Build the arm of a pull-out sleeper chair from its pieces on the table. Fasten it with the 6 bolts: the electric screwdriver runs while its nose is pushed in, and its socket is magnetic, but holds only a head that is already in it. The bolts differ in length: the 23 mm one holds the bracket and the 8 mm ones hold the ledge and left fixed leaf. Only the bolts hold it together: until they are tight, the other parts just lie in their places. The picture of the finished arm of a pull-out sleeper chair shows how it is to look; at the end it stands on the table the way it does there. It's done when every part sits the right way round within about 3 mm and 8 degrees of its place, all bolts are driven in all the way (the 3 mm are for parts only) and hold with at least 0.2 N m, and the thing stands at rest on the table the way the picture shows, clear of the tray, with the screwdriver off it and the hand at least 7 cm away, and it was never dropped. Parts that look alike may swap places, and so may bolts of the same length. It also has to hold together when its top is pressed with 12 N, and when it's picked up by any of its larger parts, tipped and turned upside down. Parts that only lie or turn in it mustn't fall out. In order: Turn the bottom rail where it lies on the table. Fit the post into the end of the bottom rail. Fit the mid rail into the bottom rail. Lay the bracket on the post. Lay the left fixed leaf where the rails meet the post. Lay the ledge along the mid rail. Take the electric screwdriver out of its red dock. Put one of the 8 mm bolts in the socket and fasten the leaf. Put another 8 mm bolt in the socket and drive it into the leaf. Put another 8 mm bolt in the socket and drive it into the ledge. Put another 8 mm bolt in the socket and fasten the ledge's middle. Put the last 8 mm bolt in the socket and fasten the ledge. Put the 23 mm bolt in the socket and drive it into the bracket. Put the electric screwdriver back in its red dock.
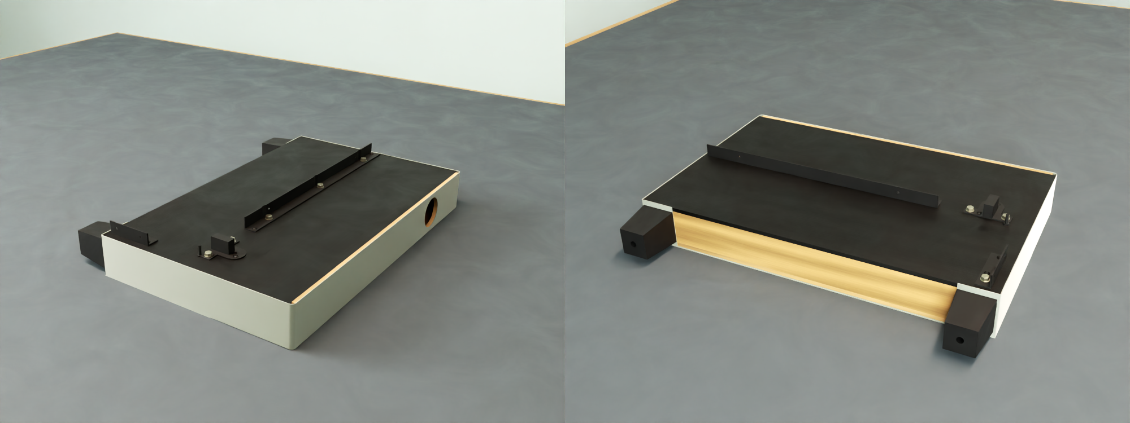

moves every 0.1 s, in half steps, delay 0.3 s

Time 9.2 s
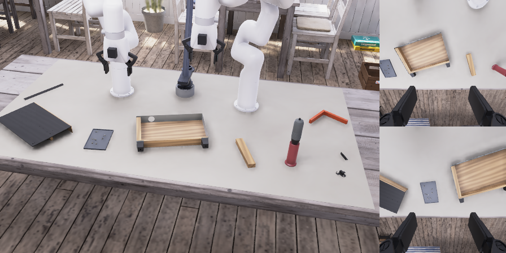C534 R432684625499600500598501482089e395620725 L519668621500600499598500481089e595618695

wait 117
E507508
E527531
E550558
E565575
E561571
hold
hold
hold
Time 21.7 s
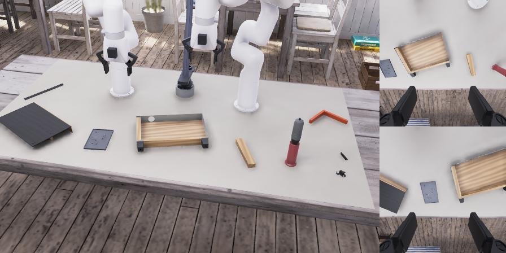C534 R432684625499600500598501482089e395620725 L519668621500600499598500481089e595618695

hold
hold
hold
hold
hold
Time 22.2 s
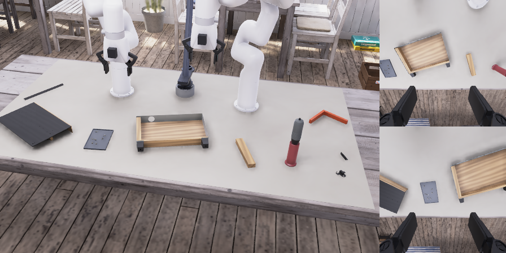C534 R432684625499600500598501482089e395620725 L519668621500600499598500481089e595618695

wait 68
L500500500500500500460
R502502500500506500500 L504504491500498500460
R506504499500516500500 L509510482500496500460
R510508498500532500500 L519524464500490500500
R513512495500548500500 L527538452500488500460
R517520495500560500500 L533556441500484500461
R522528496500566500500 L529564439500484500500
R521536494500568500500 L531572439500484500500
R521546494500568500500 L531576441498486500500
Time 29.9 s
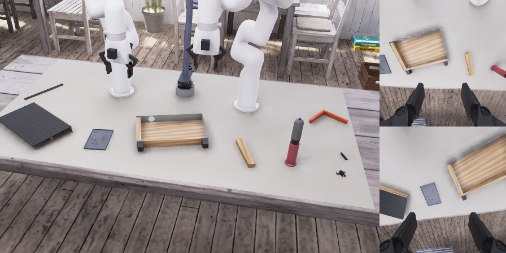C534 R434686625499600500592501461089e397619725 L523672615500600499599500487062e593618694

R521552494500568500500 L527580448498488500500
R523560494500570500500 L525584450498488500500
R523566494498570500500 L525588450498486500500
R524572495498568500500 L525588452498488500500
R522580496498568498500 L524594457500488500500
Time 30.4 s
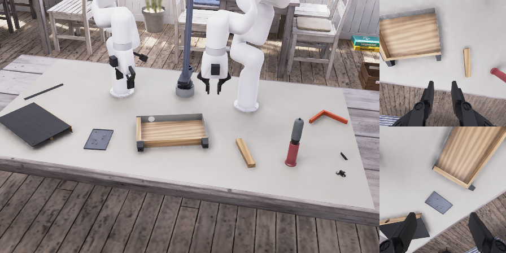C534 R439696624499600501553502415089e404617722 L530691599501600500600499500032e588616689

R522588496500568498500 L525592459498490502500
R520592496498566498500 L523592461498490502500
R522598498498564500500 L523594459498490500500
R520592498498558500500 L514588465498492500500
R518588497500552500500 L514580467498492500500
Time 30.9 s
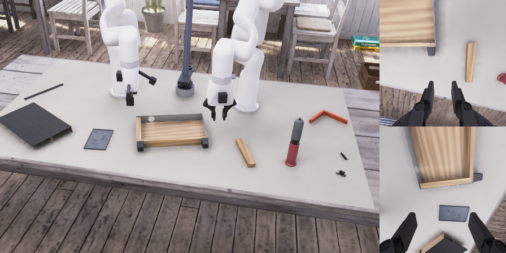C534 R445715622500600501493501400089e413616716 L536714588501600500599499511032e578617679

R514566497498538498500 L510558478498494500500
R507542497498524498500 L508538486
R503516495498510498500 L503516493
R502506498
hold
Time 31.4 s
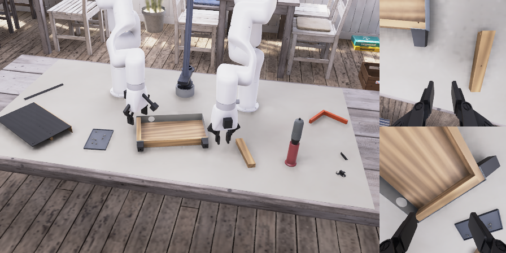C534 R451739621500600501444501417089e425618703 L541736579501600500598499519032e567621665

hold
hold
hold
hold
hold
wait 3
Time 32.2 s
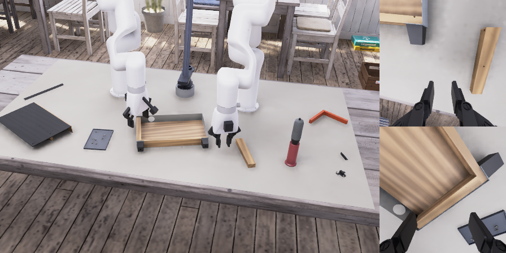C534 R451740621501600501443501418089e426618702 L541737578500600499598500519032e567621665

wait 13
R500504500
R500512500
R498528500
R498542500
R500548498
R500546498500496500500
R499536496500484500500e526512477
R498526492498474500500
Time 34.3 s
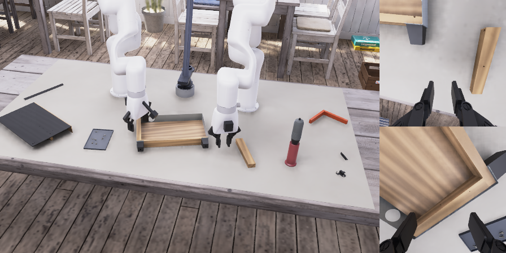C534 R451748621500600501443501418089e430620697 L541737578500600499598500519032e567621665

R500512478498466500500
R498504466500460500500
R501500451500456500500
R499502443500454500500
R506502444500454500500
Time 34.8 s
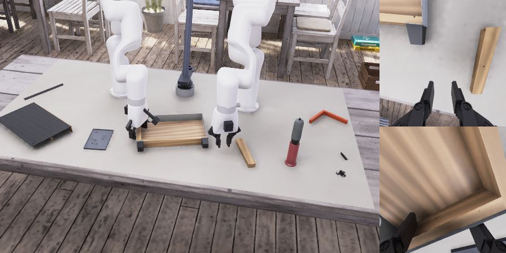C534 R451754618500600501460501408089e434623692 L541737578500600499598500519032e567621665

R506502444500454500500
R514502446500454498500
R517500450500456498500
R516500456500462500500
R518500464498468500500
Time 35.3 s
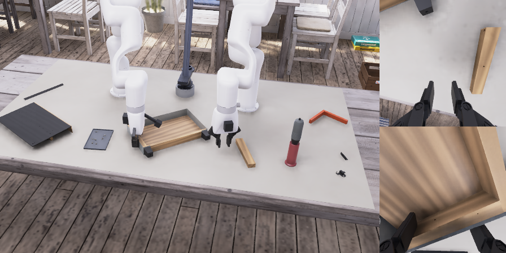C534 R451754604500600502500502400089e436627684 L541737578500600499598500519032e567621665

R515500473498476500500
R511498482498486500500
R510498490500498500500
R509500496500506498500
R507502503500508498500
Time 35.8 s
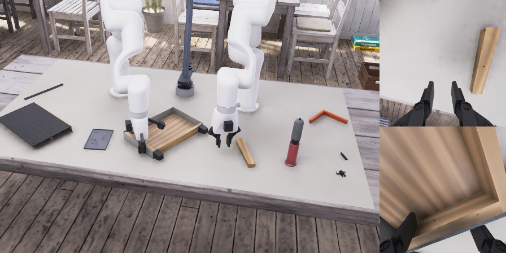C534 R455754594499600501527502404089e437632677 L541737578500600499598500519032e567621665

R503502506500506500500
R505500505
R505500505
R505500505500500500500
R505502505
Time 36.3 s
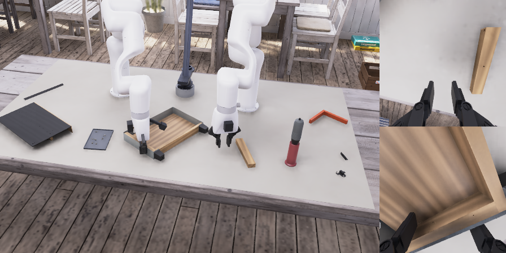C534 R457754593500600501523501403089e437632676 L541737578500600499598500519032e567621665

hold
R503502504
hold
hold
hold
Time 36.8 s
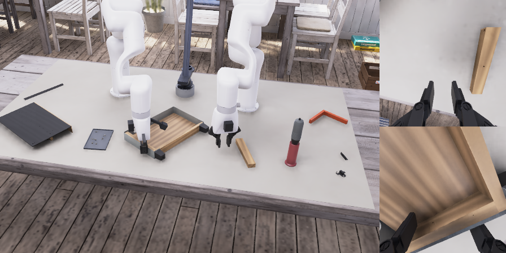C534 R457754594500600501523501403089e438632677 L541737578500600499598500519032e567621665

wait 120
L501500496498498500511
L506498487493498497500
L513492473484496493500
L523484449469490488500
L529476427454488482500
L530470411442488483500
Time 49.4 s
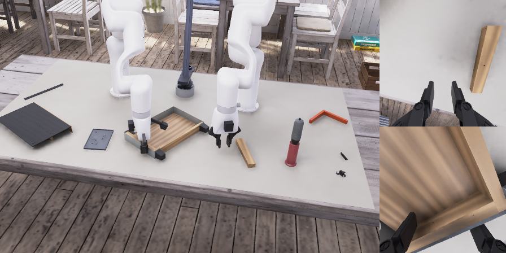C534 R458754594500600501523501403089e438632677 L542737577501600497598499519033e567621665

L519464407435494490500e476506501
L505460411433502501500
L490462427439512510500
L476476452453526521500
L471492477473536528500
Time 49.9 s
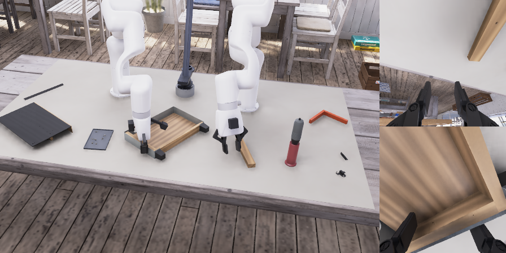C534 R458754594500600501523501403089e438632677 L549730558515590458596498529043e565621666

L487516509499538529500e509522441
L502530532521536524500
L517534544531526514500e560506442
R500500500 L527530544536516505500
L535538544540510498500
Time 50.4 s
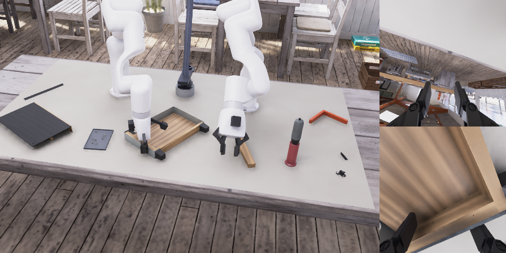C534 R458754594500600501523501403089e438632677 L544726548488572432597522506043e552628659

L557536550547502491500
L569534562555496481500
L581526564558488475500
L578518558554484471500
L564510545542486474500
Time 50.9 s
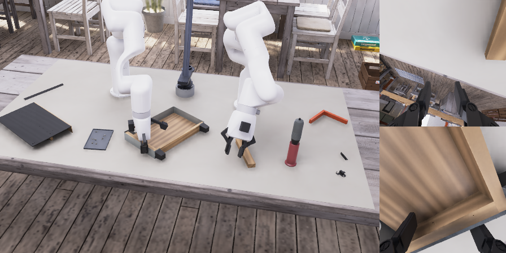C534 R458754594500600501523501403089e438632677 L551735560476588459596526501043e557633647

L542506529528490478500
L523504512
L509502502507498495500
hold
R500500500
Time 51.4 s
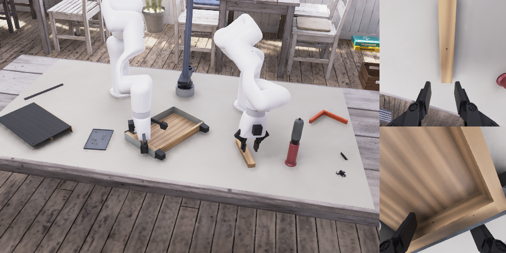C534 R458754594500600501523501403089e438632677 L568739573498600495598503518043e548647637

hold
L500500500
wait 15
L500504500
L500508500
L500518500
L502528500
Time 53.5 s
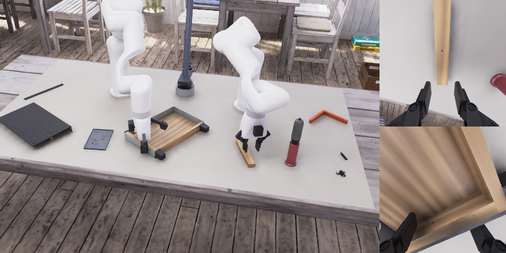C534 R458754594500600501523501403089e438632677 L569739573500600499598500519043e547649635

L502536500
L500540500
L498538498
L498532500
L500526500
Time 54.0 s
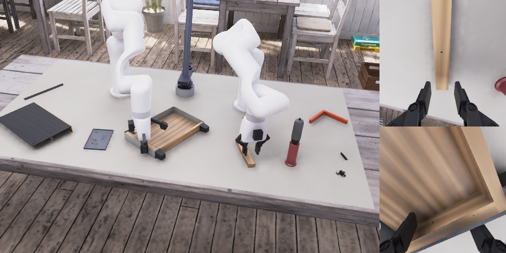C534 R458754594500600501523501403089e438632677 L570745573501600499598500519043e547652633

L498522500
L500516500
L500508500
L500504500
L500502500
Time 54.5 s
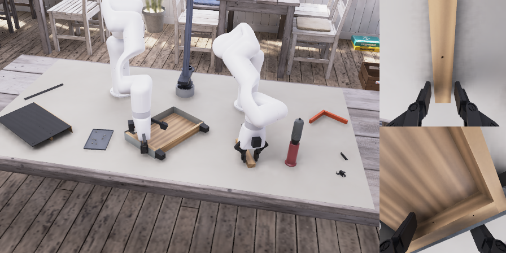C534 R458754594500600501523501403089e438632677 L569752573500600499598500519043e547654632

hold
L500500500500500500460
L500500500500500500460
L500500500500500500460
L500500500500500500460
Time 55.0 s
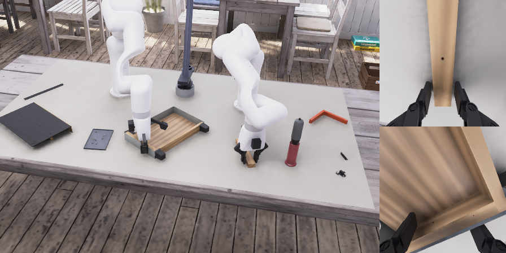C534 R458754594500600501523501403089e438632677 L569754573500600499598500519043e547654632

hold
hold
hold
hold
hold
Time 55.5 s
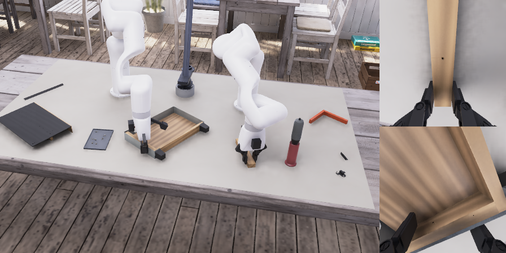C534 R458754594500600501523501403089e438632677 L569754573500600499598500519030e547654632

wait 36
R500496500500502500500 L500494500
R498488498500504500460 L500488500
R497468496500508498460 L498472500
R497446494500514498460e494482523 L498456500500500502500
R502424498502524491500 L490436502499494506500
R509410502505536483460 L481424506500484512500
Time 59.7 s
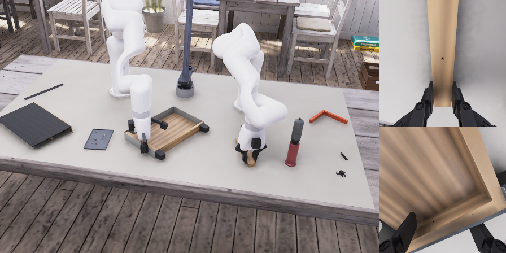C534 R458753594500600501522501402089e438632677 L569753573500600498598500519030e547654632

R509400504505548475460 L463416511499474518500e502462530
R513398506506556468500 L452412517499464525500
R513396506507560464500 L441412520500458531500
R513394506507562462500 L436412516503454536500
R517396505505562464500 L432422517506452540500
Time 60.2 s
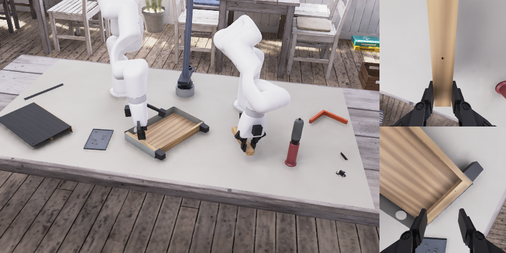C534 R459734594511599501496502400053e432625686 L565736574493600497595508529030e548646637

R517396505507562464500 L428422520508446541500
R515400503507560464500 L429428522514446540500
R515400503505560464500 L429434522516448542500e510468543
R519412502506556466500 L431442521518448541500
R522426500505548471500 L429448522522448543500
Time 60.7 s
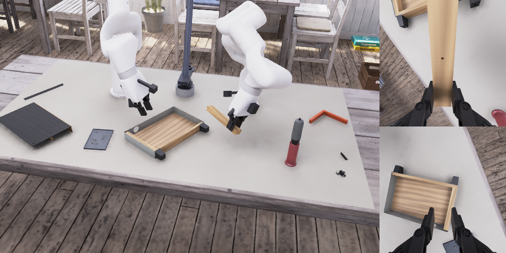C534 R463707596541591491446516417031e423618701 L548715579465593490568533566030e551634649

R524464495504534479500 L429456522526450542500
R528500488502520487500 L427460524528450541500
R524524487 L431468521530452539500e518476543
R519524490 L428476520532452541500
R509510492 L430486519534454538500
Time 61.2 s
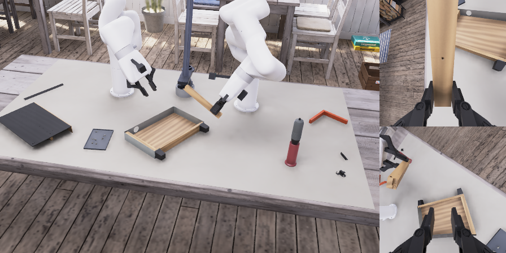C534 R468686595556578472422537449031e417616714 L529700585439578483516533593030e554626660

L432492519536454538500
L433500521538456538500e528486529
L429506524540456539500
R500500500 L431514523540456537500
L431518521542458537500
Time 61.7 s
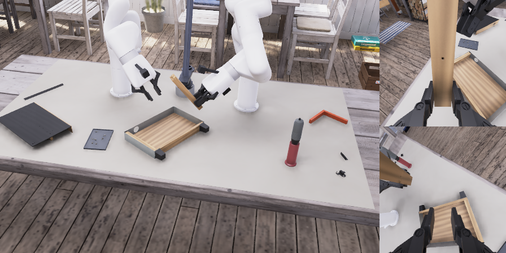C534 R472691593556578471422539452031e419617710 L511694590425560474468501595030e560621670

L431528521541460535500e467506508
L431540521543458534500
L433552521541460533500
L435560521539462531500
L452552515529470525500
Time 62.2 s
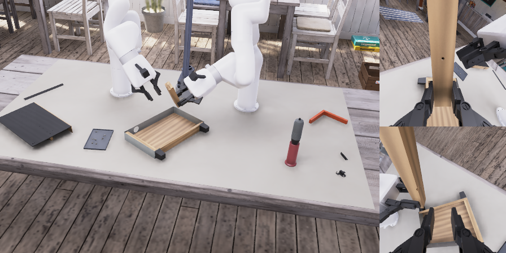C534 R472691593556578471422539452031e419617710 L493698595419546464443453568030e561620674

L468538514519480517500
L487518505510488508500
L493508503503496504500
hold
hold
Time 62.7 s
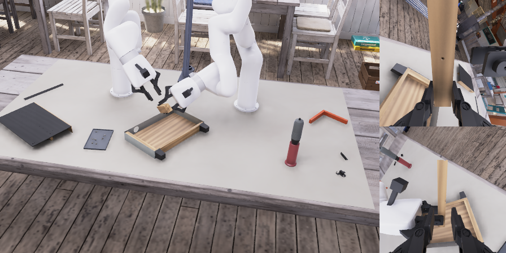C534 R472691593556578471422539452031e419617710 L479710600421540454444424531030e544626675

hold
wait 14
R502504500
R504508499
R511518496
R517526491502500502500
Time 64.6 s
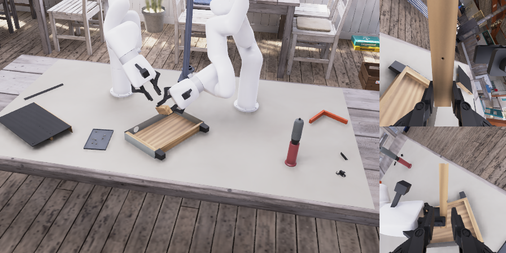C534 R472691593556578471422539452031e419617710 L478711600421539453444422529030e543627675

R520530490
R518526488
R515520491
R513520493
R509514496
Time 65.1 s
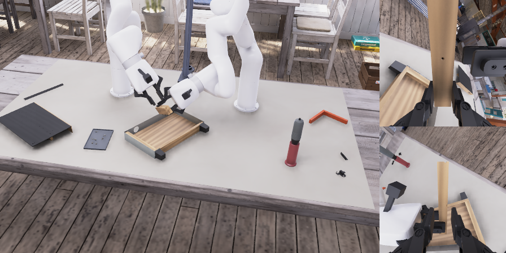C534 R475696592556578472421539452031e421617707 L478711600421539453444422529030e543627675

R506508497
hold
R502502500
R500500500500500500469
R500500500
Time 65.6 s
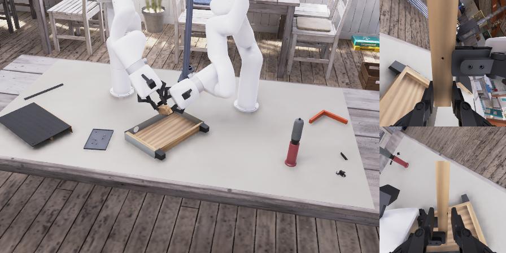C534 R478700590556578472421539452031e423618703 L478711600421539453444422529030e543627675

hold
hold
hold
hold
hold
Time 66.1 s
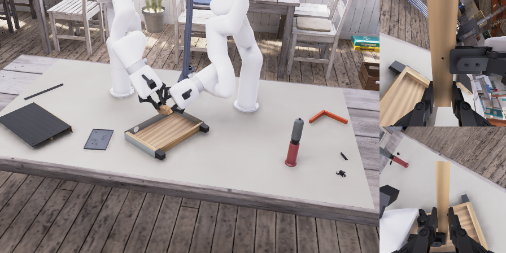C534 R478700590556578472421539452019e424618703 L478711600421539453444422529030e543627675

hold
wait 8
L500500500500500500515
L500500500500500500509
hold
hold
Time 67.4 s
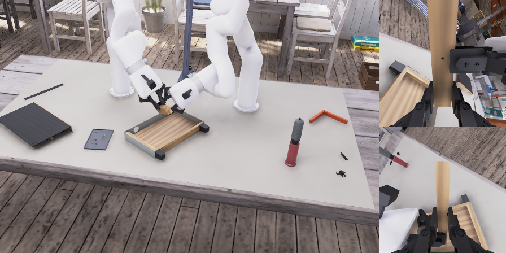C534 R478700590556578472421539452019e424618703 L478711600421539453444422529030e543627675

hold
hold
L502498502
L509496506
L520490510e518488509
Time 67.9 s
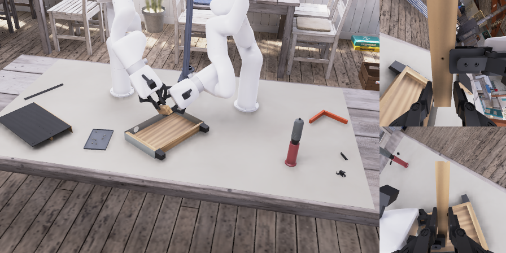C534 R478700590556578472421539452019e424618703 L478711600421539453444422529039e543627675

L530484517
L532480520
L528486517
L519492513
L509496506
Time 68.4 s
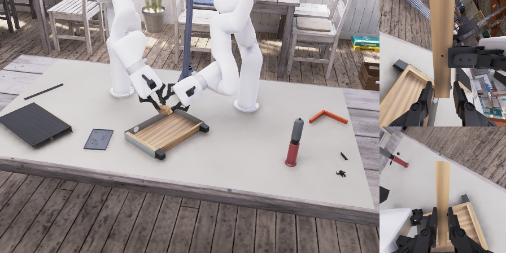C534 R478700590556578472421539452019e424618703 L483708603421539453444422529039e547625676

hold
hold
hold
hold
hold
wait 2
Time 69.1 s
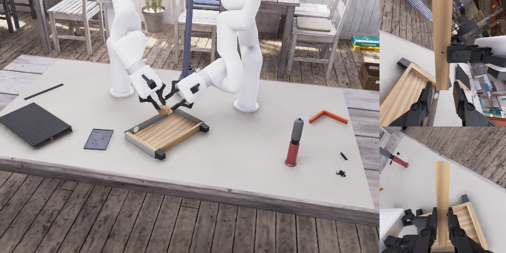C534 R478700590556578472421539452019e424618703 L486707605421539453444422529039e554621677

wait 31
R501500504500500502500 L506500499
R505498513501498504500 L515496495502500502500
R517494533502494510500 L535490491503500506500
R529490557505490517500 L560484484506500509500
R539492578507486525500 L582478482506500511500e528496476
R540500590510484529500 L596470482505500513500
R540514594510482531500 L599466487502502512500
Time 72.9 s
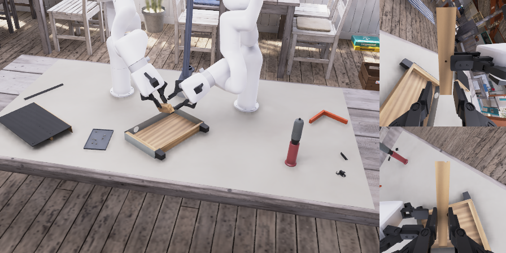C534 R481699594553581474421536450019e423617705 L491706604420538454446421528039e556621676

R538524592510482531500 L603464486500502510500
R538538592510482529500 L607462494498502509500e541494490
R535546587510482529500 L606464502495502505500
R535554585509484527500 L608468510494502501500e589488520
R534558583507484525500 L607472518496502499500
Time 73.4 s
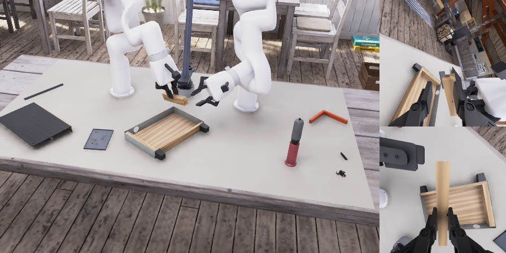C534 R491702618533594487422519441019e420616713 L516698600416531454454415527039e567619671

R530566580507486525500 L610476524497502494500
R530570570506486523500 L603484529498502488500
R528572560508488519500 L601488527499500486500
R524570550505490515500 L592492531501500484500
R517562535504494511500 L579496528503500485500
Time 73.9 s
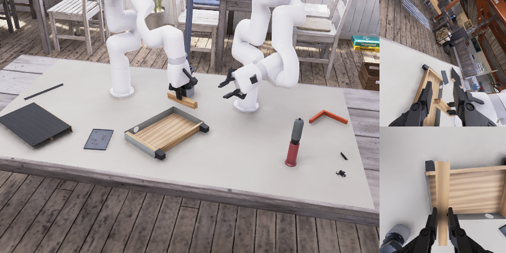C534 R499717639511599497428506431019e424617713 L544690604416529453454417531039e593618680

R510554520501496506500 L553500520504502489500
R503540507500498502500 L529500511505502493500
R501528506
R500512502 L500500502
hold
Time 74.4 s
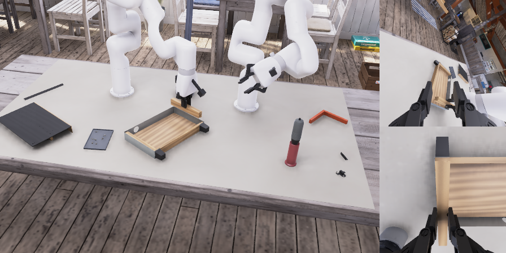C534 R504734649500600501432501426019e432619706 L563689611420538453445422530039e601620695

R498502500
hold
hold
hold
hold
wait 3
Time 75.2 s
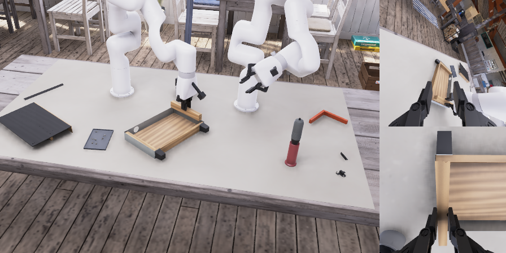C534 R503737649500600501433501426019e433619704 L564689611420539454445422529039e601619696

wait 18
R500500500
R500502500
R500506502
R500512502
R501514504
R501514504
R501510504
R501510504
R501506504
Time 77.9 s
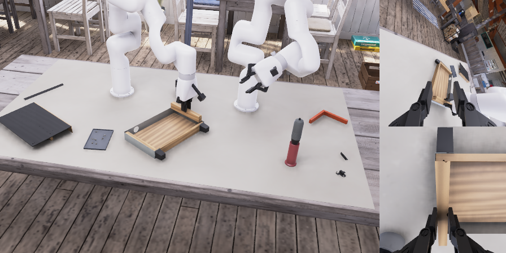C534 R504739650500600501432501426019e434619703 L564689611421539454445422529039e601619696

R500508502
R500508502
R498510502
R498508502
hold
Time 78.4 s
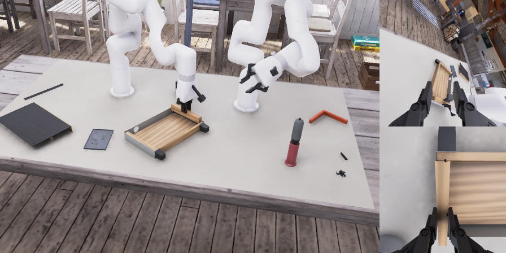C534 R504742650500600501433500426019e435620702 L564689611420539454445422529039e601619696

R500504502
hold
hold
hold
hold
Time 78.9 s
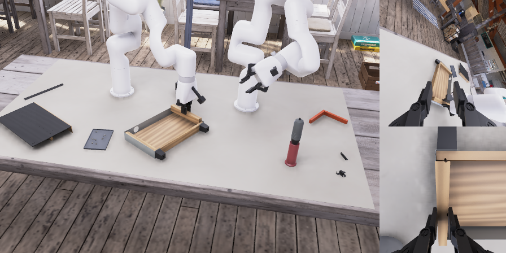C534 R503743651500600501433500426019e436620702 L564689611421539454445422529039e601619696

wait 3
R502500500
hold
hold
R502502498
R504504497
R504506497
R502506500
R500506500
R500506500
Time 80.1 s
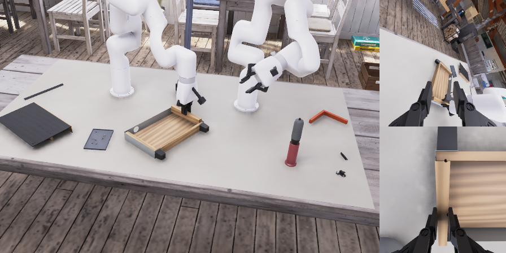C534 R504744650500600501432501426019e436621701 L564689611421539454445422529039e601619696

R500506500e509502502
R500500500
hold
hold
hold
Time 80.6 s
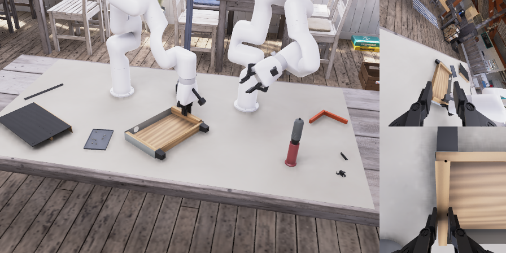C534 R504745650500600501432501426019e437621701 L564689611420539454445422529039e601619696

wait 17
R500500500500500500515
R500500500500500500504
hold
hold
hold
hold
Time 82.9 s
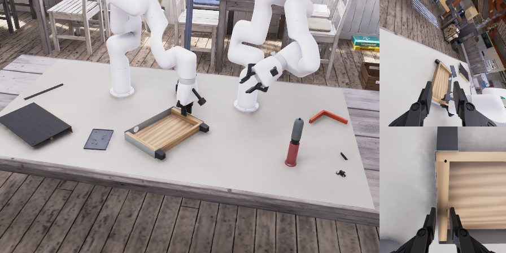C534 R504745650500600501432500426024e437621701 L564689611420539454445422529039e601619696

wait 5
R500500500500500500484
R500498500
hold
R497496496
R495496495
R493496493
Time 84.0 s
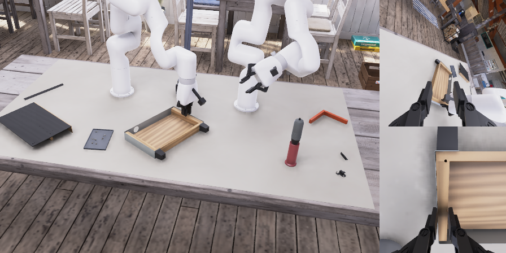C534 R504744650500600501433501426016e437621701 L564689611420539454445422529039e601619696

R495500497
hold
R500500500
hold
hold
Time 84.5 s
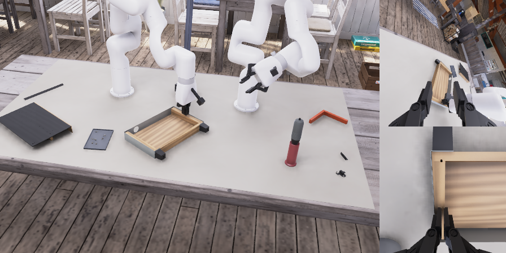C534 R503744649500600501432501426004e437621701 L564689611420539454445422529039e601619696

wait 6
R500502500
hold
R500504498
R500506498
R500508498
R500506500e498502490
R500506500
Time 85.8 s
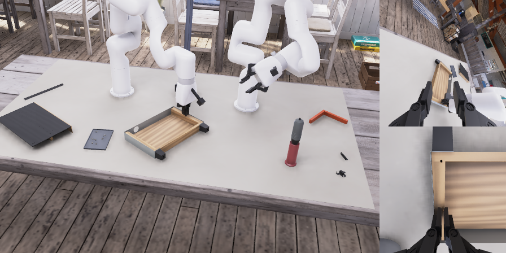C534 R503744649500600501433501426004e437621701 L564689611421539454445422529039e601619696

R500506500
R500506502
R500508500
R500500500
hold
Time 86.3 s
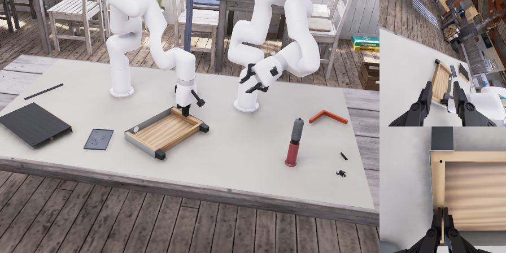C534 R503746649500600501433501426003e437621699 L564689611421539454445422529039e601619696

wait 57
R500496500
R500490500
R496476501500502500522
R489460498500502502500
R474452491501506506500
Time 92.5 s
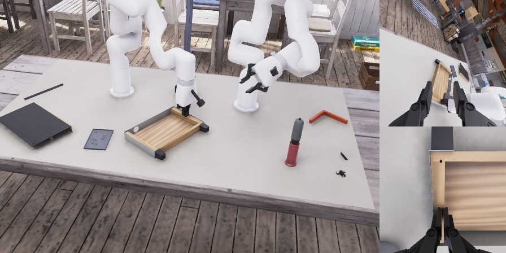C534 R503746649500600501432501426004e437621700 L564689611420539454445422529039e601619696

R452452485500514512500
R430460477499522516500
R415464470500526520500
R404474468501528524500
R404476466501530524500
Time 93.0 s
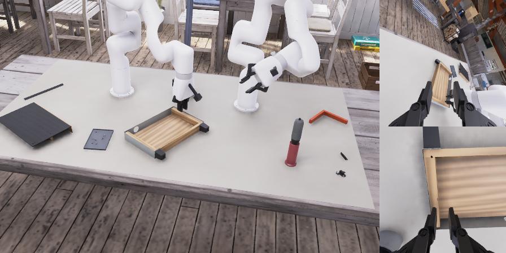C534 R498736647496600501429498430026e432619705 L564689611420539454445422529039e601619696

R404480466501530524500
R398484465501532524500
R405488469501530524500
R402490466499530527500
R401494464499530527500
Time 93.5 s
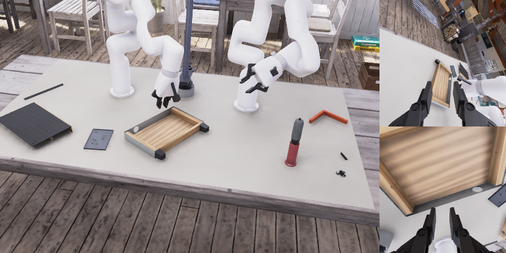C534 R474729639478597504415483450026e427617708 L564689611420539454445422529039e601619696

R401498464501530526500
R401498464501530524500
R404500466501530524500
R399502464499532525500
R400506466499530527500
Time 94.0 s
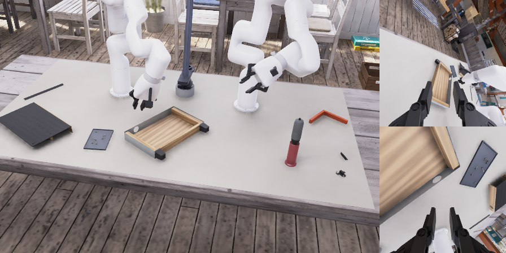C534 R448726630459591512411464474026e426618703 L564689611421539454445422529039e601619696

R402510466499528527500
R403512464501528524500
R403514464500530522500
R403516462498530523500
R405520463499528525500
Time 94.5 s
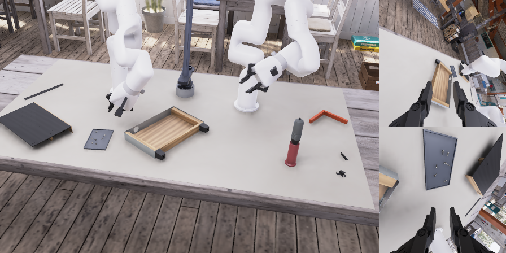C534 R423727621446580525417444498026e428622692 L564689611421539454445422529039e601619696

R404520466501528524500
R406522467501528524500
R404528468499528525500e505560430
R411534470498528523500
R419534473498524521500
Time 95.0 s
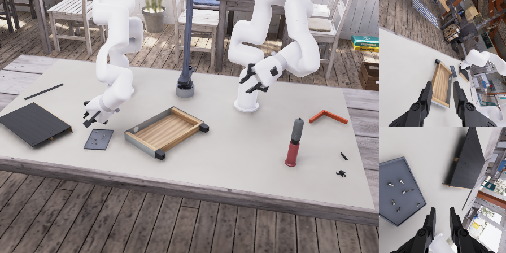C534 R398732611439568541432429519026e429631675 L564689611421539454445422529039e601620696

R434526476499520516500
R456520484500512510500
R477508488499506506500
hold
R498502500
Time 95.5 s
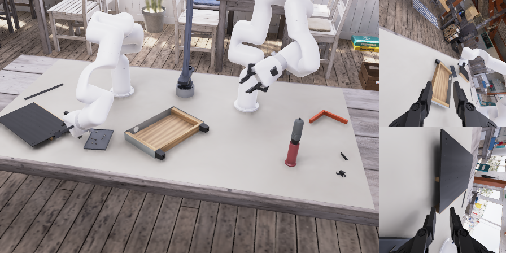C534 R376740604439557555453418533026e428648659 L564689611421539454444422529039e601620696

hold
hold
hold
hold
hold
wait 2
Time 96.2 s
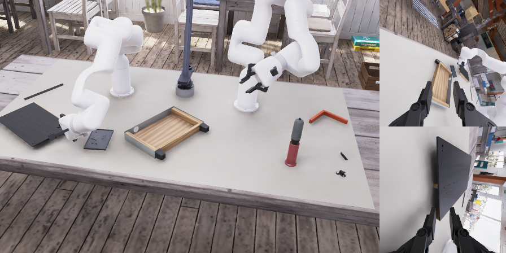C534 R373741603439555557456417534026e428651656 L564689611420539454445422529039e601619696

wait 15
R496502501
R493506503
R481514510
R475520517
R471522520498500500500
R477520519
R479518516
R481518518
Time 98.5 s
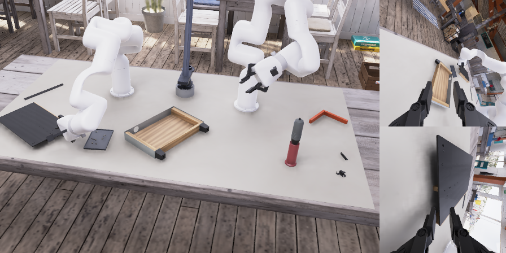C534 R369743605439555557457417534026e427651656 L564689611420539454445422529039e601619696

R484512513
R488510510
R489504508
R493502505502500502500
R494492503505500505500
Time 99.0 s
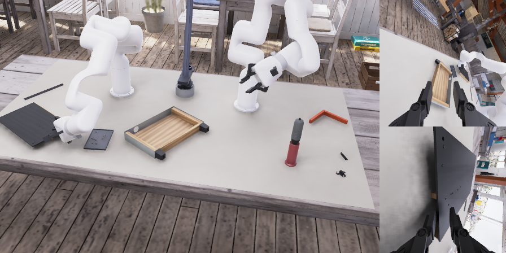C534 R364748609439555556456417535026e425650657 L564689611420539454445422529039e601619696

R494484503508500509500
R496478503513500516500
R496476501518500521500
R500478500521498523500
R500474500521498524500
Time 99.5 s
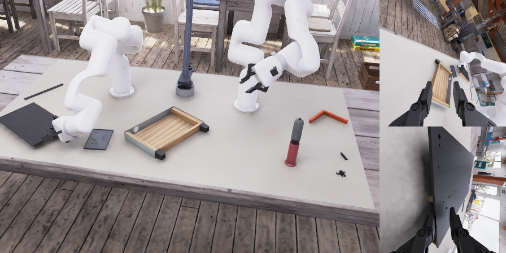C534 R362747610437552558459415532026e425651656 L564689611421539454445422529039e601619696

R498476500521500523500
R498480500518500521500
R496484501514500518500
R500490500510498512500
hold
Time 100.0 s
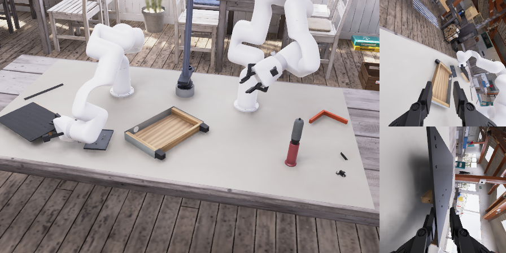C534 R361741611429529564476404516026e430660652 L564689611421539454445422529039e601619696

hold
hold
R500500500500500500474
hold
hold
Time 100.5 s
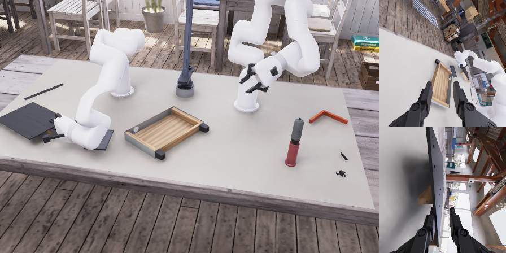C534 R361738611426517565485402509026e432664650 L564689611421539454445422529039e601619696

hold
hold
hold
hold
hold
hold
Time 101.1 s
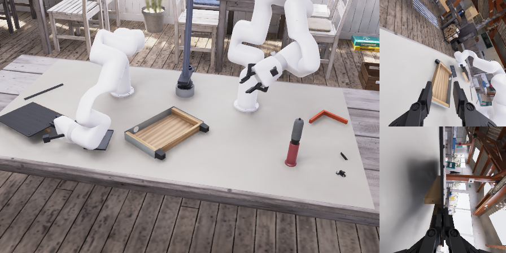C534 R361738611426517565485402509003e432664650 L564689611420539454445422529039e601619696

hold
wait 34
L500500500500500500480
R500494500 L502498491500496498500
R500486500 L506496477497492496500
R502468500 L511492451494484491500
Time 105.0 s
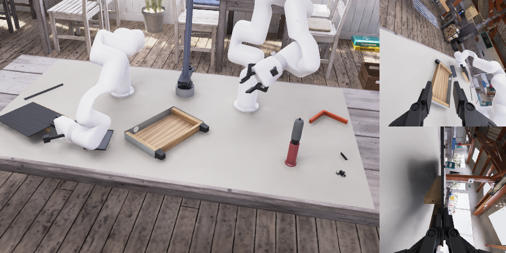C534 R361738611426517565485402508003e432664650 L564689611420539454445422529039e601619696

R506450499500500500500 L515490428491474485500
R516434501500492498500 L521484406488466482500
R529430503501484496500 L525482399488462482500e509506525
R549428503503474493500 L533480394490456480500
R564428502504468489500 L541480396492452477500
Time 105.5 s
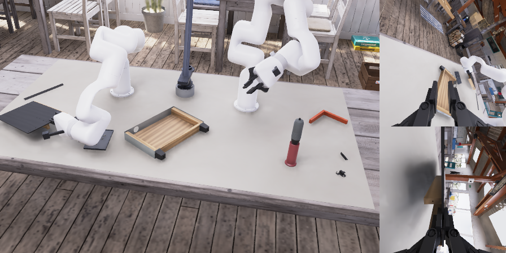C534 R362733611426518565484402509003e432660652 L566688602429542444437427525019e601620698

R568432503504466487500 L545484408497452476500
R568436505502468487500 L550486419502452477500e492502522
R566442506502468489500 L554490431506452478500e455490509
R574440504502462487500 L562494433512446479500e440486495
R584438504501458485500 L571500435521442480500e457488488
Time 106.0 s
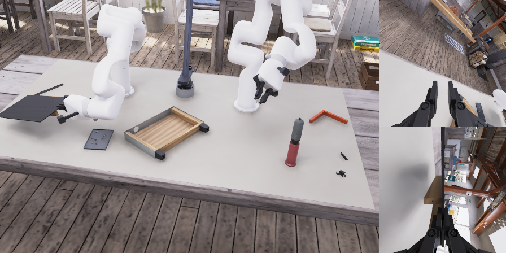C534 R376713611414526543472404503003e436635673 L576683574466549419418443500019e600620702

R583442507503458485500 L570506450532442486500
R585444508503458485500 L557514469540444494500
R589442505501456485500 L537526491547450503500
R590446503501456485500 L516538511554458514500
R592446503503456483500 L491544526556468526500
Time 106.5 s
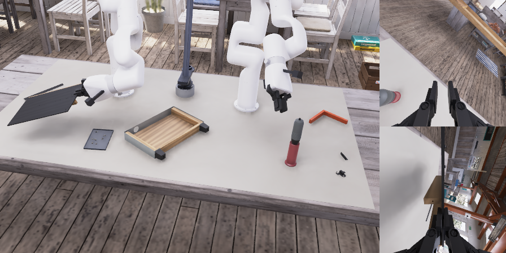C534 R393700613408537515462408491003e431622692 L591683559509563423419459458019e593618699

R593446505503454483500 L468548537553476535500
R593450507501454484500 L449544540549486544500
R597454508501454484500 L430536540545494553500
R601454505501452482500 L416530541540502560500
R597458506501452482500 L408520538531508563500
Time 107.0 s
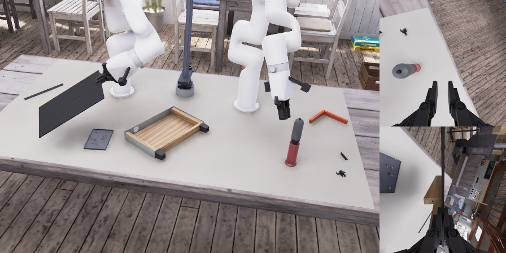C534 R417685614417551479455415471003e419616713 L593693562516592464445478420019e590617688

R599458507501450482500 L403510537523510567500
R603458509501450482500e452510526 L399498536518512570500
R601462507501450482500 L397484534511516569500
R601466505502450481500 L402472531503516571500
R603470505502450479500 L410464530498516572500
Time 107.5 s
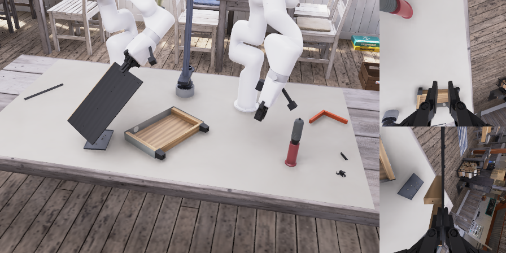C534 R443674616443564449458423451003e407617726 L571700572466594495454479414019e585617680

R607472506500448480500 L417460532494516573500
R599478507498452480500 L427456534489514569500
R587486506499458484500 L434454537487512568500
R558492503500472488500e487502486 L440460536487510560500
R533496500501484494500 L443470529490506545500
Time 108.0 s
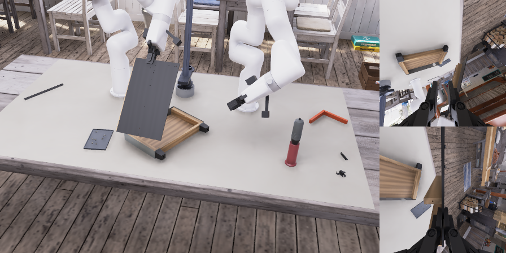C534 R469666618483572433472431433003e399619728 L545692581418557507461454420019e583617675

R512498498499494496500 L443488521493504528500
L448502514
L463506507
L482504501500498502500
R500498500498500498500
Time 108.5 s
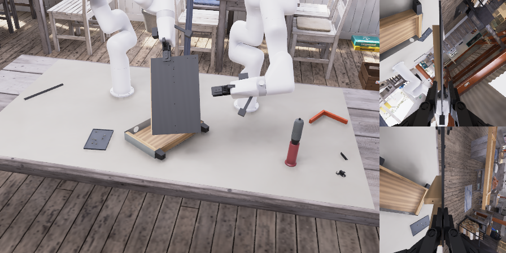C534 R483664619506573432483434427003e396620725 L529683588402518510481433428019e581617674

hold
hold
hold
hold
hold
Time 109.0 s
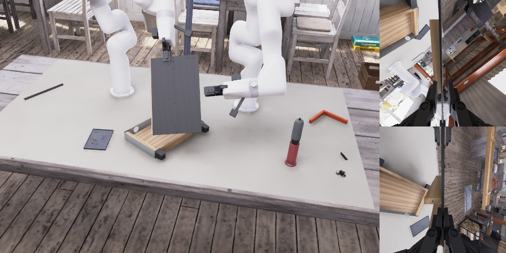C534 R483664619506573432482433428003e396620726 L524684589402516510482433428019e580617674

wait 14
L498500500
L494500501
L486502503
L476506505500500498500
L469510508
L465508509500500498500
L469508506500500498500
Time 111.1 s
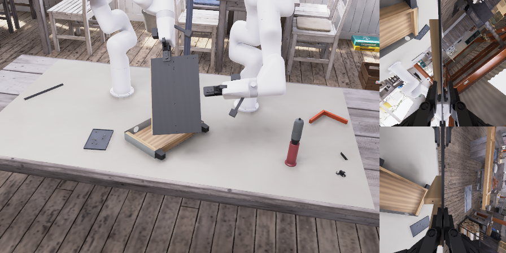C534 R483664619506573432482433428003e396620726 L522684590402516510482433428019e580617674

L472504503
L478506502
L482504501
L488502500
L490500502
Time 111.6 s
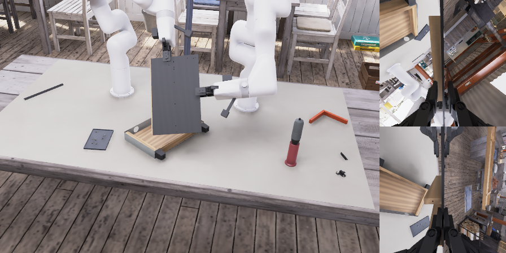C534 R483664619506573432482433428003e396620726 L515686591402517510481433428019e580617675

L496500499
hold
hold
L500500500500500500481
hold
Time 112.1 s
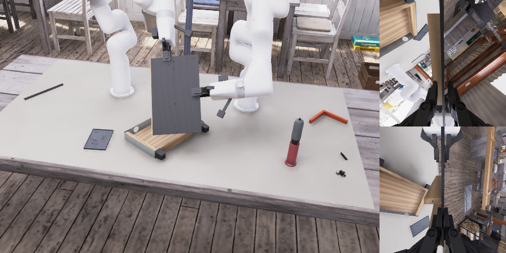C534 R483664619506573432482433428003e396620726 L511687591402517510481433428019e579617675

hold
hold
hold
hold
hold
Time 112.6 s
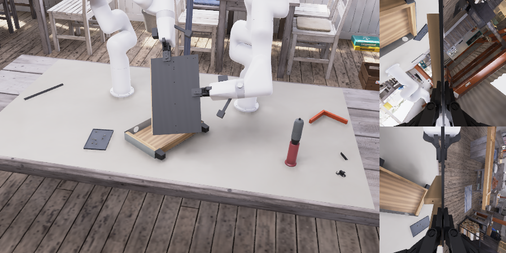C534 R483664619506573432483434427003e396620726 L511687591402517510481433428004e579617674

hold
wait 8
R500500498500500500514
R500500498500500500506
hold
hold
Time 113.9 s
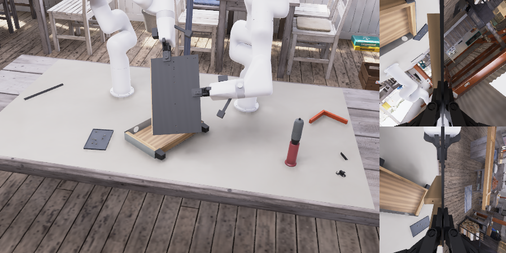C534 R483664619506573432483433427003e396620726 L511687591402517510481434428003e579617674

R500500502
hold
R500498502
R500492508
R499482516
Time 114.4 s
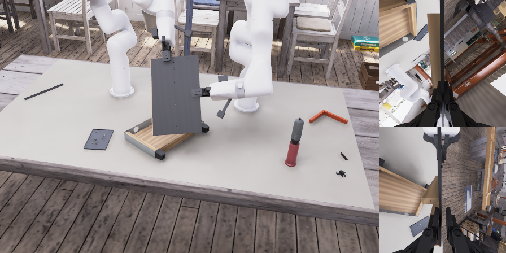C534 R483664619506573432482434427012e396620726 L511687591402518510481433428003e579617674

R497470527
R498468531
R499472525
R499486516
R499492506
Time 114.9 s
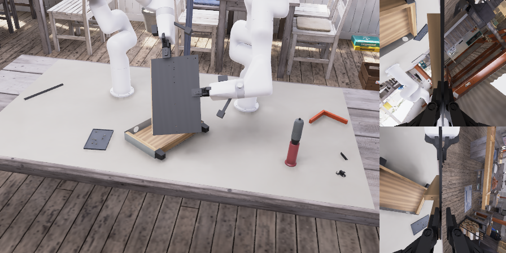C534 R483661622506573432483433427012e394621727 L511687591402517510481433428003e579617674

hold
R500502500500500500500
hold
hold
hold
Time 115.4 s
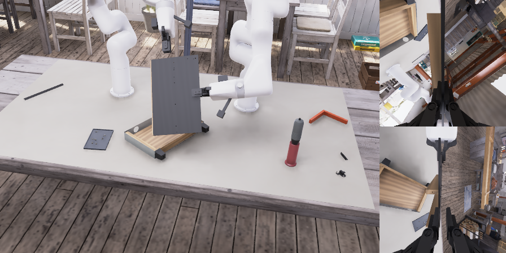C534 R483656626506573432483433428012e392621728 L511687591402518510480433429003e579617675

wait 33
R496502503500504498496 L500502502498502502500
R489502504503508495500 L496508503493508505500
R471506510506520487500 L493522505484516513500
R450510514510534478505 L489538508474528521500e421530419
R439516520513546471500 L488554511466536527500
R430520519514554467500 L484564513461544532500
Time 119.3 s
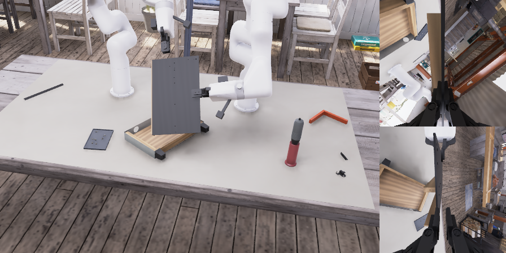C534 R481657626505573432478435428007e392622729 L511688592402516513479430432003e578618673

R435524521514558467500 L484568513460546534500
R439528522516560466500e489514527 L484570513458546535500
R447528522514562467500 L484568513458546535500
R453530519512562469500 L486562513461542532500
R457532518512564469500 L488552510468534526500
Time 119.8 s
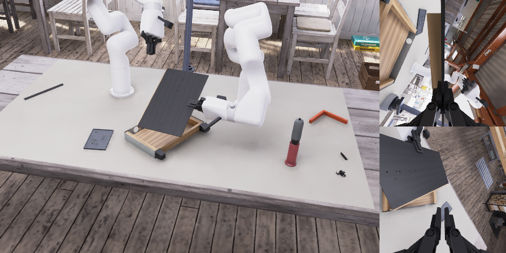C534 R465662631498580440432455442006e387626737 L507703595410502544481407467003e558631649

R461532518511564471500 L491536508479522516500
R463534517511564471500e511502516 L495522505487514509500
R468536516509564474500 L496508503495506505500
R468534514510566476500
R478536514510566478500
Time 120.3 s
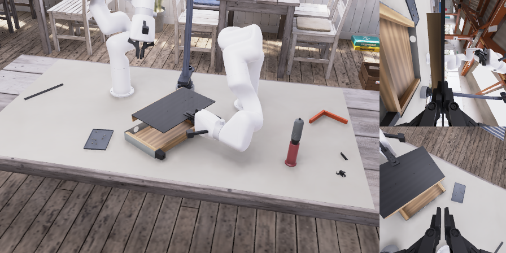C534 R454670636491587452402483488006e387628744 L505716597428501569497400499003e552649633

R478536512508568478500
R482536512506566480500e523492502
R484540511506568480500
R488542510507568482500
R496542509507568484500
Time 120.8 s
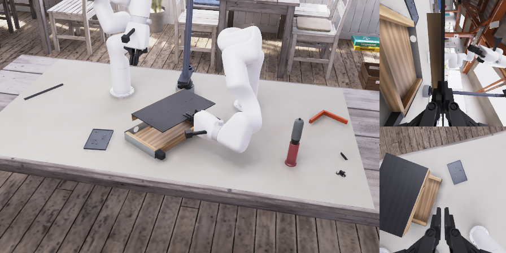C534 R447679639486593466411503545006e393627747 L504717598429501570499400500003e551650632

R498542509508568486500
R500544508506568487500
R502544510504570489500e525488483
R504546509506570491500
R508546509506568491500
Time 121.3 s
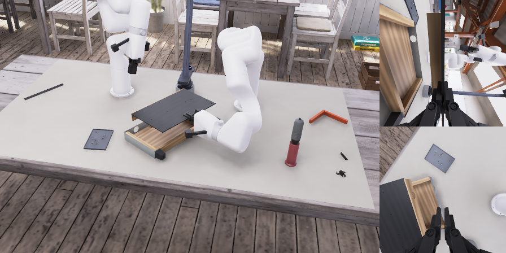C534 R445690642483597481455509589006e401624746 L504717598429501570499400500003e551650632

R513546506505568493500
R517550505505570495500
R523550504506570497500
R531554502506568497500
R535554501506562499500
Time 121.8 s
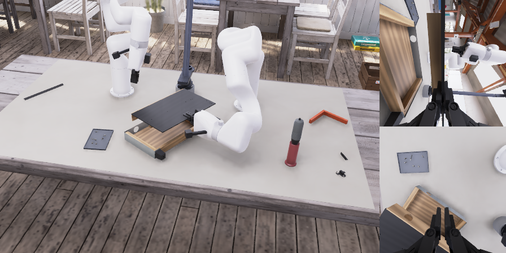C534 R446702644483599497517506598006e409620740 L504717598429501570499400500003e551650632

R529550501506548499500
R520540500504530499500
R511530502502516500500
R504516499
hold
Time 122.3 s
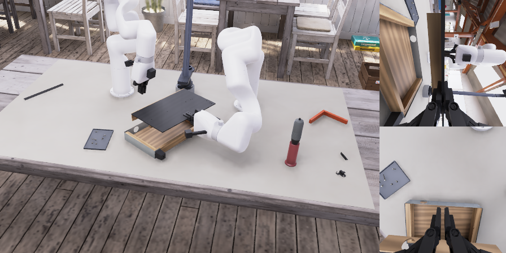C534 R454715644486599511565501576006e417617729 L504717598429501570499400500003e551650632

R500502500
hold
hold
hold
hold
hold
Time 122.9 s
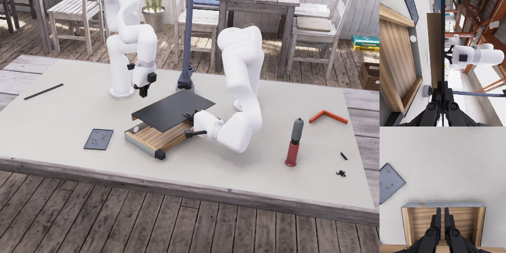C534 R454718644487598511568501574006e418616726 L504717598429501570499400500003e551650632

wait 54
L498502502
L493506505
L484516513
L476526523
L471536530
L467540531e475512507
L467544531
L470542526
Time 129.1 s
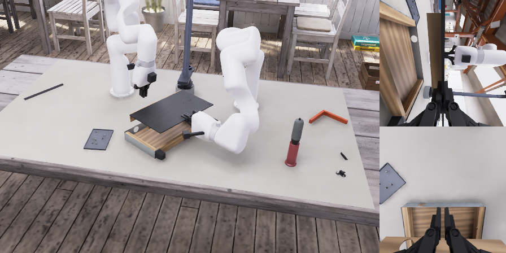C534 R454718644487599511568501574006e418616726 L501720600429501570499400500003e550650632

L484540513
L490536510
L495528505
L498516500
L498508500
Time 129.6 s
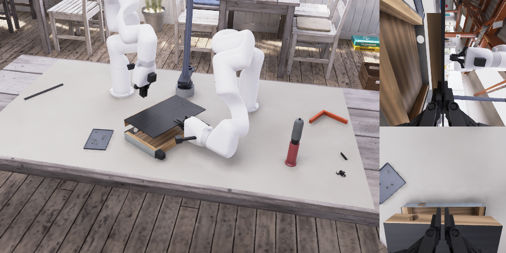C534 R454718644487598511568501574006e418616726 L494731607429501570499400500003e545654633

hold
hold
hold
hold
hold
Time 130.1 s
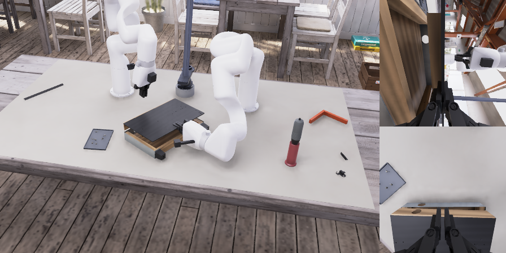C534 R454718644487599511568501574006e418616726 L493735608429501570499400500003e544657632

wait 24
L500502502
L503504504500498502500
L503508506
L503508504500496502500
L503510504
L505510503
L504508501
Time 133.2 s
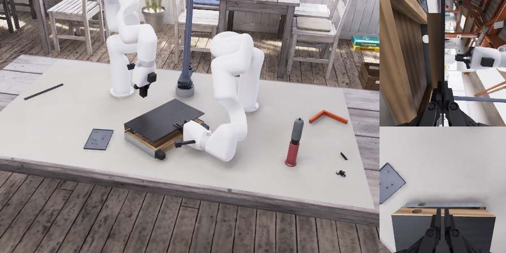C534 R454718644487599511568501574006e418616726 L494736608428501569499400500003e544657632

L502506500
L498506500
hold
L494502503
L494500503
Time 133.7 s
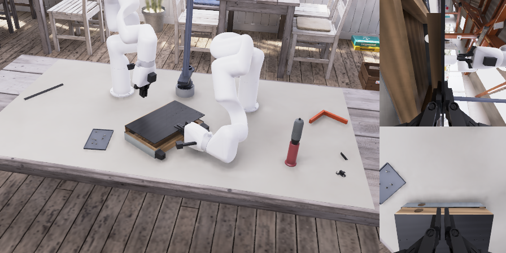C534 R454718644487599511568501574006e418616726 L495739609427501568499400501003e544658631

L493500503
L494500503
L493500503
hold
L494502503498498502500
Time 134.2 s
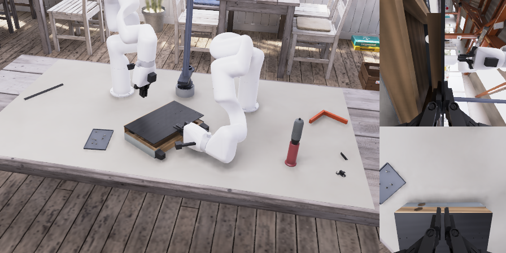C534 R454718644487599511568501574006e418616726 L494739609427501568499400500003e544658631

L496502503496498503500e491500506
L497502505
L499502504498500500500
L499504504498500500500
L501502506
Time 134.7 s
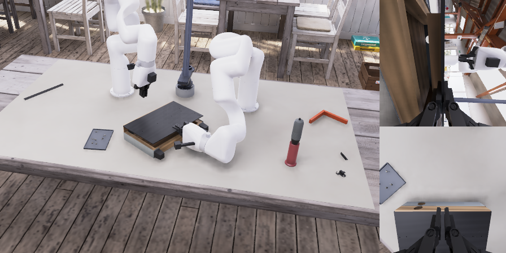C534 R454718644487599511568501574006e418616726 L493740610427501568500400502003e543658632

L501500506
L501500506500502500500
L501502506
L501502506502502498500
L501504506
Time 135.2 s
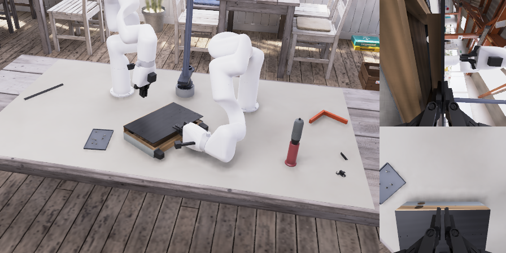C534 R454718644487599511568501574006e418616726 L493740610426502568500400504003e542657633

L501504506504502497500
L499504504503502495500
hold
L500502502
hold
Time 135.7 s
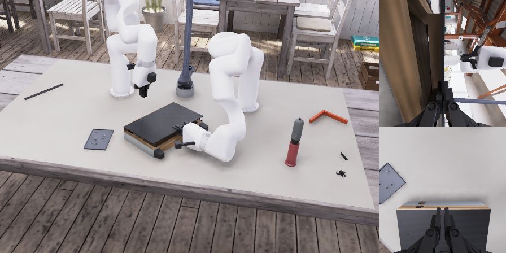C534 R454718644487599511568501574006e418616726 L493741611426503568498400502003e542657633

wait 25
L500500502502502500514
L500500502502502500505
hold
hold
hold
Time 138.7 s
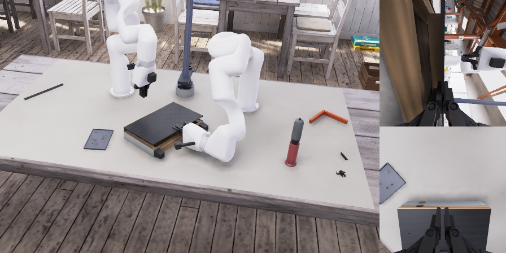C534 R454718644487599511568501574006e418616726 L493741611427503568497400502003e542657633

L502500498500500498500
hold
L503500495498498498500
L505500493498498498500
L508500490495498497500
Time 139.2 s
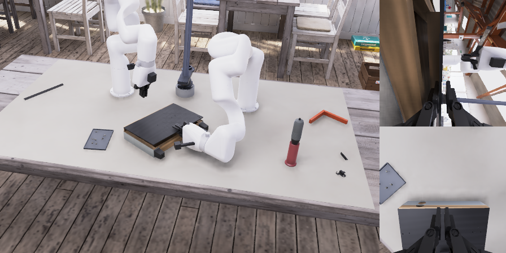C534 R454718644487599511568501574006e418616726 L493742611427503568497400502011e542658633

L508502490495498497500
L508502490495500495500
L509504492493500493500
L507504493491500494500
L507506495492500491500
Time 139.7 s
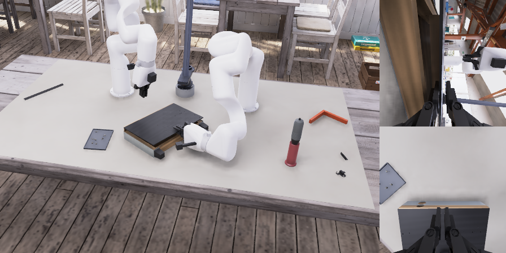C534 R454718644487599511568501574006e418616726 L495742609426507567494400505011e542656633

L509506494492500491500
L509504492493500493500
L509506494497500494500
L507504495
L507504493
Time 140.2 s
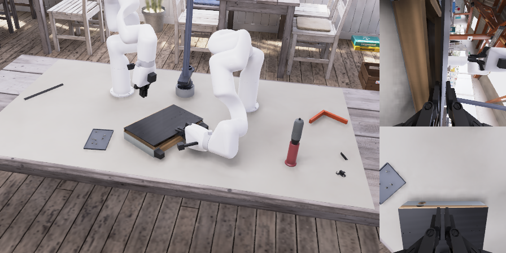C534 R454718644487598511568501574006e418616726 L496743608427516566488401511011e542654635

L509502492
L511498492
L516494487
L521486482
L526476479
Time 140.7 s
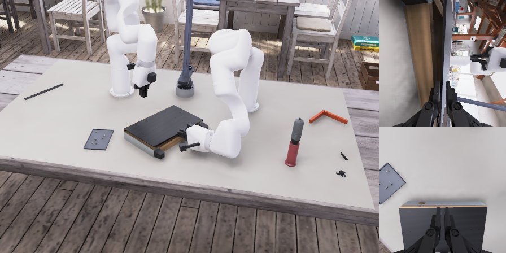C534 R454718644487599511568501574006e418616726 L498744606427519566486402513011e542654635

L528468476
L530466474e512494498
L523472481
L514480487
L507492495
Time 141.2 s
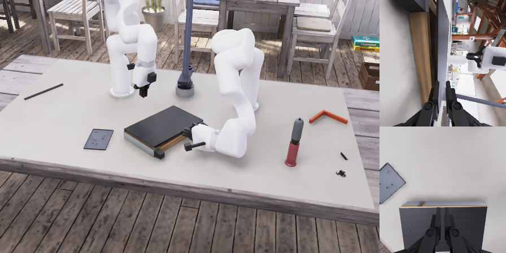C534 R454718644487599511568501574006e418616726 L504740601427519566486402513011e546653633

hold
hold
hold
hold
hold
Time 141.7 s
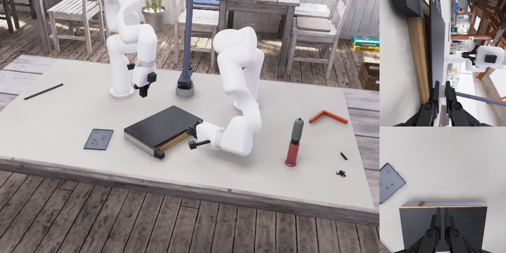C534 R454718644487599511568501574006e418616726 L508735598427519566486402513011e547652633

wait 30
L500498500500500500505
R501494494498500498500 L506492499500498498500
R503488483 L512482500
R509480462495500495500 L526464497497496494500
R513480440495500493500 L540446496494494491500
R516492422492500491500 L553428492494492489500
R516514411492500491500 L560420497495490487500e527438546
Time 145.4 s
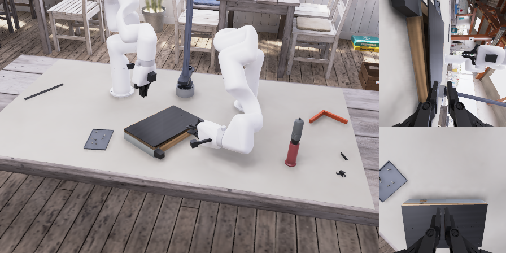C534 R455717642488599510568501574006e418616726 L509733598427520565485402513016e548651633

R515542418492500491500 L563420498493490487500
R512560422492502491500 L566420495493490485500
R510576437493500493500 L574426494493490483500
R508580448493500495500 L577428497493488483500
R510572466493500495500 L581434497492488481500
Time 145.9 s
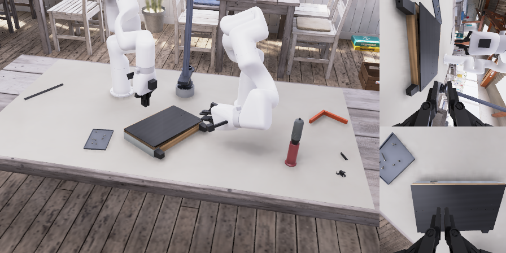C534 R459720622495600504568500574006e422616712 L524714597424531557473405516016e554636644

R506562478 L587436496492486481500e542464551
R504542491 L587442496494488481500
R502526498 L591448495494486479500
R500510500 L594450492492486477500
R500504500 L597454494492486477500
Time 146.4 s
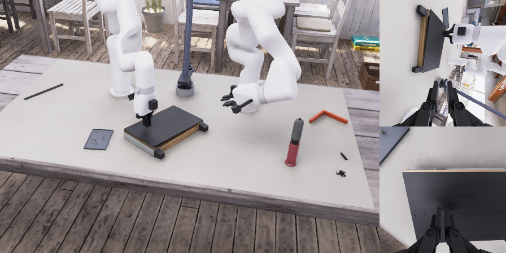C534 R461738611499600500568501573006e426620695 L545697596424547545456412518016e566624658

L599460493494486477500
L602468491494484477500
L604476490494484477500
L608482489494484477500
L602490493495484476500
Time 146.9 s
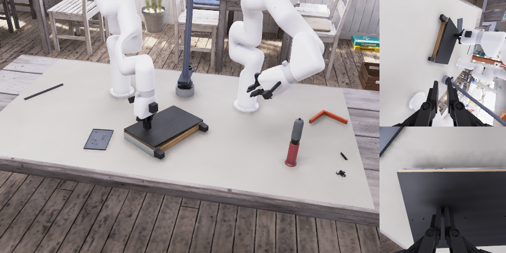C534 R461740611499600500568501573006e427621693 L570685595430564532438424516016e578619669

L602498493495484474500e499502494
L602506491495484474500
L602514489495484474500
L608522491497482476500
L602528493497484476500
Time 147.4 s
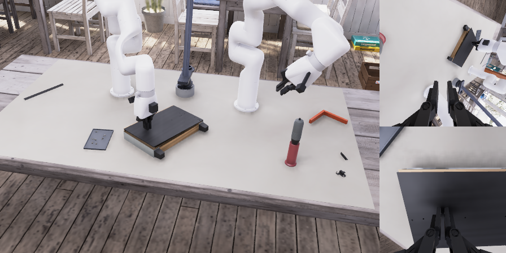C534 R461740611499600499568501573006e427621693 L597682592441579518421439509016e582618671

L599538493497486476500e487512462
L602542493497484474500
L596546492497486476500
L597546494498486478500
L595550494498486478500
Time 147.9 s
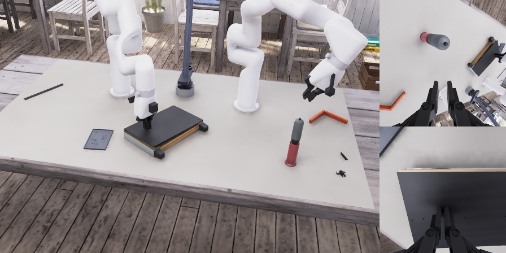C534 R461740611499600499568501573006e427621693 L625689590457590509410457498016e579620663

L590556493498486478500e501526453
L588564493498486478500
L586566492498488480500
L578572493498488480500
L575576496499488482500
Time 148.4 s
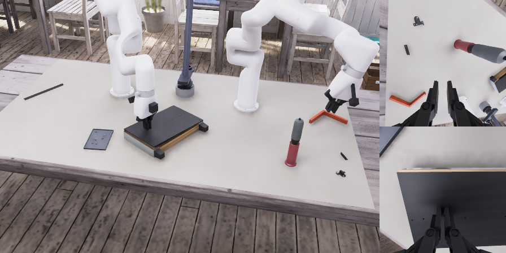C534 R461740611499600499568501573006e427621693 L652704589477597503404477485016e580628648

L569586499501490482500e511540451
L565590498499490484500
L552588494499492486500
L553578498499492486500
L537560493498496490500
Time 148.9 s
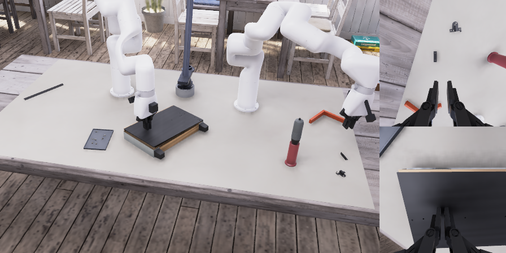C534 R461740611499600499568501573006e427621693 L670721588490600502403491476016e583635638

L524538495498496492500
L510518498e498514488
hold
hold
hold
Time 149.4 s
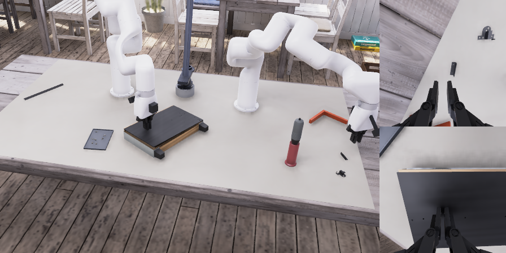C534 R461740611499600499568501573006e427621693 L680736587499600501404499471016e588644630

hold
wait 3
R500502500
R500504500
R500506500
R500508498
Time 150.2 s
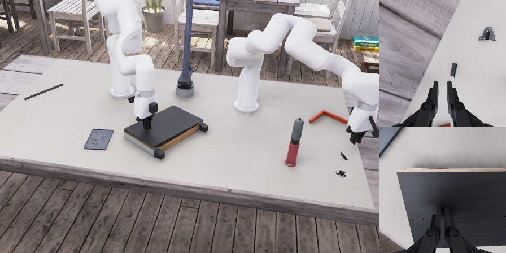C534 R461740611499600499568501573006e427621693 L680737587499600501404500471016e587645629

R500510498
R500510498
R502510498
R500510500
R500510500
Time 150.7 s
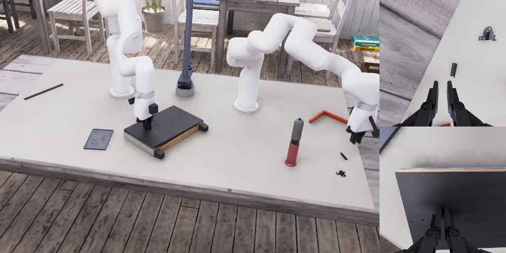C534 R461742611499600500568501573006e427622692 L680737587499600501404500471016e587645629

R498510500
R500510500
R500508500
R500506500
hold
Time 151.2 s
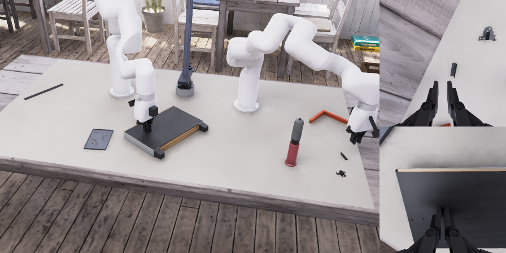C534 R461744611499600500568501573006e427622690 L680737587499600501404500471016e587645629

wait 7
R500502502
R500496502
R503484504
R507466507
R515454513
R518454519
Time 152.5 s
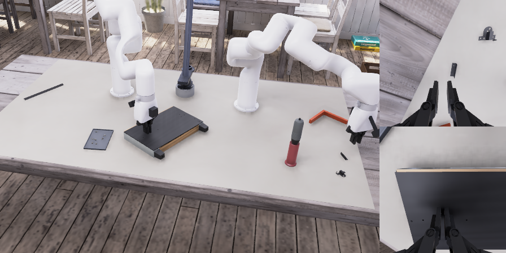C534 R461745611499600500568501573006e427622690 L680737587499600501404500471016e587645629

R518460521
R515472513
R510484508
R505492503
hold
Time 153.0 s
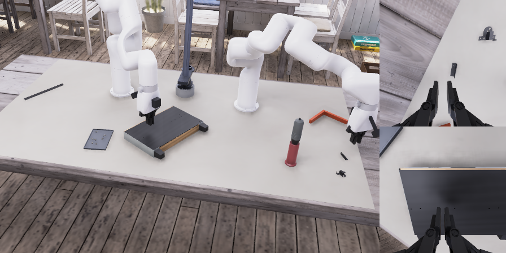C534 R464735614499600499568501573006e426620698 L680737587499600501404500471016e587645629

hold
hold
hold
hold
hold
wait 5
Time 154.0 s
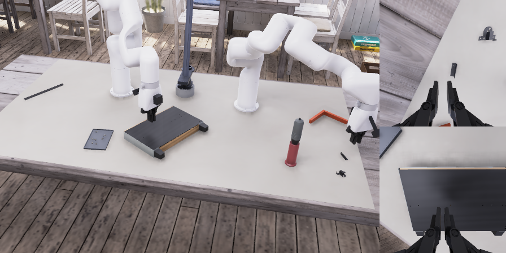C534 R466733616499600499568501573006e426619699 L680737587499600501404500471016e587645629

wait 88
L502500500500500500539
L508498498500496500500
L517494495500490500500
L537488491500474500500
L561480486500458500500
L568478485500444502500
L564478484500436502500
L544486487502432502500
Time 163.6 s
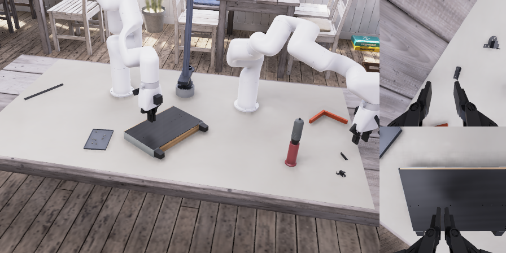C534 R466733616499600499568501573006e426619699 L686735586499600501409500459046e590646628

L523492492502430500500e519528490
L497500494500430498500
L475510497500430498500
L452516503500430498500
L430524507500434500500e427490490
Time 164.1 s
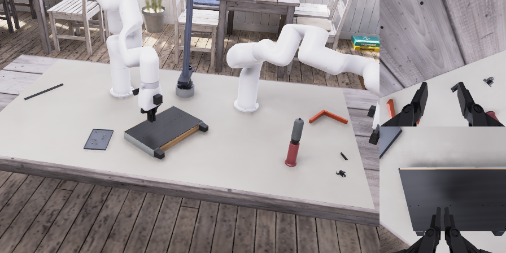C534 R466733616499600499568501573006e426619699 L697731583498600502447500415055e601655626

L416528508500440500500
L415530512500448500500
L429524512500462498500
L449516508500476500500
L474510505502488500500
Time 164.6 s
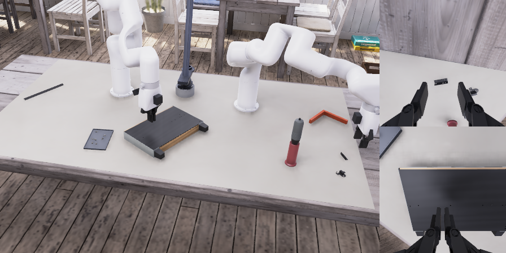C534 R466733616499600500568501573006e426619699 L681737584498600500503500400055e587654623

hold
hold
hold
hold
hold
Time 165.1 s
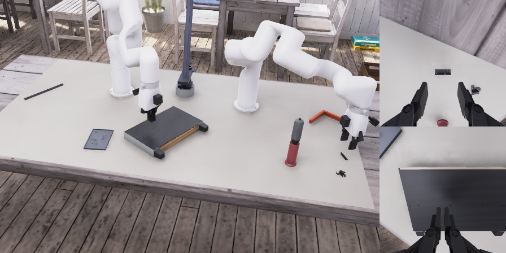C534 R466733616499600500568501573006e426619699 L672739586499600500520500402055e576652624

R500500500
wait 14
L500502500
L500506500
L500514500e499510494
L500524500
L498534498500500502500
L500538500
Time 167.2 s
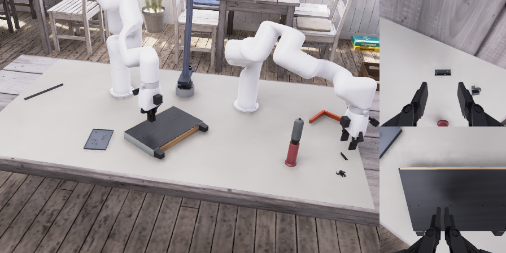C534 R465733616499600499568501573006e426619699 L672740586499600500519500402055e577652624

L500542500
L500536500
L500530502
L500522500
L498518500
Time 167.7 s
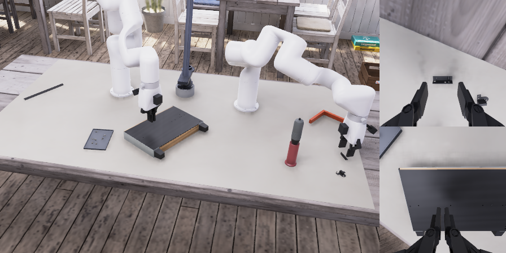C534 R465733616499600499568501573006e426619699 L672749586498600500519501402055e578656622

L500512500
L502506500
L502502500
hold
L500500500500500500460
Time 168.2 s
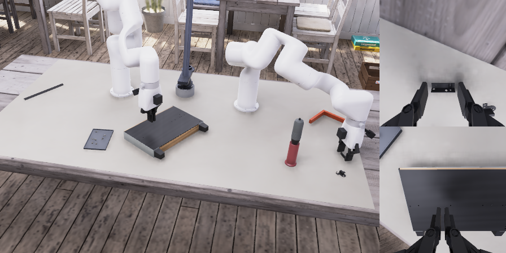C534 R465733616499600499568501573006e426619699 L672754586498600500519501402055e579658621

L500500500500500500460
L500500500500500500460
L500500500500500500460
L500500500500500500490
L500500500500500500490
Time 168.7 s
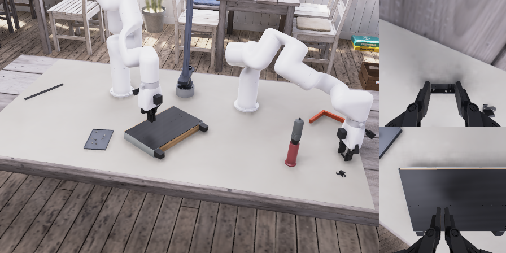C534 R465733616499600499568501573006e426619699 L672755586498600500519501402043e579658621

L500500500500500500490
hold
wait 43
R500496498502500500507 L500496500
R501488494504502497500 L500490500e496502499
R501472482507508493500 L500478500
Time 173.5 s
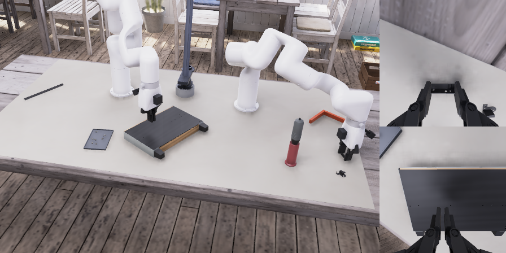C534 R465733616499600499568501573006e426619699 L672755586498600500519501402042e579658621

R498450468513514485500 L498462498
R497430454519518480500 L492448489498504502500
R500416447522522477500 L481444475496508503500
R504408444524524475500 L466450460493512503500
R499406443523524473500 L451458438491518504500
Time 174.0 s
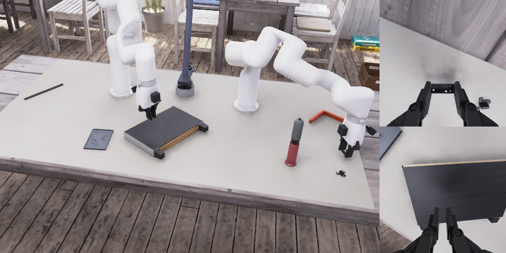C534 R465725611506600506573491568013e425619698 L672749585498600500519500402042e578657621

R499408443525524473500 L443464427489524506500e484484511
R502410445526522475500 L434470423487526509500
R504416448524522475500 L432470421485526507500
R507438460520518478500 L430470424485526507500
R513468473517514482500 L423472425483530507500e484486513
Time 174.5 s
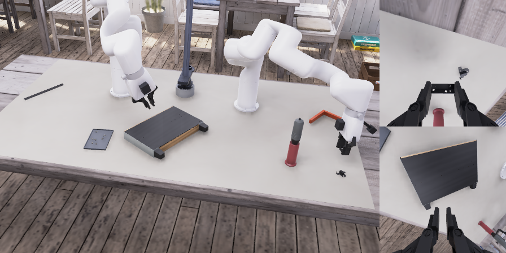C534 R466702597531593522580463547013e424623688 L661737572493600493504493400042e574650625

R519502492510508490500 L422472434483530505500
R523520504505504495500 L418472434483530505500
R520524506502502498500 L417474439483530505500
R511516504 L415474441483530505500
L411470440481532506500
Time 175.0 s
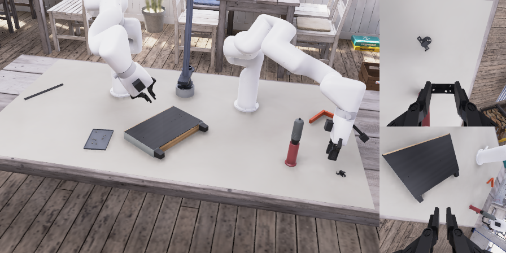C534 R469693590546584529578446531013e422629677 L641730552484597481479478405042e570646629

R502502502 L412468444480532504500e484490513
L411468450480532504500
L407470453480530504500
L404472457478530502500
L401476462478532502500
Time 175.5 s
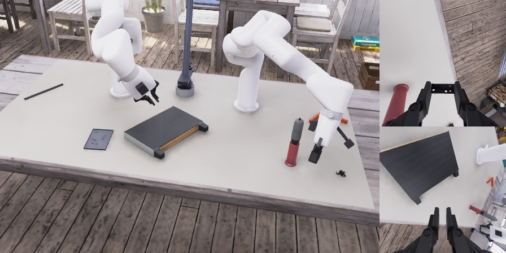C534 R471696591547584529578446531013e423629677 L619722537474592472455463419042e567642633

L400476466478532502500e481490516
L403474470480530502500
L395472475478532500500
L399472483478532500500
L394474490478534500500
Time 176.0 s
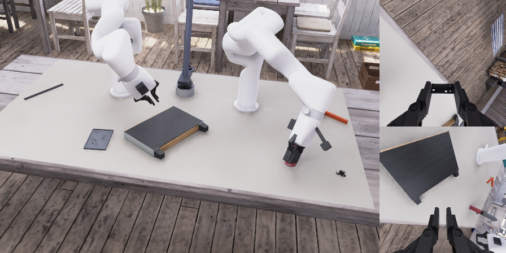C534 R471696591547584529578446531013e423629677 L594715527463586464436448443042e562638637

L395474496478532500500
L399474503477532498500e483484530
L402478511477532498500
L397478518475532499500
L397480524475532499500
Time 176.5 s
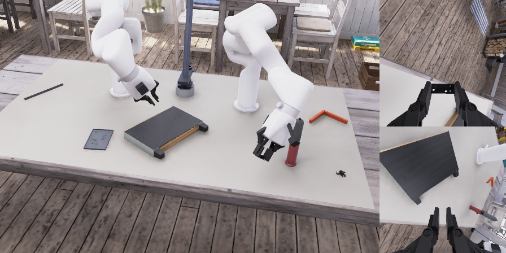C534 R471696591547584529578446531013e423629677 L567708524452578460424440475042e559634644

L398482530475532497500
L399482536477532496500e495480540
L398480542475532497500
L403484547477530496500
L410484552475530495500
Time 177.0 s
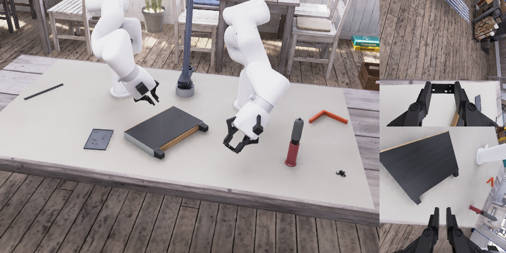C534 R471696591547584529578446531013e423629677 L541703529442570459420441512042e557629653

L412490560477530494500
L413494566477530494500
L419498566477528494500
L418498573475528495500
L425500576477526494500
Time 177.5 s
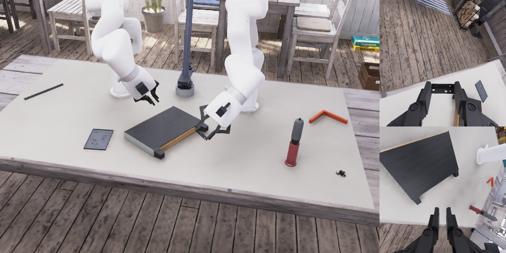C534 R471696591547584529578446531013e423629677 L516699543433564462426450545042e559623663

L430504581477526494500
L435508584477526494500
L440510589478526494500
L446510590478524494500
L451514595480522494500
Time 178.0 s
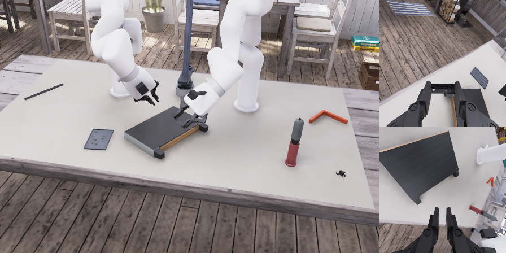C534 R471696591547584529578446531013e423629677 L496699562428559465439467572042e566619672

L457518596481520496500
L468518588483518495500
L472518577485516495500
L480512555489512498500
L492508530496506499500
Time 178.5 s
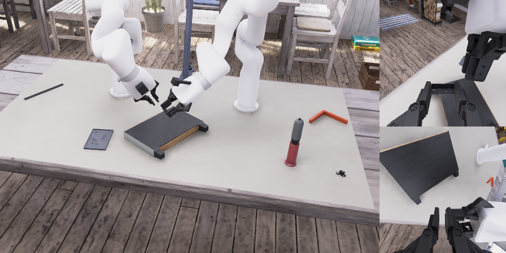C534 R471696591547584529578446531013e423629677 L484702586424557469453484587042e573617678

L498504511
hold
hold
hold
L500500498498500500500
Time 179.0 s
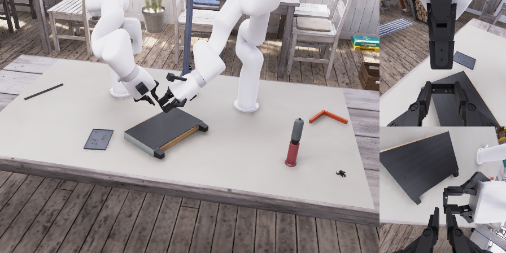C534 R471696591547584528578446531013e423629677 L480705596423556471459491591042e576617680

hold
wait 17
R500502502
R505506503
R509514504
R516524509
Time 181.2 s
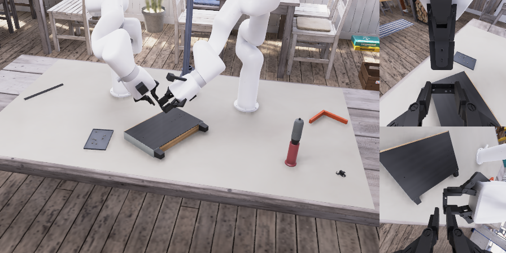C534 R471696591547584528578446531013e423629677 L480705596423556471459492591042e576617680

R516530511502502500500
R519528513
R514524510
R512520508
R507516505
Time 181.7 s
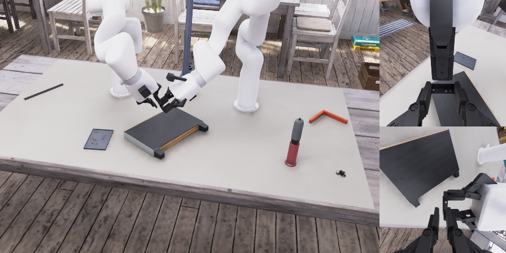C534 R474700593547583529578445530013e424629678 L480705596423556471459491591042e576617680

R503508504
R503504504
hold
hold
R500502500500500500487
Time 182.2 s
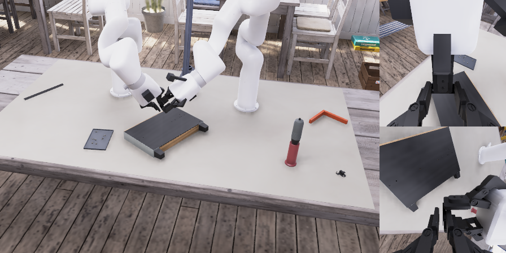C534 R476705595547583529578445529013e424628678 L480705596423556471459491591042e576617680

hold
hold
hold
hold
hold
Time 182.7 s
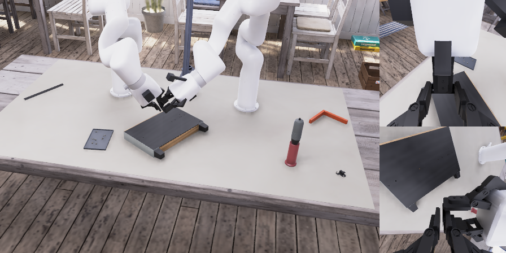C534 R476705595547583529578445530001e424628678 L480705596423556471459492591042e576617680

hold
hold
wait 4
L500500500500500500515
L500500500500500500509
hold
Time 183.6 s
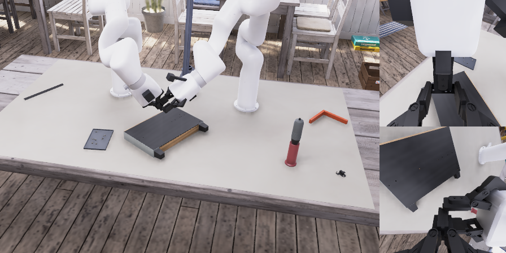C534 R476705595547583529578445530000e424628678 L480705596422556471459491591042e576617680

hold
hold
hold
L502498500
L507494503
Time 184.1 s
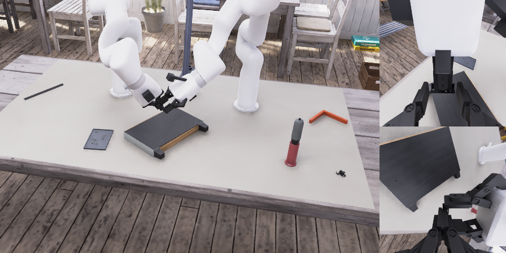C534 R476705595547583529578445529000e424628678 L480705596422556471460491591051e576617680

L515488505
L526480509e545500503
L533474512
L531478510
L520486508
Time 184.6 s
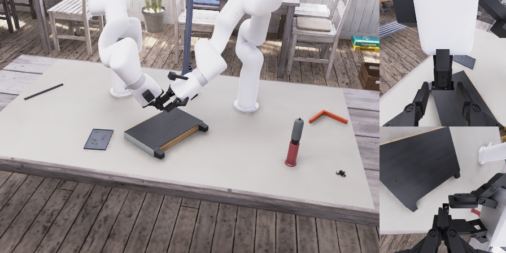C534 R476705595547583529578445530000e424628678 L483703597422556471459491591051e581616681

hold
L502498502
hold
hold
L500500500
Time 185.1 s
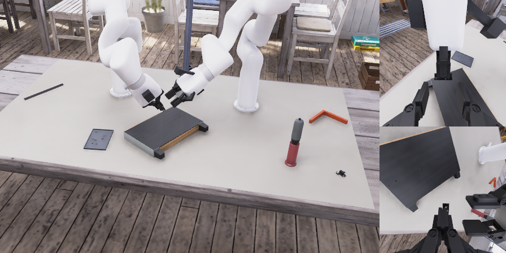C534 R476705595547583529578445530000e424628678 L488699599423556471459491591051e589617682

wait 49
L500500500500500500465
R498500502498496500500 L503496495
R493498507494490499500 L510488490498500498500
R485498517487474498500 L526470475495498497500
R475498529479458498500 L539452460493498495500
R473500538475446497500 L551438445491496494500
R477500541471440495500 L558436440490496490500
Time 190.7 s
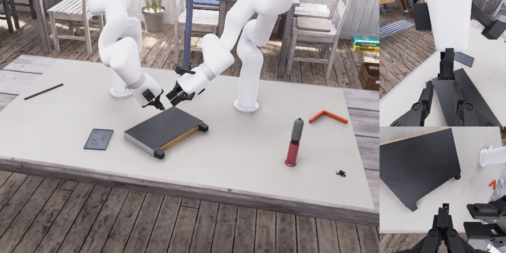C534 R476705596546584529576446535000e424628679 L489697597423556470459493591032e590617682

R484506542471436495500 L565440437490496488500
R491510540473434495500 L573448435490496488500
R497510537473434495500 L577460436493496487500
R501512538475434495500 L584470437495496485500
R507510535475434495500 L588480440497496484500
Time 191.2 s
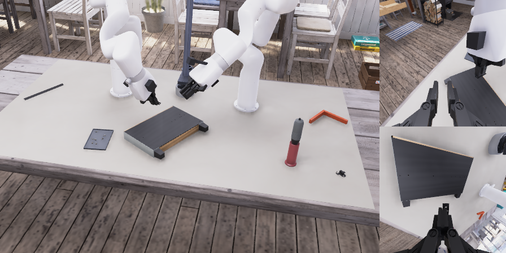C534 R470705605535589528544458579000e423623687 L504682583429560463456504590016e596618688

R511512537477432494500 L596486439499496482500
R517514533477432496500 L595492443501496482500
R516516532479434496500 L596498447502494481500
R522518530481432496500 L601508452507494482500
R524520530480432494500 L604512458507494482500
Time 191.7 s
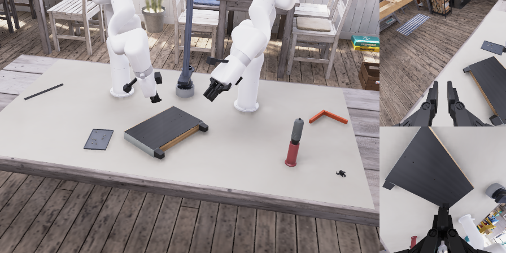C534 R472709615522594525481479596000e424620697 L529676565441569458454514588016e593617690

R530520531481430496500 L607518463509494482500
R530518529483432495500 L604522468509494482500
R536520528483430495500 L608526469511492484500
R537524525485432497500 L602530470511492486500
R544524526485430497500 L599534473511492486500
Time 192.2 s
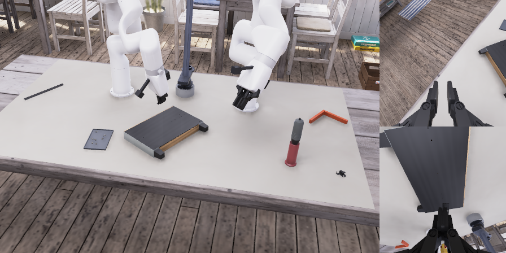C534 R479714623513597520427496568000e425618701 L556680555455580460452516586016e588617684

R546526526485430497500 L603538476511490486500
R550528525487430496500 L604538480513490485500
R554528524487430498500 L603542484513490485500
R557528522487430498500 L597542487514492487500
R563530522487430498500 L600544493514490487500
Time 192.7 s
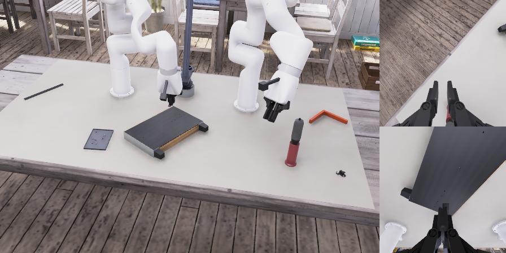C534 R489719630506599513402504518000e427618702 L580688549468588465447514584016e582617675

R567534520489432498500 L597544498514490489500e478522441
R577534518489430498500 L602550501514488489500
R574538514490436500500 L598554503514488489500
R569540511492446500500 L601556505514488489500
R548542507494462499500 L597556506514490489500
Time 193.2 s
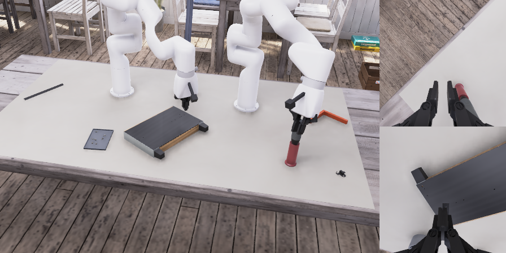C534 R505727636502600506410504456000e431621697 L606699547480595475442509581016e576621660

R525542503496480499500 L595556506515488491500
R510538500 L594560512513488491500
R502526500 L591562519513488491500e516542448
R500512500500500500500 L585566520513488491500
L581568519513488493500
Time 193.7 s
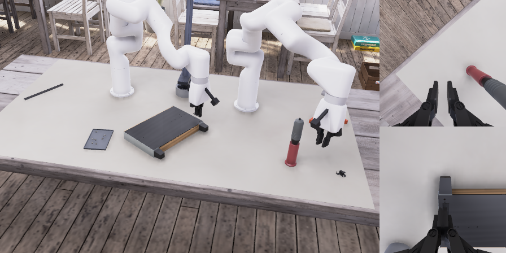C534 R518738638500600501432501427000e438626687 L632714548491599486434504575016e576630644

L582568523513488493500
L576560522511490494500
L558548517507492495500
L541534512505494495500
L519516502
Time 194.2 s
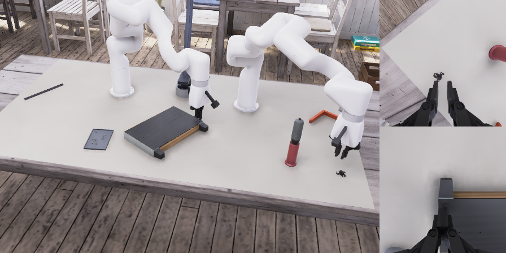C534 R518741638500600501432501426000e440627686 L654731554498600498427500568016e583642631

hold
hold
hold
hold
hold
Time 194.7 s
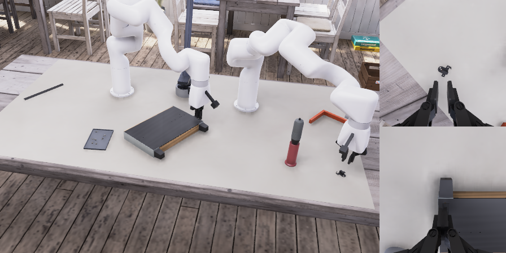C534 R518741638500600501432501426000e440627686 L662737556500600501424500565016e587647627

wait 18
R500504500
R502508500
R502512500
R504510499
R502506500
hold
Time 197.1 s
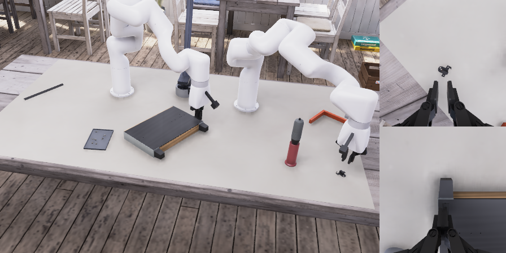C534 R518742638500600501432501427000e440628685 L661737556500600501424500565016e587647627

hold
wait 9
R500502500
R498504500
R498506502
R498506502
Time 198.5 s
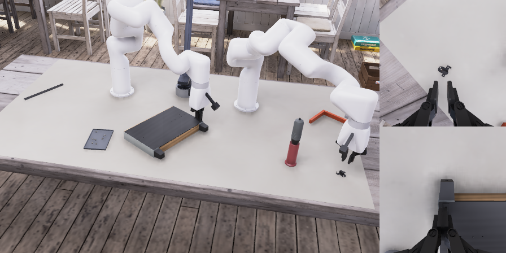C534 R518743638500600501432501427000e440628685 L661737556500600501424500566016e587647627

R498504502
R496504501
R498504500
R498506500
R498508500
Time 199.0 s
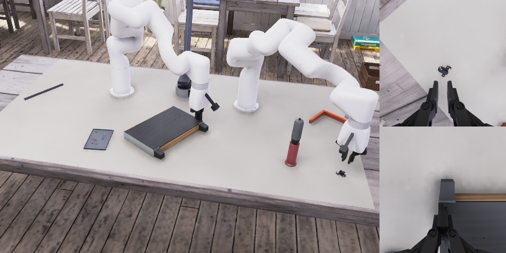C534 R518744638500600501432501426000e441628684 L661737556500600501424500566016e587647627

hold
hold
R500506500
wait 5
R500506500500500498514
R500506500500500498503
R500502500
R500496500
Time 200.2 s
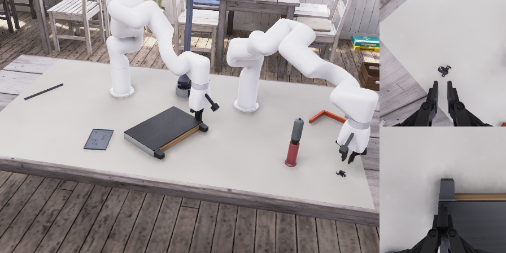C534 R518744638500600501432501426000e441628684 L661737556500600501424500566016e587647627

R498486498
R500466498
R502456500
R504460499
R500476502500500502500
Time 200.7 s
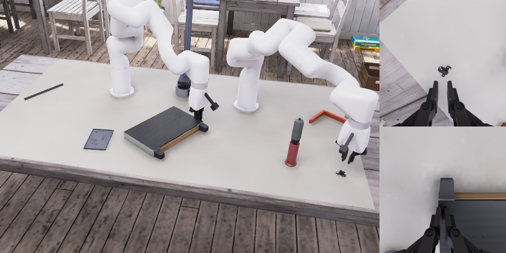C534 R518743638500600501432501427008e440628685 L661737556500600501424500566016e587647627

R498488500
R500494500
hold
hold
hold
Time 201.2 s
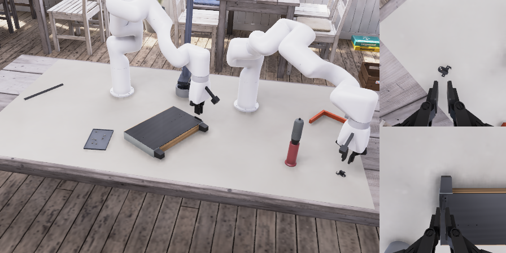C534 R518735638500600501432501426008e438626688 L661737556500600501424500566016e587647627

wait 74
L500500500500500500511
L500500500500504500500
L500500500500510500500
L500502502500524500500
L501504506500538500500e500498502
L502506508500544500500
L499506506500548500500
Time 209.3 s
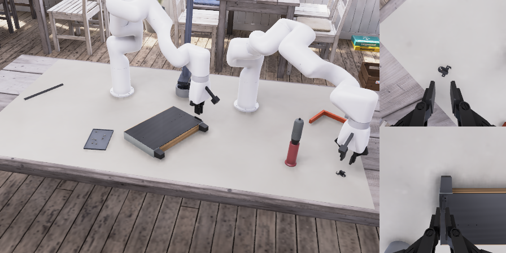C534 R518735638500600501432501426008e438626688 L661737556501600501428500570028e587647628

L501504506500538500500
L499504504500526500500
L496504501500514500500
hold
hold
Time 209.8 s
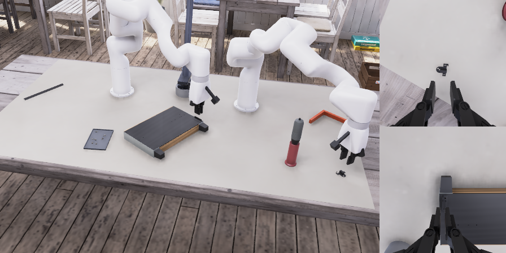C534 R518735638500600501432501426008e438626688 L662738557501600501456500590027e588646629

hold
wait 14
L500506500
L500514500
L498528502
L498534502498502500500
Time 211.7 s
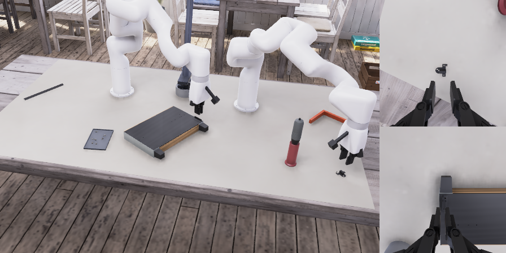C534 R518735638500600501432501426008e438626688 L661739558501600501461500592027e588645629

L500538500
L502538498
L498536498
L500528500
L500522500
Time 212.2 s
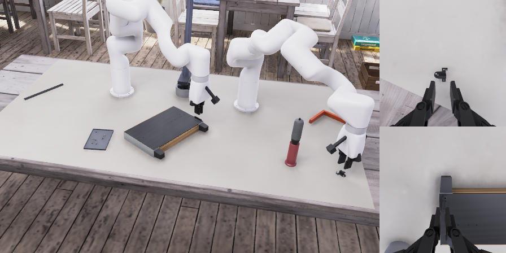C534 R518735638500600501432501426008e438626688 L661745558501600500462500593027e589647628

L500518500
L500508498
L504504499
hold
hold
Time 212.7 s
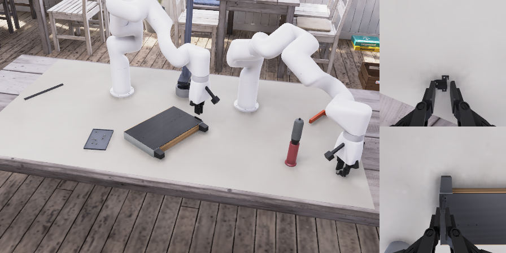C534 R518735638500600501432501426008e438626688 L661753557500600500462500593027e590650626

L500498500500500500473
hold
hold
hold
hold
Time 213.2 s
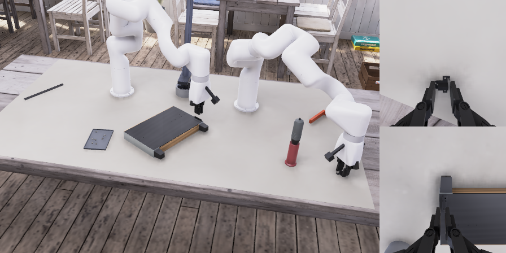C534 R518735638500600501432501426008e438626688 L661753557501600500462500593027e590650626

hold
hold
hold
hold
hold
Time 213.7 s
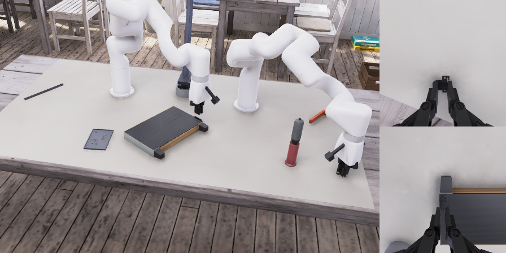C534 R518735638500600501432501426008e438626688 L661753557501600500462500593017e590650626

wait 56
R500500498500500500540
R491498496500502500540 L500494500
R478494490500504500540 L498484500e490494502
R452488481500510500540 L498464500
R432484472500514502540 L491450498500502500500
R412482466500516502500 L477446488500508500500
R404482466500518502500 L455454478502514502500
R398484469500518502500 L431464469502522502500
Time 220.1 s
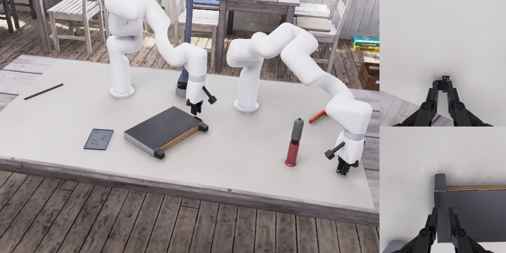C534 R513734636500600501430501429024e436624690 L661750558501600500462500593017e589649626

R395484475500518502500 L416466463500526502500
R394484478500518500500 L404472466500528502500e462482513
R393488484502518502500 L397474473502532502500
R396490487502518502500 L396478477502534502500
R397490491500518502500 L398478479502534502500
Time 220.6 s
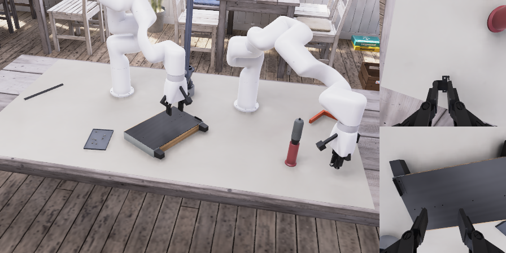C534 R488730628499600501420499441055e428619699 L648738552500600500476500597017e584643630

R393492494500520502500 L393484486502534502500
R390494499500518502500 L390484491502536502500e466482523
R390494501500518500500 L396484498500536502500
R395494504500518500500 L395488504503536504500
R391496507502518502500 L394486510502538502500
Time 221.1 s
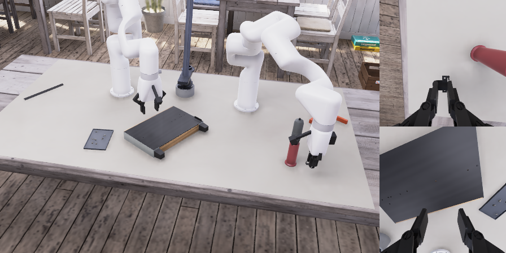C534 R461727625498600501411499455055e423617710 L620733546499600502506498600017e575638635

R390496511502518502500 L389486515502540502500
R387496516500518502500 L390486523500540502500e475476537
R390494521500518502500 L395488528500538502500
R393494525500518502500 L397488534502540502500
R397494528500518500500 L404490539502540500500
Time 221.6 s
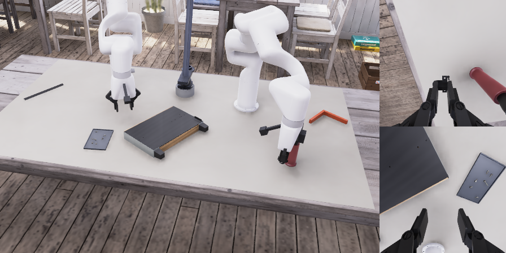C534 R433726626498600502405499470055e420616719 L593729547498600503539498592017e568632643

R397498534500518500500 L400492544502542502500
R399500538500518500500 L405494547500542502500
R402502539500518502500 L412498552500540502500
R402504541500518502500 L411498556500540500500
R404504543500518500500 L412498562500542500500
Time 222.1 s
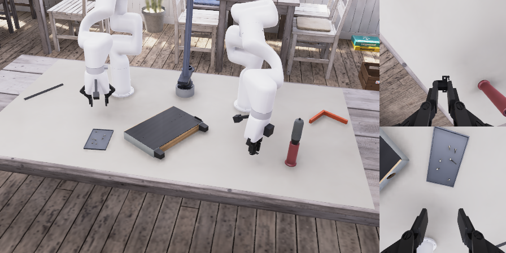C534 R405724633499600503401499486055e419616726 L566726557498600505569498572017e565626653

R407504546502520500500 L413496566500544500500
R411504548500518502500 L421498566500542502500
R409504554500518502500 L420500570500542502500
R410504560500520500500 L422500572500542500500
R414502559500518500500 L426500573500542500500
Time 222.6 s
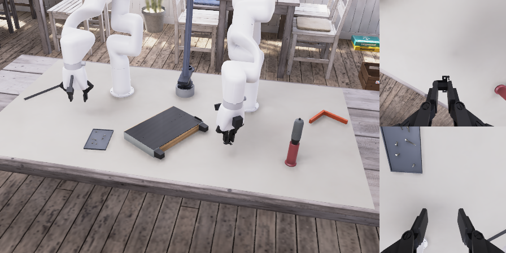C534 R378725645500600503400500504055e419617729 L541725573500600505592498538017e567621665

R413504566500520500500 L426502579500544502500
R417506569500520500500 L431504585498544502500
R422508572500520500500 L440506589498542500500
R421508576500520502500 L443506594498542500500
R423506576500520502500 L447510596498542500500
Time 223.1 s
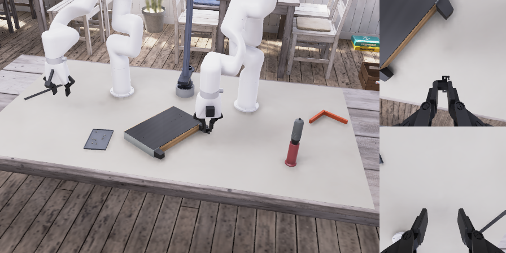C534 R355726661501600503402500521055e418617728 L521726593501600505600499500017e570618674

R429508577498520500500 L451512595498540502500
R430508583498520500500 L452512599498540502500
R433510586500520500500 L456512598498540502500
R435512588500522502500 L462514601498540502500
R442514589498522502500 L470518597498536500500
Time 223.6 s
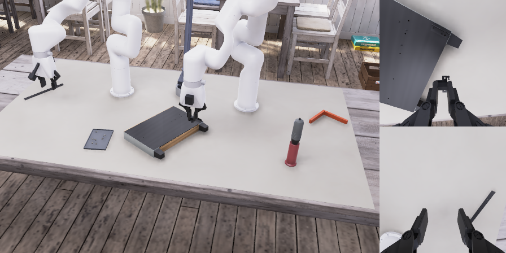C534 R335728681501600502408501538055e415616725 L507728617501600502593500463017e575617681

R445518594498522502500 L474522588498532500500
R450518591498520500500 L481530571498524500500
R458520588500520500500 L490534543500516502500
R462520579498520502500 L496538521500508502500
R474518556498514502500 L499530506
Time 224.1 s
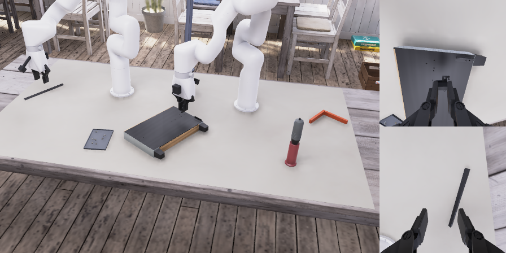C534 R321732702501600501416501554055e409617721 L499732640501600500578499437017e577616685

R484512536500508502500 L500518502
R493506516 L500508498
hold
R500500498500500500500
hold
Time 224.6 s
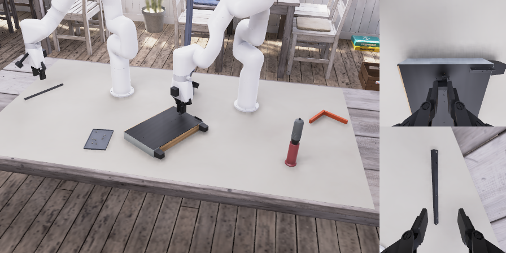C534 R312736719501600499424501565055e401618715 L498740646500600499573500432017e574616684

hold
R500498500
hold
hold
hold
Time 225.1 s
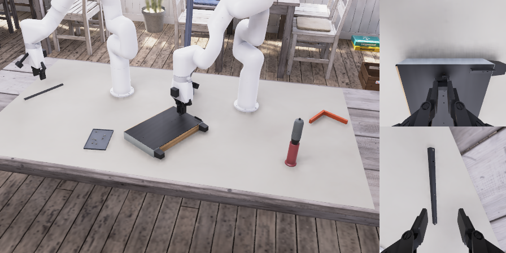C534 R312736720501600500424501565055e400618714 L498740646500600499573500432017e573616684

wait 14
L500502502
L500506502
L501510504
L500510502
L500506502
hold
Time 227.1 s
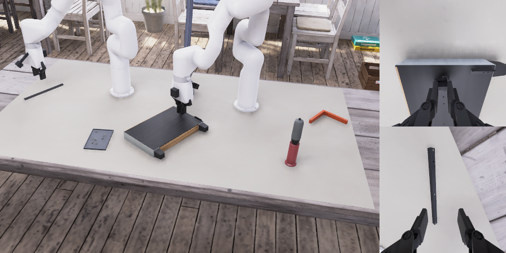C534 R312736720501600500424501565055e400618714 L498741646500600499573500432017e573617684

hold
L500500500
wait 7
L500502498
hold
L500504498
L498504498
L498506498
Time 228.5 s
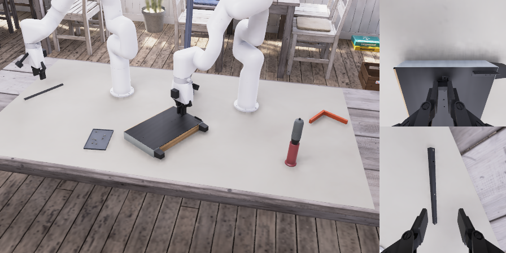C534 R312736720501600500424501565055e400618714 L498742647500600499573500432017e572617683

L500500500
hold
hold
hold
hold
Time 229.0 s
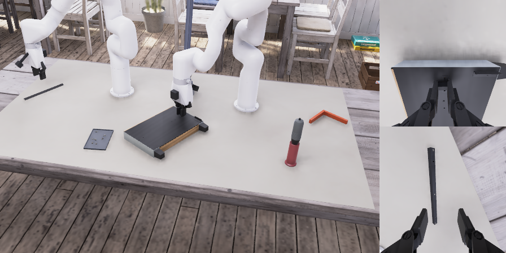C534 R312736720501600500424501565055e400618714 L498743646500600499573500432017e571617683

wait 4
L498502500
L498504500
hold
L500502500
hold
hold
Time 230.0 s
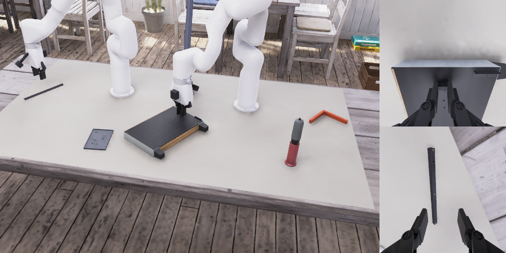C534 R312736720501600500424501565055e400618714 L498743646500600499573500432017e571617683

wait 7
L500500498
L502500498
hold
L502500500
hold
L502500502
L500500502
hold
L498502502
hold
L500500500
hold
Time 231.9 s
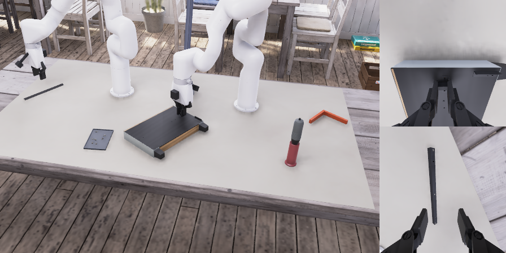C534 R312736720501600500424501565055e400618714 L498743646500600499573500432017e571617683

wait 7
L498500502
hold
hold
L500502502
hold
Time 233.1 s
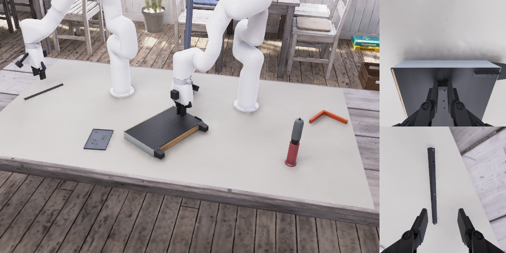C534 R312736720501600500424501565055e400618714 L498743646500600499573499432017e571617683

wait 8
L500504502
L500506502
hold
L500508502
hold
L500500500
hold
hold
hold
hold
hold
hold
hold
L500500502500500500515
L500500502500500500507
hold
hold
hold
hold
hold
hold
hold
L500494500
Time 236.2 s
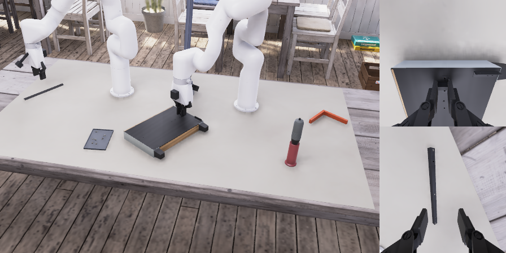C534 R312736720501600500424501565055e400618714 L498743647500600499573499432022e571617683

L500486500
L498472500
L498460500
L498458500
L502468500
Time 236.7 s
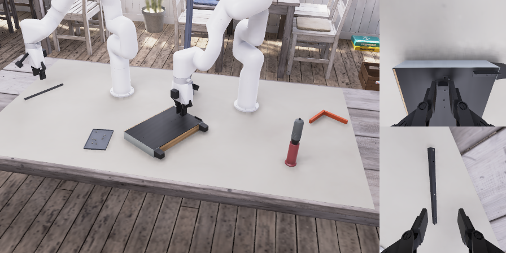C534 R312736720501600500424501565055e400618714 L498742647500600499573500432024e572617683

L502484500
hold
hold
L500500500
hold
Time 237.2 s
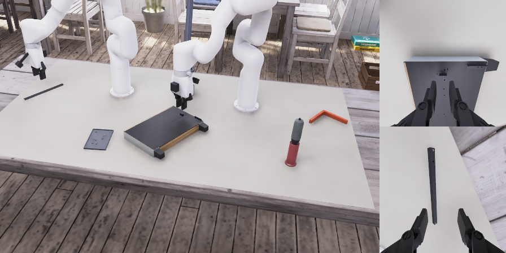C534 R312736720501600500424501565055e400618714 L498734647500600499573500432024e578616686

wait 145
R504500501500500500460
R521504502500500500460
R539508503498502500460
R549512503
R543508502500500502462
R527506501500500500500
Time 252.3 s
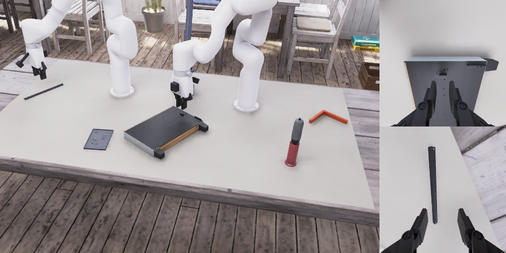C534 R314736720501600500424501565054e402618716 L498734647500600499573500432024e578616686

hold
hold
hold
hold
hold
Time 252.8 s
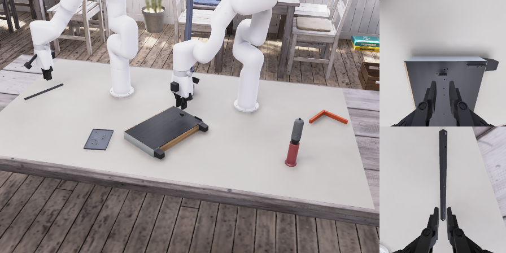C534 R322738720500600499425501566010e408617722 L498734647500600499573500432024e578616686

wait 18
R500506500
R500516500
R502530500
R500540500
R498546500
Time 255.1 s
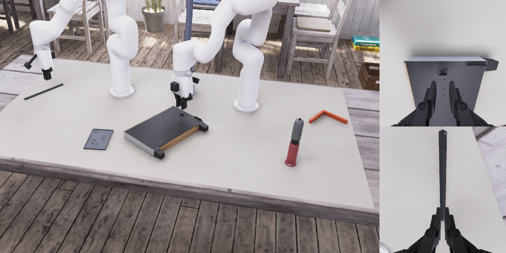C534 R322739720500600499425501566007e407617721 L498734647500600499573500432024e578616686

R498544498
R498536500
R500528500
R500518500
R502510500
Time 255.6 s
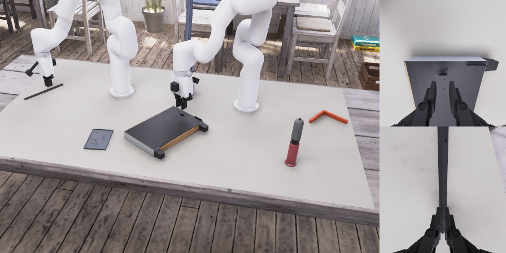C534 R322749720501600499425501566006e399619713 L498734647500600499573500432024e578616686

hold
hold
hold
hold
hold
hold
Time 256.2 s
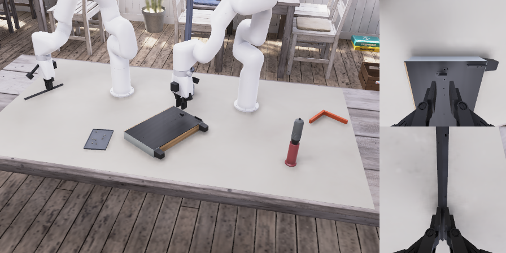C534 R322753720500600499425501566007e395620710 L498734647500600499573500432024e578616686

hold
R500502500
hold
R500504500
R498504500
R500506500
R500506500
R500500500
hold
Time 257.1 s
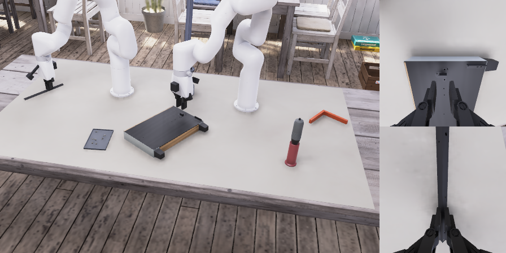C534 R322753720501600499425501566007e395620709 L498734647500600499573500432024e578616686

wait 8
R500502500
R500506502
R501508506
R503508516
R506510529500498500500
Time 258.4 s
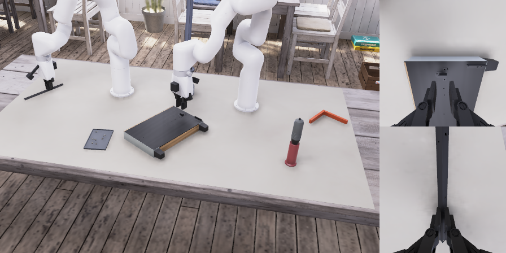C534 R322753720500600499425501566007e395620709 L498734647500600499573500432024e578616686

R509510547502498500500
R514510552502496500500
R518510560502496500500
R520510559
R520510559502496500500
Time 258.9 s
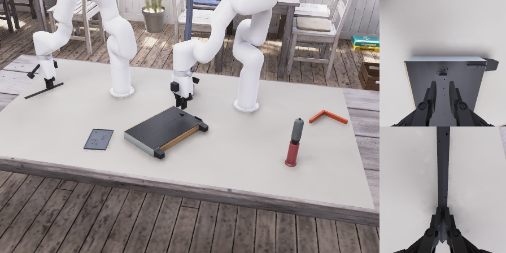C534 R322754724500600498424501565007e394620710 L498734647500600499573500432024e578616686

R520510561
R518510564500496498500
R516512562500496498500
R516512560
R518510560502498500500
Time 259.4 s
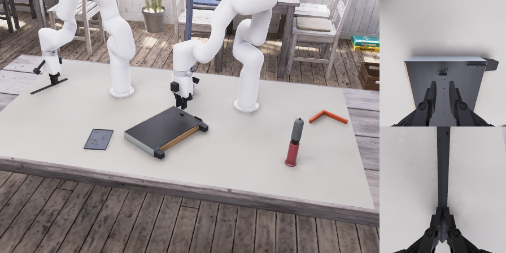C534 R324754738499600499421500562007e394620714 L498734647500600499573500432024e578616686

R520512563502496500500
R520512561502496498500
R518512560502496498500
R518510560
R518512562502496500500
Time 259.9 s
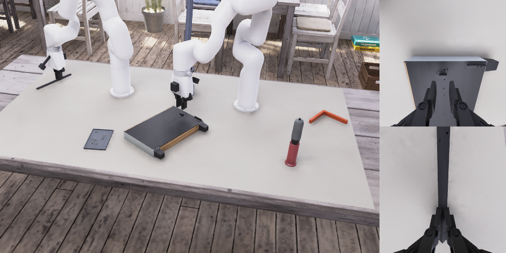C534 R327754751499600498419501559008e392621716 L498734647500600499573500432024e578616686

R520512559502496500500
R522512561502496498500
R522510561502496498500
R522510561
R520510559502498500500
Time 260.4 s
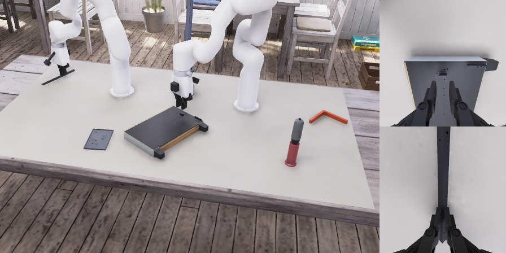C534 R329754765500600498417501555008e389622719 L498734647500600499573500432024e578616686

R520508559502496500500
R518508562
R516510560500496498500
R515510556500496498500
R517510558502496500500
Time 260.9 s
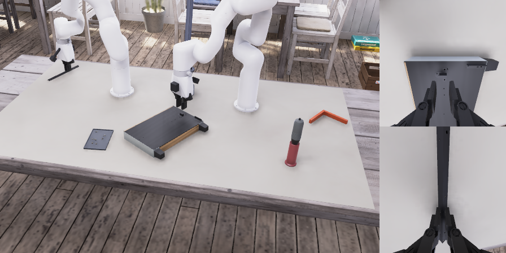C534 R333754780500600499414501551008e385624724 L498734647500600499573500432024e578616686

R520510561502496500500
R518510562
R518510562502496500500
R517510558
R517510556502496500500
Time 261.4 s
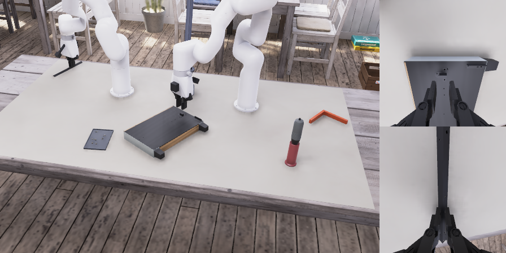C534 R335754792500600498412501548008e381626727 L498734647500600499573500432024e578616686

R517510556
R513510544500498498521
R510508533500498498500
R508504519
R506496509
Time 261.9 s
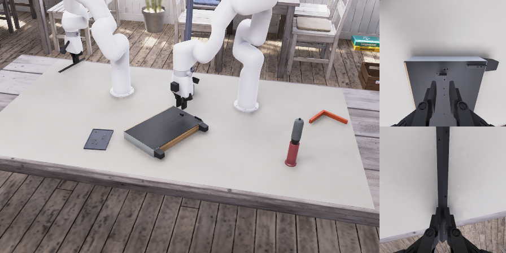C534 R337754806500600498411501545008e378630733 L498734647500600499573500432024e578616686

R504488509
R509486517
R513490526
R522496541
R523502546
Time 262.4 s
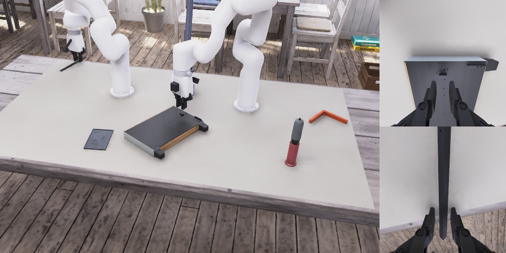C534 R339753811501600498410501545029e377631735 L498734647500600499573500432024e578616686

R525504546
R520502541
R514504530
R506502519
R503502507
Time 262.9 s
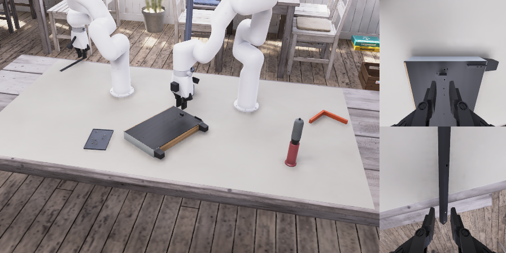C534 R344752820501600498410501544029e377633740 L498734647500600499573500432024e578616686

hold
hold
hold
hold
hold
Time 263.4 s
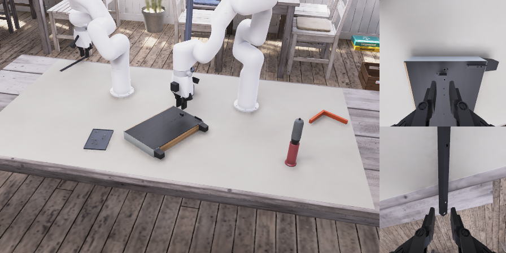C534 R346753825501600498410501544029e376634743 L498734647500600499573500432024e578616686

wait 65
R498502500e493502495
R498504498
R497506494
R499508496
R499510496
R497510494
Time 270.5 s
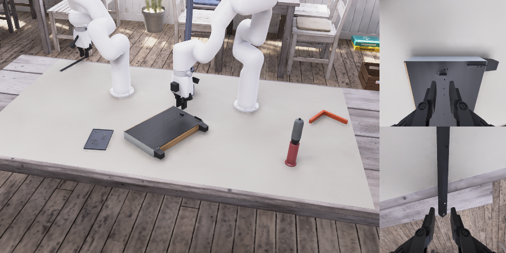C534 R346753824501600498410501544029e375635742 L498734647500600499573500432024e578616686

R497508496500502500500
R495508495
R497506496
R497504496
hold
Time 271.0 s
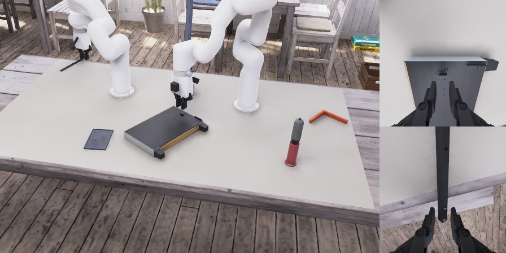C534 R345756823501600498411502545029e374635742 L498734647500600499573500432024e578616686

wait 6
R500500500500500500471
hold
hold
hold
hold
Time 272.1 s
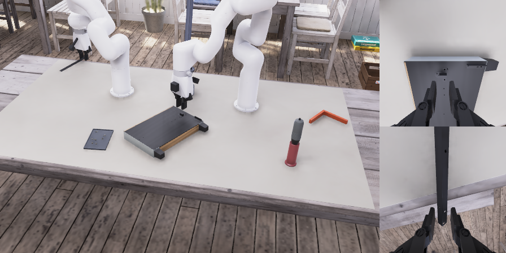C534 R345756823501600498411501545029e374635742 L498734647500600499573500432024e578616686

hold
hold
hold
hold
hold
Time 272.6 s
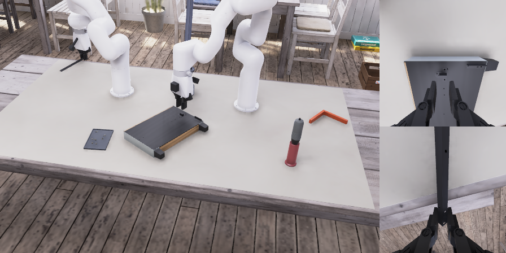C534 R345756823501600498411501545016e374635742 L498734647500600499573500432024e578616686

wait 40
R500496500 L496494499500498502489
R500488500 L491486494503494504500
R498472498 L479468486505488507500
R497456496 L467448476510480510500
R495444483496500499500 L453430468513472514500
R495444462489500498500 L450424463515468515500
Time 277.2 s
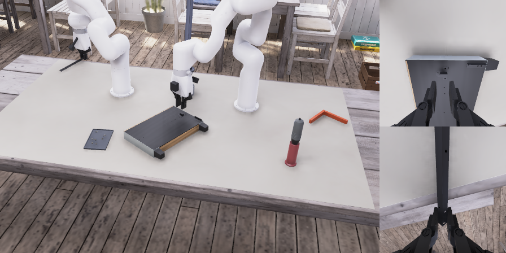C534 R345755823501600498411501545015e374635742 L497733646499600500574501433022e578616687

R494446436481500498500 L443420458518464517500
R496452413475500495500 L438424455520462519500
R501456398472500491500 L432430454520460521500
R506462395471498487500 L433438450521458523500
R514464393471498485500 L429444446521454524500
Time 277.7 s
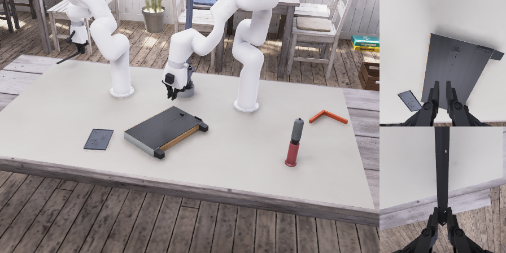C534 R344743815501600492411505545015e381628736 L486715638485598509587517454013e578616685

R518466393472496483500 L428452443523452524500
R522466390474496481500 L421460440523450526500
R525468395476496480500 L419470440524450528500
R527470397477496478500 L420486444523452526500
R526472393477494476500 L423504450521456523500
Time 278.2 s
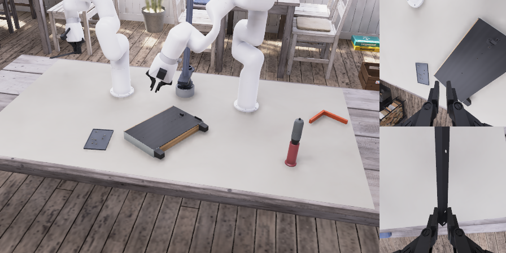C534 R346732789512595470412524541015e392622731 L467699625461591517592540496013e570617680

R524474393481492473500 L433520468514468518500
R529474399483494473500 L447534488506482511500
R535474396484492470500 L461534499
R539474397486492470500 L476526505
R540476392488490468500 L486514503
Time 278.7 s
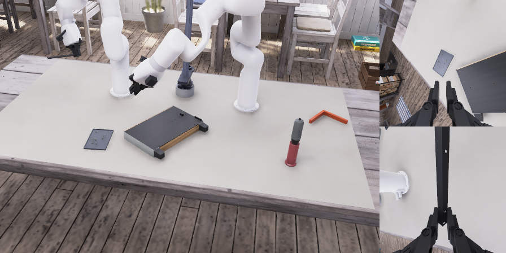C534 R353725762530584455417547531015e400619727 L447697611438578513575553538013e559621673

R542478400492490469500
R544482400492488469500
R544482402494486469500
R545482404496486468500
R547480403500486467500
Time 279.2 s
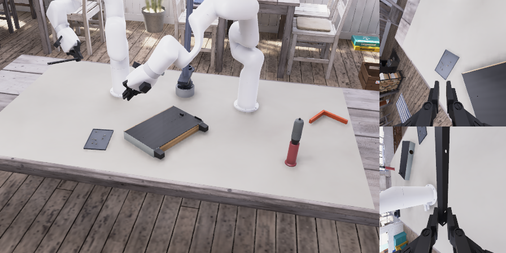C534 R364718733557566450433572518015e407617724 L441702611436576512573555541013e554623670

R549480403502486469500
R549482405502486469500
R551482405502484469500
R553482404505484471500
R557484404507482470500
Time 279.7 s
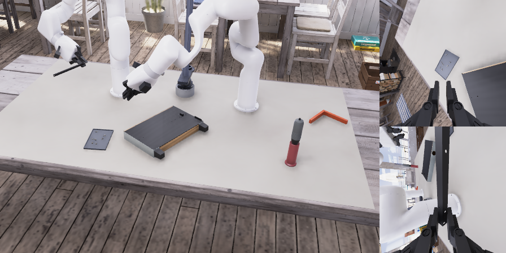C534 R375713710576549458451586511015e407617722 L441702611436576511573555541013e554623670

R558488409509482472500
R560490411511482471500
R560486411511482473500
R560486411511480473500
R560488409514480475500
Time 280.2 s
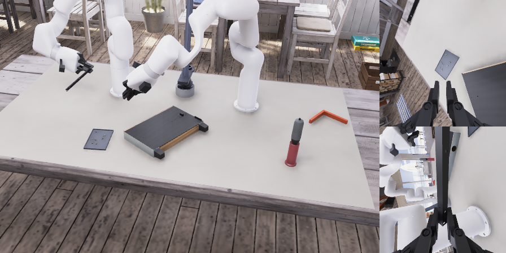C534 R389709686592528474474596511015e403618715 L441702611436576511573555541013e554623670

R563492413515478475500
R563492417514480477500
R568492418514478479500
R570494417516478479500
R566496420515480481500
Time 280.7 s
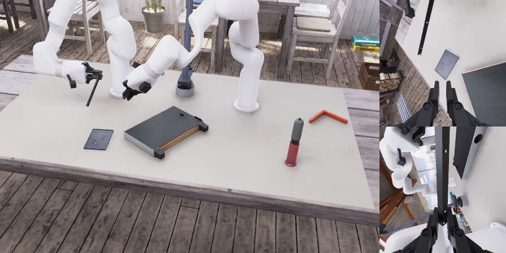C534 R404706663600508495493598520015e396621703 L441702611436576511573555541013e554623670

R563498425513482483500
R553496437512484488500
R536498456508490490500
R518500476503496495500
hold
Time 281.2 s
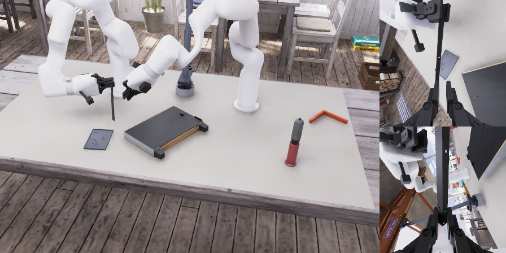C534 R422704643598490515505594533015e391628687 L441702611436576511573555541013e554623670

R500500498500500500500
hold
hold
hold
hold
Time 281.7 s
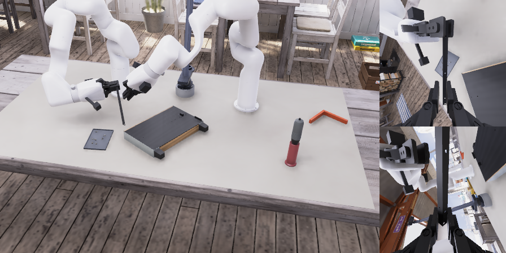C534 R427704636597485519507593537015e391632682 L441702611436576511573555541013e554623670

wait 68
L498500500
L494504501
L489512504
L483522507500498502500
L477526508
L477528506
L479522506
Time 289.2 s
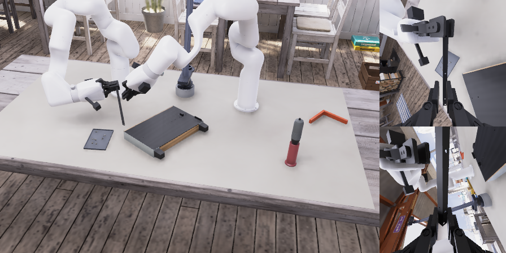C534 R427704637597485519507593537015e391632682 L440703611436576511573555541013e553623670

L482518503498500500500
L486514503
L492508500
L496504499
hold
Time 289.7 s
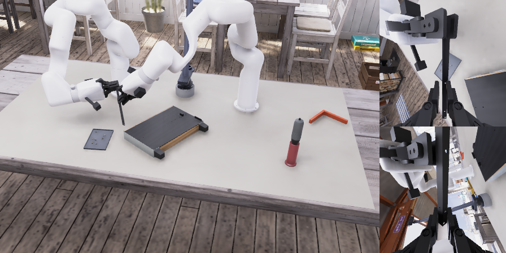C534 R427704637597485519507593537015e391632682 L435709613436576511572556541013e549626668

hold
L502502500500500500487
hold
hold
hold
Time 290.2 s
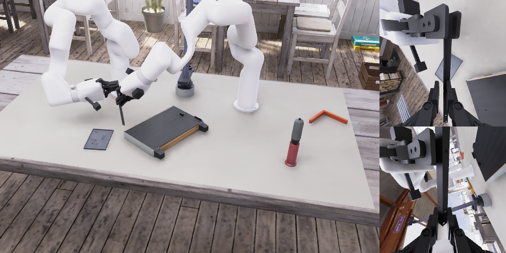C534 R427704637597485519507593537015e391632682 L434710613435576510572556541013e548626668

hold
hold
hold
hold
hold
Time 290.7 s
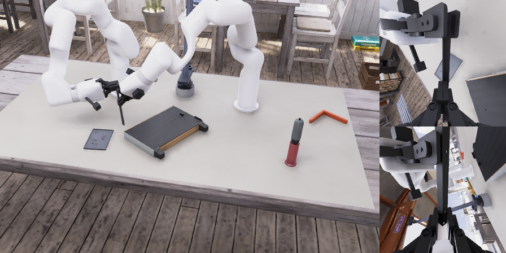C534 R427704637597485519507593537015e391632682 L434711613435576510572556541001e548626668

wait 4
R500500500500500500515
R500500500500500500509
hold
hold
hold
R496500499
R487502496
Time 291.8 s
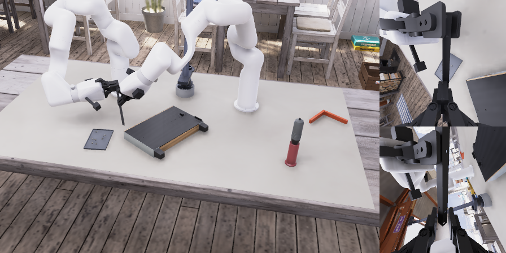C534 R427704637597485519507593537025e391632682 L434711613435576510572556541000e548626668

R473506495
R458508494
R458506492
R468504492
R483502495
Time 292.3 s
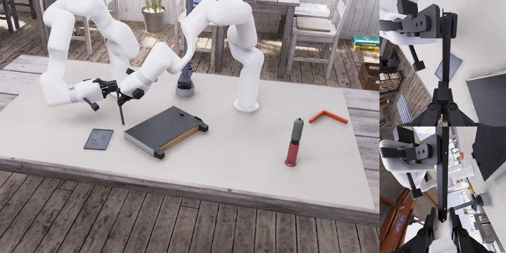C534 R424704636597485519507593537024e389633681 L434711613435576510572556541000e548626668

hold
hold
hold
hold
hold
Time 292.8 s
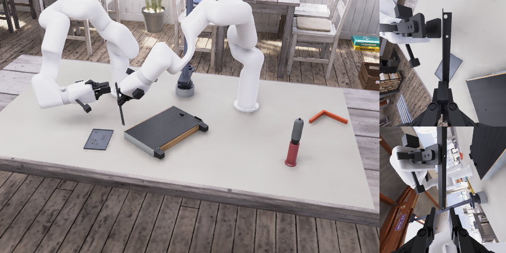C534 R417705635597485519507593537024e386636680 L434711613435576510572556541000e548626668

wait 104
R500500500500500500485
R498498498497498505500 L504502501502494500500
R495496495492494510500 L510504500506486497500
R490494490483488519500 L520510500509472492500
R488496490475482531500 L530516496512460488500
R483494485465478539500 L538522499517450484500
R481500483462476544500 L543524502519442482500
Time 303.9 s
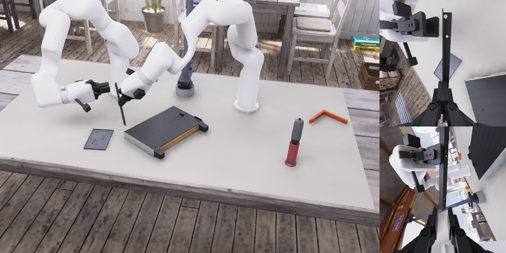C534 R416705634597489521503594534013e387635680 L435711613436576509571554545000e548626668

R479508484460474546500 L545522502519438482500
R479516484460474546500 L545524502519440482500e504492530
R478524482460472548500 L547524499521438482500
R478532480460474548500 L545524502521438482500
R478538480460474546500 L545524502519440480500
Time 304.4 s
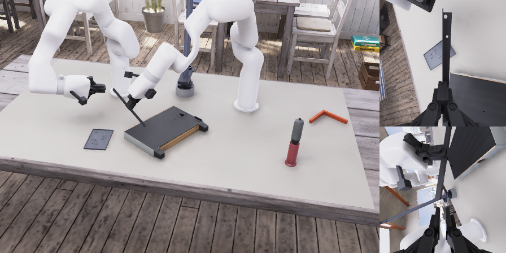C534 R412705631589529536467594504009e394629684 L445717613446584494548537580000e551623674

R476544480458474549500 L547526503521438480500
R478552482460474548500 L547524501521438482500
R478558482460474548500 L547526503521438482500
R478566482460474548500 L547526503521440482500
R476572480458476549500 L544522506521440482500
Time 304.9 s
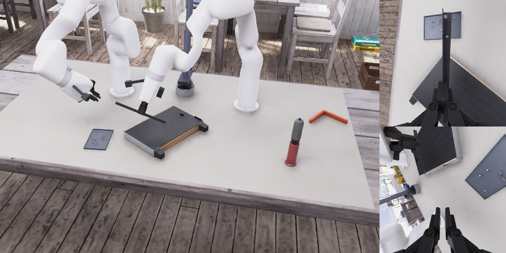C534 R406714626558573535437568462009e405622693 L457723613467593485501516599000e551622679

R478574482460476546500 L545524502521438482500
R479570486465478539500 L541524502519442482500e473512507
R484554489473484530500 L537528501517452484500
R491538496483490519500 L527530503514462487500
R498518498492496510500 L518536501507476493500
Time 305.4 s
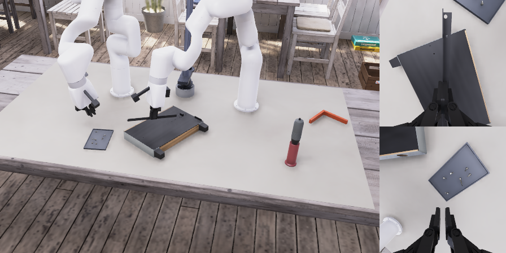C534 R399733620513599511432517429009e414618702 L470730614491599493446502584000e547624681

L509536502503488495500
L502528502
L500516500
L500508500
hold
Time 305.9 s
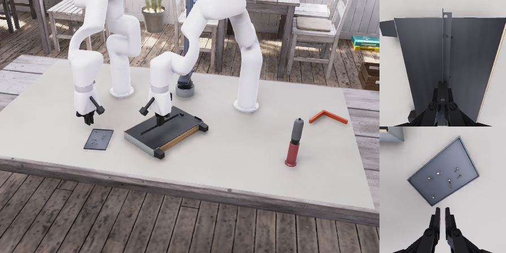C534 R397739618501600501436501423009e414618703 L476738615501600500427501568000e542627681

L500500500
hold
hold
hold
hold
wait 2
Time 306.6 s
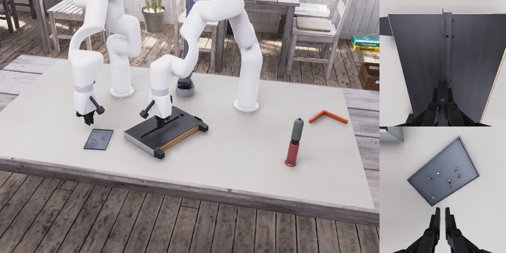C534 R397739619501600501435501424009e414618703 L476740614501600500427501568000e541627681

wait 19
L498500500
L496504503
L493508505500500502500
L491510508
L491510508
L491508506
L494506503
hold
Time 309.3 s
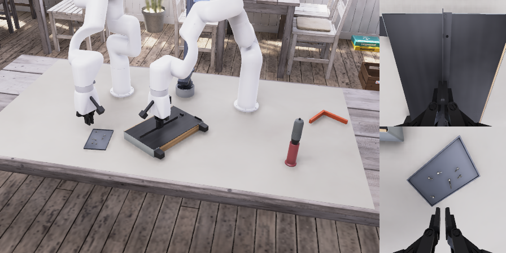C534 R397739619501600501435501424009e414618703 L475742615500600500427500568000e540628681

hold
hold
hold
hold
hold
hold
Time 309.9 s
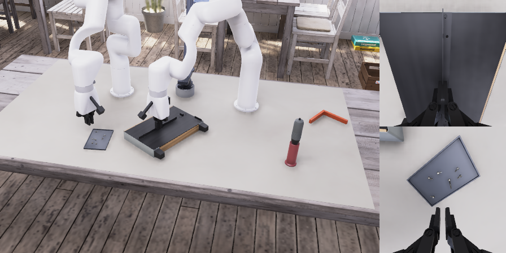C534 R397739619501600501435501424009e414618703 L474743616500600500427500568000e539629681

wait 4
L500502500
L500504500
L502506502
L502506502
hold
L500504500
L500504500
L500506500
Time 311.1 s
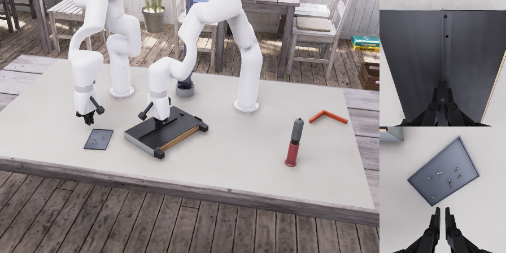C534 R397739619501600501435501424009e414618703 L474744616500600500427500568000e539629681

hold
L498504500
hold
L500500500500500500500
hold
hold
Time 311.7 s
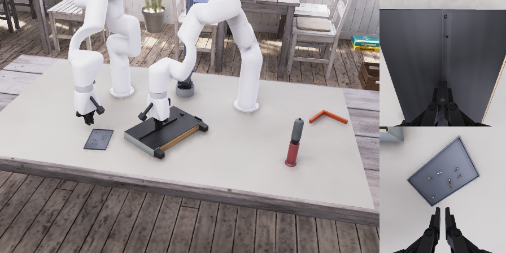C534 R397739619501600501435501424009e414618703 L474745616500600500427500568000e539629681

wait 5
L500500500500500500514
L500500500500500502503
hold
L500494500
L500486500
L500470500
L500460500
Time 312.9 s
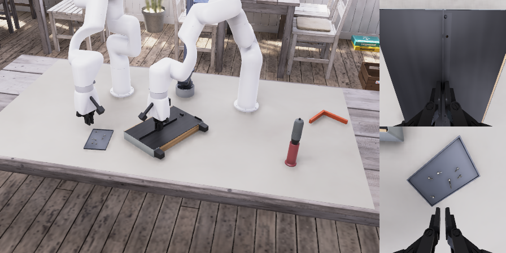C534 R397739619501600501435501424009e414618703 L474745616499600500427499568008e539629681

L498460500
L500470500
L500484500
hold
L500502502500500498500
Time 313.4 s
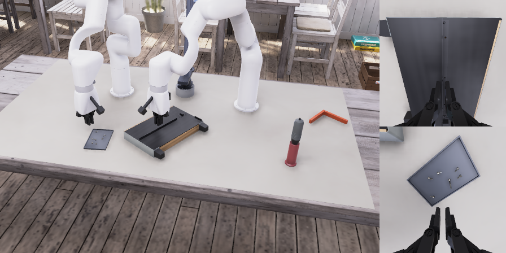C534 R397739619501600501435501424009e414618703 L474737616499600500427499568008e543626681

hold
L500500500
hold
hold
hold
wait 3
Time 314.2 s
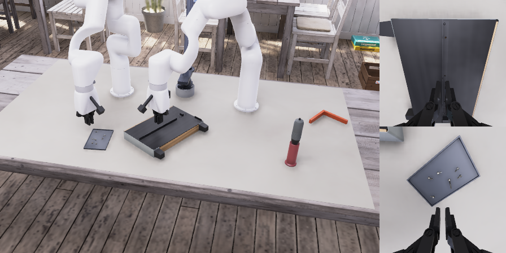C534 R397739619501600501435501424009e414618703 L474735616500600500427500568008e544626681

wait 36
L504498497500500500540
L510492490500500500540
L523484473502500500540
L540472452502500502540
L553460437504498501540
L564454433504498501533
L571456435504500501500
L577456432
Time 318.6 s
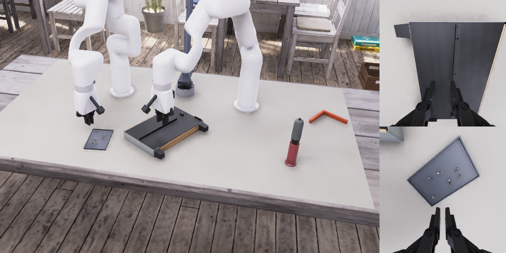C534 R397739619501600501435501424009e414618703 L480731609499600501427499568032e546625680

L577460436504500501500
L580460442
L589460442502498502500e525492491
L589462446502500502500
L590464450502500502500
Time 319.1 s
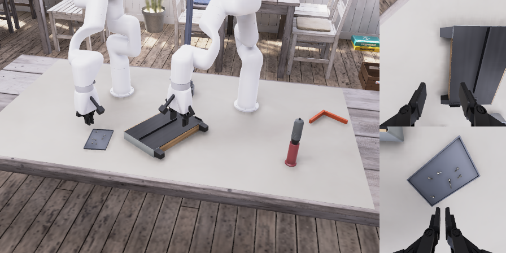C534 R397739619501600501435501424009e414618703 L499720593498600504427495568060e555622675

L595464451
L596464457500500502500
L594466461
L599466463
L596472467500500500500
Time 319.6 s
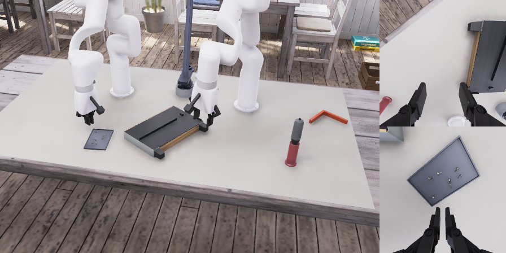C534 R397739619501600501435501424009e414618703 L522710580496600506427493567060e562620673

L600474471498498500500
L603474474
L604472478
L601476483498500500500
L602478489498498498500
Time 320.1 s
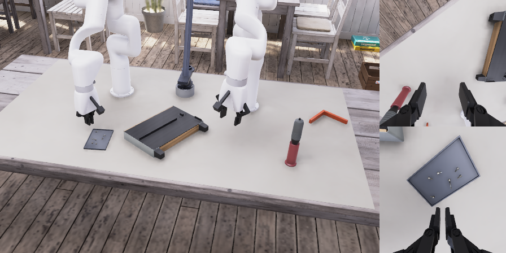C534 R397739619501600501436501424009e414618703 L548702571495600505426493567060e570619672

L611482493
L605484496498500498500
L608486500497498496500
L611488503
L603492509499498496500
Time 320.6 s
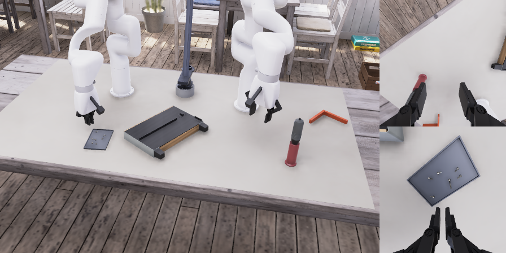C534 R397739619501600501435501424009e414618703 L575697567496600503426494567060e576618672

L603496515499498494500
L598498522499498494500
L577502522
L554500516
L528500509500500498500
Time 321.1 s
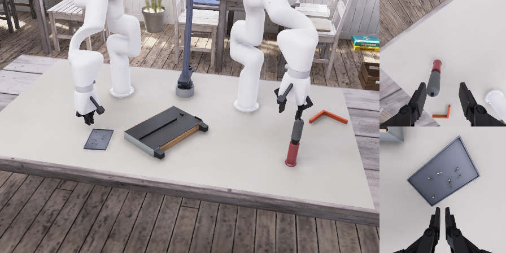C534 R397739619501600501435501424009e414618703 L603694570499600501424498565060e580618673

L511500504
L504500501
hold
hold
hold
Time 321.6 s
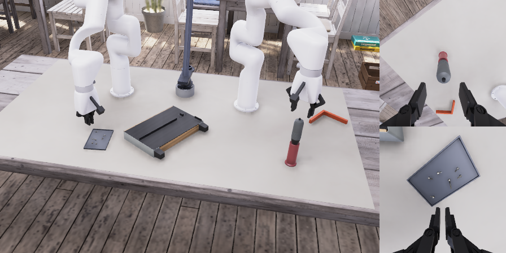C534 R397739619501600501436501424009e414618703 L613694573500600501424499565060e583617674

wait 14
L500502500
L500508502
L500520502
L500536502
L498546500
L498552500e479502486
L498546500
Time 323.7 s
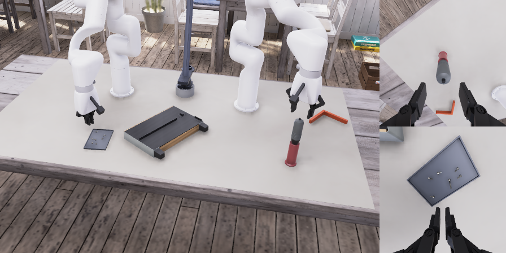C534 R397739619501600501435501424009e414618703 L613696573500600501424499565060e583617674

L498542502
L502534502
L500528500
L500520500
L500512500
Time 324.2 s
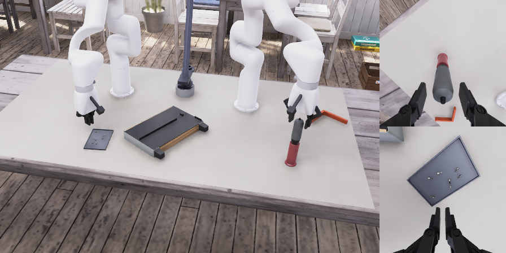C534 R397739619501600501435501424009e414618703 L613709573500600502424499565060e578618670

L500506500
hold
hold
L500500500500498500460
L500500500500498500460
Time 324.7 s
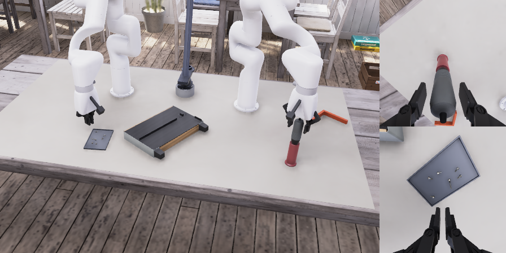C534 R397739619501600501435501424009e414618703 L613713573500600501424499565060e576619668

L500500500500500500460
L500500500500502500460
L500500500500500500460
L500500500500500500490
L500500500500500500490
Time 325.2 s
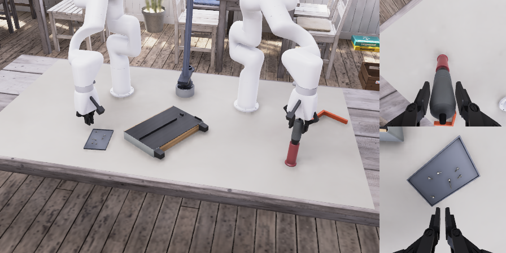C534 R397739619501600501435501424009e414618703 L613713573500600501424499565043e576619668

L500500500500500500490
hold
hold
hold
hold
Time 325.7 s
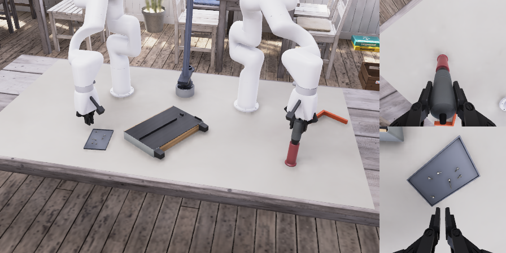C534 R397739619501600501435501424009e414618703 L613713573500600501424499565037e576619668

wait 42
R502500498500494500500 L500496500
R504500497500486500500 L500488500
R507500493500470500500 L500474500
R508500488500456500500 L500458500
R511500484500444500500 L500438498
R515498481500436500500 L498424500
R517498481500432500500 L500412498
R514500479500432500500 L496410499
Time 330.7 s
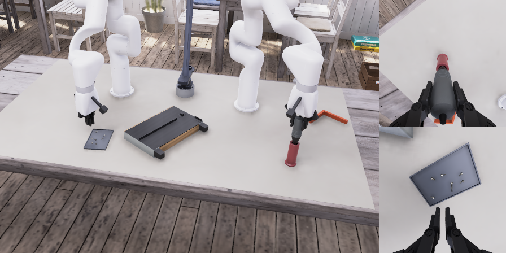C534 R398739617501600501452501413009e414618702 L613709573501600501424500565037e579618671

R515500481500434500500 L482412501500506500500
R515498481500434500500 L467420508500514500500e538500529
R515498481500434500500 L443434513500524500500
R513502483500434500500 L422448517500532500500
R515500481500432500500 L402464519502540500500
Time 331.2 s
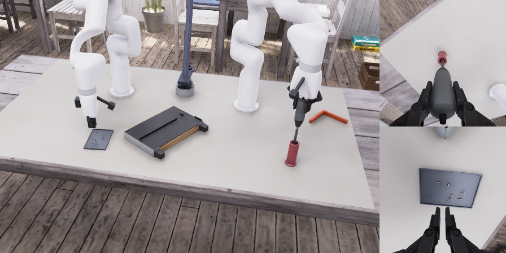C534 R402739612500600501514501401009e413619698 L611686574501600501426500567037e589617679

R513498481500434500500 L398470520502542500500
R515500483500434500500 L394480522500544502500
R515500481498436500500 L397486526500542502500e525506512
R513508483500444500500 L400492529500542500500
R511514486500452500500 L393494529500544500500
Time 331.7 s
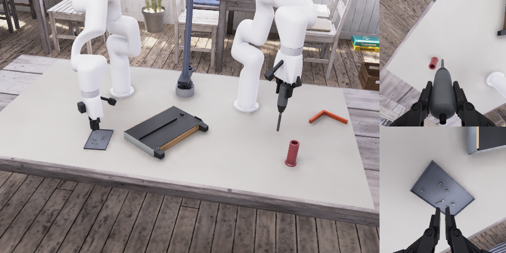C534 R405739608499600502564502423009e412620695 L591676578501600501447500585037e595618684

R506524491500468500500 L393500527500544500500
R504534497500482500500 L393502525502544500500
R502530500 L397506524500542500500
R500518500500498500500 L399508526500542502500
R500508500 L399516527500542502500
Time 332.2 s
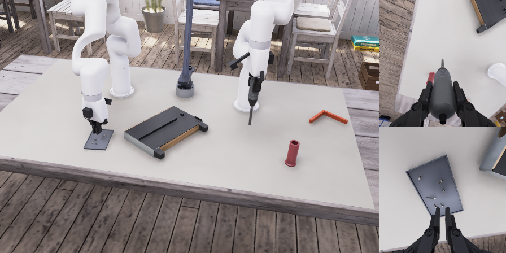C534 R408742603499600501592501460009e410622691 L564675585501600500483500599037e598618686

R500504500 L395520528500542500500
L397526526500542500500e472496483
L403528523500540500500
L403532523500540500500
L401534525500540500500
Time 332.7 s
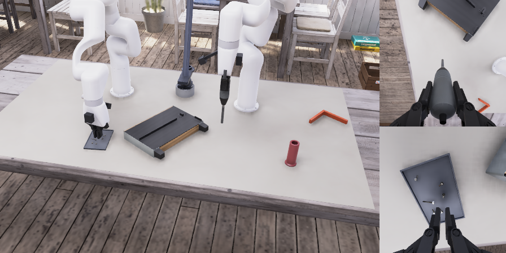C534 R408746603499600501593501463009e409623688 L537678592501600500522500598037e593617683

L409536524498538502500
L424538519498532502500
L445528513500522502500
L465518509500514500500
L486504501
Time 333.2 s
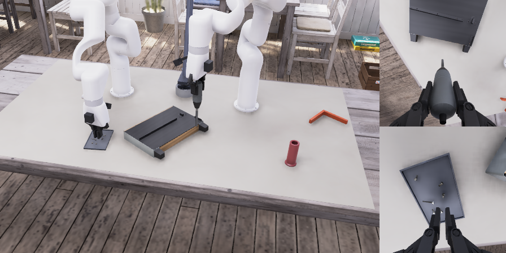C534 R408746603499600501593501463009e409623688 L512687598502600500555499583037e581617679

L496500501500502500500
hold
hold
hold
hold
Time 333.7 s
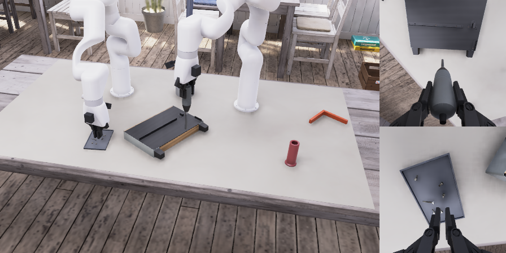C534 R408746603499600501593501463009e409623688 L503692600501600500565500576037e575617678

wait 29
R500502500
R500504502500502500500
R500508502
R502510502500504500500
R503510504500504500500
R503508504500504500500
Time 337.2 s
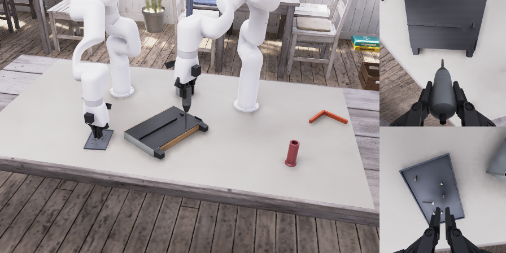C534 R408747603499600501593501462009e409623687 L503692600501600500565499576037e575617678

R501510504500504500500
R501512504500504500500
R501512506
R501510504500502500500
R502510502
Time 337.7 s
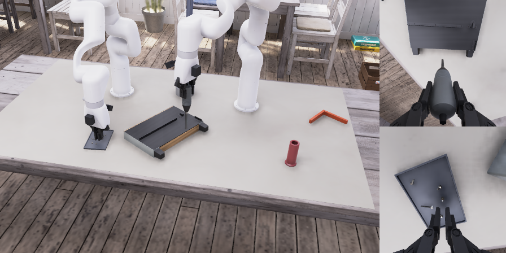C534 R409750604499600501591501459009e409624686 L503692600501600500565499576037e575617678

R500510502
R500510500
R498508498
R500506500
R500504500
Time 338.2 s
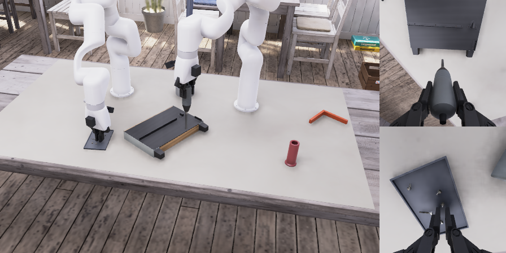C534 R409753605499600501591501458009e408625685 L503692600501600500565499576037e575617678

R500506500
R500506500
R500500500
hold
hold
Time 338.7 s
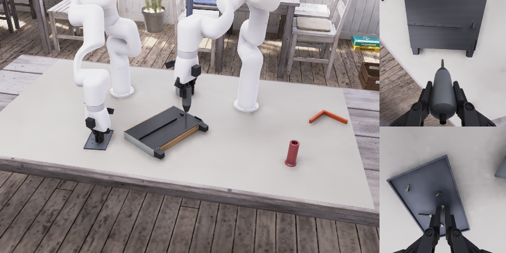C534 R409754605499600501591501458009e408625684 L503692600501600500565499576037e575617678

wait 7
R500498500
hold
hold
hold
R500500500500500500503
R500500500498500500503
R500500500498500500503
R500500500500500500497
hold
hold
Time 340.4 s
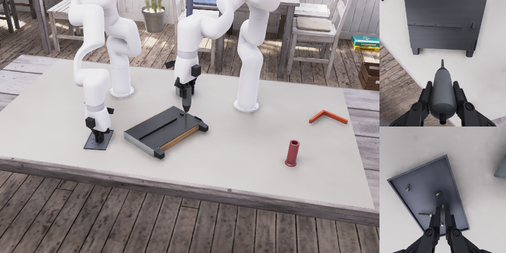C534 R409753605499600501591501458011e408625684 L503692600501600500565499576037e575617678

R501500504
R503502507
R506502509
R506500509
R506500511500500500495
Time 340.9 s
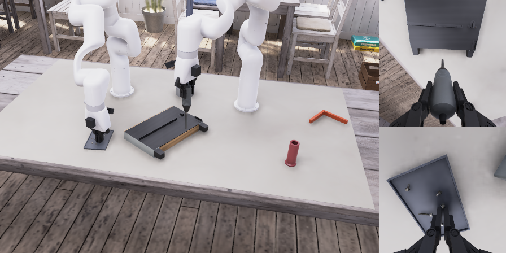C534 R409753605499600501591501458005e408625684 L503692600501600500565499576037e575617678

R504500509
R503500507
hold
hold
R500500500
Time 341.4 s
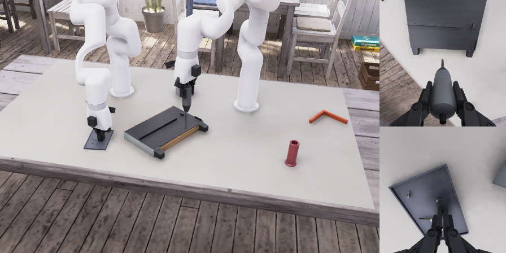C534 R410754608499600501591501458002e409624686 L503692600501600500565499576037e575617678

hold
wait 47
R500496500 L496494499502496500500
R500488500 L487490498504488501500
R500474500502504498500 L471482495511476502500
R500456500501508496500 L456474494517460503500
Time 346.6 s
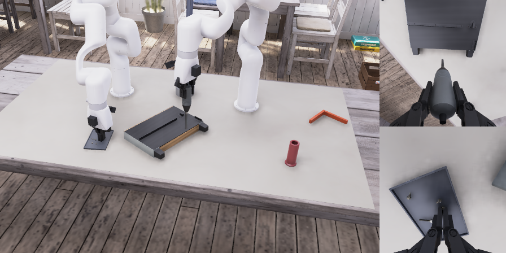C534 R411754608499600501591501458002e409624686 L503692600501600500565499576037e575617678

R498440498504518489500 L438468494523446504500
R500434502508532480500 L431470493525440505500
R497436507510544469500 L427478492528438507500
R497440507511552463500 L429484489528436507500
R495452507515556460500 L428494487528434507500
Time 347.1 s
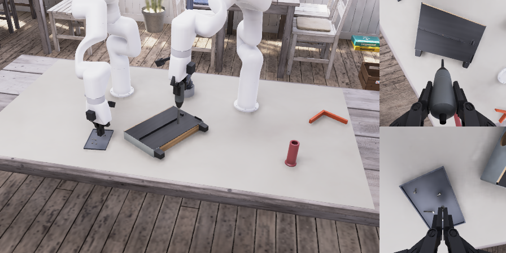C534 R411744608504600502586497450002e411621693 L493686599496599513537489592037e559620674

R497462505515556460500 L428502487528434507500
R493472503515556460500 L426508488528436507500
R492480502513558461500 L427514490528436507500
R493490503513558461500 L427522490528434507500e472520491
R495498505513556461500 L429530491528436507500
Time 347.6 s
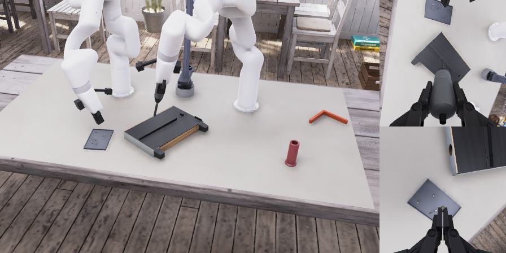C534 R410731610533594504555484418002e410620698 L476684597480594529488468594037e548627667

R493506505515558460500 L427542490528434507500
R495516505513558461500 L427550490525436505500
R496526503511556463500 L435552490521446504500
R500536502512552465500 L444550494517458505500
R508538498509540474500 L465540497511472504500
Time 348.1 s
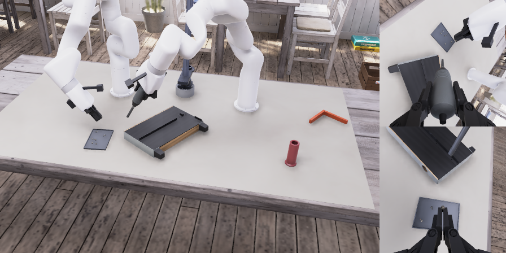C534 R409729611561578489502485401002e406620698 L457691594457584533443447563037e540632664

R511538494505528483500 L480524502505486503500
R516528489502514491500 L490510502
R515518491502506498500
R509506494
hold
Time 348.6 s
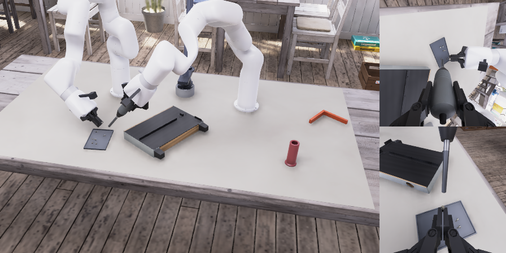C534 R410737610572562468460499408002e401622694 L445703593445579528429438534037e536635664

hold
hold
hold
hold
hold
hold
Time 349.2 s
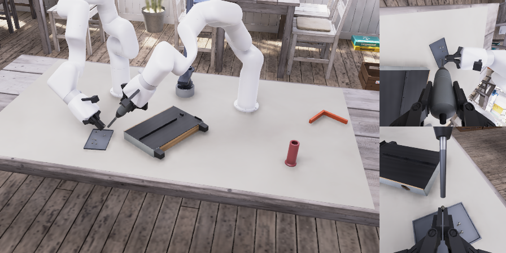C534 R412739609571562467458500409002e400623693 L444703593445579528429438534037e536635665

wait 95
R505500495 L505498495
R510500490 L510496490
R522500477 L522496475
R534498463 L532496463
R547498450 L545498451
R551498447 L553498445502500502500e503512473
R555500447 L552496443
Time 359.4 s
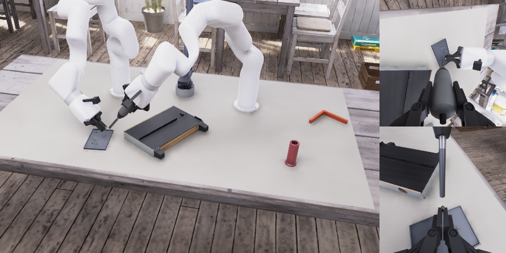C534 R415739606572561467458500409002e400623692 L447703590445579528429438534037e536635664

R557500446 L554500441
R551500447 L551496445
R547500450 L548498452
R539500460 L538500462
R524500475 L524498475
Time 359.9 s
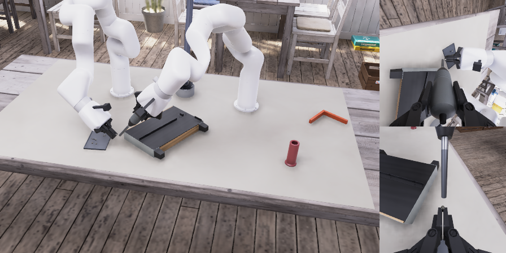C534 R429739592572562467458500409002e401626685 L460703576445578528429438534037e537638656

R508500488 L510498490
R503500495
hold
hold
hold
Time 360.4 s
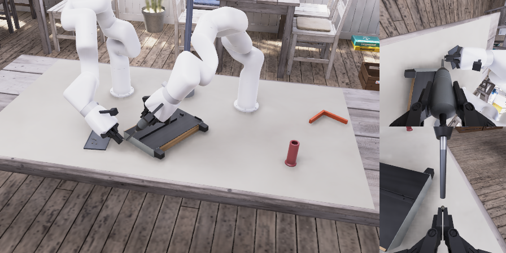C534 R436739585571562467458500409002e402629680 L467703569445578529429438534037e539640650

hold
L500498500
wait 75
L500498500
L498498500
L493498503
L487496507
L485496509
L487498507
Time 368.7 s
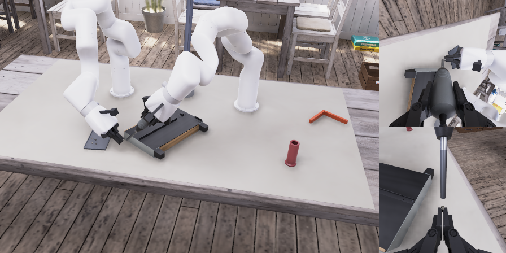C534 R436739585571562467458500409002e402629679 L467703569445578528429438534037e539640650

L491500506
L493502503
hold
R500498500 L500500498
hold
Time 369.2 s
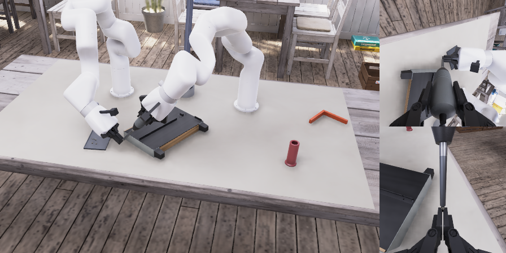C534 R436739584571562467458500409002e402629679 L464703570445578528429438534037e538641651

hold
R500500500
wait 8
L502500500
hold
L500502500
L500500500
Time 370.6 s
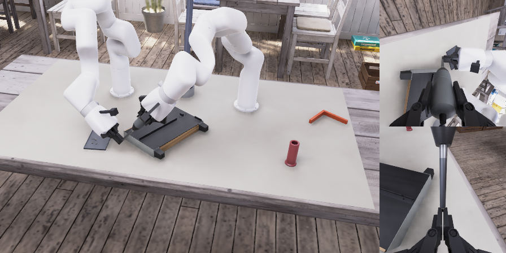C534 R436739584571562467458500409002e402629679 L464703570445578529429438534037e538641651

hold
L498498500
hold
L498496500
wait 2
L498498498
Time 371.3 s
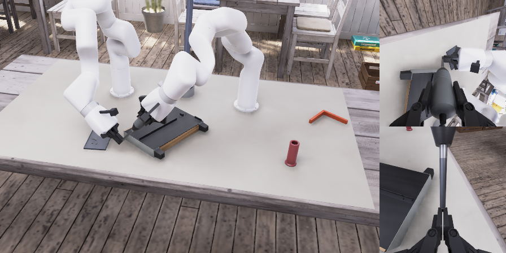C534 R436739584571562467458500409002e402629679 L464704570445578529429438533037e538641651

hold
L500500498
hold
L502502498
L502502500498498500500
hold
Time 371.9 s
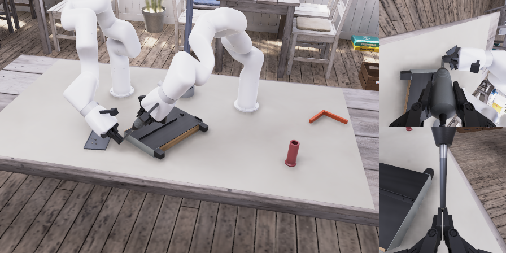C534 R436739584571562467458500409002e402629679 L464703570445578529429438534037e538641651

hold
L498498500
L498498500494506501500
L498498500485518507500
L500500500478528510500
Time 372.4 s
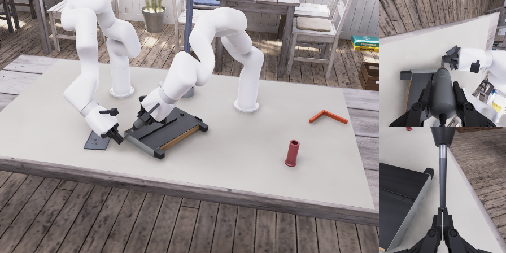C534 R436739584571562467458500409002e402629679 L464704570444578529429438533037e538641651

L500500500476532511500
L500500500476532511500
L502498498478532510500
L502500500478532512500e498502500
L500500500476532511500
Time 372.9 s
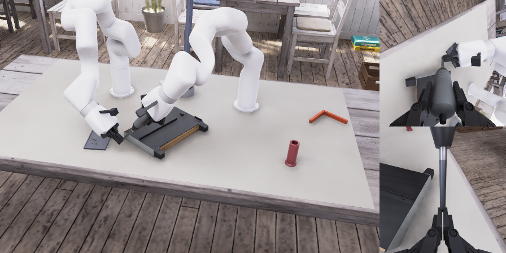C534 R436739584571562467458500409002e402629679 L463704570445579528443440556037e539640651

L500498500476532511500
L500496500476532511500
L502500500478532512500
L502500500478532510500
L500498500478532510500
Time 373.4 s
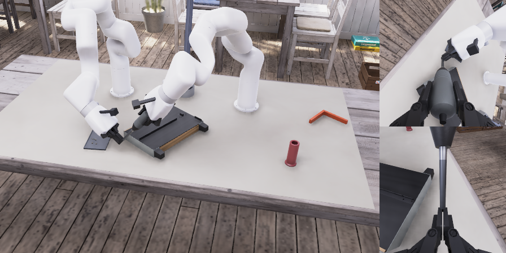C534 R436739584571562467458500409002e402629679 L463704570445579528469450581037e539640651

L500498500476532511500
L502500500483524507500
L500500498494508503500
L500500498500498500500
L500498500
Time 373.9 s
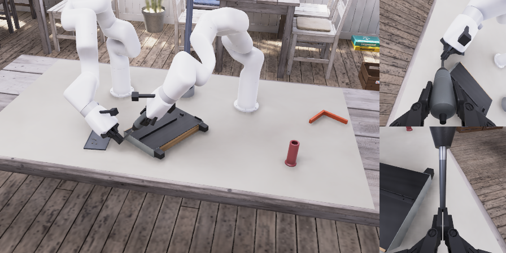C534 R436739584571562467458500409002e402629679 L463704571445579528499466594037e540640651

L500498500500498498500
hold
hold
hold
hold
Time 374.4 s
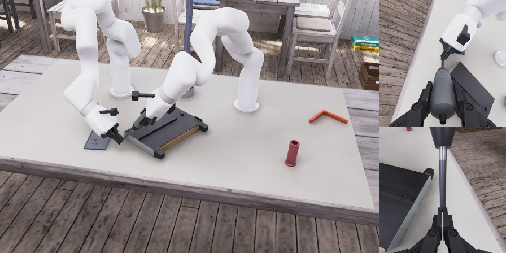C534 R436739584571562467458500409002e402629679 L463704570445579528499467594037e540640651

R500500500500500500514
R500500500500500500504
hold
R493494503
R485488507
R479482508
R481484510
R485488505
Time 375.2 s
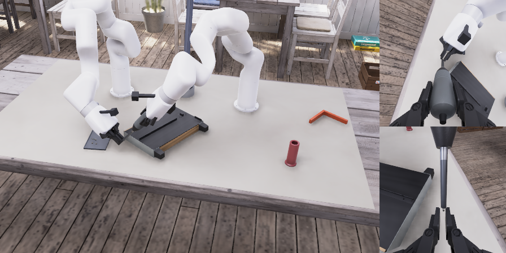C534 R436739585571562467458500409010e402629680 L464704570445579527499467594037e540640651

hold
hold
hold
hold
hold
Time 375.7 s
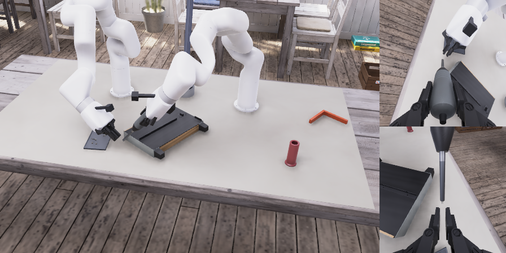C534 R432736586571562467458500409010e402627683 L464704570446579527499467594037e540640651

hold
hold
hold
hold
hold
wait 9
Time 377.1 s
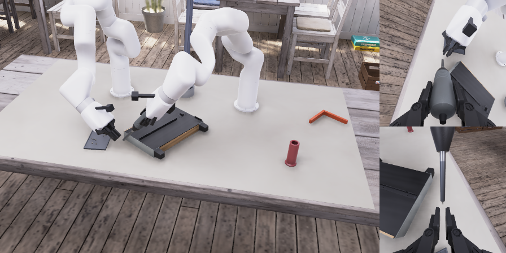C534 R432736586571562467458500409010e402627683 L463704570446579527499467594037e540640651

hold
hold
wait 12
R505496505 L504494501
R511490514500496500500 L506490501
R526476530500490500500 L514476510500496498500
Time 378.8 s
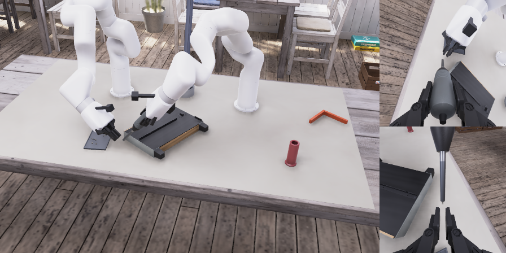C534 R432736586571562467458500409010e402627683 L463704570446579527499467594037e540640651

R540462547500486500500 L523464522501490494500
R555454563500480500500 L528450541500484490500
R561456574500476500500 L534450561501478484500
R566466579500474500500 L535450577502474481500e551438584
R571478582500474500500 L537454585502472479500
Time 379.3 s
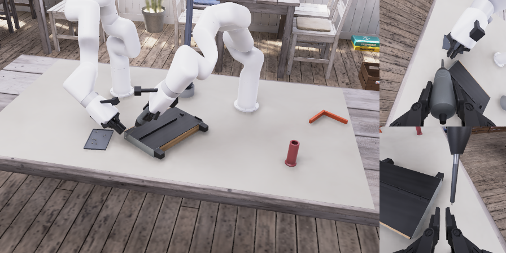C534 R438730594574562472465500406010e405624688 L467699573447581525493467594037e542636654

R571494584502474500500 L541460588502470479500
R568504581502474498500 L541466588502470477500
R568520581500474498500 L541472588504468477500
R568534581500474500500 L540478592504468477500
R560546570500478500500 L542486590502468477500
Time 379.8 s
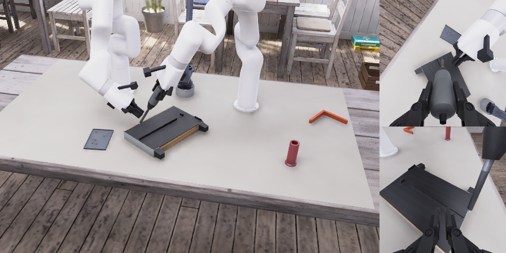C534 R455724614578562489486500401010e415618701 L477688594457589513465470589037e558621674

R552552559500482500500 L540490592502468477500
R537554546502486500500 L539494594502468477500
R521548526500492500500 L539502596503468475500
R508536509 L536510593502468477500
R503524504 L536518593501468475500
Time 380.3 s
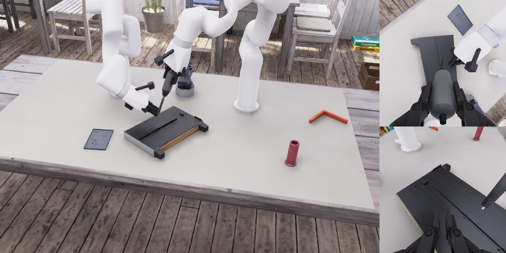C534 R471734633579562505506500400010e418618701 L488684617473596505435478573037e587617680

R500512498500500500500 L535526589502470477500
L533530577502472479500e520504508
L530536561503478483500
L521538545502486487500
L513530524501492494500
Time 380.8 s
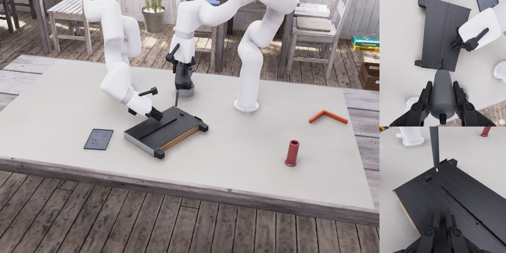C534 R473741635579561507509500400010e415620694 L497688640492600501415493552037e598618685

L506520509
L502508502
hold
hold
hold
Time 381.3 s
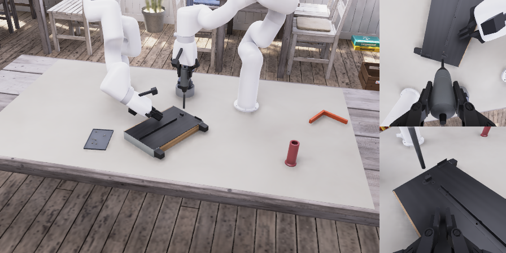C534 R473741635579561507509500400010e415620694 L501696648499600501410499543037e601619686

hold
hold
hold
hold
hold
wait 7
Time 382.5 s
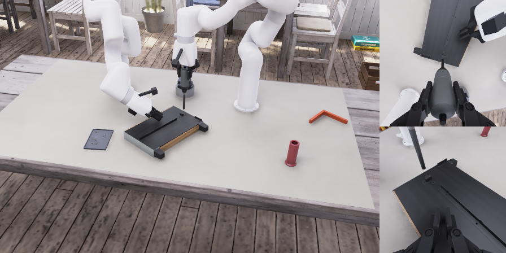C534 R473741635579561507509500400010e415620694 L501696648499600502410499543037e601619686

hold
hold
hold
hold
hold
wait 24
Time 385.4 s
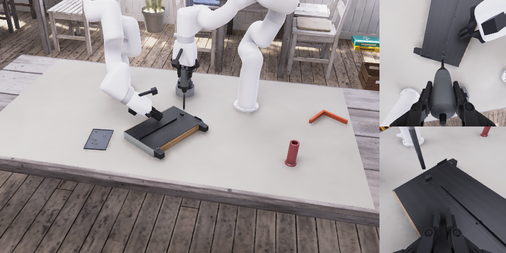C534 R473741635579561507509500400010e415620694 L501696648499600502410499543037e601619686

hold
hold
hold
hold
hold
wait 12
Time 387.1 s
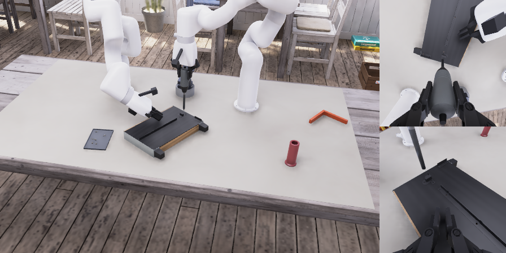C534 R473741635579561507509500400010e415620694 L501696648499600502410499543037e601619686

hold
hold
hold
hold
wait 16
L500500498
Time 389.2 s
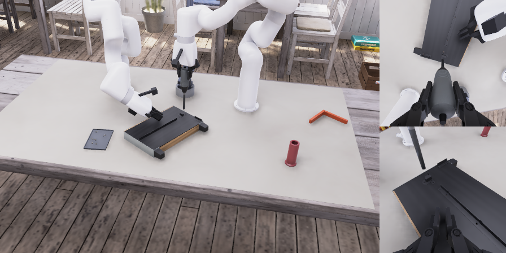C534 R473741635579561507509500400010e415620694 L501696648499600502410499543037e601619686

L500504500
L502508500
L502508500
L502506500
L502506500
L500508500
L500508500
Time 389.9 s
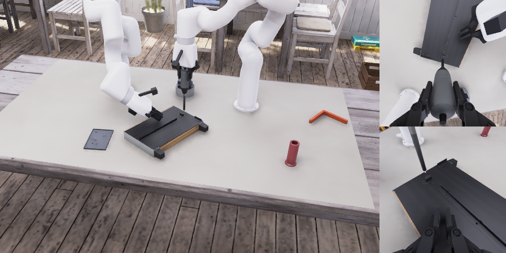C534 R473741635579561507509500400010e415620694 L502698648499600502410499543037e600619686

L502508500
L502506498
L500504498
L500504500
L500504500
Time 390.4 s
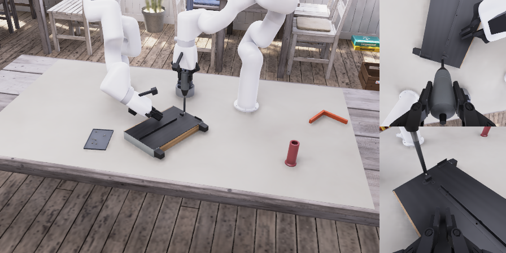C534 R473741635579561507509500400010e415620694 L502701648499600502410499543037e600619686

L500504500
L500506500
L500506500
L500498500
hold
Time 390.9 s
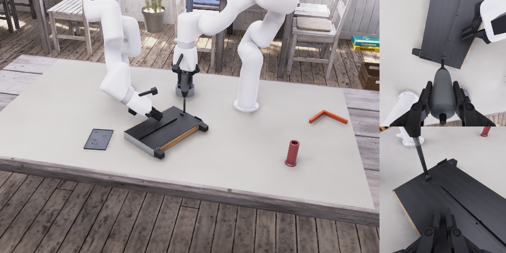C534 R473741635579561507509500400010e415620694 L502702648499600501410499543037e600619686

hold
hold
hold
hold
hold
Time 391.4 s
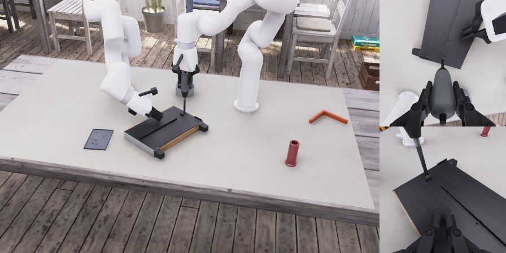C534 R473741635579561507509500400010e415620694 L502703648499600502410499543037e600619686

hold
L500498502
L500500500
L500502500
hold
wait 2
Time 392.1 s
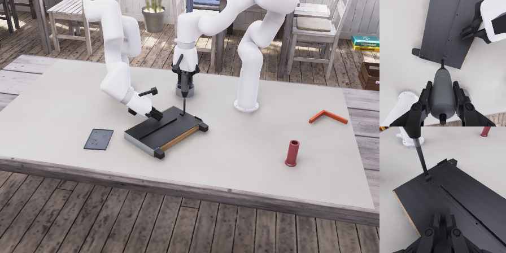C534 R473741635579561507509500400010e415620694 L502703648499600501410499543037e600619687

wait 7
L500500500
L500504500
L500506500
L500506500
L500498500
hold
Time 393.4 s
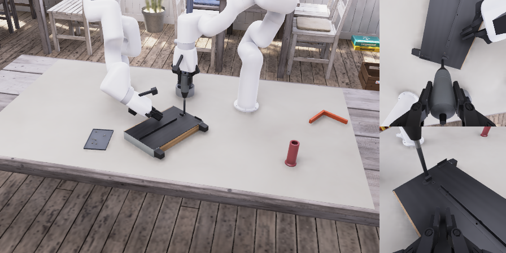C534 R473741635579561507509500400010e415620694 L502703648499600502410499543037e599619686

hold
L500498500
hold
hold
hold
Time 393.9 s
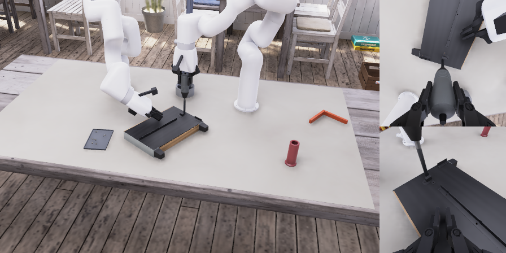C534 R473741635579561507509500400010e415620694 L502704648499600502410499543037e599619687

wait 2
L500500500
L500504498
L500508498
L500512500
L500512502
hold
L500510500
hold
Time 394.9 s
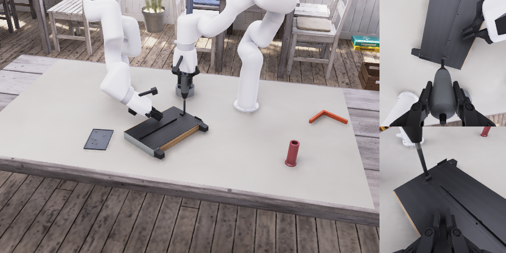C534 R473741635579561507509500400010e415620694 L502704648500600502410499543037e599618686

hold
hold
hold
hold
L500510502
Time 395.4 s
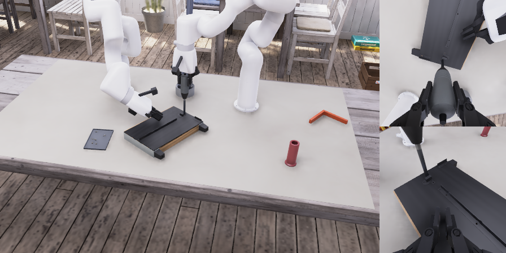C534 R473741635579561507509500400010e415620694 L502705648500600502410499543037e598618686

hold
hold
hold
hold
hold
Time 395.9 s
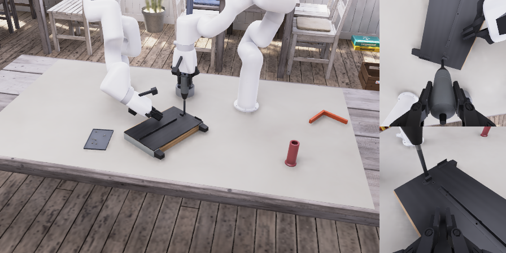C534 R473741635579561507509500400010e415620694 L502705648500600502410500543037e598618686

hold
L502510502
hold
hold
hold
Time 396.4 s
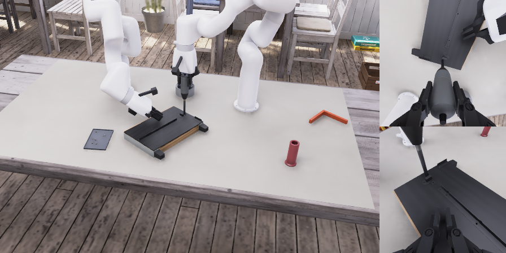C534 R473741635579561507509500400010e415620694 L502705648500600502410499543037e598618686

hold
hold
hold
hold
hold
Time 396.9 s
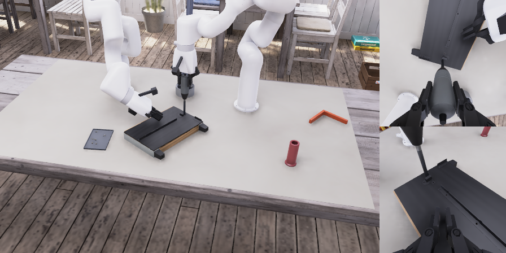C534 R473741635579561507509500400010e415620694 L502705648500600501410499543037e598618686

hold
hold
hold
L500508500
hold
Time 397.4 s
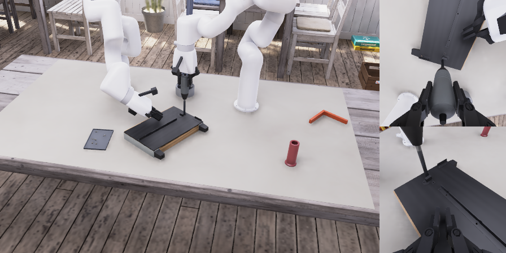C534 R473741635579561507509500400010e415620694 L502705648500600501410499543037e598618686

hold
hold
hold
hold
hold
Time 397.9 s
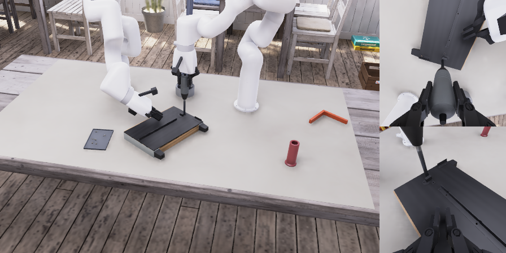C534 R473741635579561507509500400010e415620694 L502705648500600502410499543037e598618686

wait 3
L502506500
L502498502
L500494502
L500496502
hold
hold
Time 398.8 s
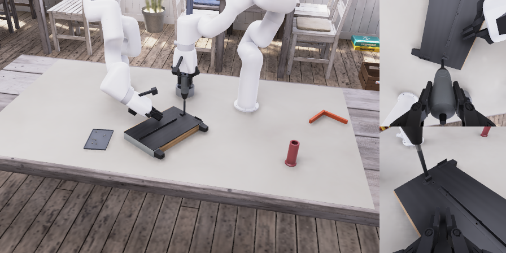C534 R473741635579561507509500400010e415620694 L502704648500600502410499543037e599618687

hold
hold
hold
hold
hold
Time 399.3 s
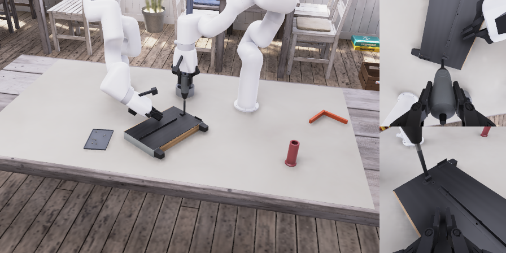C534 R473741635579561507509500400010e415620694 L502704648500600501410499543037e599619687

L500498500500496500500
R500502500 L500498500500492500500
R500506500
R500508500
R500506500 L500494500
R500504498 L500492500
L500488500
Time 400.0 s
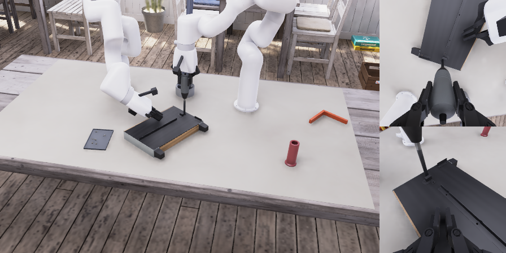C534 R473742635579561507509500400010e415620693 L502704648499600501408499540037e599619687

L498486500
L498482500
L500484500
L500480500
L498472498
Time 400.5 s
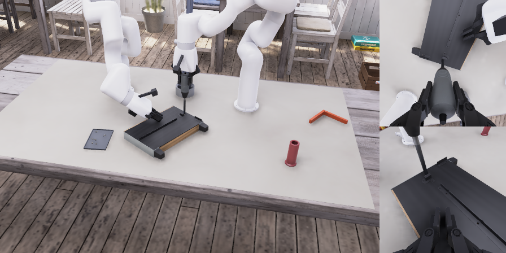C534 R473743635579561507509500400010e415621692 L502703648499600501408499540037e599619687

L498474500
L500484500
L500492500
hold
hold
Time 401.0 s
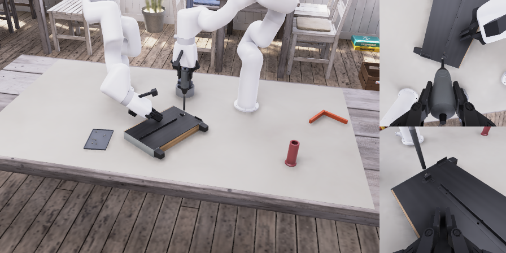C534 R473743635579561507509500400010e415621692 L502698648499600501408499540037e600619687

hold
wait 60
R498494500
R492484500
R479470496498500502500
R462462491497498507500
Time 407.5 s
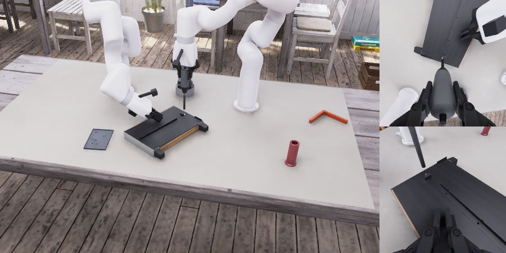C534 R473743635579561507509500400010e415621692 L502697648500600501408499540037e600619687

R440466483497492517500
R420478475495490527500
R405494469492486534500
R400506466489484539500
R395508461488484543500
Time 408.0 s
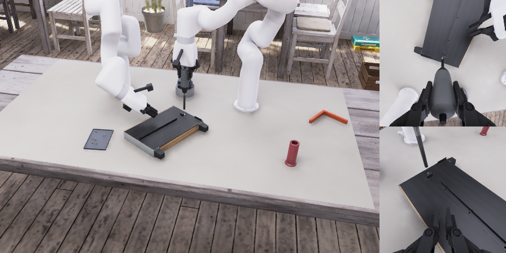C534 R465736633575566507511499401010e417618701 L502697648500600501408499540037e600619687

R403508464490482545500
R399508462490484545500
R401510462490484545500
R399510462488484545500
R402510468488484543500
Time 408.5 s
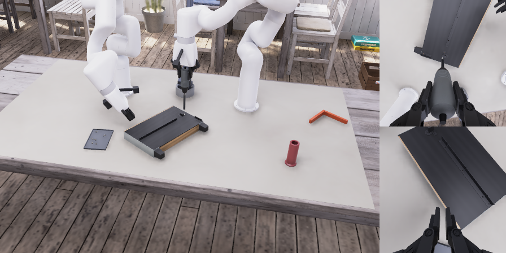C534 R439736624547588509525496403010e417618703 L502697648500600501408499540037e600619687

R411512470489486539500
R427518471492488534500
R453530480494492523500
R476536490496496513500
R491532498
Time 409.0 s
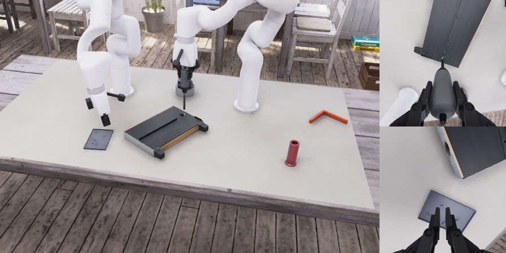C534 R414739616511599503538499408010e414618700 L502697648500600501408499540037e600619687

R500520498
R500508498
hold
hold
hold
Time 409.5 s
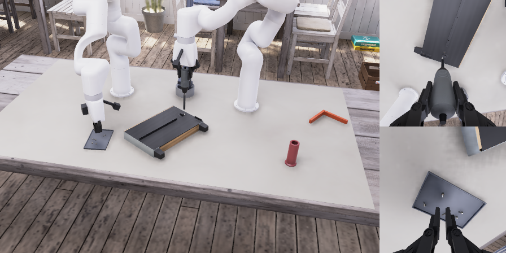C534 R407746613500600501542501409010e411620695 L502697648500600501408499540037e600619687

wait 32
R500502502
hold
R502504502
R502504500
R504508501
R502508502500502500500
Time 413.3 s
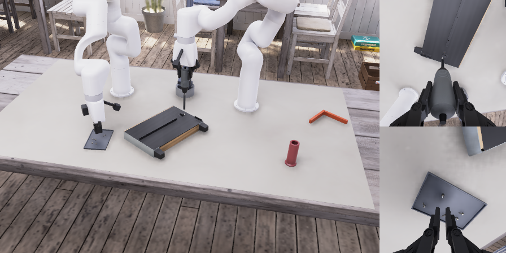C534 R407746613500600501542501409010e411620694 L502697648500600501408499540037e600619687

R505510503
R505510503500502500500
R505512503
R502510502500502500500
R502510502
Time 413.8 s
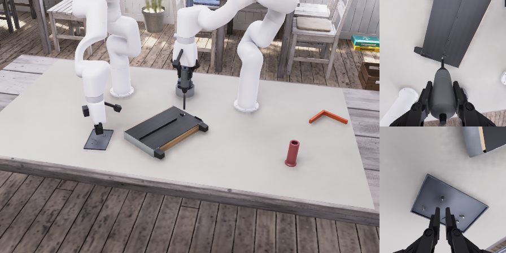C534 R408748613500600501541501409010e411621693 L502697648500600501408499540037e600619687

R504512501
R502512502
R500512502
R500508500
R500508500
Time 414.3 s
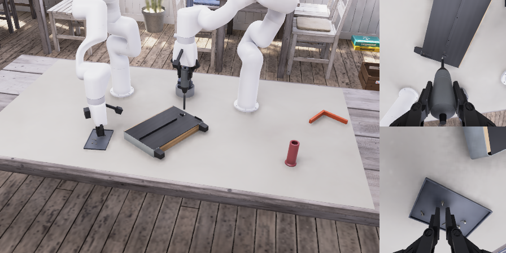C534 R409752614500600501540501408010e410622691 L502697648500600501408499540037e600619687

R500506500
R500506500
R500504500
R500504500
R500500500
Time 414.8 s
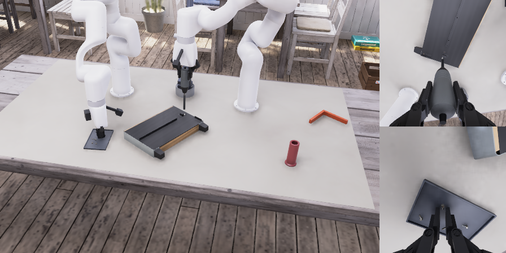C534 R409753614500600501540501408010e410622690 L502697648500600501408499540037e600619687

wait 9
R500498500
hold
R500498500500500500497
R500500500
hold
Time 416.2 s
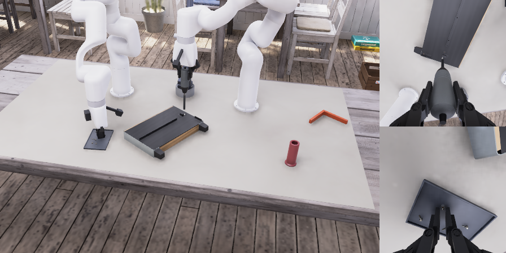C534 R409754614500600501540501408010e410622690 L502697648500600501408499540037e600619687

hold
hold
R506502501
R511504504
R513502506
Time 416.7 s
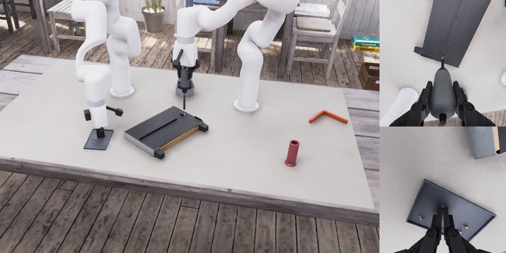C534 R409753614500600501540501408004e410622690 L502697648500600501408499540037e600619687

R509500504500500500494
R511500504
R509500504
hold
hold
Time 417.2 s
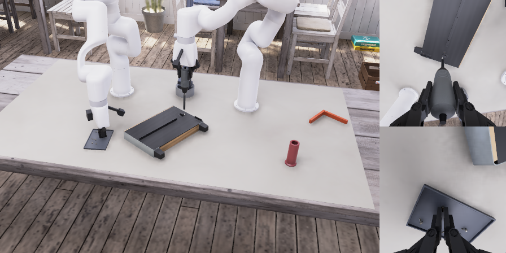C534 R411754615500600501540501408004e410622690 L502697648500600501408499540037e600619687

hold
hold
hold
hold
hold
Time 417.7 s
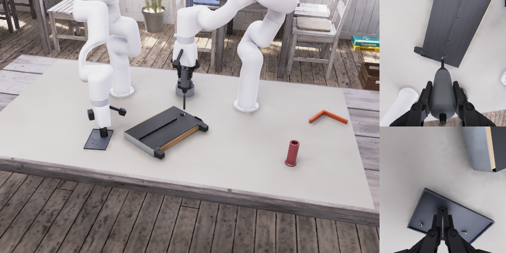C534 R412754615500600501540501408002e411622690 L502697648500600501408499540037e600619687

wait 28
R500496500 L497498493500500502500
R500488500 L492498481501500504500
R502470498500502498500 L481500455504500509500
R503454495499506494500 L470502428507500515500
R509438484501514484500 L467504411510500519500
R519428472501524471500 L461502402510502522500
R529426458501532461500 L460500400510502522500
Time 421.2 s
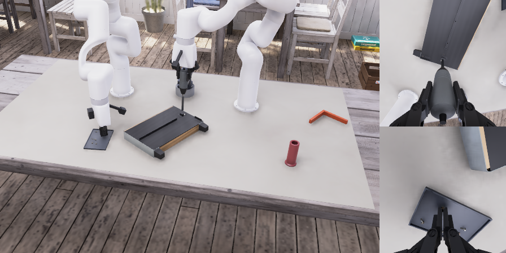C534 R412751615500600501540501408002e412621693 L499697644496600502409496540037e598618687

R533434451499538453500 L458500396508500523500
R536448444498542447500 L458502398508500523500
R536466442500544445500 L460502400508500523500
R537486440500546445500 L462502395508500523500
R536502442498544445500 L462502395509500525500
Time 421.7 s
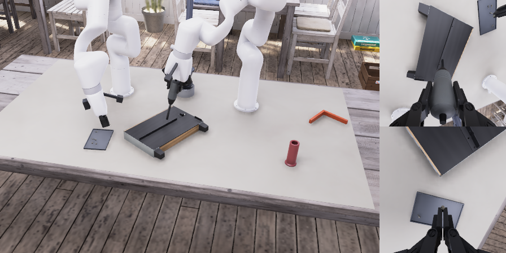C534 R418734607526597497517493402002e413619698 L489698619479597512412476540037e582616681

R536522444498542447500 L458506396511500524500
R534534445497540452500 L460508398510500522500e407548438
R538542454499532464500 L460506400508500523500
R532538467499522476500 L461506402508500523500
R528530478499512486500 L465508413508500521500
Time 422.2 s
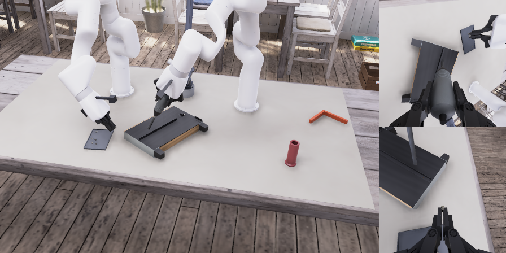C534 R428731591565572477471495404002e403625686 L478700590458588521420453537037e552624667

R518520488 L468512441507500517500
R511510494 L473510464504500511500
L483510485
R500502502500502500500 L491504496
L496500501500500502500
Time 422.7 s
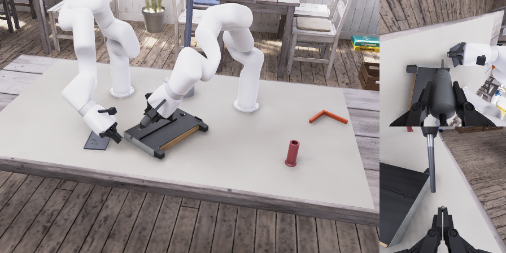C534 R435739584572561467458500409002e399630680 L469702571446580527428440534037e543636652

hold
hold
hold
hold
hold
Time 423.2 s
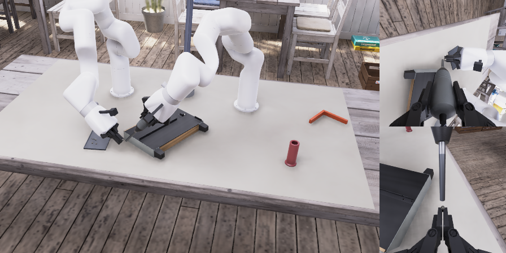C534 R436739584572561467458500409002e399630680 L467704569444578528429438534037e542639650

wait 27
L498496500
L494494501
L489494504
L487494505
L487496505
L490496502
L494500503
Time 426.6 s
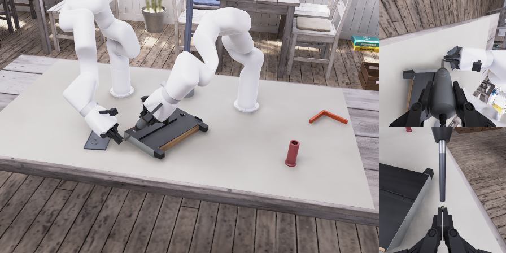C534 R436739584572561467458500409002e399630680 L466703569444578528429438534037e542639650

hold
R500498500 L500500500
hold
hold
R500500500 L500500500
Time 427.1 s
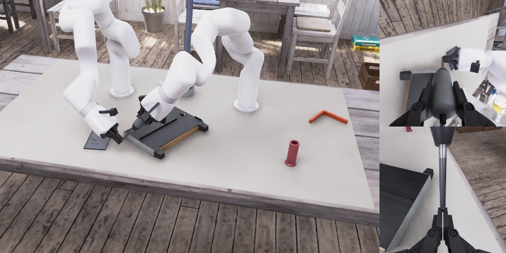C534 R436739584572561467458500409002e399630680 L464703570444578528429438534037e541639650

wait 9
L502500500
hold
hold
L500498502
hold
L498498502
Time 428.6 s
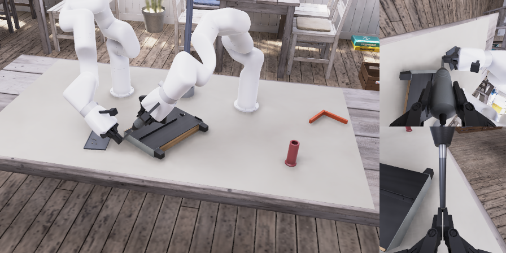C534 R436739584572561467458500409002e399630680 L464703570444578528430437533037e541639650

L496498501
hold
hold
L498498500
L500498498
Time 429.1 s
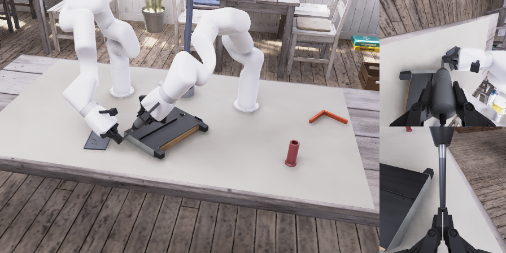C534 R436739584572561467458500409002e399630680 L463703570444578528429438534037e541639650

L499500496
hold
L502502498
L502500500
hold
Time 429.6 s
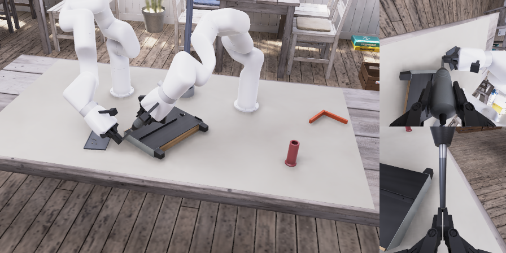C534 R435739584571562467457500410002e399630680 L463703570444578528430437534037e541640650

L502500500
L500500500
L500500502496504501500
L498498500489514504500
L498500500481526510500
L498500500478532510500
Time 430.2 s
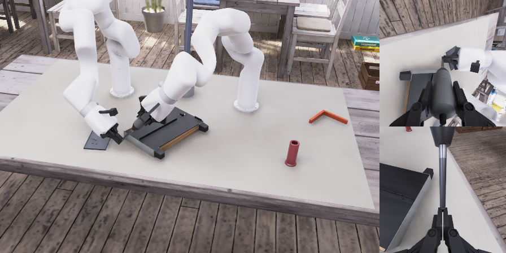C534 R436739584571561467458500409002e399630680 L464704570444578528430437534037e541639650

L500500500476532513500
L500500500476532511500
L500498500476532511500
L500498500478532510500e496502501
L500498500478532510500
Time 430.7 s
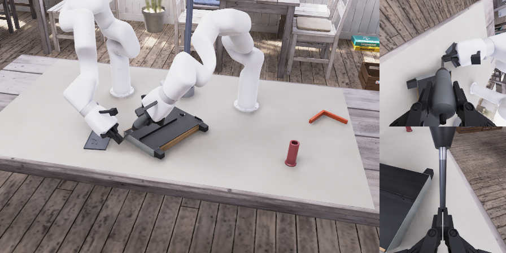C534 R436739584572561467458500409002e399630680 L463704570444578528447440560037e542639649

L500498500478532510500
L500498500478532510500
L500500500478532512500
L500500500478532512500
L500498500478532510500
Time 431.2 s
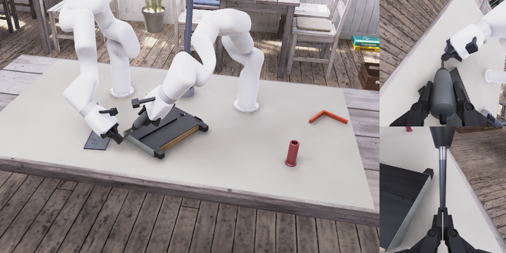C534 R436739584572561467458500409002e399630680 L463704570445579528473451583037e542639649

L500498500479528508500
hold
L500500500500500500500
L500500500
hold
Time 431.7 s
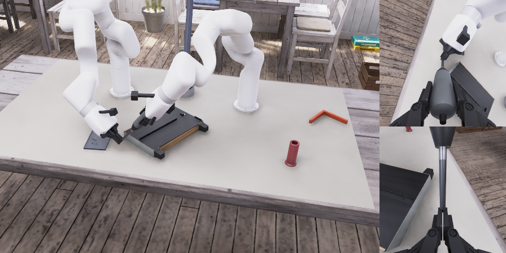C534 R436739584572561467458500409001e399630680 L463703570445579528501468595037e543639649

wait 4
R500500500500500500514
R500500500500500500504
hold
R496496503
R487490507
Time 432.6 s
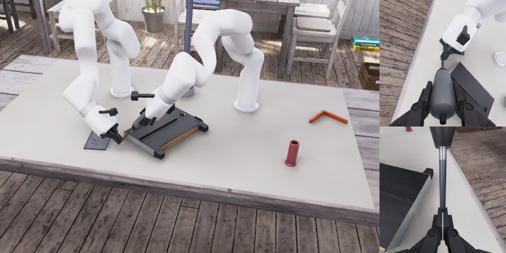C534 R436739584572561467458500409002e399630680 L463704570445579528500466594037e543639649

R481486510
R481484510
R491488506
R493494503
hold
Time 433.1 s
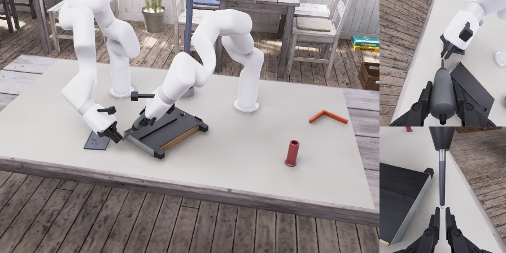C534 R433737585571561466457500410010e399629682 L463704570445579528500466594037e543639649

R500500500
hold
hold
hold
hold
hold
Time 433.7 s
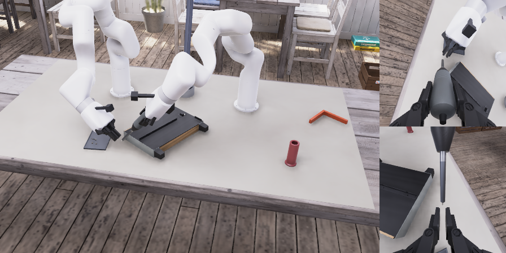C534 R432736586572561467458500409010e400628683 L463704570445579528500466594037e543639649

hold
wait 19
R502500502
R508500509500496500500 L504492501
R518500519500492500500 L509484502500498500500
R534500540500486500500 L519468515501492496500
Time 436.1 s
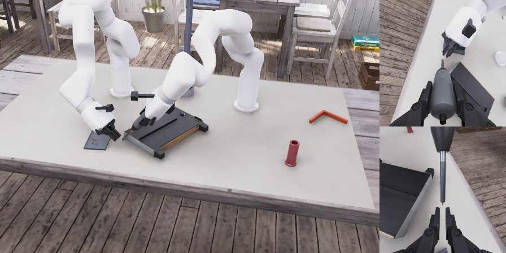C534 R432736586572561467458500409010e400628683 L463704570445579528500466594037e543639649

R551500562500478500500 L526456532500486490500
R563500575500474500500 L531444553499478486500
R566500577500472500500 L536444570501474482500
R573500584500470500500 L536450583502470477500
R572500588500470500500 L537454587503466475500
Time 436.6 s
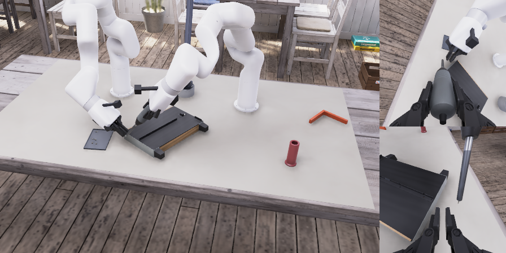C534 R440736596575561476469500405010e402626686 L467697575447581524491467594037e546634654

R572500586500470500500 L538462590503464475500
R567500585500470500500 L542468594503464475500
R557504573500474500500 L542476594501466475500
R546512558502478500500 L541486596503466473500
R534520538502486500500 L539492598503464473500
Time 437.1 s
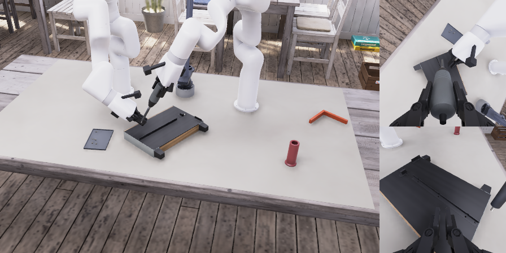C534 R459736618579561496495500400010e409621692 L477686596460591511458471586037e563619674

R518526519500492500500 L539500598501464473500
R508524509 L539510596501464473500e559502519
R504518501 L539518596501464473500
L537532589503466475500
L535538579502470479500
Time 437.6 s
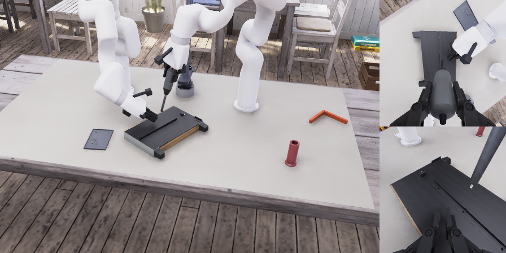C534 R467740629579561507509500400010e412621692 L488684621479598502427483567037e585616683

L528542560503476483500
L516538540500484490500
L508530519501492494500
L502518510
hold
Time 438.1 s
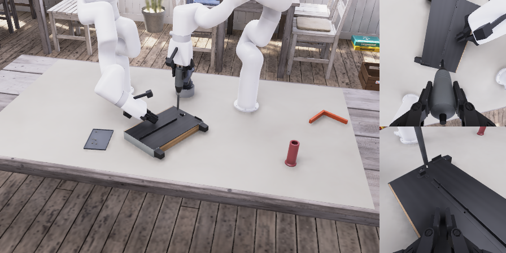C534 R468742629579561507509500400010e411622690 L496693641497600501411497545037e593617687

hold
hold
hold
hold
hold
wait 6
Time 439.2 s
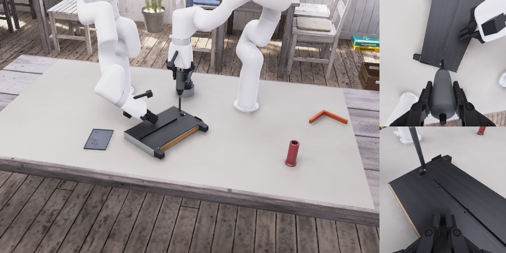C534 R468742629579561507509500400010e411622690 L497697643499600501410499543037e593617688

hold
hold
hold
hold
hold
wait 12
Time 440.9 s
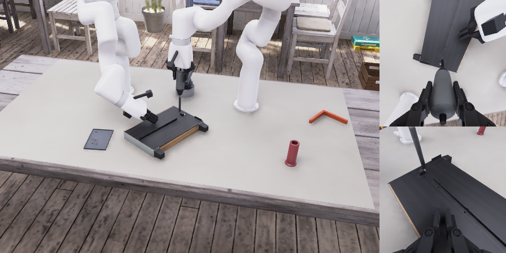C534 R468742629579561507509500400010e411622690 L497697642499600501410499543037e593617688

hold
hold
hold
hold
hold
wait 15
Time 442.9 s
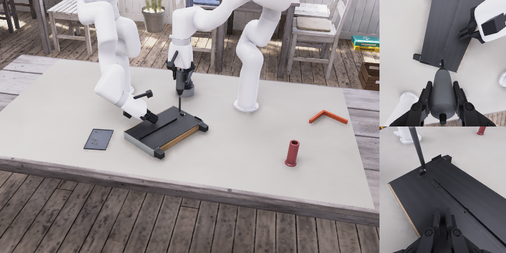C534 R468742629579561507509500400010e411622690 L497697642499600501410499543037e593617688

hold
hold
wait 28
L500500500
hold
L502504500
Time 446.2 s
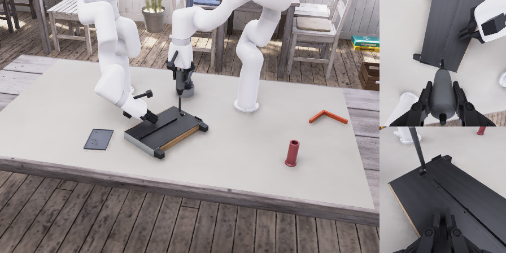C534 R468742629579561507509500400010e411622690 L497697642499600501410499543037e593617688

L502506500
L502508500
L500508500
L500508500
L502508500
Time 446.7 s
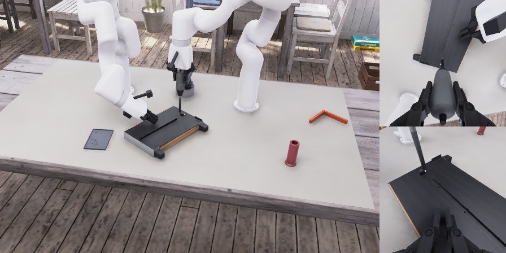C534 R468742629579561507509500400010e411622690 L497698642499600501410499543037e593617688

L502508500
L502508500
L500506500
L500506500
L500504500
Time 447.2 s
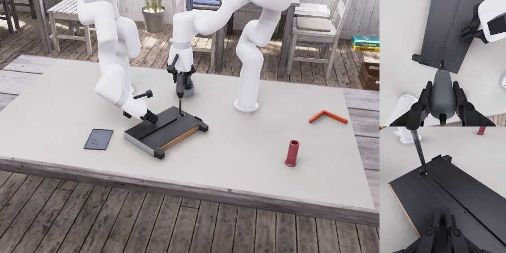C534 R468742629579561507509500400010e411622690 L497701642499600501410499543037e592617688

L500504500
L498504500
L498506500
L500506500
L500506500
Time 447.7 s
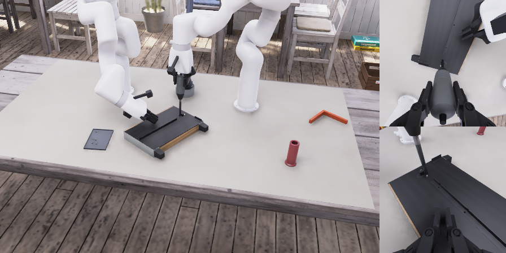C534 R468742629579561507509500400010e411622690 L497702642499600501410499543037e592617687

L500498500
hold
hold
hold
hold
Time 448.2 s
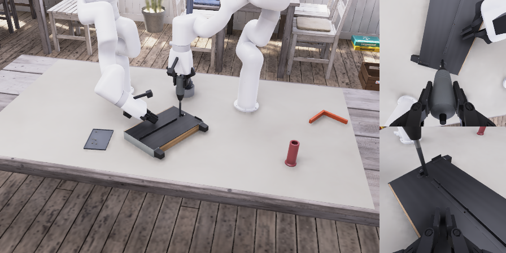C534 R468742629579561507509500400010e411622690 L497704643499600501410499543037e591617687

hold
hold
hold
L500500500
L500502500
hold
L500504500
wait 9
L500506500
L500508500
L498510500
L498510502
hold
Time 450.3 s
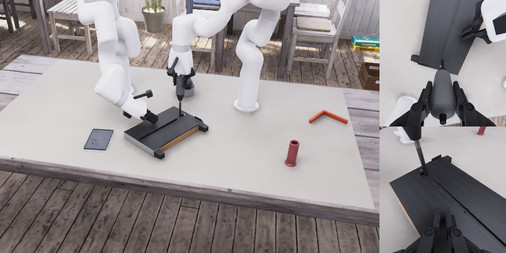C534 R468742629579561507509500400010e411622690 L497704642499600501410499543037e591617687

L500508502
hold
hold
L500508500
hold
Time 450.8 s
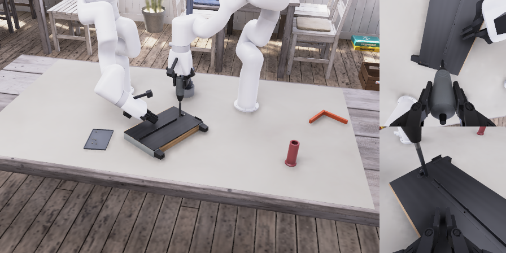C534 R468742629579561507509500400010e411622690 L497704643500600501410499543037e591617687

hold
hold
hold
L500508500
hold
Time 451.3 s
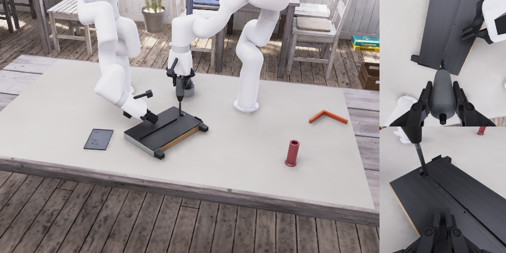C534 R468742629579561507509500400010e411622690 L497705643500600501410499543037e590617687

hold
hold
hold
hold
L500508502
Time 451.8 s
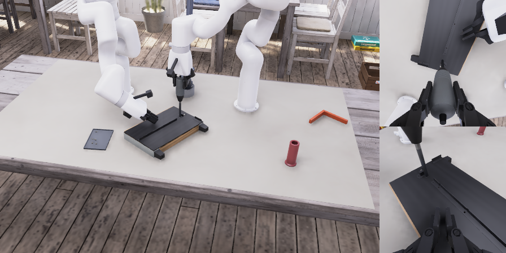C534 R468742629579561507509500400010e411622690 L497705642500600501410499543037e590617687

hold
hold
L500506500
hold
hold
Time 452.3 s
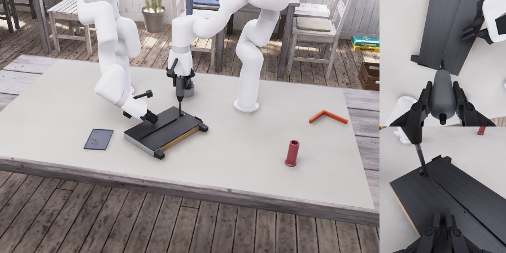C534 R468742629579561507509500400010e411622690 L497705643500600501410499543037e590617687

hold
hold
L502508500
hold
hold
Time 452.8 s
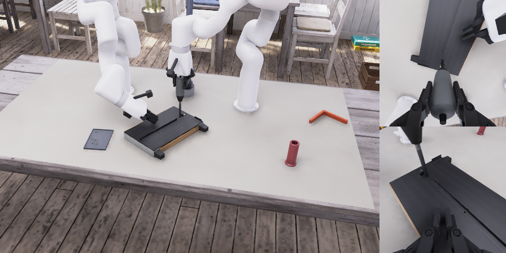C534 R468742629579561507509500400010e411622690 L497705642500600501410499543037e590617687

hold
L500508500
hold
hold
hold
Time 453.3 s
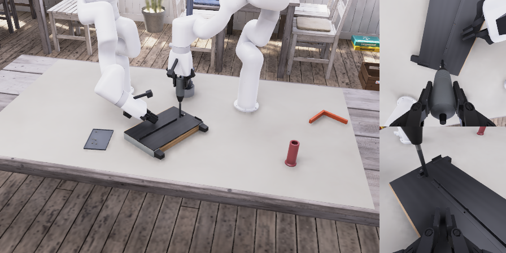C534 R468742629579561507509500400010e411622690 L497705642499600501410499543037e590617687

L500508502
hold
hold
hold
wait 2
L500506500
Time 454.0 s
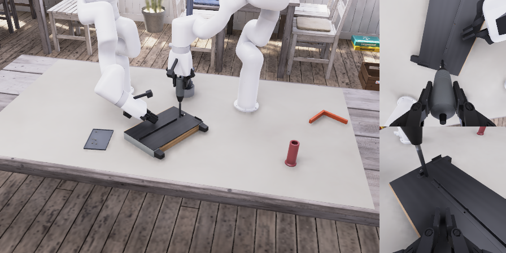C534 R468742629579561507509500400010e411622690 L497705642500600501410499543037e590617687

L500500500
L500494500
L500496500
hold
hold
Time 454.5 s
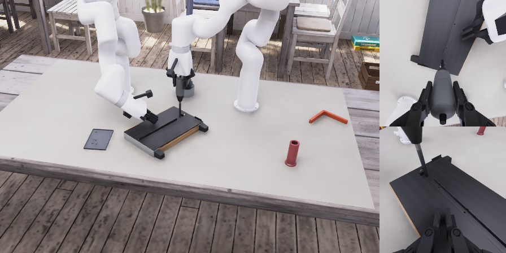C534 R468742629579561507509500400010e411622690 L497705642500600501410499543037e590617687

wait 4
L500500500
R500502500 L500500500500496500500
L500498500500492500500
R500504498
R500504498 L500496500
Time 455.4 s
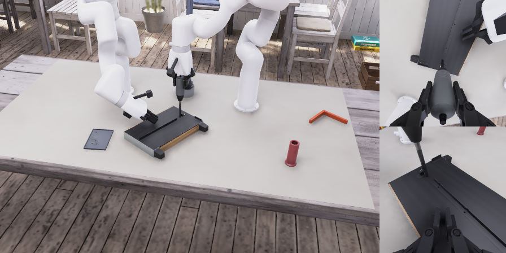C534 R468742629579561507509500400010e411622690 L497704642499600501410499543037e591617687

R500506500 L500494500
L500490500
L500488500
L500484500
L500484500
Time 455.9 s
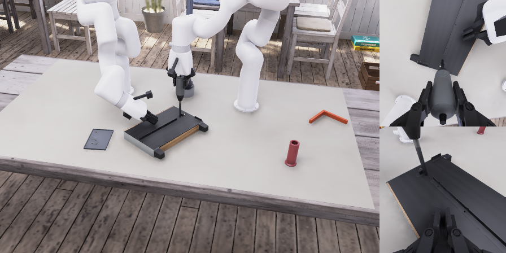C534 R468743629579561507509500400010e410622689 L497704642499600501408499540037e591617687

L500480500
L500474500
L500474502
L498478502
L500488500
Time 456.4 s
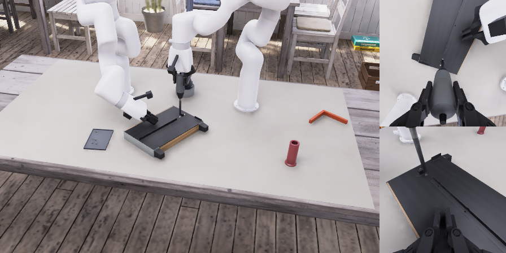C534 R468743629579561507509500400010e410622689 L497700642499600501408499540037e592617688

L500494500
hold
hold
hold
hold
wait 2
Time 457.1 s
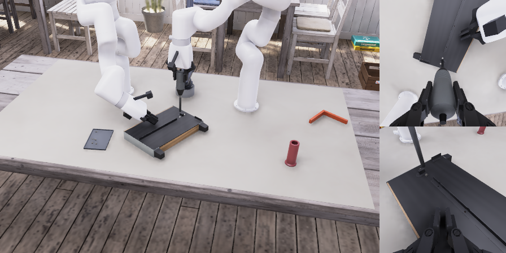C534 R468743629579561507509500400010e410622689 L497697643500600501408499540037e592617688

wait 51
R500498500
R498494500
R494486499
R484470499502502502500
R471454497507508503500
R459446498518518507500
R453448497527530511500
R452456495536538516500
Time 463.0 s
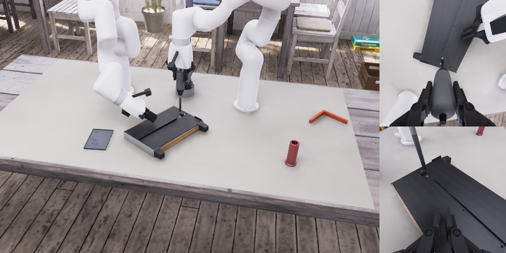C534 R466738629578562507508501400010e411621692 L497697643500600501408499540037e592617688

R451464497542546516500
R453472497544548518500
R450478495544548518500
R448482494544548518500
R446486496546548518500
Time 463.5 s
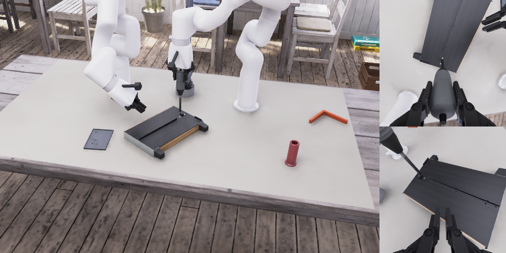C534 R453727628571570501474528408010e420617708 L497697643500600501408499540037e592617688

R451492497546548518500
R450494495545548520500
R450496495545548520500
R450500495545548520500
R448506496547550520500
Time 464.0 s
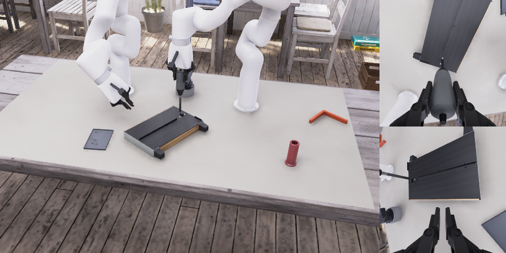C534 R440723627560580503434551445010e422616713 L497697643500600501408499540037e592617688

R453508497545548520500
R449514500545550520500
R449516500545548520500
R449520500546548518500
R447522498544550518500
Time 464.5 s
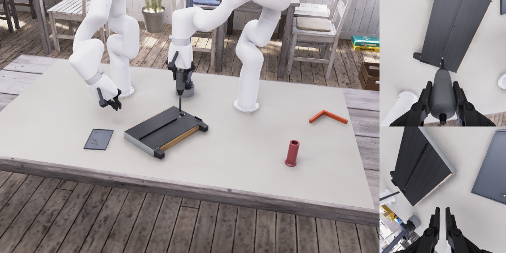C534 R427724626548587513412548500010e418617709 L497697643499600501408499540037e592617688

R447528498545550520500
R451534499545548520500
R459540500540540517500
R465546501533534514500
R478548500522524510500
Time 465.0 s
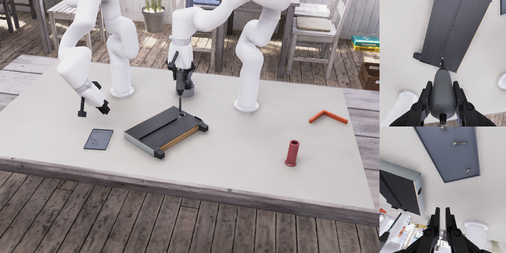C534 R412731625542586530421519558010e406621695 L497697643499600501408499540037e592617688

R487544498511514506500e473520475
R496532499
R498520498
R502508498
R500504500500500500500
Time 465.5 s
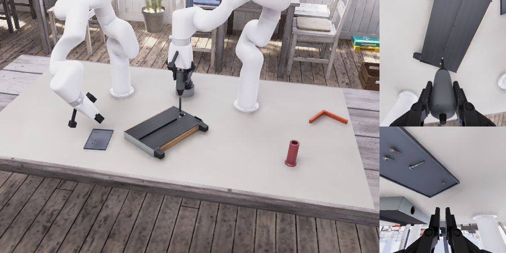C534 R407742625542583537433501574010e398626687 L497697643499600501408499540037e592617688

hold
hold
hold
hold
hold
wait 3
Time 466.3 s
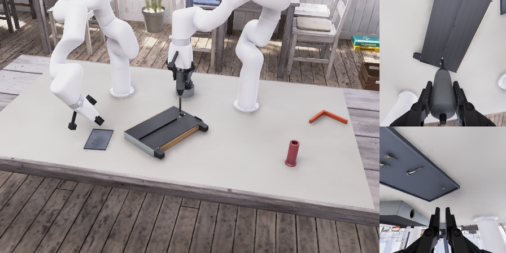C534 R407743625542583537433501574010e397627686 L497697643500600501408499540037e592617688

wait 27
R498502498
R498504498
R498506498
R500508498
R497510496
R497510496
R497510496500500502500
R500510498
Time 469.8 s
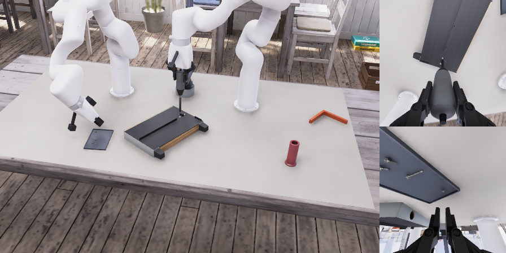C534 R407745625542583537433501574010e396628685 L497697643500600501408499540037e592617688

R498510498
R496510499
R497512496
R499512496
R500512498
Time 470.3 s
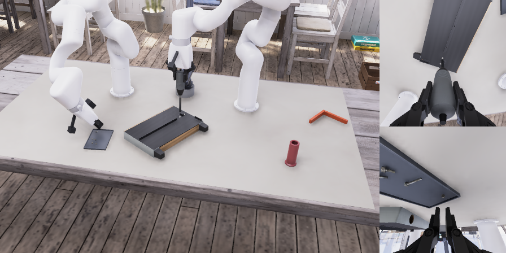C534 R406747624542583537433501574010e395629683 L497697643500600501408499540037e592617688

R500510500
R500510500
R500508500
R500508500
R500506500
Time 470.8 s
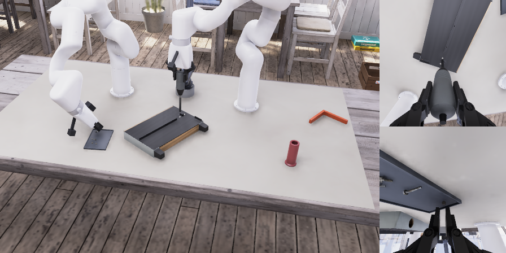C534 R406750623542583537433501574010e394630682 L497697643500600501408499540037e592617688

R500506502
R500506500
R500506500
R500500500
hold
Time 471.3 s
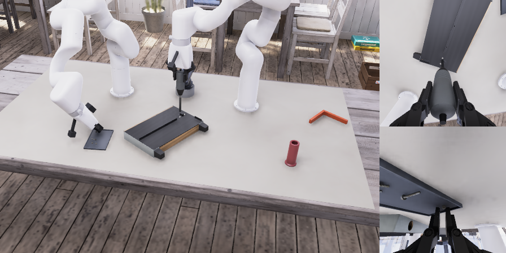C534 R406752623542583537433501574010e394631681 L497697643500600501408499540037e592617688

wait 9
R500498500
hold
R500500500500500500497
hold
R500500500
hold
hold
R502500498496504503500
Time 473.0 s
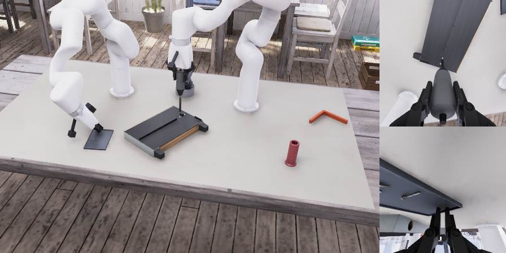C534 R406752623542583537433501574004e394631681 L497697643500600501408499540037e592617688

R502502498493508507500
R504502497490514514500
R503502495487520519500
R503502493484524523500
R503504493483526526500
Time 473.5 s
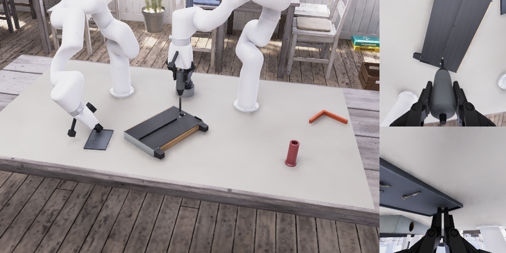C534 R406752623541585534435501576004e395630682 L497697643500600501408499540037e592617688

R504504491483528528500
R503504493483528530500
R502504491485528529500
R502504491487526529500
R500504492491524526500
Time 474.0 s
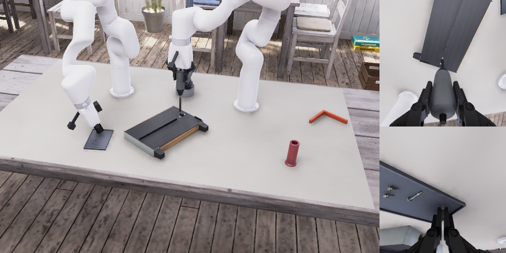C534 R407753621527595515452500588004e403623690 L497697643500600501408499540037e592617688

R503504493492522524500
R501502496495516517500
R504502497496510511500
hold
R500500500
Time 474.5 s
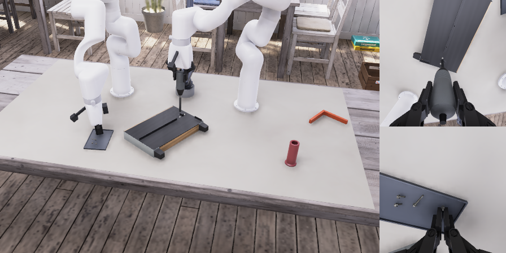C534 R407754619505600501474500597004e410621693 L497697643500600501408499540037e592617688

R496502499
R489500498
R487500496
R487500496
R489500496
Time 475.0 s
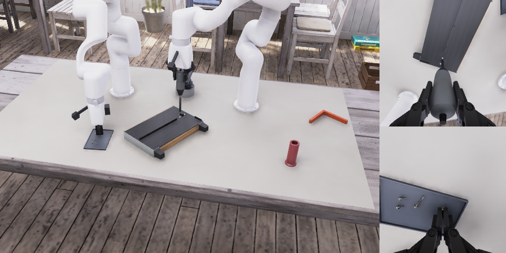C534 R407754619500600499478501598003e411621693 L497697643500600501408499540037e592617688

R489502498
R494502499
hold
hold
hold
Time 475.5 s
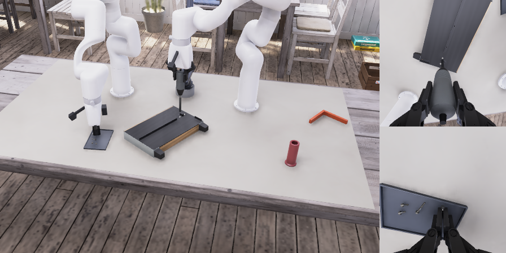C534 R404754618500600499478501598003e410621693 L497697643500600501408499540037e592617688

R500502502500500502500
hold
hold
hold
hold
hold
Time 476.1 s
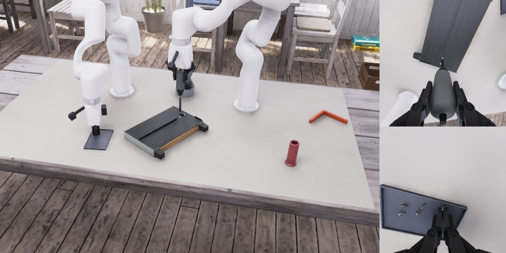C534 R403754618499600499478501598003e410621693 L497697643500600501408499540037e592617688

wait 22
R500502500
hold
hold
hold
hold
hold
hold
hold
hold
hold
hold
R500500500 L499496496
R500494500 L496492489500500502500
R500482500500498500500 L489484474503500506500
R504462497500494498500 L482474450507500513500
R507450493499486494500 L477464431507500517500
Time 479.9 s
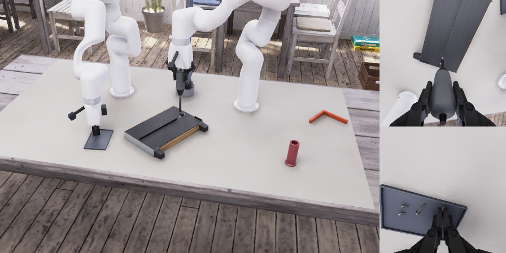C534 R403754618499600499478500598003e410621693 L497697643500600501408499540037e592617688

R510446490500470490500 L473460414508500521500
R516450487501456484500 L468466408510502522500
R523454483498444480500 L468476398510502522500
R525462481494438477500 L465484395511500524500
R527472481490436478500 L466494397511500524500
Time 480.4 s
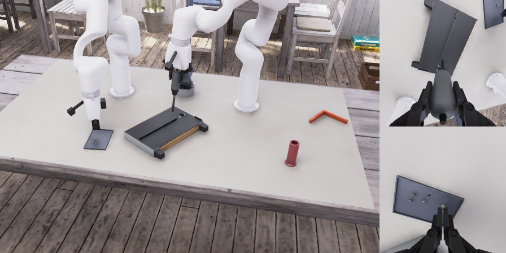C534 R405745617503600499468502595003e413619699 L492690629488599506409487540037e587616685

R524476479488438478500 L467504401509500525500
R528478478483438477500 L465510401508500523500
R528480476479438476500 L464516399508500523500
R526484475475442478500 L465524405510502522500
R527486472472444479500 L466532407511500524500
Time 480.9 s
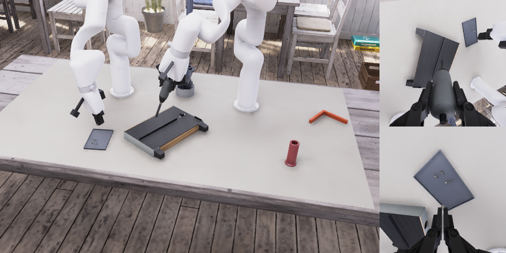C534 R411735613522598500425517564003e413618701 L483688603469594516415465539037e569618677

R529488472468444480500 L467544411510500522500e439556424
R525492473466444480500 L470548420508500521500
R525494471460446483500 L471546436507500517500
R525498471458448484500 L476538458504500511500
R527500470455450486500 L478524482503500507500
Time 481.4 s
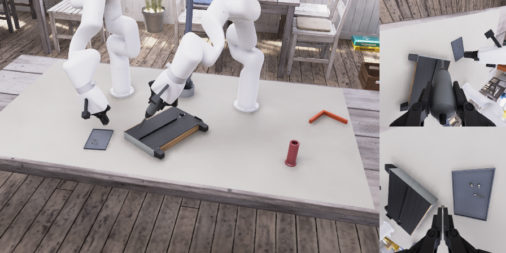C534 R419731606542591495410542512003e411619698 L473695579451584525424445535037e550629659

R522502467451454487500 L487512494
R524504467449456489500
R520508468448458492500
R520508466446460496500e468516480
R518514466445462498500
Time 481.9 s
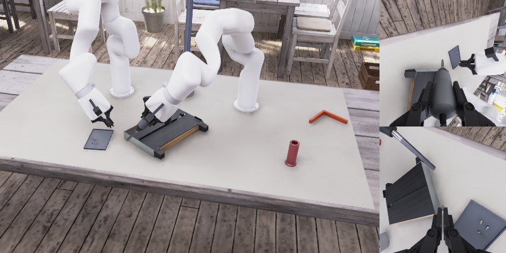C534 R426730598558580485424546454003e407621693 L468704569444578528429438534037e545638649

R518520466445468498500
R520524468451474499500 L500498500
R523528473465482501500
R526524477480488502500
R522520486490494502500
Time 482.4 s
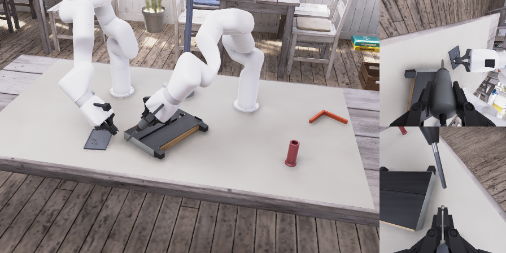C534 R431733590569567472450516415003e398626687 L468704569444578528429438533037e545638649

R511514492496500501500
R507506497
hold
hold
hold
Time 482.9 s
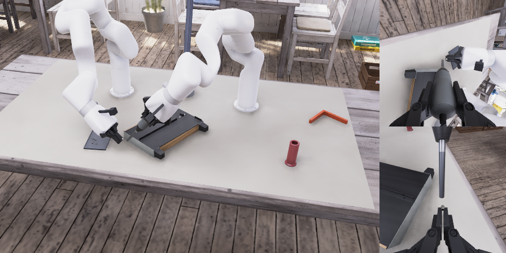C534 R436739584572562467458500409003e394631681 L468704569444578528429438533037e545638649

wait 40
R498498500
R491490504500498502500
R482474512497494505500
R472450522492484514500
R472432534490470522500
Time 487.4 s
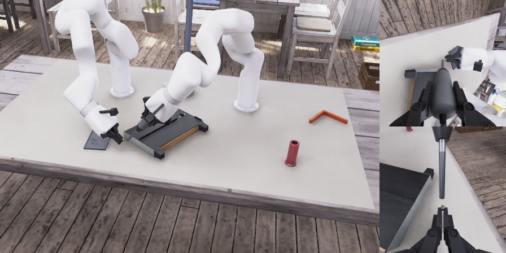C534 R436739585572562467458500409003e394631681 L468704569444578528429438533037e545638649

R475418541486458531500
R478424547485450538500
R482432544481442540500
R481452540483440540500
R479470541485440538500
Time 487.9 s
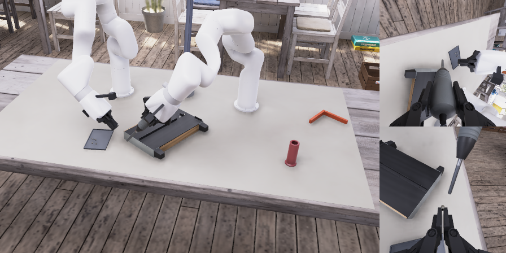C534 R429724592566572477481485403003e402623692 L468704569444578528429438533037e545638649

R479482537484440536500
R476498535484438536500
R478512533486436535500
R478526533488436533500
R475540529488438533500
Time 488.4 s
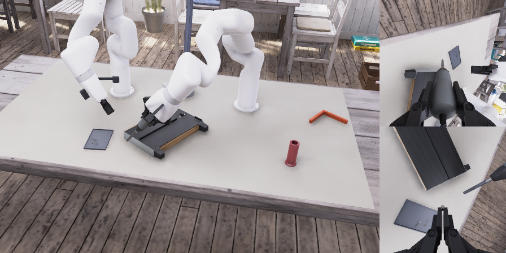C534 R423715603546589493539473412003e413618703 L468704569444578528429438533037e545638649

R473556528490438531500
R476568525492438530500
R476584523493440528500
R479592520493446526500
R481592518494456522500
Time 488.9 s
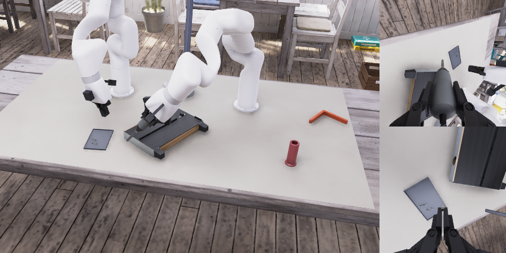C534 R416724610520598501586484451003e416617705 L468704569444578528429438533037e545638649

R490586514495464517500
R495570507496480509500
R500550502497490505500
R498530500
R500516500
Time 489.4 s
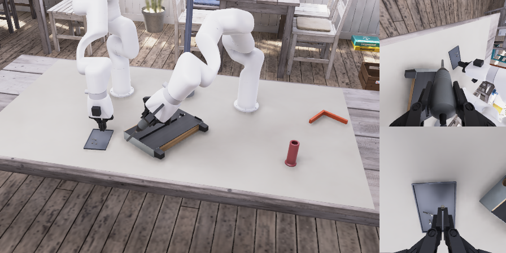C534 R412746614500600501600500491003e410620697 L468704569444578528429438533037e545638649

hold
hold
hold
hold
hold
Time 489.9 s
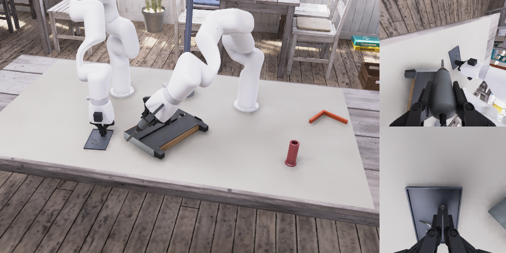C534 R412752614499600500600501493003e406622692 L468704569444578528429438533037e545638649

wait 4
R500502500
R500504500
R500506502
hold
R500504502
R500506500
hold
R498504500
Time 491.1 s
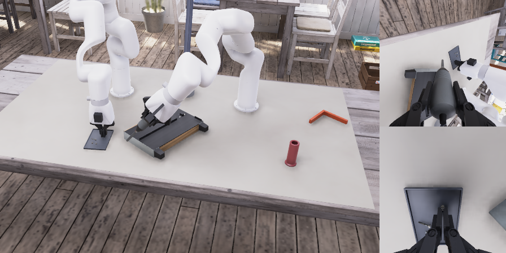C534 R412753615499600500600501493003e406622691 L468704569444578528429438533037e545638649

R498504500
R500506500
R500500500
hold
hold
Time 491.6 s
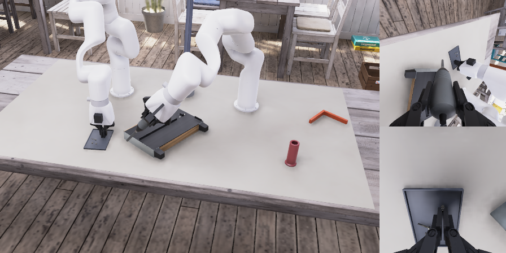C534 R412754615499600500600501493003e406622691 L468704569444578528429438533037e545638649

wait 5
R500500500500500500504
hold
hold
R500494500
R500486502
R500472500
R500460500
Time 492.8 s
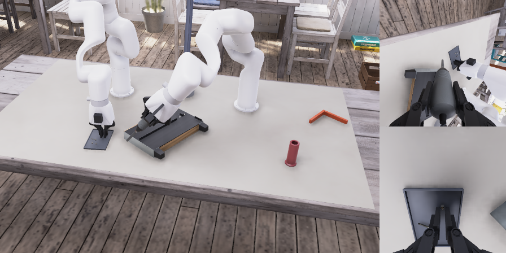C534 R412754615499600500600501493010e406622691 L468704569444578528429438533037e545638649

R500452500
R498450500
R500460500
R500474500
R500490500
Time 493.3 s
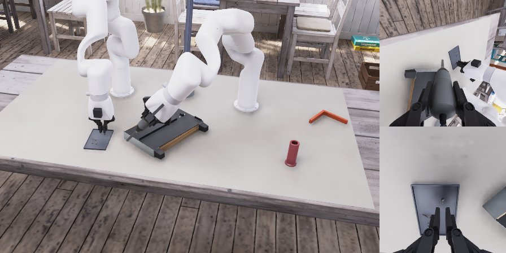C534 R412746615499600500600501493010e410620697 L468704569444578528429438533037e545638649

hold
R500500500
hold
hold
hold
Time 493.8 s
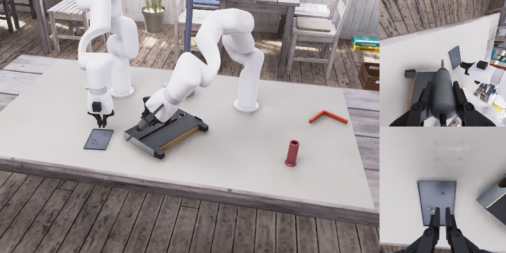C534 R411740615499600500600501493010e413618701 L468704569444578528429438533037e545638649

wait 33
R499500496
R500500490500498500500
R500508488
R502524491500498500500
R501532494
R501528496
R500516498
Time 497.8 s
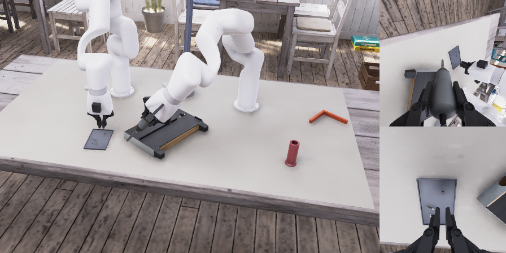C534 R411740613499600500600501494010e412619699 L468704569444578528429438533037e545638649

hold
R500502500
hold
hold
hold
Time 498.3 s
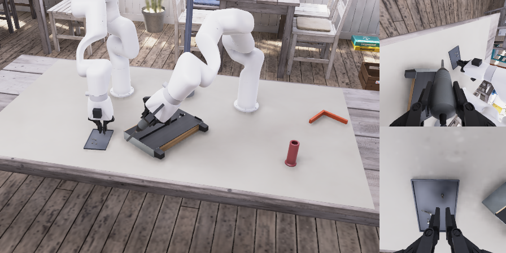C534 R412746613499600500600501494010e408621695 L468704569444578528429438533037e545638649

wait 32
R500502500
R500504502500498500500
R499508504
R499510504
R499512504500498500500
R503512504
R503512506
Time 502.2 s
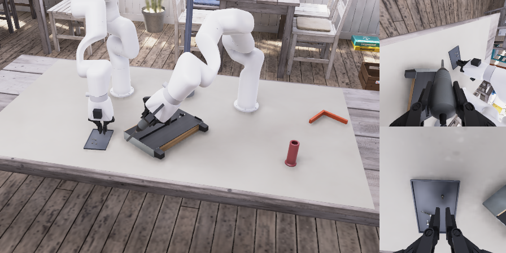C534 R411747613499600500600501495010e408621694 L468704569444578528429438533037e545638649

R501510506500498500500
R501510504
R500510502
R500510502
R500510500
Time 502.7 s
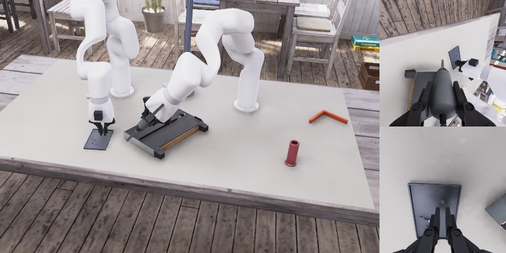C534 R412750614499600500600501497010e407621693 L468704569444578528429438533037e545638649

R500510500
R500508498
R500506498
hold
R500504502
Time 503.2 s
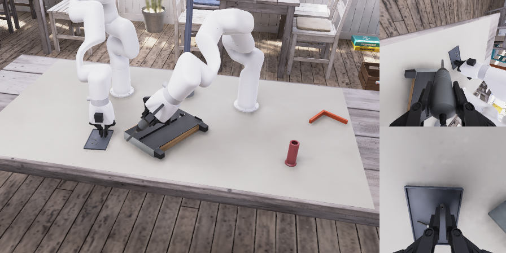C534 R412753614499600500600501497010e406622691 L468704569444578528429438533037e545638649

R498506502
R500500500
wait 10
R500498500
hold
R500498500500500500497
hold
hold
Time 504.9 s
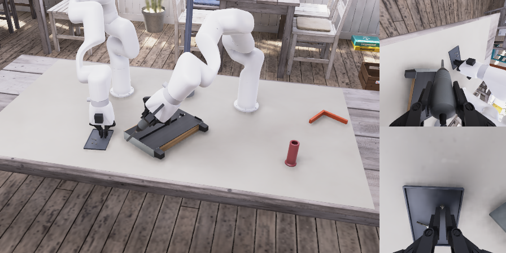C534 R412754614499600500600501497010e405623691 L468704569444578528429438533037e545638649

hold
R498500502
R499502506
R500502510
R502502512
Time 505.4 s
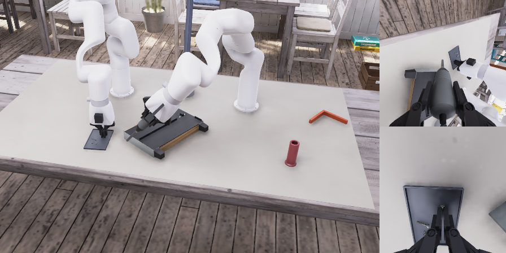C534 R412753614499600500600501497004e406623691 L468704569444578528429438533037e545638649

R500500512500500500495
R500502512
R500500508
R501500504
hold
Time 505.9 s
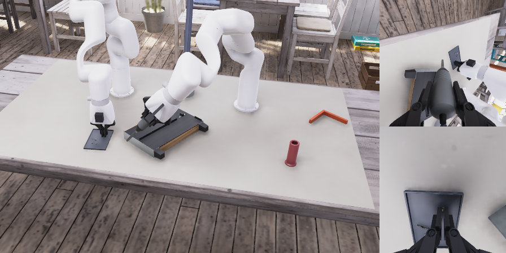C534 R412754616499600500600501497004e406622692 L468704569444578528429438533037e545638649

hold
hold
hold
hold
hold
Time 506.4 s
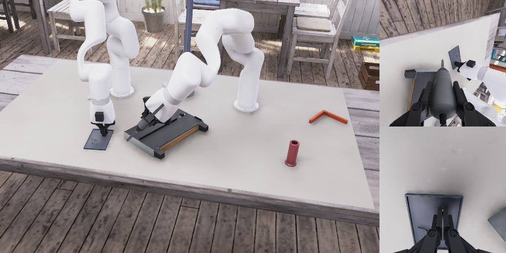C534 R412754617499600500600501497002e407622693 L468704569444578528429438533037e545638649

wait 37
R500498500 L502496500
R500490500 L507488497
R502480498 L509486496
R500464488502506498500 L502496498
R501452473503516493500 L493510503
R502448447504530487500
R508452427506544480500 L498500500
R509460417510554476500
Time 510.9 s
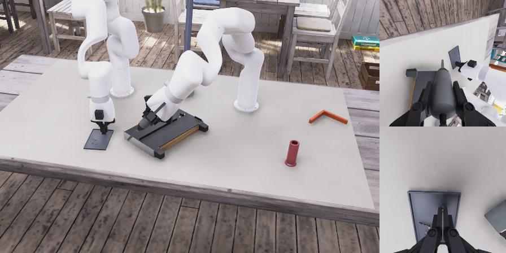C534 R412750617500600500600500495002e408620695 L469702568444578528429438533037e545637649

R511466418511558473500
R514472424513562471500
R517474431512564469500
R521478441512562469500
R520482447514562469500
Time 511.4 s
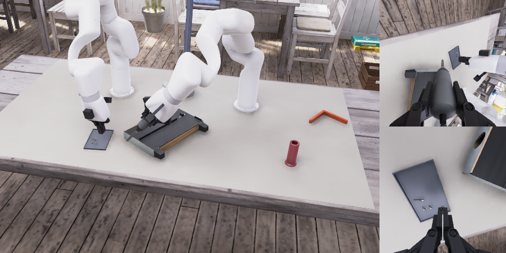C534 R414738599517598503589486457002e403624689 L468704569444578528429438533037e545638649

R522488457516562466500
R524492467516562466500
R526496475516562464500
R528498485516560464500
R528504497517560462500
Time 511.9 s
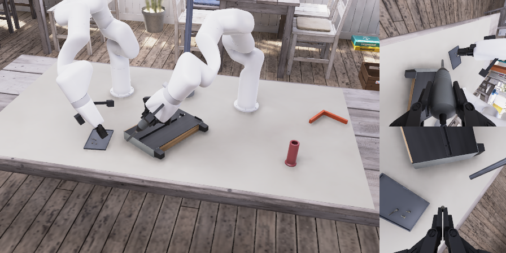C534 R419733585544590498545476414002e396630681 L468704569444578528429438533037e545638649

R529506505517558462500
R530514517515554462500
R533520524514548467500
R534528520510536476500
R534526508507522484500
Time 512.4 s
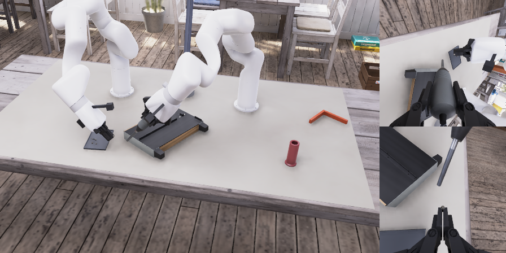C534 R427733581566573481487486402002e393631681 L468704569444578528429438533037e545638648

R524522499505510493500
R515512495
hold
hold
hold
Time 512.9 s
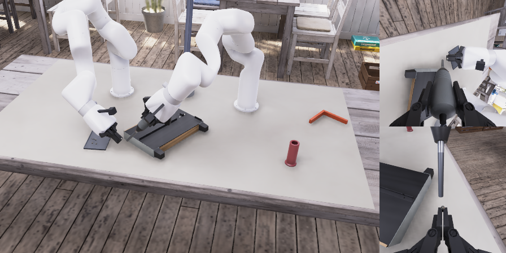C534 R435739584572562467458500409002e390632682 L468704569444578528429438533037e545638649

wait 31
L500498500
L498498500
L494496503
L489494504
L485494505
L486496503
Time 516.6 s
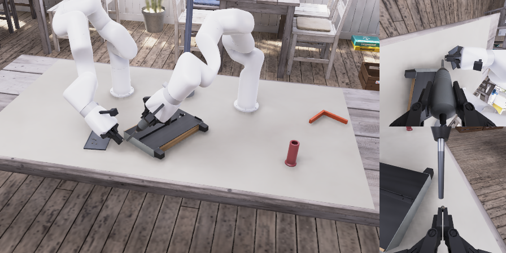C534 R436739584571562467458500409002e390633681 L468704569444578528429438533037e545638649

L490500502
L492500502
R500498500 L494500503
hold
L500500500
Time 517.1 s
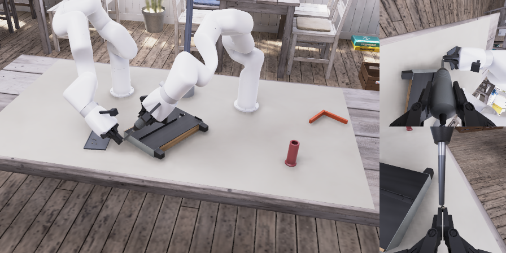C534 R436739584571562467458500409002e390633681 L464703570444578528429438533037e544638649

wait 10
L500500500
hold
hold
L500500502
hold
L498498502
L496498501
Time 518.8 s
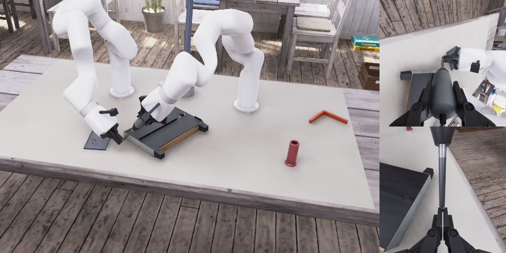C534 R436739584571562467458500409002e390632681 L464703570444578528429438533037e544639649

hold
L496498501
L496498499
hold
L498500498
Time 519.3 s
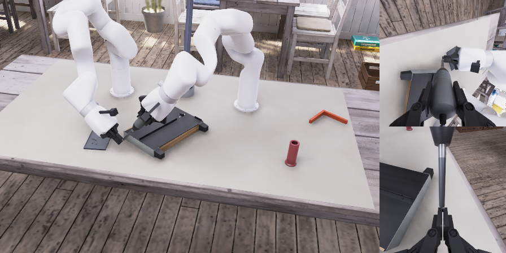C534 R436739584571562467458500409002e390632681 L464703570445578528429438533037e544638649

L500502498
hold
L502502498
L502502500
hold
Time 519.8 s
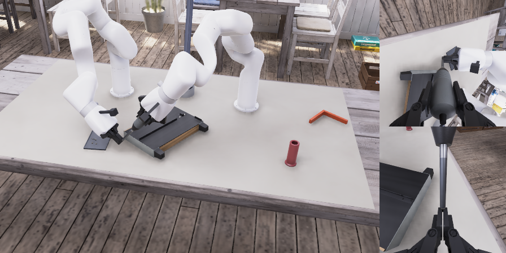C534 R436739584571562467458500409002e390632681 L463703570444578528429438533037e543639648

L500502502
L498500502
L498500502494506501500
L498500500485518507500
L500500500480528510500
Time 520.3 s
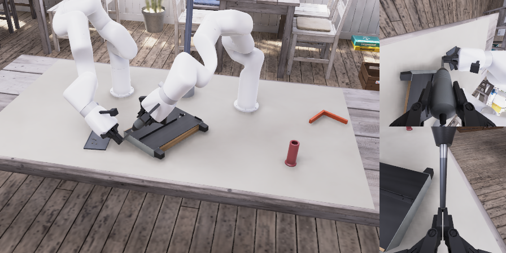C534 R436739584571562467458500409002e390633681 L464704570444578528430437533037e544639648

L500500500478532510500
L498500500476532511500
L498500500476532511500
L500500500478532510500
L500498500476532511500
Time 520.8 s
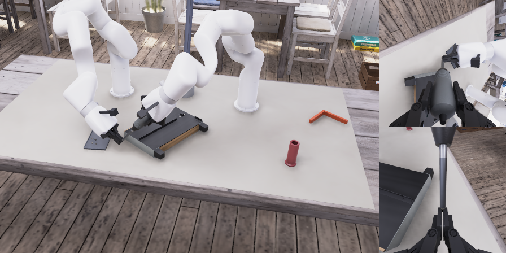C534 R436739584571562467458500409002e390633681 L464704570444578528441439552037e544639648

L500500500476532511500
L500500498478532510500
L500500498478532510500
L500500498476532511500
L500498500476532511500
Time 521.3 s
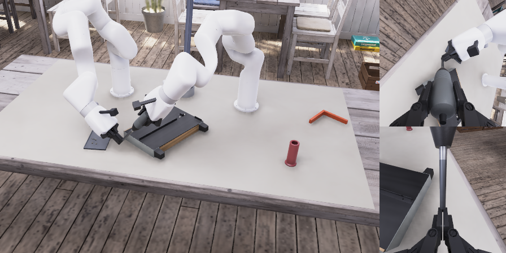C534 R436739584571562467458500409001e390633681 L463704570444578528466448579037e545638648

R500500500500500498500 L500500498478532510500
L500500500483522507500
L500500500
L500500500500498500500
L500500500e493502503
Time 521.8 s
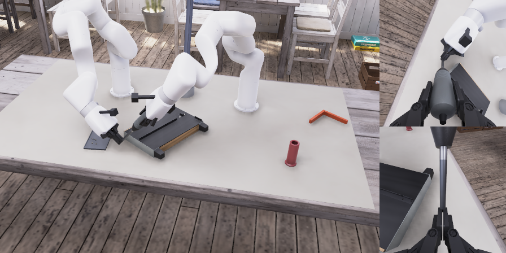C534 R436739584571562467458500409001e390633681 L463704570445578528497464593037e546638647

hold
R500498500
hold
hold
hold
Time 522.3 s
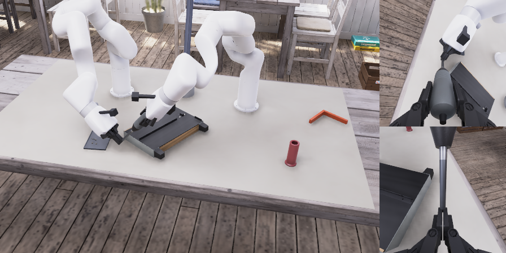C534 R436739584572562467458500409001e389633681 L463704570444578528500466594037e545638647

R502500500500500500514
R500500500500500500504
hold
R491492504
R483488509
R480484510
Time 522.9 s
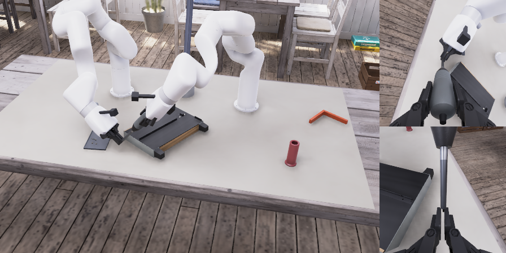C534 R436739584572562467458500409011e390633681 L463704569444578527499466594037e545638647

R483488509500500500500
R489492504 L502498498500500500500
hold
hold
hold
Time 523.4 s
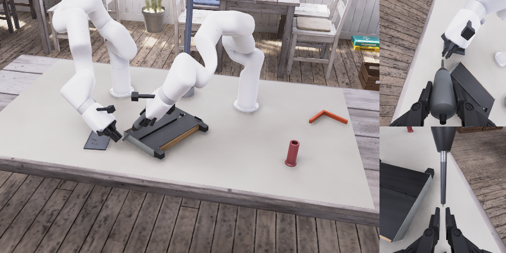C534 R432736586571562467458500409010e391630684 L463704570445579528499466594037e545639647

hold
hold
hold
hold
hold
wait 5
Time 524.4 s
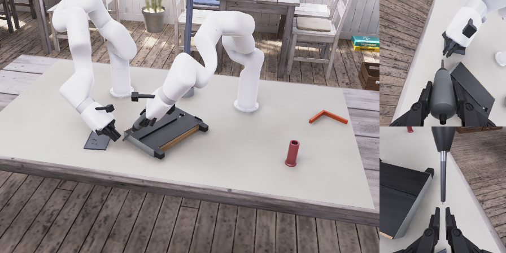C534 R432736586572562467458500409010e390630684 L463704570445579528499466594037e545639647

hold
hold
hold
hold
hold
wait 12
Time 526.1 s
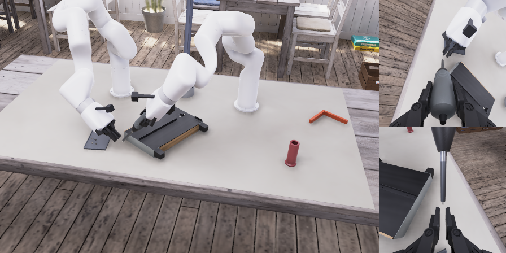C534 R432736586572562467458500409010e390630684 L463704570445579528499466594037e545639647

R500500502 L500496500
R506500509500496500500 L502492502
R514498520500492500500 L507486503500498500500
R532498539500484500500 L515470515501492494500
R548498558500474500500 L522456530500484490500
R559500572500468500500 L524444552499476484500
R564498581500464500500 L528442572502470477500
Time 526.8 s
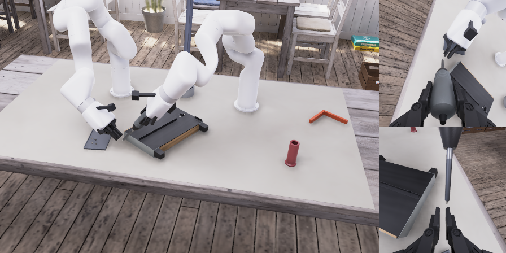C534 R435736590573562471464500407010e392629686 L465702571446580527496466594037e546636649

R569496584500462500500 L528444584503466475500
R567498583500462500500 L531450588503462473500
R556504571500466500500 L533464589503460471500
R549514562502470500500 L533472596503458471500
R531520537502482500500 L531480596503460471500
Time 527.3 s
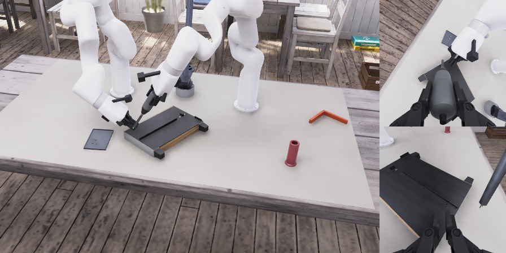C534 R450735608578562492491499400010e397626689 L471689586454588515469469590037e555624665

R516526519502490500500 L531490598502458469500
R503522506 L529502600502458469500
R500516500 L531514598502460469500
L532528594503462471500
R500502498 L527534586501464473500
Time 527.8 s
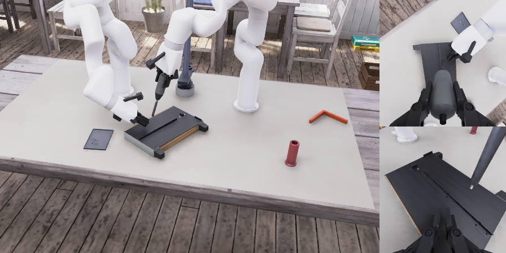C534 R458740619578562507509500400010e398626688 L480684611476597503431481570037e573617680

L521538567502472479500
L516536540502482487500
L510528519501490494500
L502520508
L498510502
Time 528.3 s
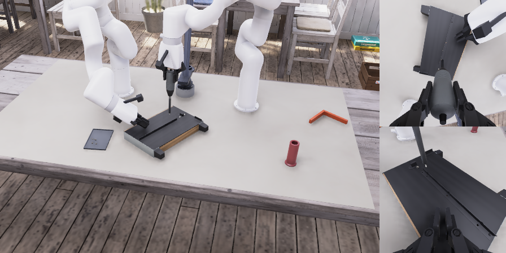C534 R458741619578562507509500400010e397627686 L487693632498600500410498544037e581616685

hold
hold
hold
hold
hold
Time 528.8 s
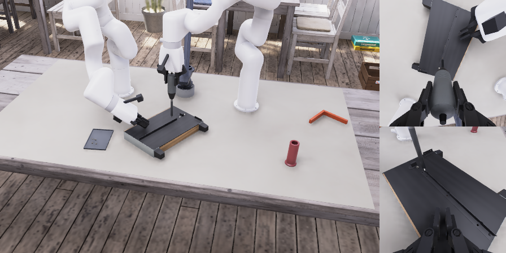C534 R458741619578562507509500400010e397627686 L488696633499600500410499543037e580616685

hold
hold
hold
hold
hold
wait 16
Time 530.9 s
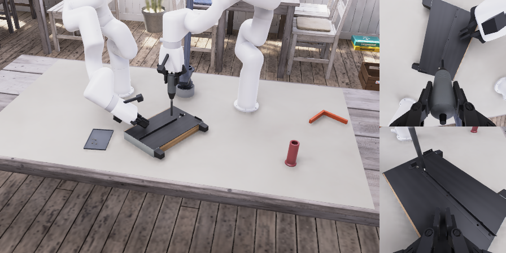C534 R458741619578562507509500400010e397627686 L488696633499600500410499543037e580616685

hold
hold
hold
hold
hold
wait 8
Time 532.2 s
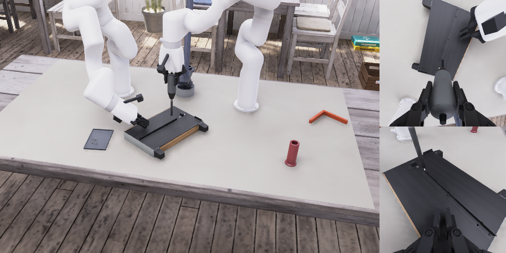C534 R458741619578562507509500400010e397627686 L488696633499600500410499543037e580616685

hold
hold
hold
hold
hold
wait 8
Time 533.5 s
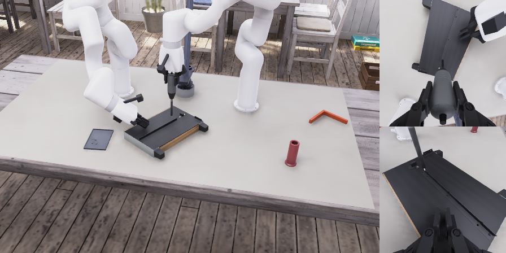C534 R458741619578562507509500400010e397627686 L488696633499600500410499543037e580616685

hold
hold
hold
hold
hold
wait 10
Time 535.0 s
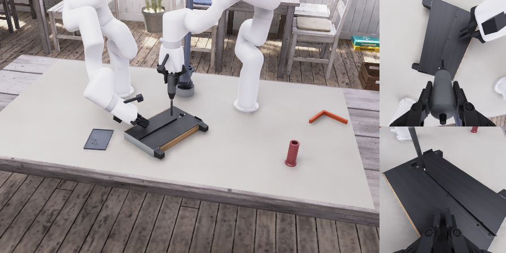C534 R458741619578562507509500400010e397627686 L488696633499600500410499543037e580616685

hold
hold
hold
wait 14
L500500498
L500502498
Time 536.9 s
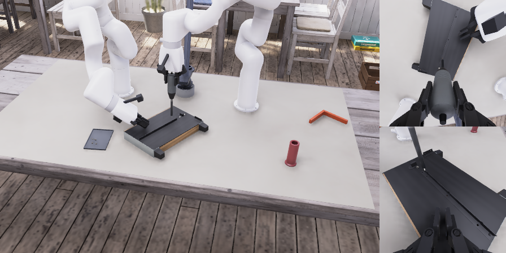C534 R458741619578562507509500400010e397627686 L488696633499600500410499543037e580616685

L500504500
L500506500
L500508500
L502510500
L502510502
L502510502
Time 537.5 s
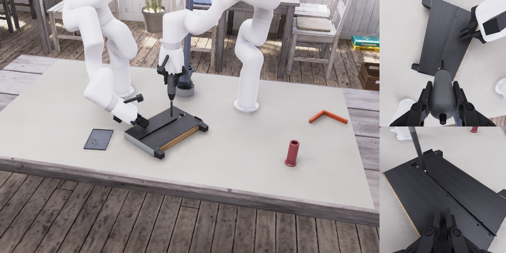C534 R458741619578562507509500400010e397627686 L487698633499600500410499543037e580616685

L500508500
L500506498
L500508500
L500506500
L500506502
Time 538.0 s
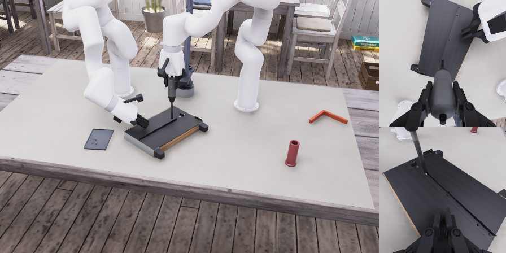C534 R458741619578562507509500400010e397627686 L488701633499600500410499543037e580616685

L500504500
L500506500
L500506498502500498500
L500506500
L500506500
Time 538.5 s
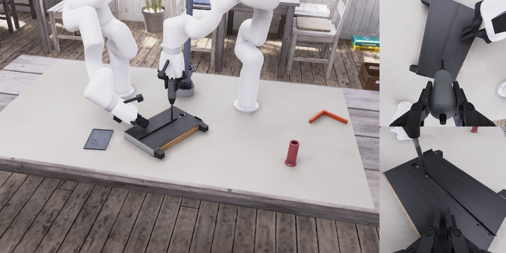C534 R458741619578562507509500400010e397627686 L488703633499600500410499543037e579616684

hold
L500498502500500500500
hold
hold
hold
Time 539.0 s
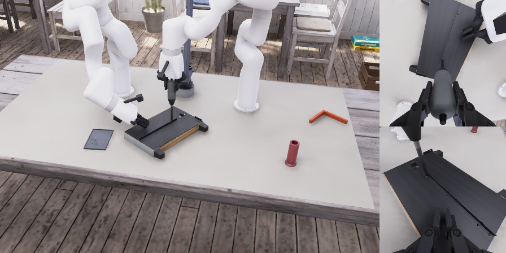C534 R458741619578562507509500400010e397627686 L487704633499600501410499543037e578616684

L500498500
hold
hold
L500500502
hold
L500502502
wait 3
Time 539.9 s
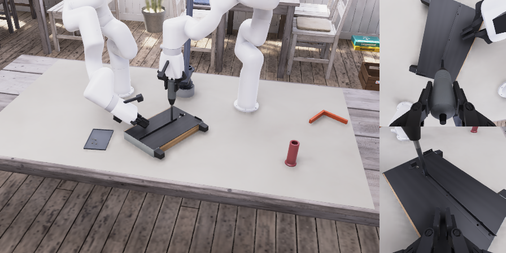C534 R458741619578562507509500400010e397627686 L488704633499600500410499543037e579616684

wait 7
L500504500
L500506500
L500510500
L502512500
hold
hold
hold
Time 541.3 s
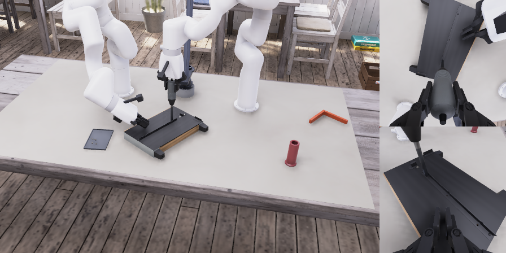C534 R458741619578562507509500400010e397627686 L488704633499600500410499543037e578616684

hold
L500508502
hold
hold
hold
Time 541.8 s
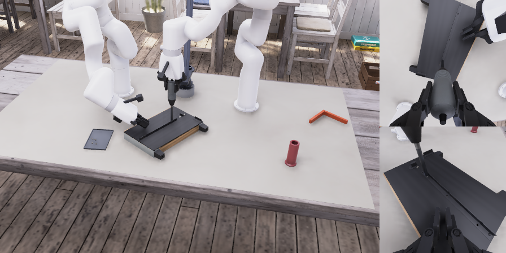C534 R458741619578562507509500400010e397627686 L488704633499600500410499543037e578616684

hold
L502508500
hold
hold
hold
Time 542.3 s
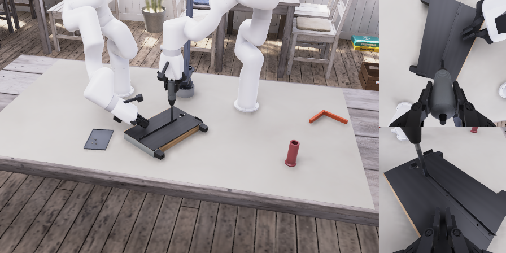C534 R458741619578562507509500400010e397627686 L488705633499600500410499543037e578616684

hold
hold
L502508500
hold
hold
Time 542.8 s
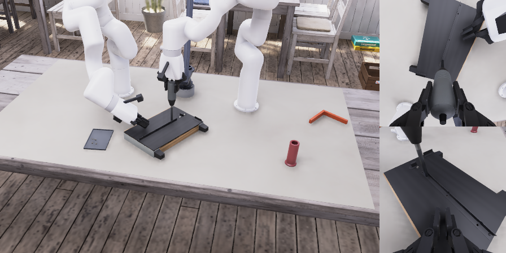C534 R458741619578562507509500400010e397627686 L488705633499600501410499543037e578616684

hold
L500508500
hold
hold
hold
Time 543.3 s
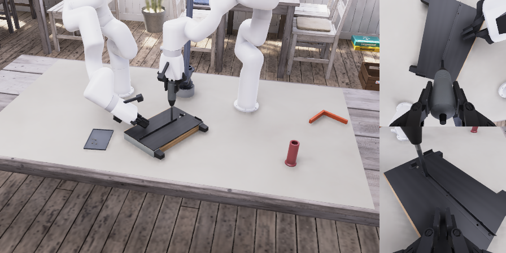C534 R458741619578562507509500400010e397627686 L488705633499600501410499543037e578616684

hold
hold
hold
hold
hold
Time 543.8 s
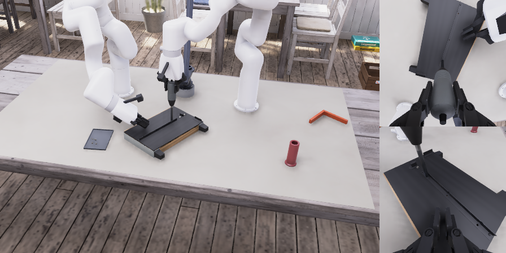C534 R458741619578562507509500400010e397627686 L488705633499600501410499543037e578616684

hold
hold
hold
hold
hold
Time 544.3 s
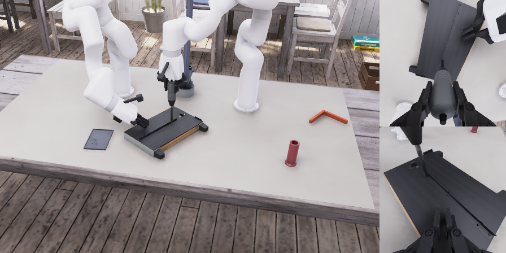C534 R458741619578562507509500400010e397627686 L488705633499600501410499543037e578616684

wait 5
L502502500
L502496500
L502496500
hold
hold
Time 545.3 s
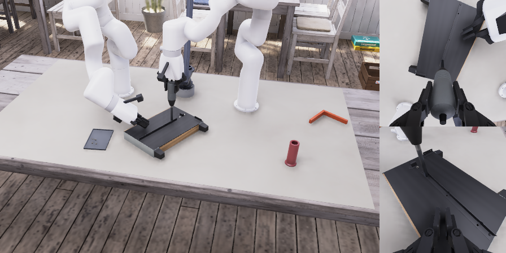C534 R458741619578562507509500400010e397627686 L488705633499600501410499543037e578616684

L500500500500500498500
hold
hold
hold
hold
hold
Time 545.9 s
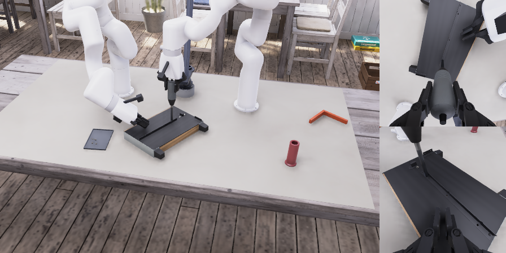C534 R458741619578562507509500400010e397627686 L488704633499600501410499543037e578616684

R500502500 L500498500500496498500
R500504500 L500498500500492498500
R500506500 L500496500
R500506500 L500494500
R500506500 L500492500
R500504500 L500490500
R500502500 L500488500
L500484500
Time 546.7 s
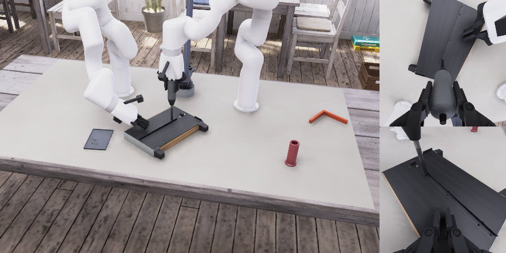C534 R458742619578562507509500400010e396628685 L488704633499600500408499540037e578616684

L500484500
L500480500
L500474500
L498472500
L498478500
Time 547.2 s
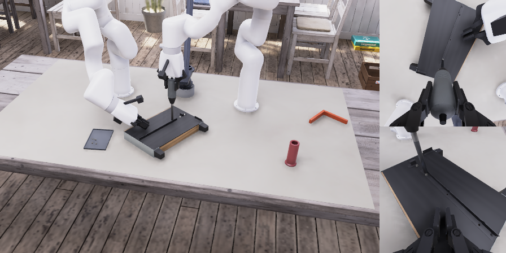C534 R459743619578562507509500400010e396628685 L488702633500600500408500540037e579616684

L500488500
hold
hold
hold
hold
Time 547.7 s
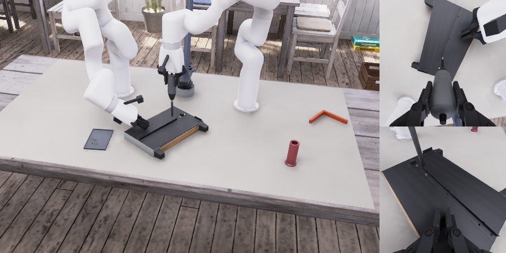C534 R459743619578562507509500400010e396628685 L488697633500600500408500540037e580616685

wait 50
R500498500
R496492501
R489480498500502502500
R477460496503504504500
R464446493508510511500
R449440489518520521500
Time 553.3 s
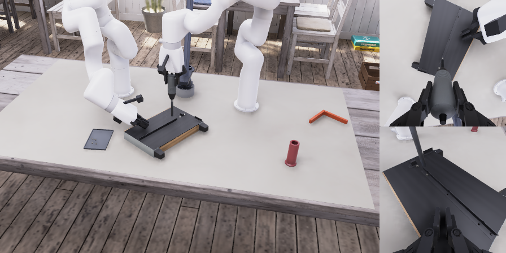C534 R458742619578562507509500400010e396627685 L488697633500600500408500540037e580616685

R442446487526528530500
R435454482534536538500
R436464484537540542500
R435472482537542544500
R433482482537542544500
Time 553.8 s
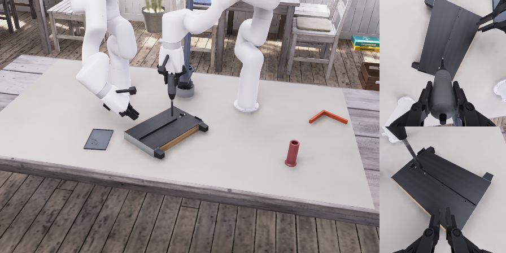C534 R446729617567574504491514401010e408620698 L488697633500600501408500540037e580616685

R438490483537542544500
R440496483537542544500
R437504481537542546500
R433510482538542548500
R433516482539542545500
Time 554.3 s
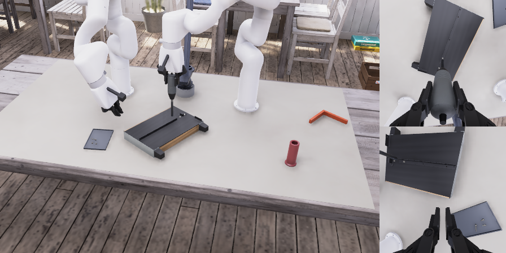C534 R430723613538592512446532422010e413618701 L488697633500600500408500540037e580616685

R436524484539542543500
R436534484539542545500
R439544487537540546500
R447550488535536542500
R455554490527530534500
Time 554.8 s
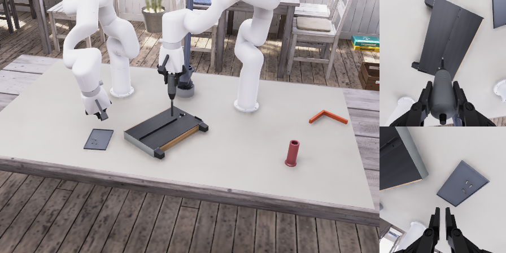C534 R413727608509593535411524460010e403625687 L488697633500600500408500540037e580616685

R473556495518520521500
R484552499510510510500
R494538501
R500520500500500502500
R500510500
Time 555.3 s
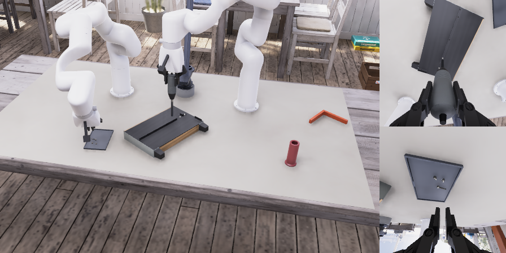C534 R402739606496583555401503489010e400640667 L488697633500600500408500540037e580616685

hold
hold
hold
hold
hold
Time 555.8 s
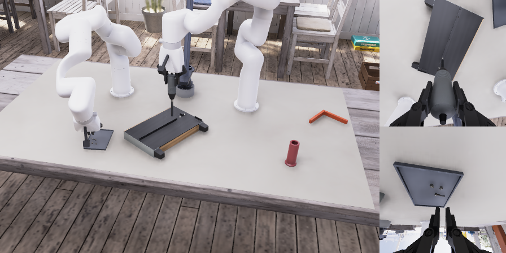C534 R401743606495583556401501490010e400642665 L488697633500600500408500540037e580616685

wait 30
R500502500
R500504498500502500500
R500508498500506500500
R500508498500508500500
R502510498500508500500
R501510496500508500500
R501512496500508500500
R501510496500508500500
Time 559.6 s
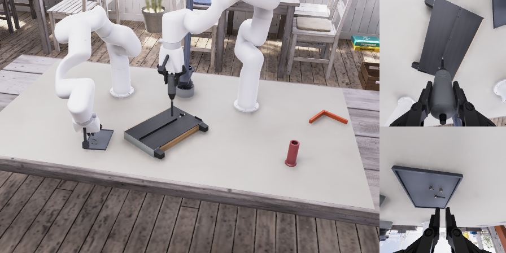C534 R401745605497583556400501493010e399643664 L488697633500600500408500540037e580616685

R502510498500508500500
R500510498500508500500
R500510498500508500500
R502510500500506500500
R502512500500504500500
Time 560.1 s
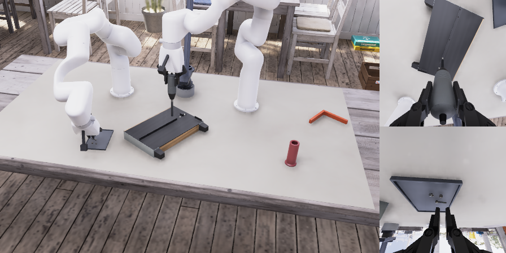C534 R402748604502583556400501501010e398646662 L488697633500600500408500540037e580616685

R502512500
R500510500
R500506498
R498508500
R498508500
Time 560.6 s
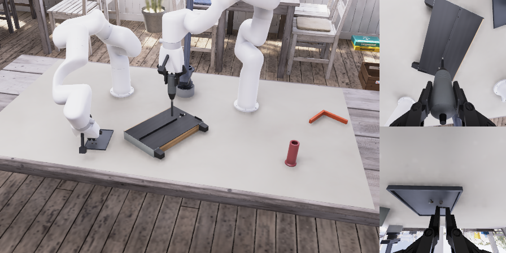C534 R402750604504582556400501505010e398647662 L488697633500600500408500540037e580616685

R500506500
R500504498
R502506500
R500500500
hold
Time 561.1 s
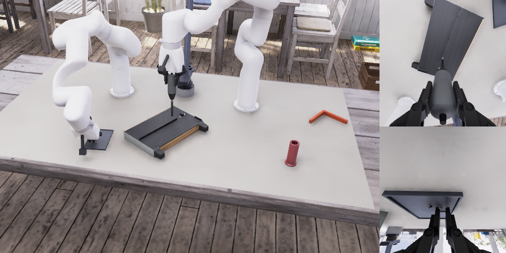C534 R402752604504583556400501505010e398648661 L488697633500600500408500540037e580616685

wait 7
R502500500
hold
R502498500
hold
R500498500500500500497
hold
hold
hold
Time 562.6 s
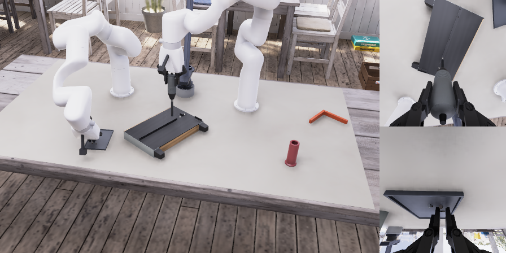C534 R402752604504583556400501505010e398647661 L488697633500600500408500540037e580616685

R500500498498500500500
R498502498494500499500
R498502498488500500500
R497502494478500500500
R498502492468500502500
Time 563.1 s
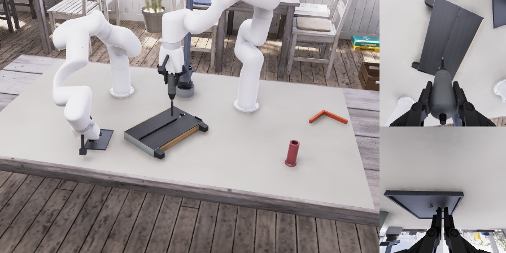C534 R402752604504583555400501505004e398647661 L488697633500600500408500540037e580616685

R495502493462500503500
R497504493460500502500
R496504491460500502500
R497504493460502502500
R498504492464500501500
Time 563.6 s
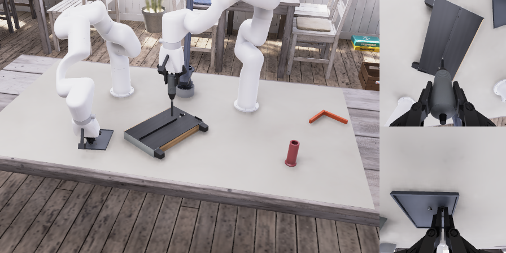C534 R401753602502594534400501504004e398638670 L488697633500600500408500540037e580616685

R497504493470500502500
R497502496478500500500
R497502496488502500500
R498502492
R500502488498504500500
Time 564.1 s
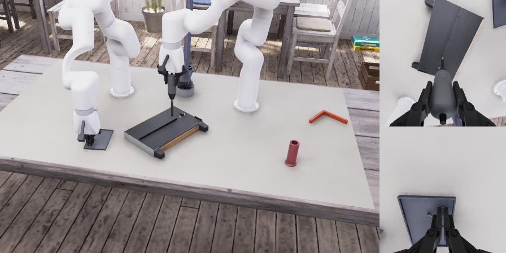C534 R401754600501600504400501504004e400629680 L488697633500600500408500540037e580616685

R500500488
R502500491500504500500
R501500496
hold
hold
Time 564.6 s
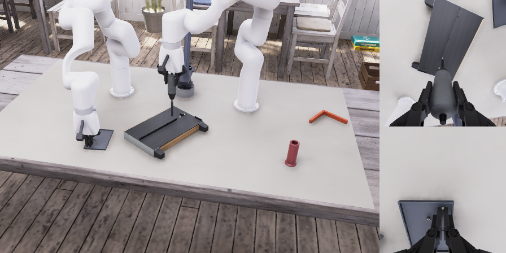C534 R400754598501600500400501507004e400629681 L488697633500600500408500540037e580616685

R500494500
R500500500
hold
hold
hold
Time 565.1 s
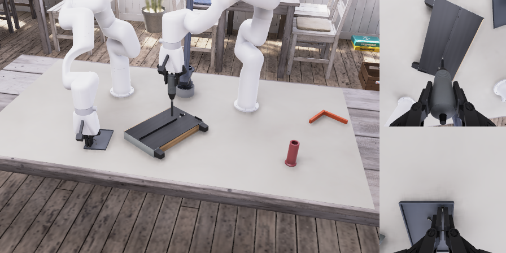C534 R400753597501600500400501508004e400629681 L488697633500600500408500540037e580616685

R500500498
hold
hold
R500500498
R499500496
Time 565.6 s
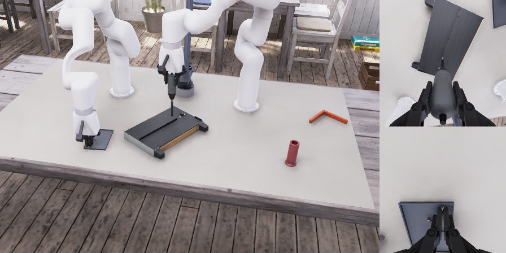C534 R400754597501600500400501508004e400629680 L488697633500600500408500540037e580616685

R499500494
R499500494
hold
R501500494
hold
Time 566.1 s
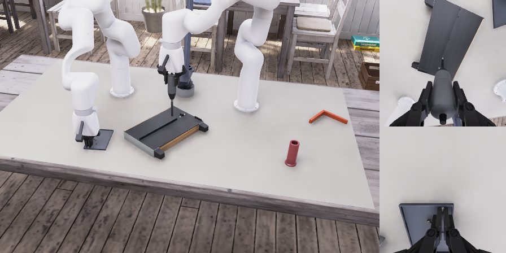C534 R400754596501600500400501508004e400629680 L488697633500600500408500540037e580616685

R500500500500500500500
hold
hold
hold
hold
hold
R502500500
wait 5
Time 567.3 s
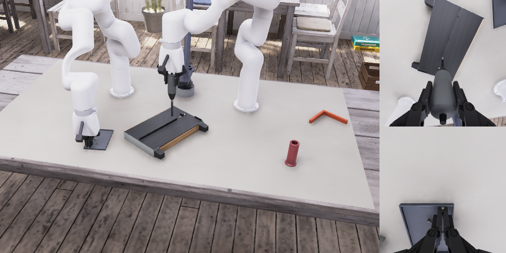C534 R400754596501600501400501508003e400630680 L488697633500600500408500540037e580616685

hold
hold
hold
hold
hold
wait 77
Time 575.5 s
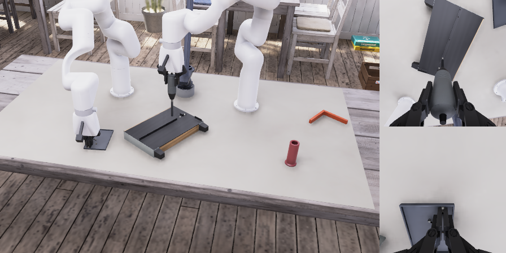C534 R401754596501600501400501508003e400630680 L488697633500600500408500540037e580616685

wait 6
R500498500 L499494494500500502500
R500496502 L495490485501500504500
R501484504500498498500 L491478463504500509500
R503468507 L487466441509500515500
R508446509499492496500 L483460420510500522500
R518432507498484490500 L478462408511502524500
R523418504497474482500 L477472401511502526500
R537412501497462476500 L474478397512502528500
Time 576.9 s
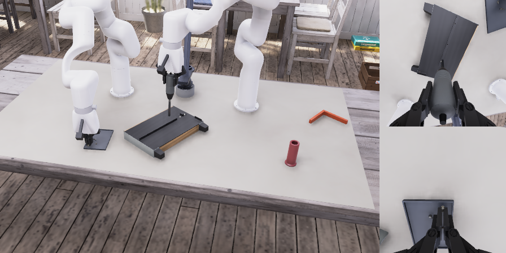C534 R401750597502600500400502507003e401628682 L486693626494600503408493540037e578616684

R548412497492452469500 L473492393512500528500
R553426492487448466500 L474502395512500528500
R553444490481448463500 L473518399512500528500
R558456483472448463500 L471528400511500526500
R553476482467452464500 L470542406511502526500
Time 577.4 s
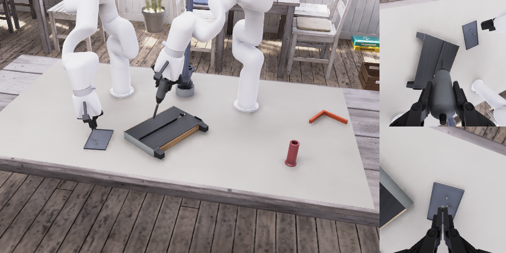C534 R409730598518598499404517480003e405622693 L479687601471595514414468539037e566619675

R551492480459454465500 L472550410511502524500
R546514477453460468500 L477550425510500520500
R541530470447464469500 L475546444507500517500
R537550470446468474500e425534470 L480536469504500511500
R528566468445474480500 L486522489
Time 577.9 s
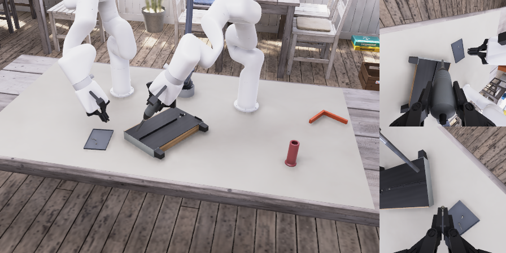C534 R422720595548587490431531435003e404621696 L472695576452584524424446536037e551629656

R529568472457484486500 L491508498
R530562476469490490500 L496502501500500502500
R527544483481496496500
R520528488
R513510491
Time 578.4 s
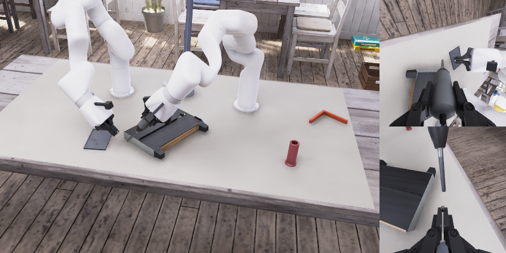C534 R431733587569566471456507410003e386631688 L468703568445579527429439534037e548637647

R506506497500500500500
hold
hold
hold
hold
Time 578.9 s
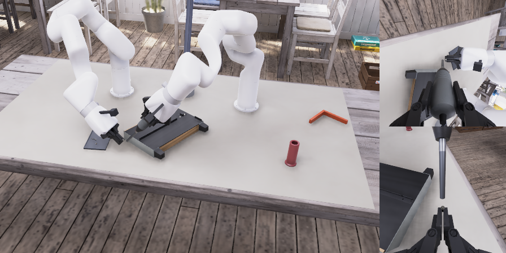C534 R436740584571562467458500409003e380637683 L468704568445579527429438534037e548637647

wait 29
L498498500
L496496503
L493496503
L487494507
L485496505
L485498505
R500498500 L491500504
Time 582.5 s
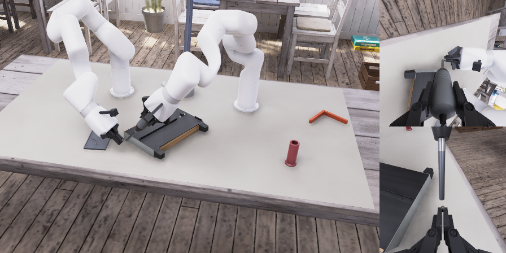C534 R436740584571562467458500409003e380637683 L466703569445579527429438534037e547637647

L494500503
hold
L498500500
hold
hold
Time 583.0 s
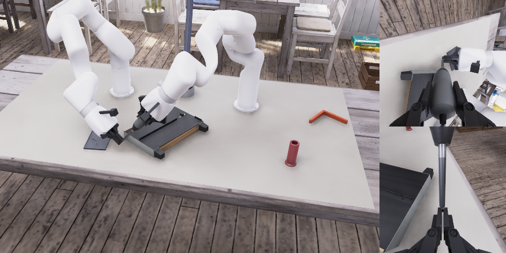C534 R436739584571562467458500409003e380637683 L464703570445579527429438534037e547637647

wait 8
L500502500
hold
L500502502
hold
L498498502
Le493500505
L496498503
hold
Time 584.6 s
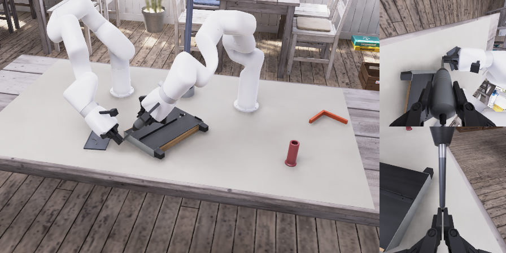C534 R436740584571562467458500409003e380637683 L464704570444579527429438534037e547637647

hold
L498500500
hold
L498500498
hold
L500500498
hold
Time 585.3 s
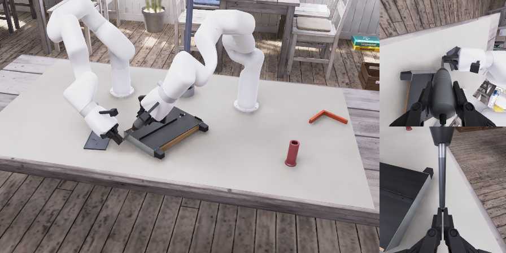C534 R436740584571562467458500409003e380637683 L463703570445579527429438534037e546638648

L502502498
hold
L502502500
L500500502
L498498502498500502500
L496498503491512506500
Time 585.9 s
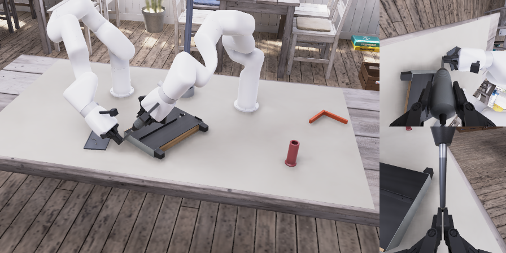C534 R436740584571562467458500409003e380637683 L464704570445579528429438534037e546638647

L496498503483526509500
L496500503478532510500
L498500500476532513500
L500500500478532512500
L502498498478532512500
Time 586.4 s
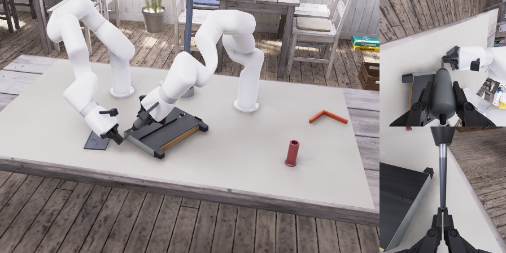C534 R436739584571562467458500409003e380637683 L463704570444578527434438543037e546638648

L498498500478532510500
L498498500478532510500
L500498500478532512500
L502498500478534512500
L500498500478532512500
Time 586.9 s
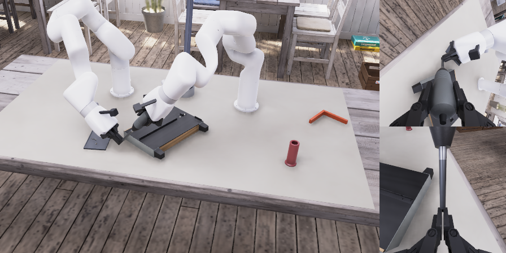C534 R436739584571562467458500409002e380637683 L463704570445579527457445572037e547637647

L498498500478532510500
L498500500478532512500
L500500498480530512500
hold
L500498500498502500500
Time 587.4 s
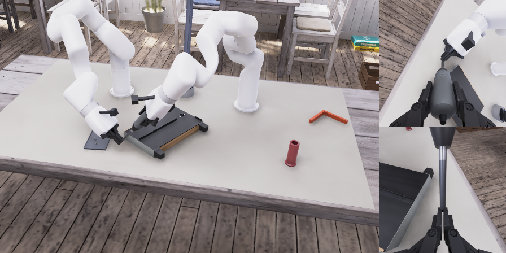C534 R436739584571562467458500409002e380637683 L463704570445579527487459590037e548637646

hold
hold
hold
L500500500
hold
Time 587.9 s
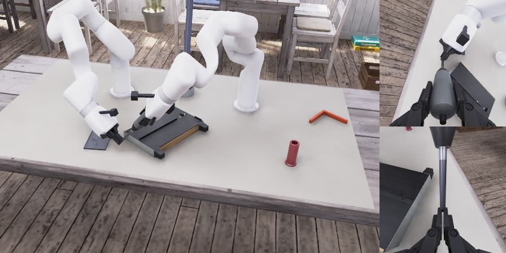C534 R436739584571562467458500409002e380637683 L463704570445579527500467594037e548638646

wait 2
R500500500500500498504
hold
R496498501
R491490504
R481484508
R480482510
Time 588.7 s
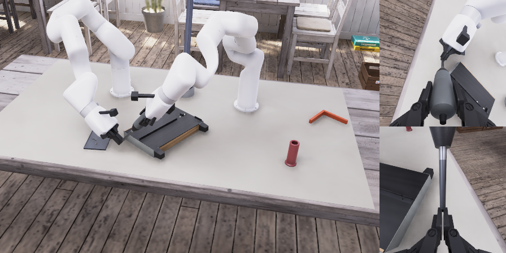C534 R436740584572561467458500409005e380637683 L463704570445579527500467594037e548638646

R483488509
hold
hold
hold
hold
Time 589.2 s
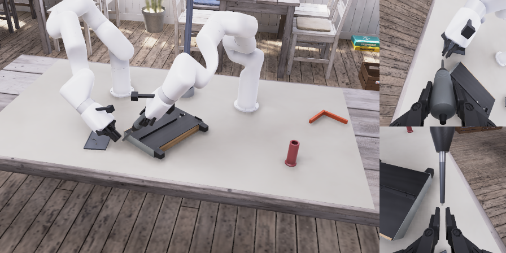C534 R432736586572561467458500409010e380635686 L463704570445579527500467594037e548638646

hold
hold
hold
hold
hold
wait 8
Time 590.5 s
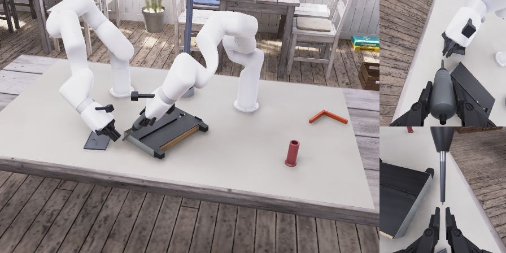C534 R432736586572561467458500409010e380635687 L463704570445579527500467594037e548638646

hold
hold
hold
hold
hold
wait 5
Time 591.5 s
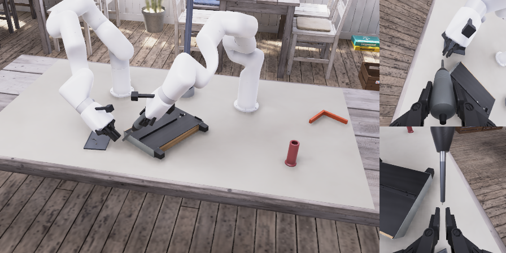C534 R432736586572561467458500409010e380635687 L463704570445579527500467594037e548638646

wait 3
R505500507500498500500 L504494499
R512500518500494500500 L506486501500498500500
R527498536500488500500 L512470508501492496500
R540494551500484500500 L514456520500484490500
R556494567500478500500 L514442540501474484500
R556498577500476500500 L513434557501466475500
R548504570500476500500 L512436571502458469500
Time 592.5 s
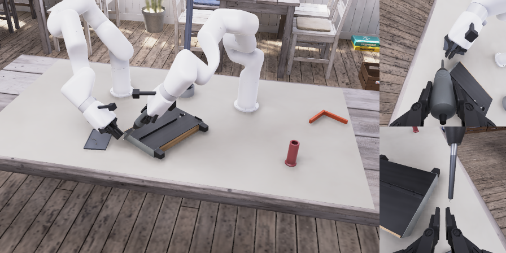C534 R435736591573561471463500407010e381634688 L465700571446580526495467594037e549636647

R540512558500480500500 L509446580502454467500
R528520537500486500500 L509464588503452465500
R516526521 L511476590503448463500
R507522507 L513496589503448463500
R503516504 L515510589503450465500
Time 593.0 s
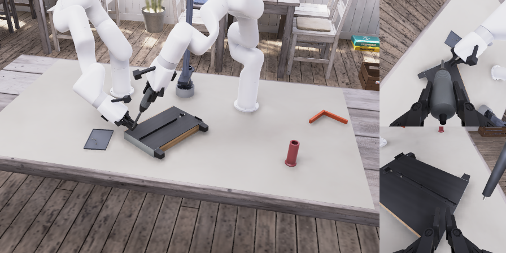C534 R448737608577561485481500402010e385629692 L468686588461591510456472585037e556624665

R500508500 L515526587501452465500
L512536575502456467500
L509544559501468475500
R500500500 L505542538501480484500
L504532520500488492500
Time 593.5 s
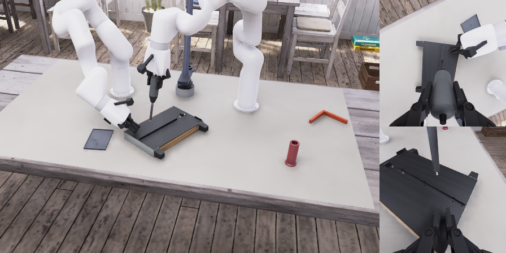C534 R449741609578561486483500401010e383632690 L472688610489599500417491555037e562619676

L500520508
L500508502
hold
hold
hold
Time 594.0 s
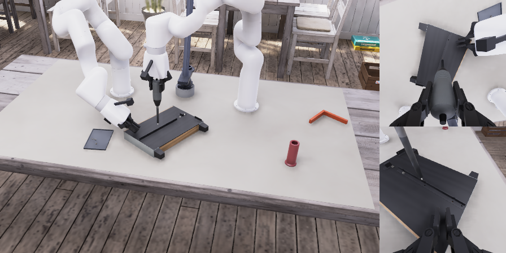C534 R449741609578561486483500402010e383632690 L473696617499600500410500543037e561619677

hold
hold
hold
hold
hold
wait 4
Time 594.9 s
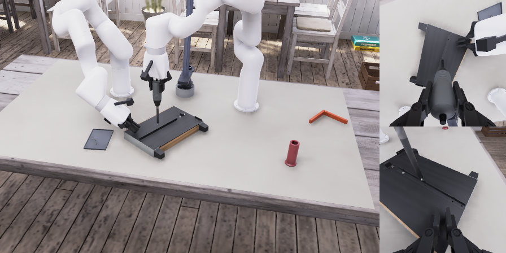C534 R449741609578561486483500402010e383632690 L473697617500600500410500543037e561619677

hold
hold
hold
hold
hold
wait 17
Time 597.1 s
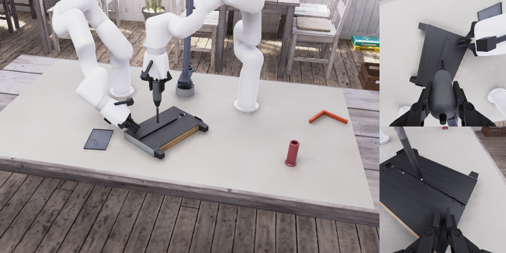C534 R449741609578561486483500402010e383632690 L473697617500600500410500543037e561619677

hold
hold
hold
hold
hold
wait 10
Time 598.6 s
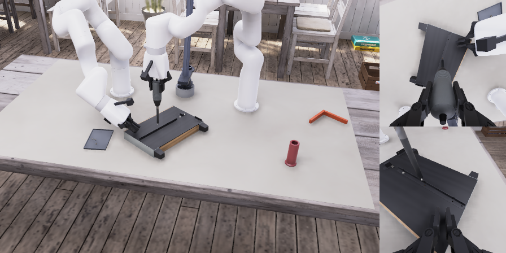C534 R449741609578561486483500402010e383632690 L473697617500600500410500543037e561619677

hold
hold
hold
hold
hold
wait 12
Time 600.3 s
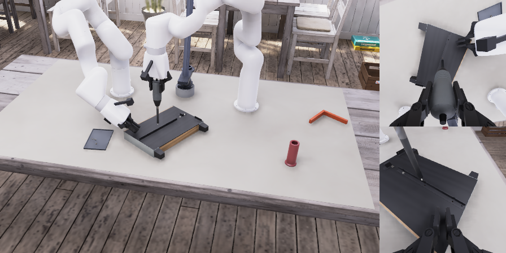C534 R449741609578561486483500402010e383632690 L473697617500600500410500543037e561619677

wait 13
L500500500
L500502500
L500504500
L500506500
L500508500
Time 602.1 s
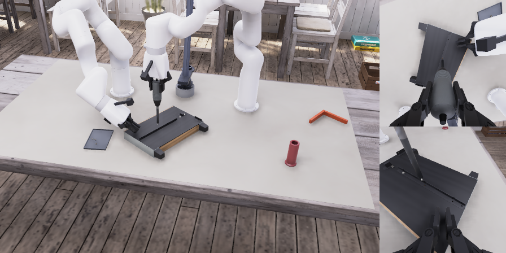C534 R449741609578561486483500402010e383632690 L473697617499600500410499543037e561619677

L500510500
L502510500
L502508500
L502508500
L500506500
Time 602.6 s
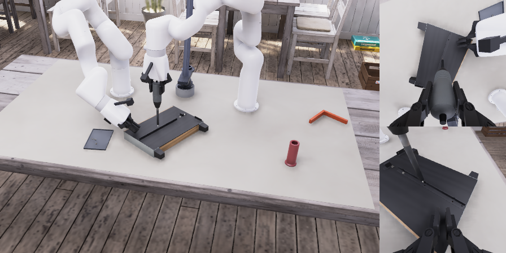C534 R449741609578561486483500402010e383632690 L473699617500600500410500543037e560619677

L500508500
L500506500
L500504500
L500504500
L500504500
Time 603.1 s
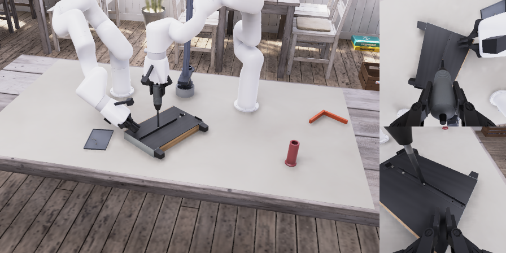C534 R449741609578561486483500402010e383632690 L473702617500600500410500543037e560620677

L500498500
hold
hold
hold
hold
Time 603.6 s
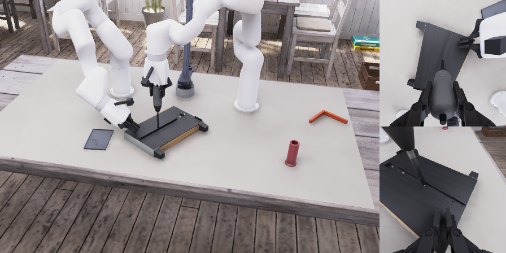C534 R449741609578561486483500402010e383632690 L473703617499600500410499543037e560620677

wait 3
L500500500
hold
hold
L500500500
hold
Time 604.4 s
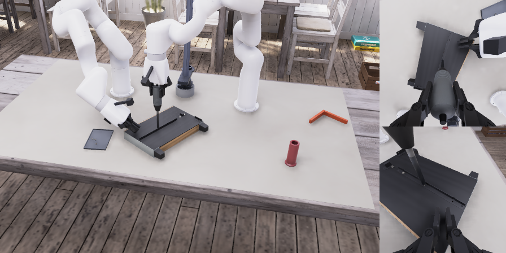C534 R449741609578561486483500402010e383632690 L473703617499600500410499543037e560620677

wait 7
L500498500
L500500500
L500504500
L500508500
L502508500
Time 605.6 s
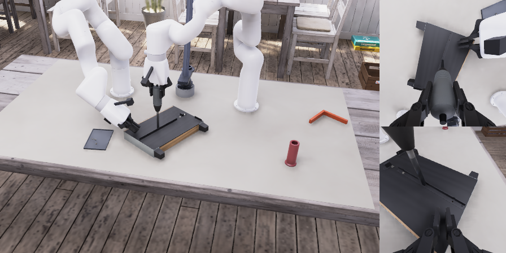C534 R449741609578561486483500402010e383632690 L473703617499600500410499543037e560620677

L500498500
hold
hold
hold
hold
hold
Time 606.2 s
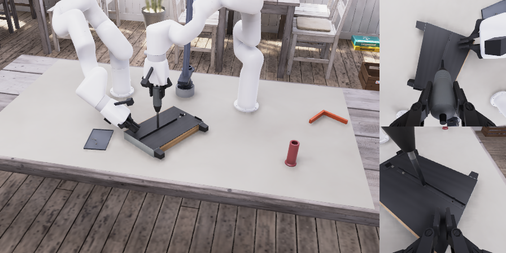C534 R449741609578561486483500402010e383632690 L473704617499600500410499543037e560620677

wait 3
L502502500
L502504500
L502508500
L502512500
L500512500500500498500
L500510502
L502510502
hold
hold
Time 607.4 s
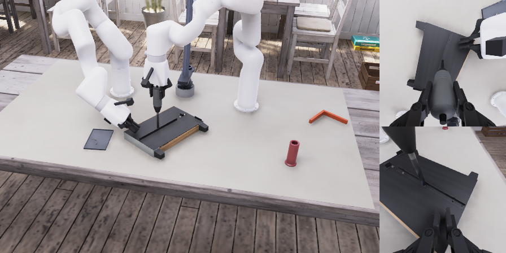C534 R449741609578561486483500402010e383632690 L473704617499600500410499543037e560620677

hold
hold
hold
hold
hold
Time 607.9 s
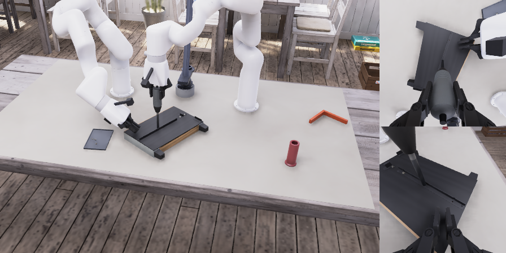C534 R449741609578561486483500402010e383632690 L473704617499600500410499543037e560620677

hold
L502508502
hold
hold
hold
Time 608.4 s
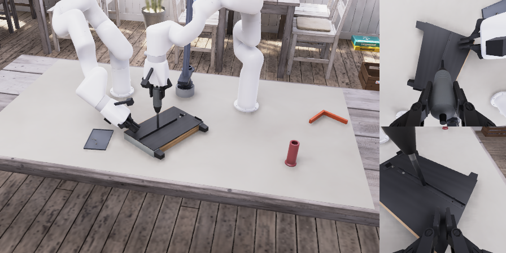C534 R449741609578561486483500402010e383632690 L473704617499600500410499543037e560620677

L502510502
hold
hold
hold
hold
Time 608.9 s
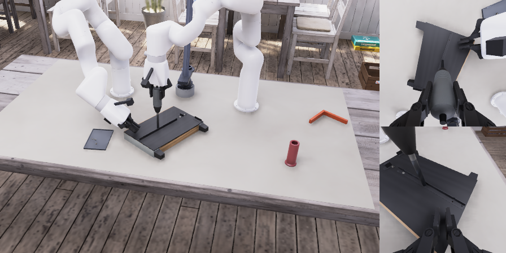C534 R449741609578561486483500402010e383632690 L473704617499600500410499543037e560620677

hold
hold
hold
hold
L502510500
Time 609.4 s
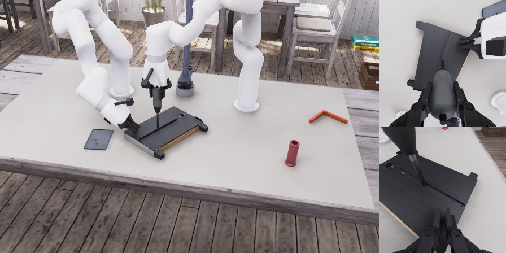C534 R449741609578561486483500402010e383632690 L473705617499600500410499543037e560620677

hold
hold
hold
hold
hold
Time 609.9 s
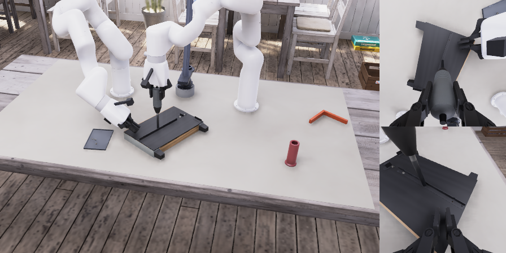C534 R449741609578561486483500402010e383632690 L473705617499600500410499543037e559620677

hold
hold
hold
L502508502
hold
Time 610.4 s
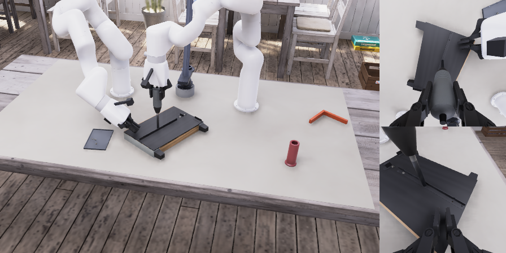C534 R449741609578561486483500402010e383632690 L473705617499600500410499543037e559620677

hold
hold
L502506502
L502500502
L502496502
hold
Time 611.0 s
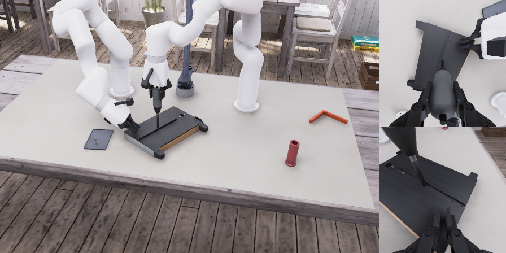C534 R449741609578561486483500402010e383632690 L473705617499600500410499543037e559620677

hold
hold
hold
hold
L500500500
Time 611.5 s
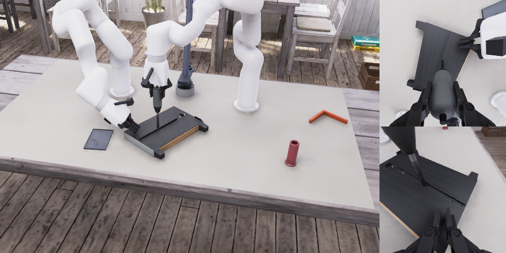C534 R449741609578561486483500402010e383632690 L473704617499600500410499543037e560620677

hold
R500502500 L500498500502498498500
R500504500 L502498500500494498500
R500506500 L502496500500494498500
R500506500
R500506500 L500494500
R500506500 L500490500
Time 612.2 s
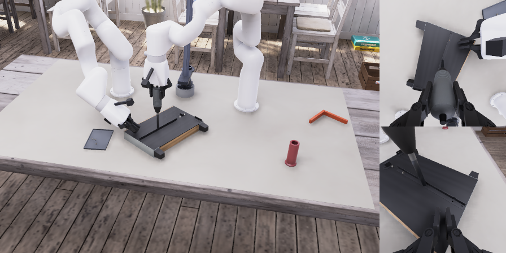C534 R449742609578561486483500402010e382632689 L473704617499600500409499541037e560620677

L500486500
L500484500
L500486498
L500486500
L500478500
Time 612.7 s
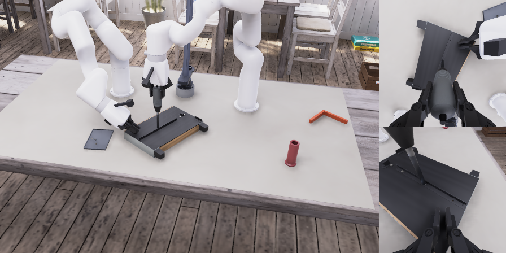C534 R449743609578561486483500401010e382633689 L473703617500600500408500540037e560620677

L498470500
L498474500
L500484500
L502492500
hold
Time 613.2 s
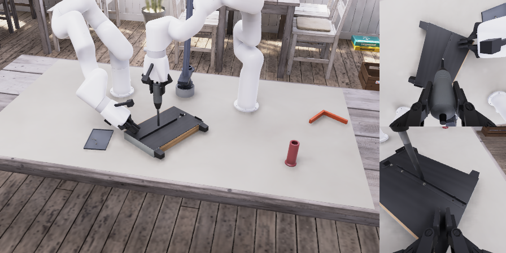C534 R449743609578561486483500401010e382633689 L473699617500600500408500540037e560619677

hold
hold
hold
hold
hold
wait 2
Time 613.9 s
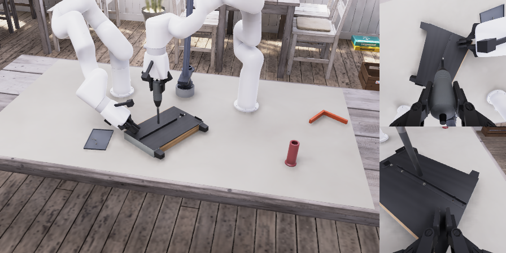C534 R449743609578561486483500402010e382633689 L473697617500600500408500540037e561619677

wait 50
R498494500
R494486499
R482470499503502504500
R470458502507506507500
R457462500516512517500
R451476497526520530500
R446490494534526538500
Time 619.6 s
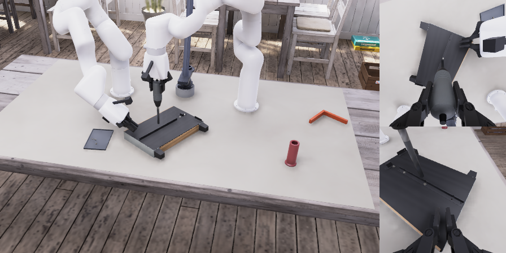C534 R446739609576563486481501402010e384630691 L473697617500600500408500540037e561619677

R446500492539532543500
R443504491542534547500
R447504488542532549500
R443504489542534549500
R446502492542534549500
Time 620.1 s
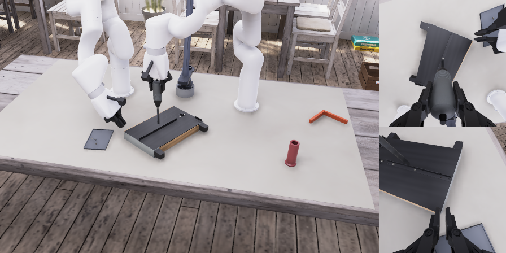C534 R433735608552585492458518411010e402621698 L473697617500600500408500540037e561619677

R444502493542534549500
R444502493542534549500
R444502493544534551500
R446502492544532551500
R452508493539530545500
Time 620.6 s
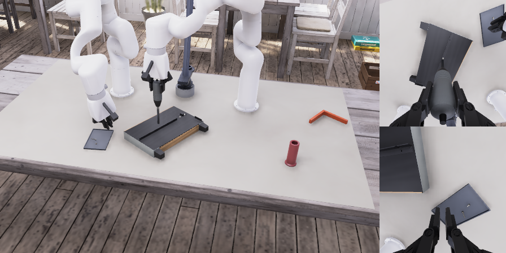C534 R419736606513598517425521437010e404623690 L473697617500600500408500540037e561619677

R458516496534526540500
R471526497526518530500
R486538501517510515500
R494534501507504507500
R500524500
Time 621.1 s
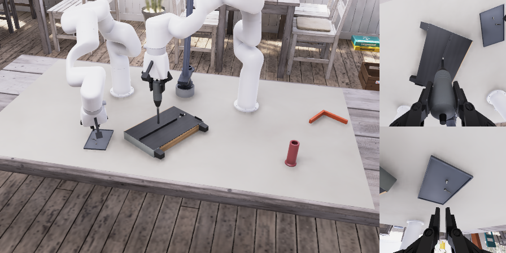C534 R406737604486586548406504465010e403635671 L473697617500600500408500540037e561619677

R502510498
R498508502502500500500
hold
hold
hold
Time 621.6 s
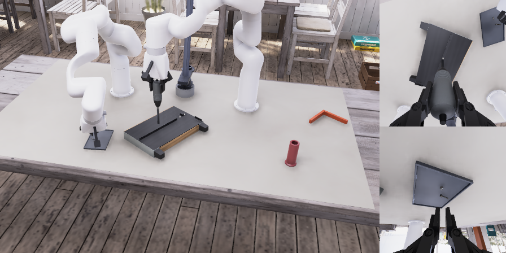C534 R405743604483583553405501468010e403642664 L473697617500600500408500540037e561619677

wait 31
R502500500
R502502498
R502506498
R500508498
R500510498
R502512498
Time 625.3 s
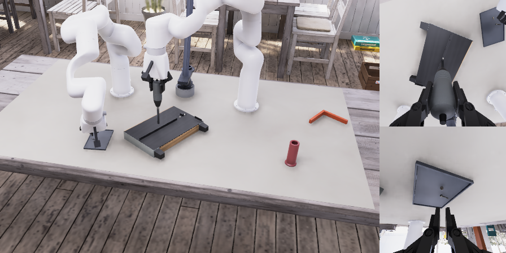C534 R405744604483583553405501468010e403642664 L473697617500600500408500540037e561619677

R502512498
R502510498
R502508498
R502510498
R502510498
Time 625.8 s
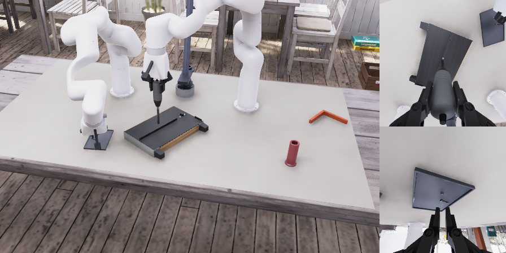C534 R405746604483583554405502468010e403644663 L473697617500600500408500540037e561619677

R500510498
R502510498
R502510498
R500510500
R500510500
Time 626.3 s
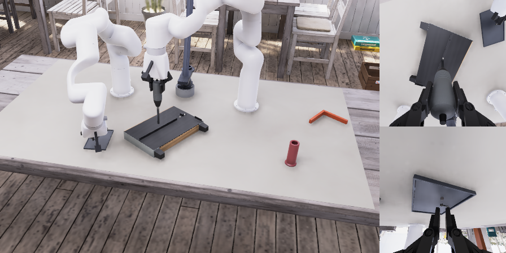C534 R406749603483583554405501468010e403645661 L473697617500600500408500540037e561619677

R500510500
R500508498
R500506498
R500504500
R500504502
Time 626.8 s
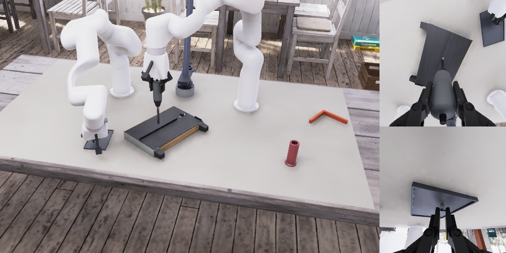C534 R406751603483583554405501468010e403646660 L473697617500600500408500540037e561619677

R500504502
hold
R500500500
hold
hold
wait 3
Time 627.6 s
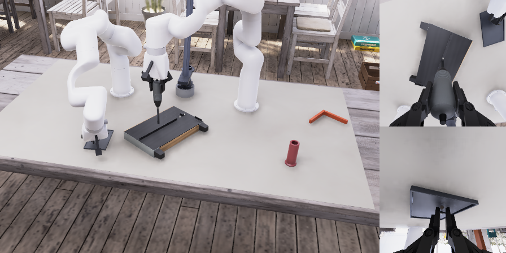C534 R406752602483583554405501468010e403647660 L473697617500600500408500540037e561619677

hold
hold
hold
R500500502
R500498502
hold
hold
R500500500500500500497
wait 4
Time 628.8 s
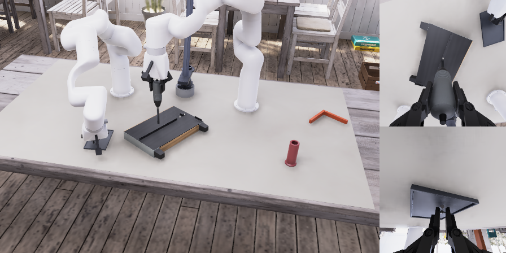C534 R406752603483583553405501468010e403646660 L473697617500600500408500540037e561619677

R500500500498500500500
R500502500494500499500
R502502498485500495500
R501502496476500490500
R501502494468500490500
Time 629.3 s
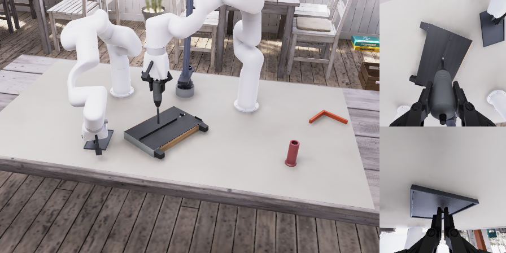C534 R406752603483583553405501468004e403646660 L473697617500600500408500540037e561619677

R501504494463500489500
R501504494461500487500
R503504495463500487500
R503506495465500486500
R503506495467500488500
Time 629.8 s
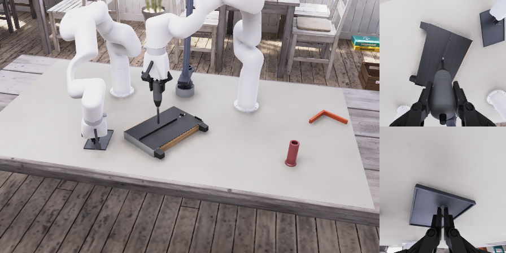C534 R406753601489594533405501468004e401637670 L473697617500600500408500540037e561619677

R499504496474500491500
R502504498482500493500
hold
R500498500
R500504498500500500500
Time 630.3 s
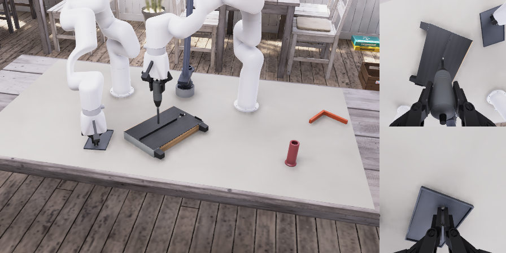C534 R407754600499600504405501468004e400629681 L473697617500600500408500540037e561619677

R500504492
R504504489
R506504487
R506504489
R506504491
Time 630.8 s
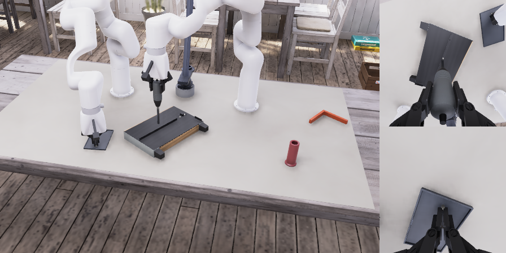C534 R407754599501600500405501468003e400629681 L473697617500600500408500540037e561619677

hold
hold
hold
hold
hold
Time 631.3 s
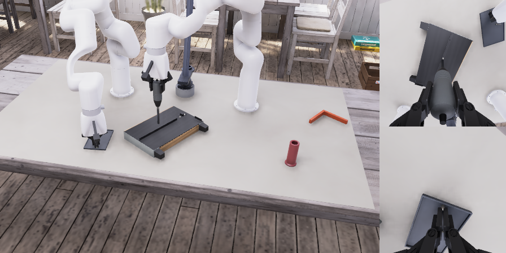C534 R408754597501600500405501468003e399630680 L473697617500600500408500540037e561619677

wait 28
R500504500500500500504
hold
hold
hold
hold
hold
hold
hold
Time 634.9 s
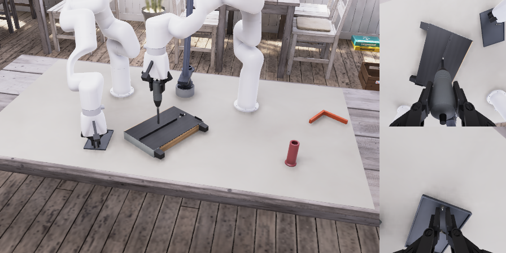C534 R408754596501600500405501468010e399630680 L473697617500600500408500540037e561619677

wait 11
R502500502
R502494502
R501482506
R498468509
R494462523
R494464544
R488468565
R489468580500498500500
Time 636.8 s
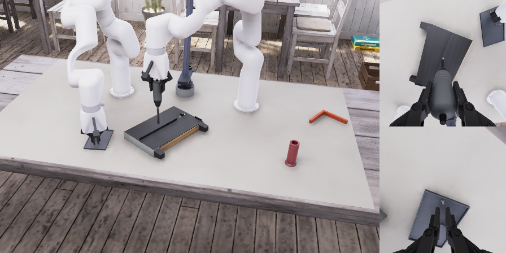C534 R408749598501600500405501468010e401628682 L473697617500600500408500540037e561619677

R489474582
R490478573
R492484552
R494490532502498500500
R497494515
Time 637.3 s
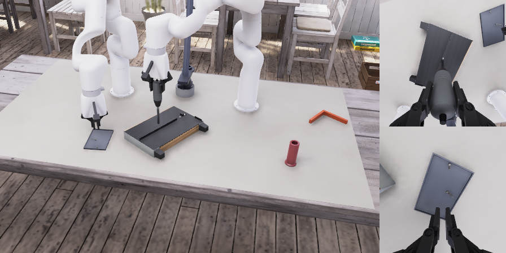C534 R405741616501600500406500467010e410619699 L473697617500600500408500540037e561619677

hold
hold
hold
hold
hold
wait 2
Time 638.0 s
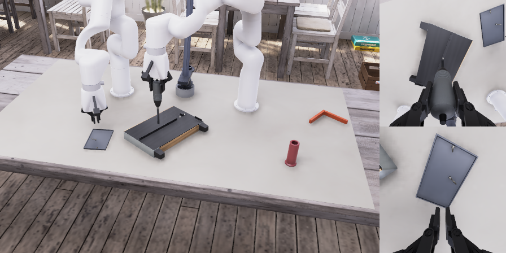C534 R404739622501600501406501466010e417617706 L473697617500600500408500540037e561619677

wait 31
R502500491500504500500
R504500479500510500500
R509498453500520500500
R513498428500532500500
R516502415500538500500
R515508418500538500500
R514520434500528500500
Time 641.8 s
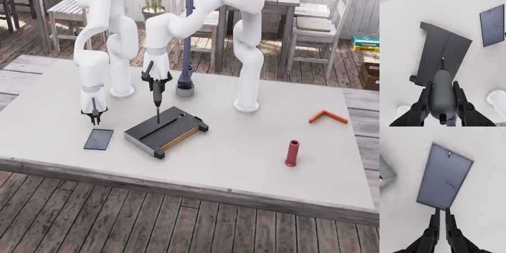C534 R405739617501600500404501473010e414618703 L473697617500600500408500540037e561619677

R509532464500516500500
R506534487500508500500
R503524493
R502510498
hold
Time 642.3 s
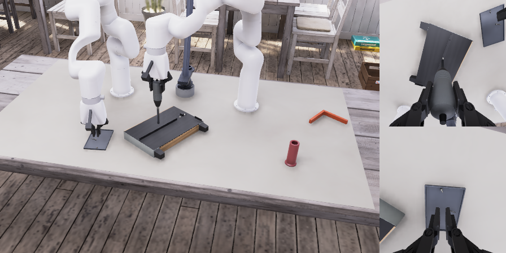C534 R409744600501600501400501501010e403625686 L473697617500600500408500540037e561619677

R500500500
R500500500
hold
hold
hold
hold
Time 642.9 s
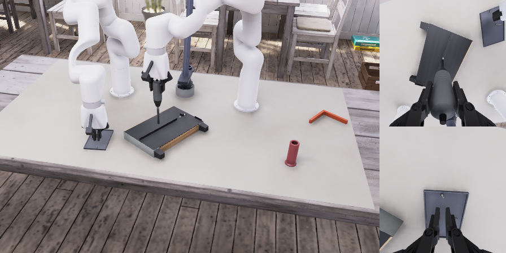C534 R409747599501600501400501501010e403626685 L473697617500600500408500540037e561619677

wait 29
R500502498
R499504496
R499506496498498500500
R499508496
R499512496500498500500
R499512496
R499510496500498500500e489506494
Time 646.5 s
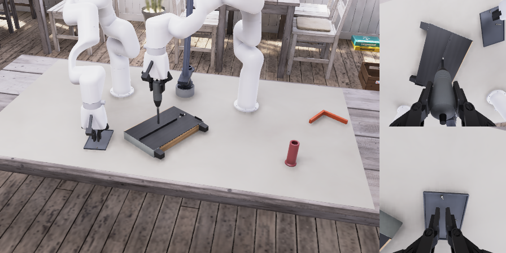C534 R409747598501600500400501501010e402626685 L473697617500600500408500540037e561619677

R499510496
R497510496
R501508496498498500500
R500510498
R500512500
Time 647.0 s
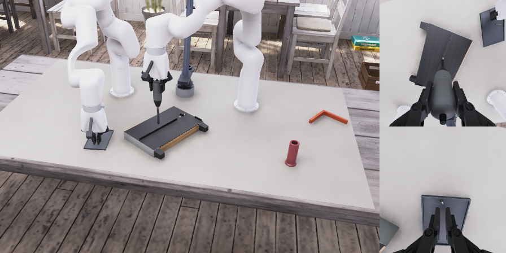C534 R409750597501600500400501499010e400628682 L473697617500600500408500540037e561619677

R500510502
R502508500
R500508500
R498506498
R500504498
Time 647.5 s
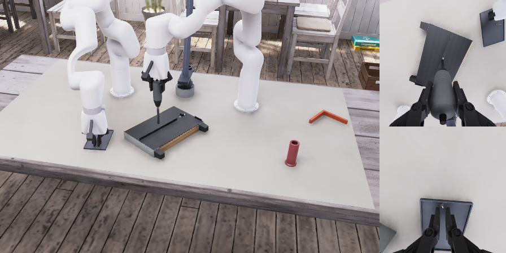C534 R409753597501600499400501498010e400629681 L473697617500600500408500540037e561619677

R502506498
R500500500
hold
hold
hold
hold
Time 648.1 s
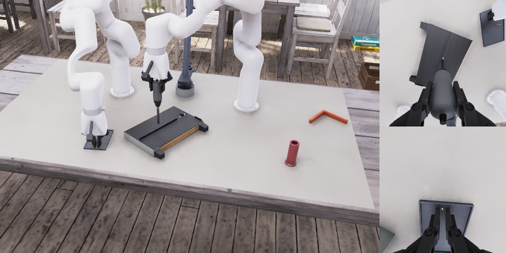C534 R409754597501600500400501498010e399629680 L473697617500600500408500540037e561619677

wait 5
R500498500
hold
hold
R500500500500500500497
hold
hold
hold
hold
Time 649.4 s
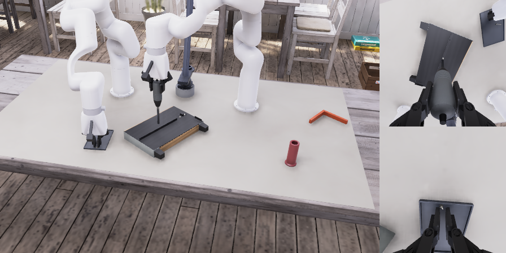C534 R409753597501600499400501498010e400629680 L473697617500600500408500540037e561619677

R500500500500506500500
R502502500500516500500
R502500500500518500500
R502500500
hold
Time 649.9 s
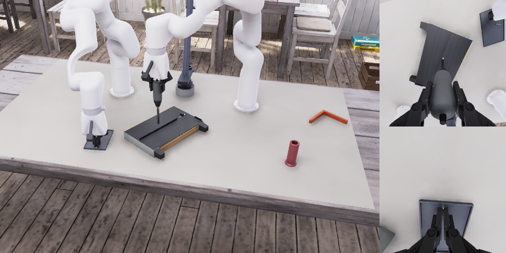C534 R409754597501600499400501500004e400629680 L473697617500600500408500540037e561619677

hold
hold
hold
hold
hold
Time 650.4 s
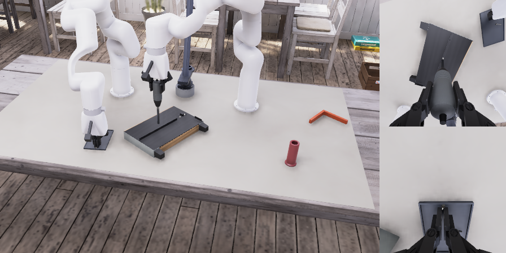C534 R409754597501600499400501508004e400629680 L473697617500600500408500540037e561619677

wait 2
R500500498
R499500496
R501500494
hold
R501500496
R499500496
hold
R499498494
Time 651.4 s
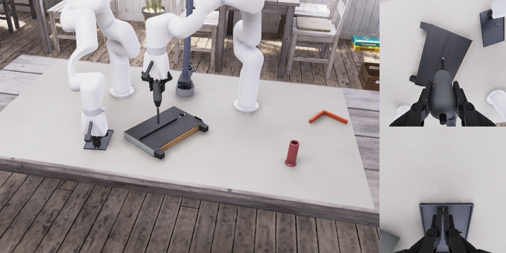C534 R409754596501600499400501508004e400630680 L473697617500600500408500540037e561619677

hold
R498500492
hold
R500500500500500500500
hold
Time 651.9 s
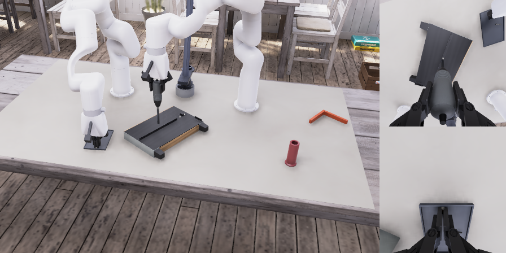C534 R409754596501600500400501508003e400630679 L473697617500600500408500540037e561619677

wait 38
L500496498
R500498502 L498492492501500504500
R500494502 L498484480503500507500
R501480506 L496472460507500513500
R502462508500498498500 L495460440510502520500
R505438507501492496500 L495460422514502528500
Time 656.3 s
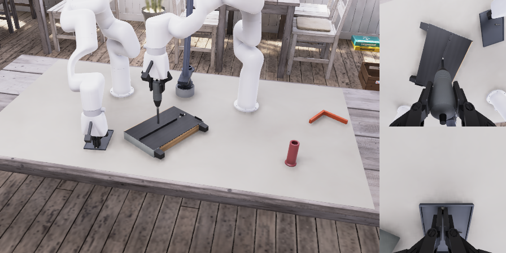C534 R409754596501600500400501508003e400630679 L473697617499600500408499540037e561619677

R508424509504486491500 L497468411514500532500
R516412507505478483500 L498484405515500534500
R520406506503470475500 L496496403515502534500
R527404503500460467500 L497514399515502534500
R533416500495454462500 L494532405515502534500
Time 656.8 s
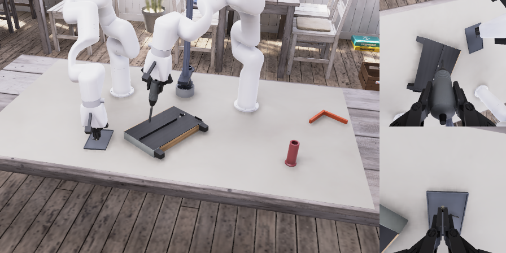C534 R410742598504600501400504502003e403625687 L472689601481598510411478540037e559621672

R538430495488450460500 L494546414514500532500
R539446490480450459500 L494552426514500528500
R540466486472452459500 L491550445508500521500
R537484483464458460500 L489544465505500515500
R537506479456460464500 L487528484504500509500
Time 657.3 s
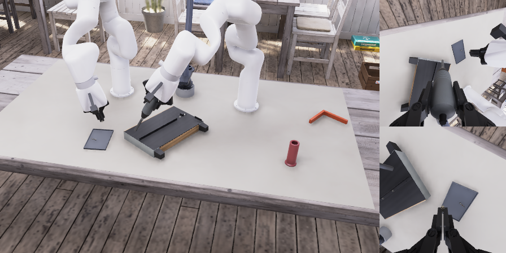C534 R417720599529596503410529468003e405621695 L470694577454586522422449537037e552629656

R532524474449466469500e460512493 L493516495
R527544470444472474500 L496504499500500502500
R524558467443476478500
R525572469446480486500
R519576474453488491500 L500498502
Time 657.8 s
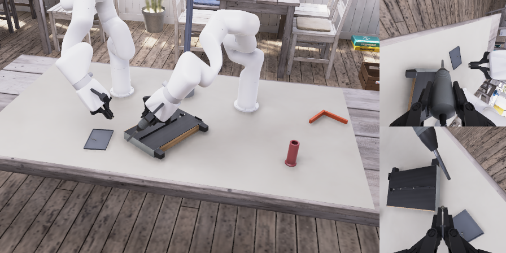C534 R427717594558581490441534427003e400622696 L468703569445579527429439534037e550636647

R524572479464492495500
R523556479477496498500
R523538483
R517522491
R507508497498502500500
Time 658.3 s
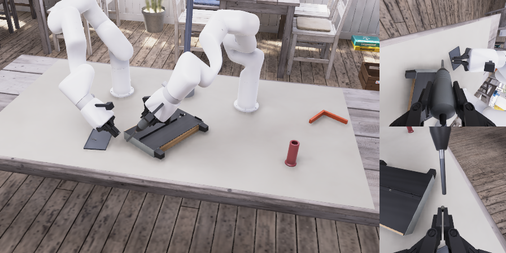C534 R432734587571564470457504410003e381634688 L467703569445579526429439534037e550636647

hold
hold
hold
hold
hold
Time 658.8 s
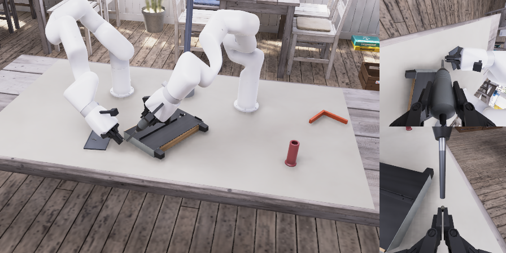C534 R436739584571562467458500409003e377639684 L467703569445579527429439534037e550636647

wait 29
L498498500
L496498503
L491496506
L487494509
L485494507
L487496505
L491500504
R500498500 L493502505
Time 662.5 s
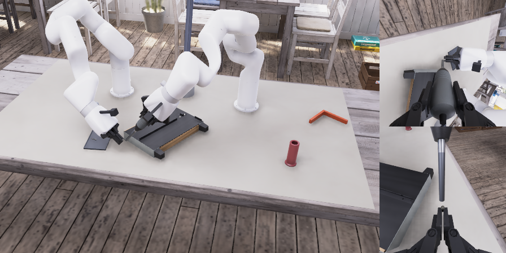C534 R436739584571562467458500409003e377639684 L466703570445579527429439534037e549636647

L496502503
L498502500
hold
hold
hold
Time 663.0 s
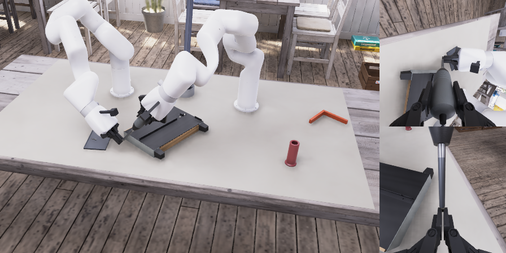C534 R436739584571562467458500409003e377639684 L464703571445579526429439534037e549636647

hold
hold
L498500500
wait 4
L500500500
hold
hold
L500500500
L500500502
hold
L498498502
L496498501
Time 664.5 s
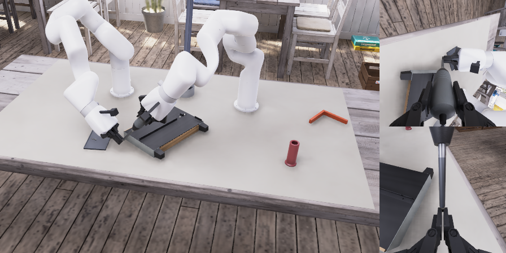C534 R436739584571562467458500409003e377639684 L464703570445579527429438534037e549637647

hold
L496498499
hold
L498500498
hold
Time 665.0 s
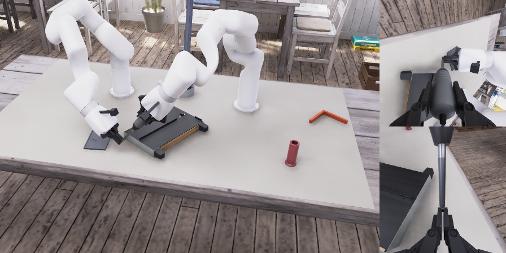C534 R436739584571562467458500409003e377639684 L464703571445579527429439534037e549636647

L502502498
hold
hold
hold
L502500502
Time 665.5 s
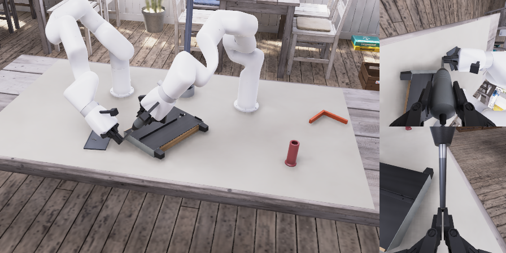C534 R436739584571562467458500409003e377639684 L463703570445579527429438534037e548637647

L500500502
L500500500498502500500
L498500500489514504500
L500500500481526510500
L500500500478532510500
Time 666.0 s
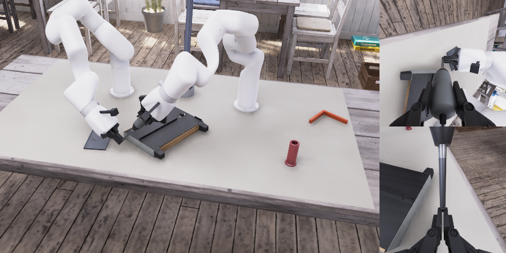C534 R436739584571562467458500409003e377639684 L464703570444579527429438534037e549636647

L500500500478532510500
L498500500476532511500
L498500500476532511500
L500500500478532510500e496502501
L500500500478532512500
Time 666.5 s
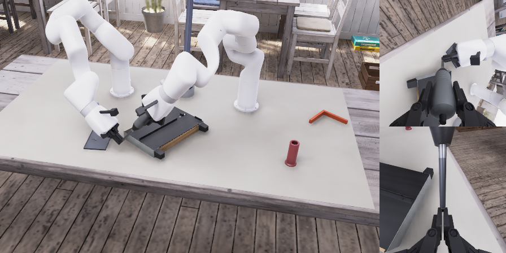C534 R436739584571562467458500409003e377639684 L464703570444579527446441560037e549637646

L498500500476532511500
L496498501476532511500
L498498500478532510500
L502498500478532512500
L500500500478532512500
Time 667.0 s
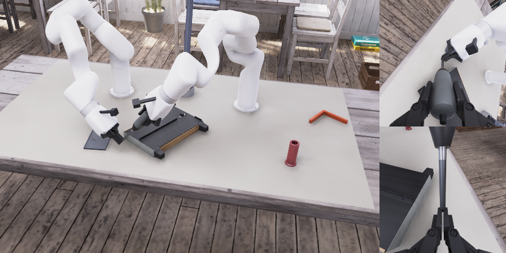C534 R436739584571562467458500409003e377639684 L463704570444579527472452583037e549637646

L500498500480528510500
L498498498
L500500498498502502500
L500500498502496500500
hold
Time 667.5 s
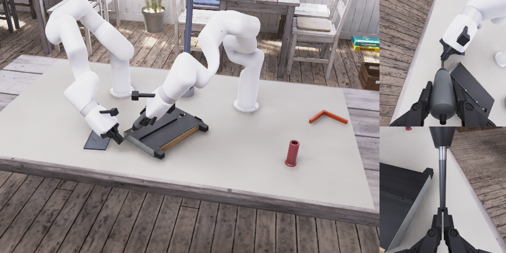C534 R436739584571562467458500409003e377639684 L463704570445579527501468595037e550637646

hold
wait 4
R500502500500500500504
hold
R496498501
R489490504
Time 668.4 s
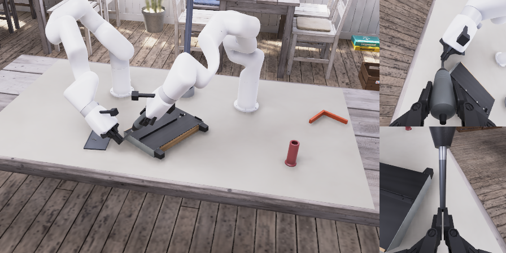C534 R436739584571562467458500409002e377639684 L463704570445579527499467594037e550637645

R481484508
R480484510
R483486507 L502500500500500500500
R493494503
hold
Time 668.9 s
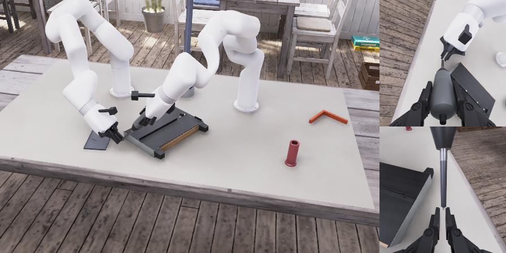C534 R434738585571562467458500409010e378637686 L463704570444578527499467594037e550637646

hold
hold
hold
hold
hold
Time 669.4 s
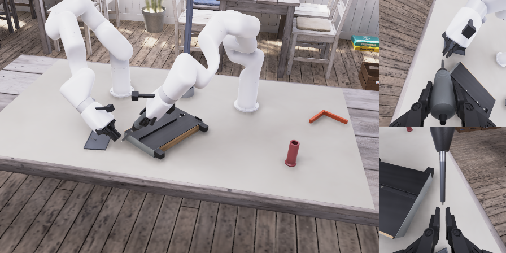C534 R432736586571562467458500409010e378636688 L463704570444579527499467595037e550637646

hold
hold
hold
hold
hold
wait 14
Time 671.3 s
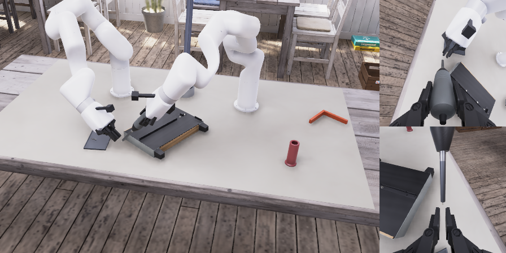C534 R432736586571562467458500409010e378636688 L463704570444579527499467595037e550637646

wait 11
R503498506500498500500 L502494500
R509498513500496500500 L504486499500498500500
R520498529500490500500 L507472503501492496500
R532500551500482500500 L507454513502482487500
R543500567500476500500 L499438529500472480500
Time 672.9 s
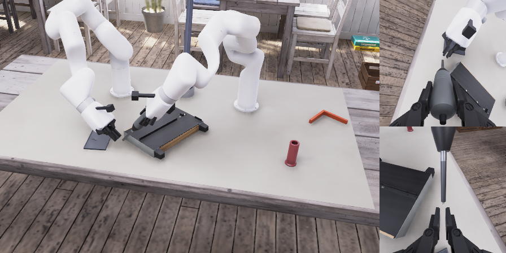C534 R432736587571562467458500409010e378636688 L463704570444579527499467594037e550637646

R554500581500472500500 L491428547501460471500
R559500586500470500500 L489432557501452465500
R560500588500470500500 L486446564503446461500
R559498584502470500500 L486466566503444461500
R559498584502470500500 L486488566503442461500
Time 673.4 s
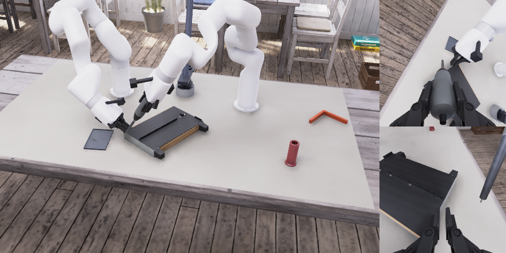C534 R443736603576562481476499403010e380632692 L463690577454587515471469590037e552630655

R554500579500472500500 L486506564503444461500
R544510569500476498500 L485526560503446461500
R530516549500482498500 L489544551501454465500
R518524531502488500500 L491550540501466475500
R509524515 L496542523501478485500
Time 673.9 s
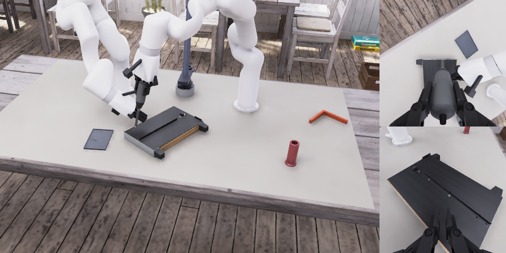C534 R457736624578563501501500400010e385628697 L460686594483599501423486562037e550626667

R503518506500498500500 L500528508
R500510502 L499514504502498498500
L498506502
R498502498
hold
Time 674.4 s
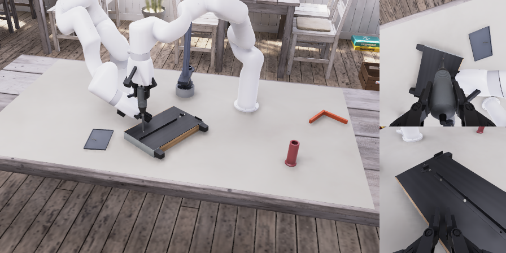C534 R461741630578562507509500400010e383630694 L459696601499600500410499543037e543629668

hold
hold
hold
hold
hold
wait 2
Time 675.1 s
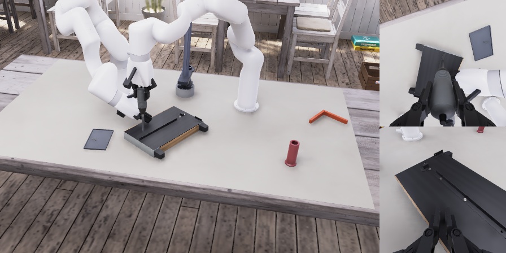C534 R461742630578562507509500400010e383630693 L458696601499600500410499543037e543629668

hold
hold
hold
hold
hold
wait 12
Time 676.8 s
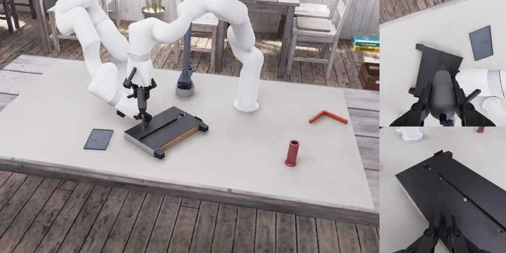C534 R461742630578562507509500400010e383630693 L459697601499600500410499543037e543629668

hold
hold
hold
hold
hold
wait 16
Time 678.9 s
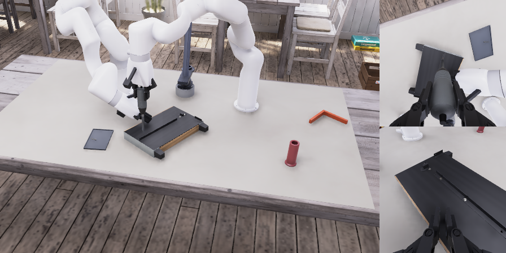C534 R461742630578562507509500400010e383630693 L458697601499600500410499543037e543629668

hold
hold
hold
hold
hold
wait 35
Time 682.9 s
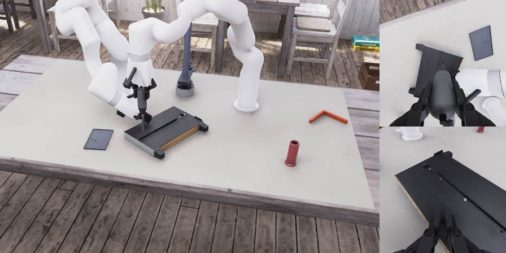C534 R461742630578562507509500400010e383630693 L459697601499600500410499543037e543629668

hold
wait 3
L500500500
hold
L500504500
L498506500
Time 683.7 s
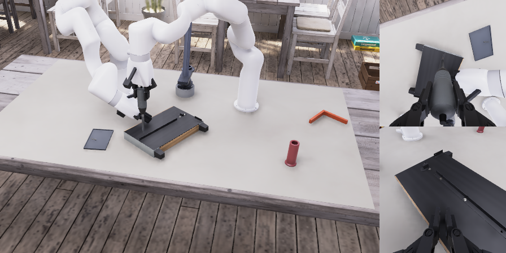C534 R461742630578562507509500400010e383630693 L459697601499600500410499543037e543629668

L498508500
L498508500
L500508500
L500510500
L500510500
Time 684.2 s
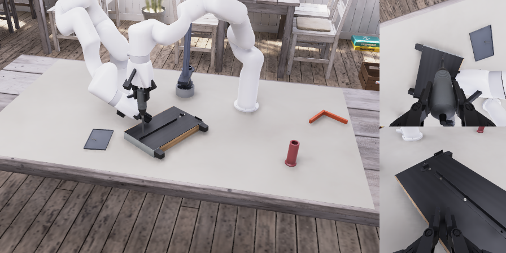C534 R461742630578562507509500400010e383630693 L458698601499600500410499543037e542629668

L498508500
L498508500
L498506500
L500506500
L500506500
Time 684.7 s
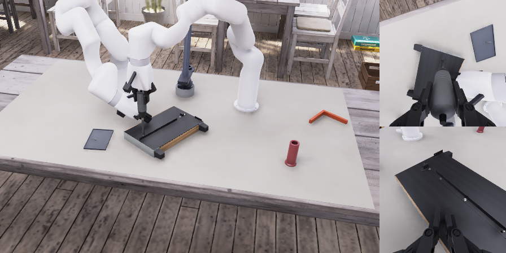C534 R461742630578562507509500400010e383630693 L458701601500600500410499543037e542630668

L500504500
L500504500
L500504500
L500506500e495500507
L500498500e500500500
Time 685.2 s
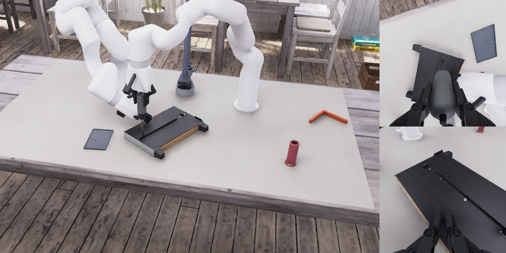C534 R461742630578562507509500400010e383630693 L458703601500600500410499543037e542630668

hold
hold
hold
hold
hold
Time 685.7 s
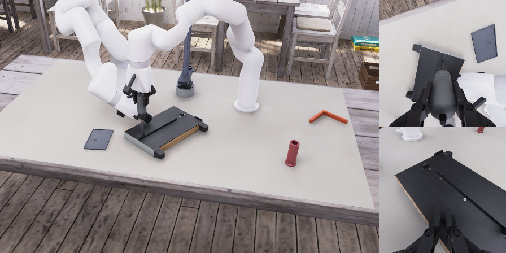C534 R461742630578562507509500400010e383630693 L458704601500600500410499544037e542630668

hold
hold
L500500500
hold
L500502500
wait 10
L500506500
L500508500
L500510502
L500512502
hold
L500510500
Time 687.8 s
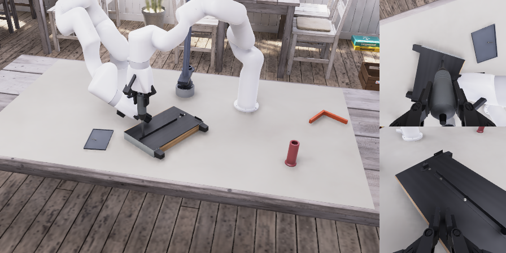C534 R461742630578562507509500400010e383630693 L458704601500600500410499543037e542630668

hold
hold
hold
hold
hold
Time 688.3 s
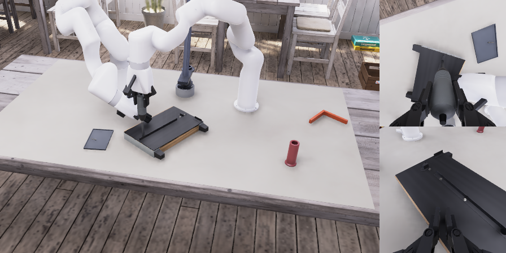C534 R461742630578562507509500400010e383630693 L458704601500600500410499543037e542630668

hold
hold
L500508502
hold
hold
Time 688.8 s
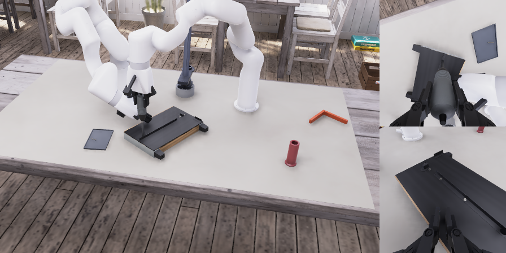C534 R461742630578562507509500400010e383630693 L458705601500600500410499543037e542630668

L500508500500500500500
hold
hold
hold
L500508500
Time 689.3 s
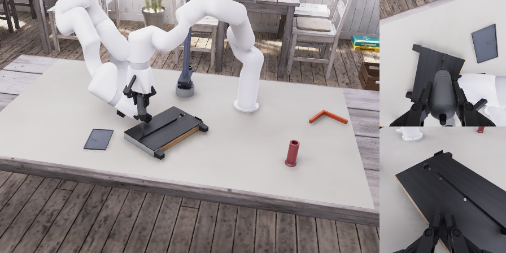C534 R461742630578562507509500400010e383630693 L458705601500600500410500543037e542630668

hold
L500508502
hold
L500508502
hold
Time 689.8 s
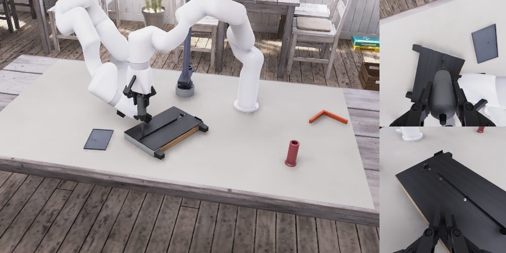C534 R461742630578562507509500400010e383630693 L458705601500600500410500543037e541630667

L500508500
hold
hold
L500508502
hold
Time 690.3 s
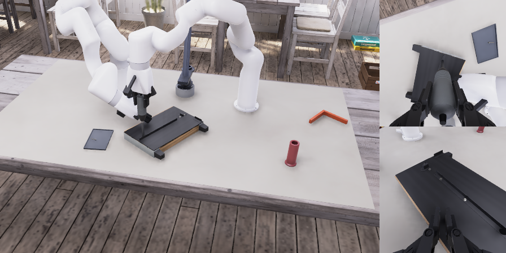C534 R461742630578562507509500400010e383630693 L458705601500600500410500543037e541630668

L500508502
L500508500
hold
hold
hold
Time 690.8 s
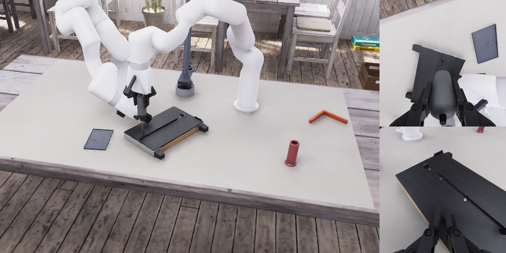C534 R461742630578562507509500400010e383630693 L458705601500600500410500543037e542630668

hold
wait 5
L502500502
L502494502
hold
hold
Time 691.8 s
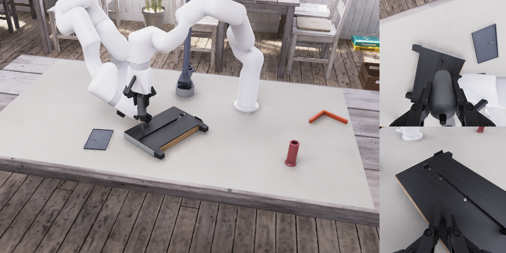C534 R461742630578562507509500400010e383630693 L458705601500600500410499543037e541630667

hold
L500500500
hold
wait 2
L500500500500498500500
R500502500 L500500500500494500500
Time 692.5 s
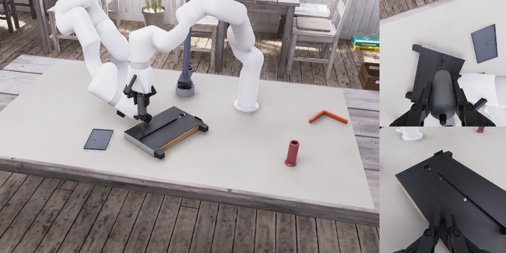C534 R461742630578562507509500400010e383630693 L458704601499600500410499543037e542630668

R500504500 L500498500500492500500
R500506500
R500506500 L500496500
R500506500 L500492500
L500490500
R500502500 L500488500
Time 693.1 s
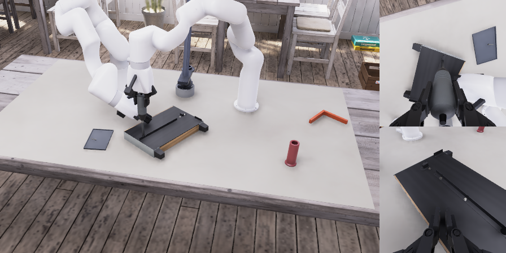C534 R461742630578562507509500400010e382630693 L458704601499600500408499540037e542630668

L500482500
L500478498
L498478498
L498474500
L498474500
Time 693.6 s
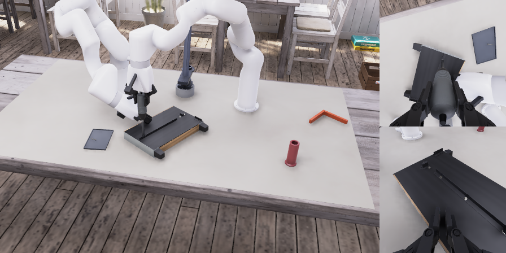C534 R461743630578562507509500400010e382631692 L458703601499600500408499540037e542629668

L500478498
L500490500500500498500
hold
hold
hold
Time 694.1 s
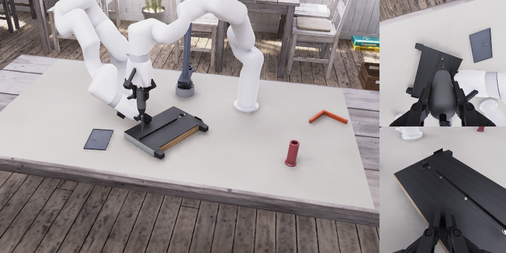C534 R461743630578562507509500400010e382631692 L458697601499600500408499540037e542629668

hold
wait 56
R498496500
R494490501
R484474499502500502500
R469458498505500505500
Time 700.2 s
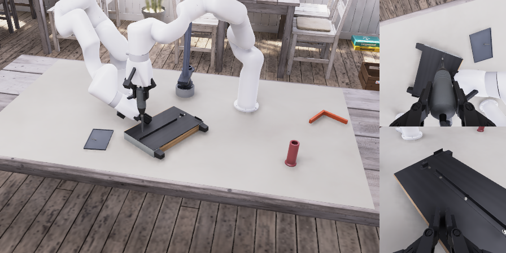C534 R461743630578562507509500400010e382631692 L458697601500600500408500540037e542630668

R450452493514500518500
R432460495524498530500
R419474493533500545500
R411488491535504554500
R407496483530506561500
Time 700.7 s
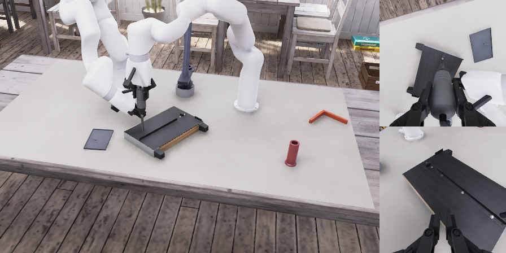C534 R452735630572568511508507401010e390624700 L458697601500600500408500540037e542630668

R400504476525510565500
R399506471515512566500
R398506467507514568500
R398506458497516570500
R399508452491518569500
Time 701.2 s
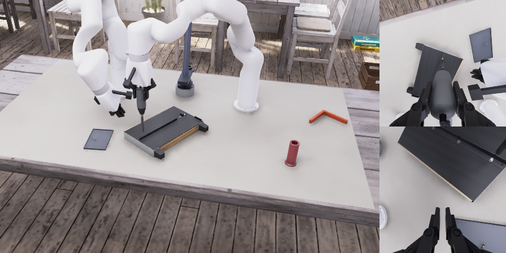C534 R429733626533590528491533406010e403620699 L458697601500600500408500540037e542630668

R409514452485518562500
R420520454482516554500
R442530464484512542500
R467536476488506525500
R484536489494502513500
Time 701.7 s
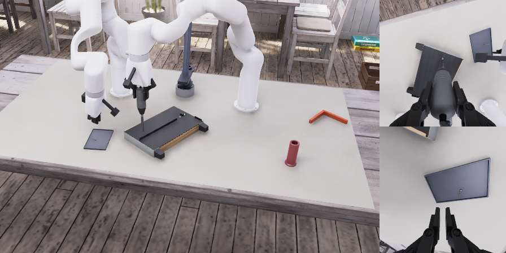C534 R404736615484596522461514409010e403622694 L458697601500600500408500540037e542630668

R493526497
hold
R500506502
hold
hold
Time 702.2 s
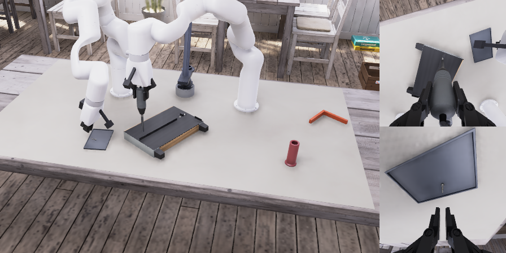C534 R397743611469594517456502410010e401625687 L458697601500600500408500540037e542630668

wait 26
R500500498
R502502498
R504504497
R506506497
R506508497
R506510499498500500500
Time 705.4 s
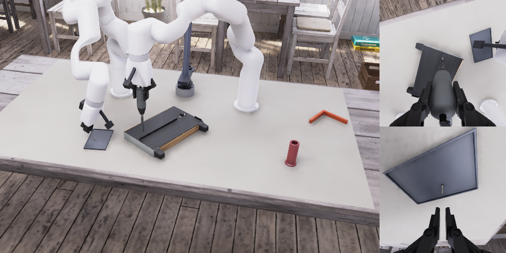C534 R397744611469594517456502410010e400626687 L458697601500600500408500540037e542630668

R508510498
R508508498
R506508497
R504508497
R506510497
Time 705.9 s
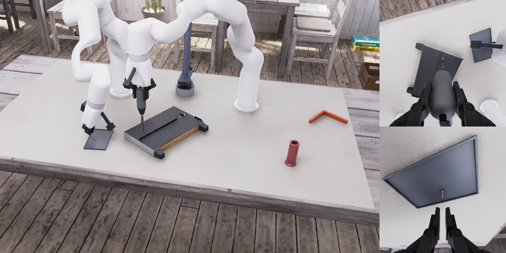C534 R399746610469594516456501410010e400626685 L458697601500600500408500540037e542630668

R506508497
R506508497
R504508497
R504510497
R500510498
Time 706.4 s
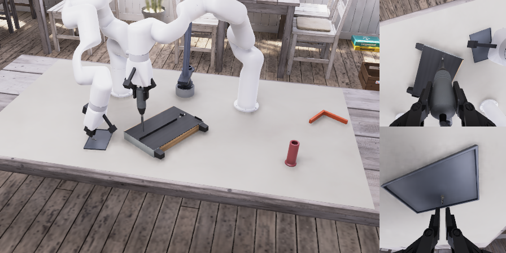C534 R400748609469594516456501410010e399628683 L458697601500600500408500540037e542630668

R502510500
R502508500
R500508500
R500508500
R502506500
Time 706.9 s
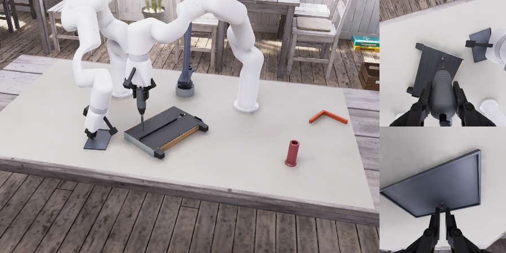C534 R401751609469594516456501410010e399629681 L458697601500600500408500540037e542630668

R502506500
R500504500
R500504500
R500500500
hold
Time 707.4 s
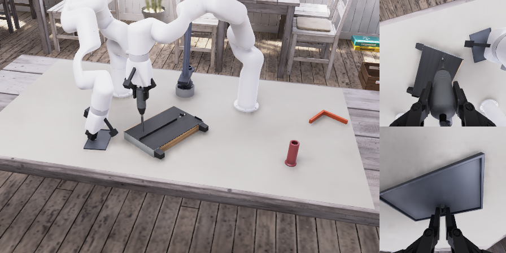C534 R401753609469594516456501410010e398630680 L458697601500600500408500540037e542630668

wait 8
R500498500
hold
hold
hold
R500500500500500500497
hold
hold
hold
R500500500498500498500
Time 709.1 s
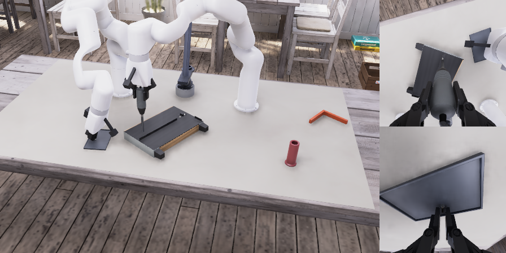C534 R401752609469594516456501410010e398630680 L458697601500600500408500540037e542630668

R502502500497500494500
R504502497493500485500
R507504497489500476500
R509504496484500470500
R513506495483500467500
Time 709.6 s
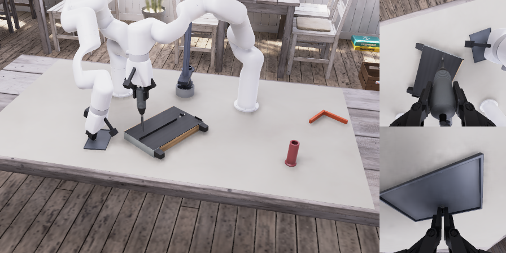C534 R401752609471594515456500410004e398629681 L458697601500600500408500540037e542630668

R507504495484500470500
R506504497490500478500
R508502498493498487500
hold
R508502498500494498500
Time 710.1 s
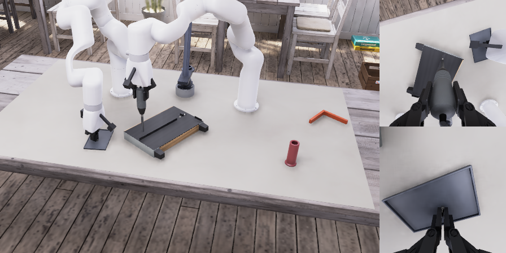C534 R404753608494600503456500410004e393628687 L458697601500600500408500540037e542630668

R509500496500488500500
R515500495500482500500
R517500493500480500500
R517500493500480500500
R519500494500480500500
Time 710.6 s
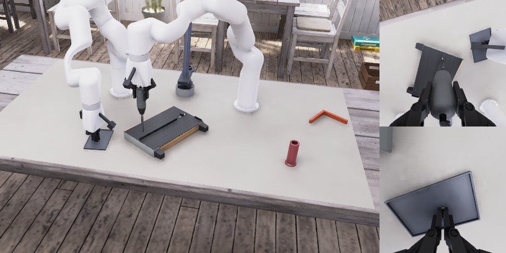C534 R405754607500600500461500408004e392628688 L458697601500600500408500540037e542630668

R517500495500480500500
R517502493500480500500
R515502493500482502500
R517500495500482500500
R515500495500486500500
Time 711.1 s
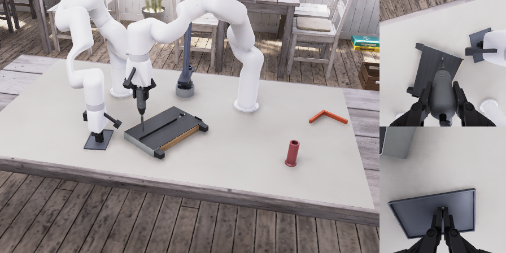C534 R410754606500600500478500402004e391629686 L458697601500600500408500540037e542630668

R503500495500492500500
R504500497
R502500500500498500500
hold
hold
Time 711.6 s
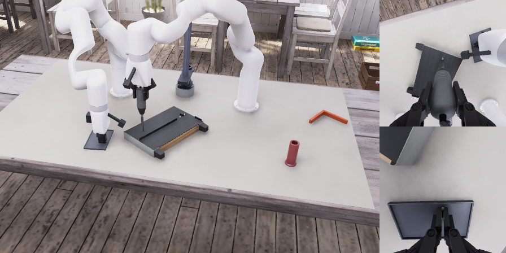C534 R413754604499600500491500400004e391630685 L458697601500600500408500540037e542630668

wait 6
R500502500
R502502500
R504502499
R506502499
R506502501
R506502501
R506502501
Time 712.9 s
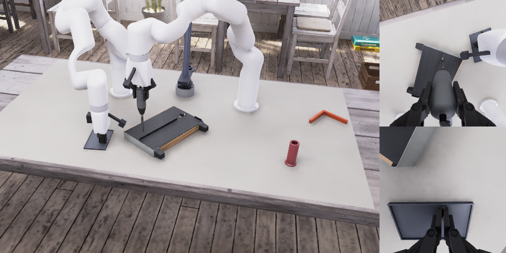C534 R413754604499600500492500400004e391630684 L458697601500600500408500540037e542630668

R506502499
hold
hold
hold
R508500498
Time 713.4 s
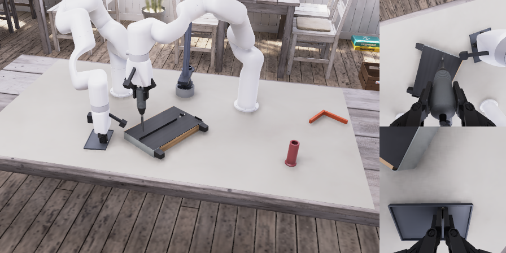C534 R414754604499600500492500400003e391630684 L458697601500600500408500540037e542630668

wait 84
R506500499 L501494496500500502500
R504498501 L502488489503500506500
R502486502 L510474476507500513500
R500466502 L516460458510500520500
R500442500503502495500 L523454439514502530500
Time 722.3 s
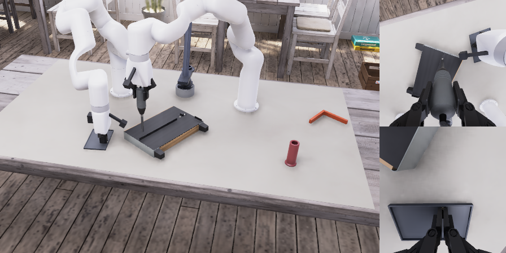C534 R414754604499600500492500400003e391630684 L458697601499600500408499540037e542630668

R499426504508504490500e506480540 L526464426517502537500
R505412505511506484500 L529484419518502541500
R517402505515508475500 L529508417518502543500
R527404501515514462500 L526534426518502541500
R535406493513518453500e465508517 L526554432517502537500
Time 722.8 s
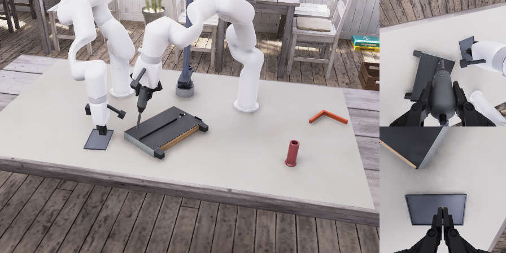C534 R415741605504600503491504400003e393626690 L463688587476596512412473539037e547629662

R544428483507522444500 L516556448514502530500
R547458471497524440500 L506552466510500520500
R543494457484528440500 L497540482507500513500
R534528445474530448500 L496526491503500507500
R528558442469530457500 L497512496
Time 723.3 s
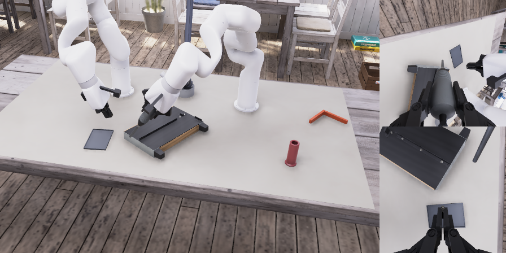C534 R424719603541591508481517403003e389625698 L468699570448582525426442535037e551633650

R522576445467528468500 L496502501
R520580453471522477500
R521570463479516486500
R521548473489510494500
R517530484
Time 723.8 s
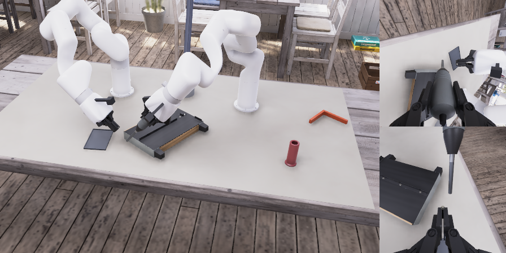C534 R432732588571566474462504408003e365645693 L467704569445579527429439534037e551636646

R511516492
R504506497498502500500
hold
hold
hold
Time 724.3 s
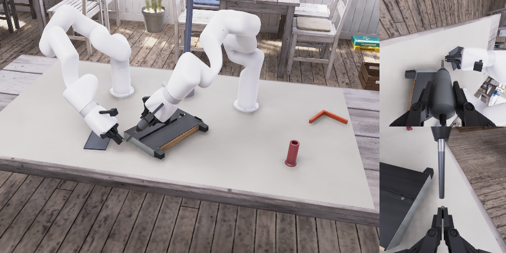C534 R436739584571562467458500409003e362652688 L467704569445579527429439534037e551636646

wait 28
L498496500
L496496501
L493494503
L487494505
L483494505
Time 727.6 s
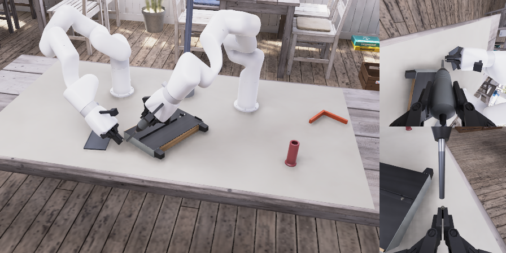C534 R436739584571562467458500409003e362652688 L467703569445579526429439534037e551636646

L485496505
L491500504
L494502501
L494502501
hold
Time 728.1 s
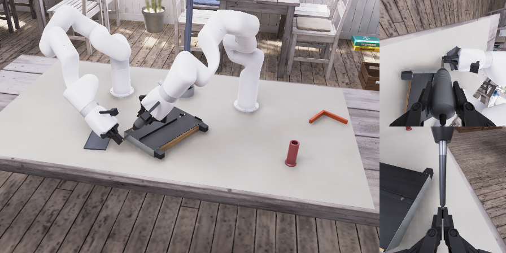C534 R436739584571562467458500409003e362652688 L464703570445579527429439534037e550636646

L498500502
hold
hold
hold
hold
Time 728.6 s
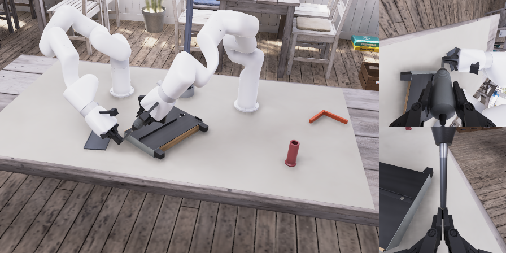C534 R436740584571562467458500409003e362652688 L463703570445579526429439534037e549637646

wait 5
L500500502
hold
L502500502
L500498502
hold
hold
L498496500
hold
L498496500
L498498500
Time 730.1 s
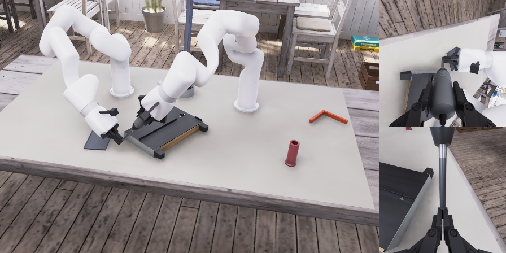C534 R436739584571562467458500409003e362652688 L463703570445579526429439534037e550636647

L498498498
hold
L500498498
L500498498
L500500498
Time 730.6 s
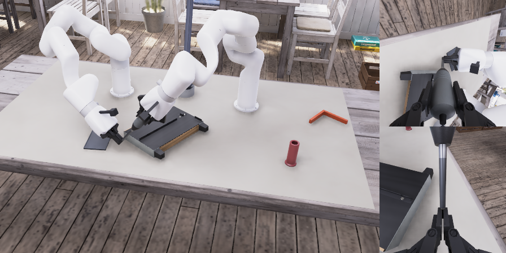C534 R436739584571562467458499409003e362652688 L463703570445579526428439534037e549637646

hold
L502500500
hold
L500498502
L498496502498502502500
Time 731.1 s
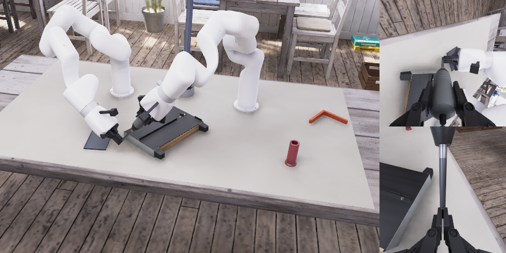C534 R436739584571562467458500409003e362652688 L463703570445579527429439534037e549637646

L498496500489514506500
L498498500482526512500
L500498498478532512500
L500500498478532512500
L500498500478532512500
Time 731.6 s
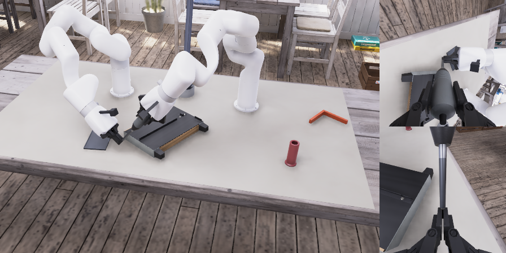C534 R436739584571562467458500409003e362652688 L463703570445579526434439545037e550637646

L500498500478530514500
R500500500 L500498500478530512500
L500498500478532512500
L502498500478532512500
L502498500478532514500
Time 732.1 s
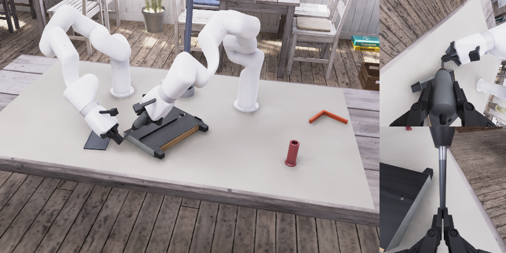C534 R436739584571562467458500409003e362652688 L463703570445579527455445570037e551637646

L500498500478532512500
L498496500478532512500
L498496500478532512500
L500498500480528512500e498500500
hold
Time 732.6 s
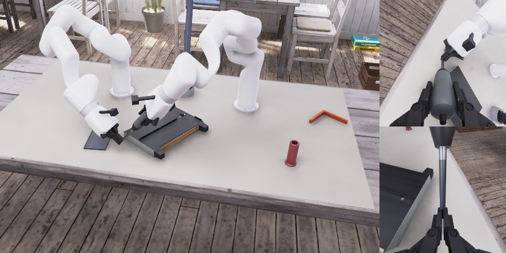C534 R436739584571562467458500409002e362652688 L463703570445579527484458589037e552637645

L498498498500500502500
hold
hold
L500498500
hold
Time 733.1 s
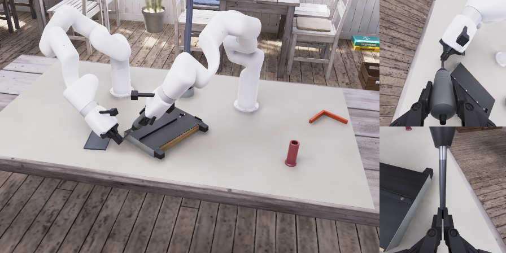C534 R436739584571562467458500409003e362652688 L463703570445579527499467594037e551637644

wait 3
R502502500500500500504
hold
R496496503
R485488505
R481484506
R481484508
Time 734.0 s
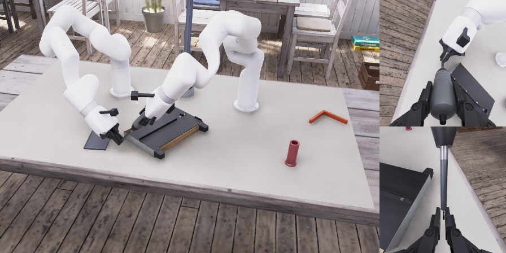C534 R436740584571562467458500409010e362652688 L463703570444578527499467594037e551637645

R487488507
R493494503
hold
hold
hold
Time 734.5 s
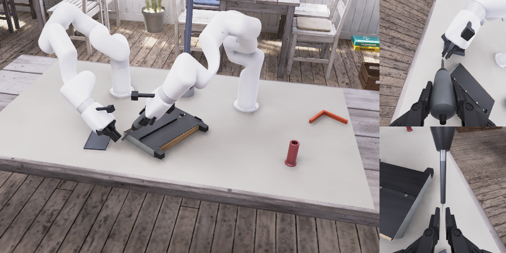C534 R432736586571562466458499409010e362650692 L463704570444578527499467594037e551637645

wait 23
L502494500
L506488501498502500500
L517478505498502498500
L530464519497502494500
L544454536494502491500
L549446556491506487500
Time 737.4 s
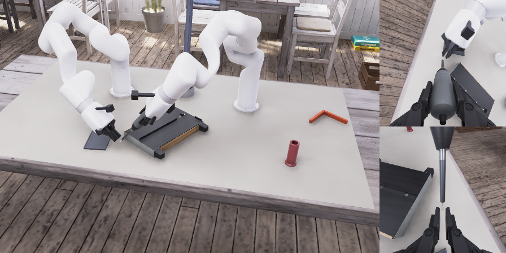C534 R432736586571562467458500409010e361650692 L463703570444578527499467594037e552636645

R502496500502500502534 L558452568490506481500
R510490500503502506500 L563456575490506480500
R524478497506504511500 L564458579488508480500
R546466493514506520500 L567464583488508480500
R561454486520510529500 L567472583490508480500
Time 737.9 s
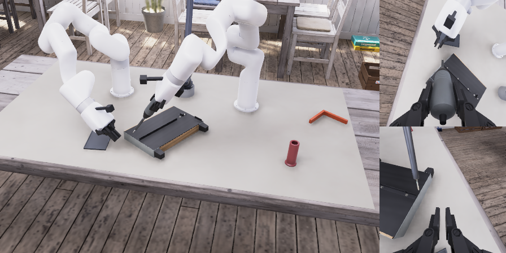C534 R432736586571562467458500409010e362650692 L474692581453585523499473596037e559626658

R577456485526514538500 L568480581490508480500
R585466486528516541500 L571490582488508478500
R595476486529516543500 L570494580488508478500
R591494487529518545500 L568502581490508480500
R597512485529516547500 L568510581488508480500
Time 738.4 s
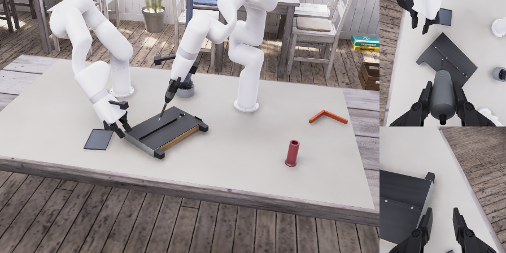C534 R444728584554579473451504413043e385632687 L492684602470594516502484599037e573617678

R584536484527516546500 L566518579488508480500
R573556486524514540500 L562528580490508480500
R555558491519512533500 L554538567490506481500
R538558495512508522500 L540542551493504485500
R522548498507502513500 L524536532
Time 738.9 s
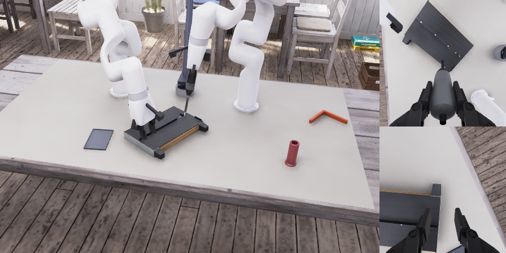C534 R468729580518598492437505422044e414631674 L510686623488599506507495600037e589617698

R504534497 L513524514499500496500
R502520500 L503514506
L498504500
hold
L500498500
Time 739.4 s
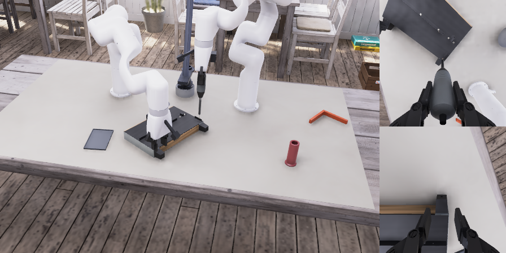C534 R477741578500600502433501426044e425642662 L519695634499600501509499600037e597621708

R500500502
hold
hold
hold
hold
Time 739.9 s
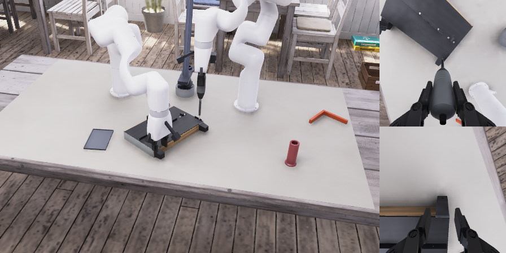C534 R477742579500600501433501426044e425642662 L519696634499600501509499600037e597621708

hold
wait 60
L500500500
hold
L502504500
L502506500
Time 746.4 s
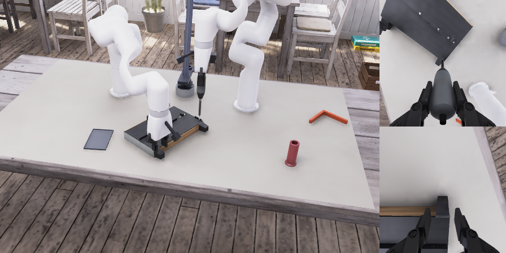C534 R477742579500600501433501426044e425642662 L519696634499600501509499600037e597621708

L502508500
L500506500
L500506500
L500506502
L500506502
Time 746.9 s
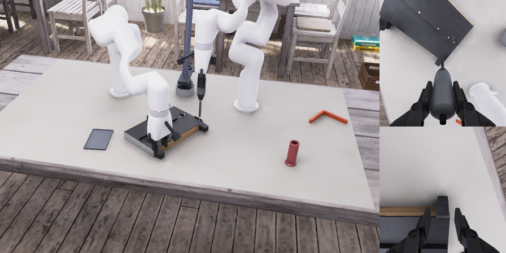C534 R477742579500600501433501426044e425642662 L519698634499600501509499600037e597621708

L500506502
L500498500
hold
hold
hold
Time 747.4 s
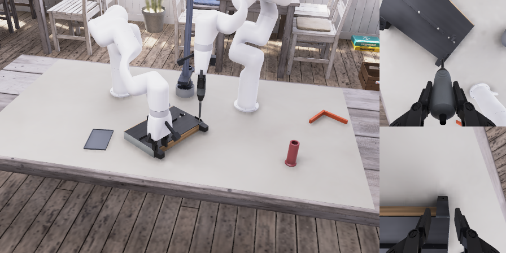C534 R477742579500600501433501426044e425642662 L519699634499600500509500600037e596621708

hold
hold
hold
hold
L500500500
L500502500
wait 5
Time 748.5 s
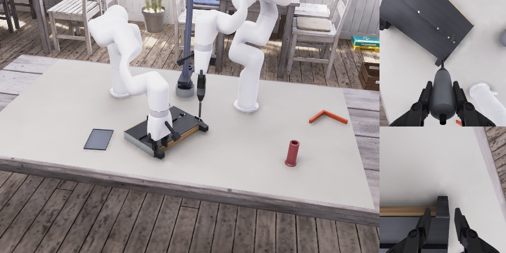C534 R477742579500600501433501426044e425642662 L519699634499600501509499600037e596621707

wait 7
L500500500
L500498500
hold
L498500500
L498504502
L498506502
L500510502
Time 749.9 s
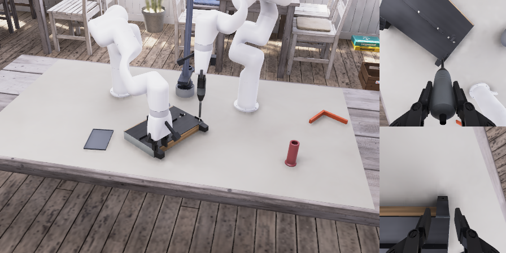C534 R477742579500600501433501426044e425642662 L519699634499600501509499600037e596621707

L500496500
hold
hold
hold
hold
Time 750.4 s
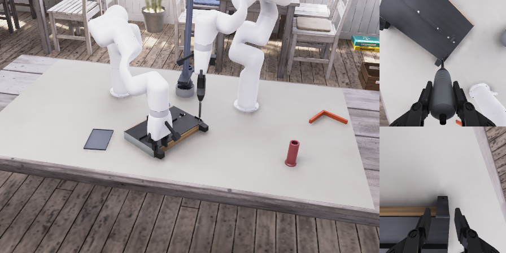C534 R477742579500600501433501426044e425642662 L519698634500600501509499600037e596621707

hold
hold
L500498500
L500500500
hold
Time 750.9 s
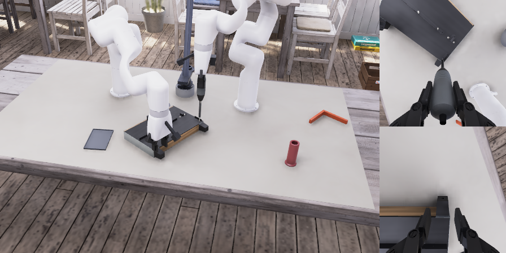C534 R477742579500600501433501426044e425642662 L519699634499600501509499600037e596621707

L500500500
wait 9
L500498500
hold
L500502500
L500504500
L500506500
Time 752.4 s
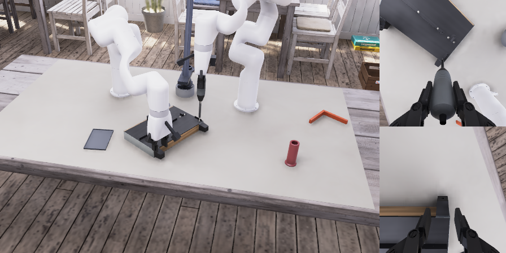C534 R477742579500600501433501426044e425642662 L519699634499600501509499600037e596621707

L500506500
L502508500
L500508500
L500506500
L500506500
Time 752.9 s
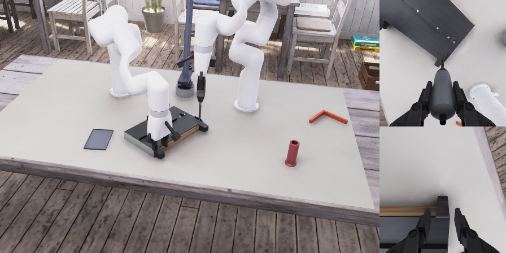C534 R477742579500600501433501426044e425642662 L519701634499600501509499600037e596621707

L500506500
L500506500
L500498500
hold
hold
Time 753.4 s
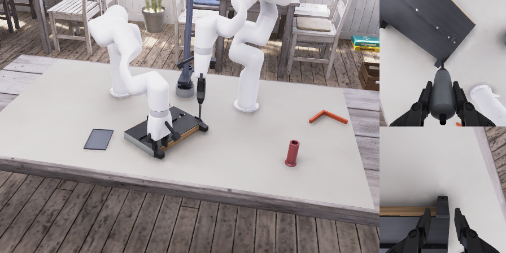C534 R477742579500600501433501426044e425642662 L519703634499600501509499600037e596620707

hold
hold
hold
hold
hold
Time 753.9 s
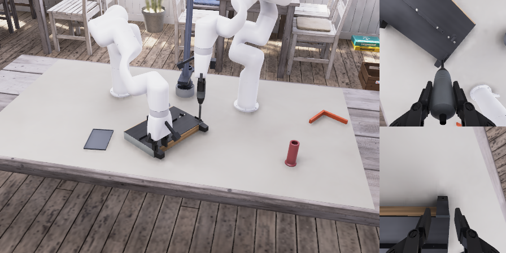C534 R477742579500600501433501426044e425642662 L519703634499600501509499600037e596620707

hold
hold
hold
hold
hold
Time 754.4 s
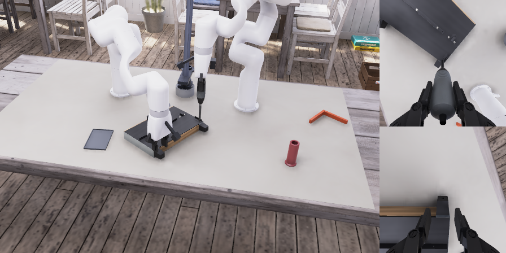C534 R477742579500600501433501426044e425642662 L519703634499600501509499600037e596620707

hold
hold
hold
hold
hold
hold
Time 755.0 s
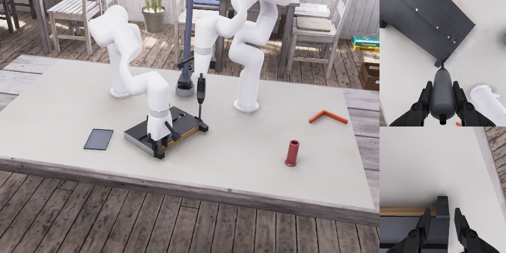C534 R477742579500600501433501426044e425642662 L519703634499600501509499600037e596620707

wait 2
R500504500
R500510500
R500522500
R500532500500502498500
R500534500
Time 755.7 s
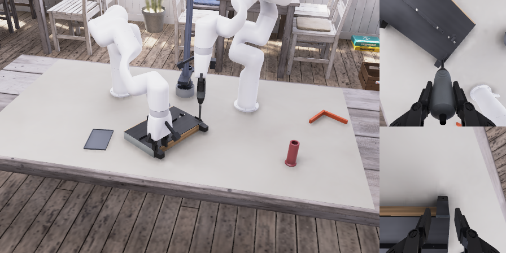C534 R477742579500600501433501426044e425642662 L519703634499600501509499600037e596620707

R500530498
R502522500
R502516502
hold
hold
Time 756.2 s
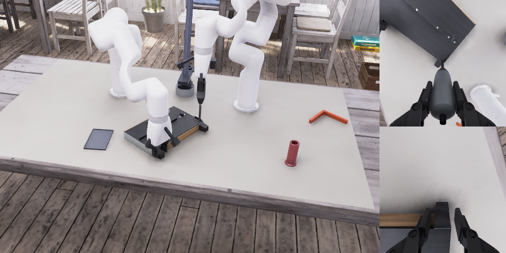C534 R477749578501600501432501427044e425645660 L519703634499600501509499600037e596620707

R500500500500500500460
R500500500500500500460
R500500500500500500460
hold
R500500500500500500461
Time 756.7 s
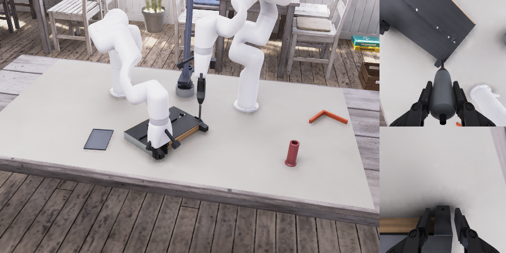C534 R477751579501600501432501427044e425646659 L519703634500600501509499600037e596620707

hold
hold
hold
hold
hold
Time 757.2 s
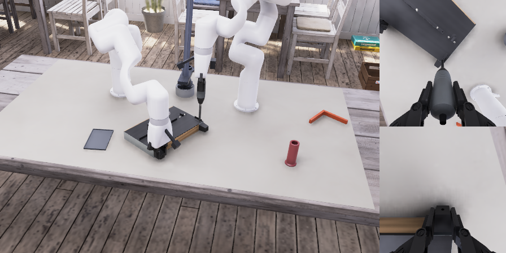C534 R477751579501600501432501427028e425646659 L519703634500600501509499600037e596620707

hold
hold
hold
hold
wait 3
L500502500
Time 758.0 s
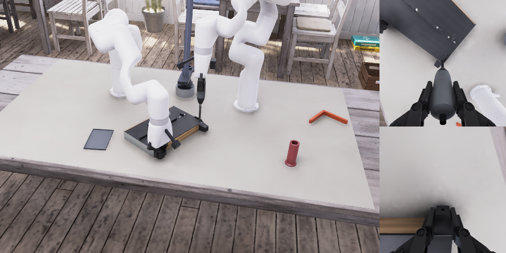C534 R477751579501600501432501427027e425646660 L519703634500600501509499600037e596620707

L498504500
hold
hold
L500506502500502500500
L500508502
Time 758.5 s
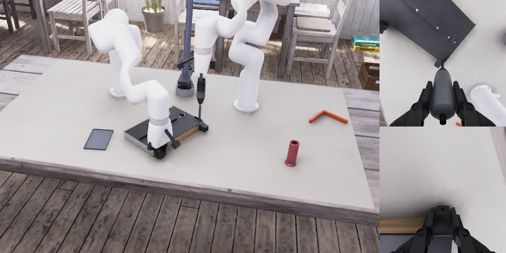C534 R477751579501600501432501427027e425646660 L519703634499600501509499600037e596620707

L502508502500502500500
L502506502500502500500
L502506502500504500500
hold
hold
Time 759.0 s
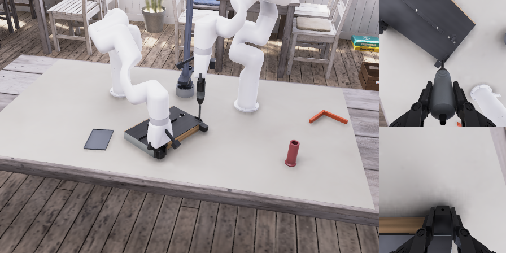C534 R477751579501600501432501427027e425646660 L519703634500600501510500599037e596620707

L500506500500502500500
hold
L500506502498504502500
L502508502
L502508502500502500500
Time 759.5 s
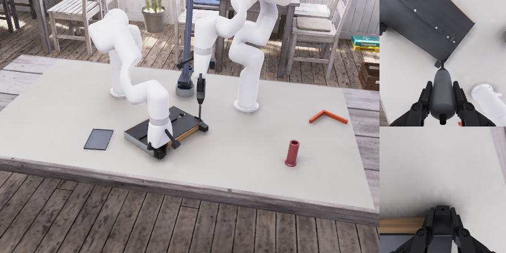C534 R477751578501600501432501427027e425646659 L519703634500600501513499599037e596620706

L502506502500502500500
L500506502
L500508500500502500500
L500508500500504500500
hold
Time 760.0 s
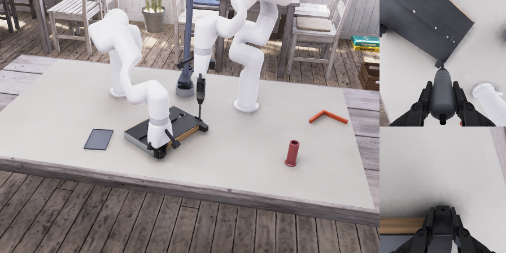C534 R478751578501600501432501427027e425646660 L519703634500600501515499599037e596620706

L502506502
L502506500498502500500
hold
L502508500500504500500
hold
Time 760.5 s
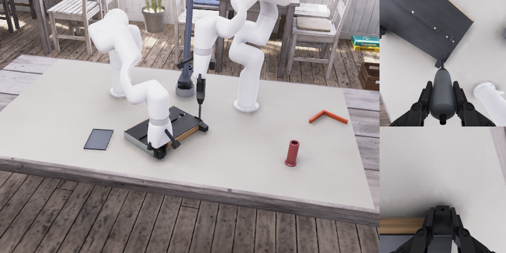C534 R478751578501600501432501427027e425646659 L519703634500600501517499599037e596620706

L502506500498502500500
L502506502498502500500
hold
L500506500498504500500
L500506500
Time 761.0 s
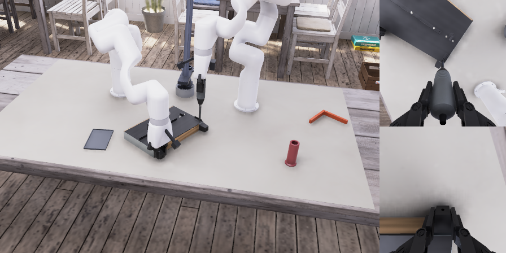C534 R478751578501600501432501427027e425646659 L519703634500600501519499598037e596620706

hold
L500506500498502500500
hold
L500506502498504500500
hold
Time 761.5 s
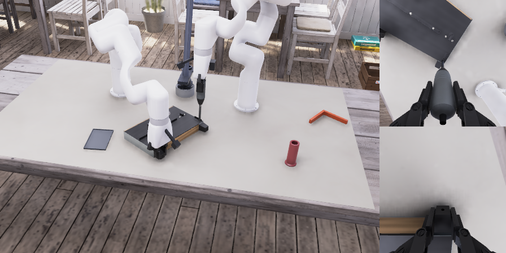C534 R478751578501600501432501427027e425646659 L519704634500600501521499598037e596620706

L502506502
L502506502498502502500
hold
L500506500500504500500
L500506500
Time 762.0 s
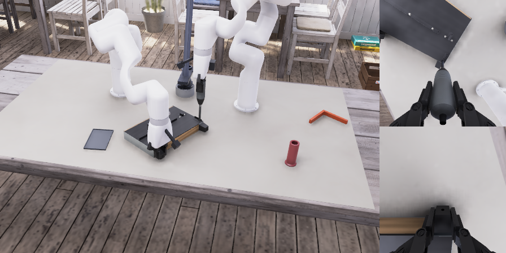C534 R478751578501600501432501427027e425646659 L519704634500600501523499597037e596620706

hold
L502506502498502502500
hold
L500506500498504500500
L500506500
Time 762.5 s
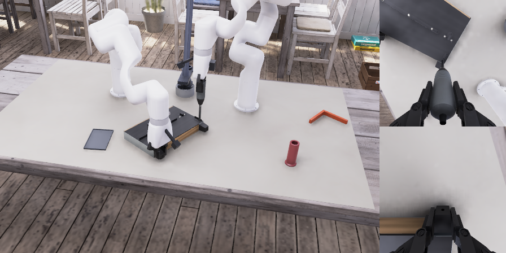C534 R478751578501600501432501427027e425646659 L519704634500600501525499597037e596620706

L502506500500504500500
hold
L502508500
L500508502498502500500
hold
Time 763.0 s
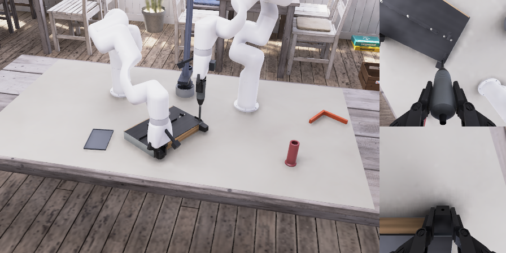C534 R478751578501600501432501427027e425646659 L519704634500600501528499596037e596620705

L500506502498504500500
hold
hold
L500508500498502502500
L500508502498504502500
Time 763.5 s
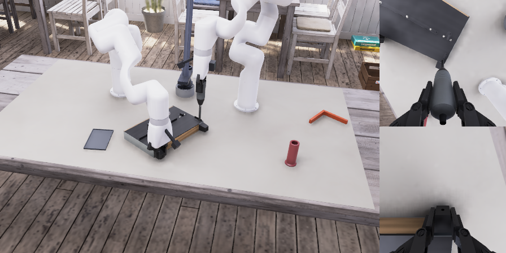C534 R478751578501600501432501427027e425646659 L519704634500600501530499596037e596620705

hold
L500506500498502502500
L500506500500502502500
L502508500500504502500
hold
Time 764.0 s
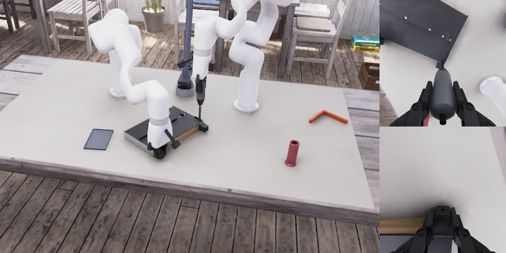C534 R477751578501600501432501427027e425646659 L519704634500600501532499595037e596620705

hold
L500506502498502500500
hold
L500508500498504500500
hold
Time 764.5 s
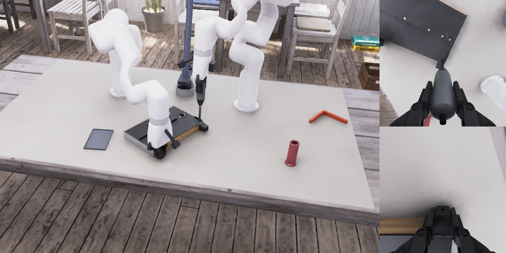C534 R477751578501600501432501427027e425646659 L519704634500600501534499594037e596620705

L502508500498502502500
L502506502498502502500
L500506502
L500506500498504500500
L500506500
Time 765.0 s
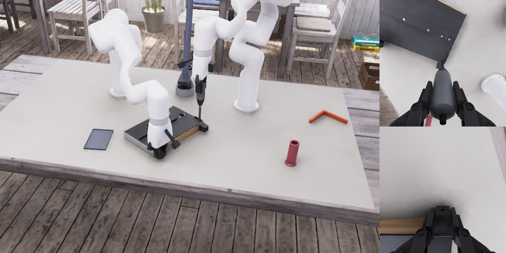C534 R477751578501600501432501427027e425646659 L519705634500600501536499593037e596620705

hold
L500506502498502502500
hold
L500506502498504500500
hold
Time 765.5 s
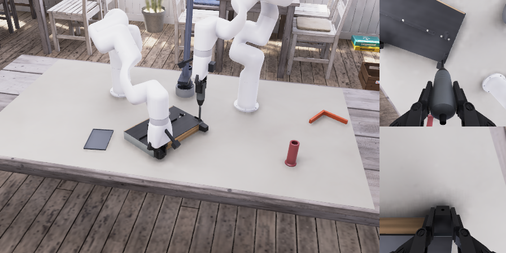C534 R477751578501600501432501427027e425646659 L519705634500600501538499593037e596620704

hold
L500498500500500500500
hold
hold
hold
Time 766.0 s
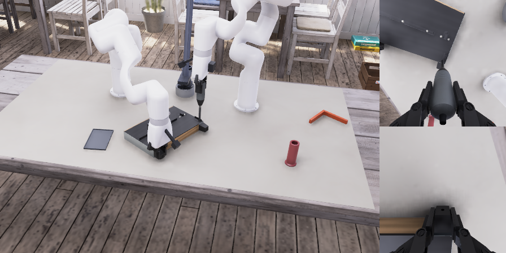C534 R477751578501600501432501427027e425646659 L519705634500600501540499592037e597620704

hold
hold
hold
hold
L500502500
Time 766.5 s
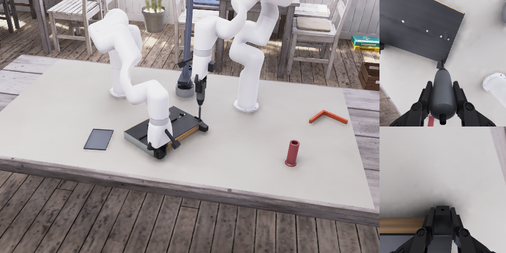C534 R477751579501600501432501427027e425646659 L519704634500600501539499592037e597620704

L500504500
L500512500500502500500
L500516500500504500500
L500508500500506500500
L500500500
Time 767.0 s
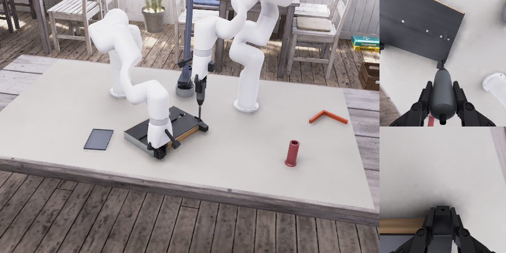C534 R477751579501600501432501427027e425646660 L519704634500600501539499592037e596620704

L500500500500500500500
hold
hold
hold
hold
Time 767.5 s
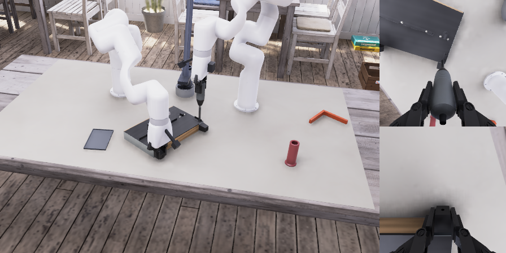C534 R477751578501600501432501427027e425646659 L518705634500600501541499591037e596620704

hold
hold
hold
hold
hold
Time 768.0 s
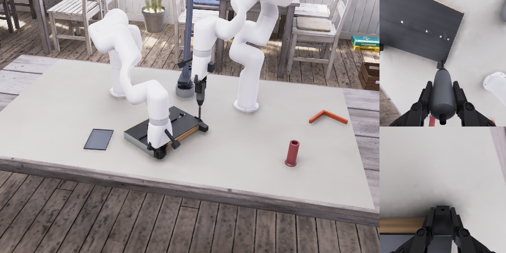C534 R477751578501600501432502427027e425646659 L518705634501600501541499591037e596620704

hold
hold
hold
hold
hold
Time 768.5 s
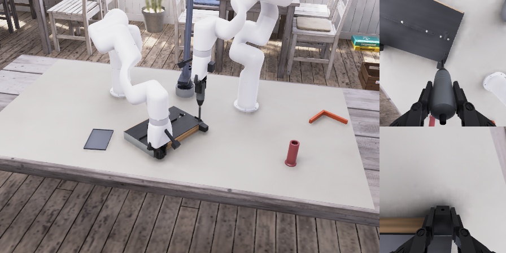C534 R477751578501600501432502427027e425646659 L518705634501600501541499591037e596620704

hold
hold
hold
hold
hold
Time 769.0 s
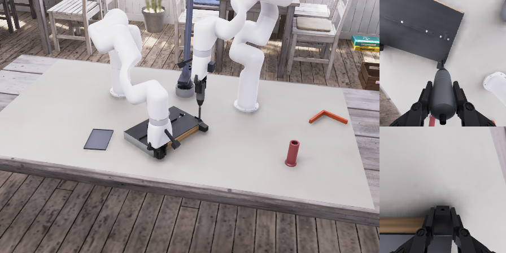C534 R477751578501600501432502427027e425646659 L518705634501600501541499591037e596620704

hold
hold
hold
hold
hold
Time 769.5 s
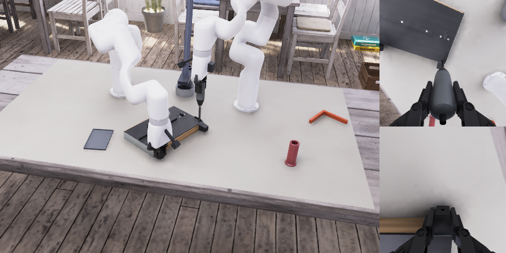C534 R477751578501600501432502427027e425646659 L518705634501600501541498591037e596620704

hold
L500502500500498500500
L500502500500494500500
L500502500500492500500
L500500500
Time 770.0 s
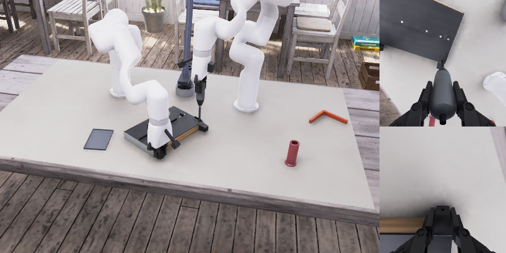C534 R477751578501600501432502427027e425646659 L518705634501600501541498591037e596620704

L500498500
L500498500
L500496500
L500494500
L500490500
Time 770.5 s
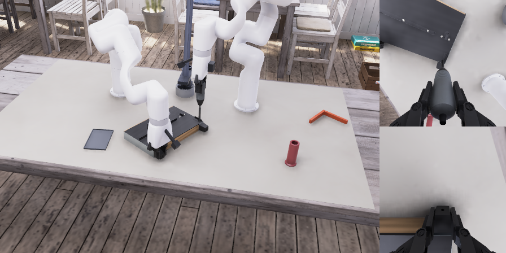C534 R477751578501600501432502427027e425646659 L518704634501600501537498593037e596620704

L500488500
L500488500
hold
hold
hold
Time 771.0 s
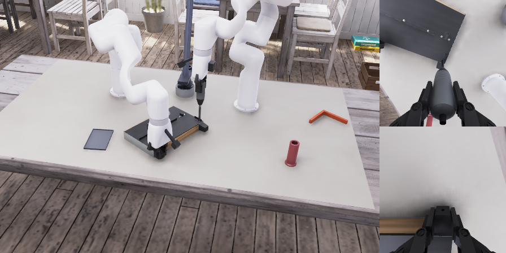C534 R477751579501600501432502427027e425646659 L519704634500600501537499593037e596620704

hold
hold
hold
hold
hold
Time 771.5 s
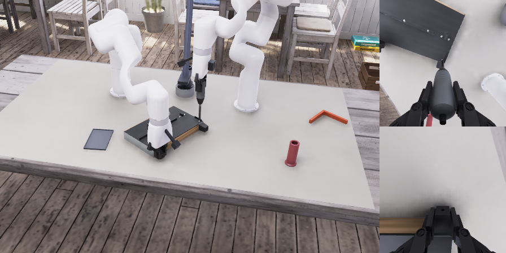C534 R477752579501600501432502427027e425646659 L519703634500600501537498593037e596620704

hold
L498496500
R505500503 L498494500
R505500505 L500488500
R508500509 L502484502500496500500
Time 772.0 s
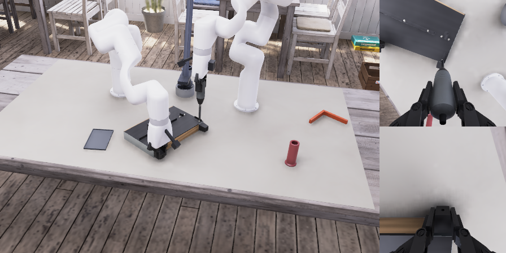C534 R477752579501600501432502427027e425646659 L519703634500600501537498593037e596620704

R508500509500500500515 L500482502500488500500
R507500507500500500512 L501486504500480500500
R505500505 L501490506500472500500
R505498505 L504494509500466500500
R503500507 L502498512500464500500
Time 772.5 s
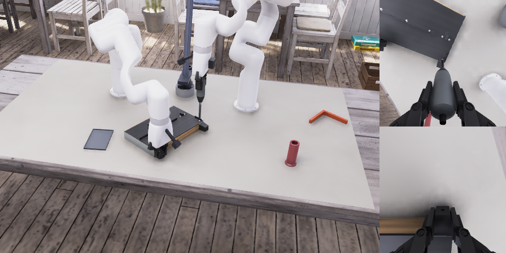C534 R478752579501600501432501426029e426645660 L518700635500600502532498595037e597620706

R508502509 L502496510500464500500
R510502512 L502496508500466500500
R515502515 L504496509500464500500
R513502516 L504496509500464500500
R508502511 L502496510500464500500
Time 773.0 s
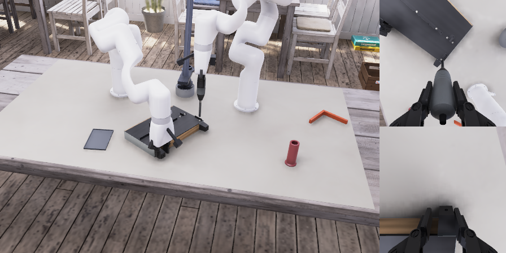C534 R479751580501600500432501427040e426645660 L519699637500600501505499600037e597621709

R503502504 L502496510500466500500
R500502500 L504496509500464500500
L503494507500466500500
R503502504 L503496507500468500500
R507502507 L502496508500476500500
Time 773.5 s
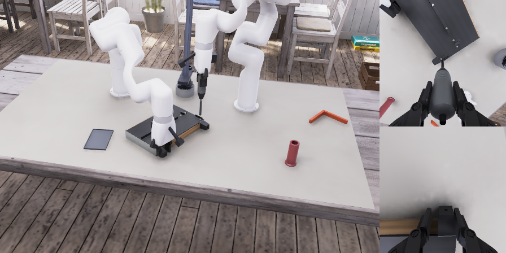C534 R481751582501600500432501426040e426644661 L520699639499600501470499595037e597623713

R510502510 L501498506500484500500
R513502514 L502498502500490500500
R515502515502500500500
R513502516
hold
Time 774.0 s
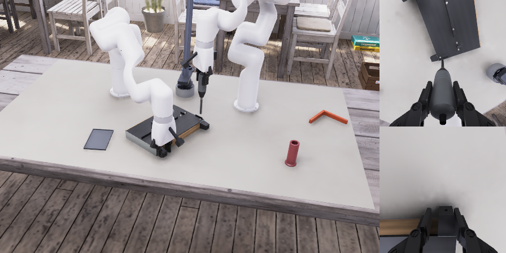C534 R482752583501600500432501427041e427644661 L521699641499600501449499586037e597624716

R505502505
R500502500
R500502498
hold
hold
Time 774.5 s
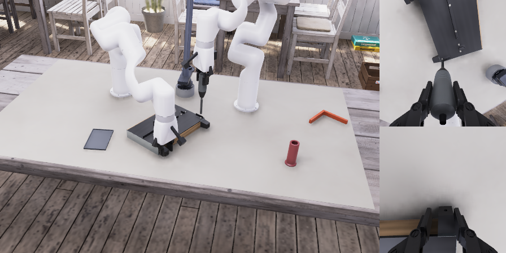C534 R483752584500600501432501427040e427644661 L521699641499600501448499586037e597624716

hold
hold
hold
hold
hold
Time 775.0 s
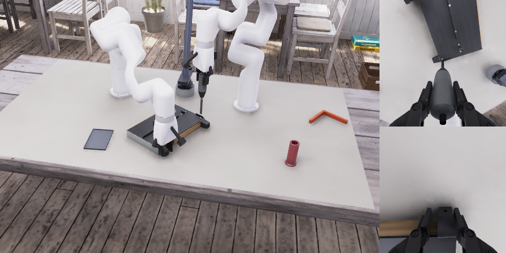C534 R483752584501600501432501427040e427644661 L521699641499600501448499586037e597624716

hold
hold
hold
hold
hold
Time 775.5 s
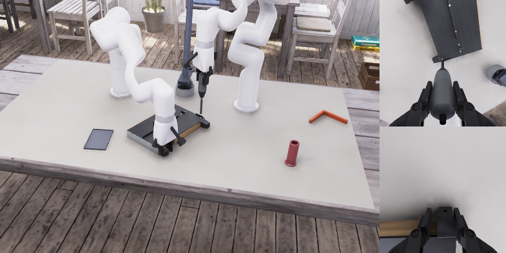C534 R483752584501600501432501427040e427644661 L521699641499600501448499586037e597624716

hold
hold
hold
hold
hold
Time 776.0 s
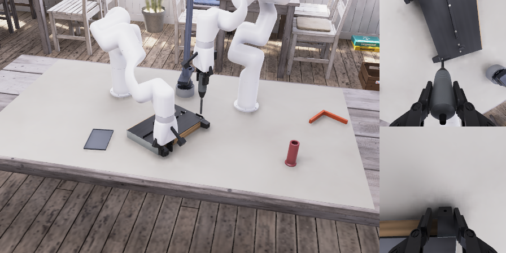C534 R483752584501600501432501427040e427644661 L521699641499600501448499586037e597624716

hold
hold
hold
hold
hold
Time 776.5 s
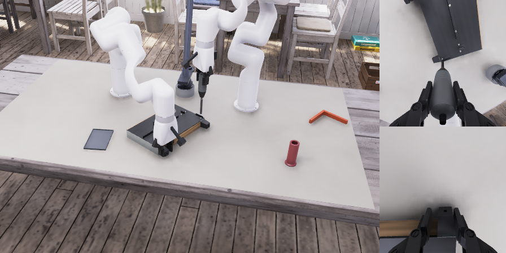C534 R483752584501600501432501427040e427644661 L521699641499600501448499586037e597624716

hold
hold
hold
hold
hold
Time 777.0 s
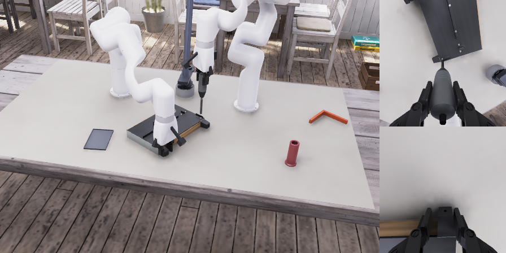C534 R483752584501600501432501427040e427644661 L521699641499600501448499586037e597624716

L500502498500498500500
L502508498500496500500
L502514498500494500500
L502516498500494500500
L500512498
L500510500
L500504500
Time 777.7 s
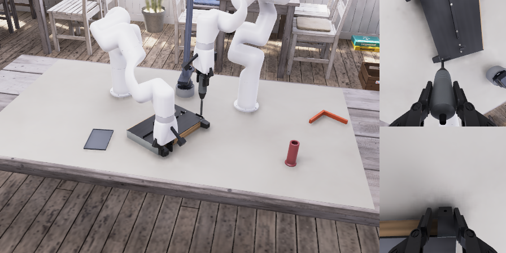C534 R483752584501600501432501427040e427644661 L521701641499600501446499584037e596624716

L500504500
L500502500
L500500500
L500500500
L498500500
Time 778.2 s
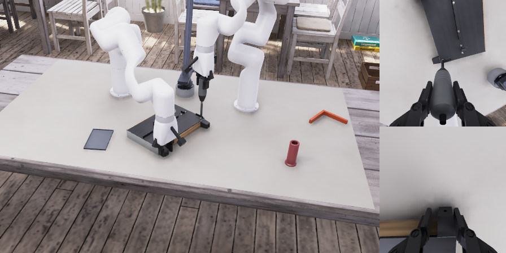C534 R483752584501600501432501427040e427644661 L521703641499600501445499583037e596623716

hold
hold
L500498498
hold
L502498498
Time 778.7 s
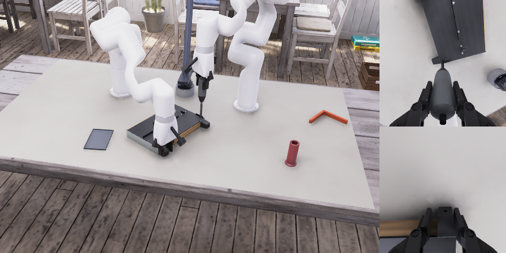C534 R483752584501600501432501427040e427644661 L521704641499600501445499583037e596623716

hold
L502498500
L502498502
L501498504
hold
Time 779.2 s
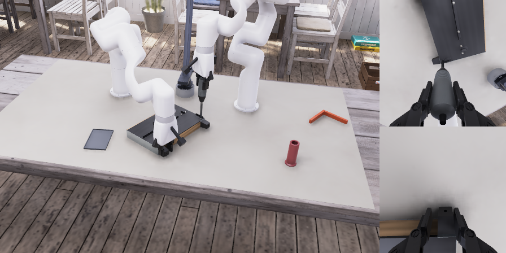C534 R483752584501600501432501427040e427644661 L521704640499600501445498583037e596623715

L498498502
L498498502
L498500500500512500500
L500500498502526500500
L500500498502534500500
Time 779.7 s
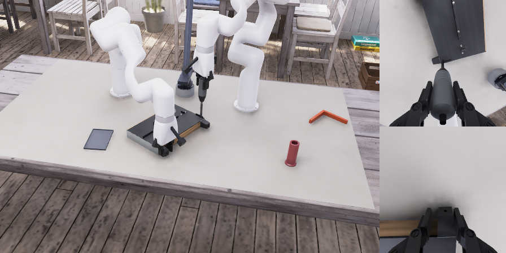C534 R483752584501600501432501427040e427644661 L521704641499600501445499583037e596624716

L500496498502536500500
L500496500500538500500
L500496500500536500500
L498496500500536500500
L498496498502536500500
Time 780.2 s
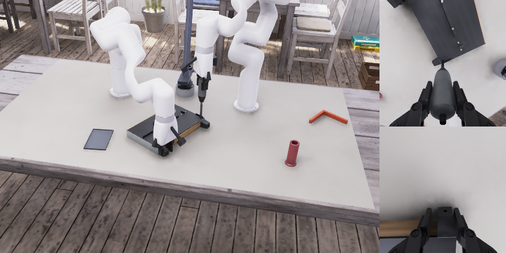C534 R483752584501600501432501427040e427644661 L521704641499600501464499593037e597623714

L500496500502536500500
L500496500500534500500
L500498500500534500500
L500498500500536500500
L500496500500536500500
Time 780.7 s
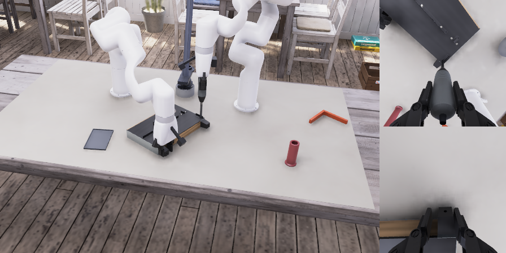C534 R483752584501600501432501427040e427644661 L520704641500600502497498600037e599622711

L500496500500536500500
L500496500500536500500
L500496500500534500500
L500498500
L500500500502502500500
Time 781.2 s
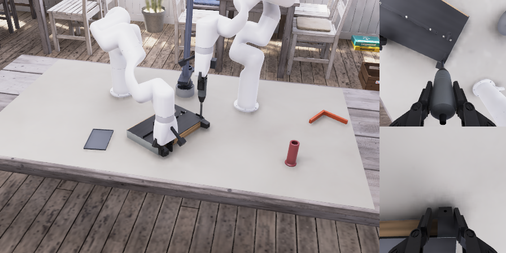C534 R483752584501600501432501427040e427644661 L520704641500600501529499596037e601622709

hold
L500500502500498500500
hold
L500500500
hold
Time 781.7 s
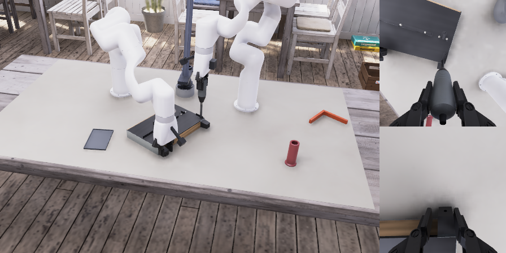C534 R483752584501600501432501427040e427644661 L520704641500600501542499591037e601622708

hold
hold
hold
hold
hold
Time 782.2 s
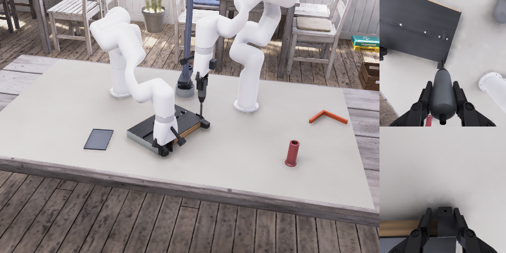C534 R483752584501600501432501427040e427644661 L520704641500600501541499591037e601622708

hold
hold
hold
hold
hold
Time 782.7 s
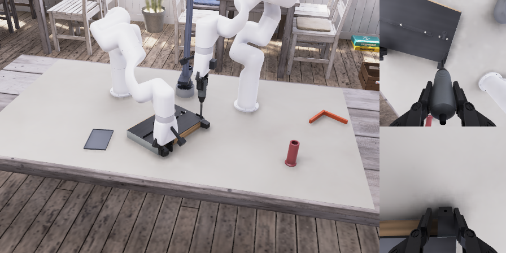C534 R483752584501600501432501427040e427644661 L520704641500600501541499591037e601622708

hold
hold
hold
hold
hold
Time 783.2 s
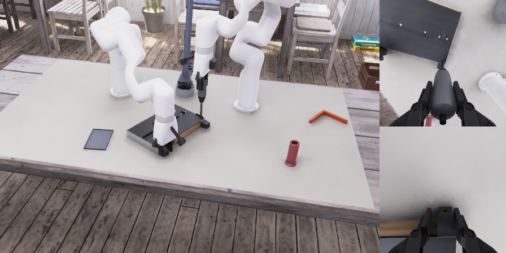C534 R483752584501600501432501427040e427644661 L520704641500600501541499591037e601622708

hold
hold
hold
hold
hold
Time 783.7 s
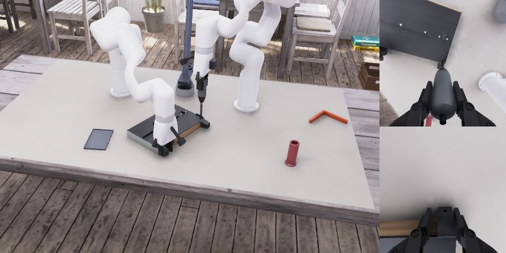C534 R483752584501600501432501427040e427644661 L520704641500600501541499591037e601622708

hold
hold
hold
hold
hold
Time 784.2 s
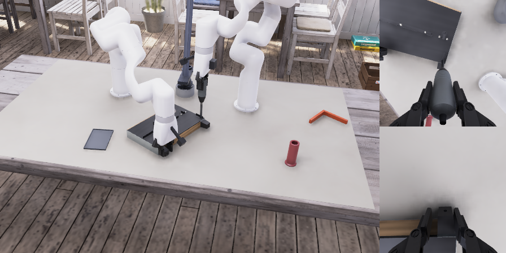C534 R483752584501600501432501427040e427644661 L520704641500600501541499591037e601622708

hold
hold
L498500500
L498504498
L498508498500502500500
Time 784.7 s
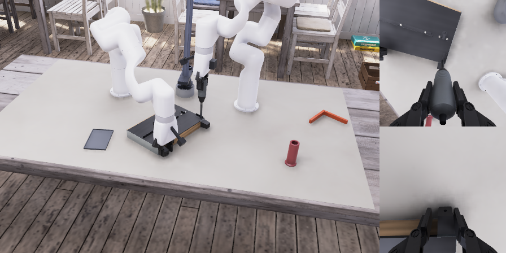C534 R483752584501600501432501427040e427644661 L520704641500600501541499591037e601622708

L498510498500504500500
L500502500500506502500
L500496502
L500498500500500500500
hold
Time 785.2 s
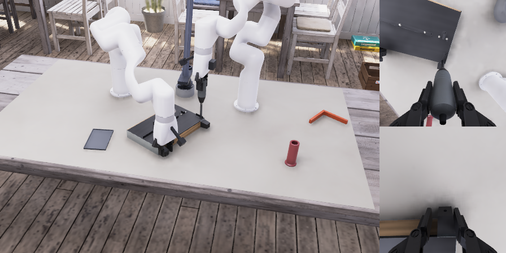C534 R483752584501600501432501427040e427644661 L520705640501600502542498591037e600621707

hold
hold
hold
hold
hold
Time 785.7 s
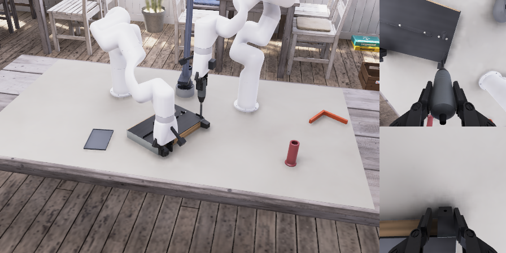C534 R483752584501600501432501427040e427644661 L520704640501600502543498590037e600621707

hold
L500502500500498500500
L500502500500494500500
L502502500500494500500
L502500500
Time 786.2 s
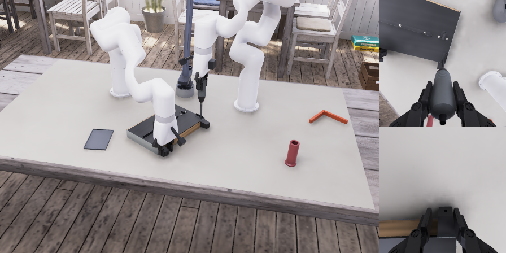C534 R483752584501600501432501427040e427644661 L520704640501600502543498590037e600621707

L502498500
L500496500
L500494498
L500492498
L500490498
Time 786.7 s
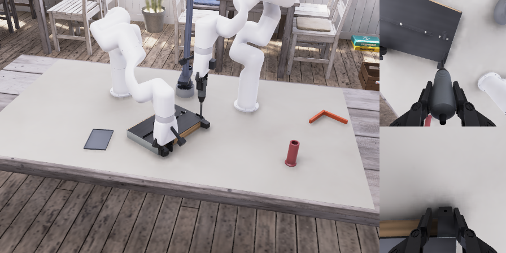C534 R483752584501600501432501427040e427644661 L520704640501600502540498592037e600622707

L498488500
L498488500
hold
hold
L500496498
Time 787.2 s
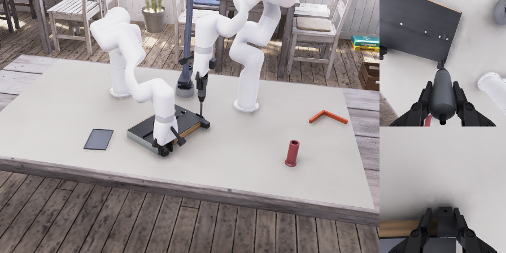C534 R483752584501600501432501427040e427644661 L520703640501600502540498592037e600622707

hold
hold
hold
hold
hold
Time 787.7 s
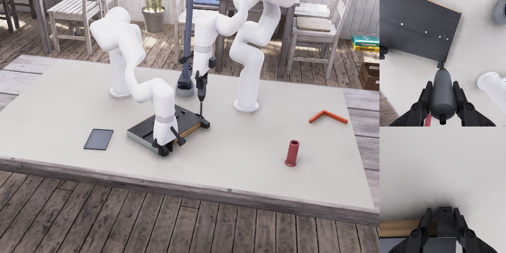C534 R483752584501600501432501427040e427644661 L520703640501600502540498592037e600622707

hold
hold
hold
hold
hold
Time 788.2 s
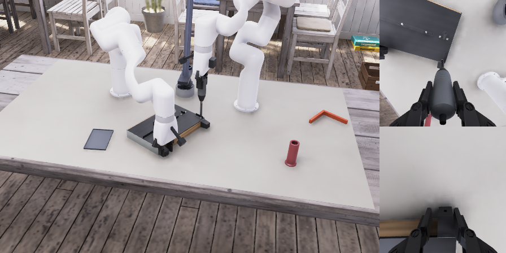C534 R483752584501600501432501427040e427644661 L520703640501600502540498592037e600622707

hold
hold
hold
hold
hold
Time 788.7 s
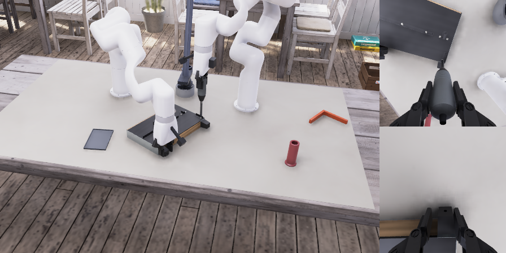C534 R483752584501600501432501427040e427644661 L520703640501600502540498592037e600622707

hold
hold
hold
hold
hold
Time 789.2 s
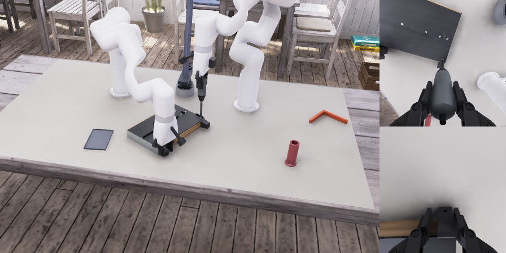C534 R483752584501600501432501427040e427644661 L520703640501600502540498592037e600622707

hold
hold
hold
hold
hold
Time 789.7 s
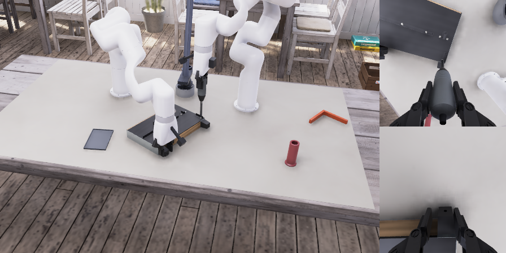C534 R483752584501600501432501427040e427644661 L520703640501600502540498592037e600622707

hold
hold
hold
hold
hold
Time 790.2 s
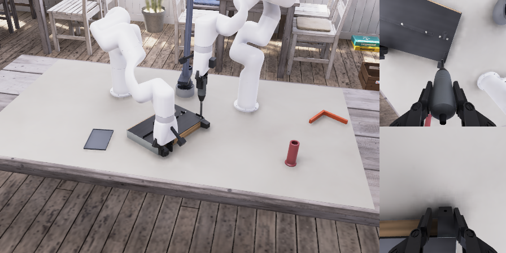C534 R483752584501600501432501427040e427644661 L520703640501600502540498592037e600622707

hold
hold
hold
hold
hold
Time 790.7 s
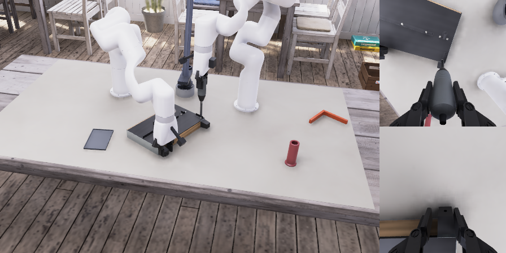C534 R483752584501600501432501427040e427644661 L520703640501600502540498592037e600622707

hold
hold
hold
hold
hold
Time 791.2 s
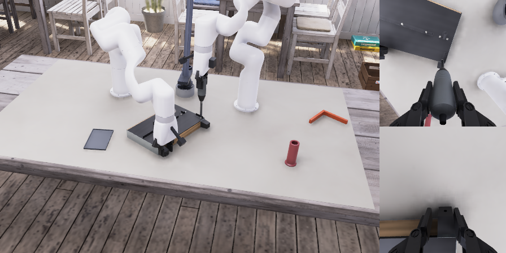C534 R483752584501600501432501427040e427644661 L520703640501600502540498592037e600622707

hold
hold
hold
hold
hold
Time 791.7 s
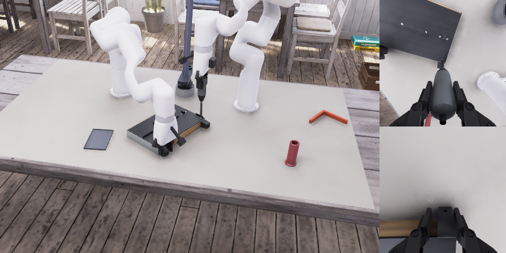C534 R483752584501600501432501427040e427644661 L520703640501600502540498592037e600622707

hold
hold
hold
hold
hold
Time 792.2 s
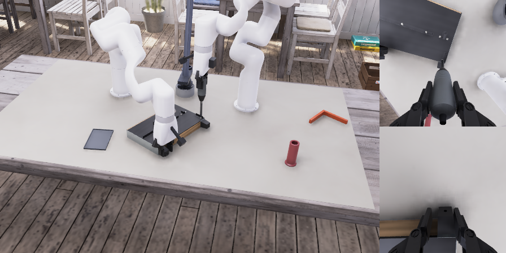C534 R483752584501600501432501427040e427644661 L520703640501600502540498592037e600622707

hold
hold
hold
hold
hold
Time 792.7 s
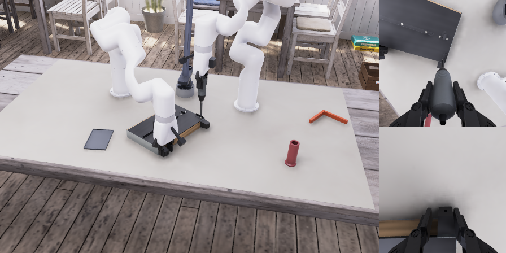C534 R483752584501600501432501427040e427644661 L520703640501600502540498592037e600622707

hold
hold
hold
hold
hold
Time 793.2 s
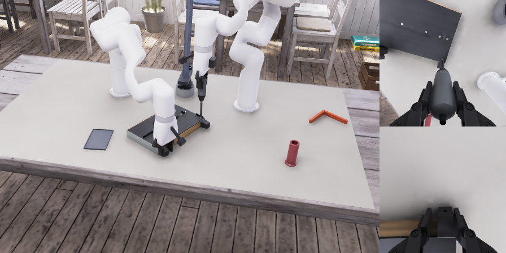C534 R483752584501600501432501427040e427644661 L520703640501600502540498592037e600622707

hold
hold
hold
hold
hold
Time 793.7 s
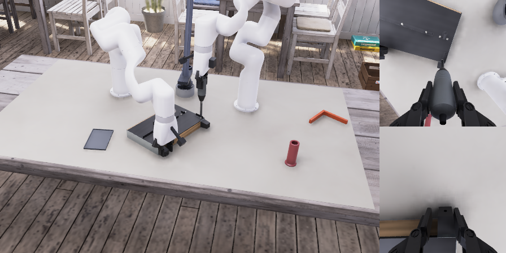C534 R483752584501600501432501427040e427644661 L520703640501600502540498592037e600622707

hold
hold
hold
hold
hold
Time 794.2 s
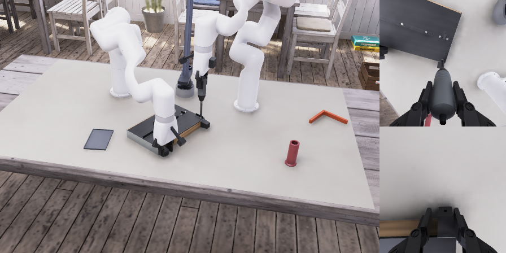C534 R483752584501600501432501427040e427644661 L520703640501600502540498592037e600622707

hold
hold
hold
hold
hold
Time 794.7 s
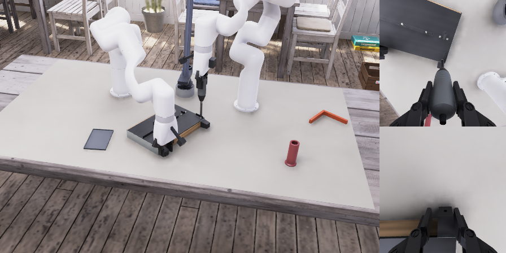C534 R483752584501600501432501427040e427644661 L520703640501600502540498592037e600622707

hold
hold
hold
hold
hold
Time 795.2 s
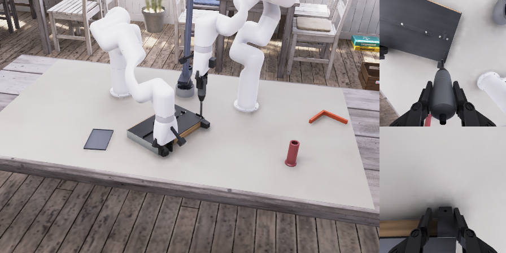C534 R483752584501600501432501427040e427644661 L520703640501600502540498592037e600622707

hold
hold
hold
hold
hold
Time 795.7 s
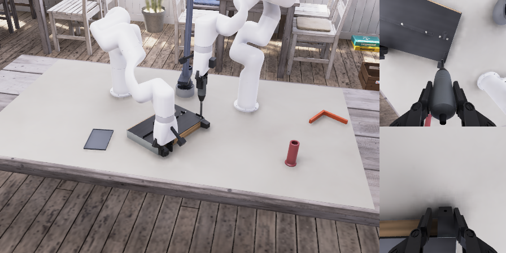C534 R483752584501600501432501427040e427644661 L520703640501600502540498592037e600622707

hold
hold
hold
hold
hold
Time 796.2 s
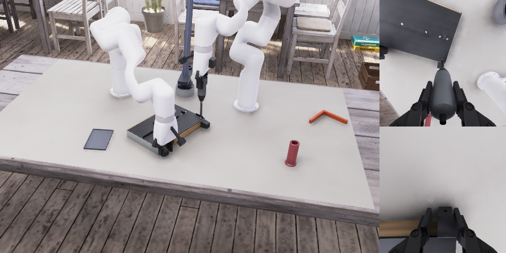C534 R483752584501600501432501427040e427644661 L520703640501600502540498592037e600622707

hold
hold
hold
hold
hold
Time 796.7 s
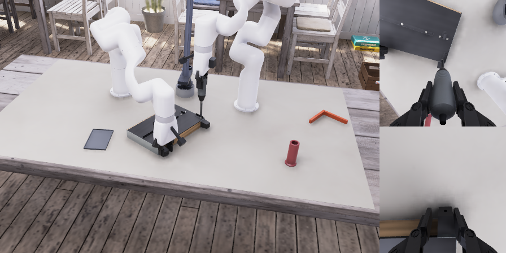C534 R483752584501600501432501427040e427644661 L520703640501600502540498592037e600622707

hold
hold
hold
hold
hold
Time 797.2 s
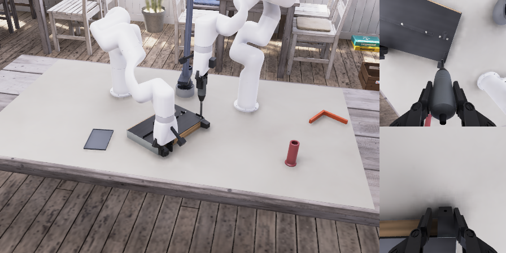C534 R483752584501600501432501427040e427644661 L520703640501600502540498592037e600622707

hold
hold
hold
hold
hold
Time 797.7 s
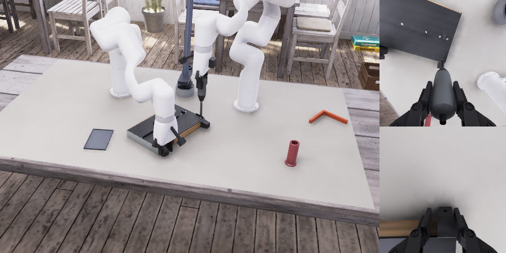C534 R483752584501600501432501427040e427644661 L520703640501600502540498592037e600622707

hold
hold
hold
hold
hold
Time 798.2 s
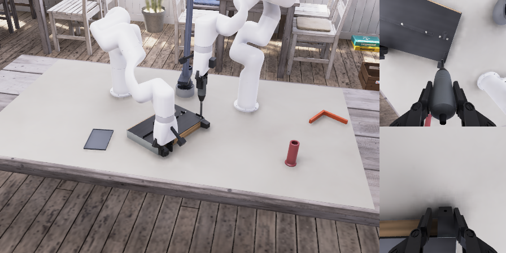C534 R483752584501600501432501427040e427644661 L520703640501600502540498592037e600622707

hold
hold
hold
hold
hold
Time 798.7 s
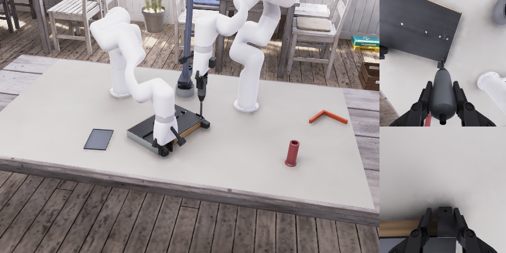C534 R483752584501600501432501427040e427644661 L520703640501600502540498592037e600622707

hold
hold
hold
hold
hold
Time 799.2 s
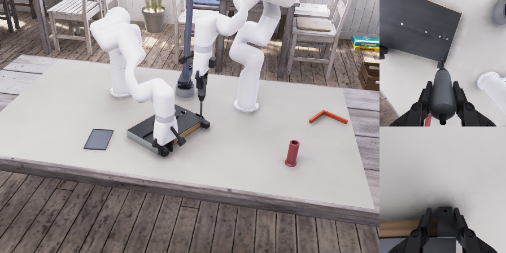C534 R483752584501600501432501427040e427644661 L520703640501600502540498592037e600622707

hold
R500494500 L500492500
R500486500 L500484500
R498470500 L505468495500496500500
R497454505500502500500 L514454489500494500500
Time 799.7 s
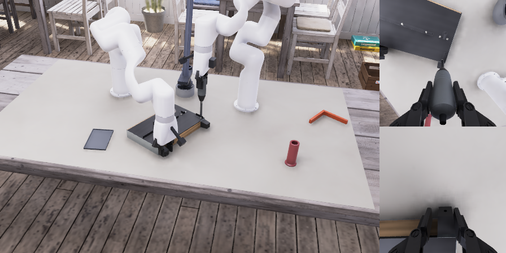C534 R483752584501600501432501427040e427644661 L520703640501600502540498592037e600622707

R482446512500506500500 L532442474500486500500
R463450521500512500500 L552440462500480500500
R435462533502522500500 L568444450500474500500
R423466543502528500500 L578448442500470500500
R418468550500530500500 L582454439500468498500
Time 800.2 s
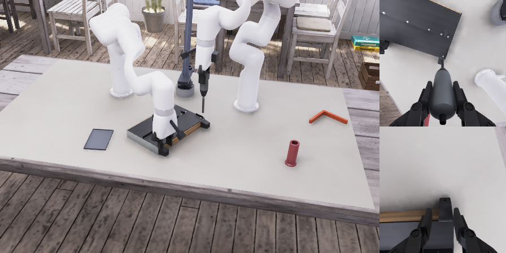C534 R482743585501600501431501428040e426639665 L523694638501600502535498593037e601623709

R413472555500530502500 L586458437500466498500
R409470556500532500500 L586464437500466500500
R407470555502532500500 L586470437500466500500
R407468555502532500500 L586474437498466498500
R411470554502532502500 L588478436498466498500
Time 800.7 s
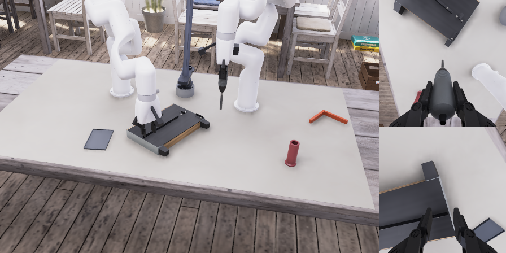C534 R463734596501600500416501446040e420626682 L543681623501600502510498600037e600623712

R413468555500532502500 L588480436500466500500
R415468555500530500500 L584482439500466500500
R413466553500532500500 L586484439498466498500
R409468554502532500500 L588490436498464498500
R411468556502532500500 L590496436500464500500
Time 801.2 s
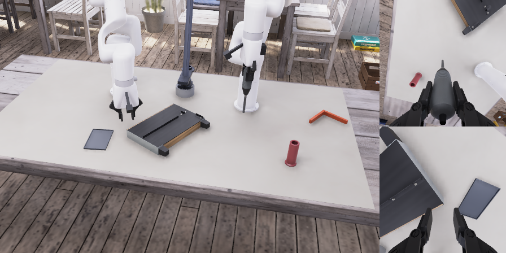C534 R439726610501600500404501473040e420618704 L566675607500600502479498598037e595621708

R413472557502532500500 L586502437500466500500
R417474555502530502500 L590506436498466500500
R422474548502528502500 L590510436498466498500
R442480536500522500500 L588518438498466498500
R461486522500514500500 L577526443498470500500
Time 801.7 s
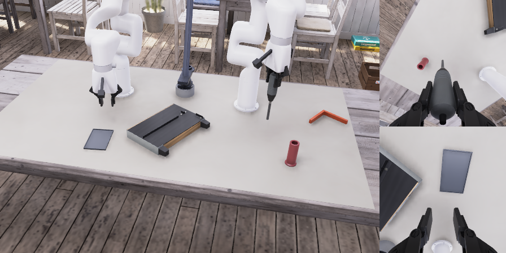C534 R416718625501600500400501501040e425617724 L589674590499600502449498586037e589617696

R482494512 L562534453500476500500
L545538467500482498500
L521532482
L507520493498498500500
L500508498
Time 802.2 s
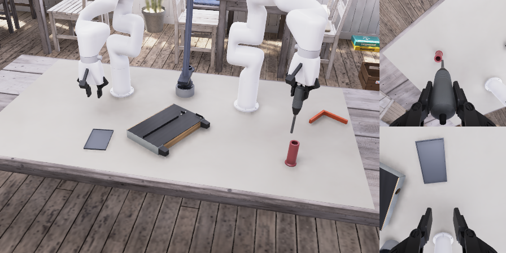C534 R403713633501600500402501518040e428618732 L610679575499600501427499568037e585617679

R500500500 L498504500500500500500
hold
R500500500500502500500
hold
R500500500500500500500
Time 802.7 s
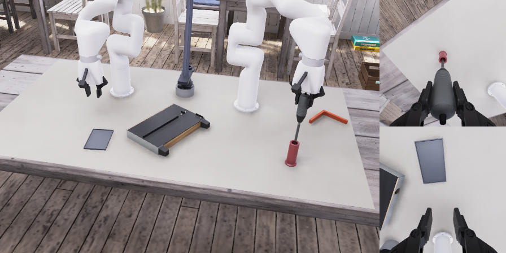C534 R403713633501600500402501518040e427618731 L613685573499600500424499565037e584617676

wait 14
L500500500
L500506500
L500512502500500502500
L500518502
L502524502
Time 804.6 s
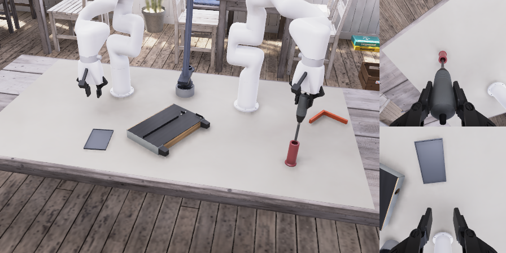C534 R403713633501600500402501518040e427618731 L613685573499600500424499566037e584617676

L501534504
L500542502
L500546500
L498556500
L498560502
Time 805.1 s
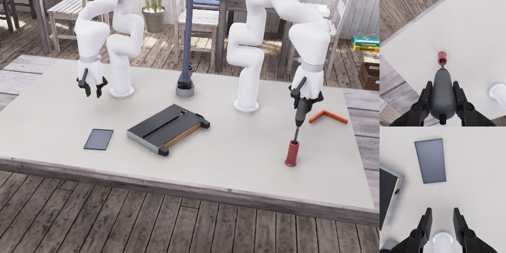C534 R403713633501600500402501518040e427618731 L613691573499600501424499566037e584617676

L498552500
L500544500
L498534500
L500522498
L500512498
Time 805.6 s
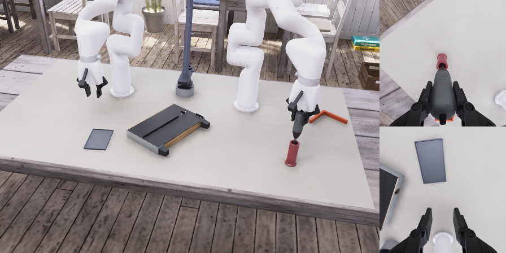C534 R403713633501600500402501518040e427618731 L613707573499600501424498566037e583618672

L500504498
hold
hold
hold
hold
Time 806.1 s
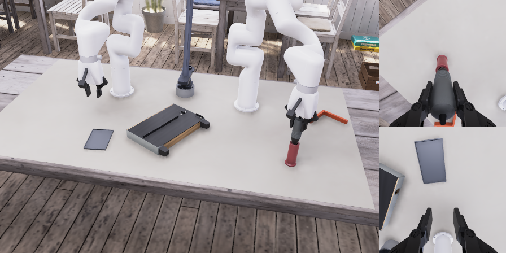C534 R403713633501600500402501518040e427618731 L613711573499600500425499566037e583618671

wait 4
L502498500
L502500500
L502504500
L500504500
L500504502
L500504502
L500504502
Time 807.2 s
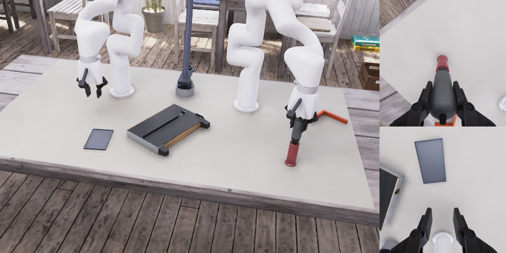C534 R403713633501600500402501518040e427618731 L613712573499600500425499566037e583618671

L500504500
L500506502
L500498500
hold
hold
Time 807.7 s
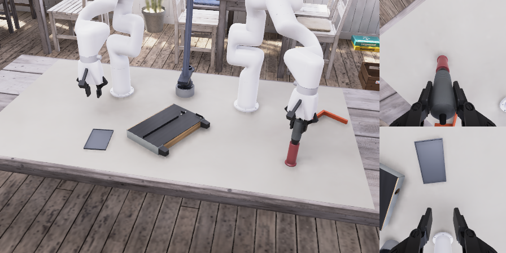C534 R403713633501600500402501518040e427618731 L613713573498600500425499566037e583618670

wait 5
L500500500500500500522
hold
L498500502
L498500502
hold
hold
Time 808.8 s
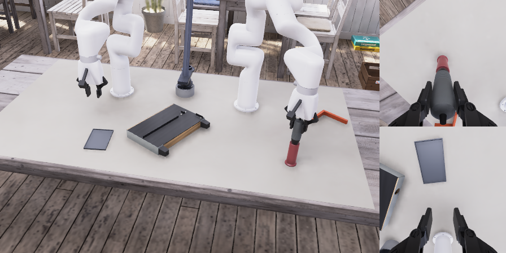C534 R403713633501600500402501518040e427618731 L613713573499600500424499566049e583618670

hold
L500494500
L502484500
L502464500
L504446501
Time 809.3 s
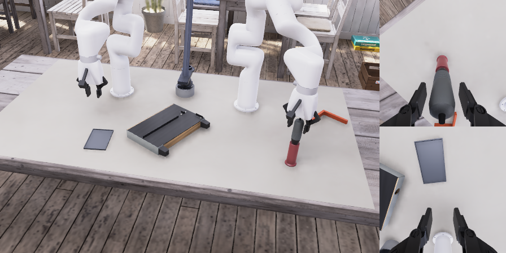C534 R403713633501600500402501518040e427618731 L613713573499600500425499566060e583618671

L502432502
L500432502
L498444500
L500464500
L500484500
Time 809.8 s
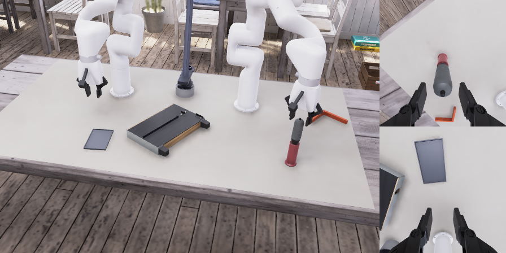C534 R403713633501600500402501518040e427618731 L613703573499600500424499565060e584617674

hold
hold
hold
hold
hold
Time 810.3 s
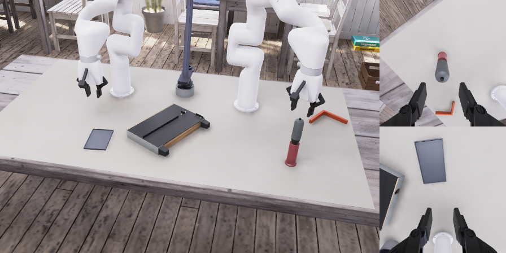C534 R403713633501600500402501518040e427618731 L613694574499600500425499566060e584617676

hold
hold
hold
hold
hold
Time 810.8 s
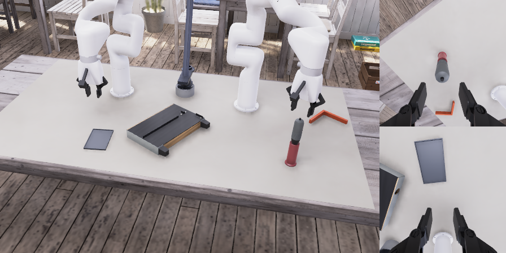C534 R403713633501600500402501518040e427618731 L613694574499600500424499566060e584617676

hold
hold
hold
hold
hold
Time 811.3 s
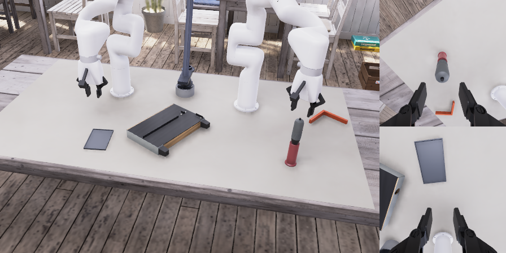C534 R403713633501600500402501518040e427618731 L613694574499600500424499566060e584617676

done
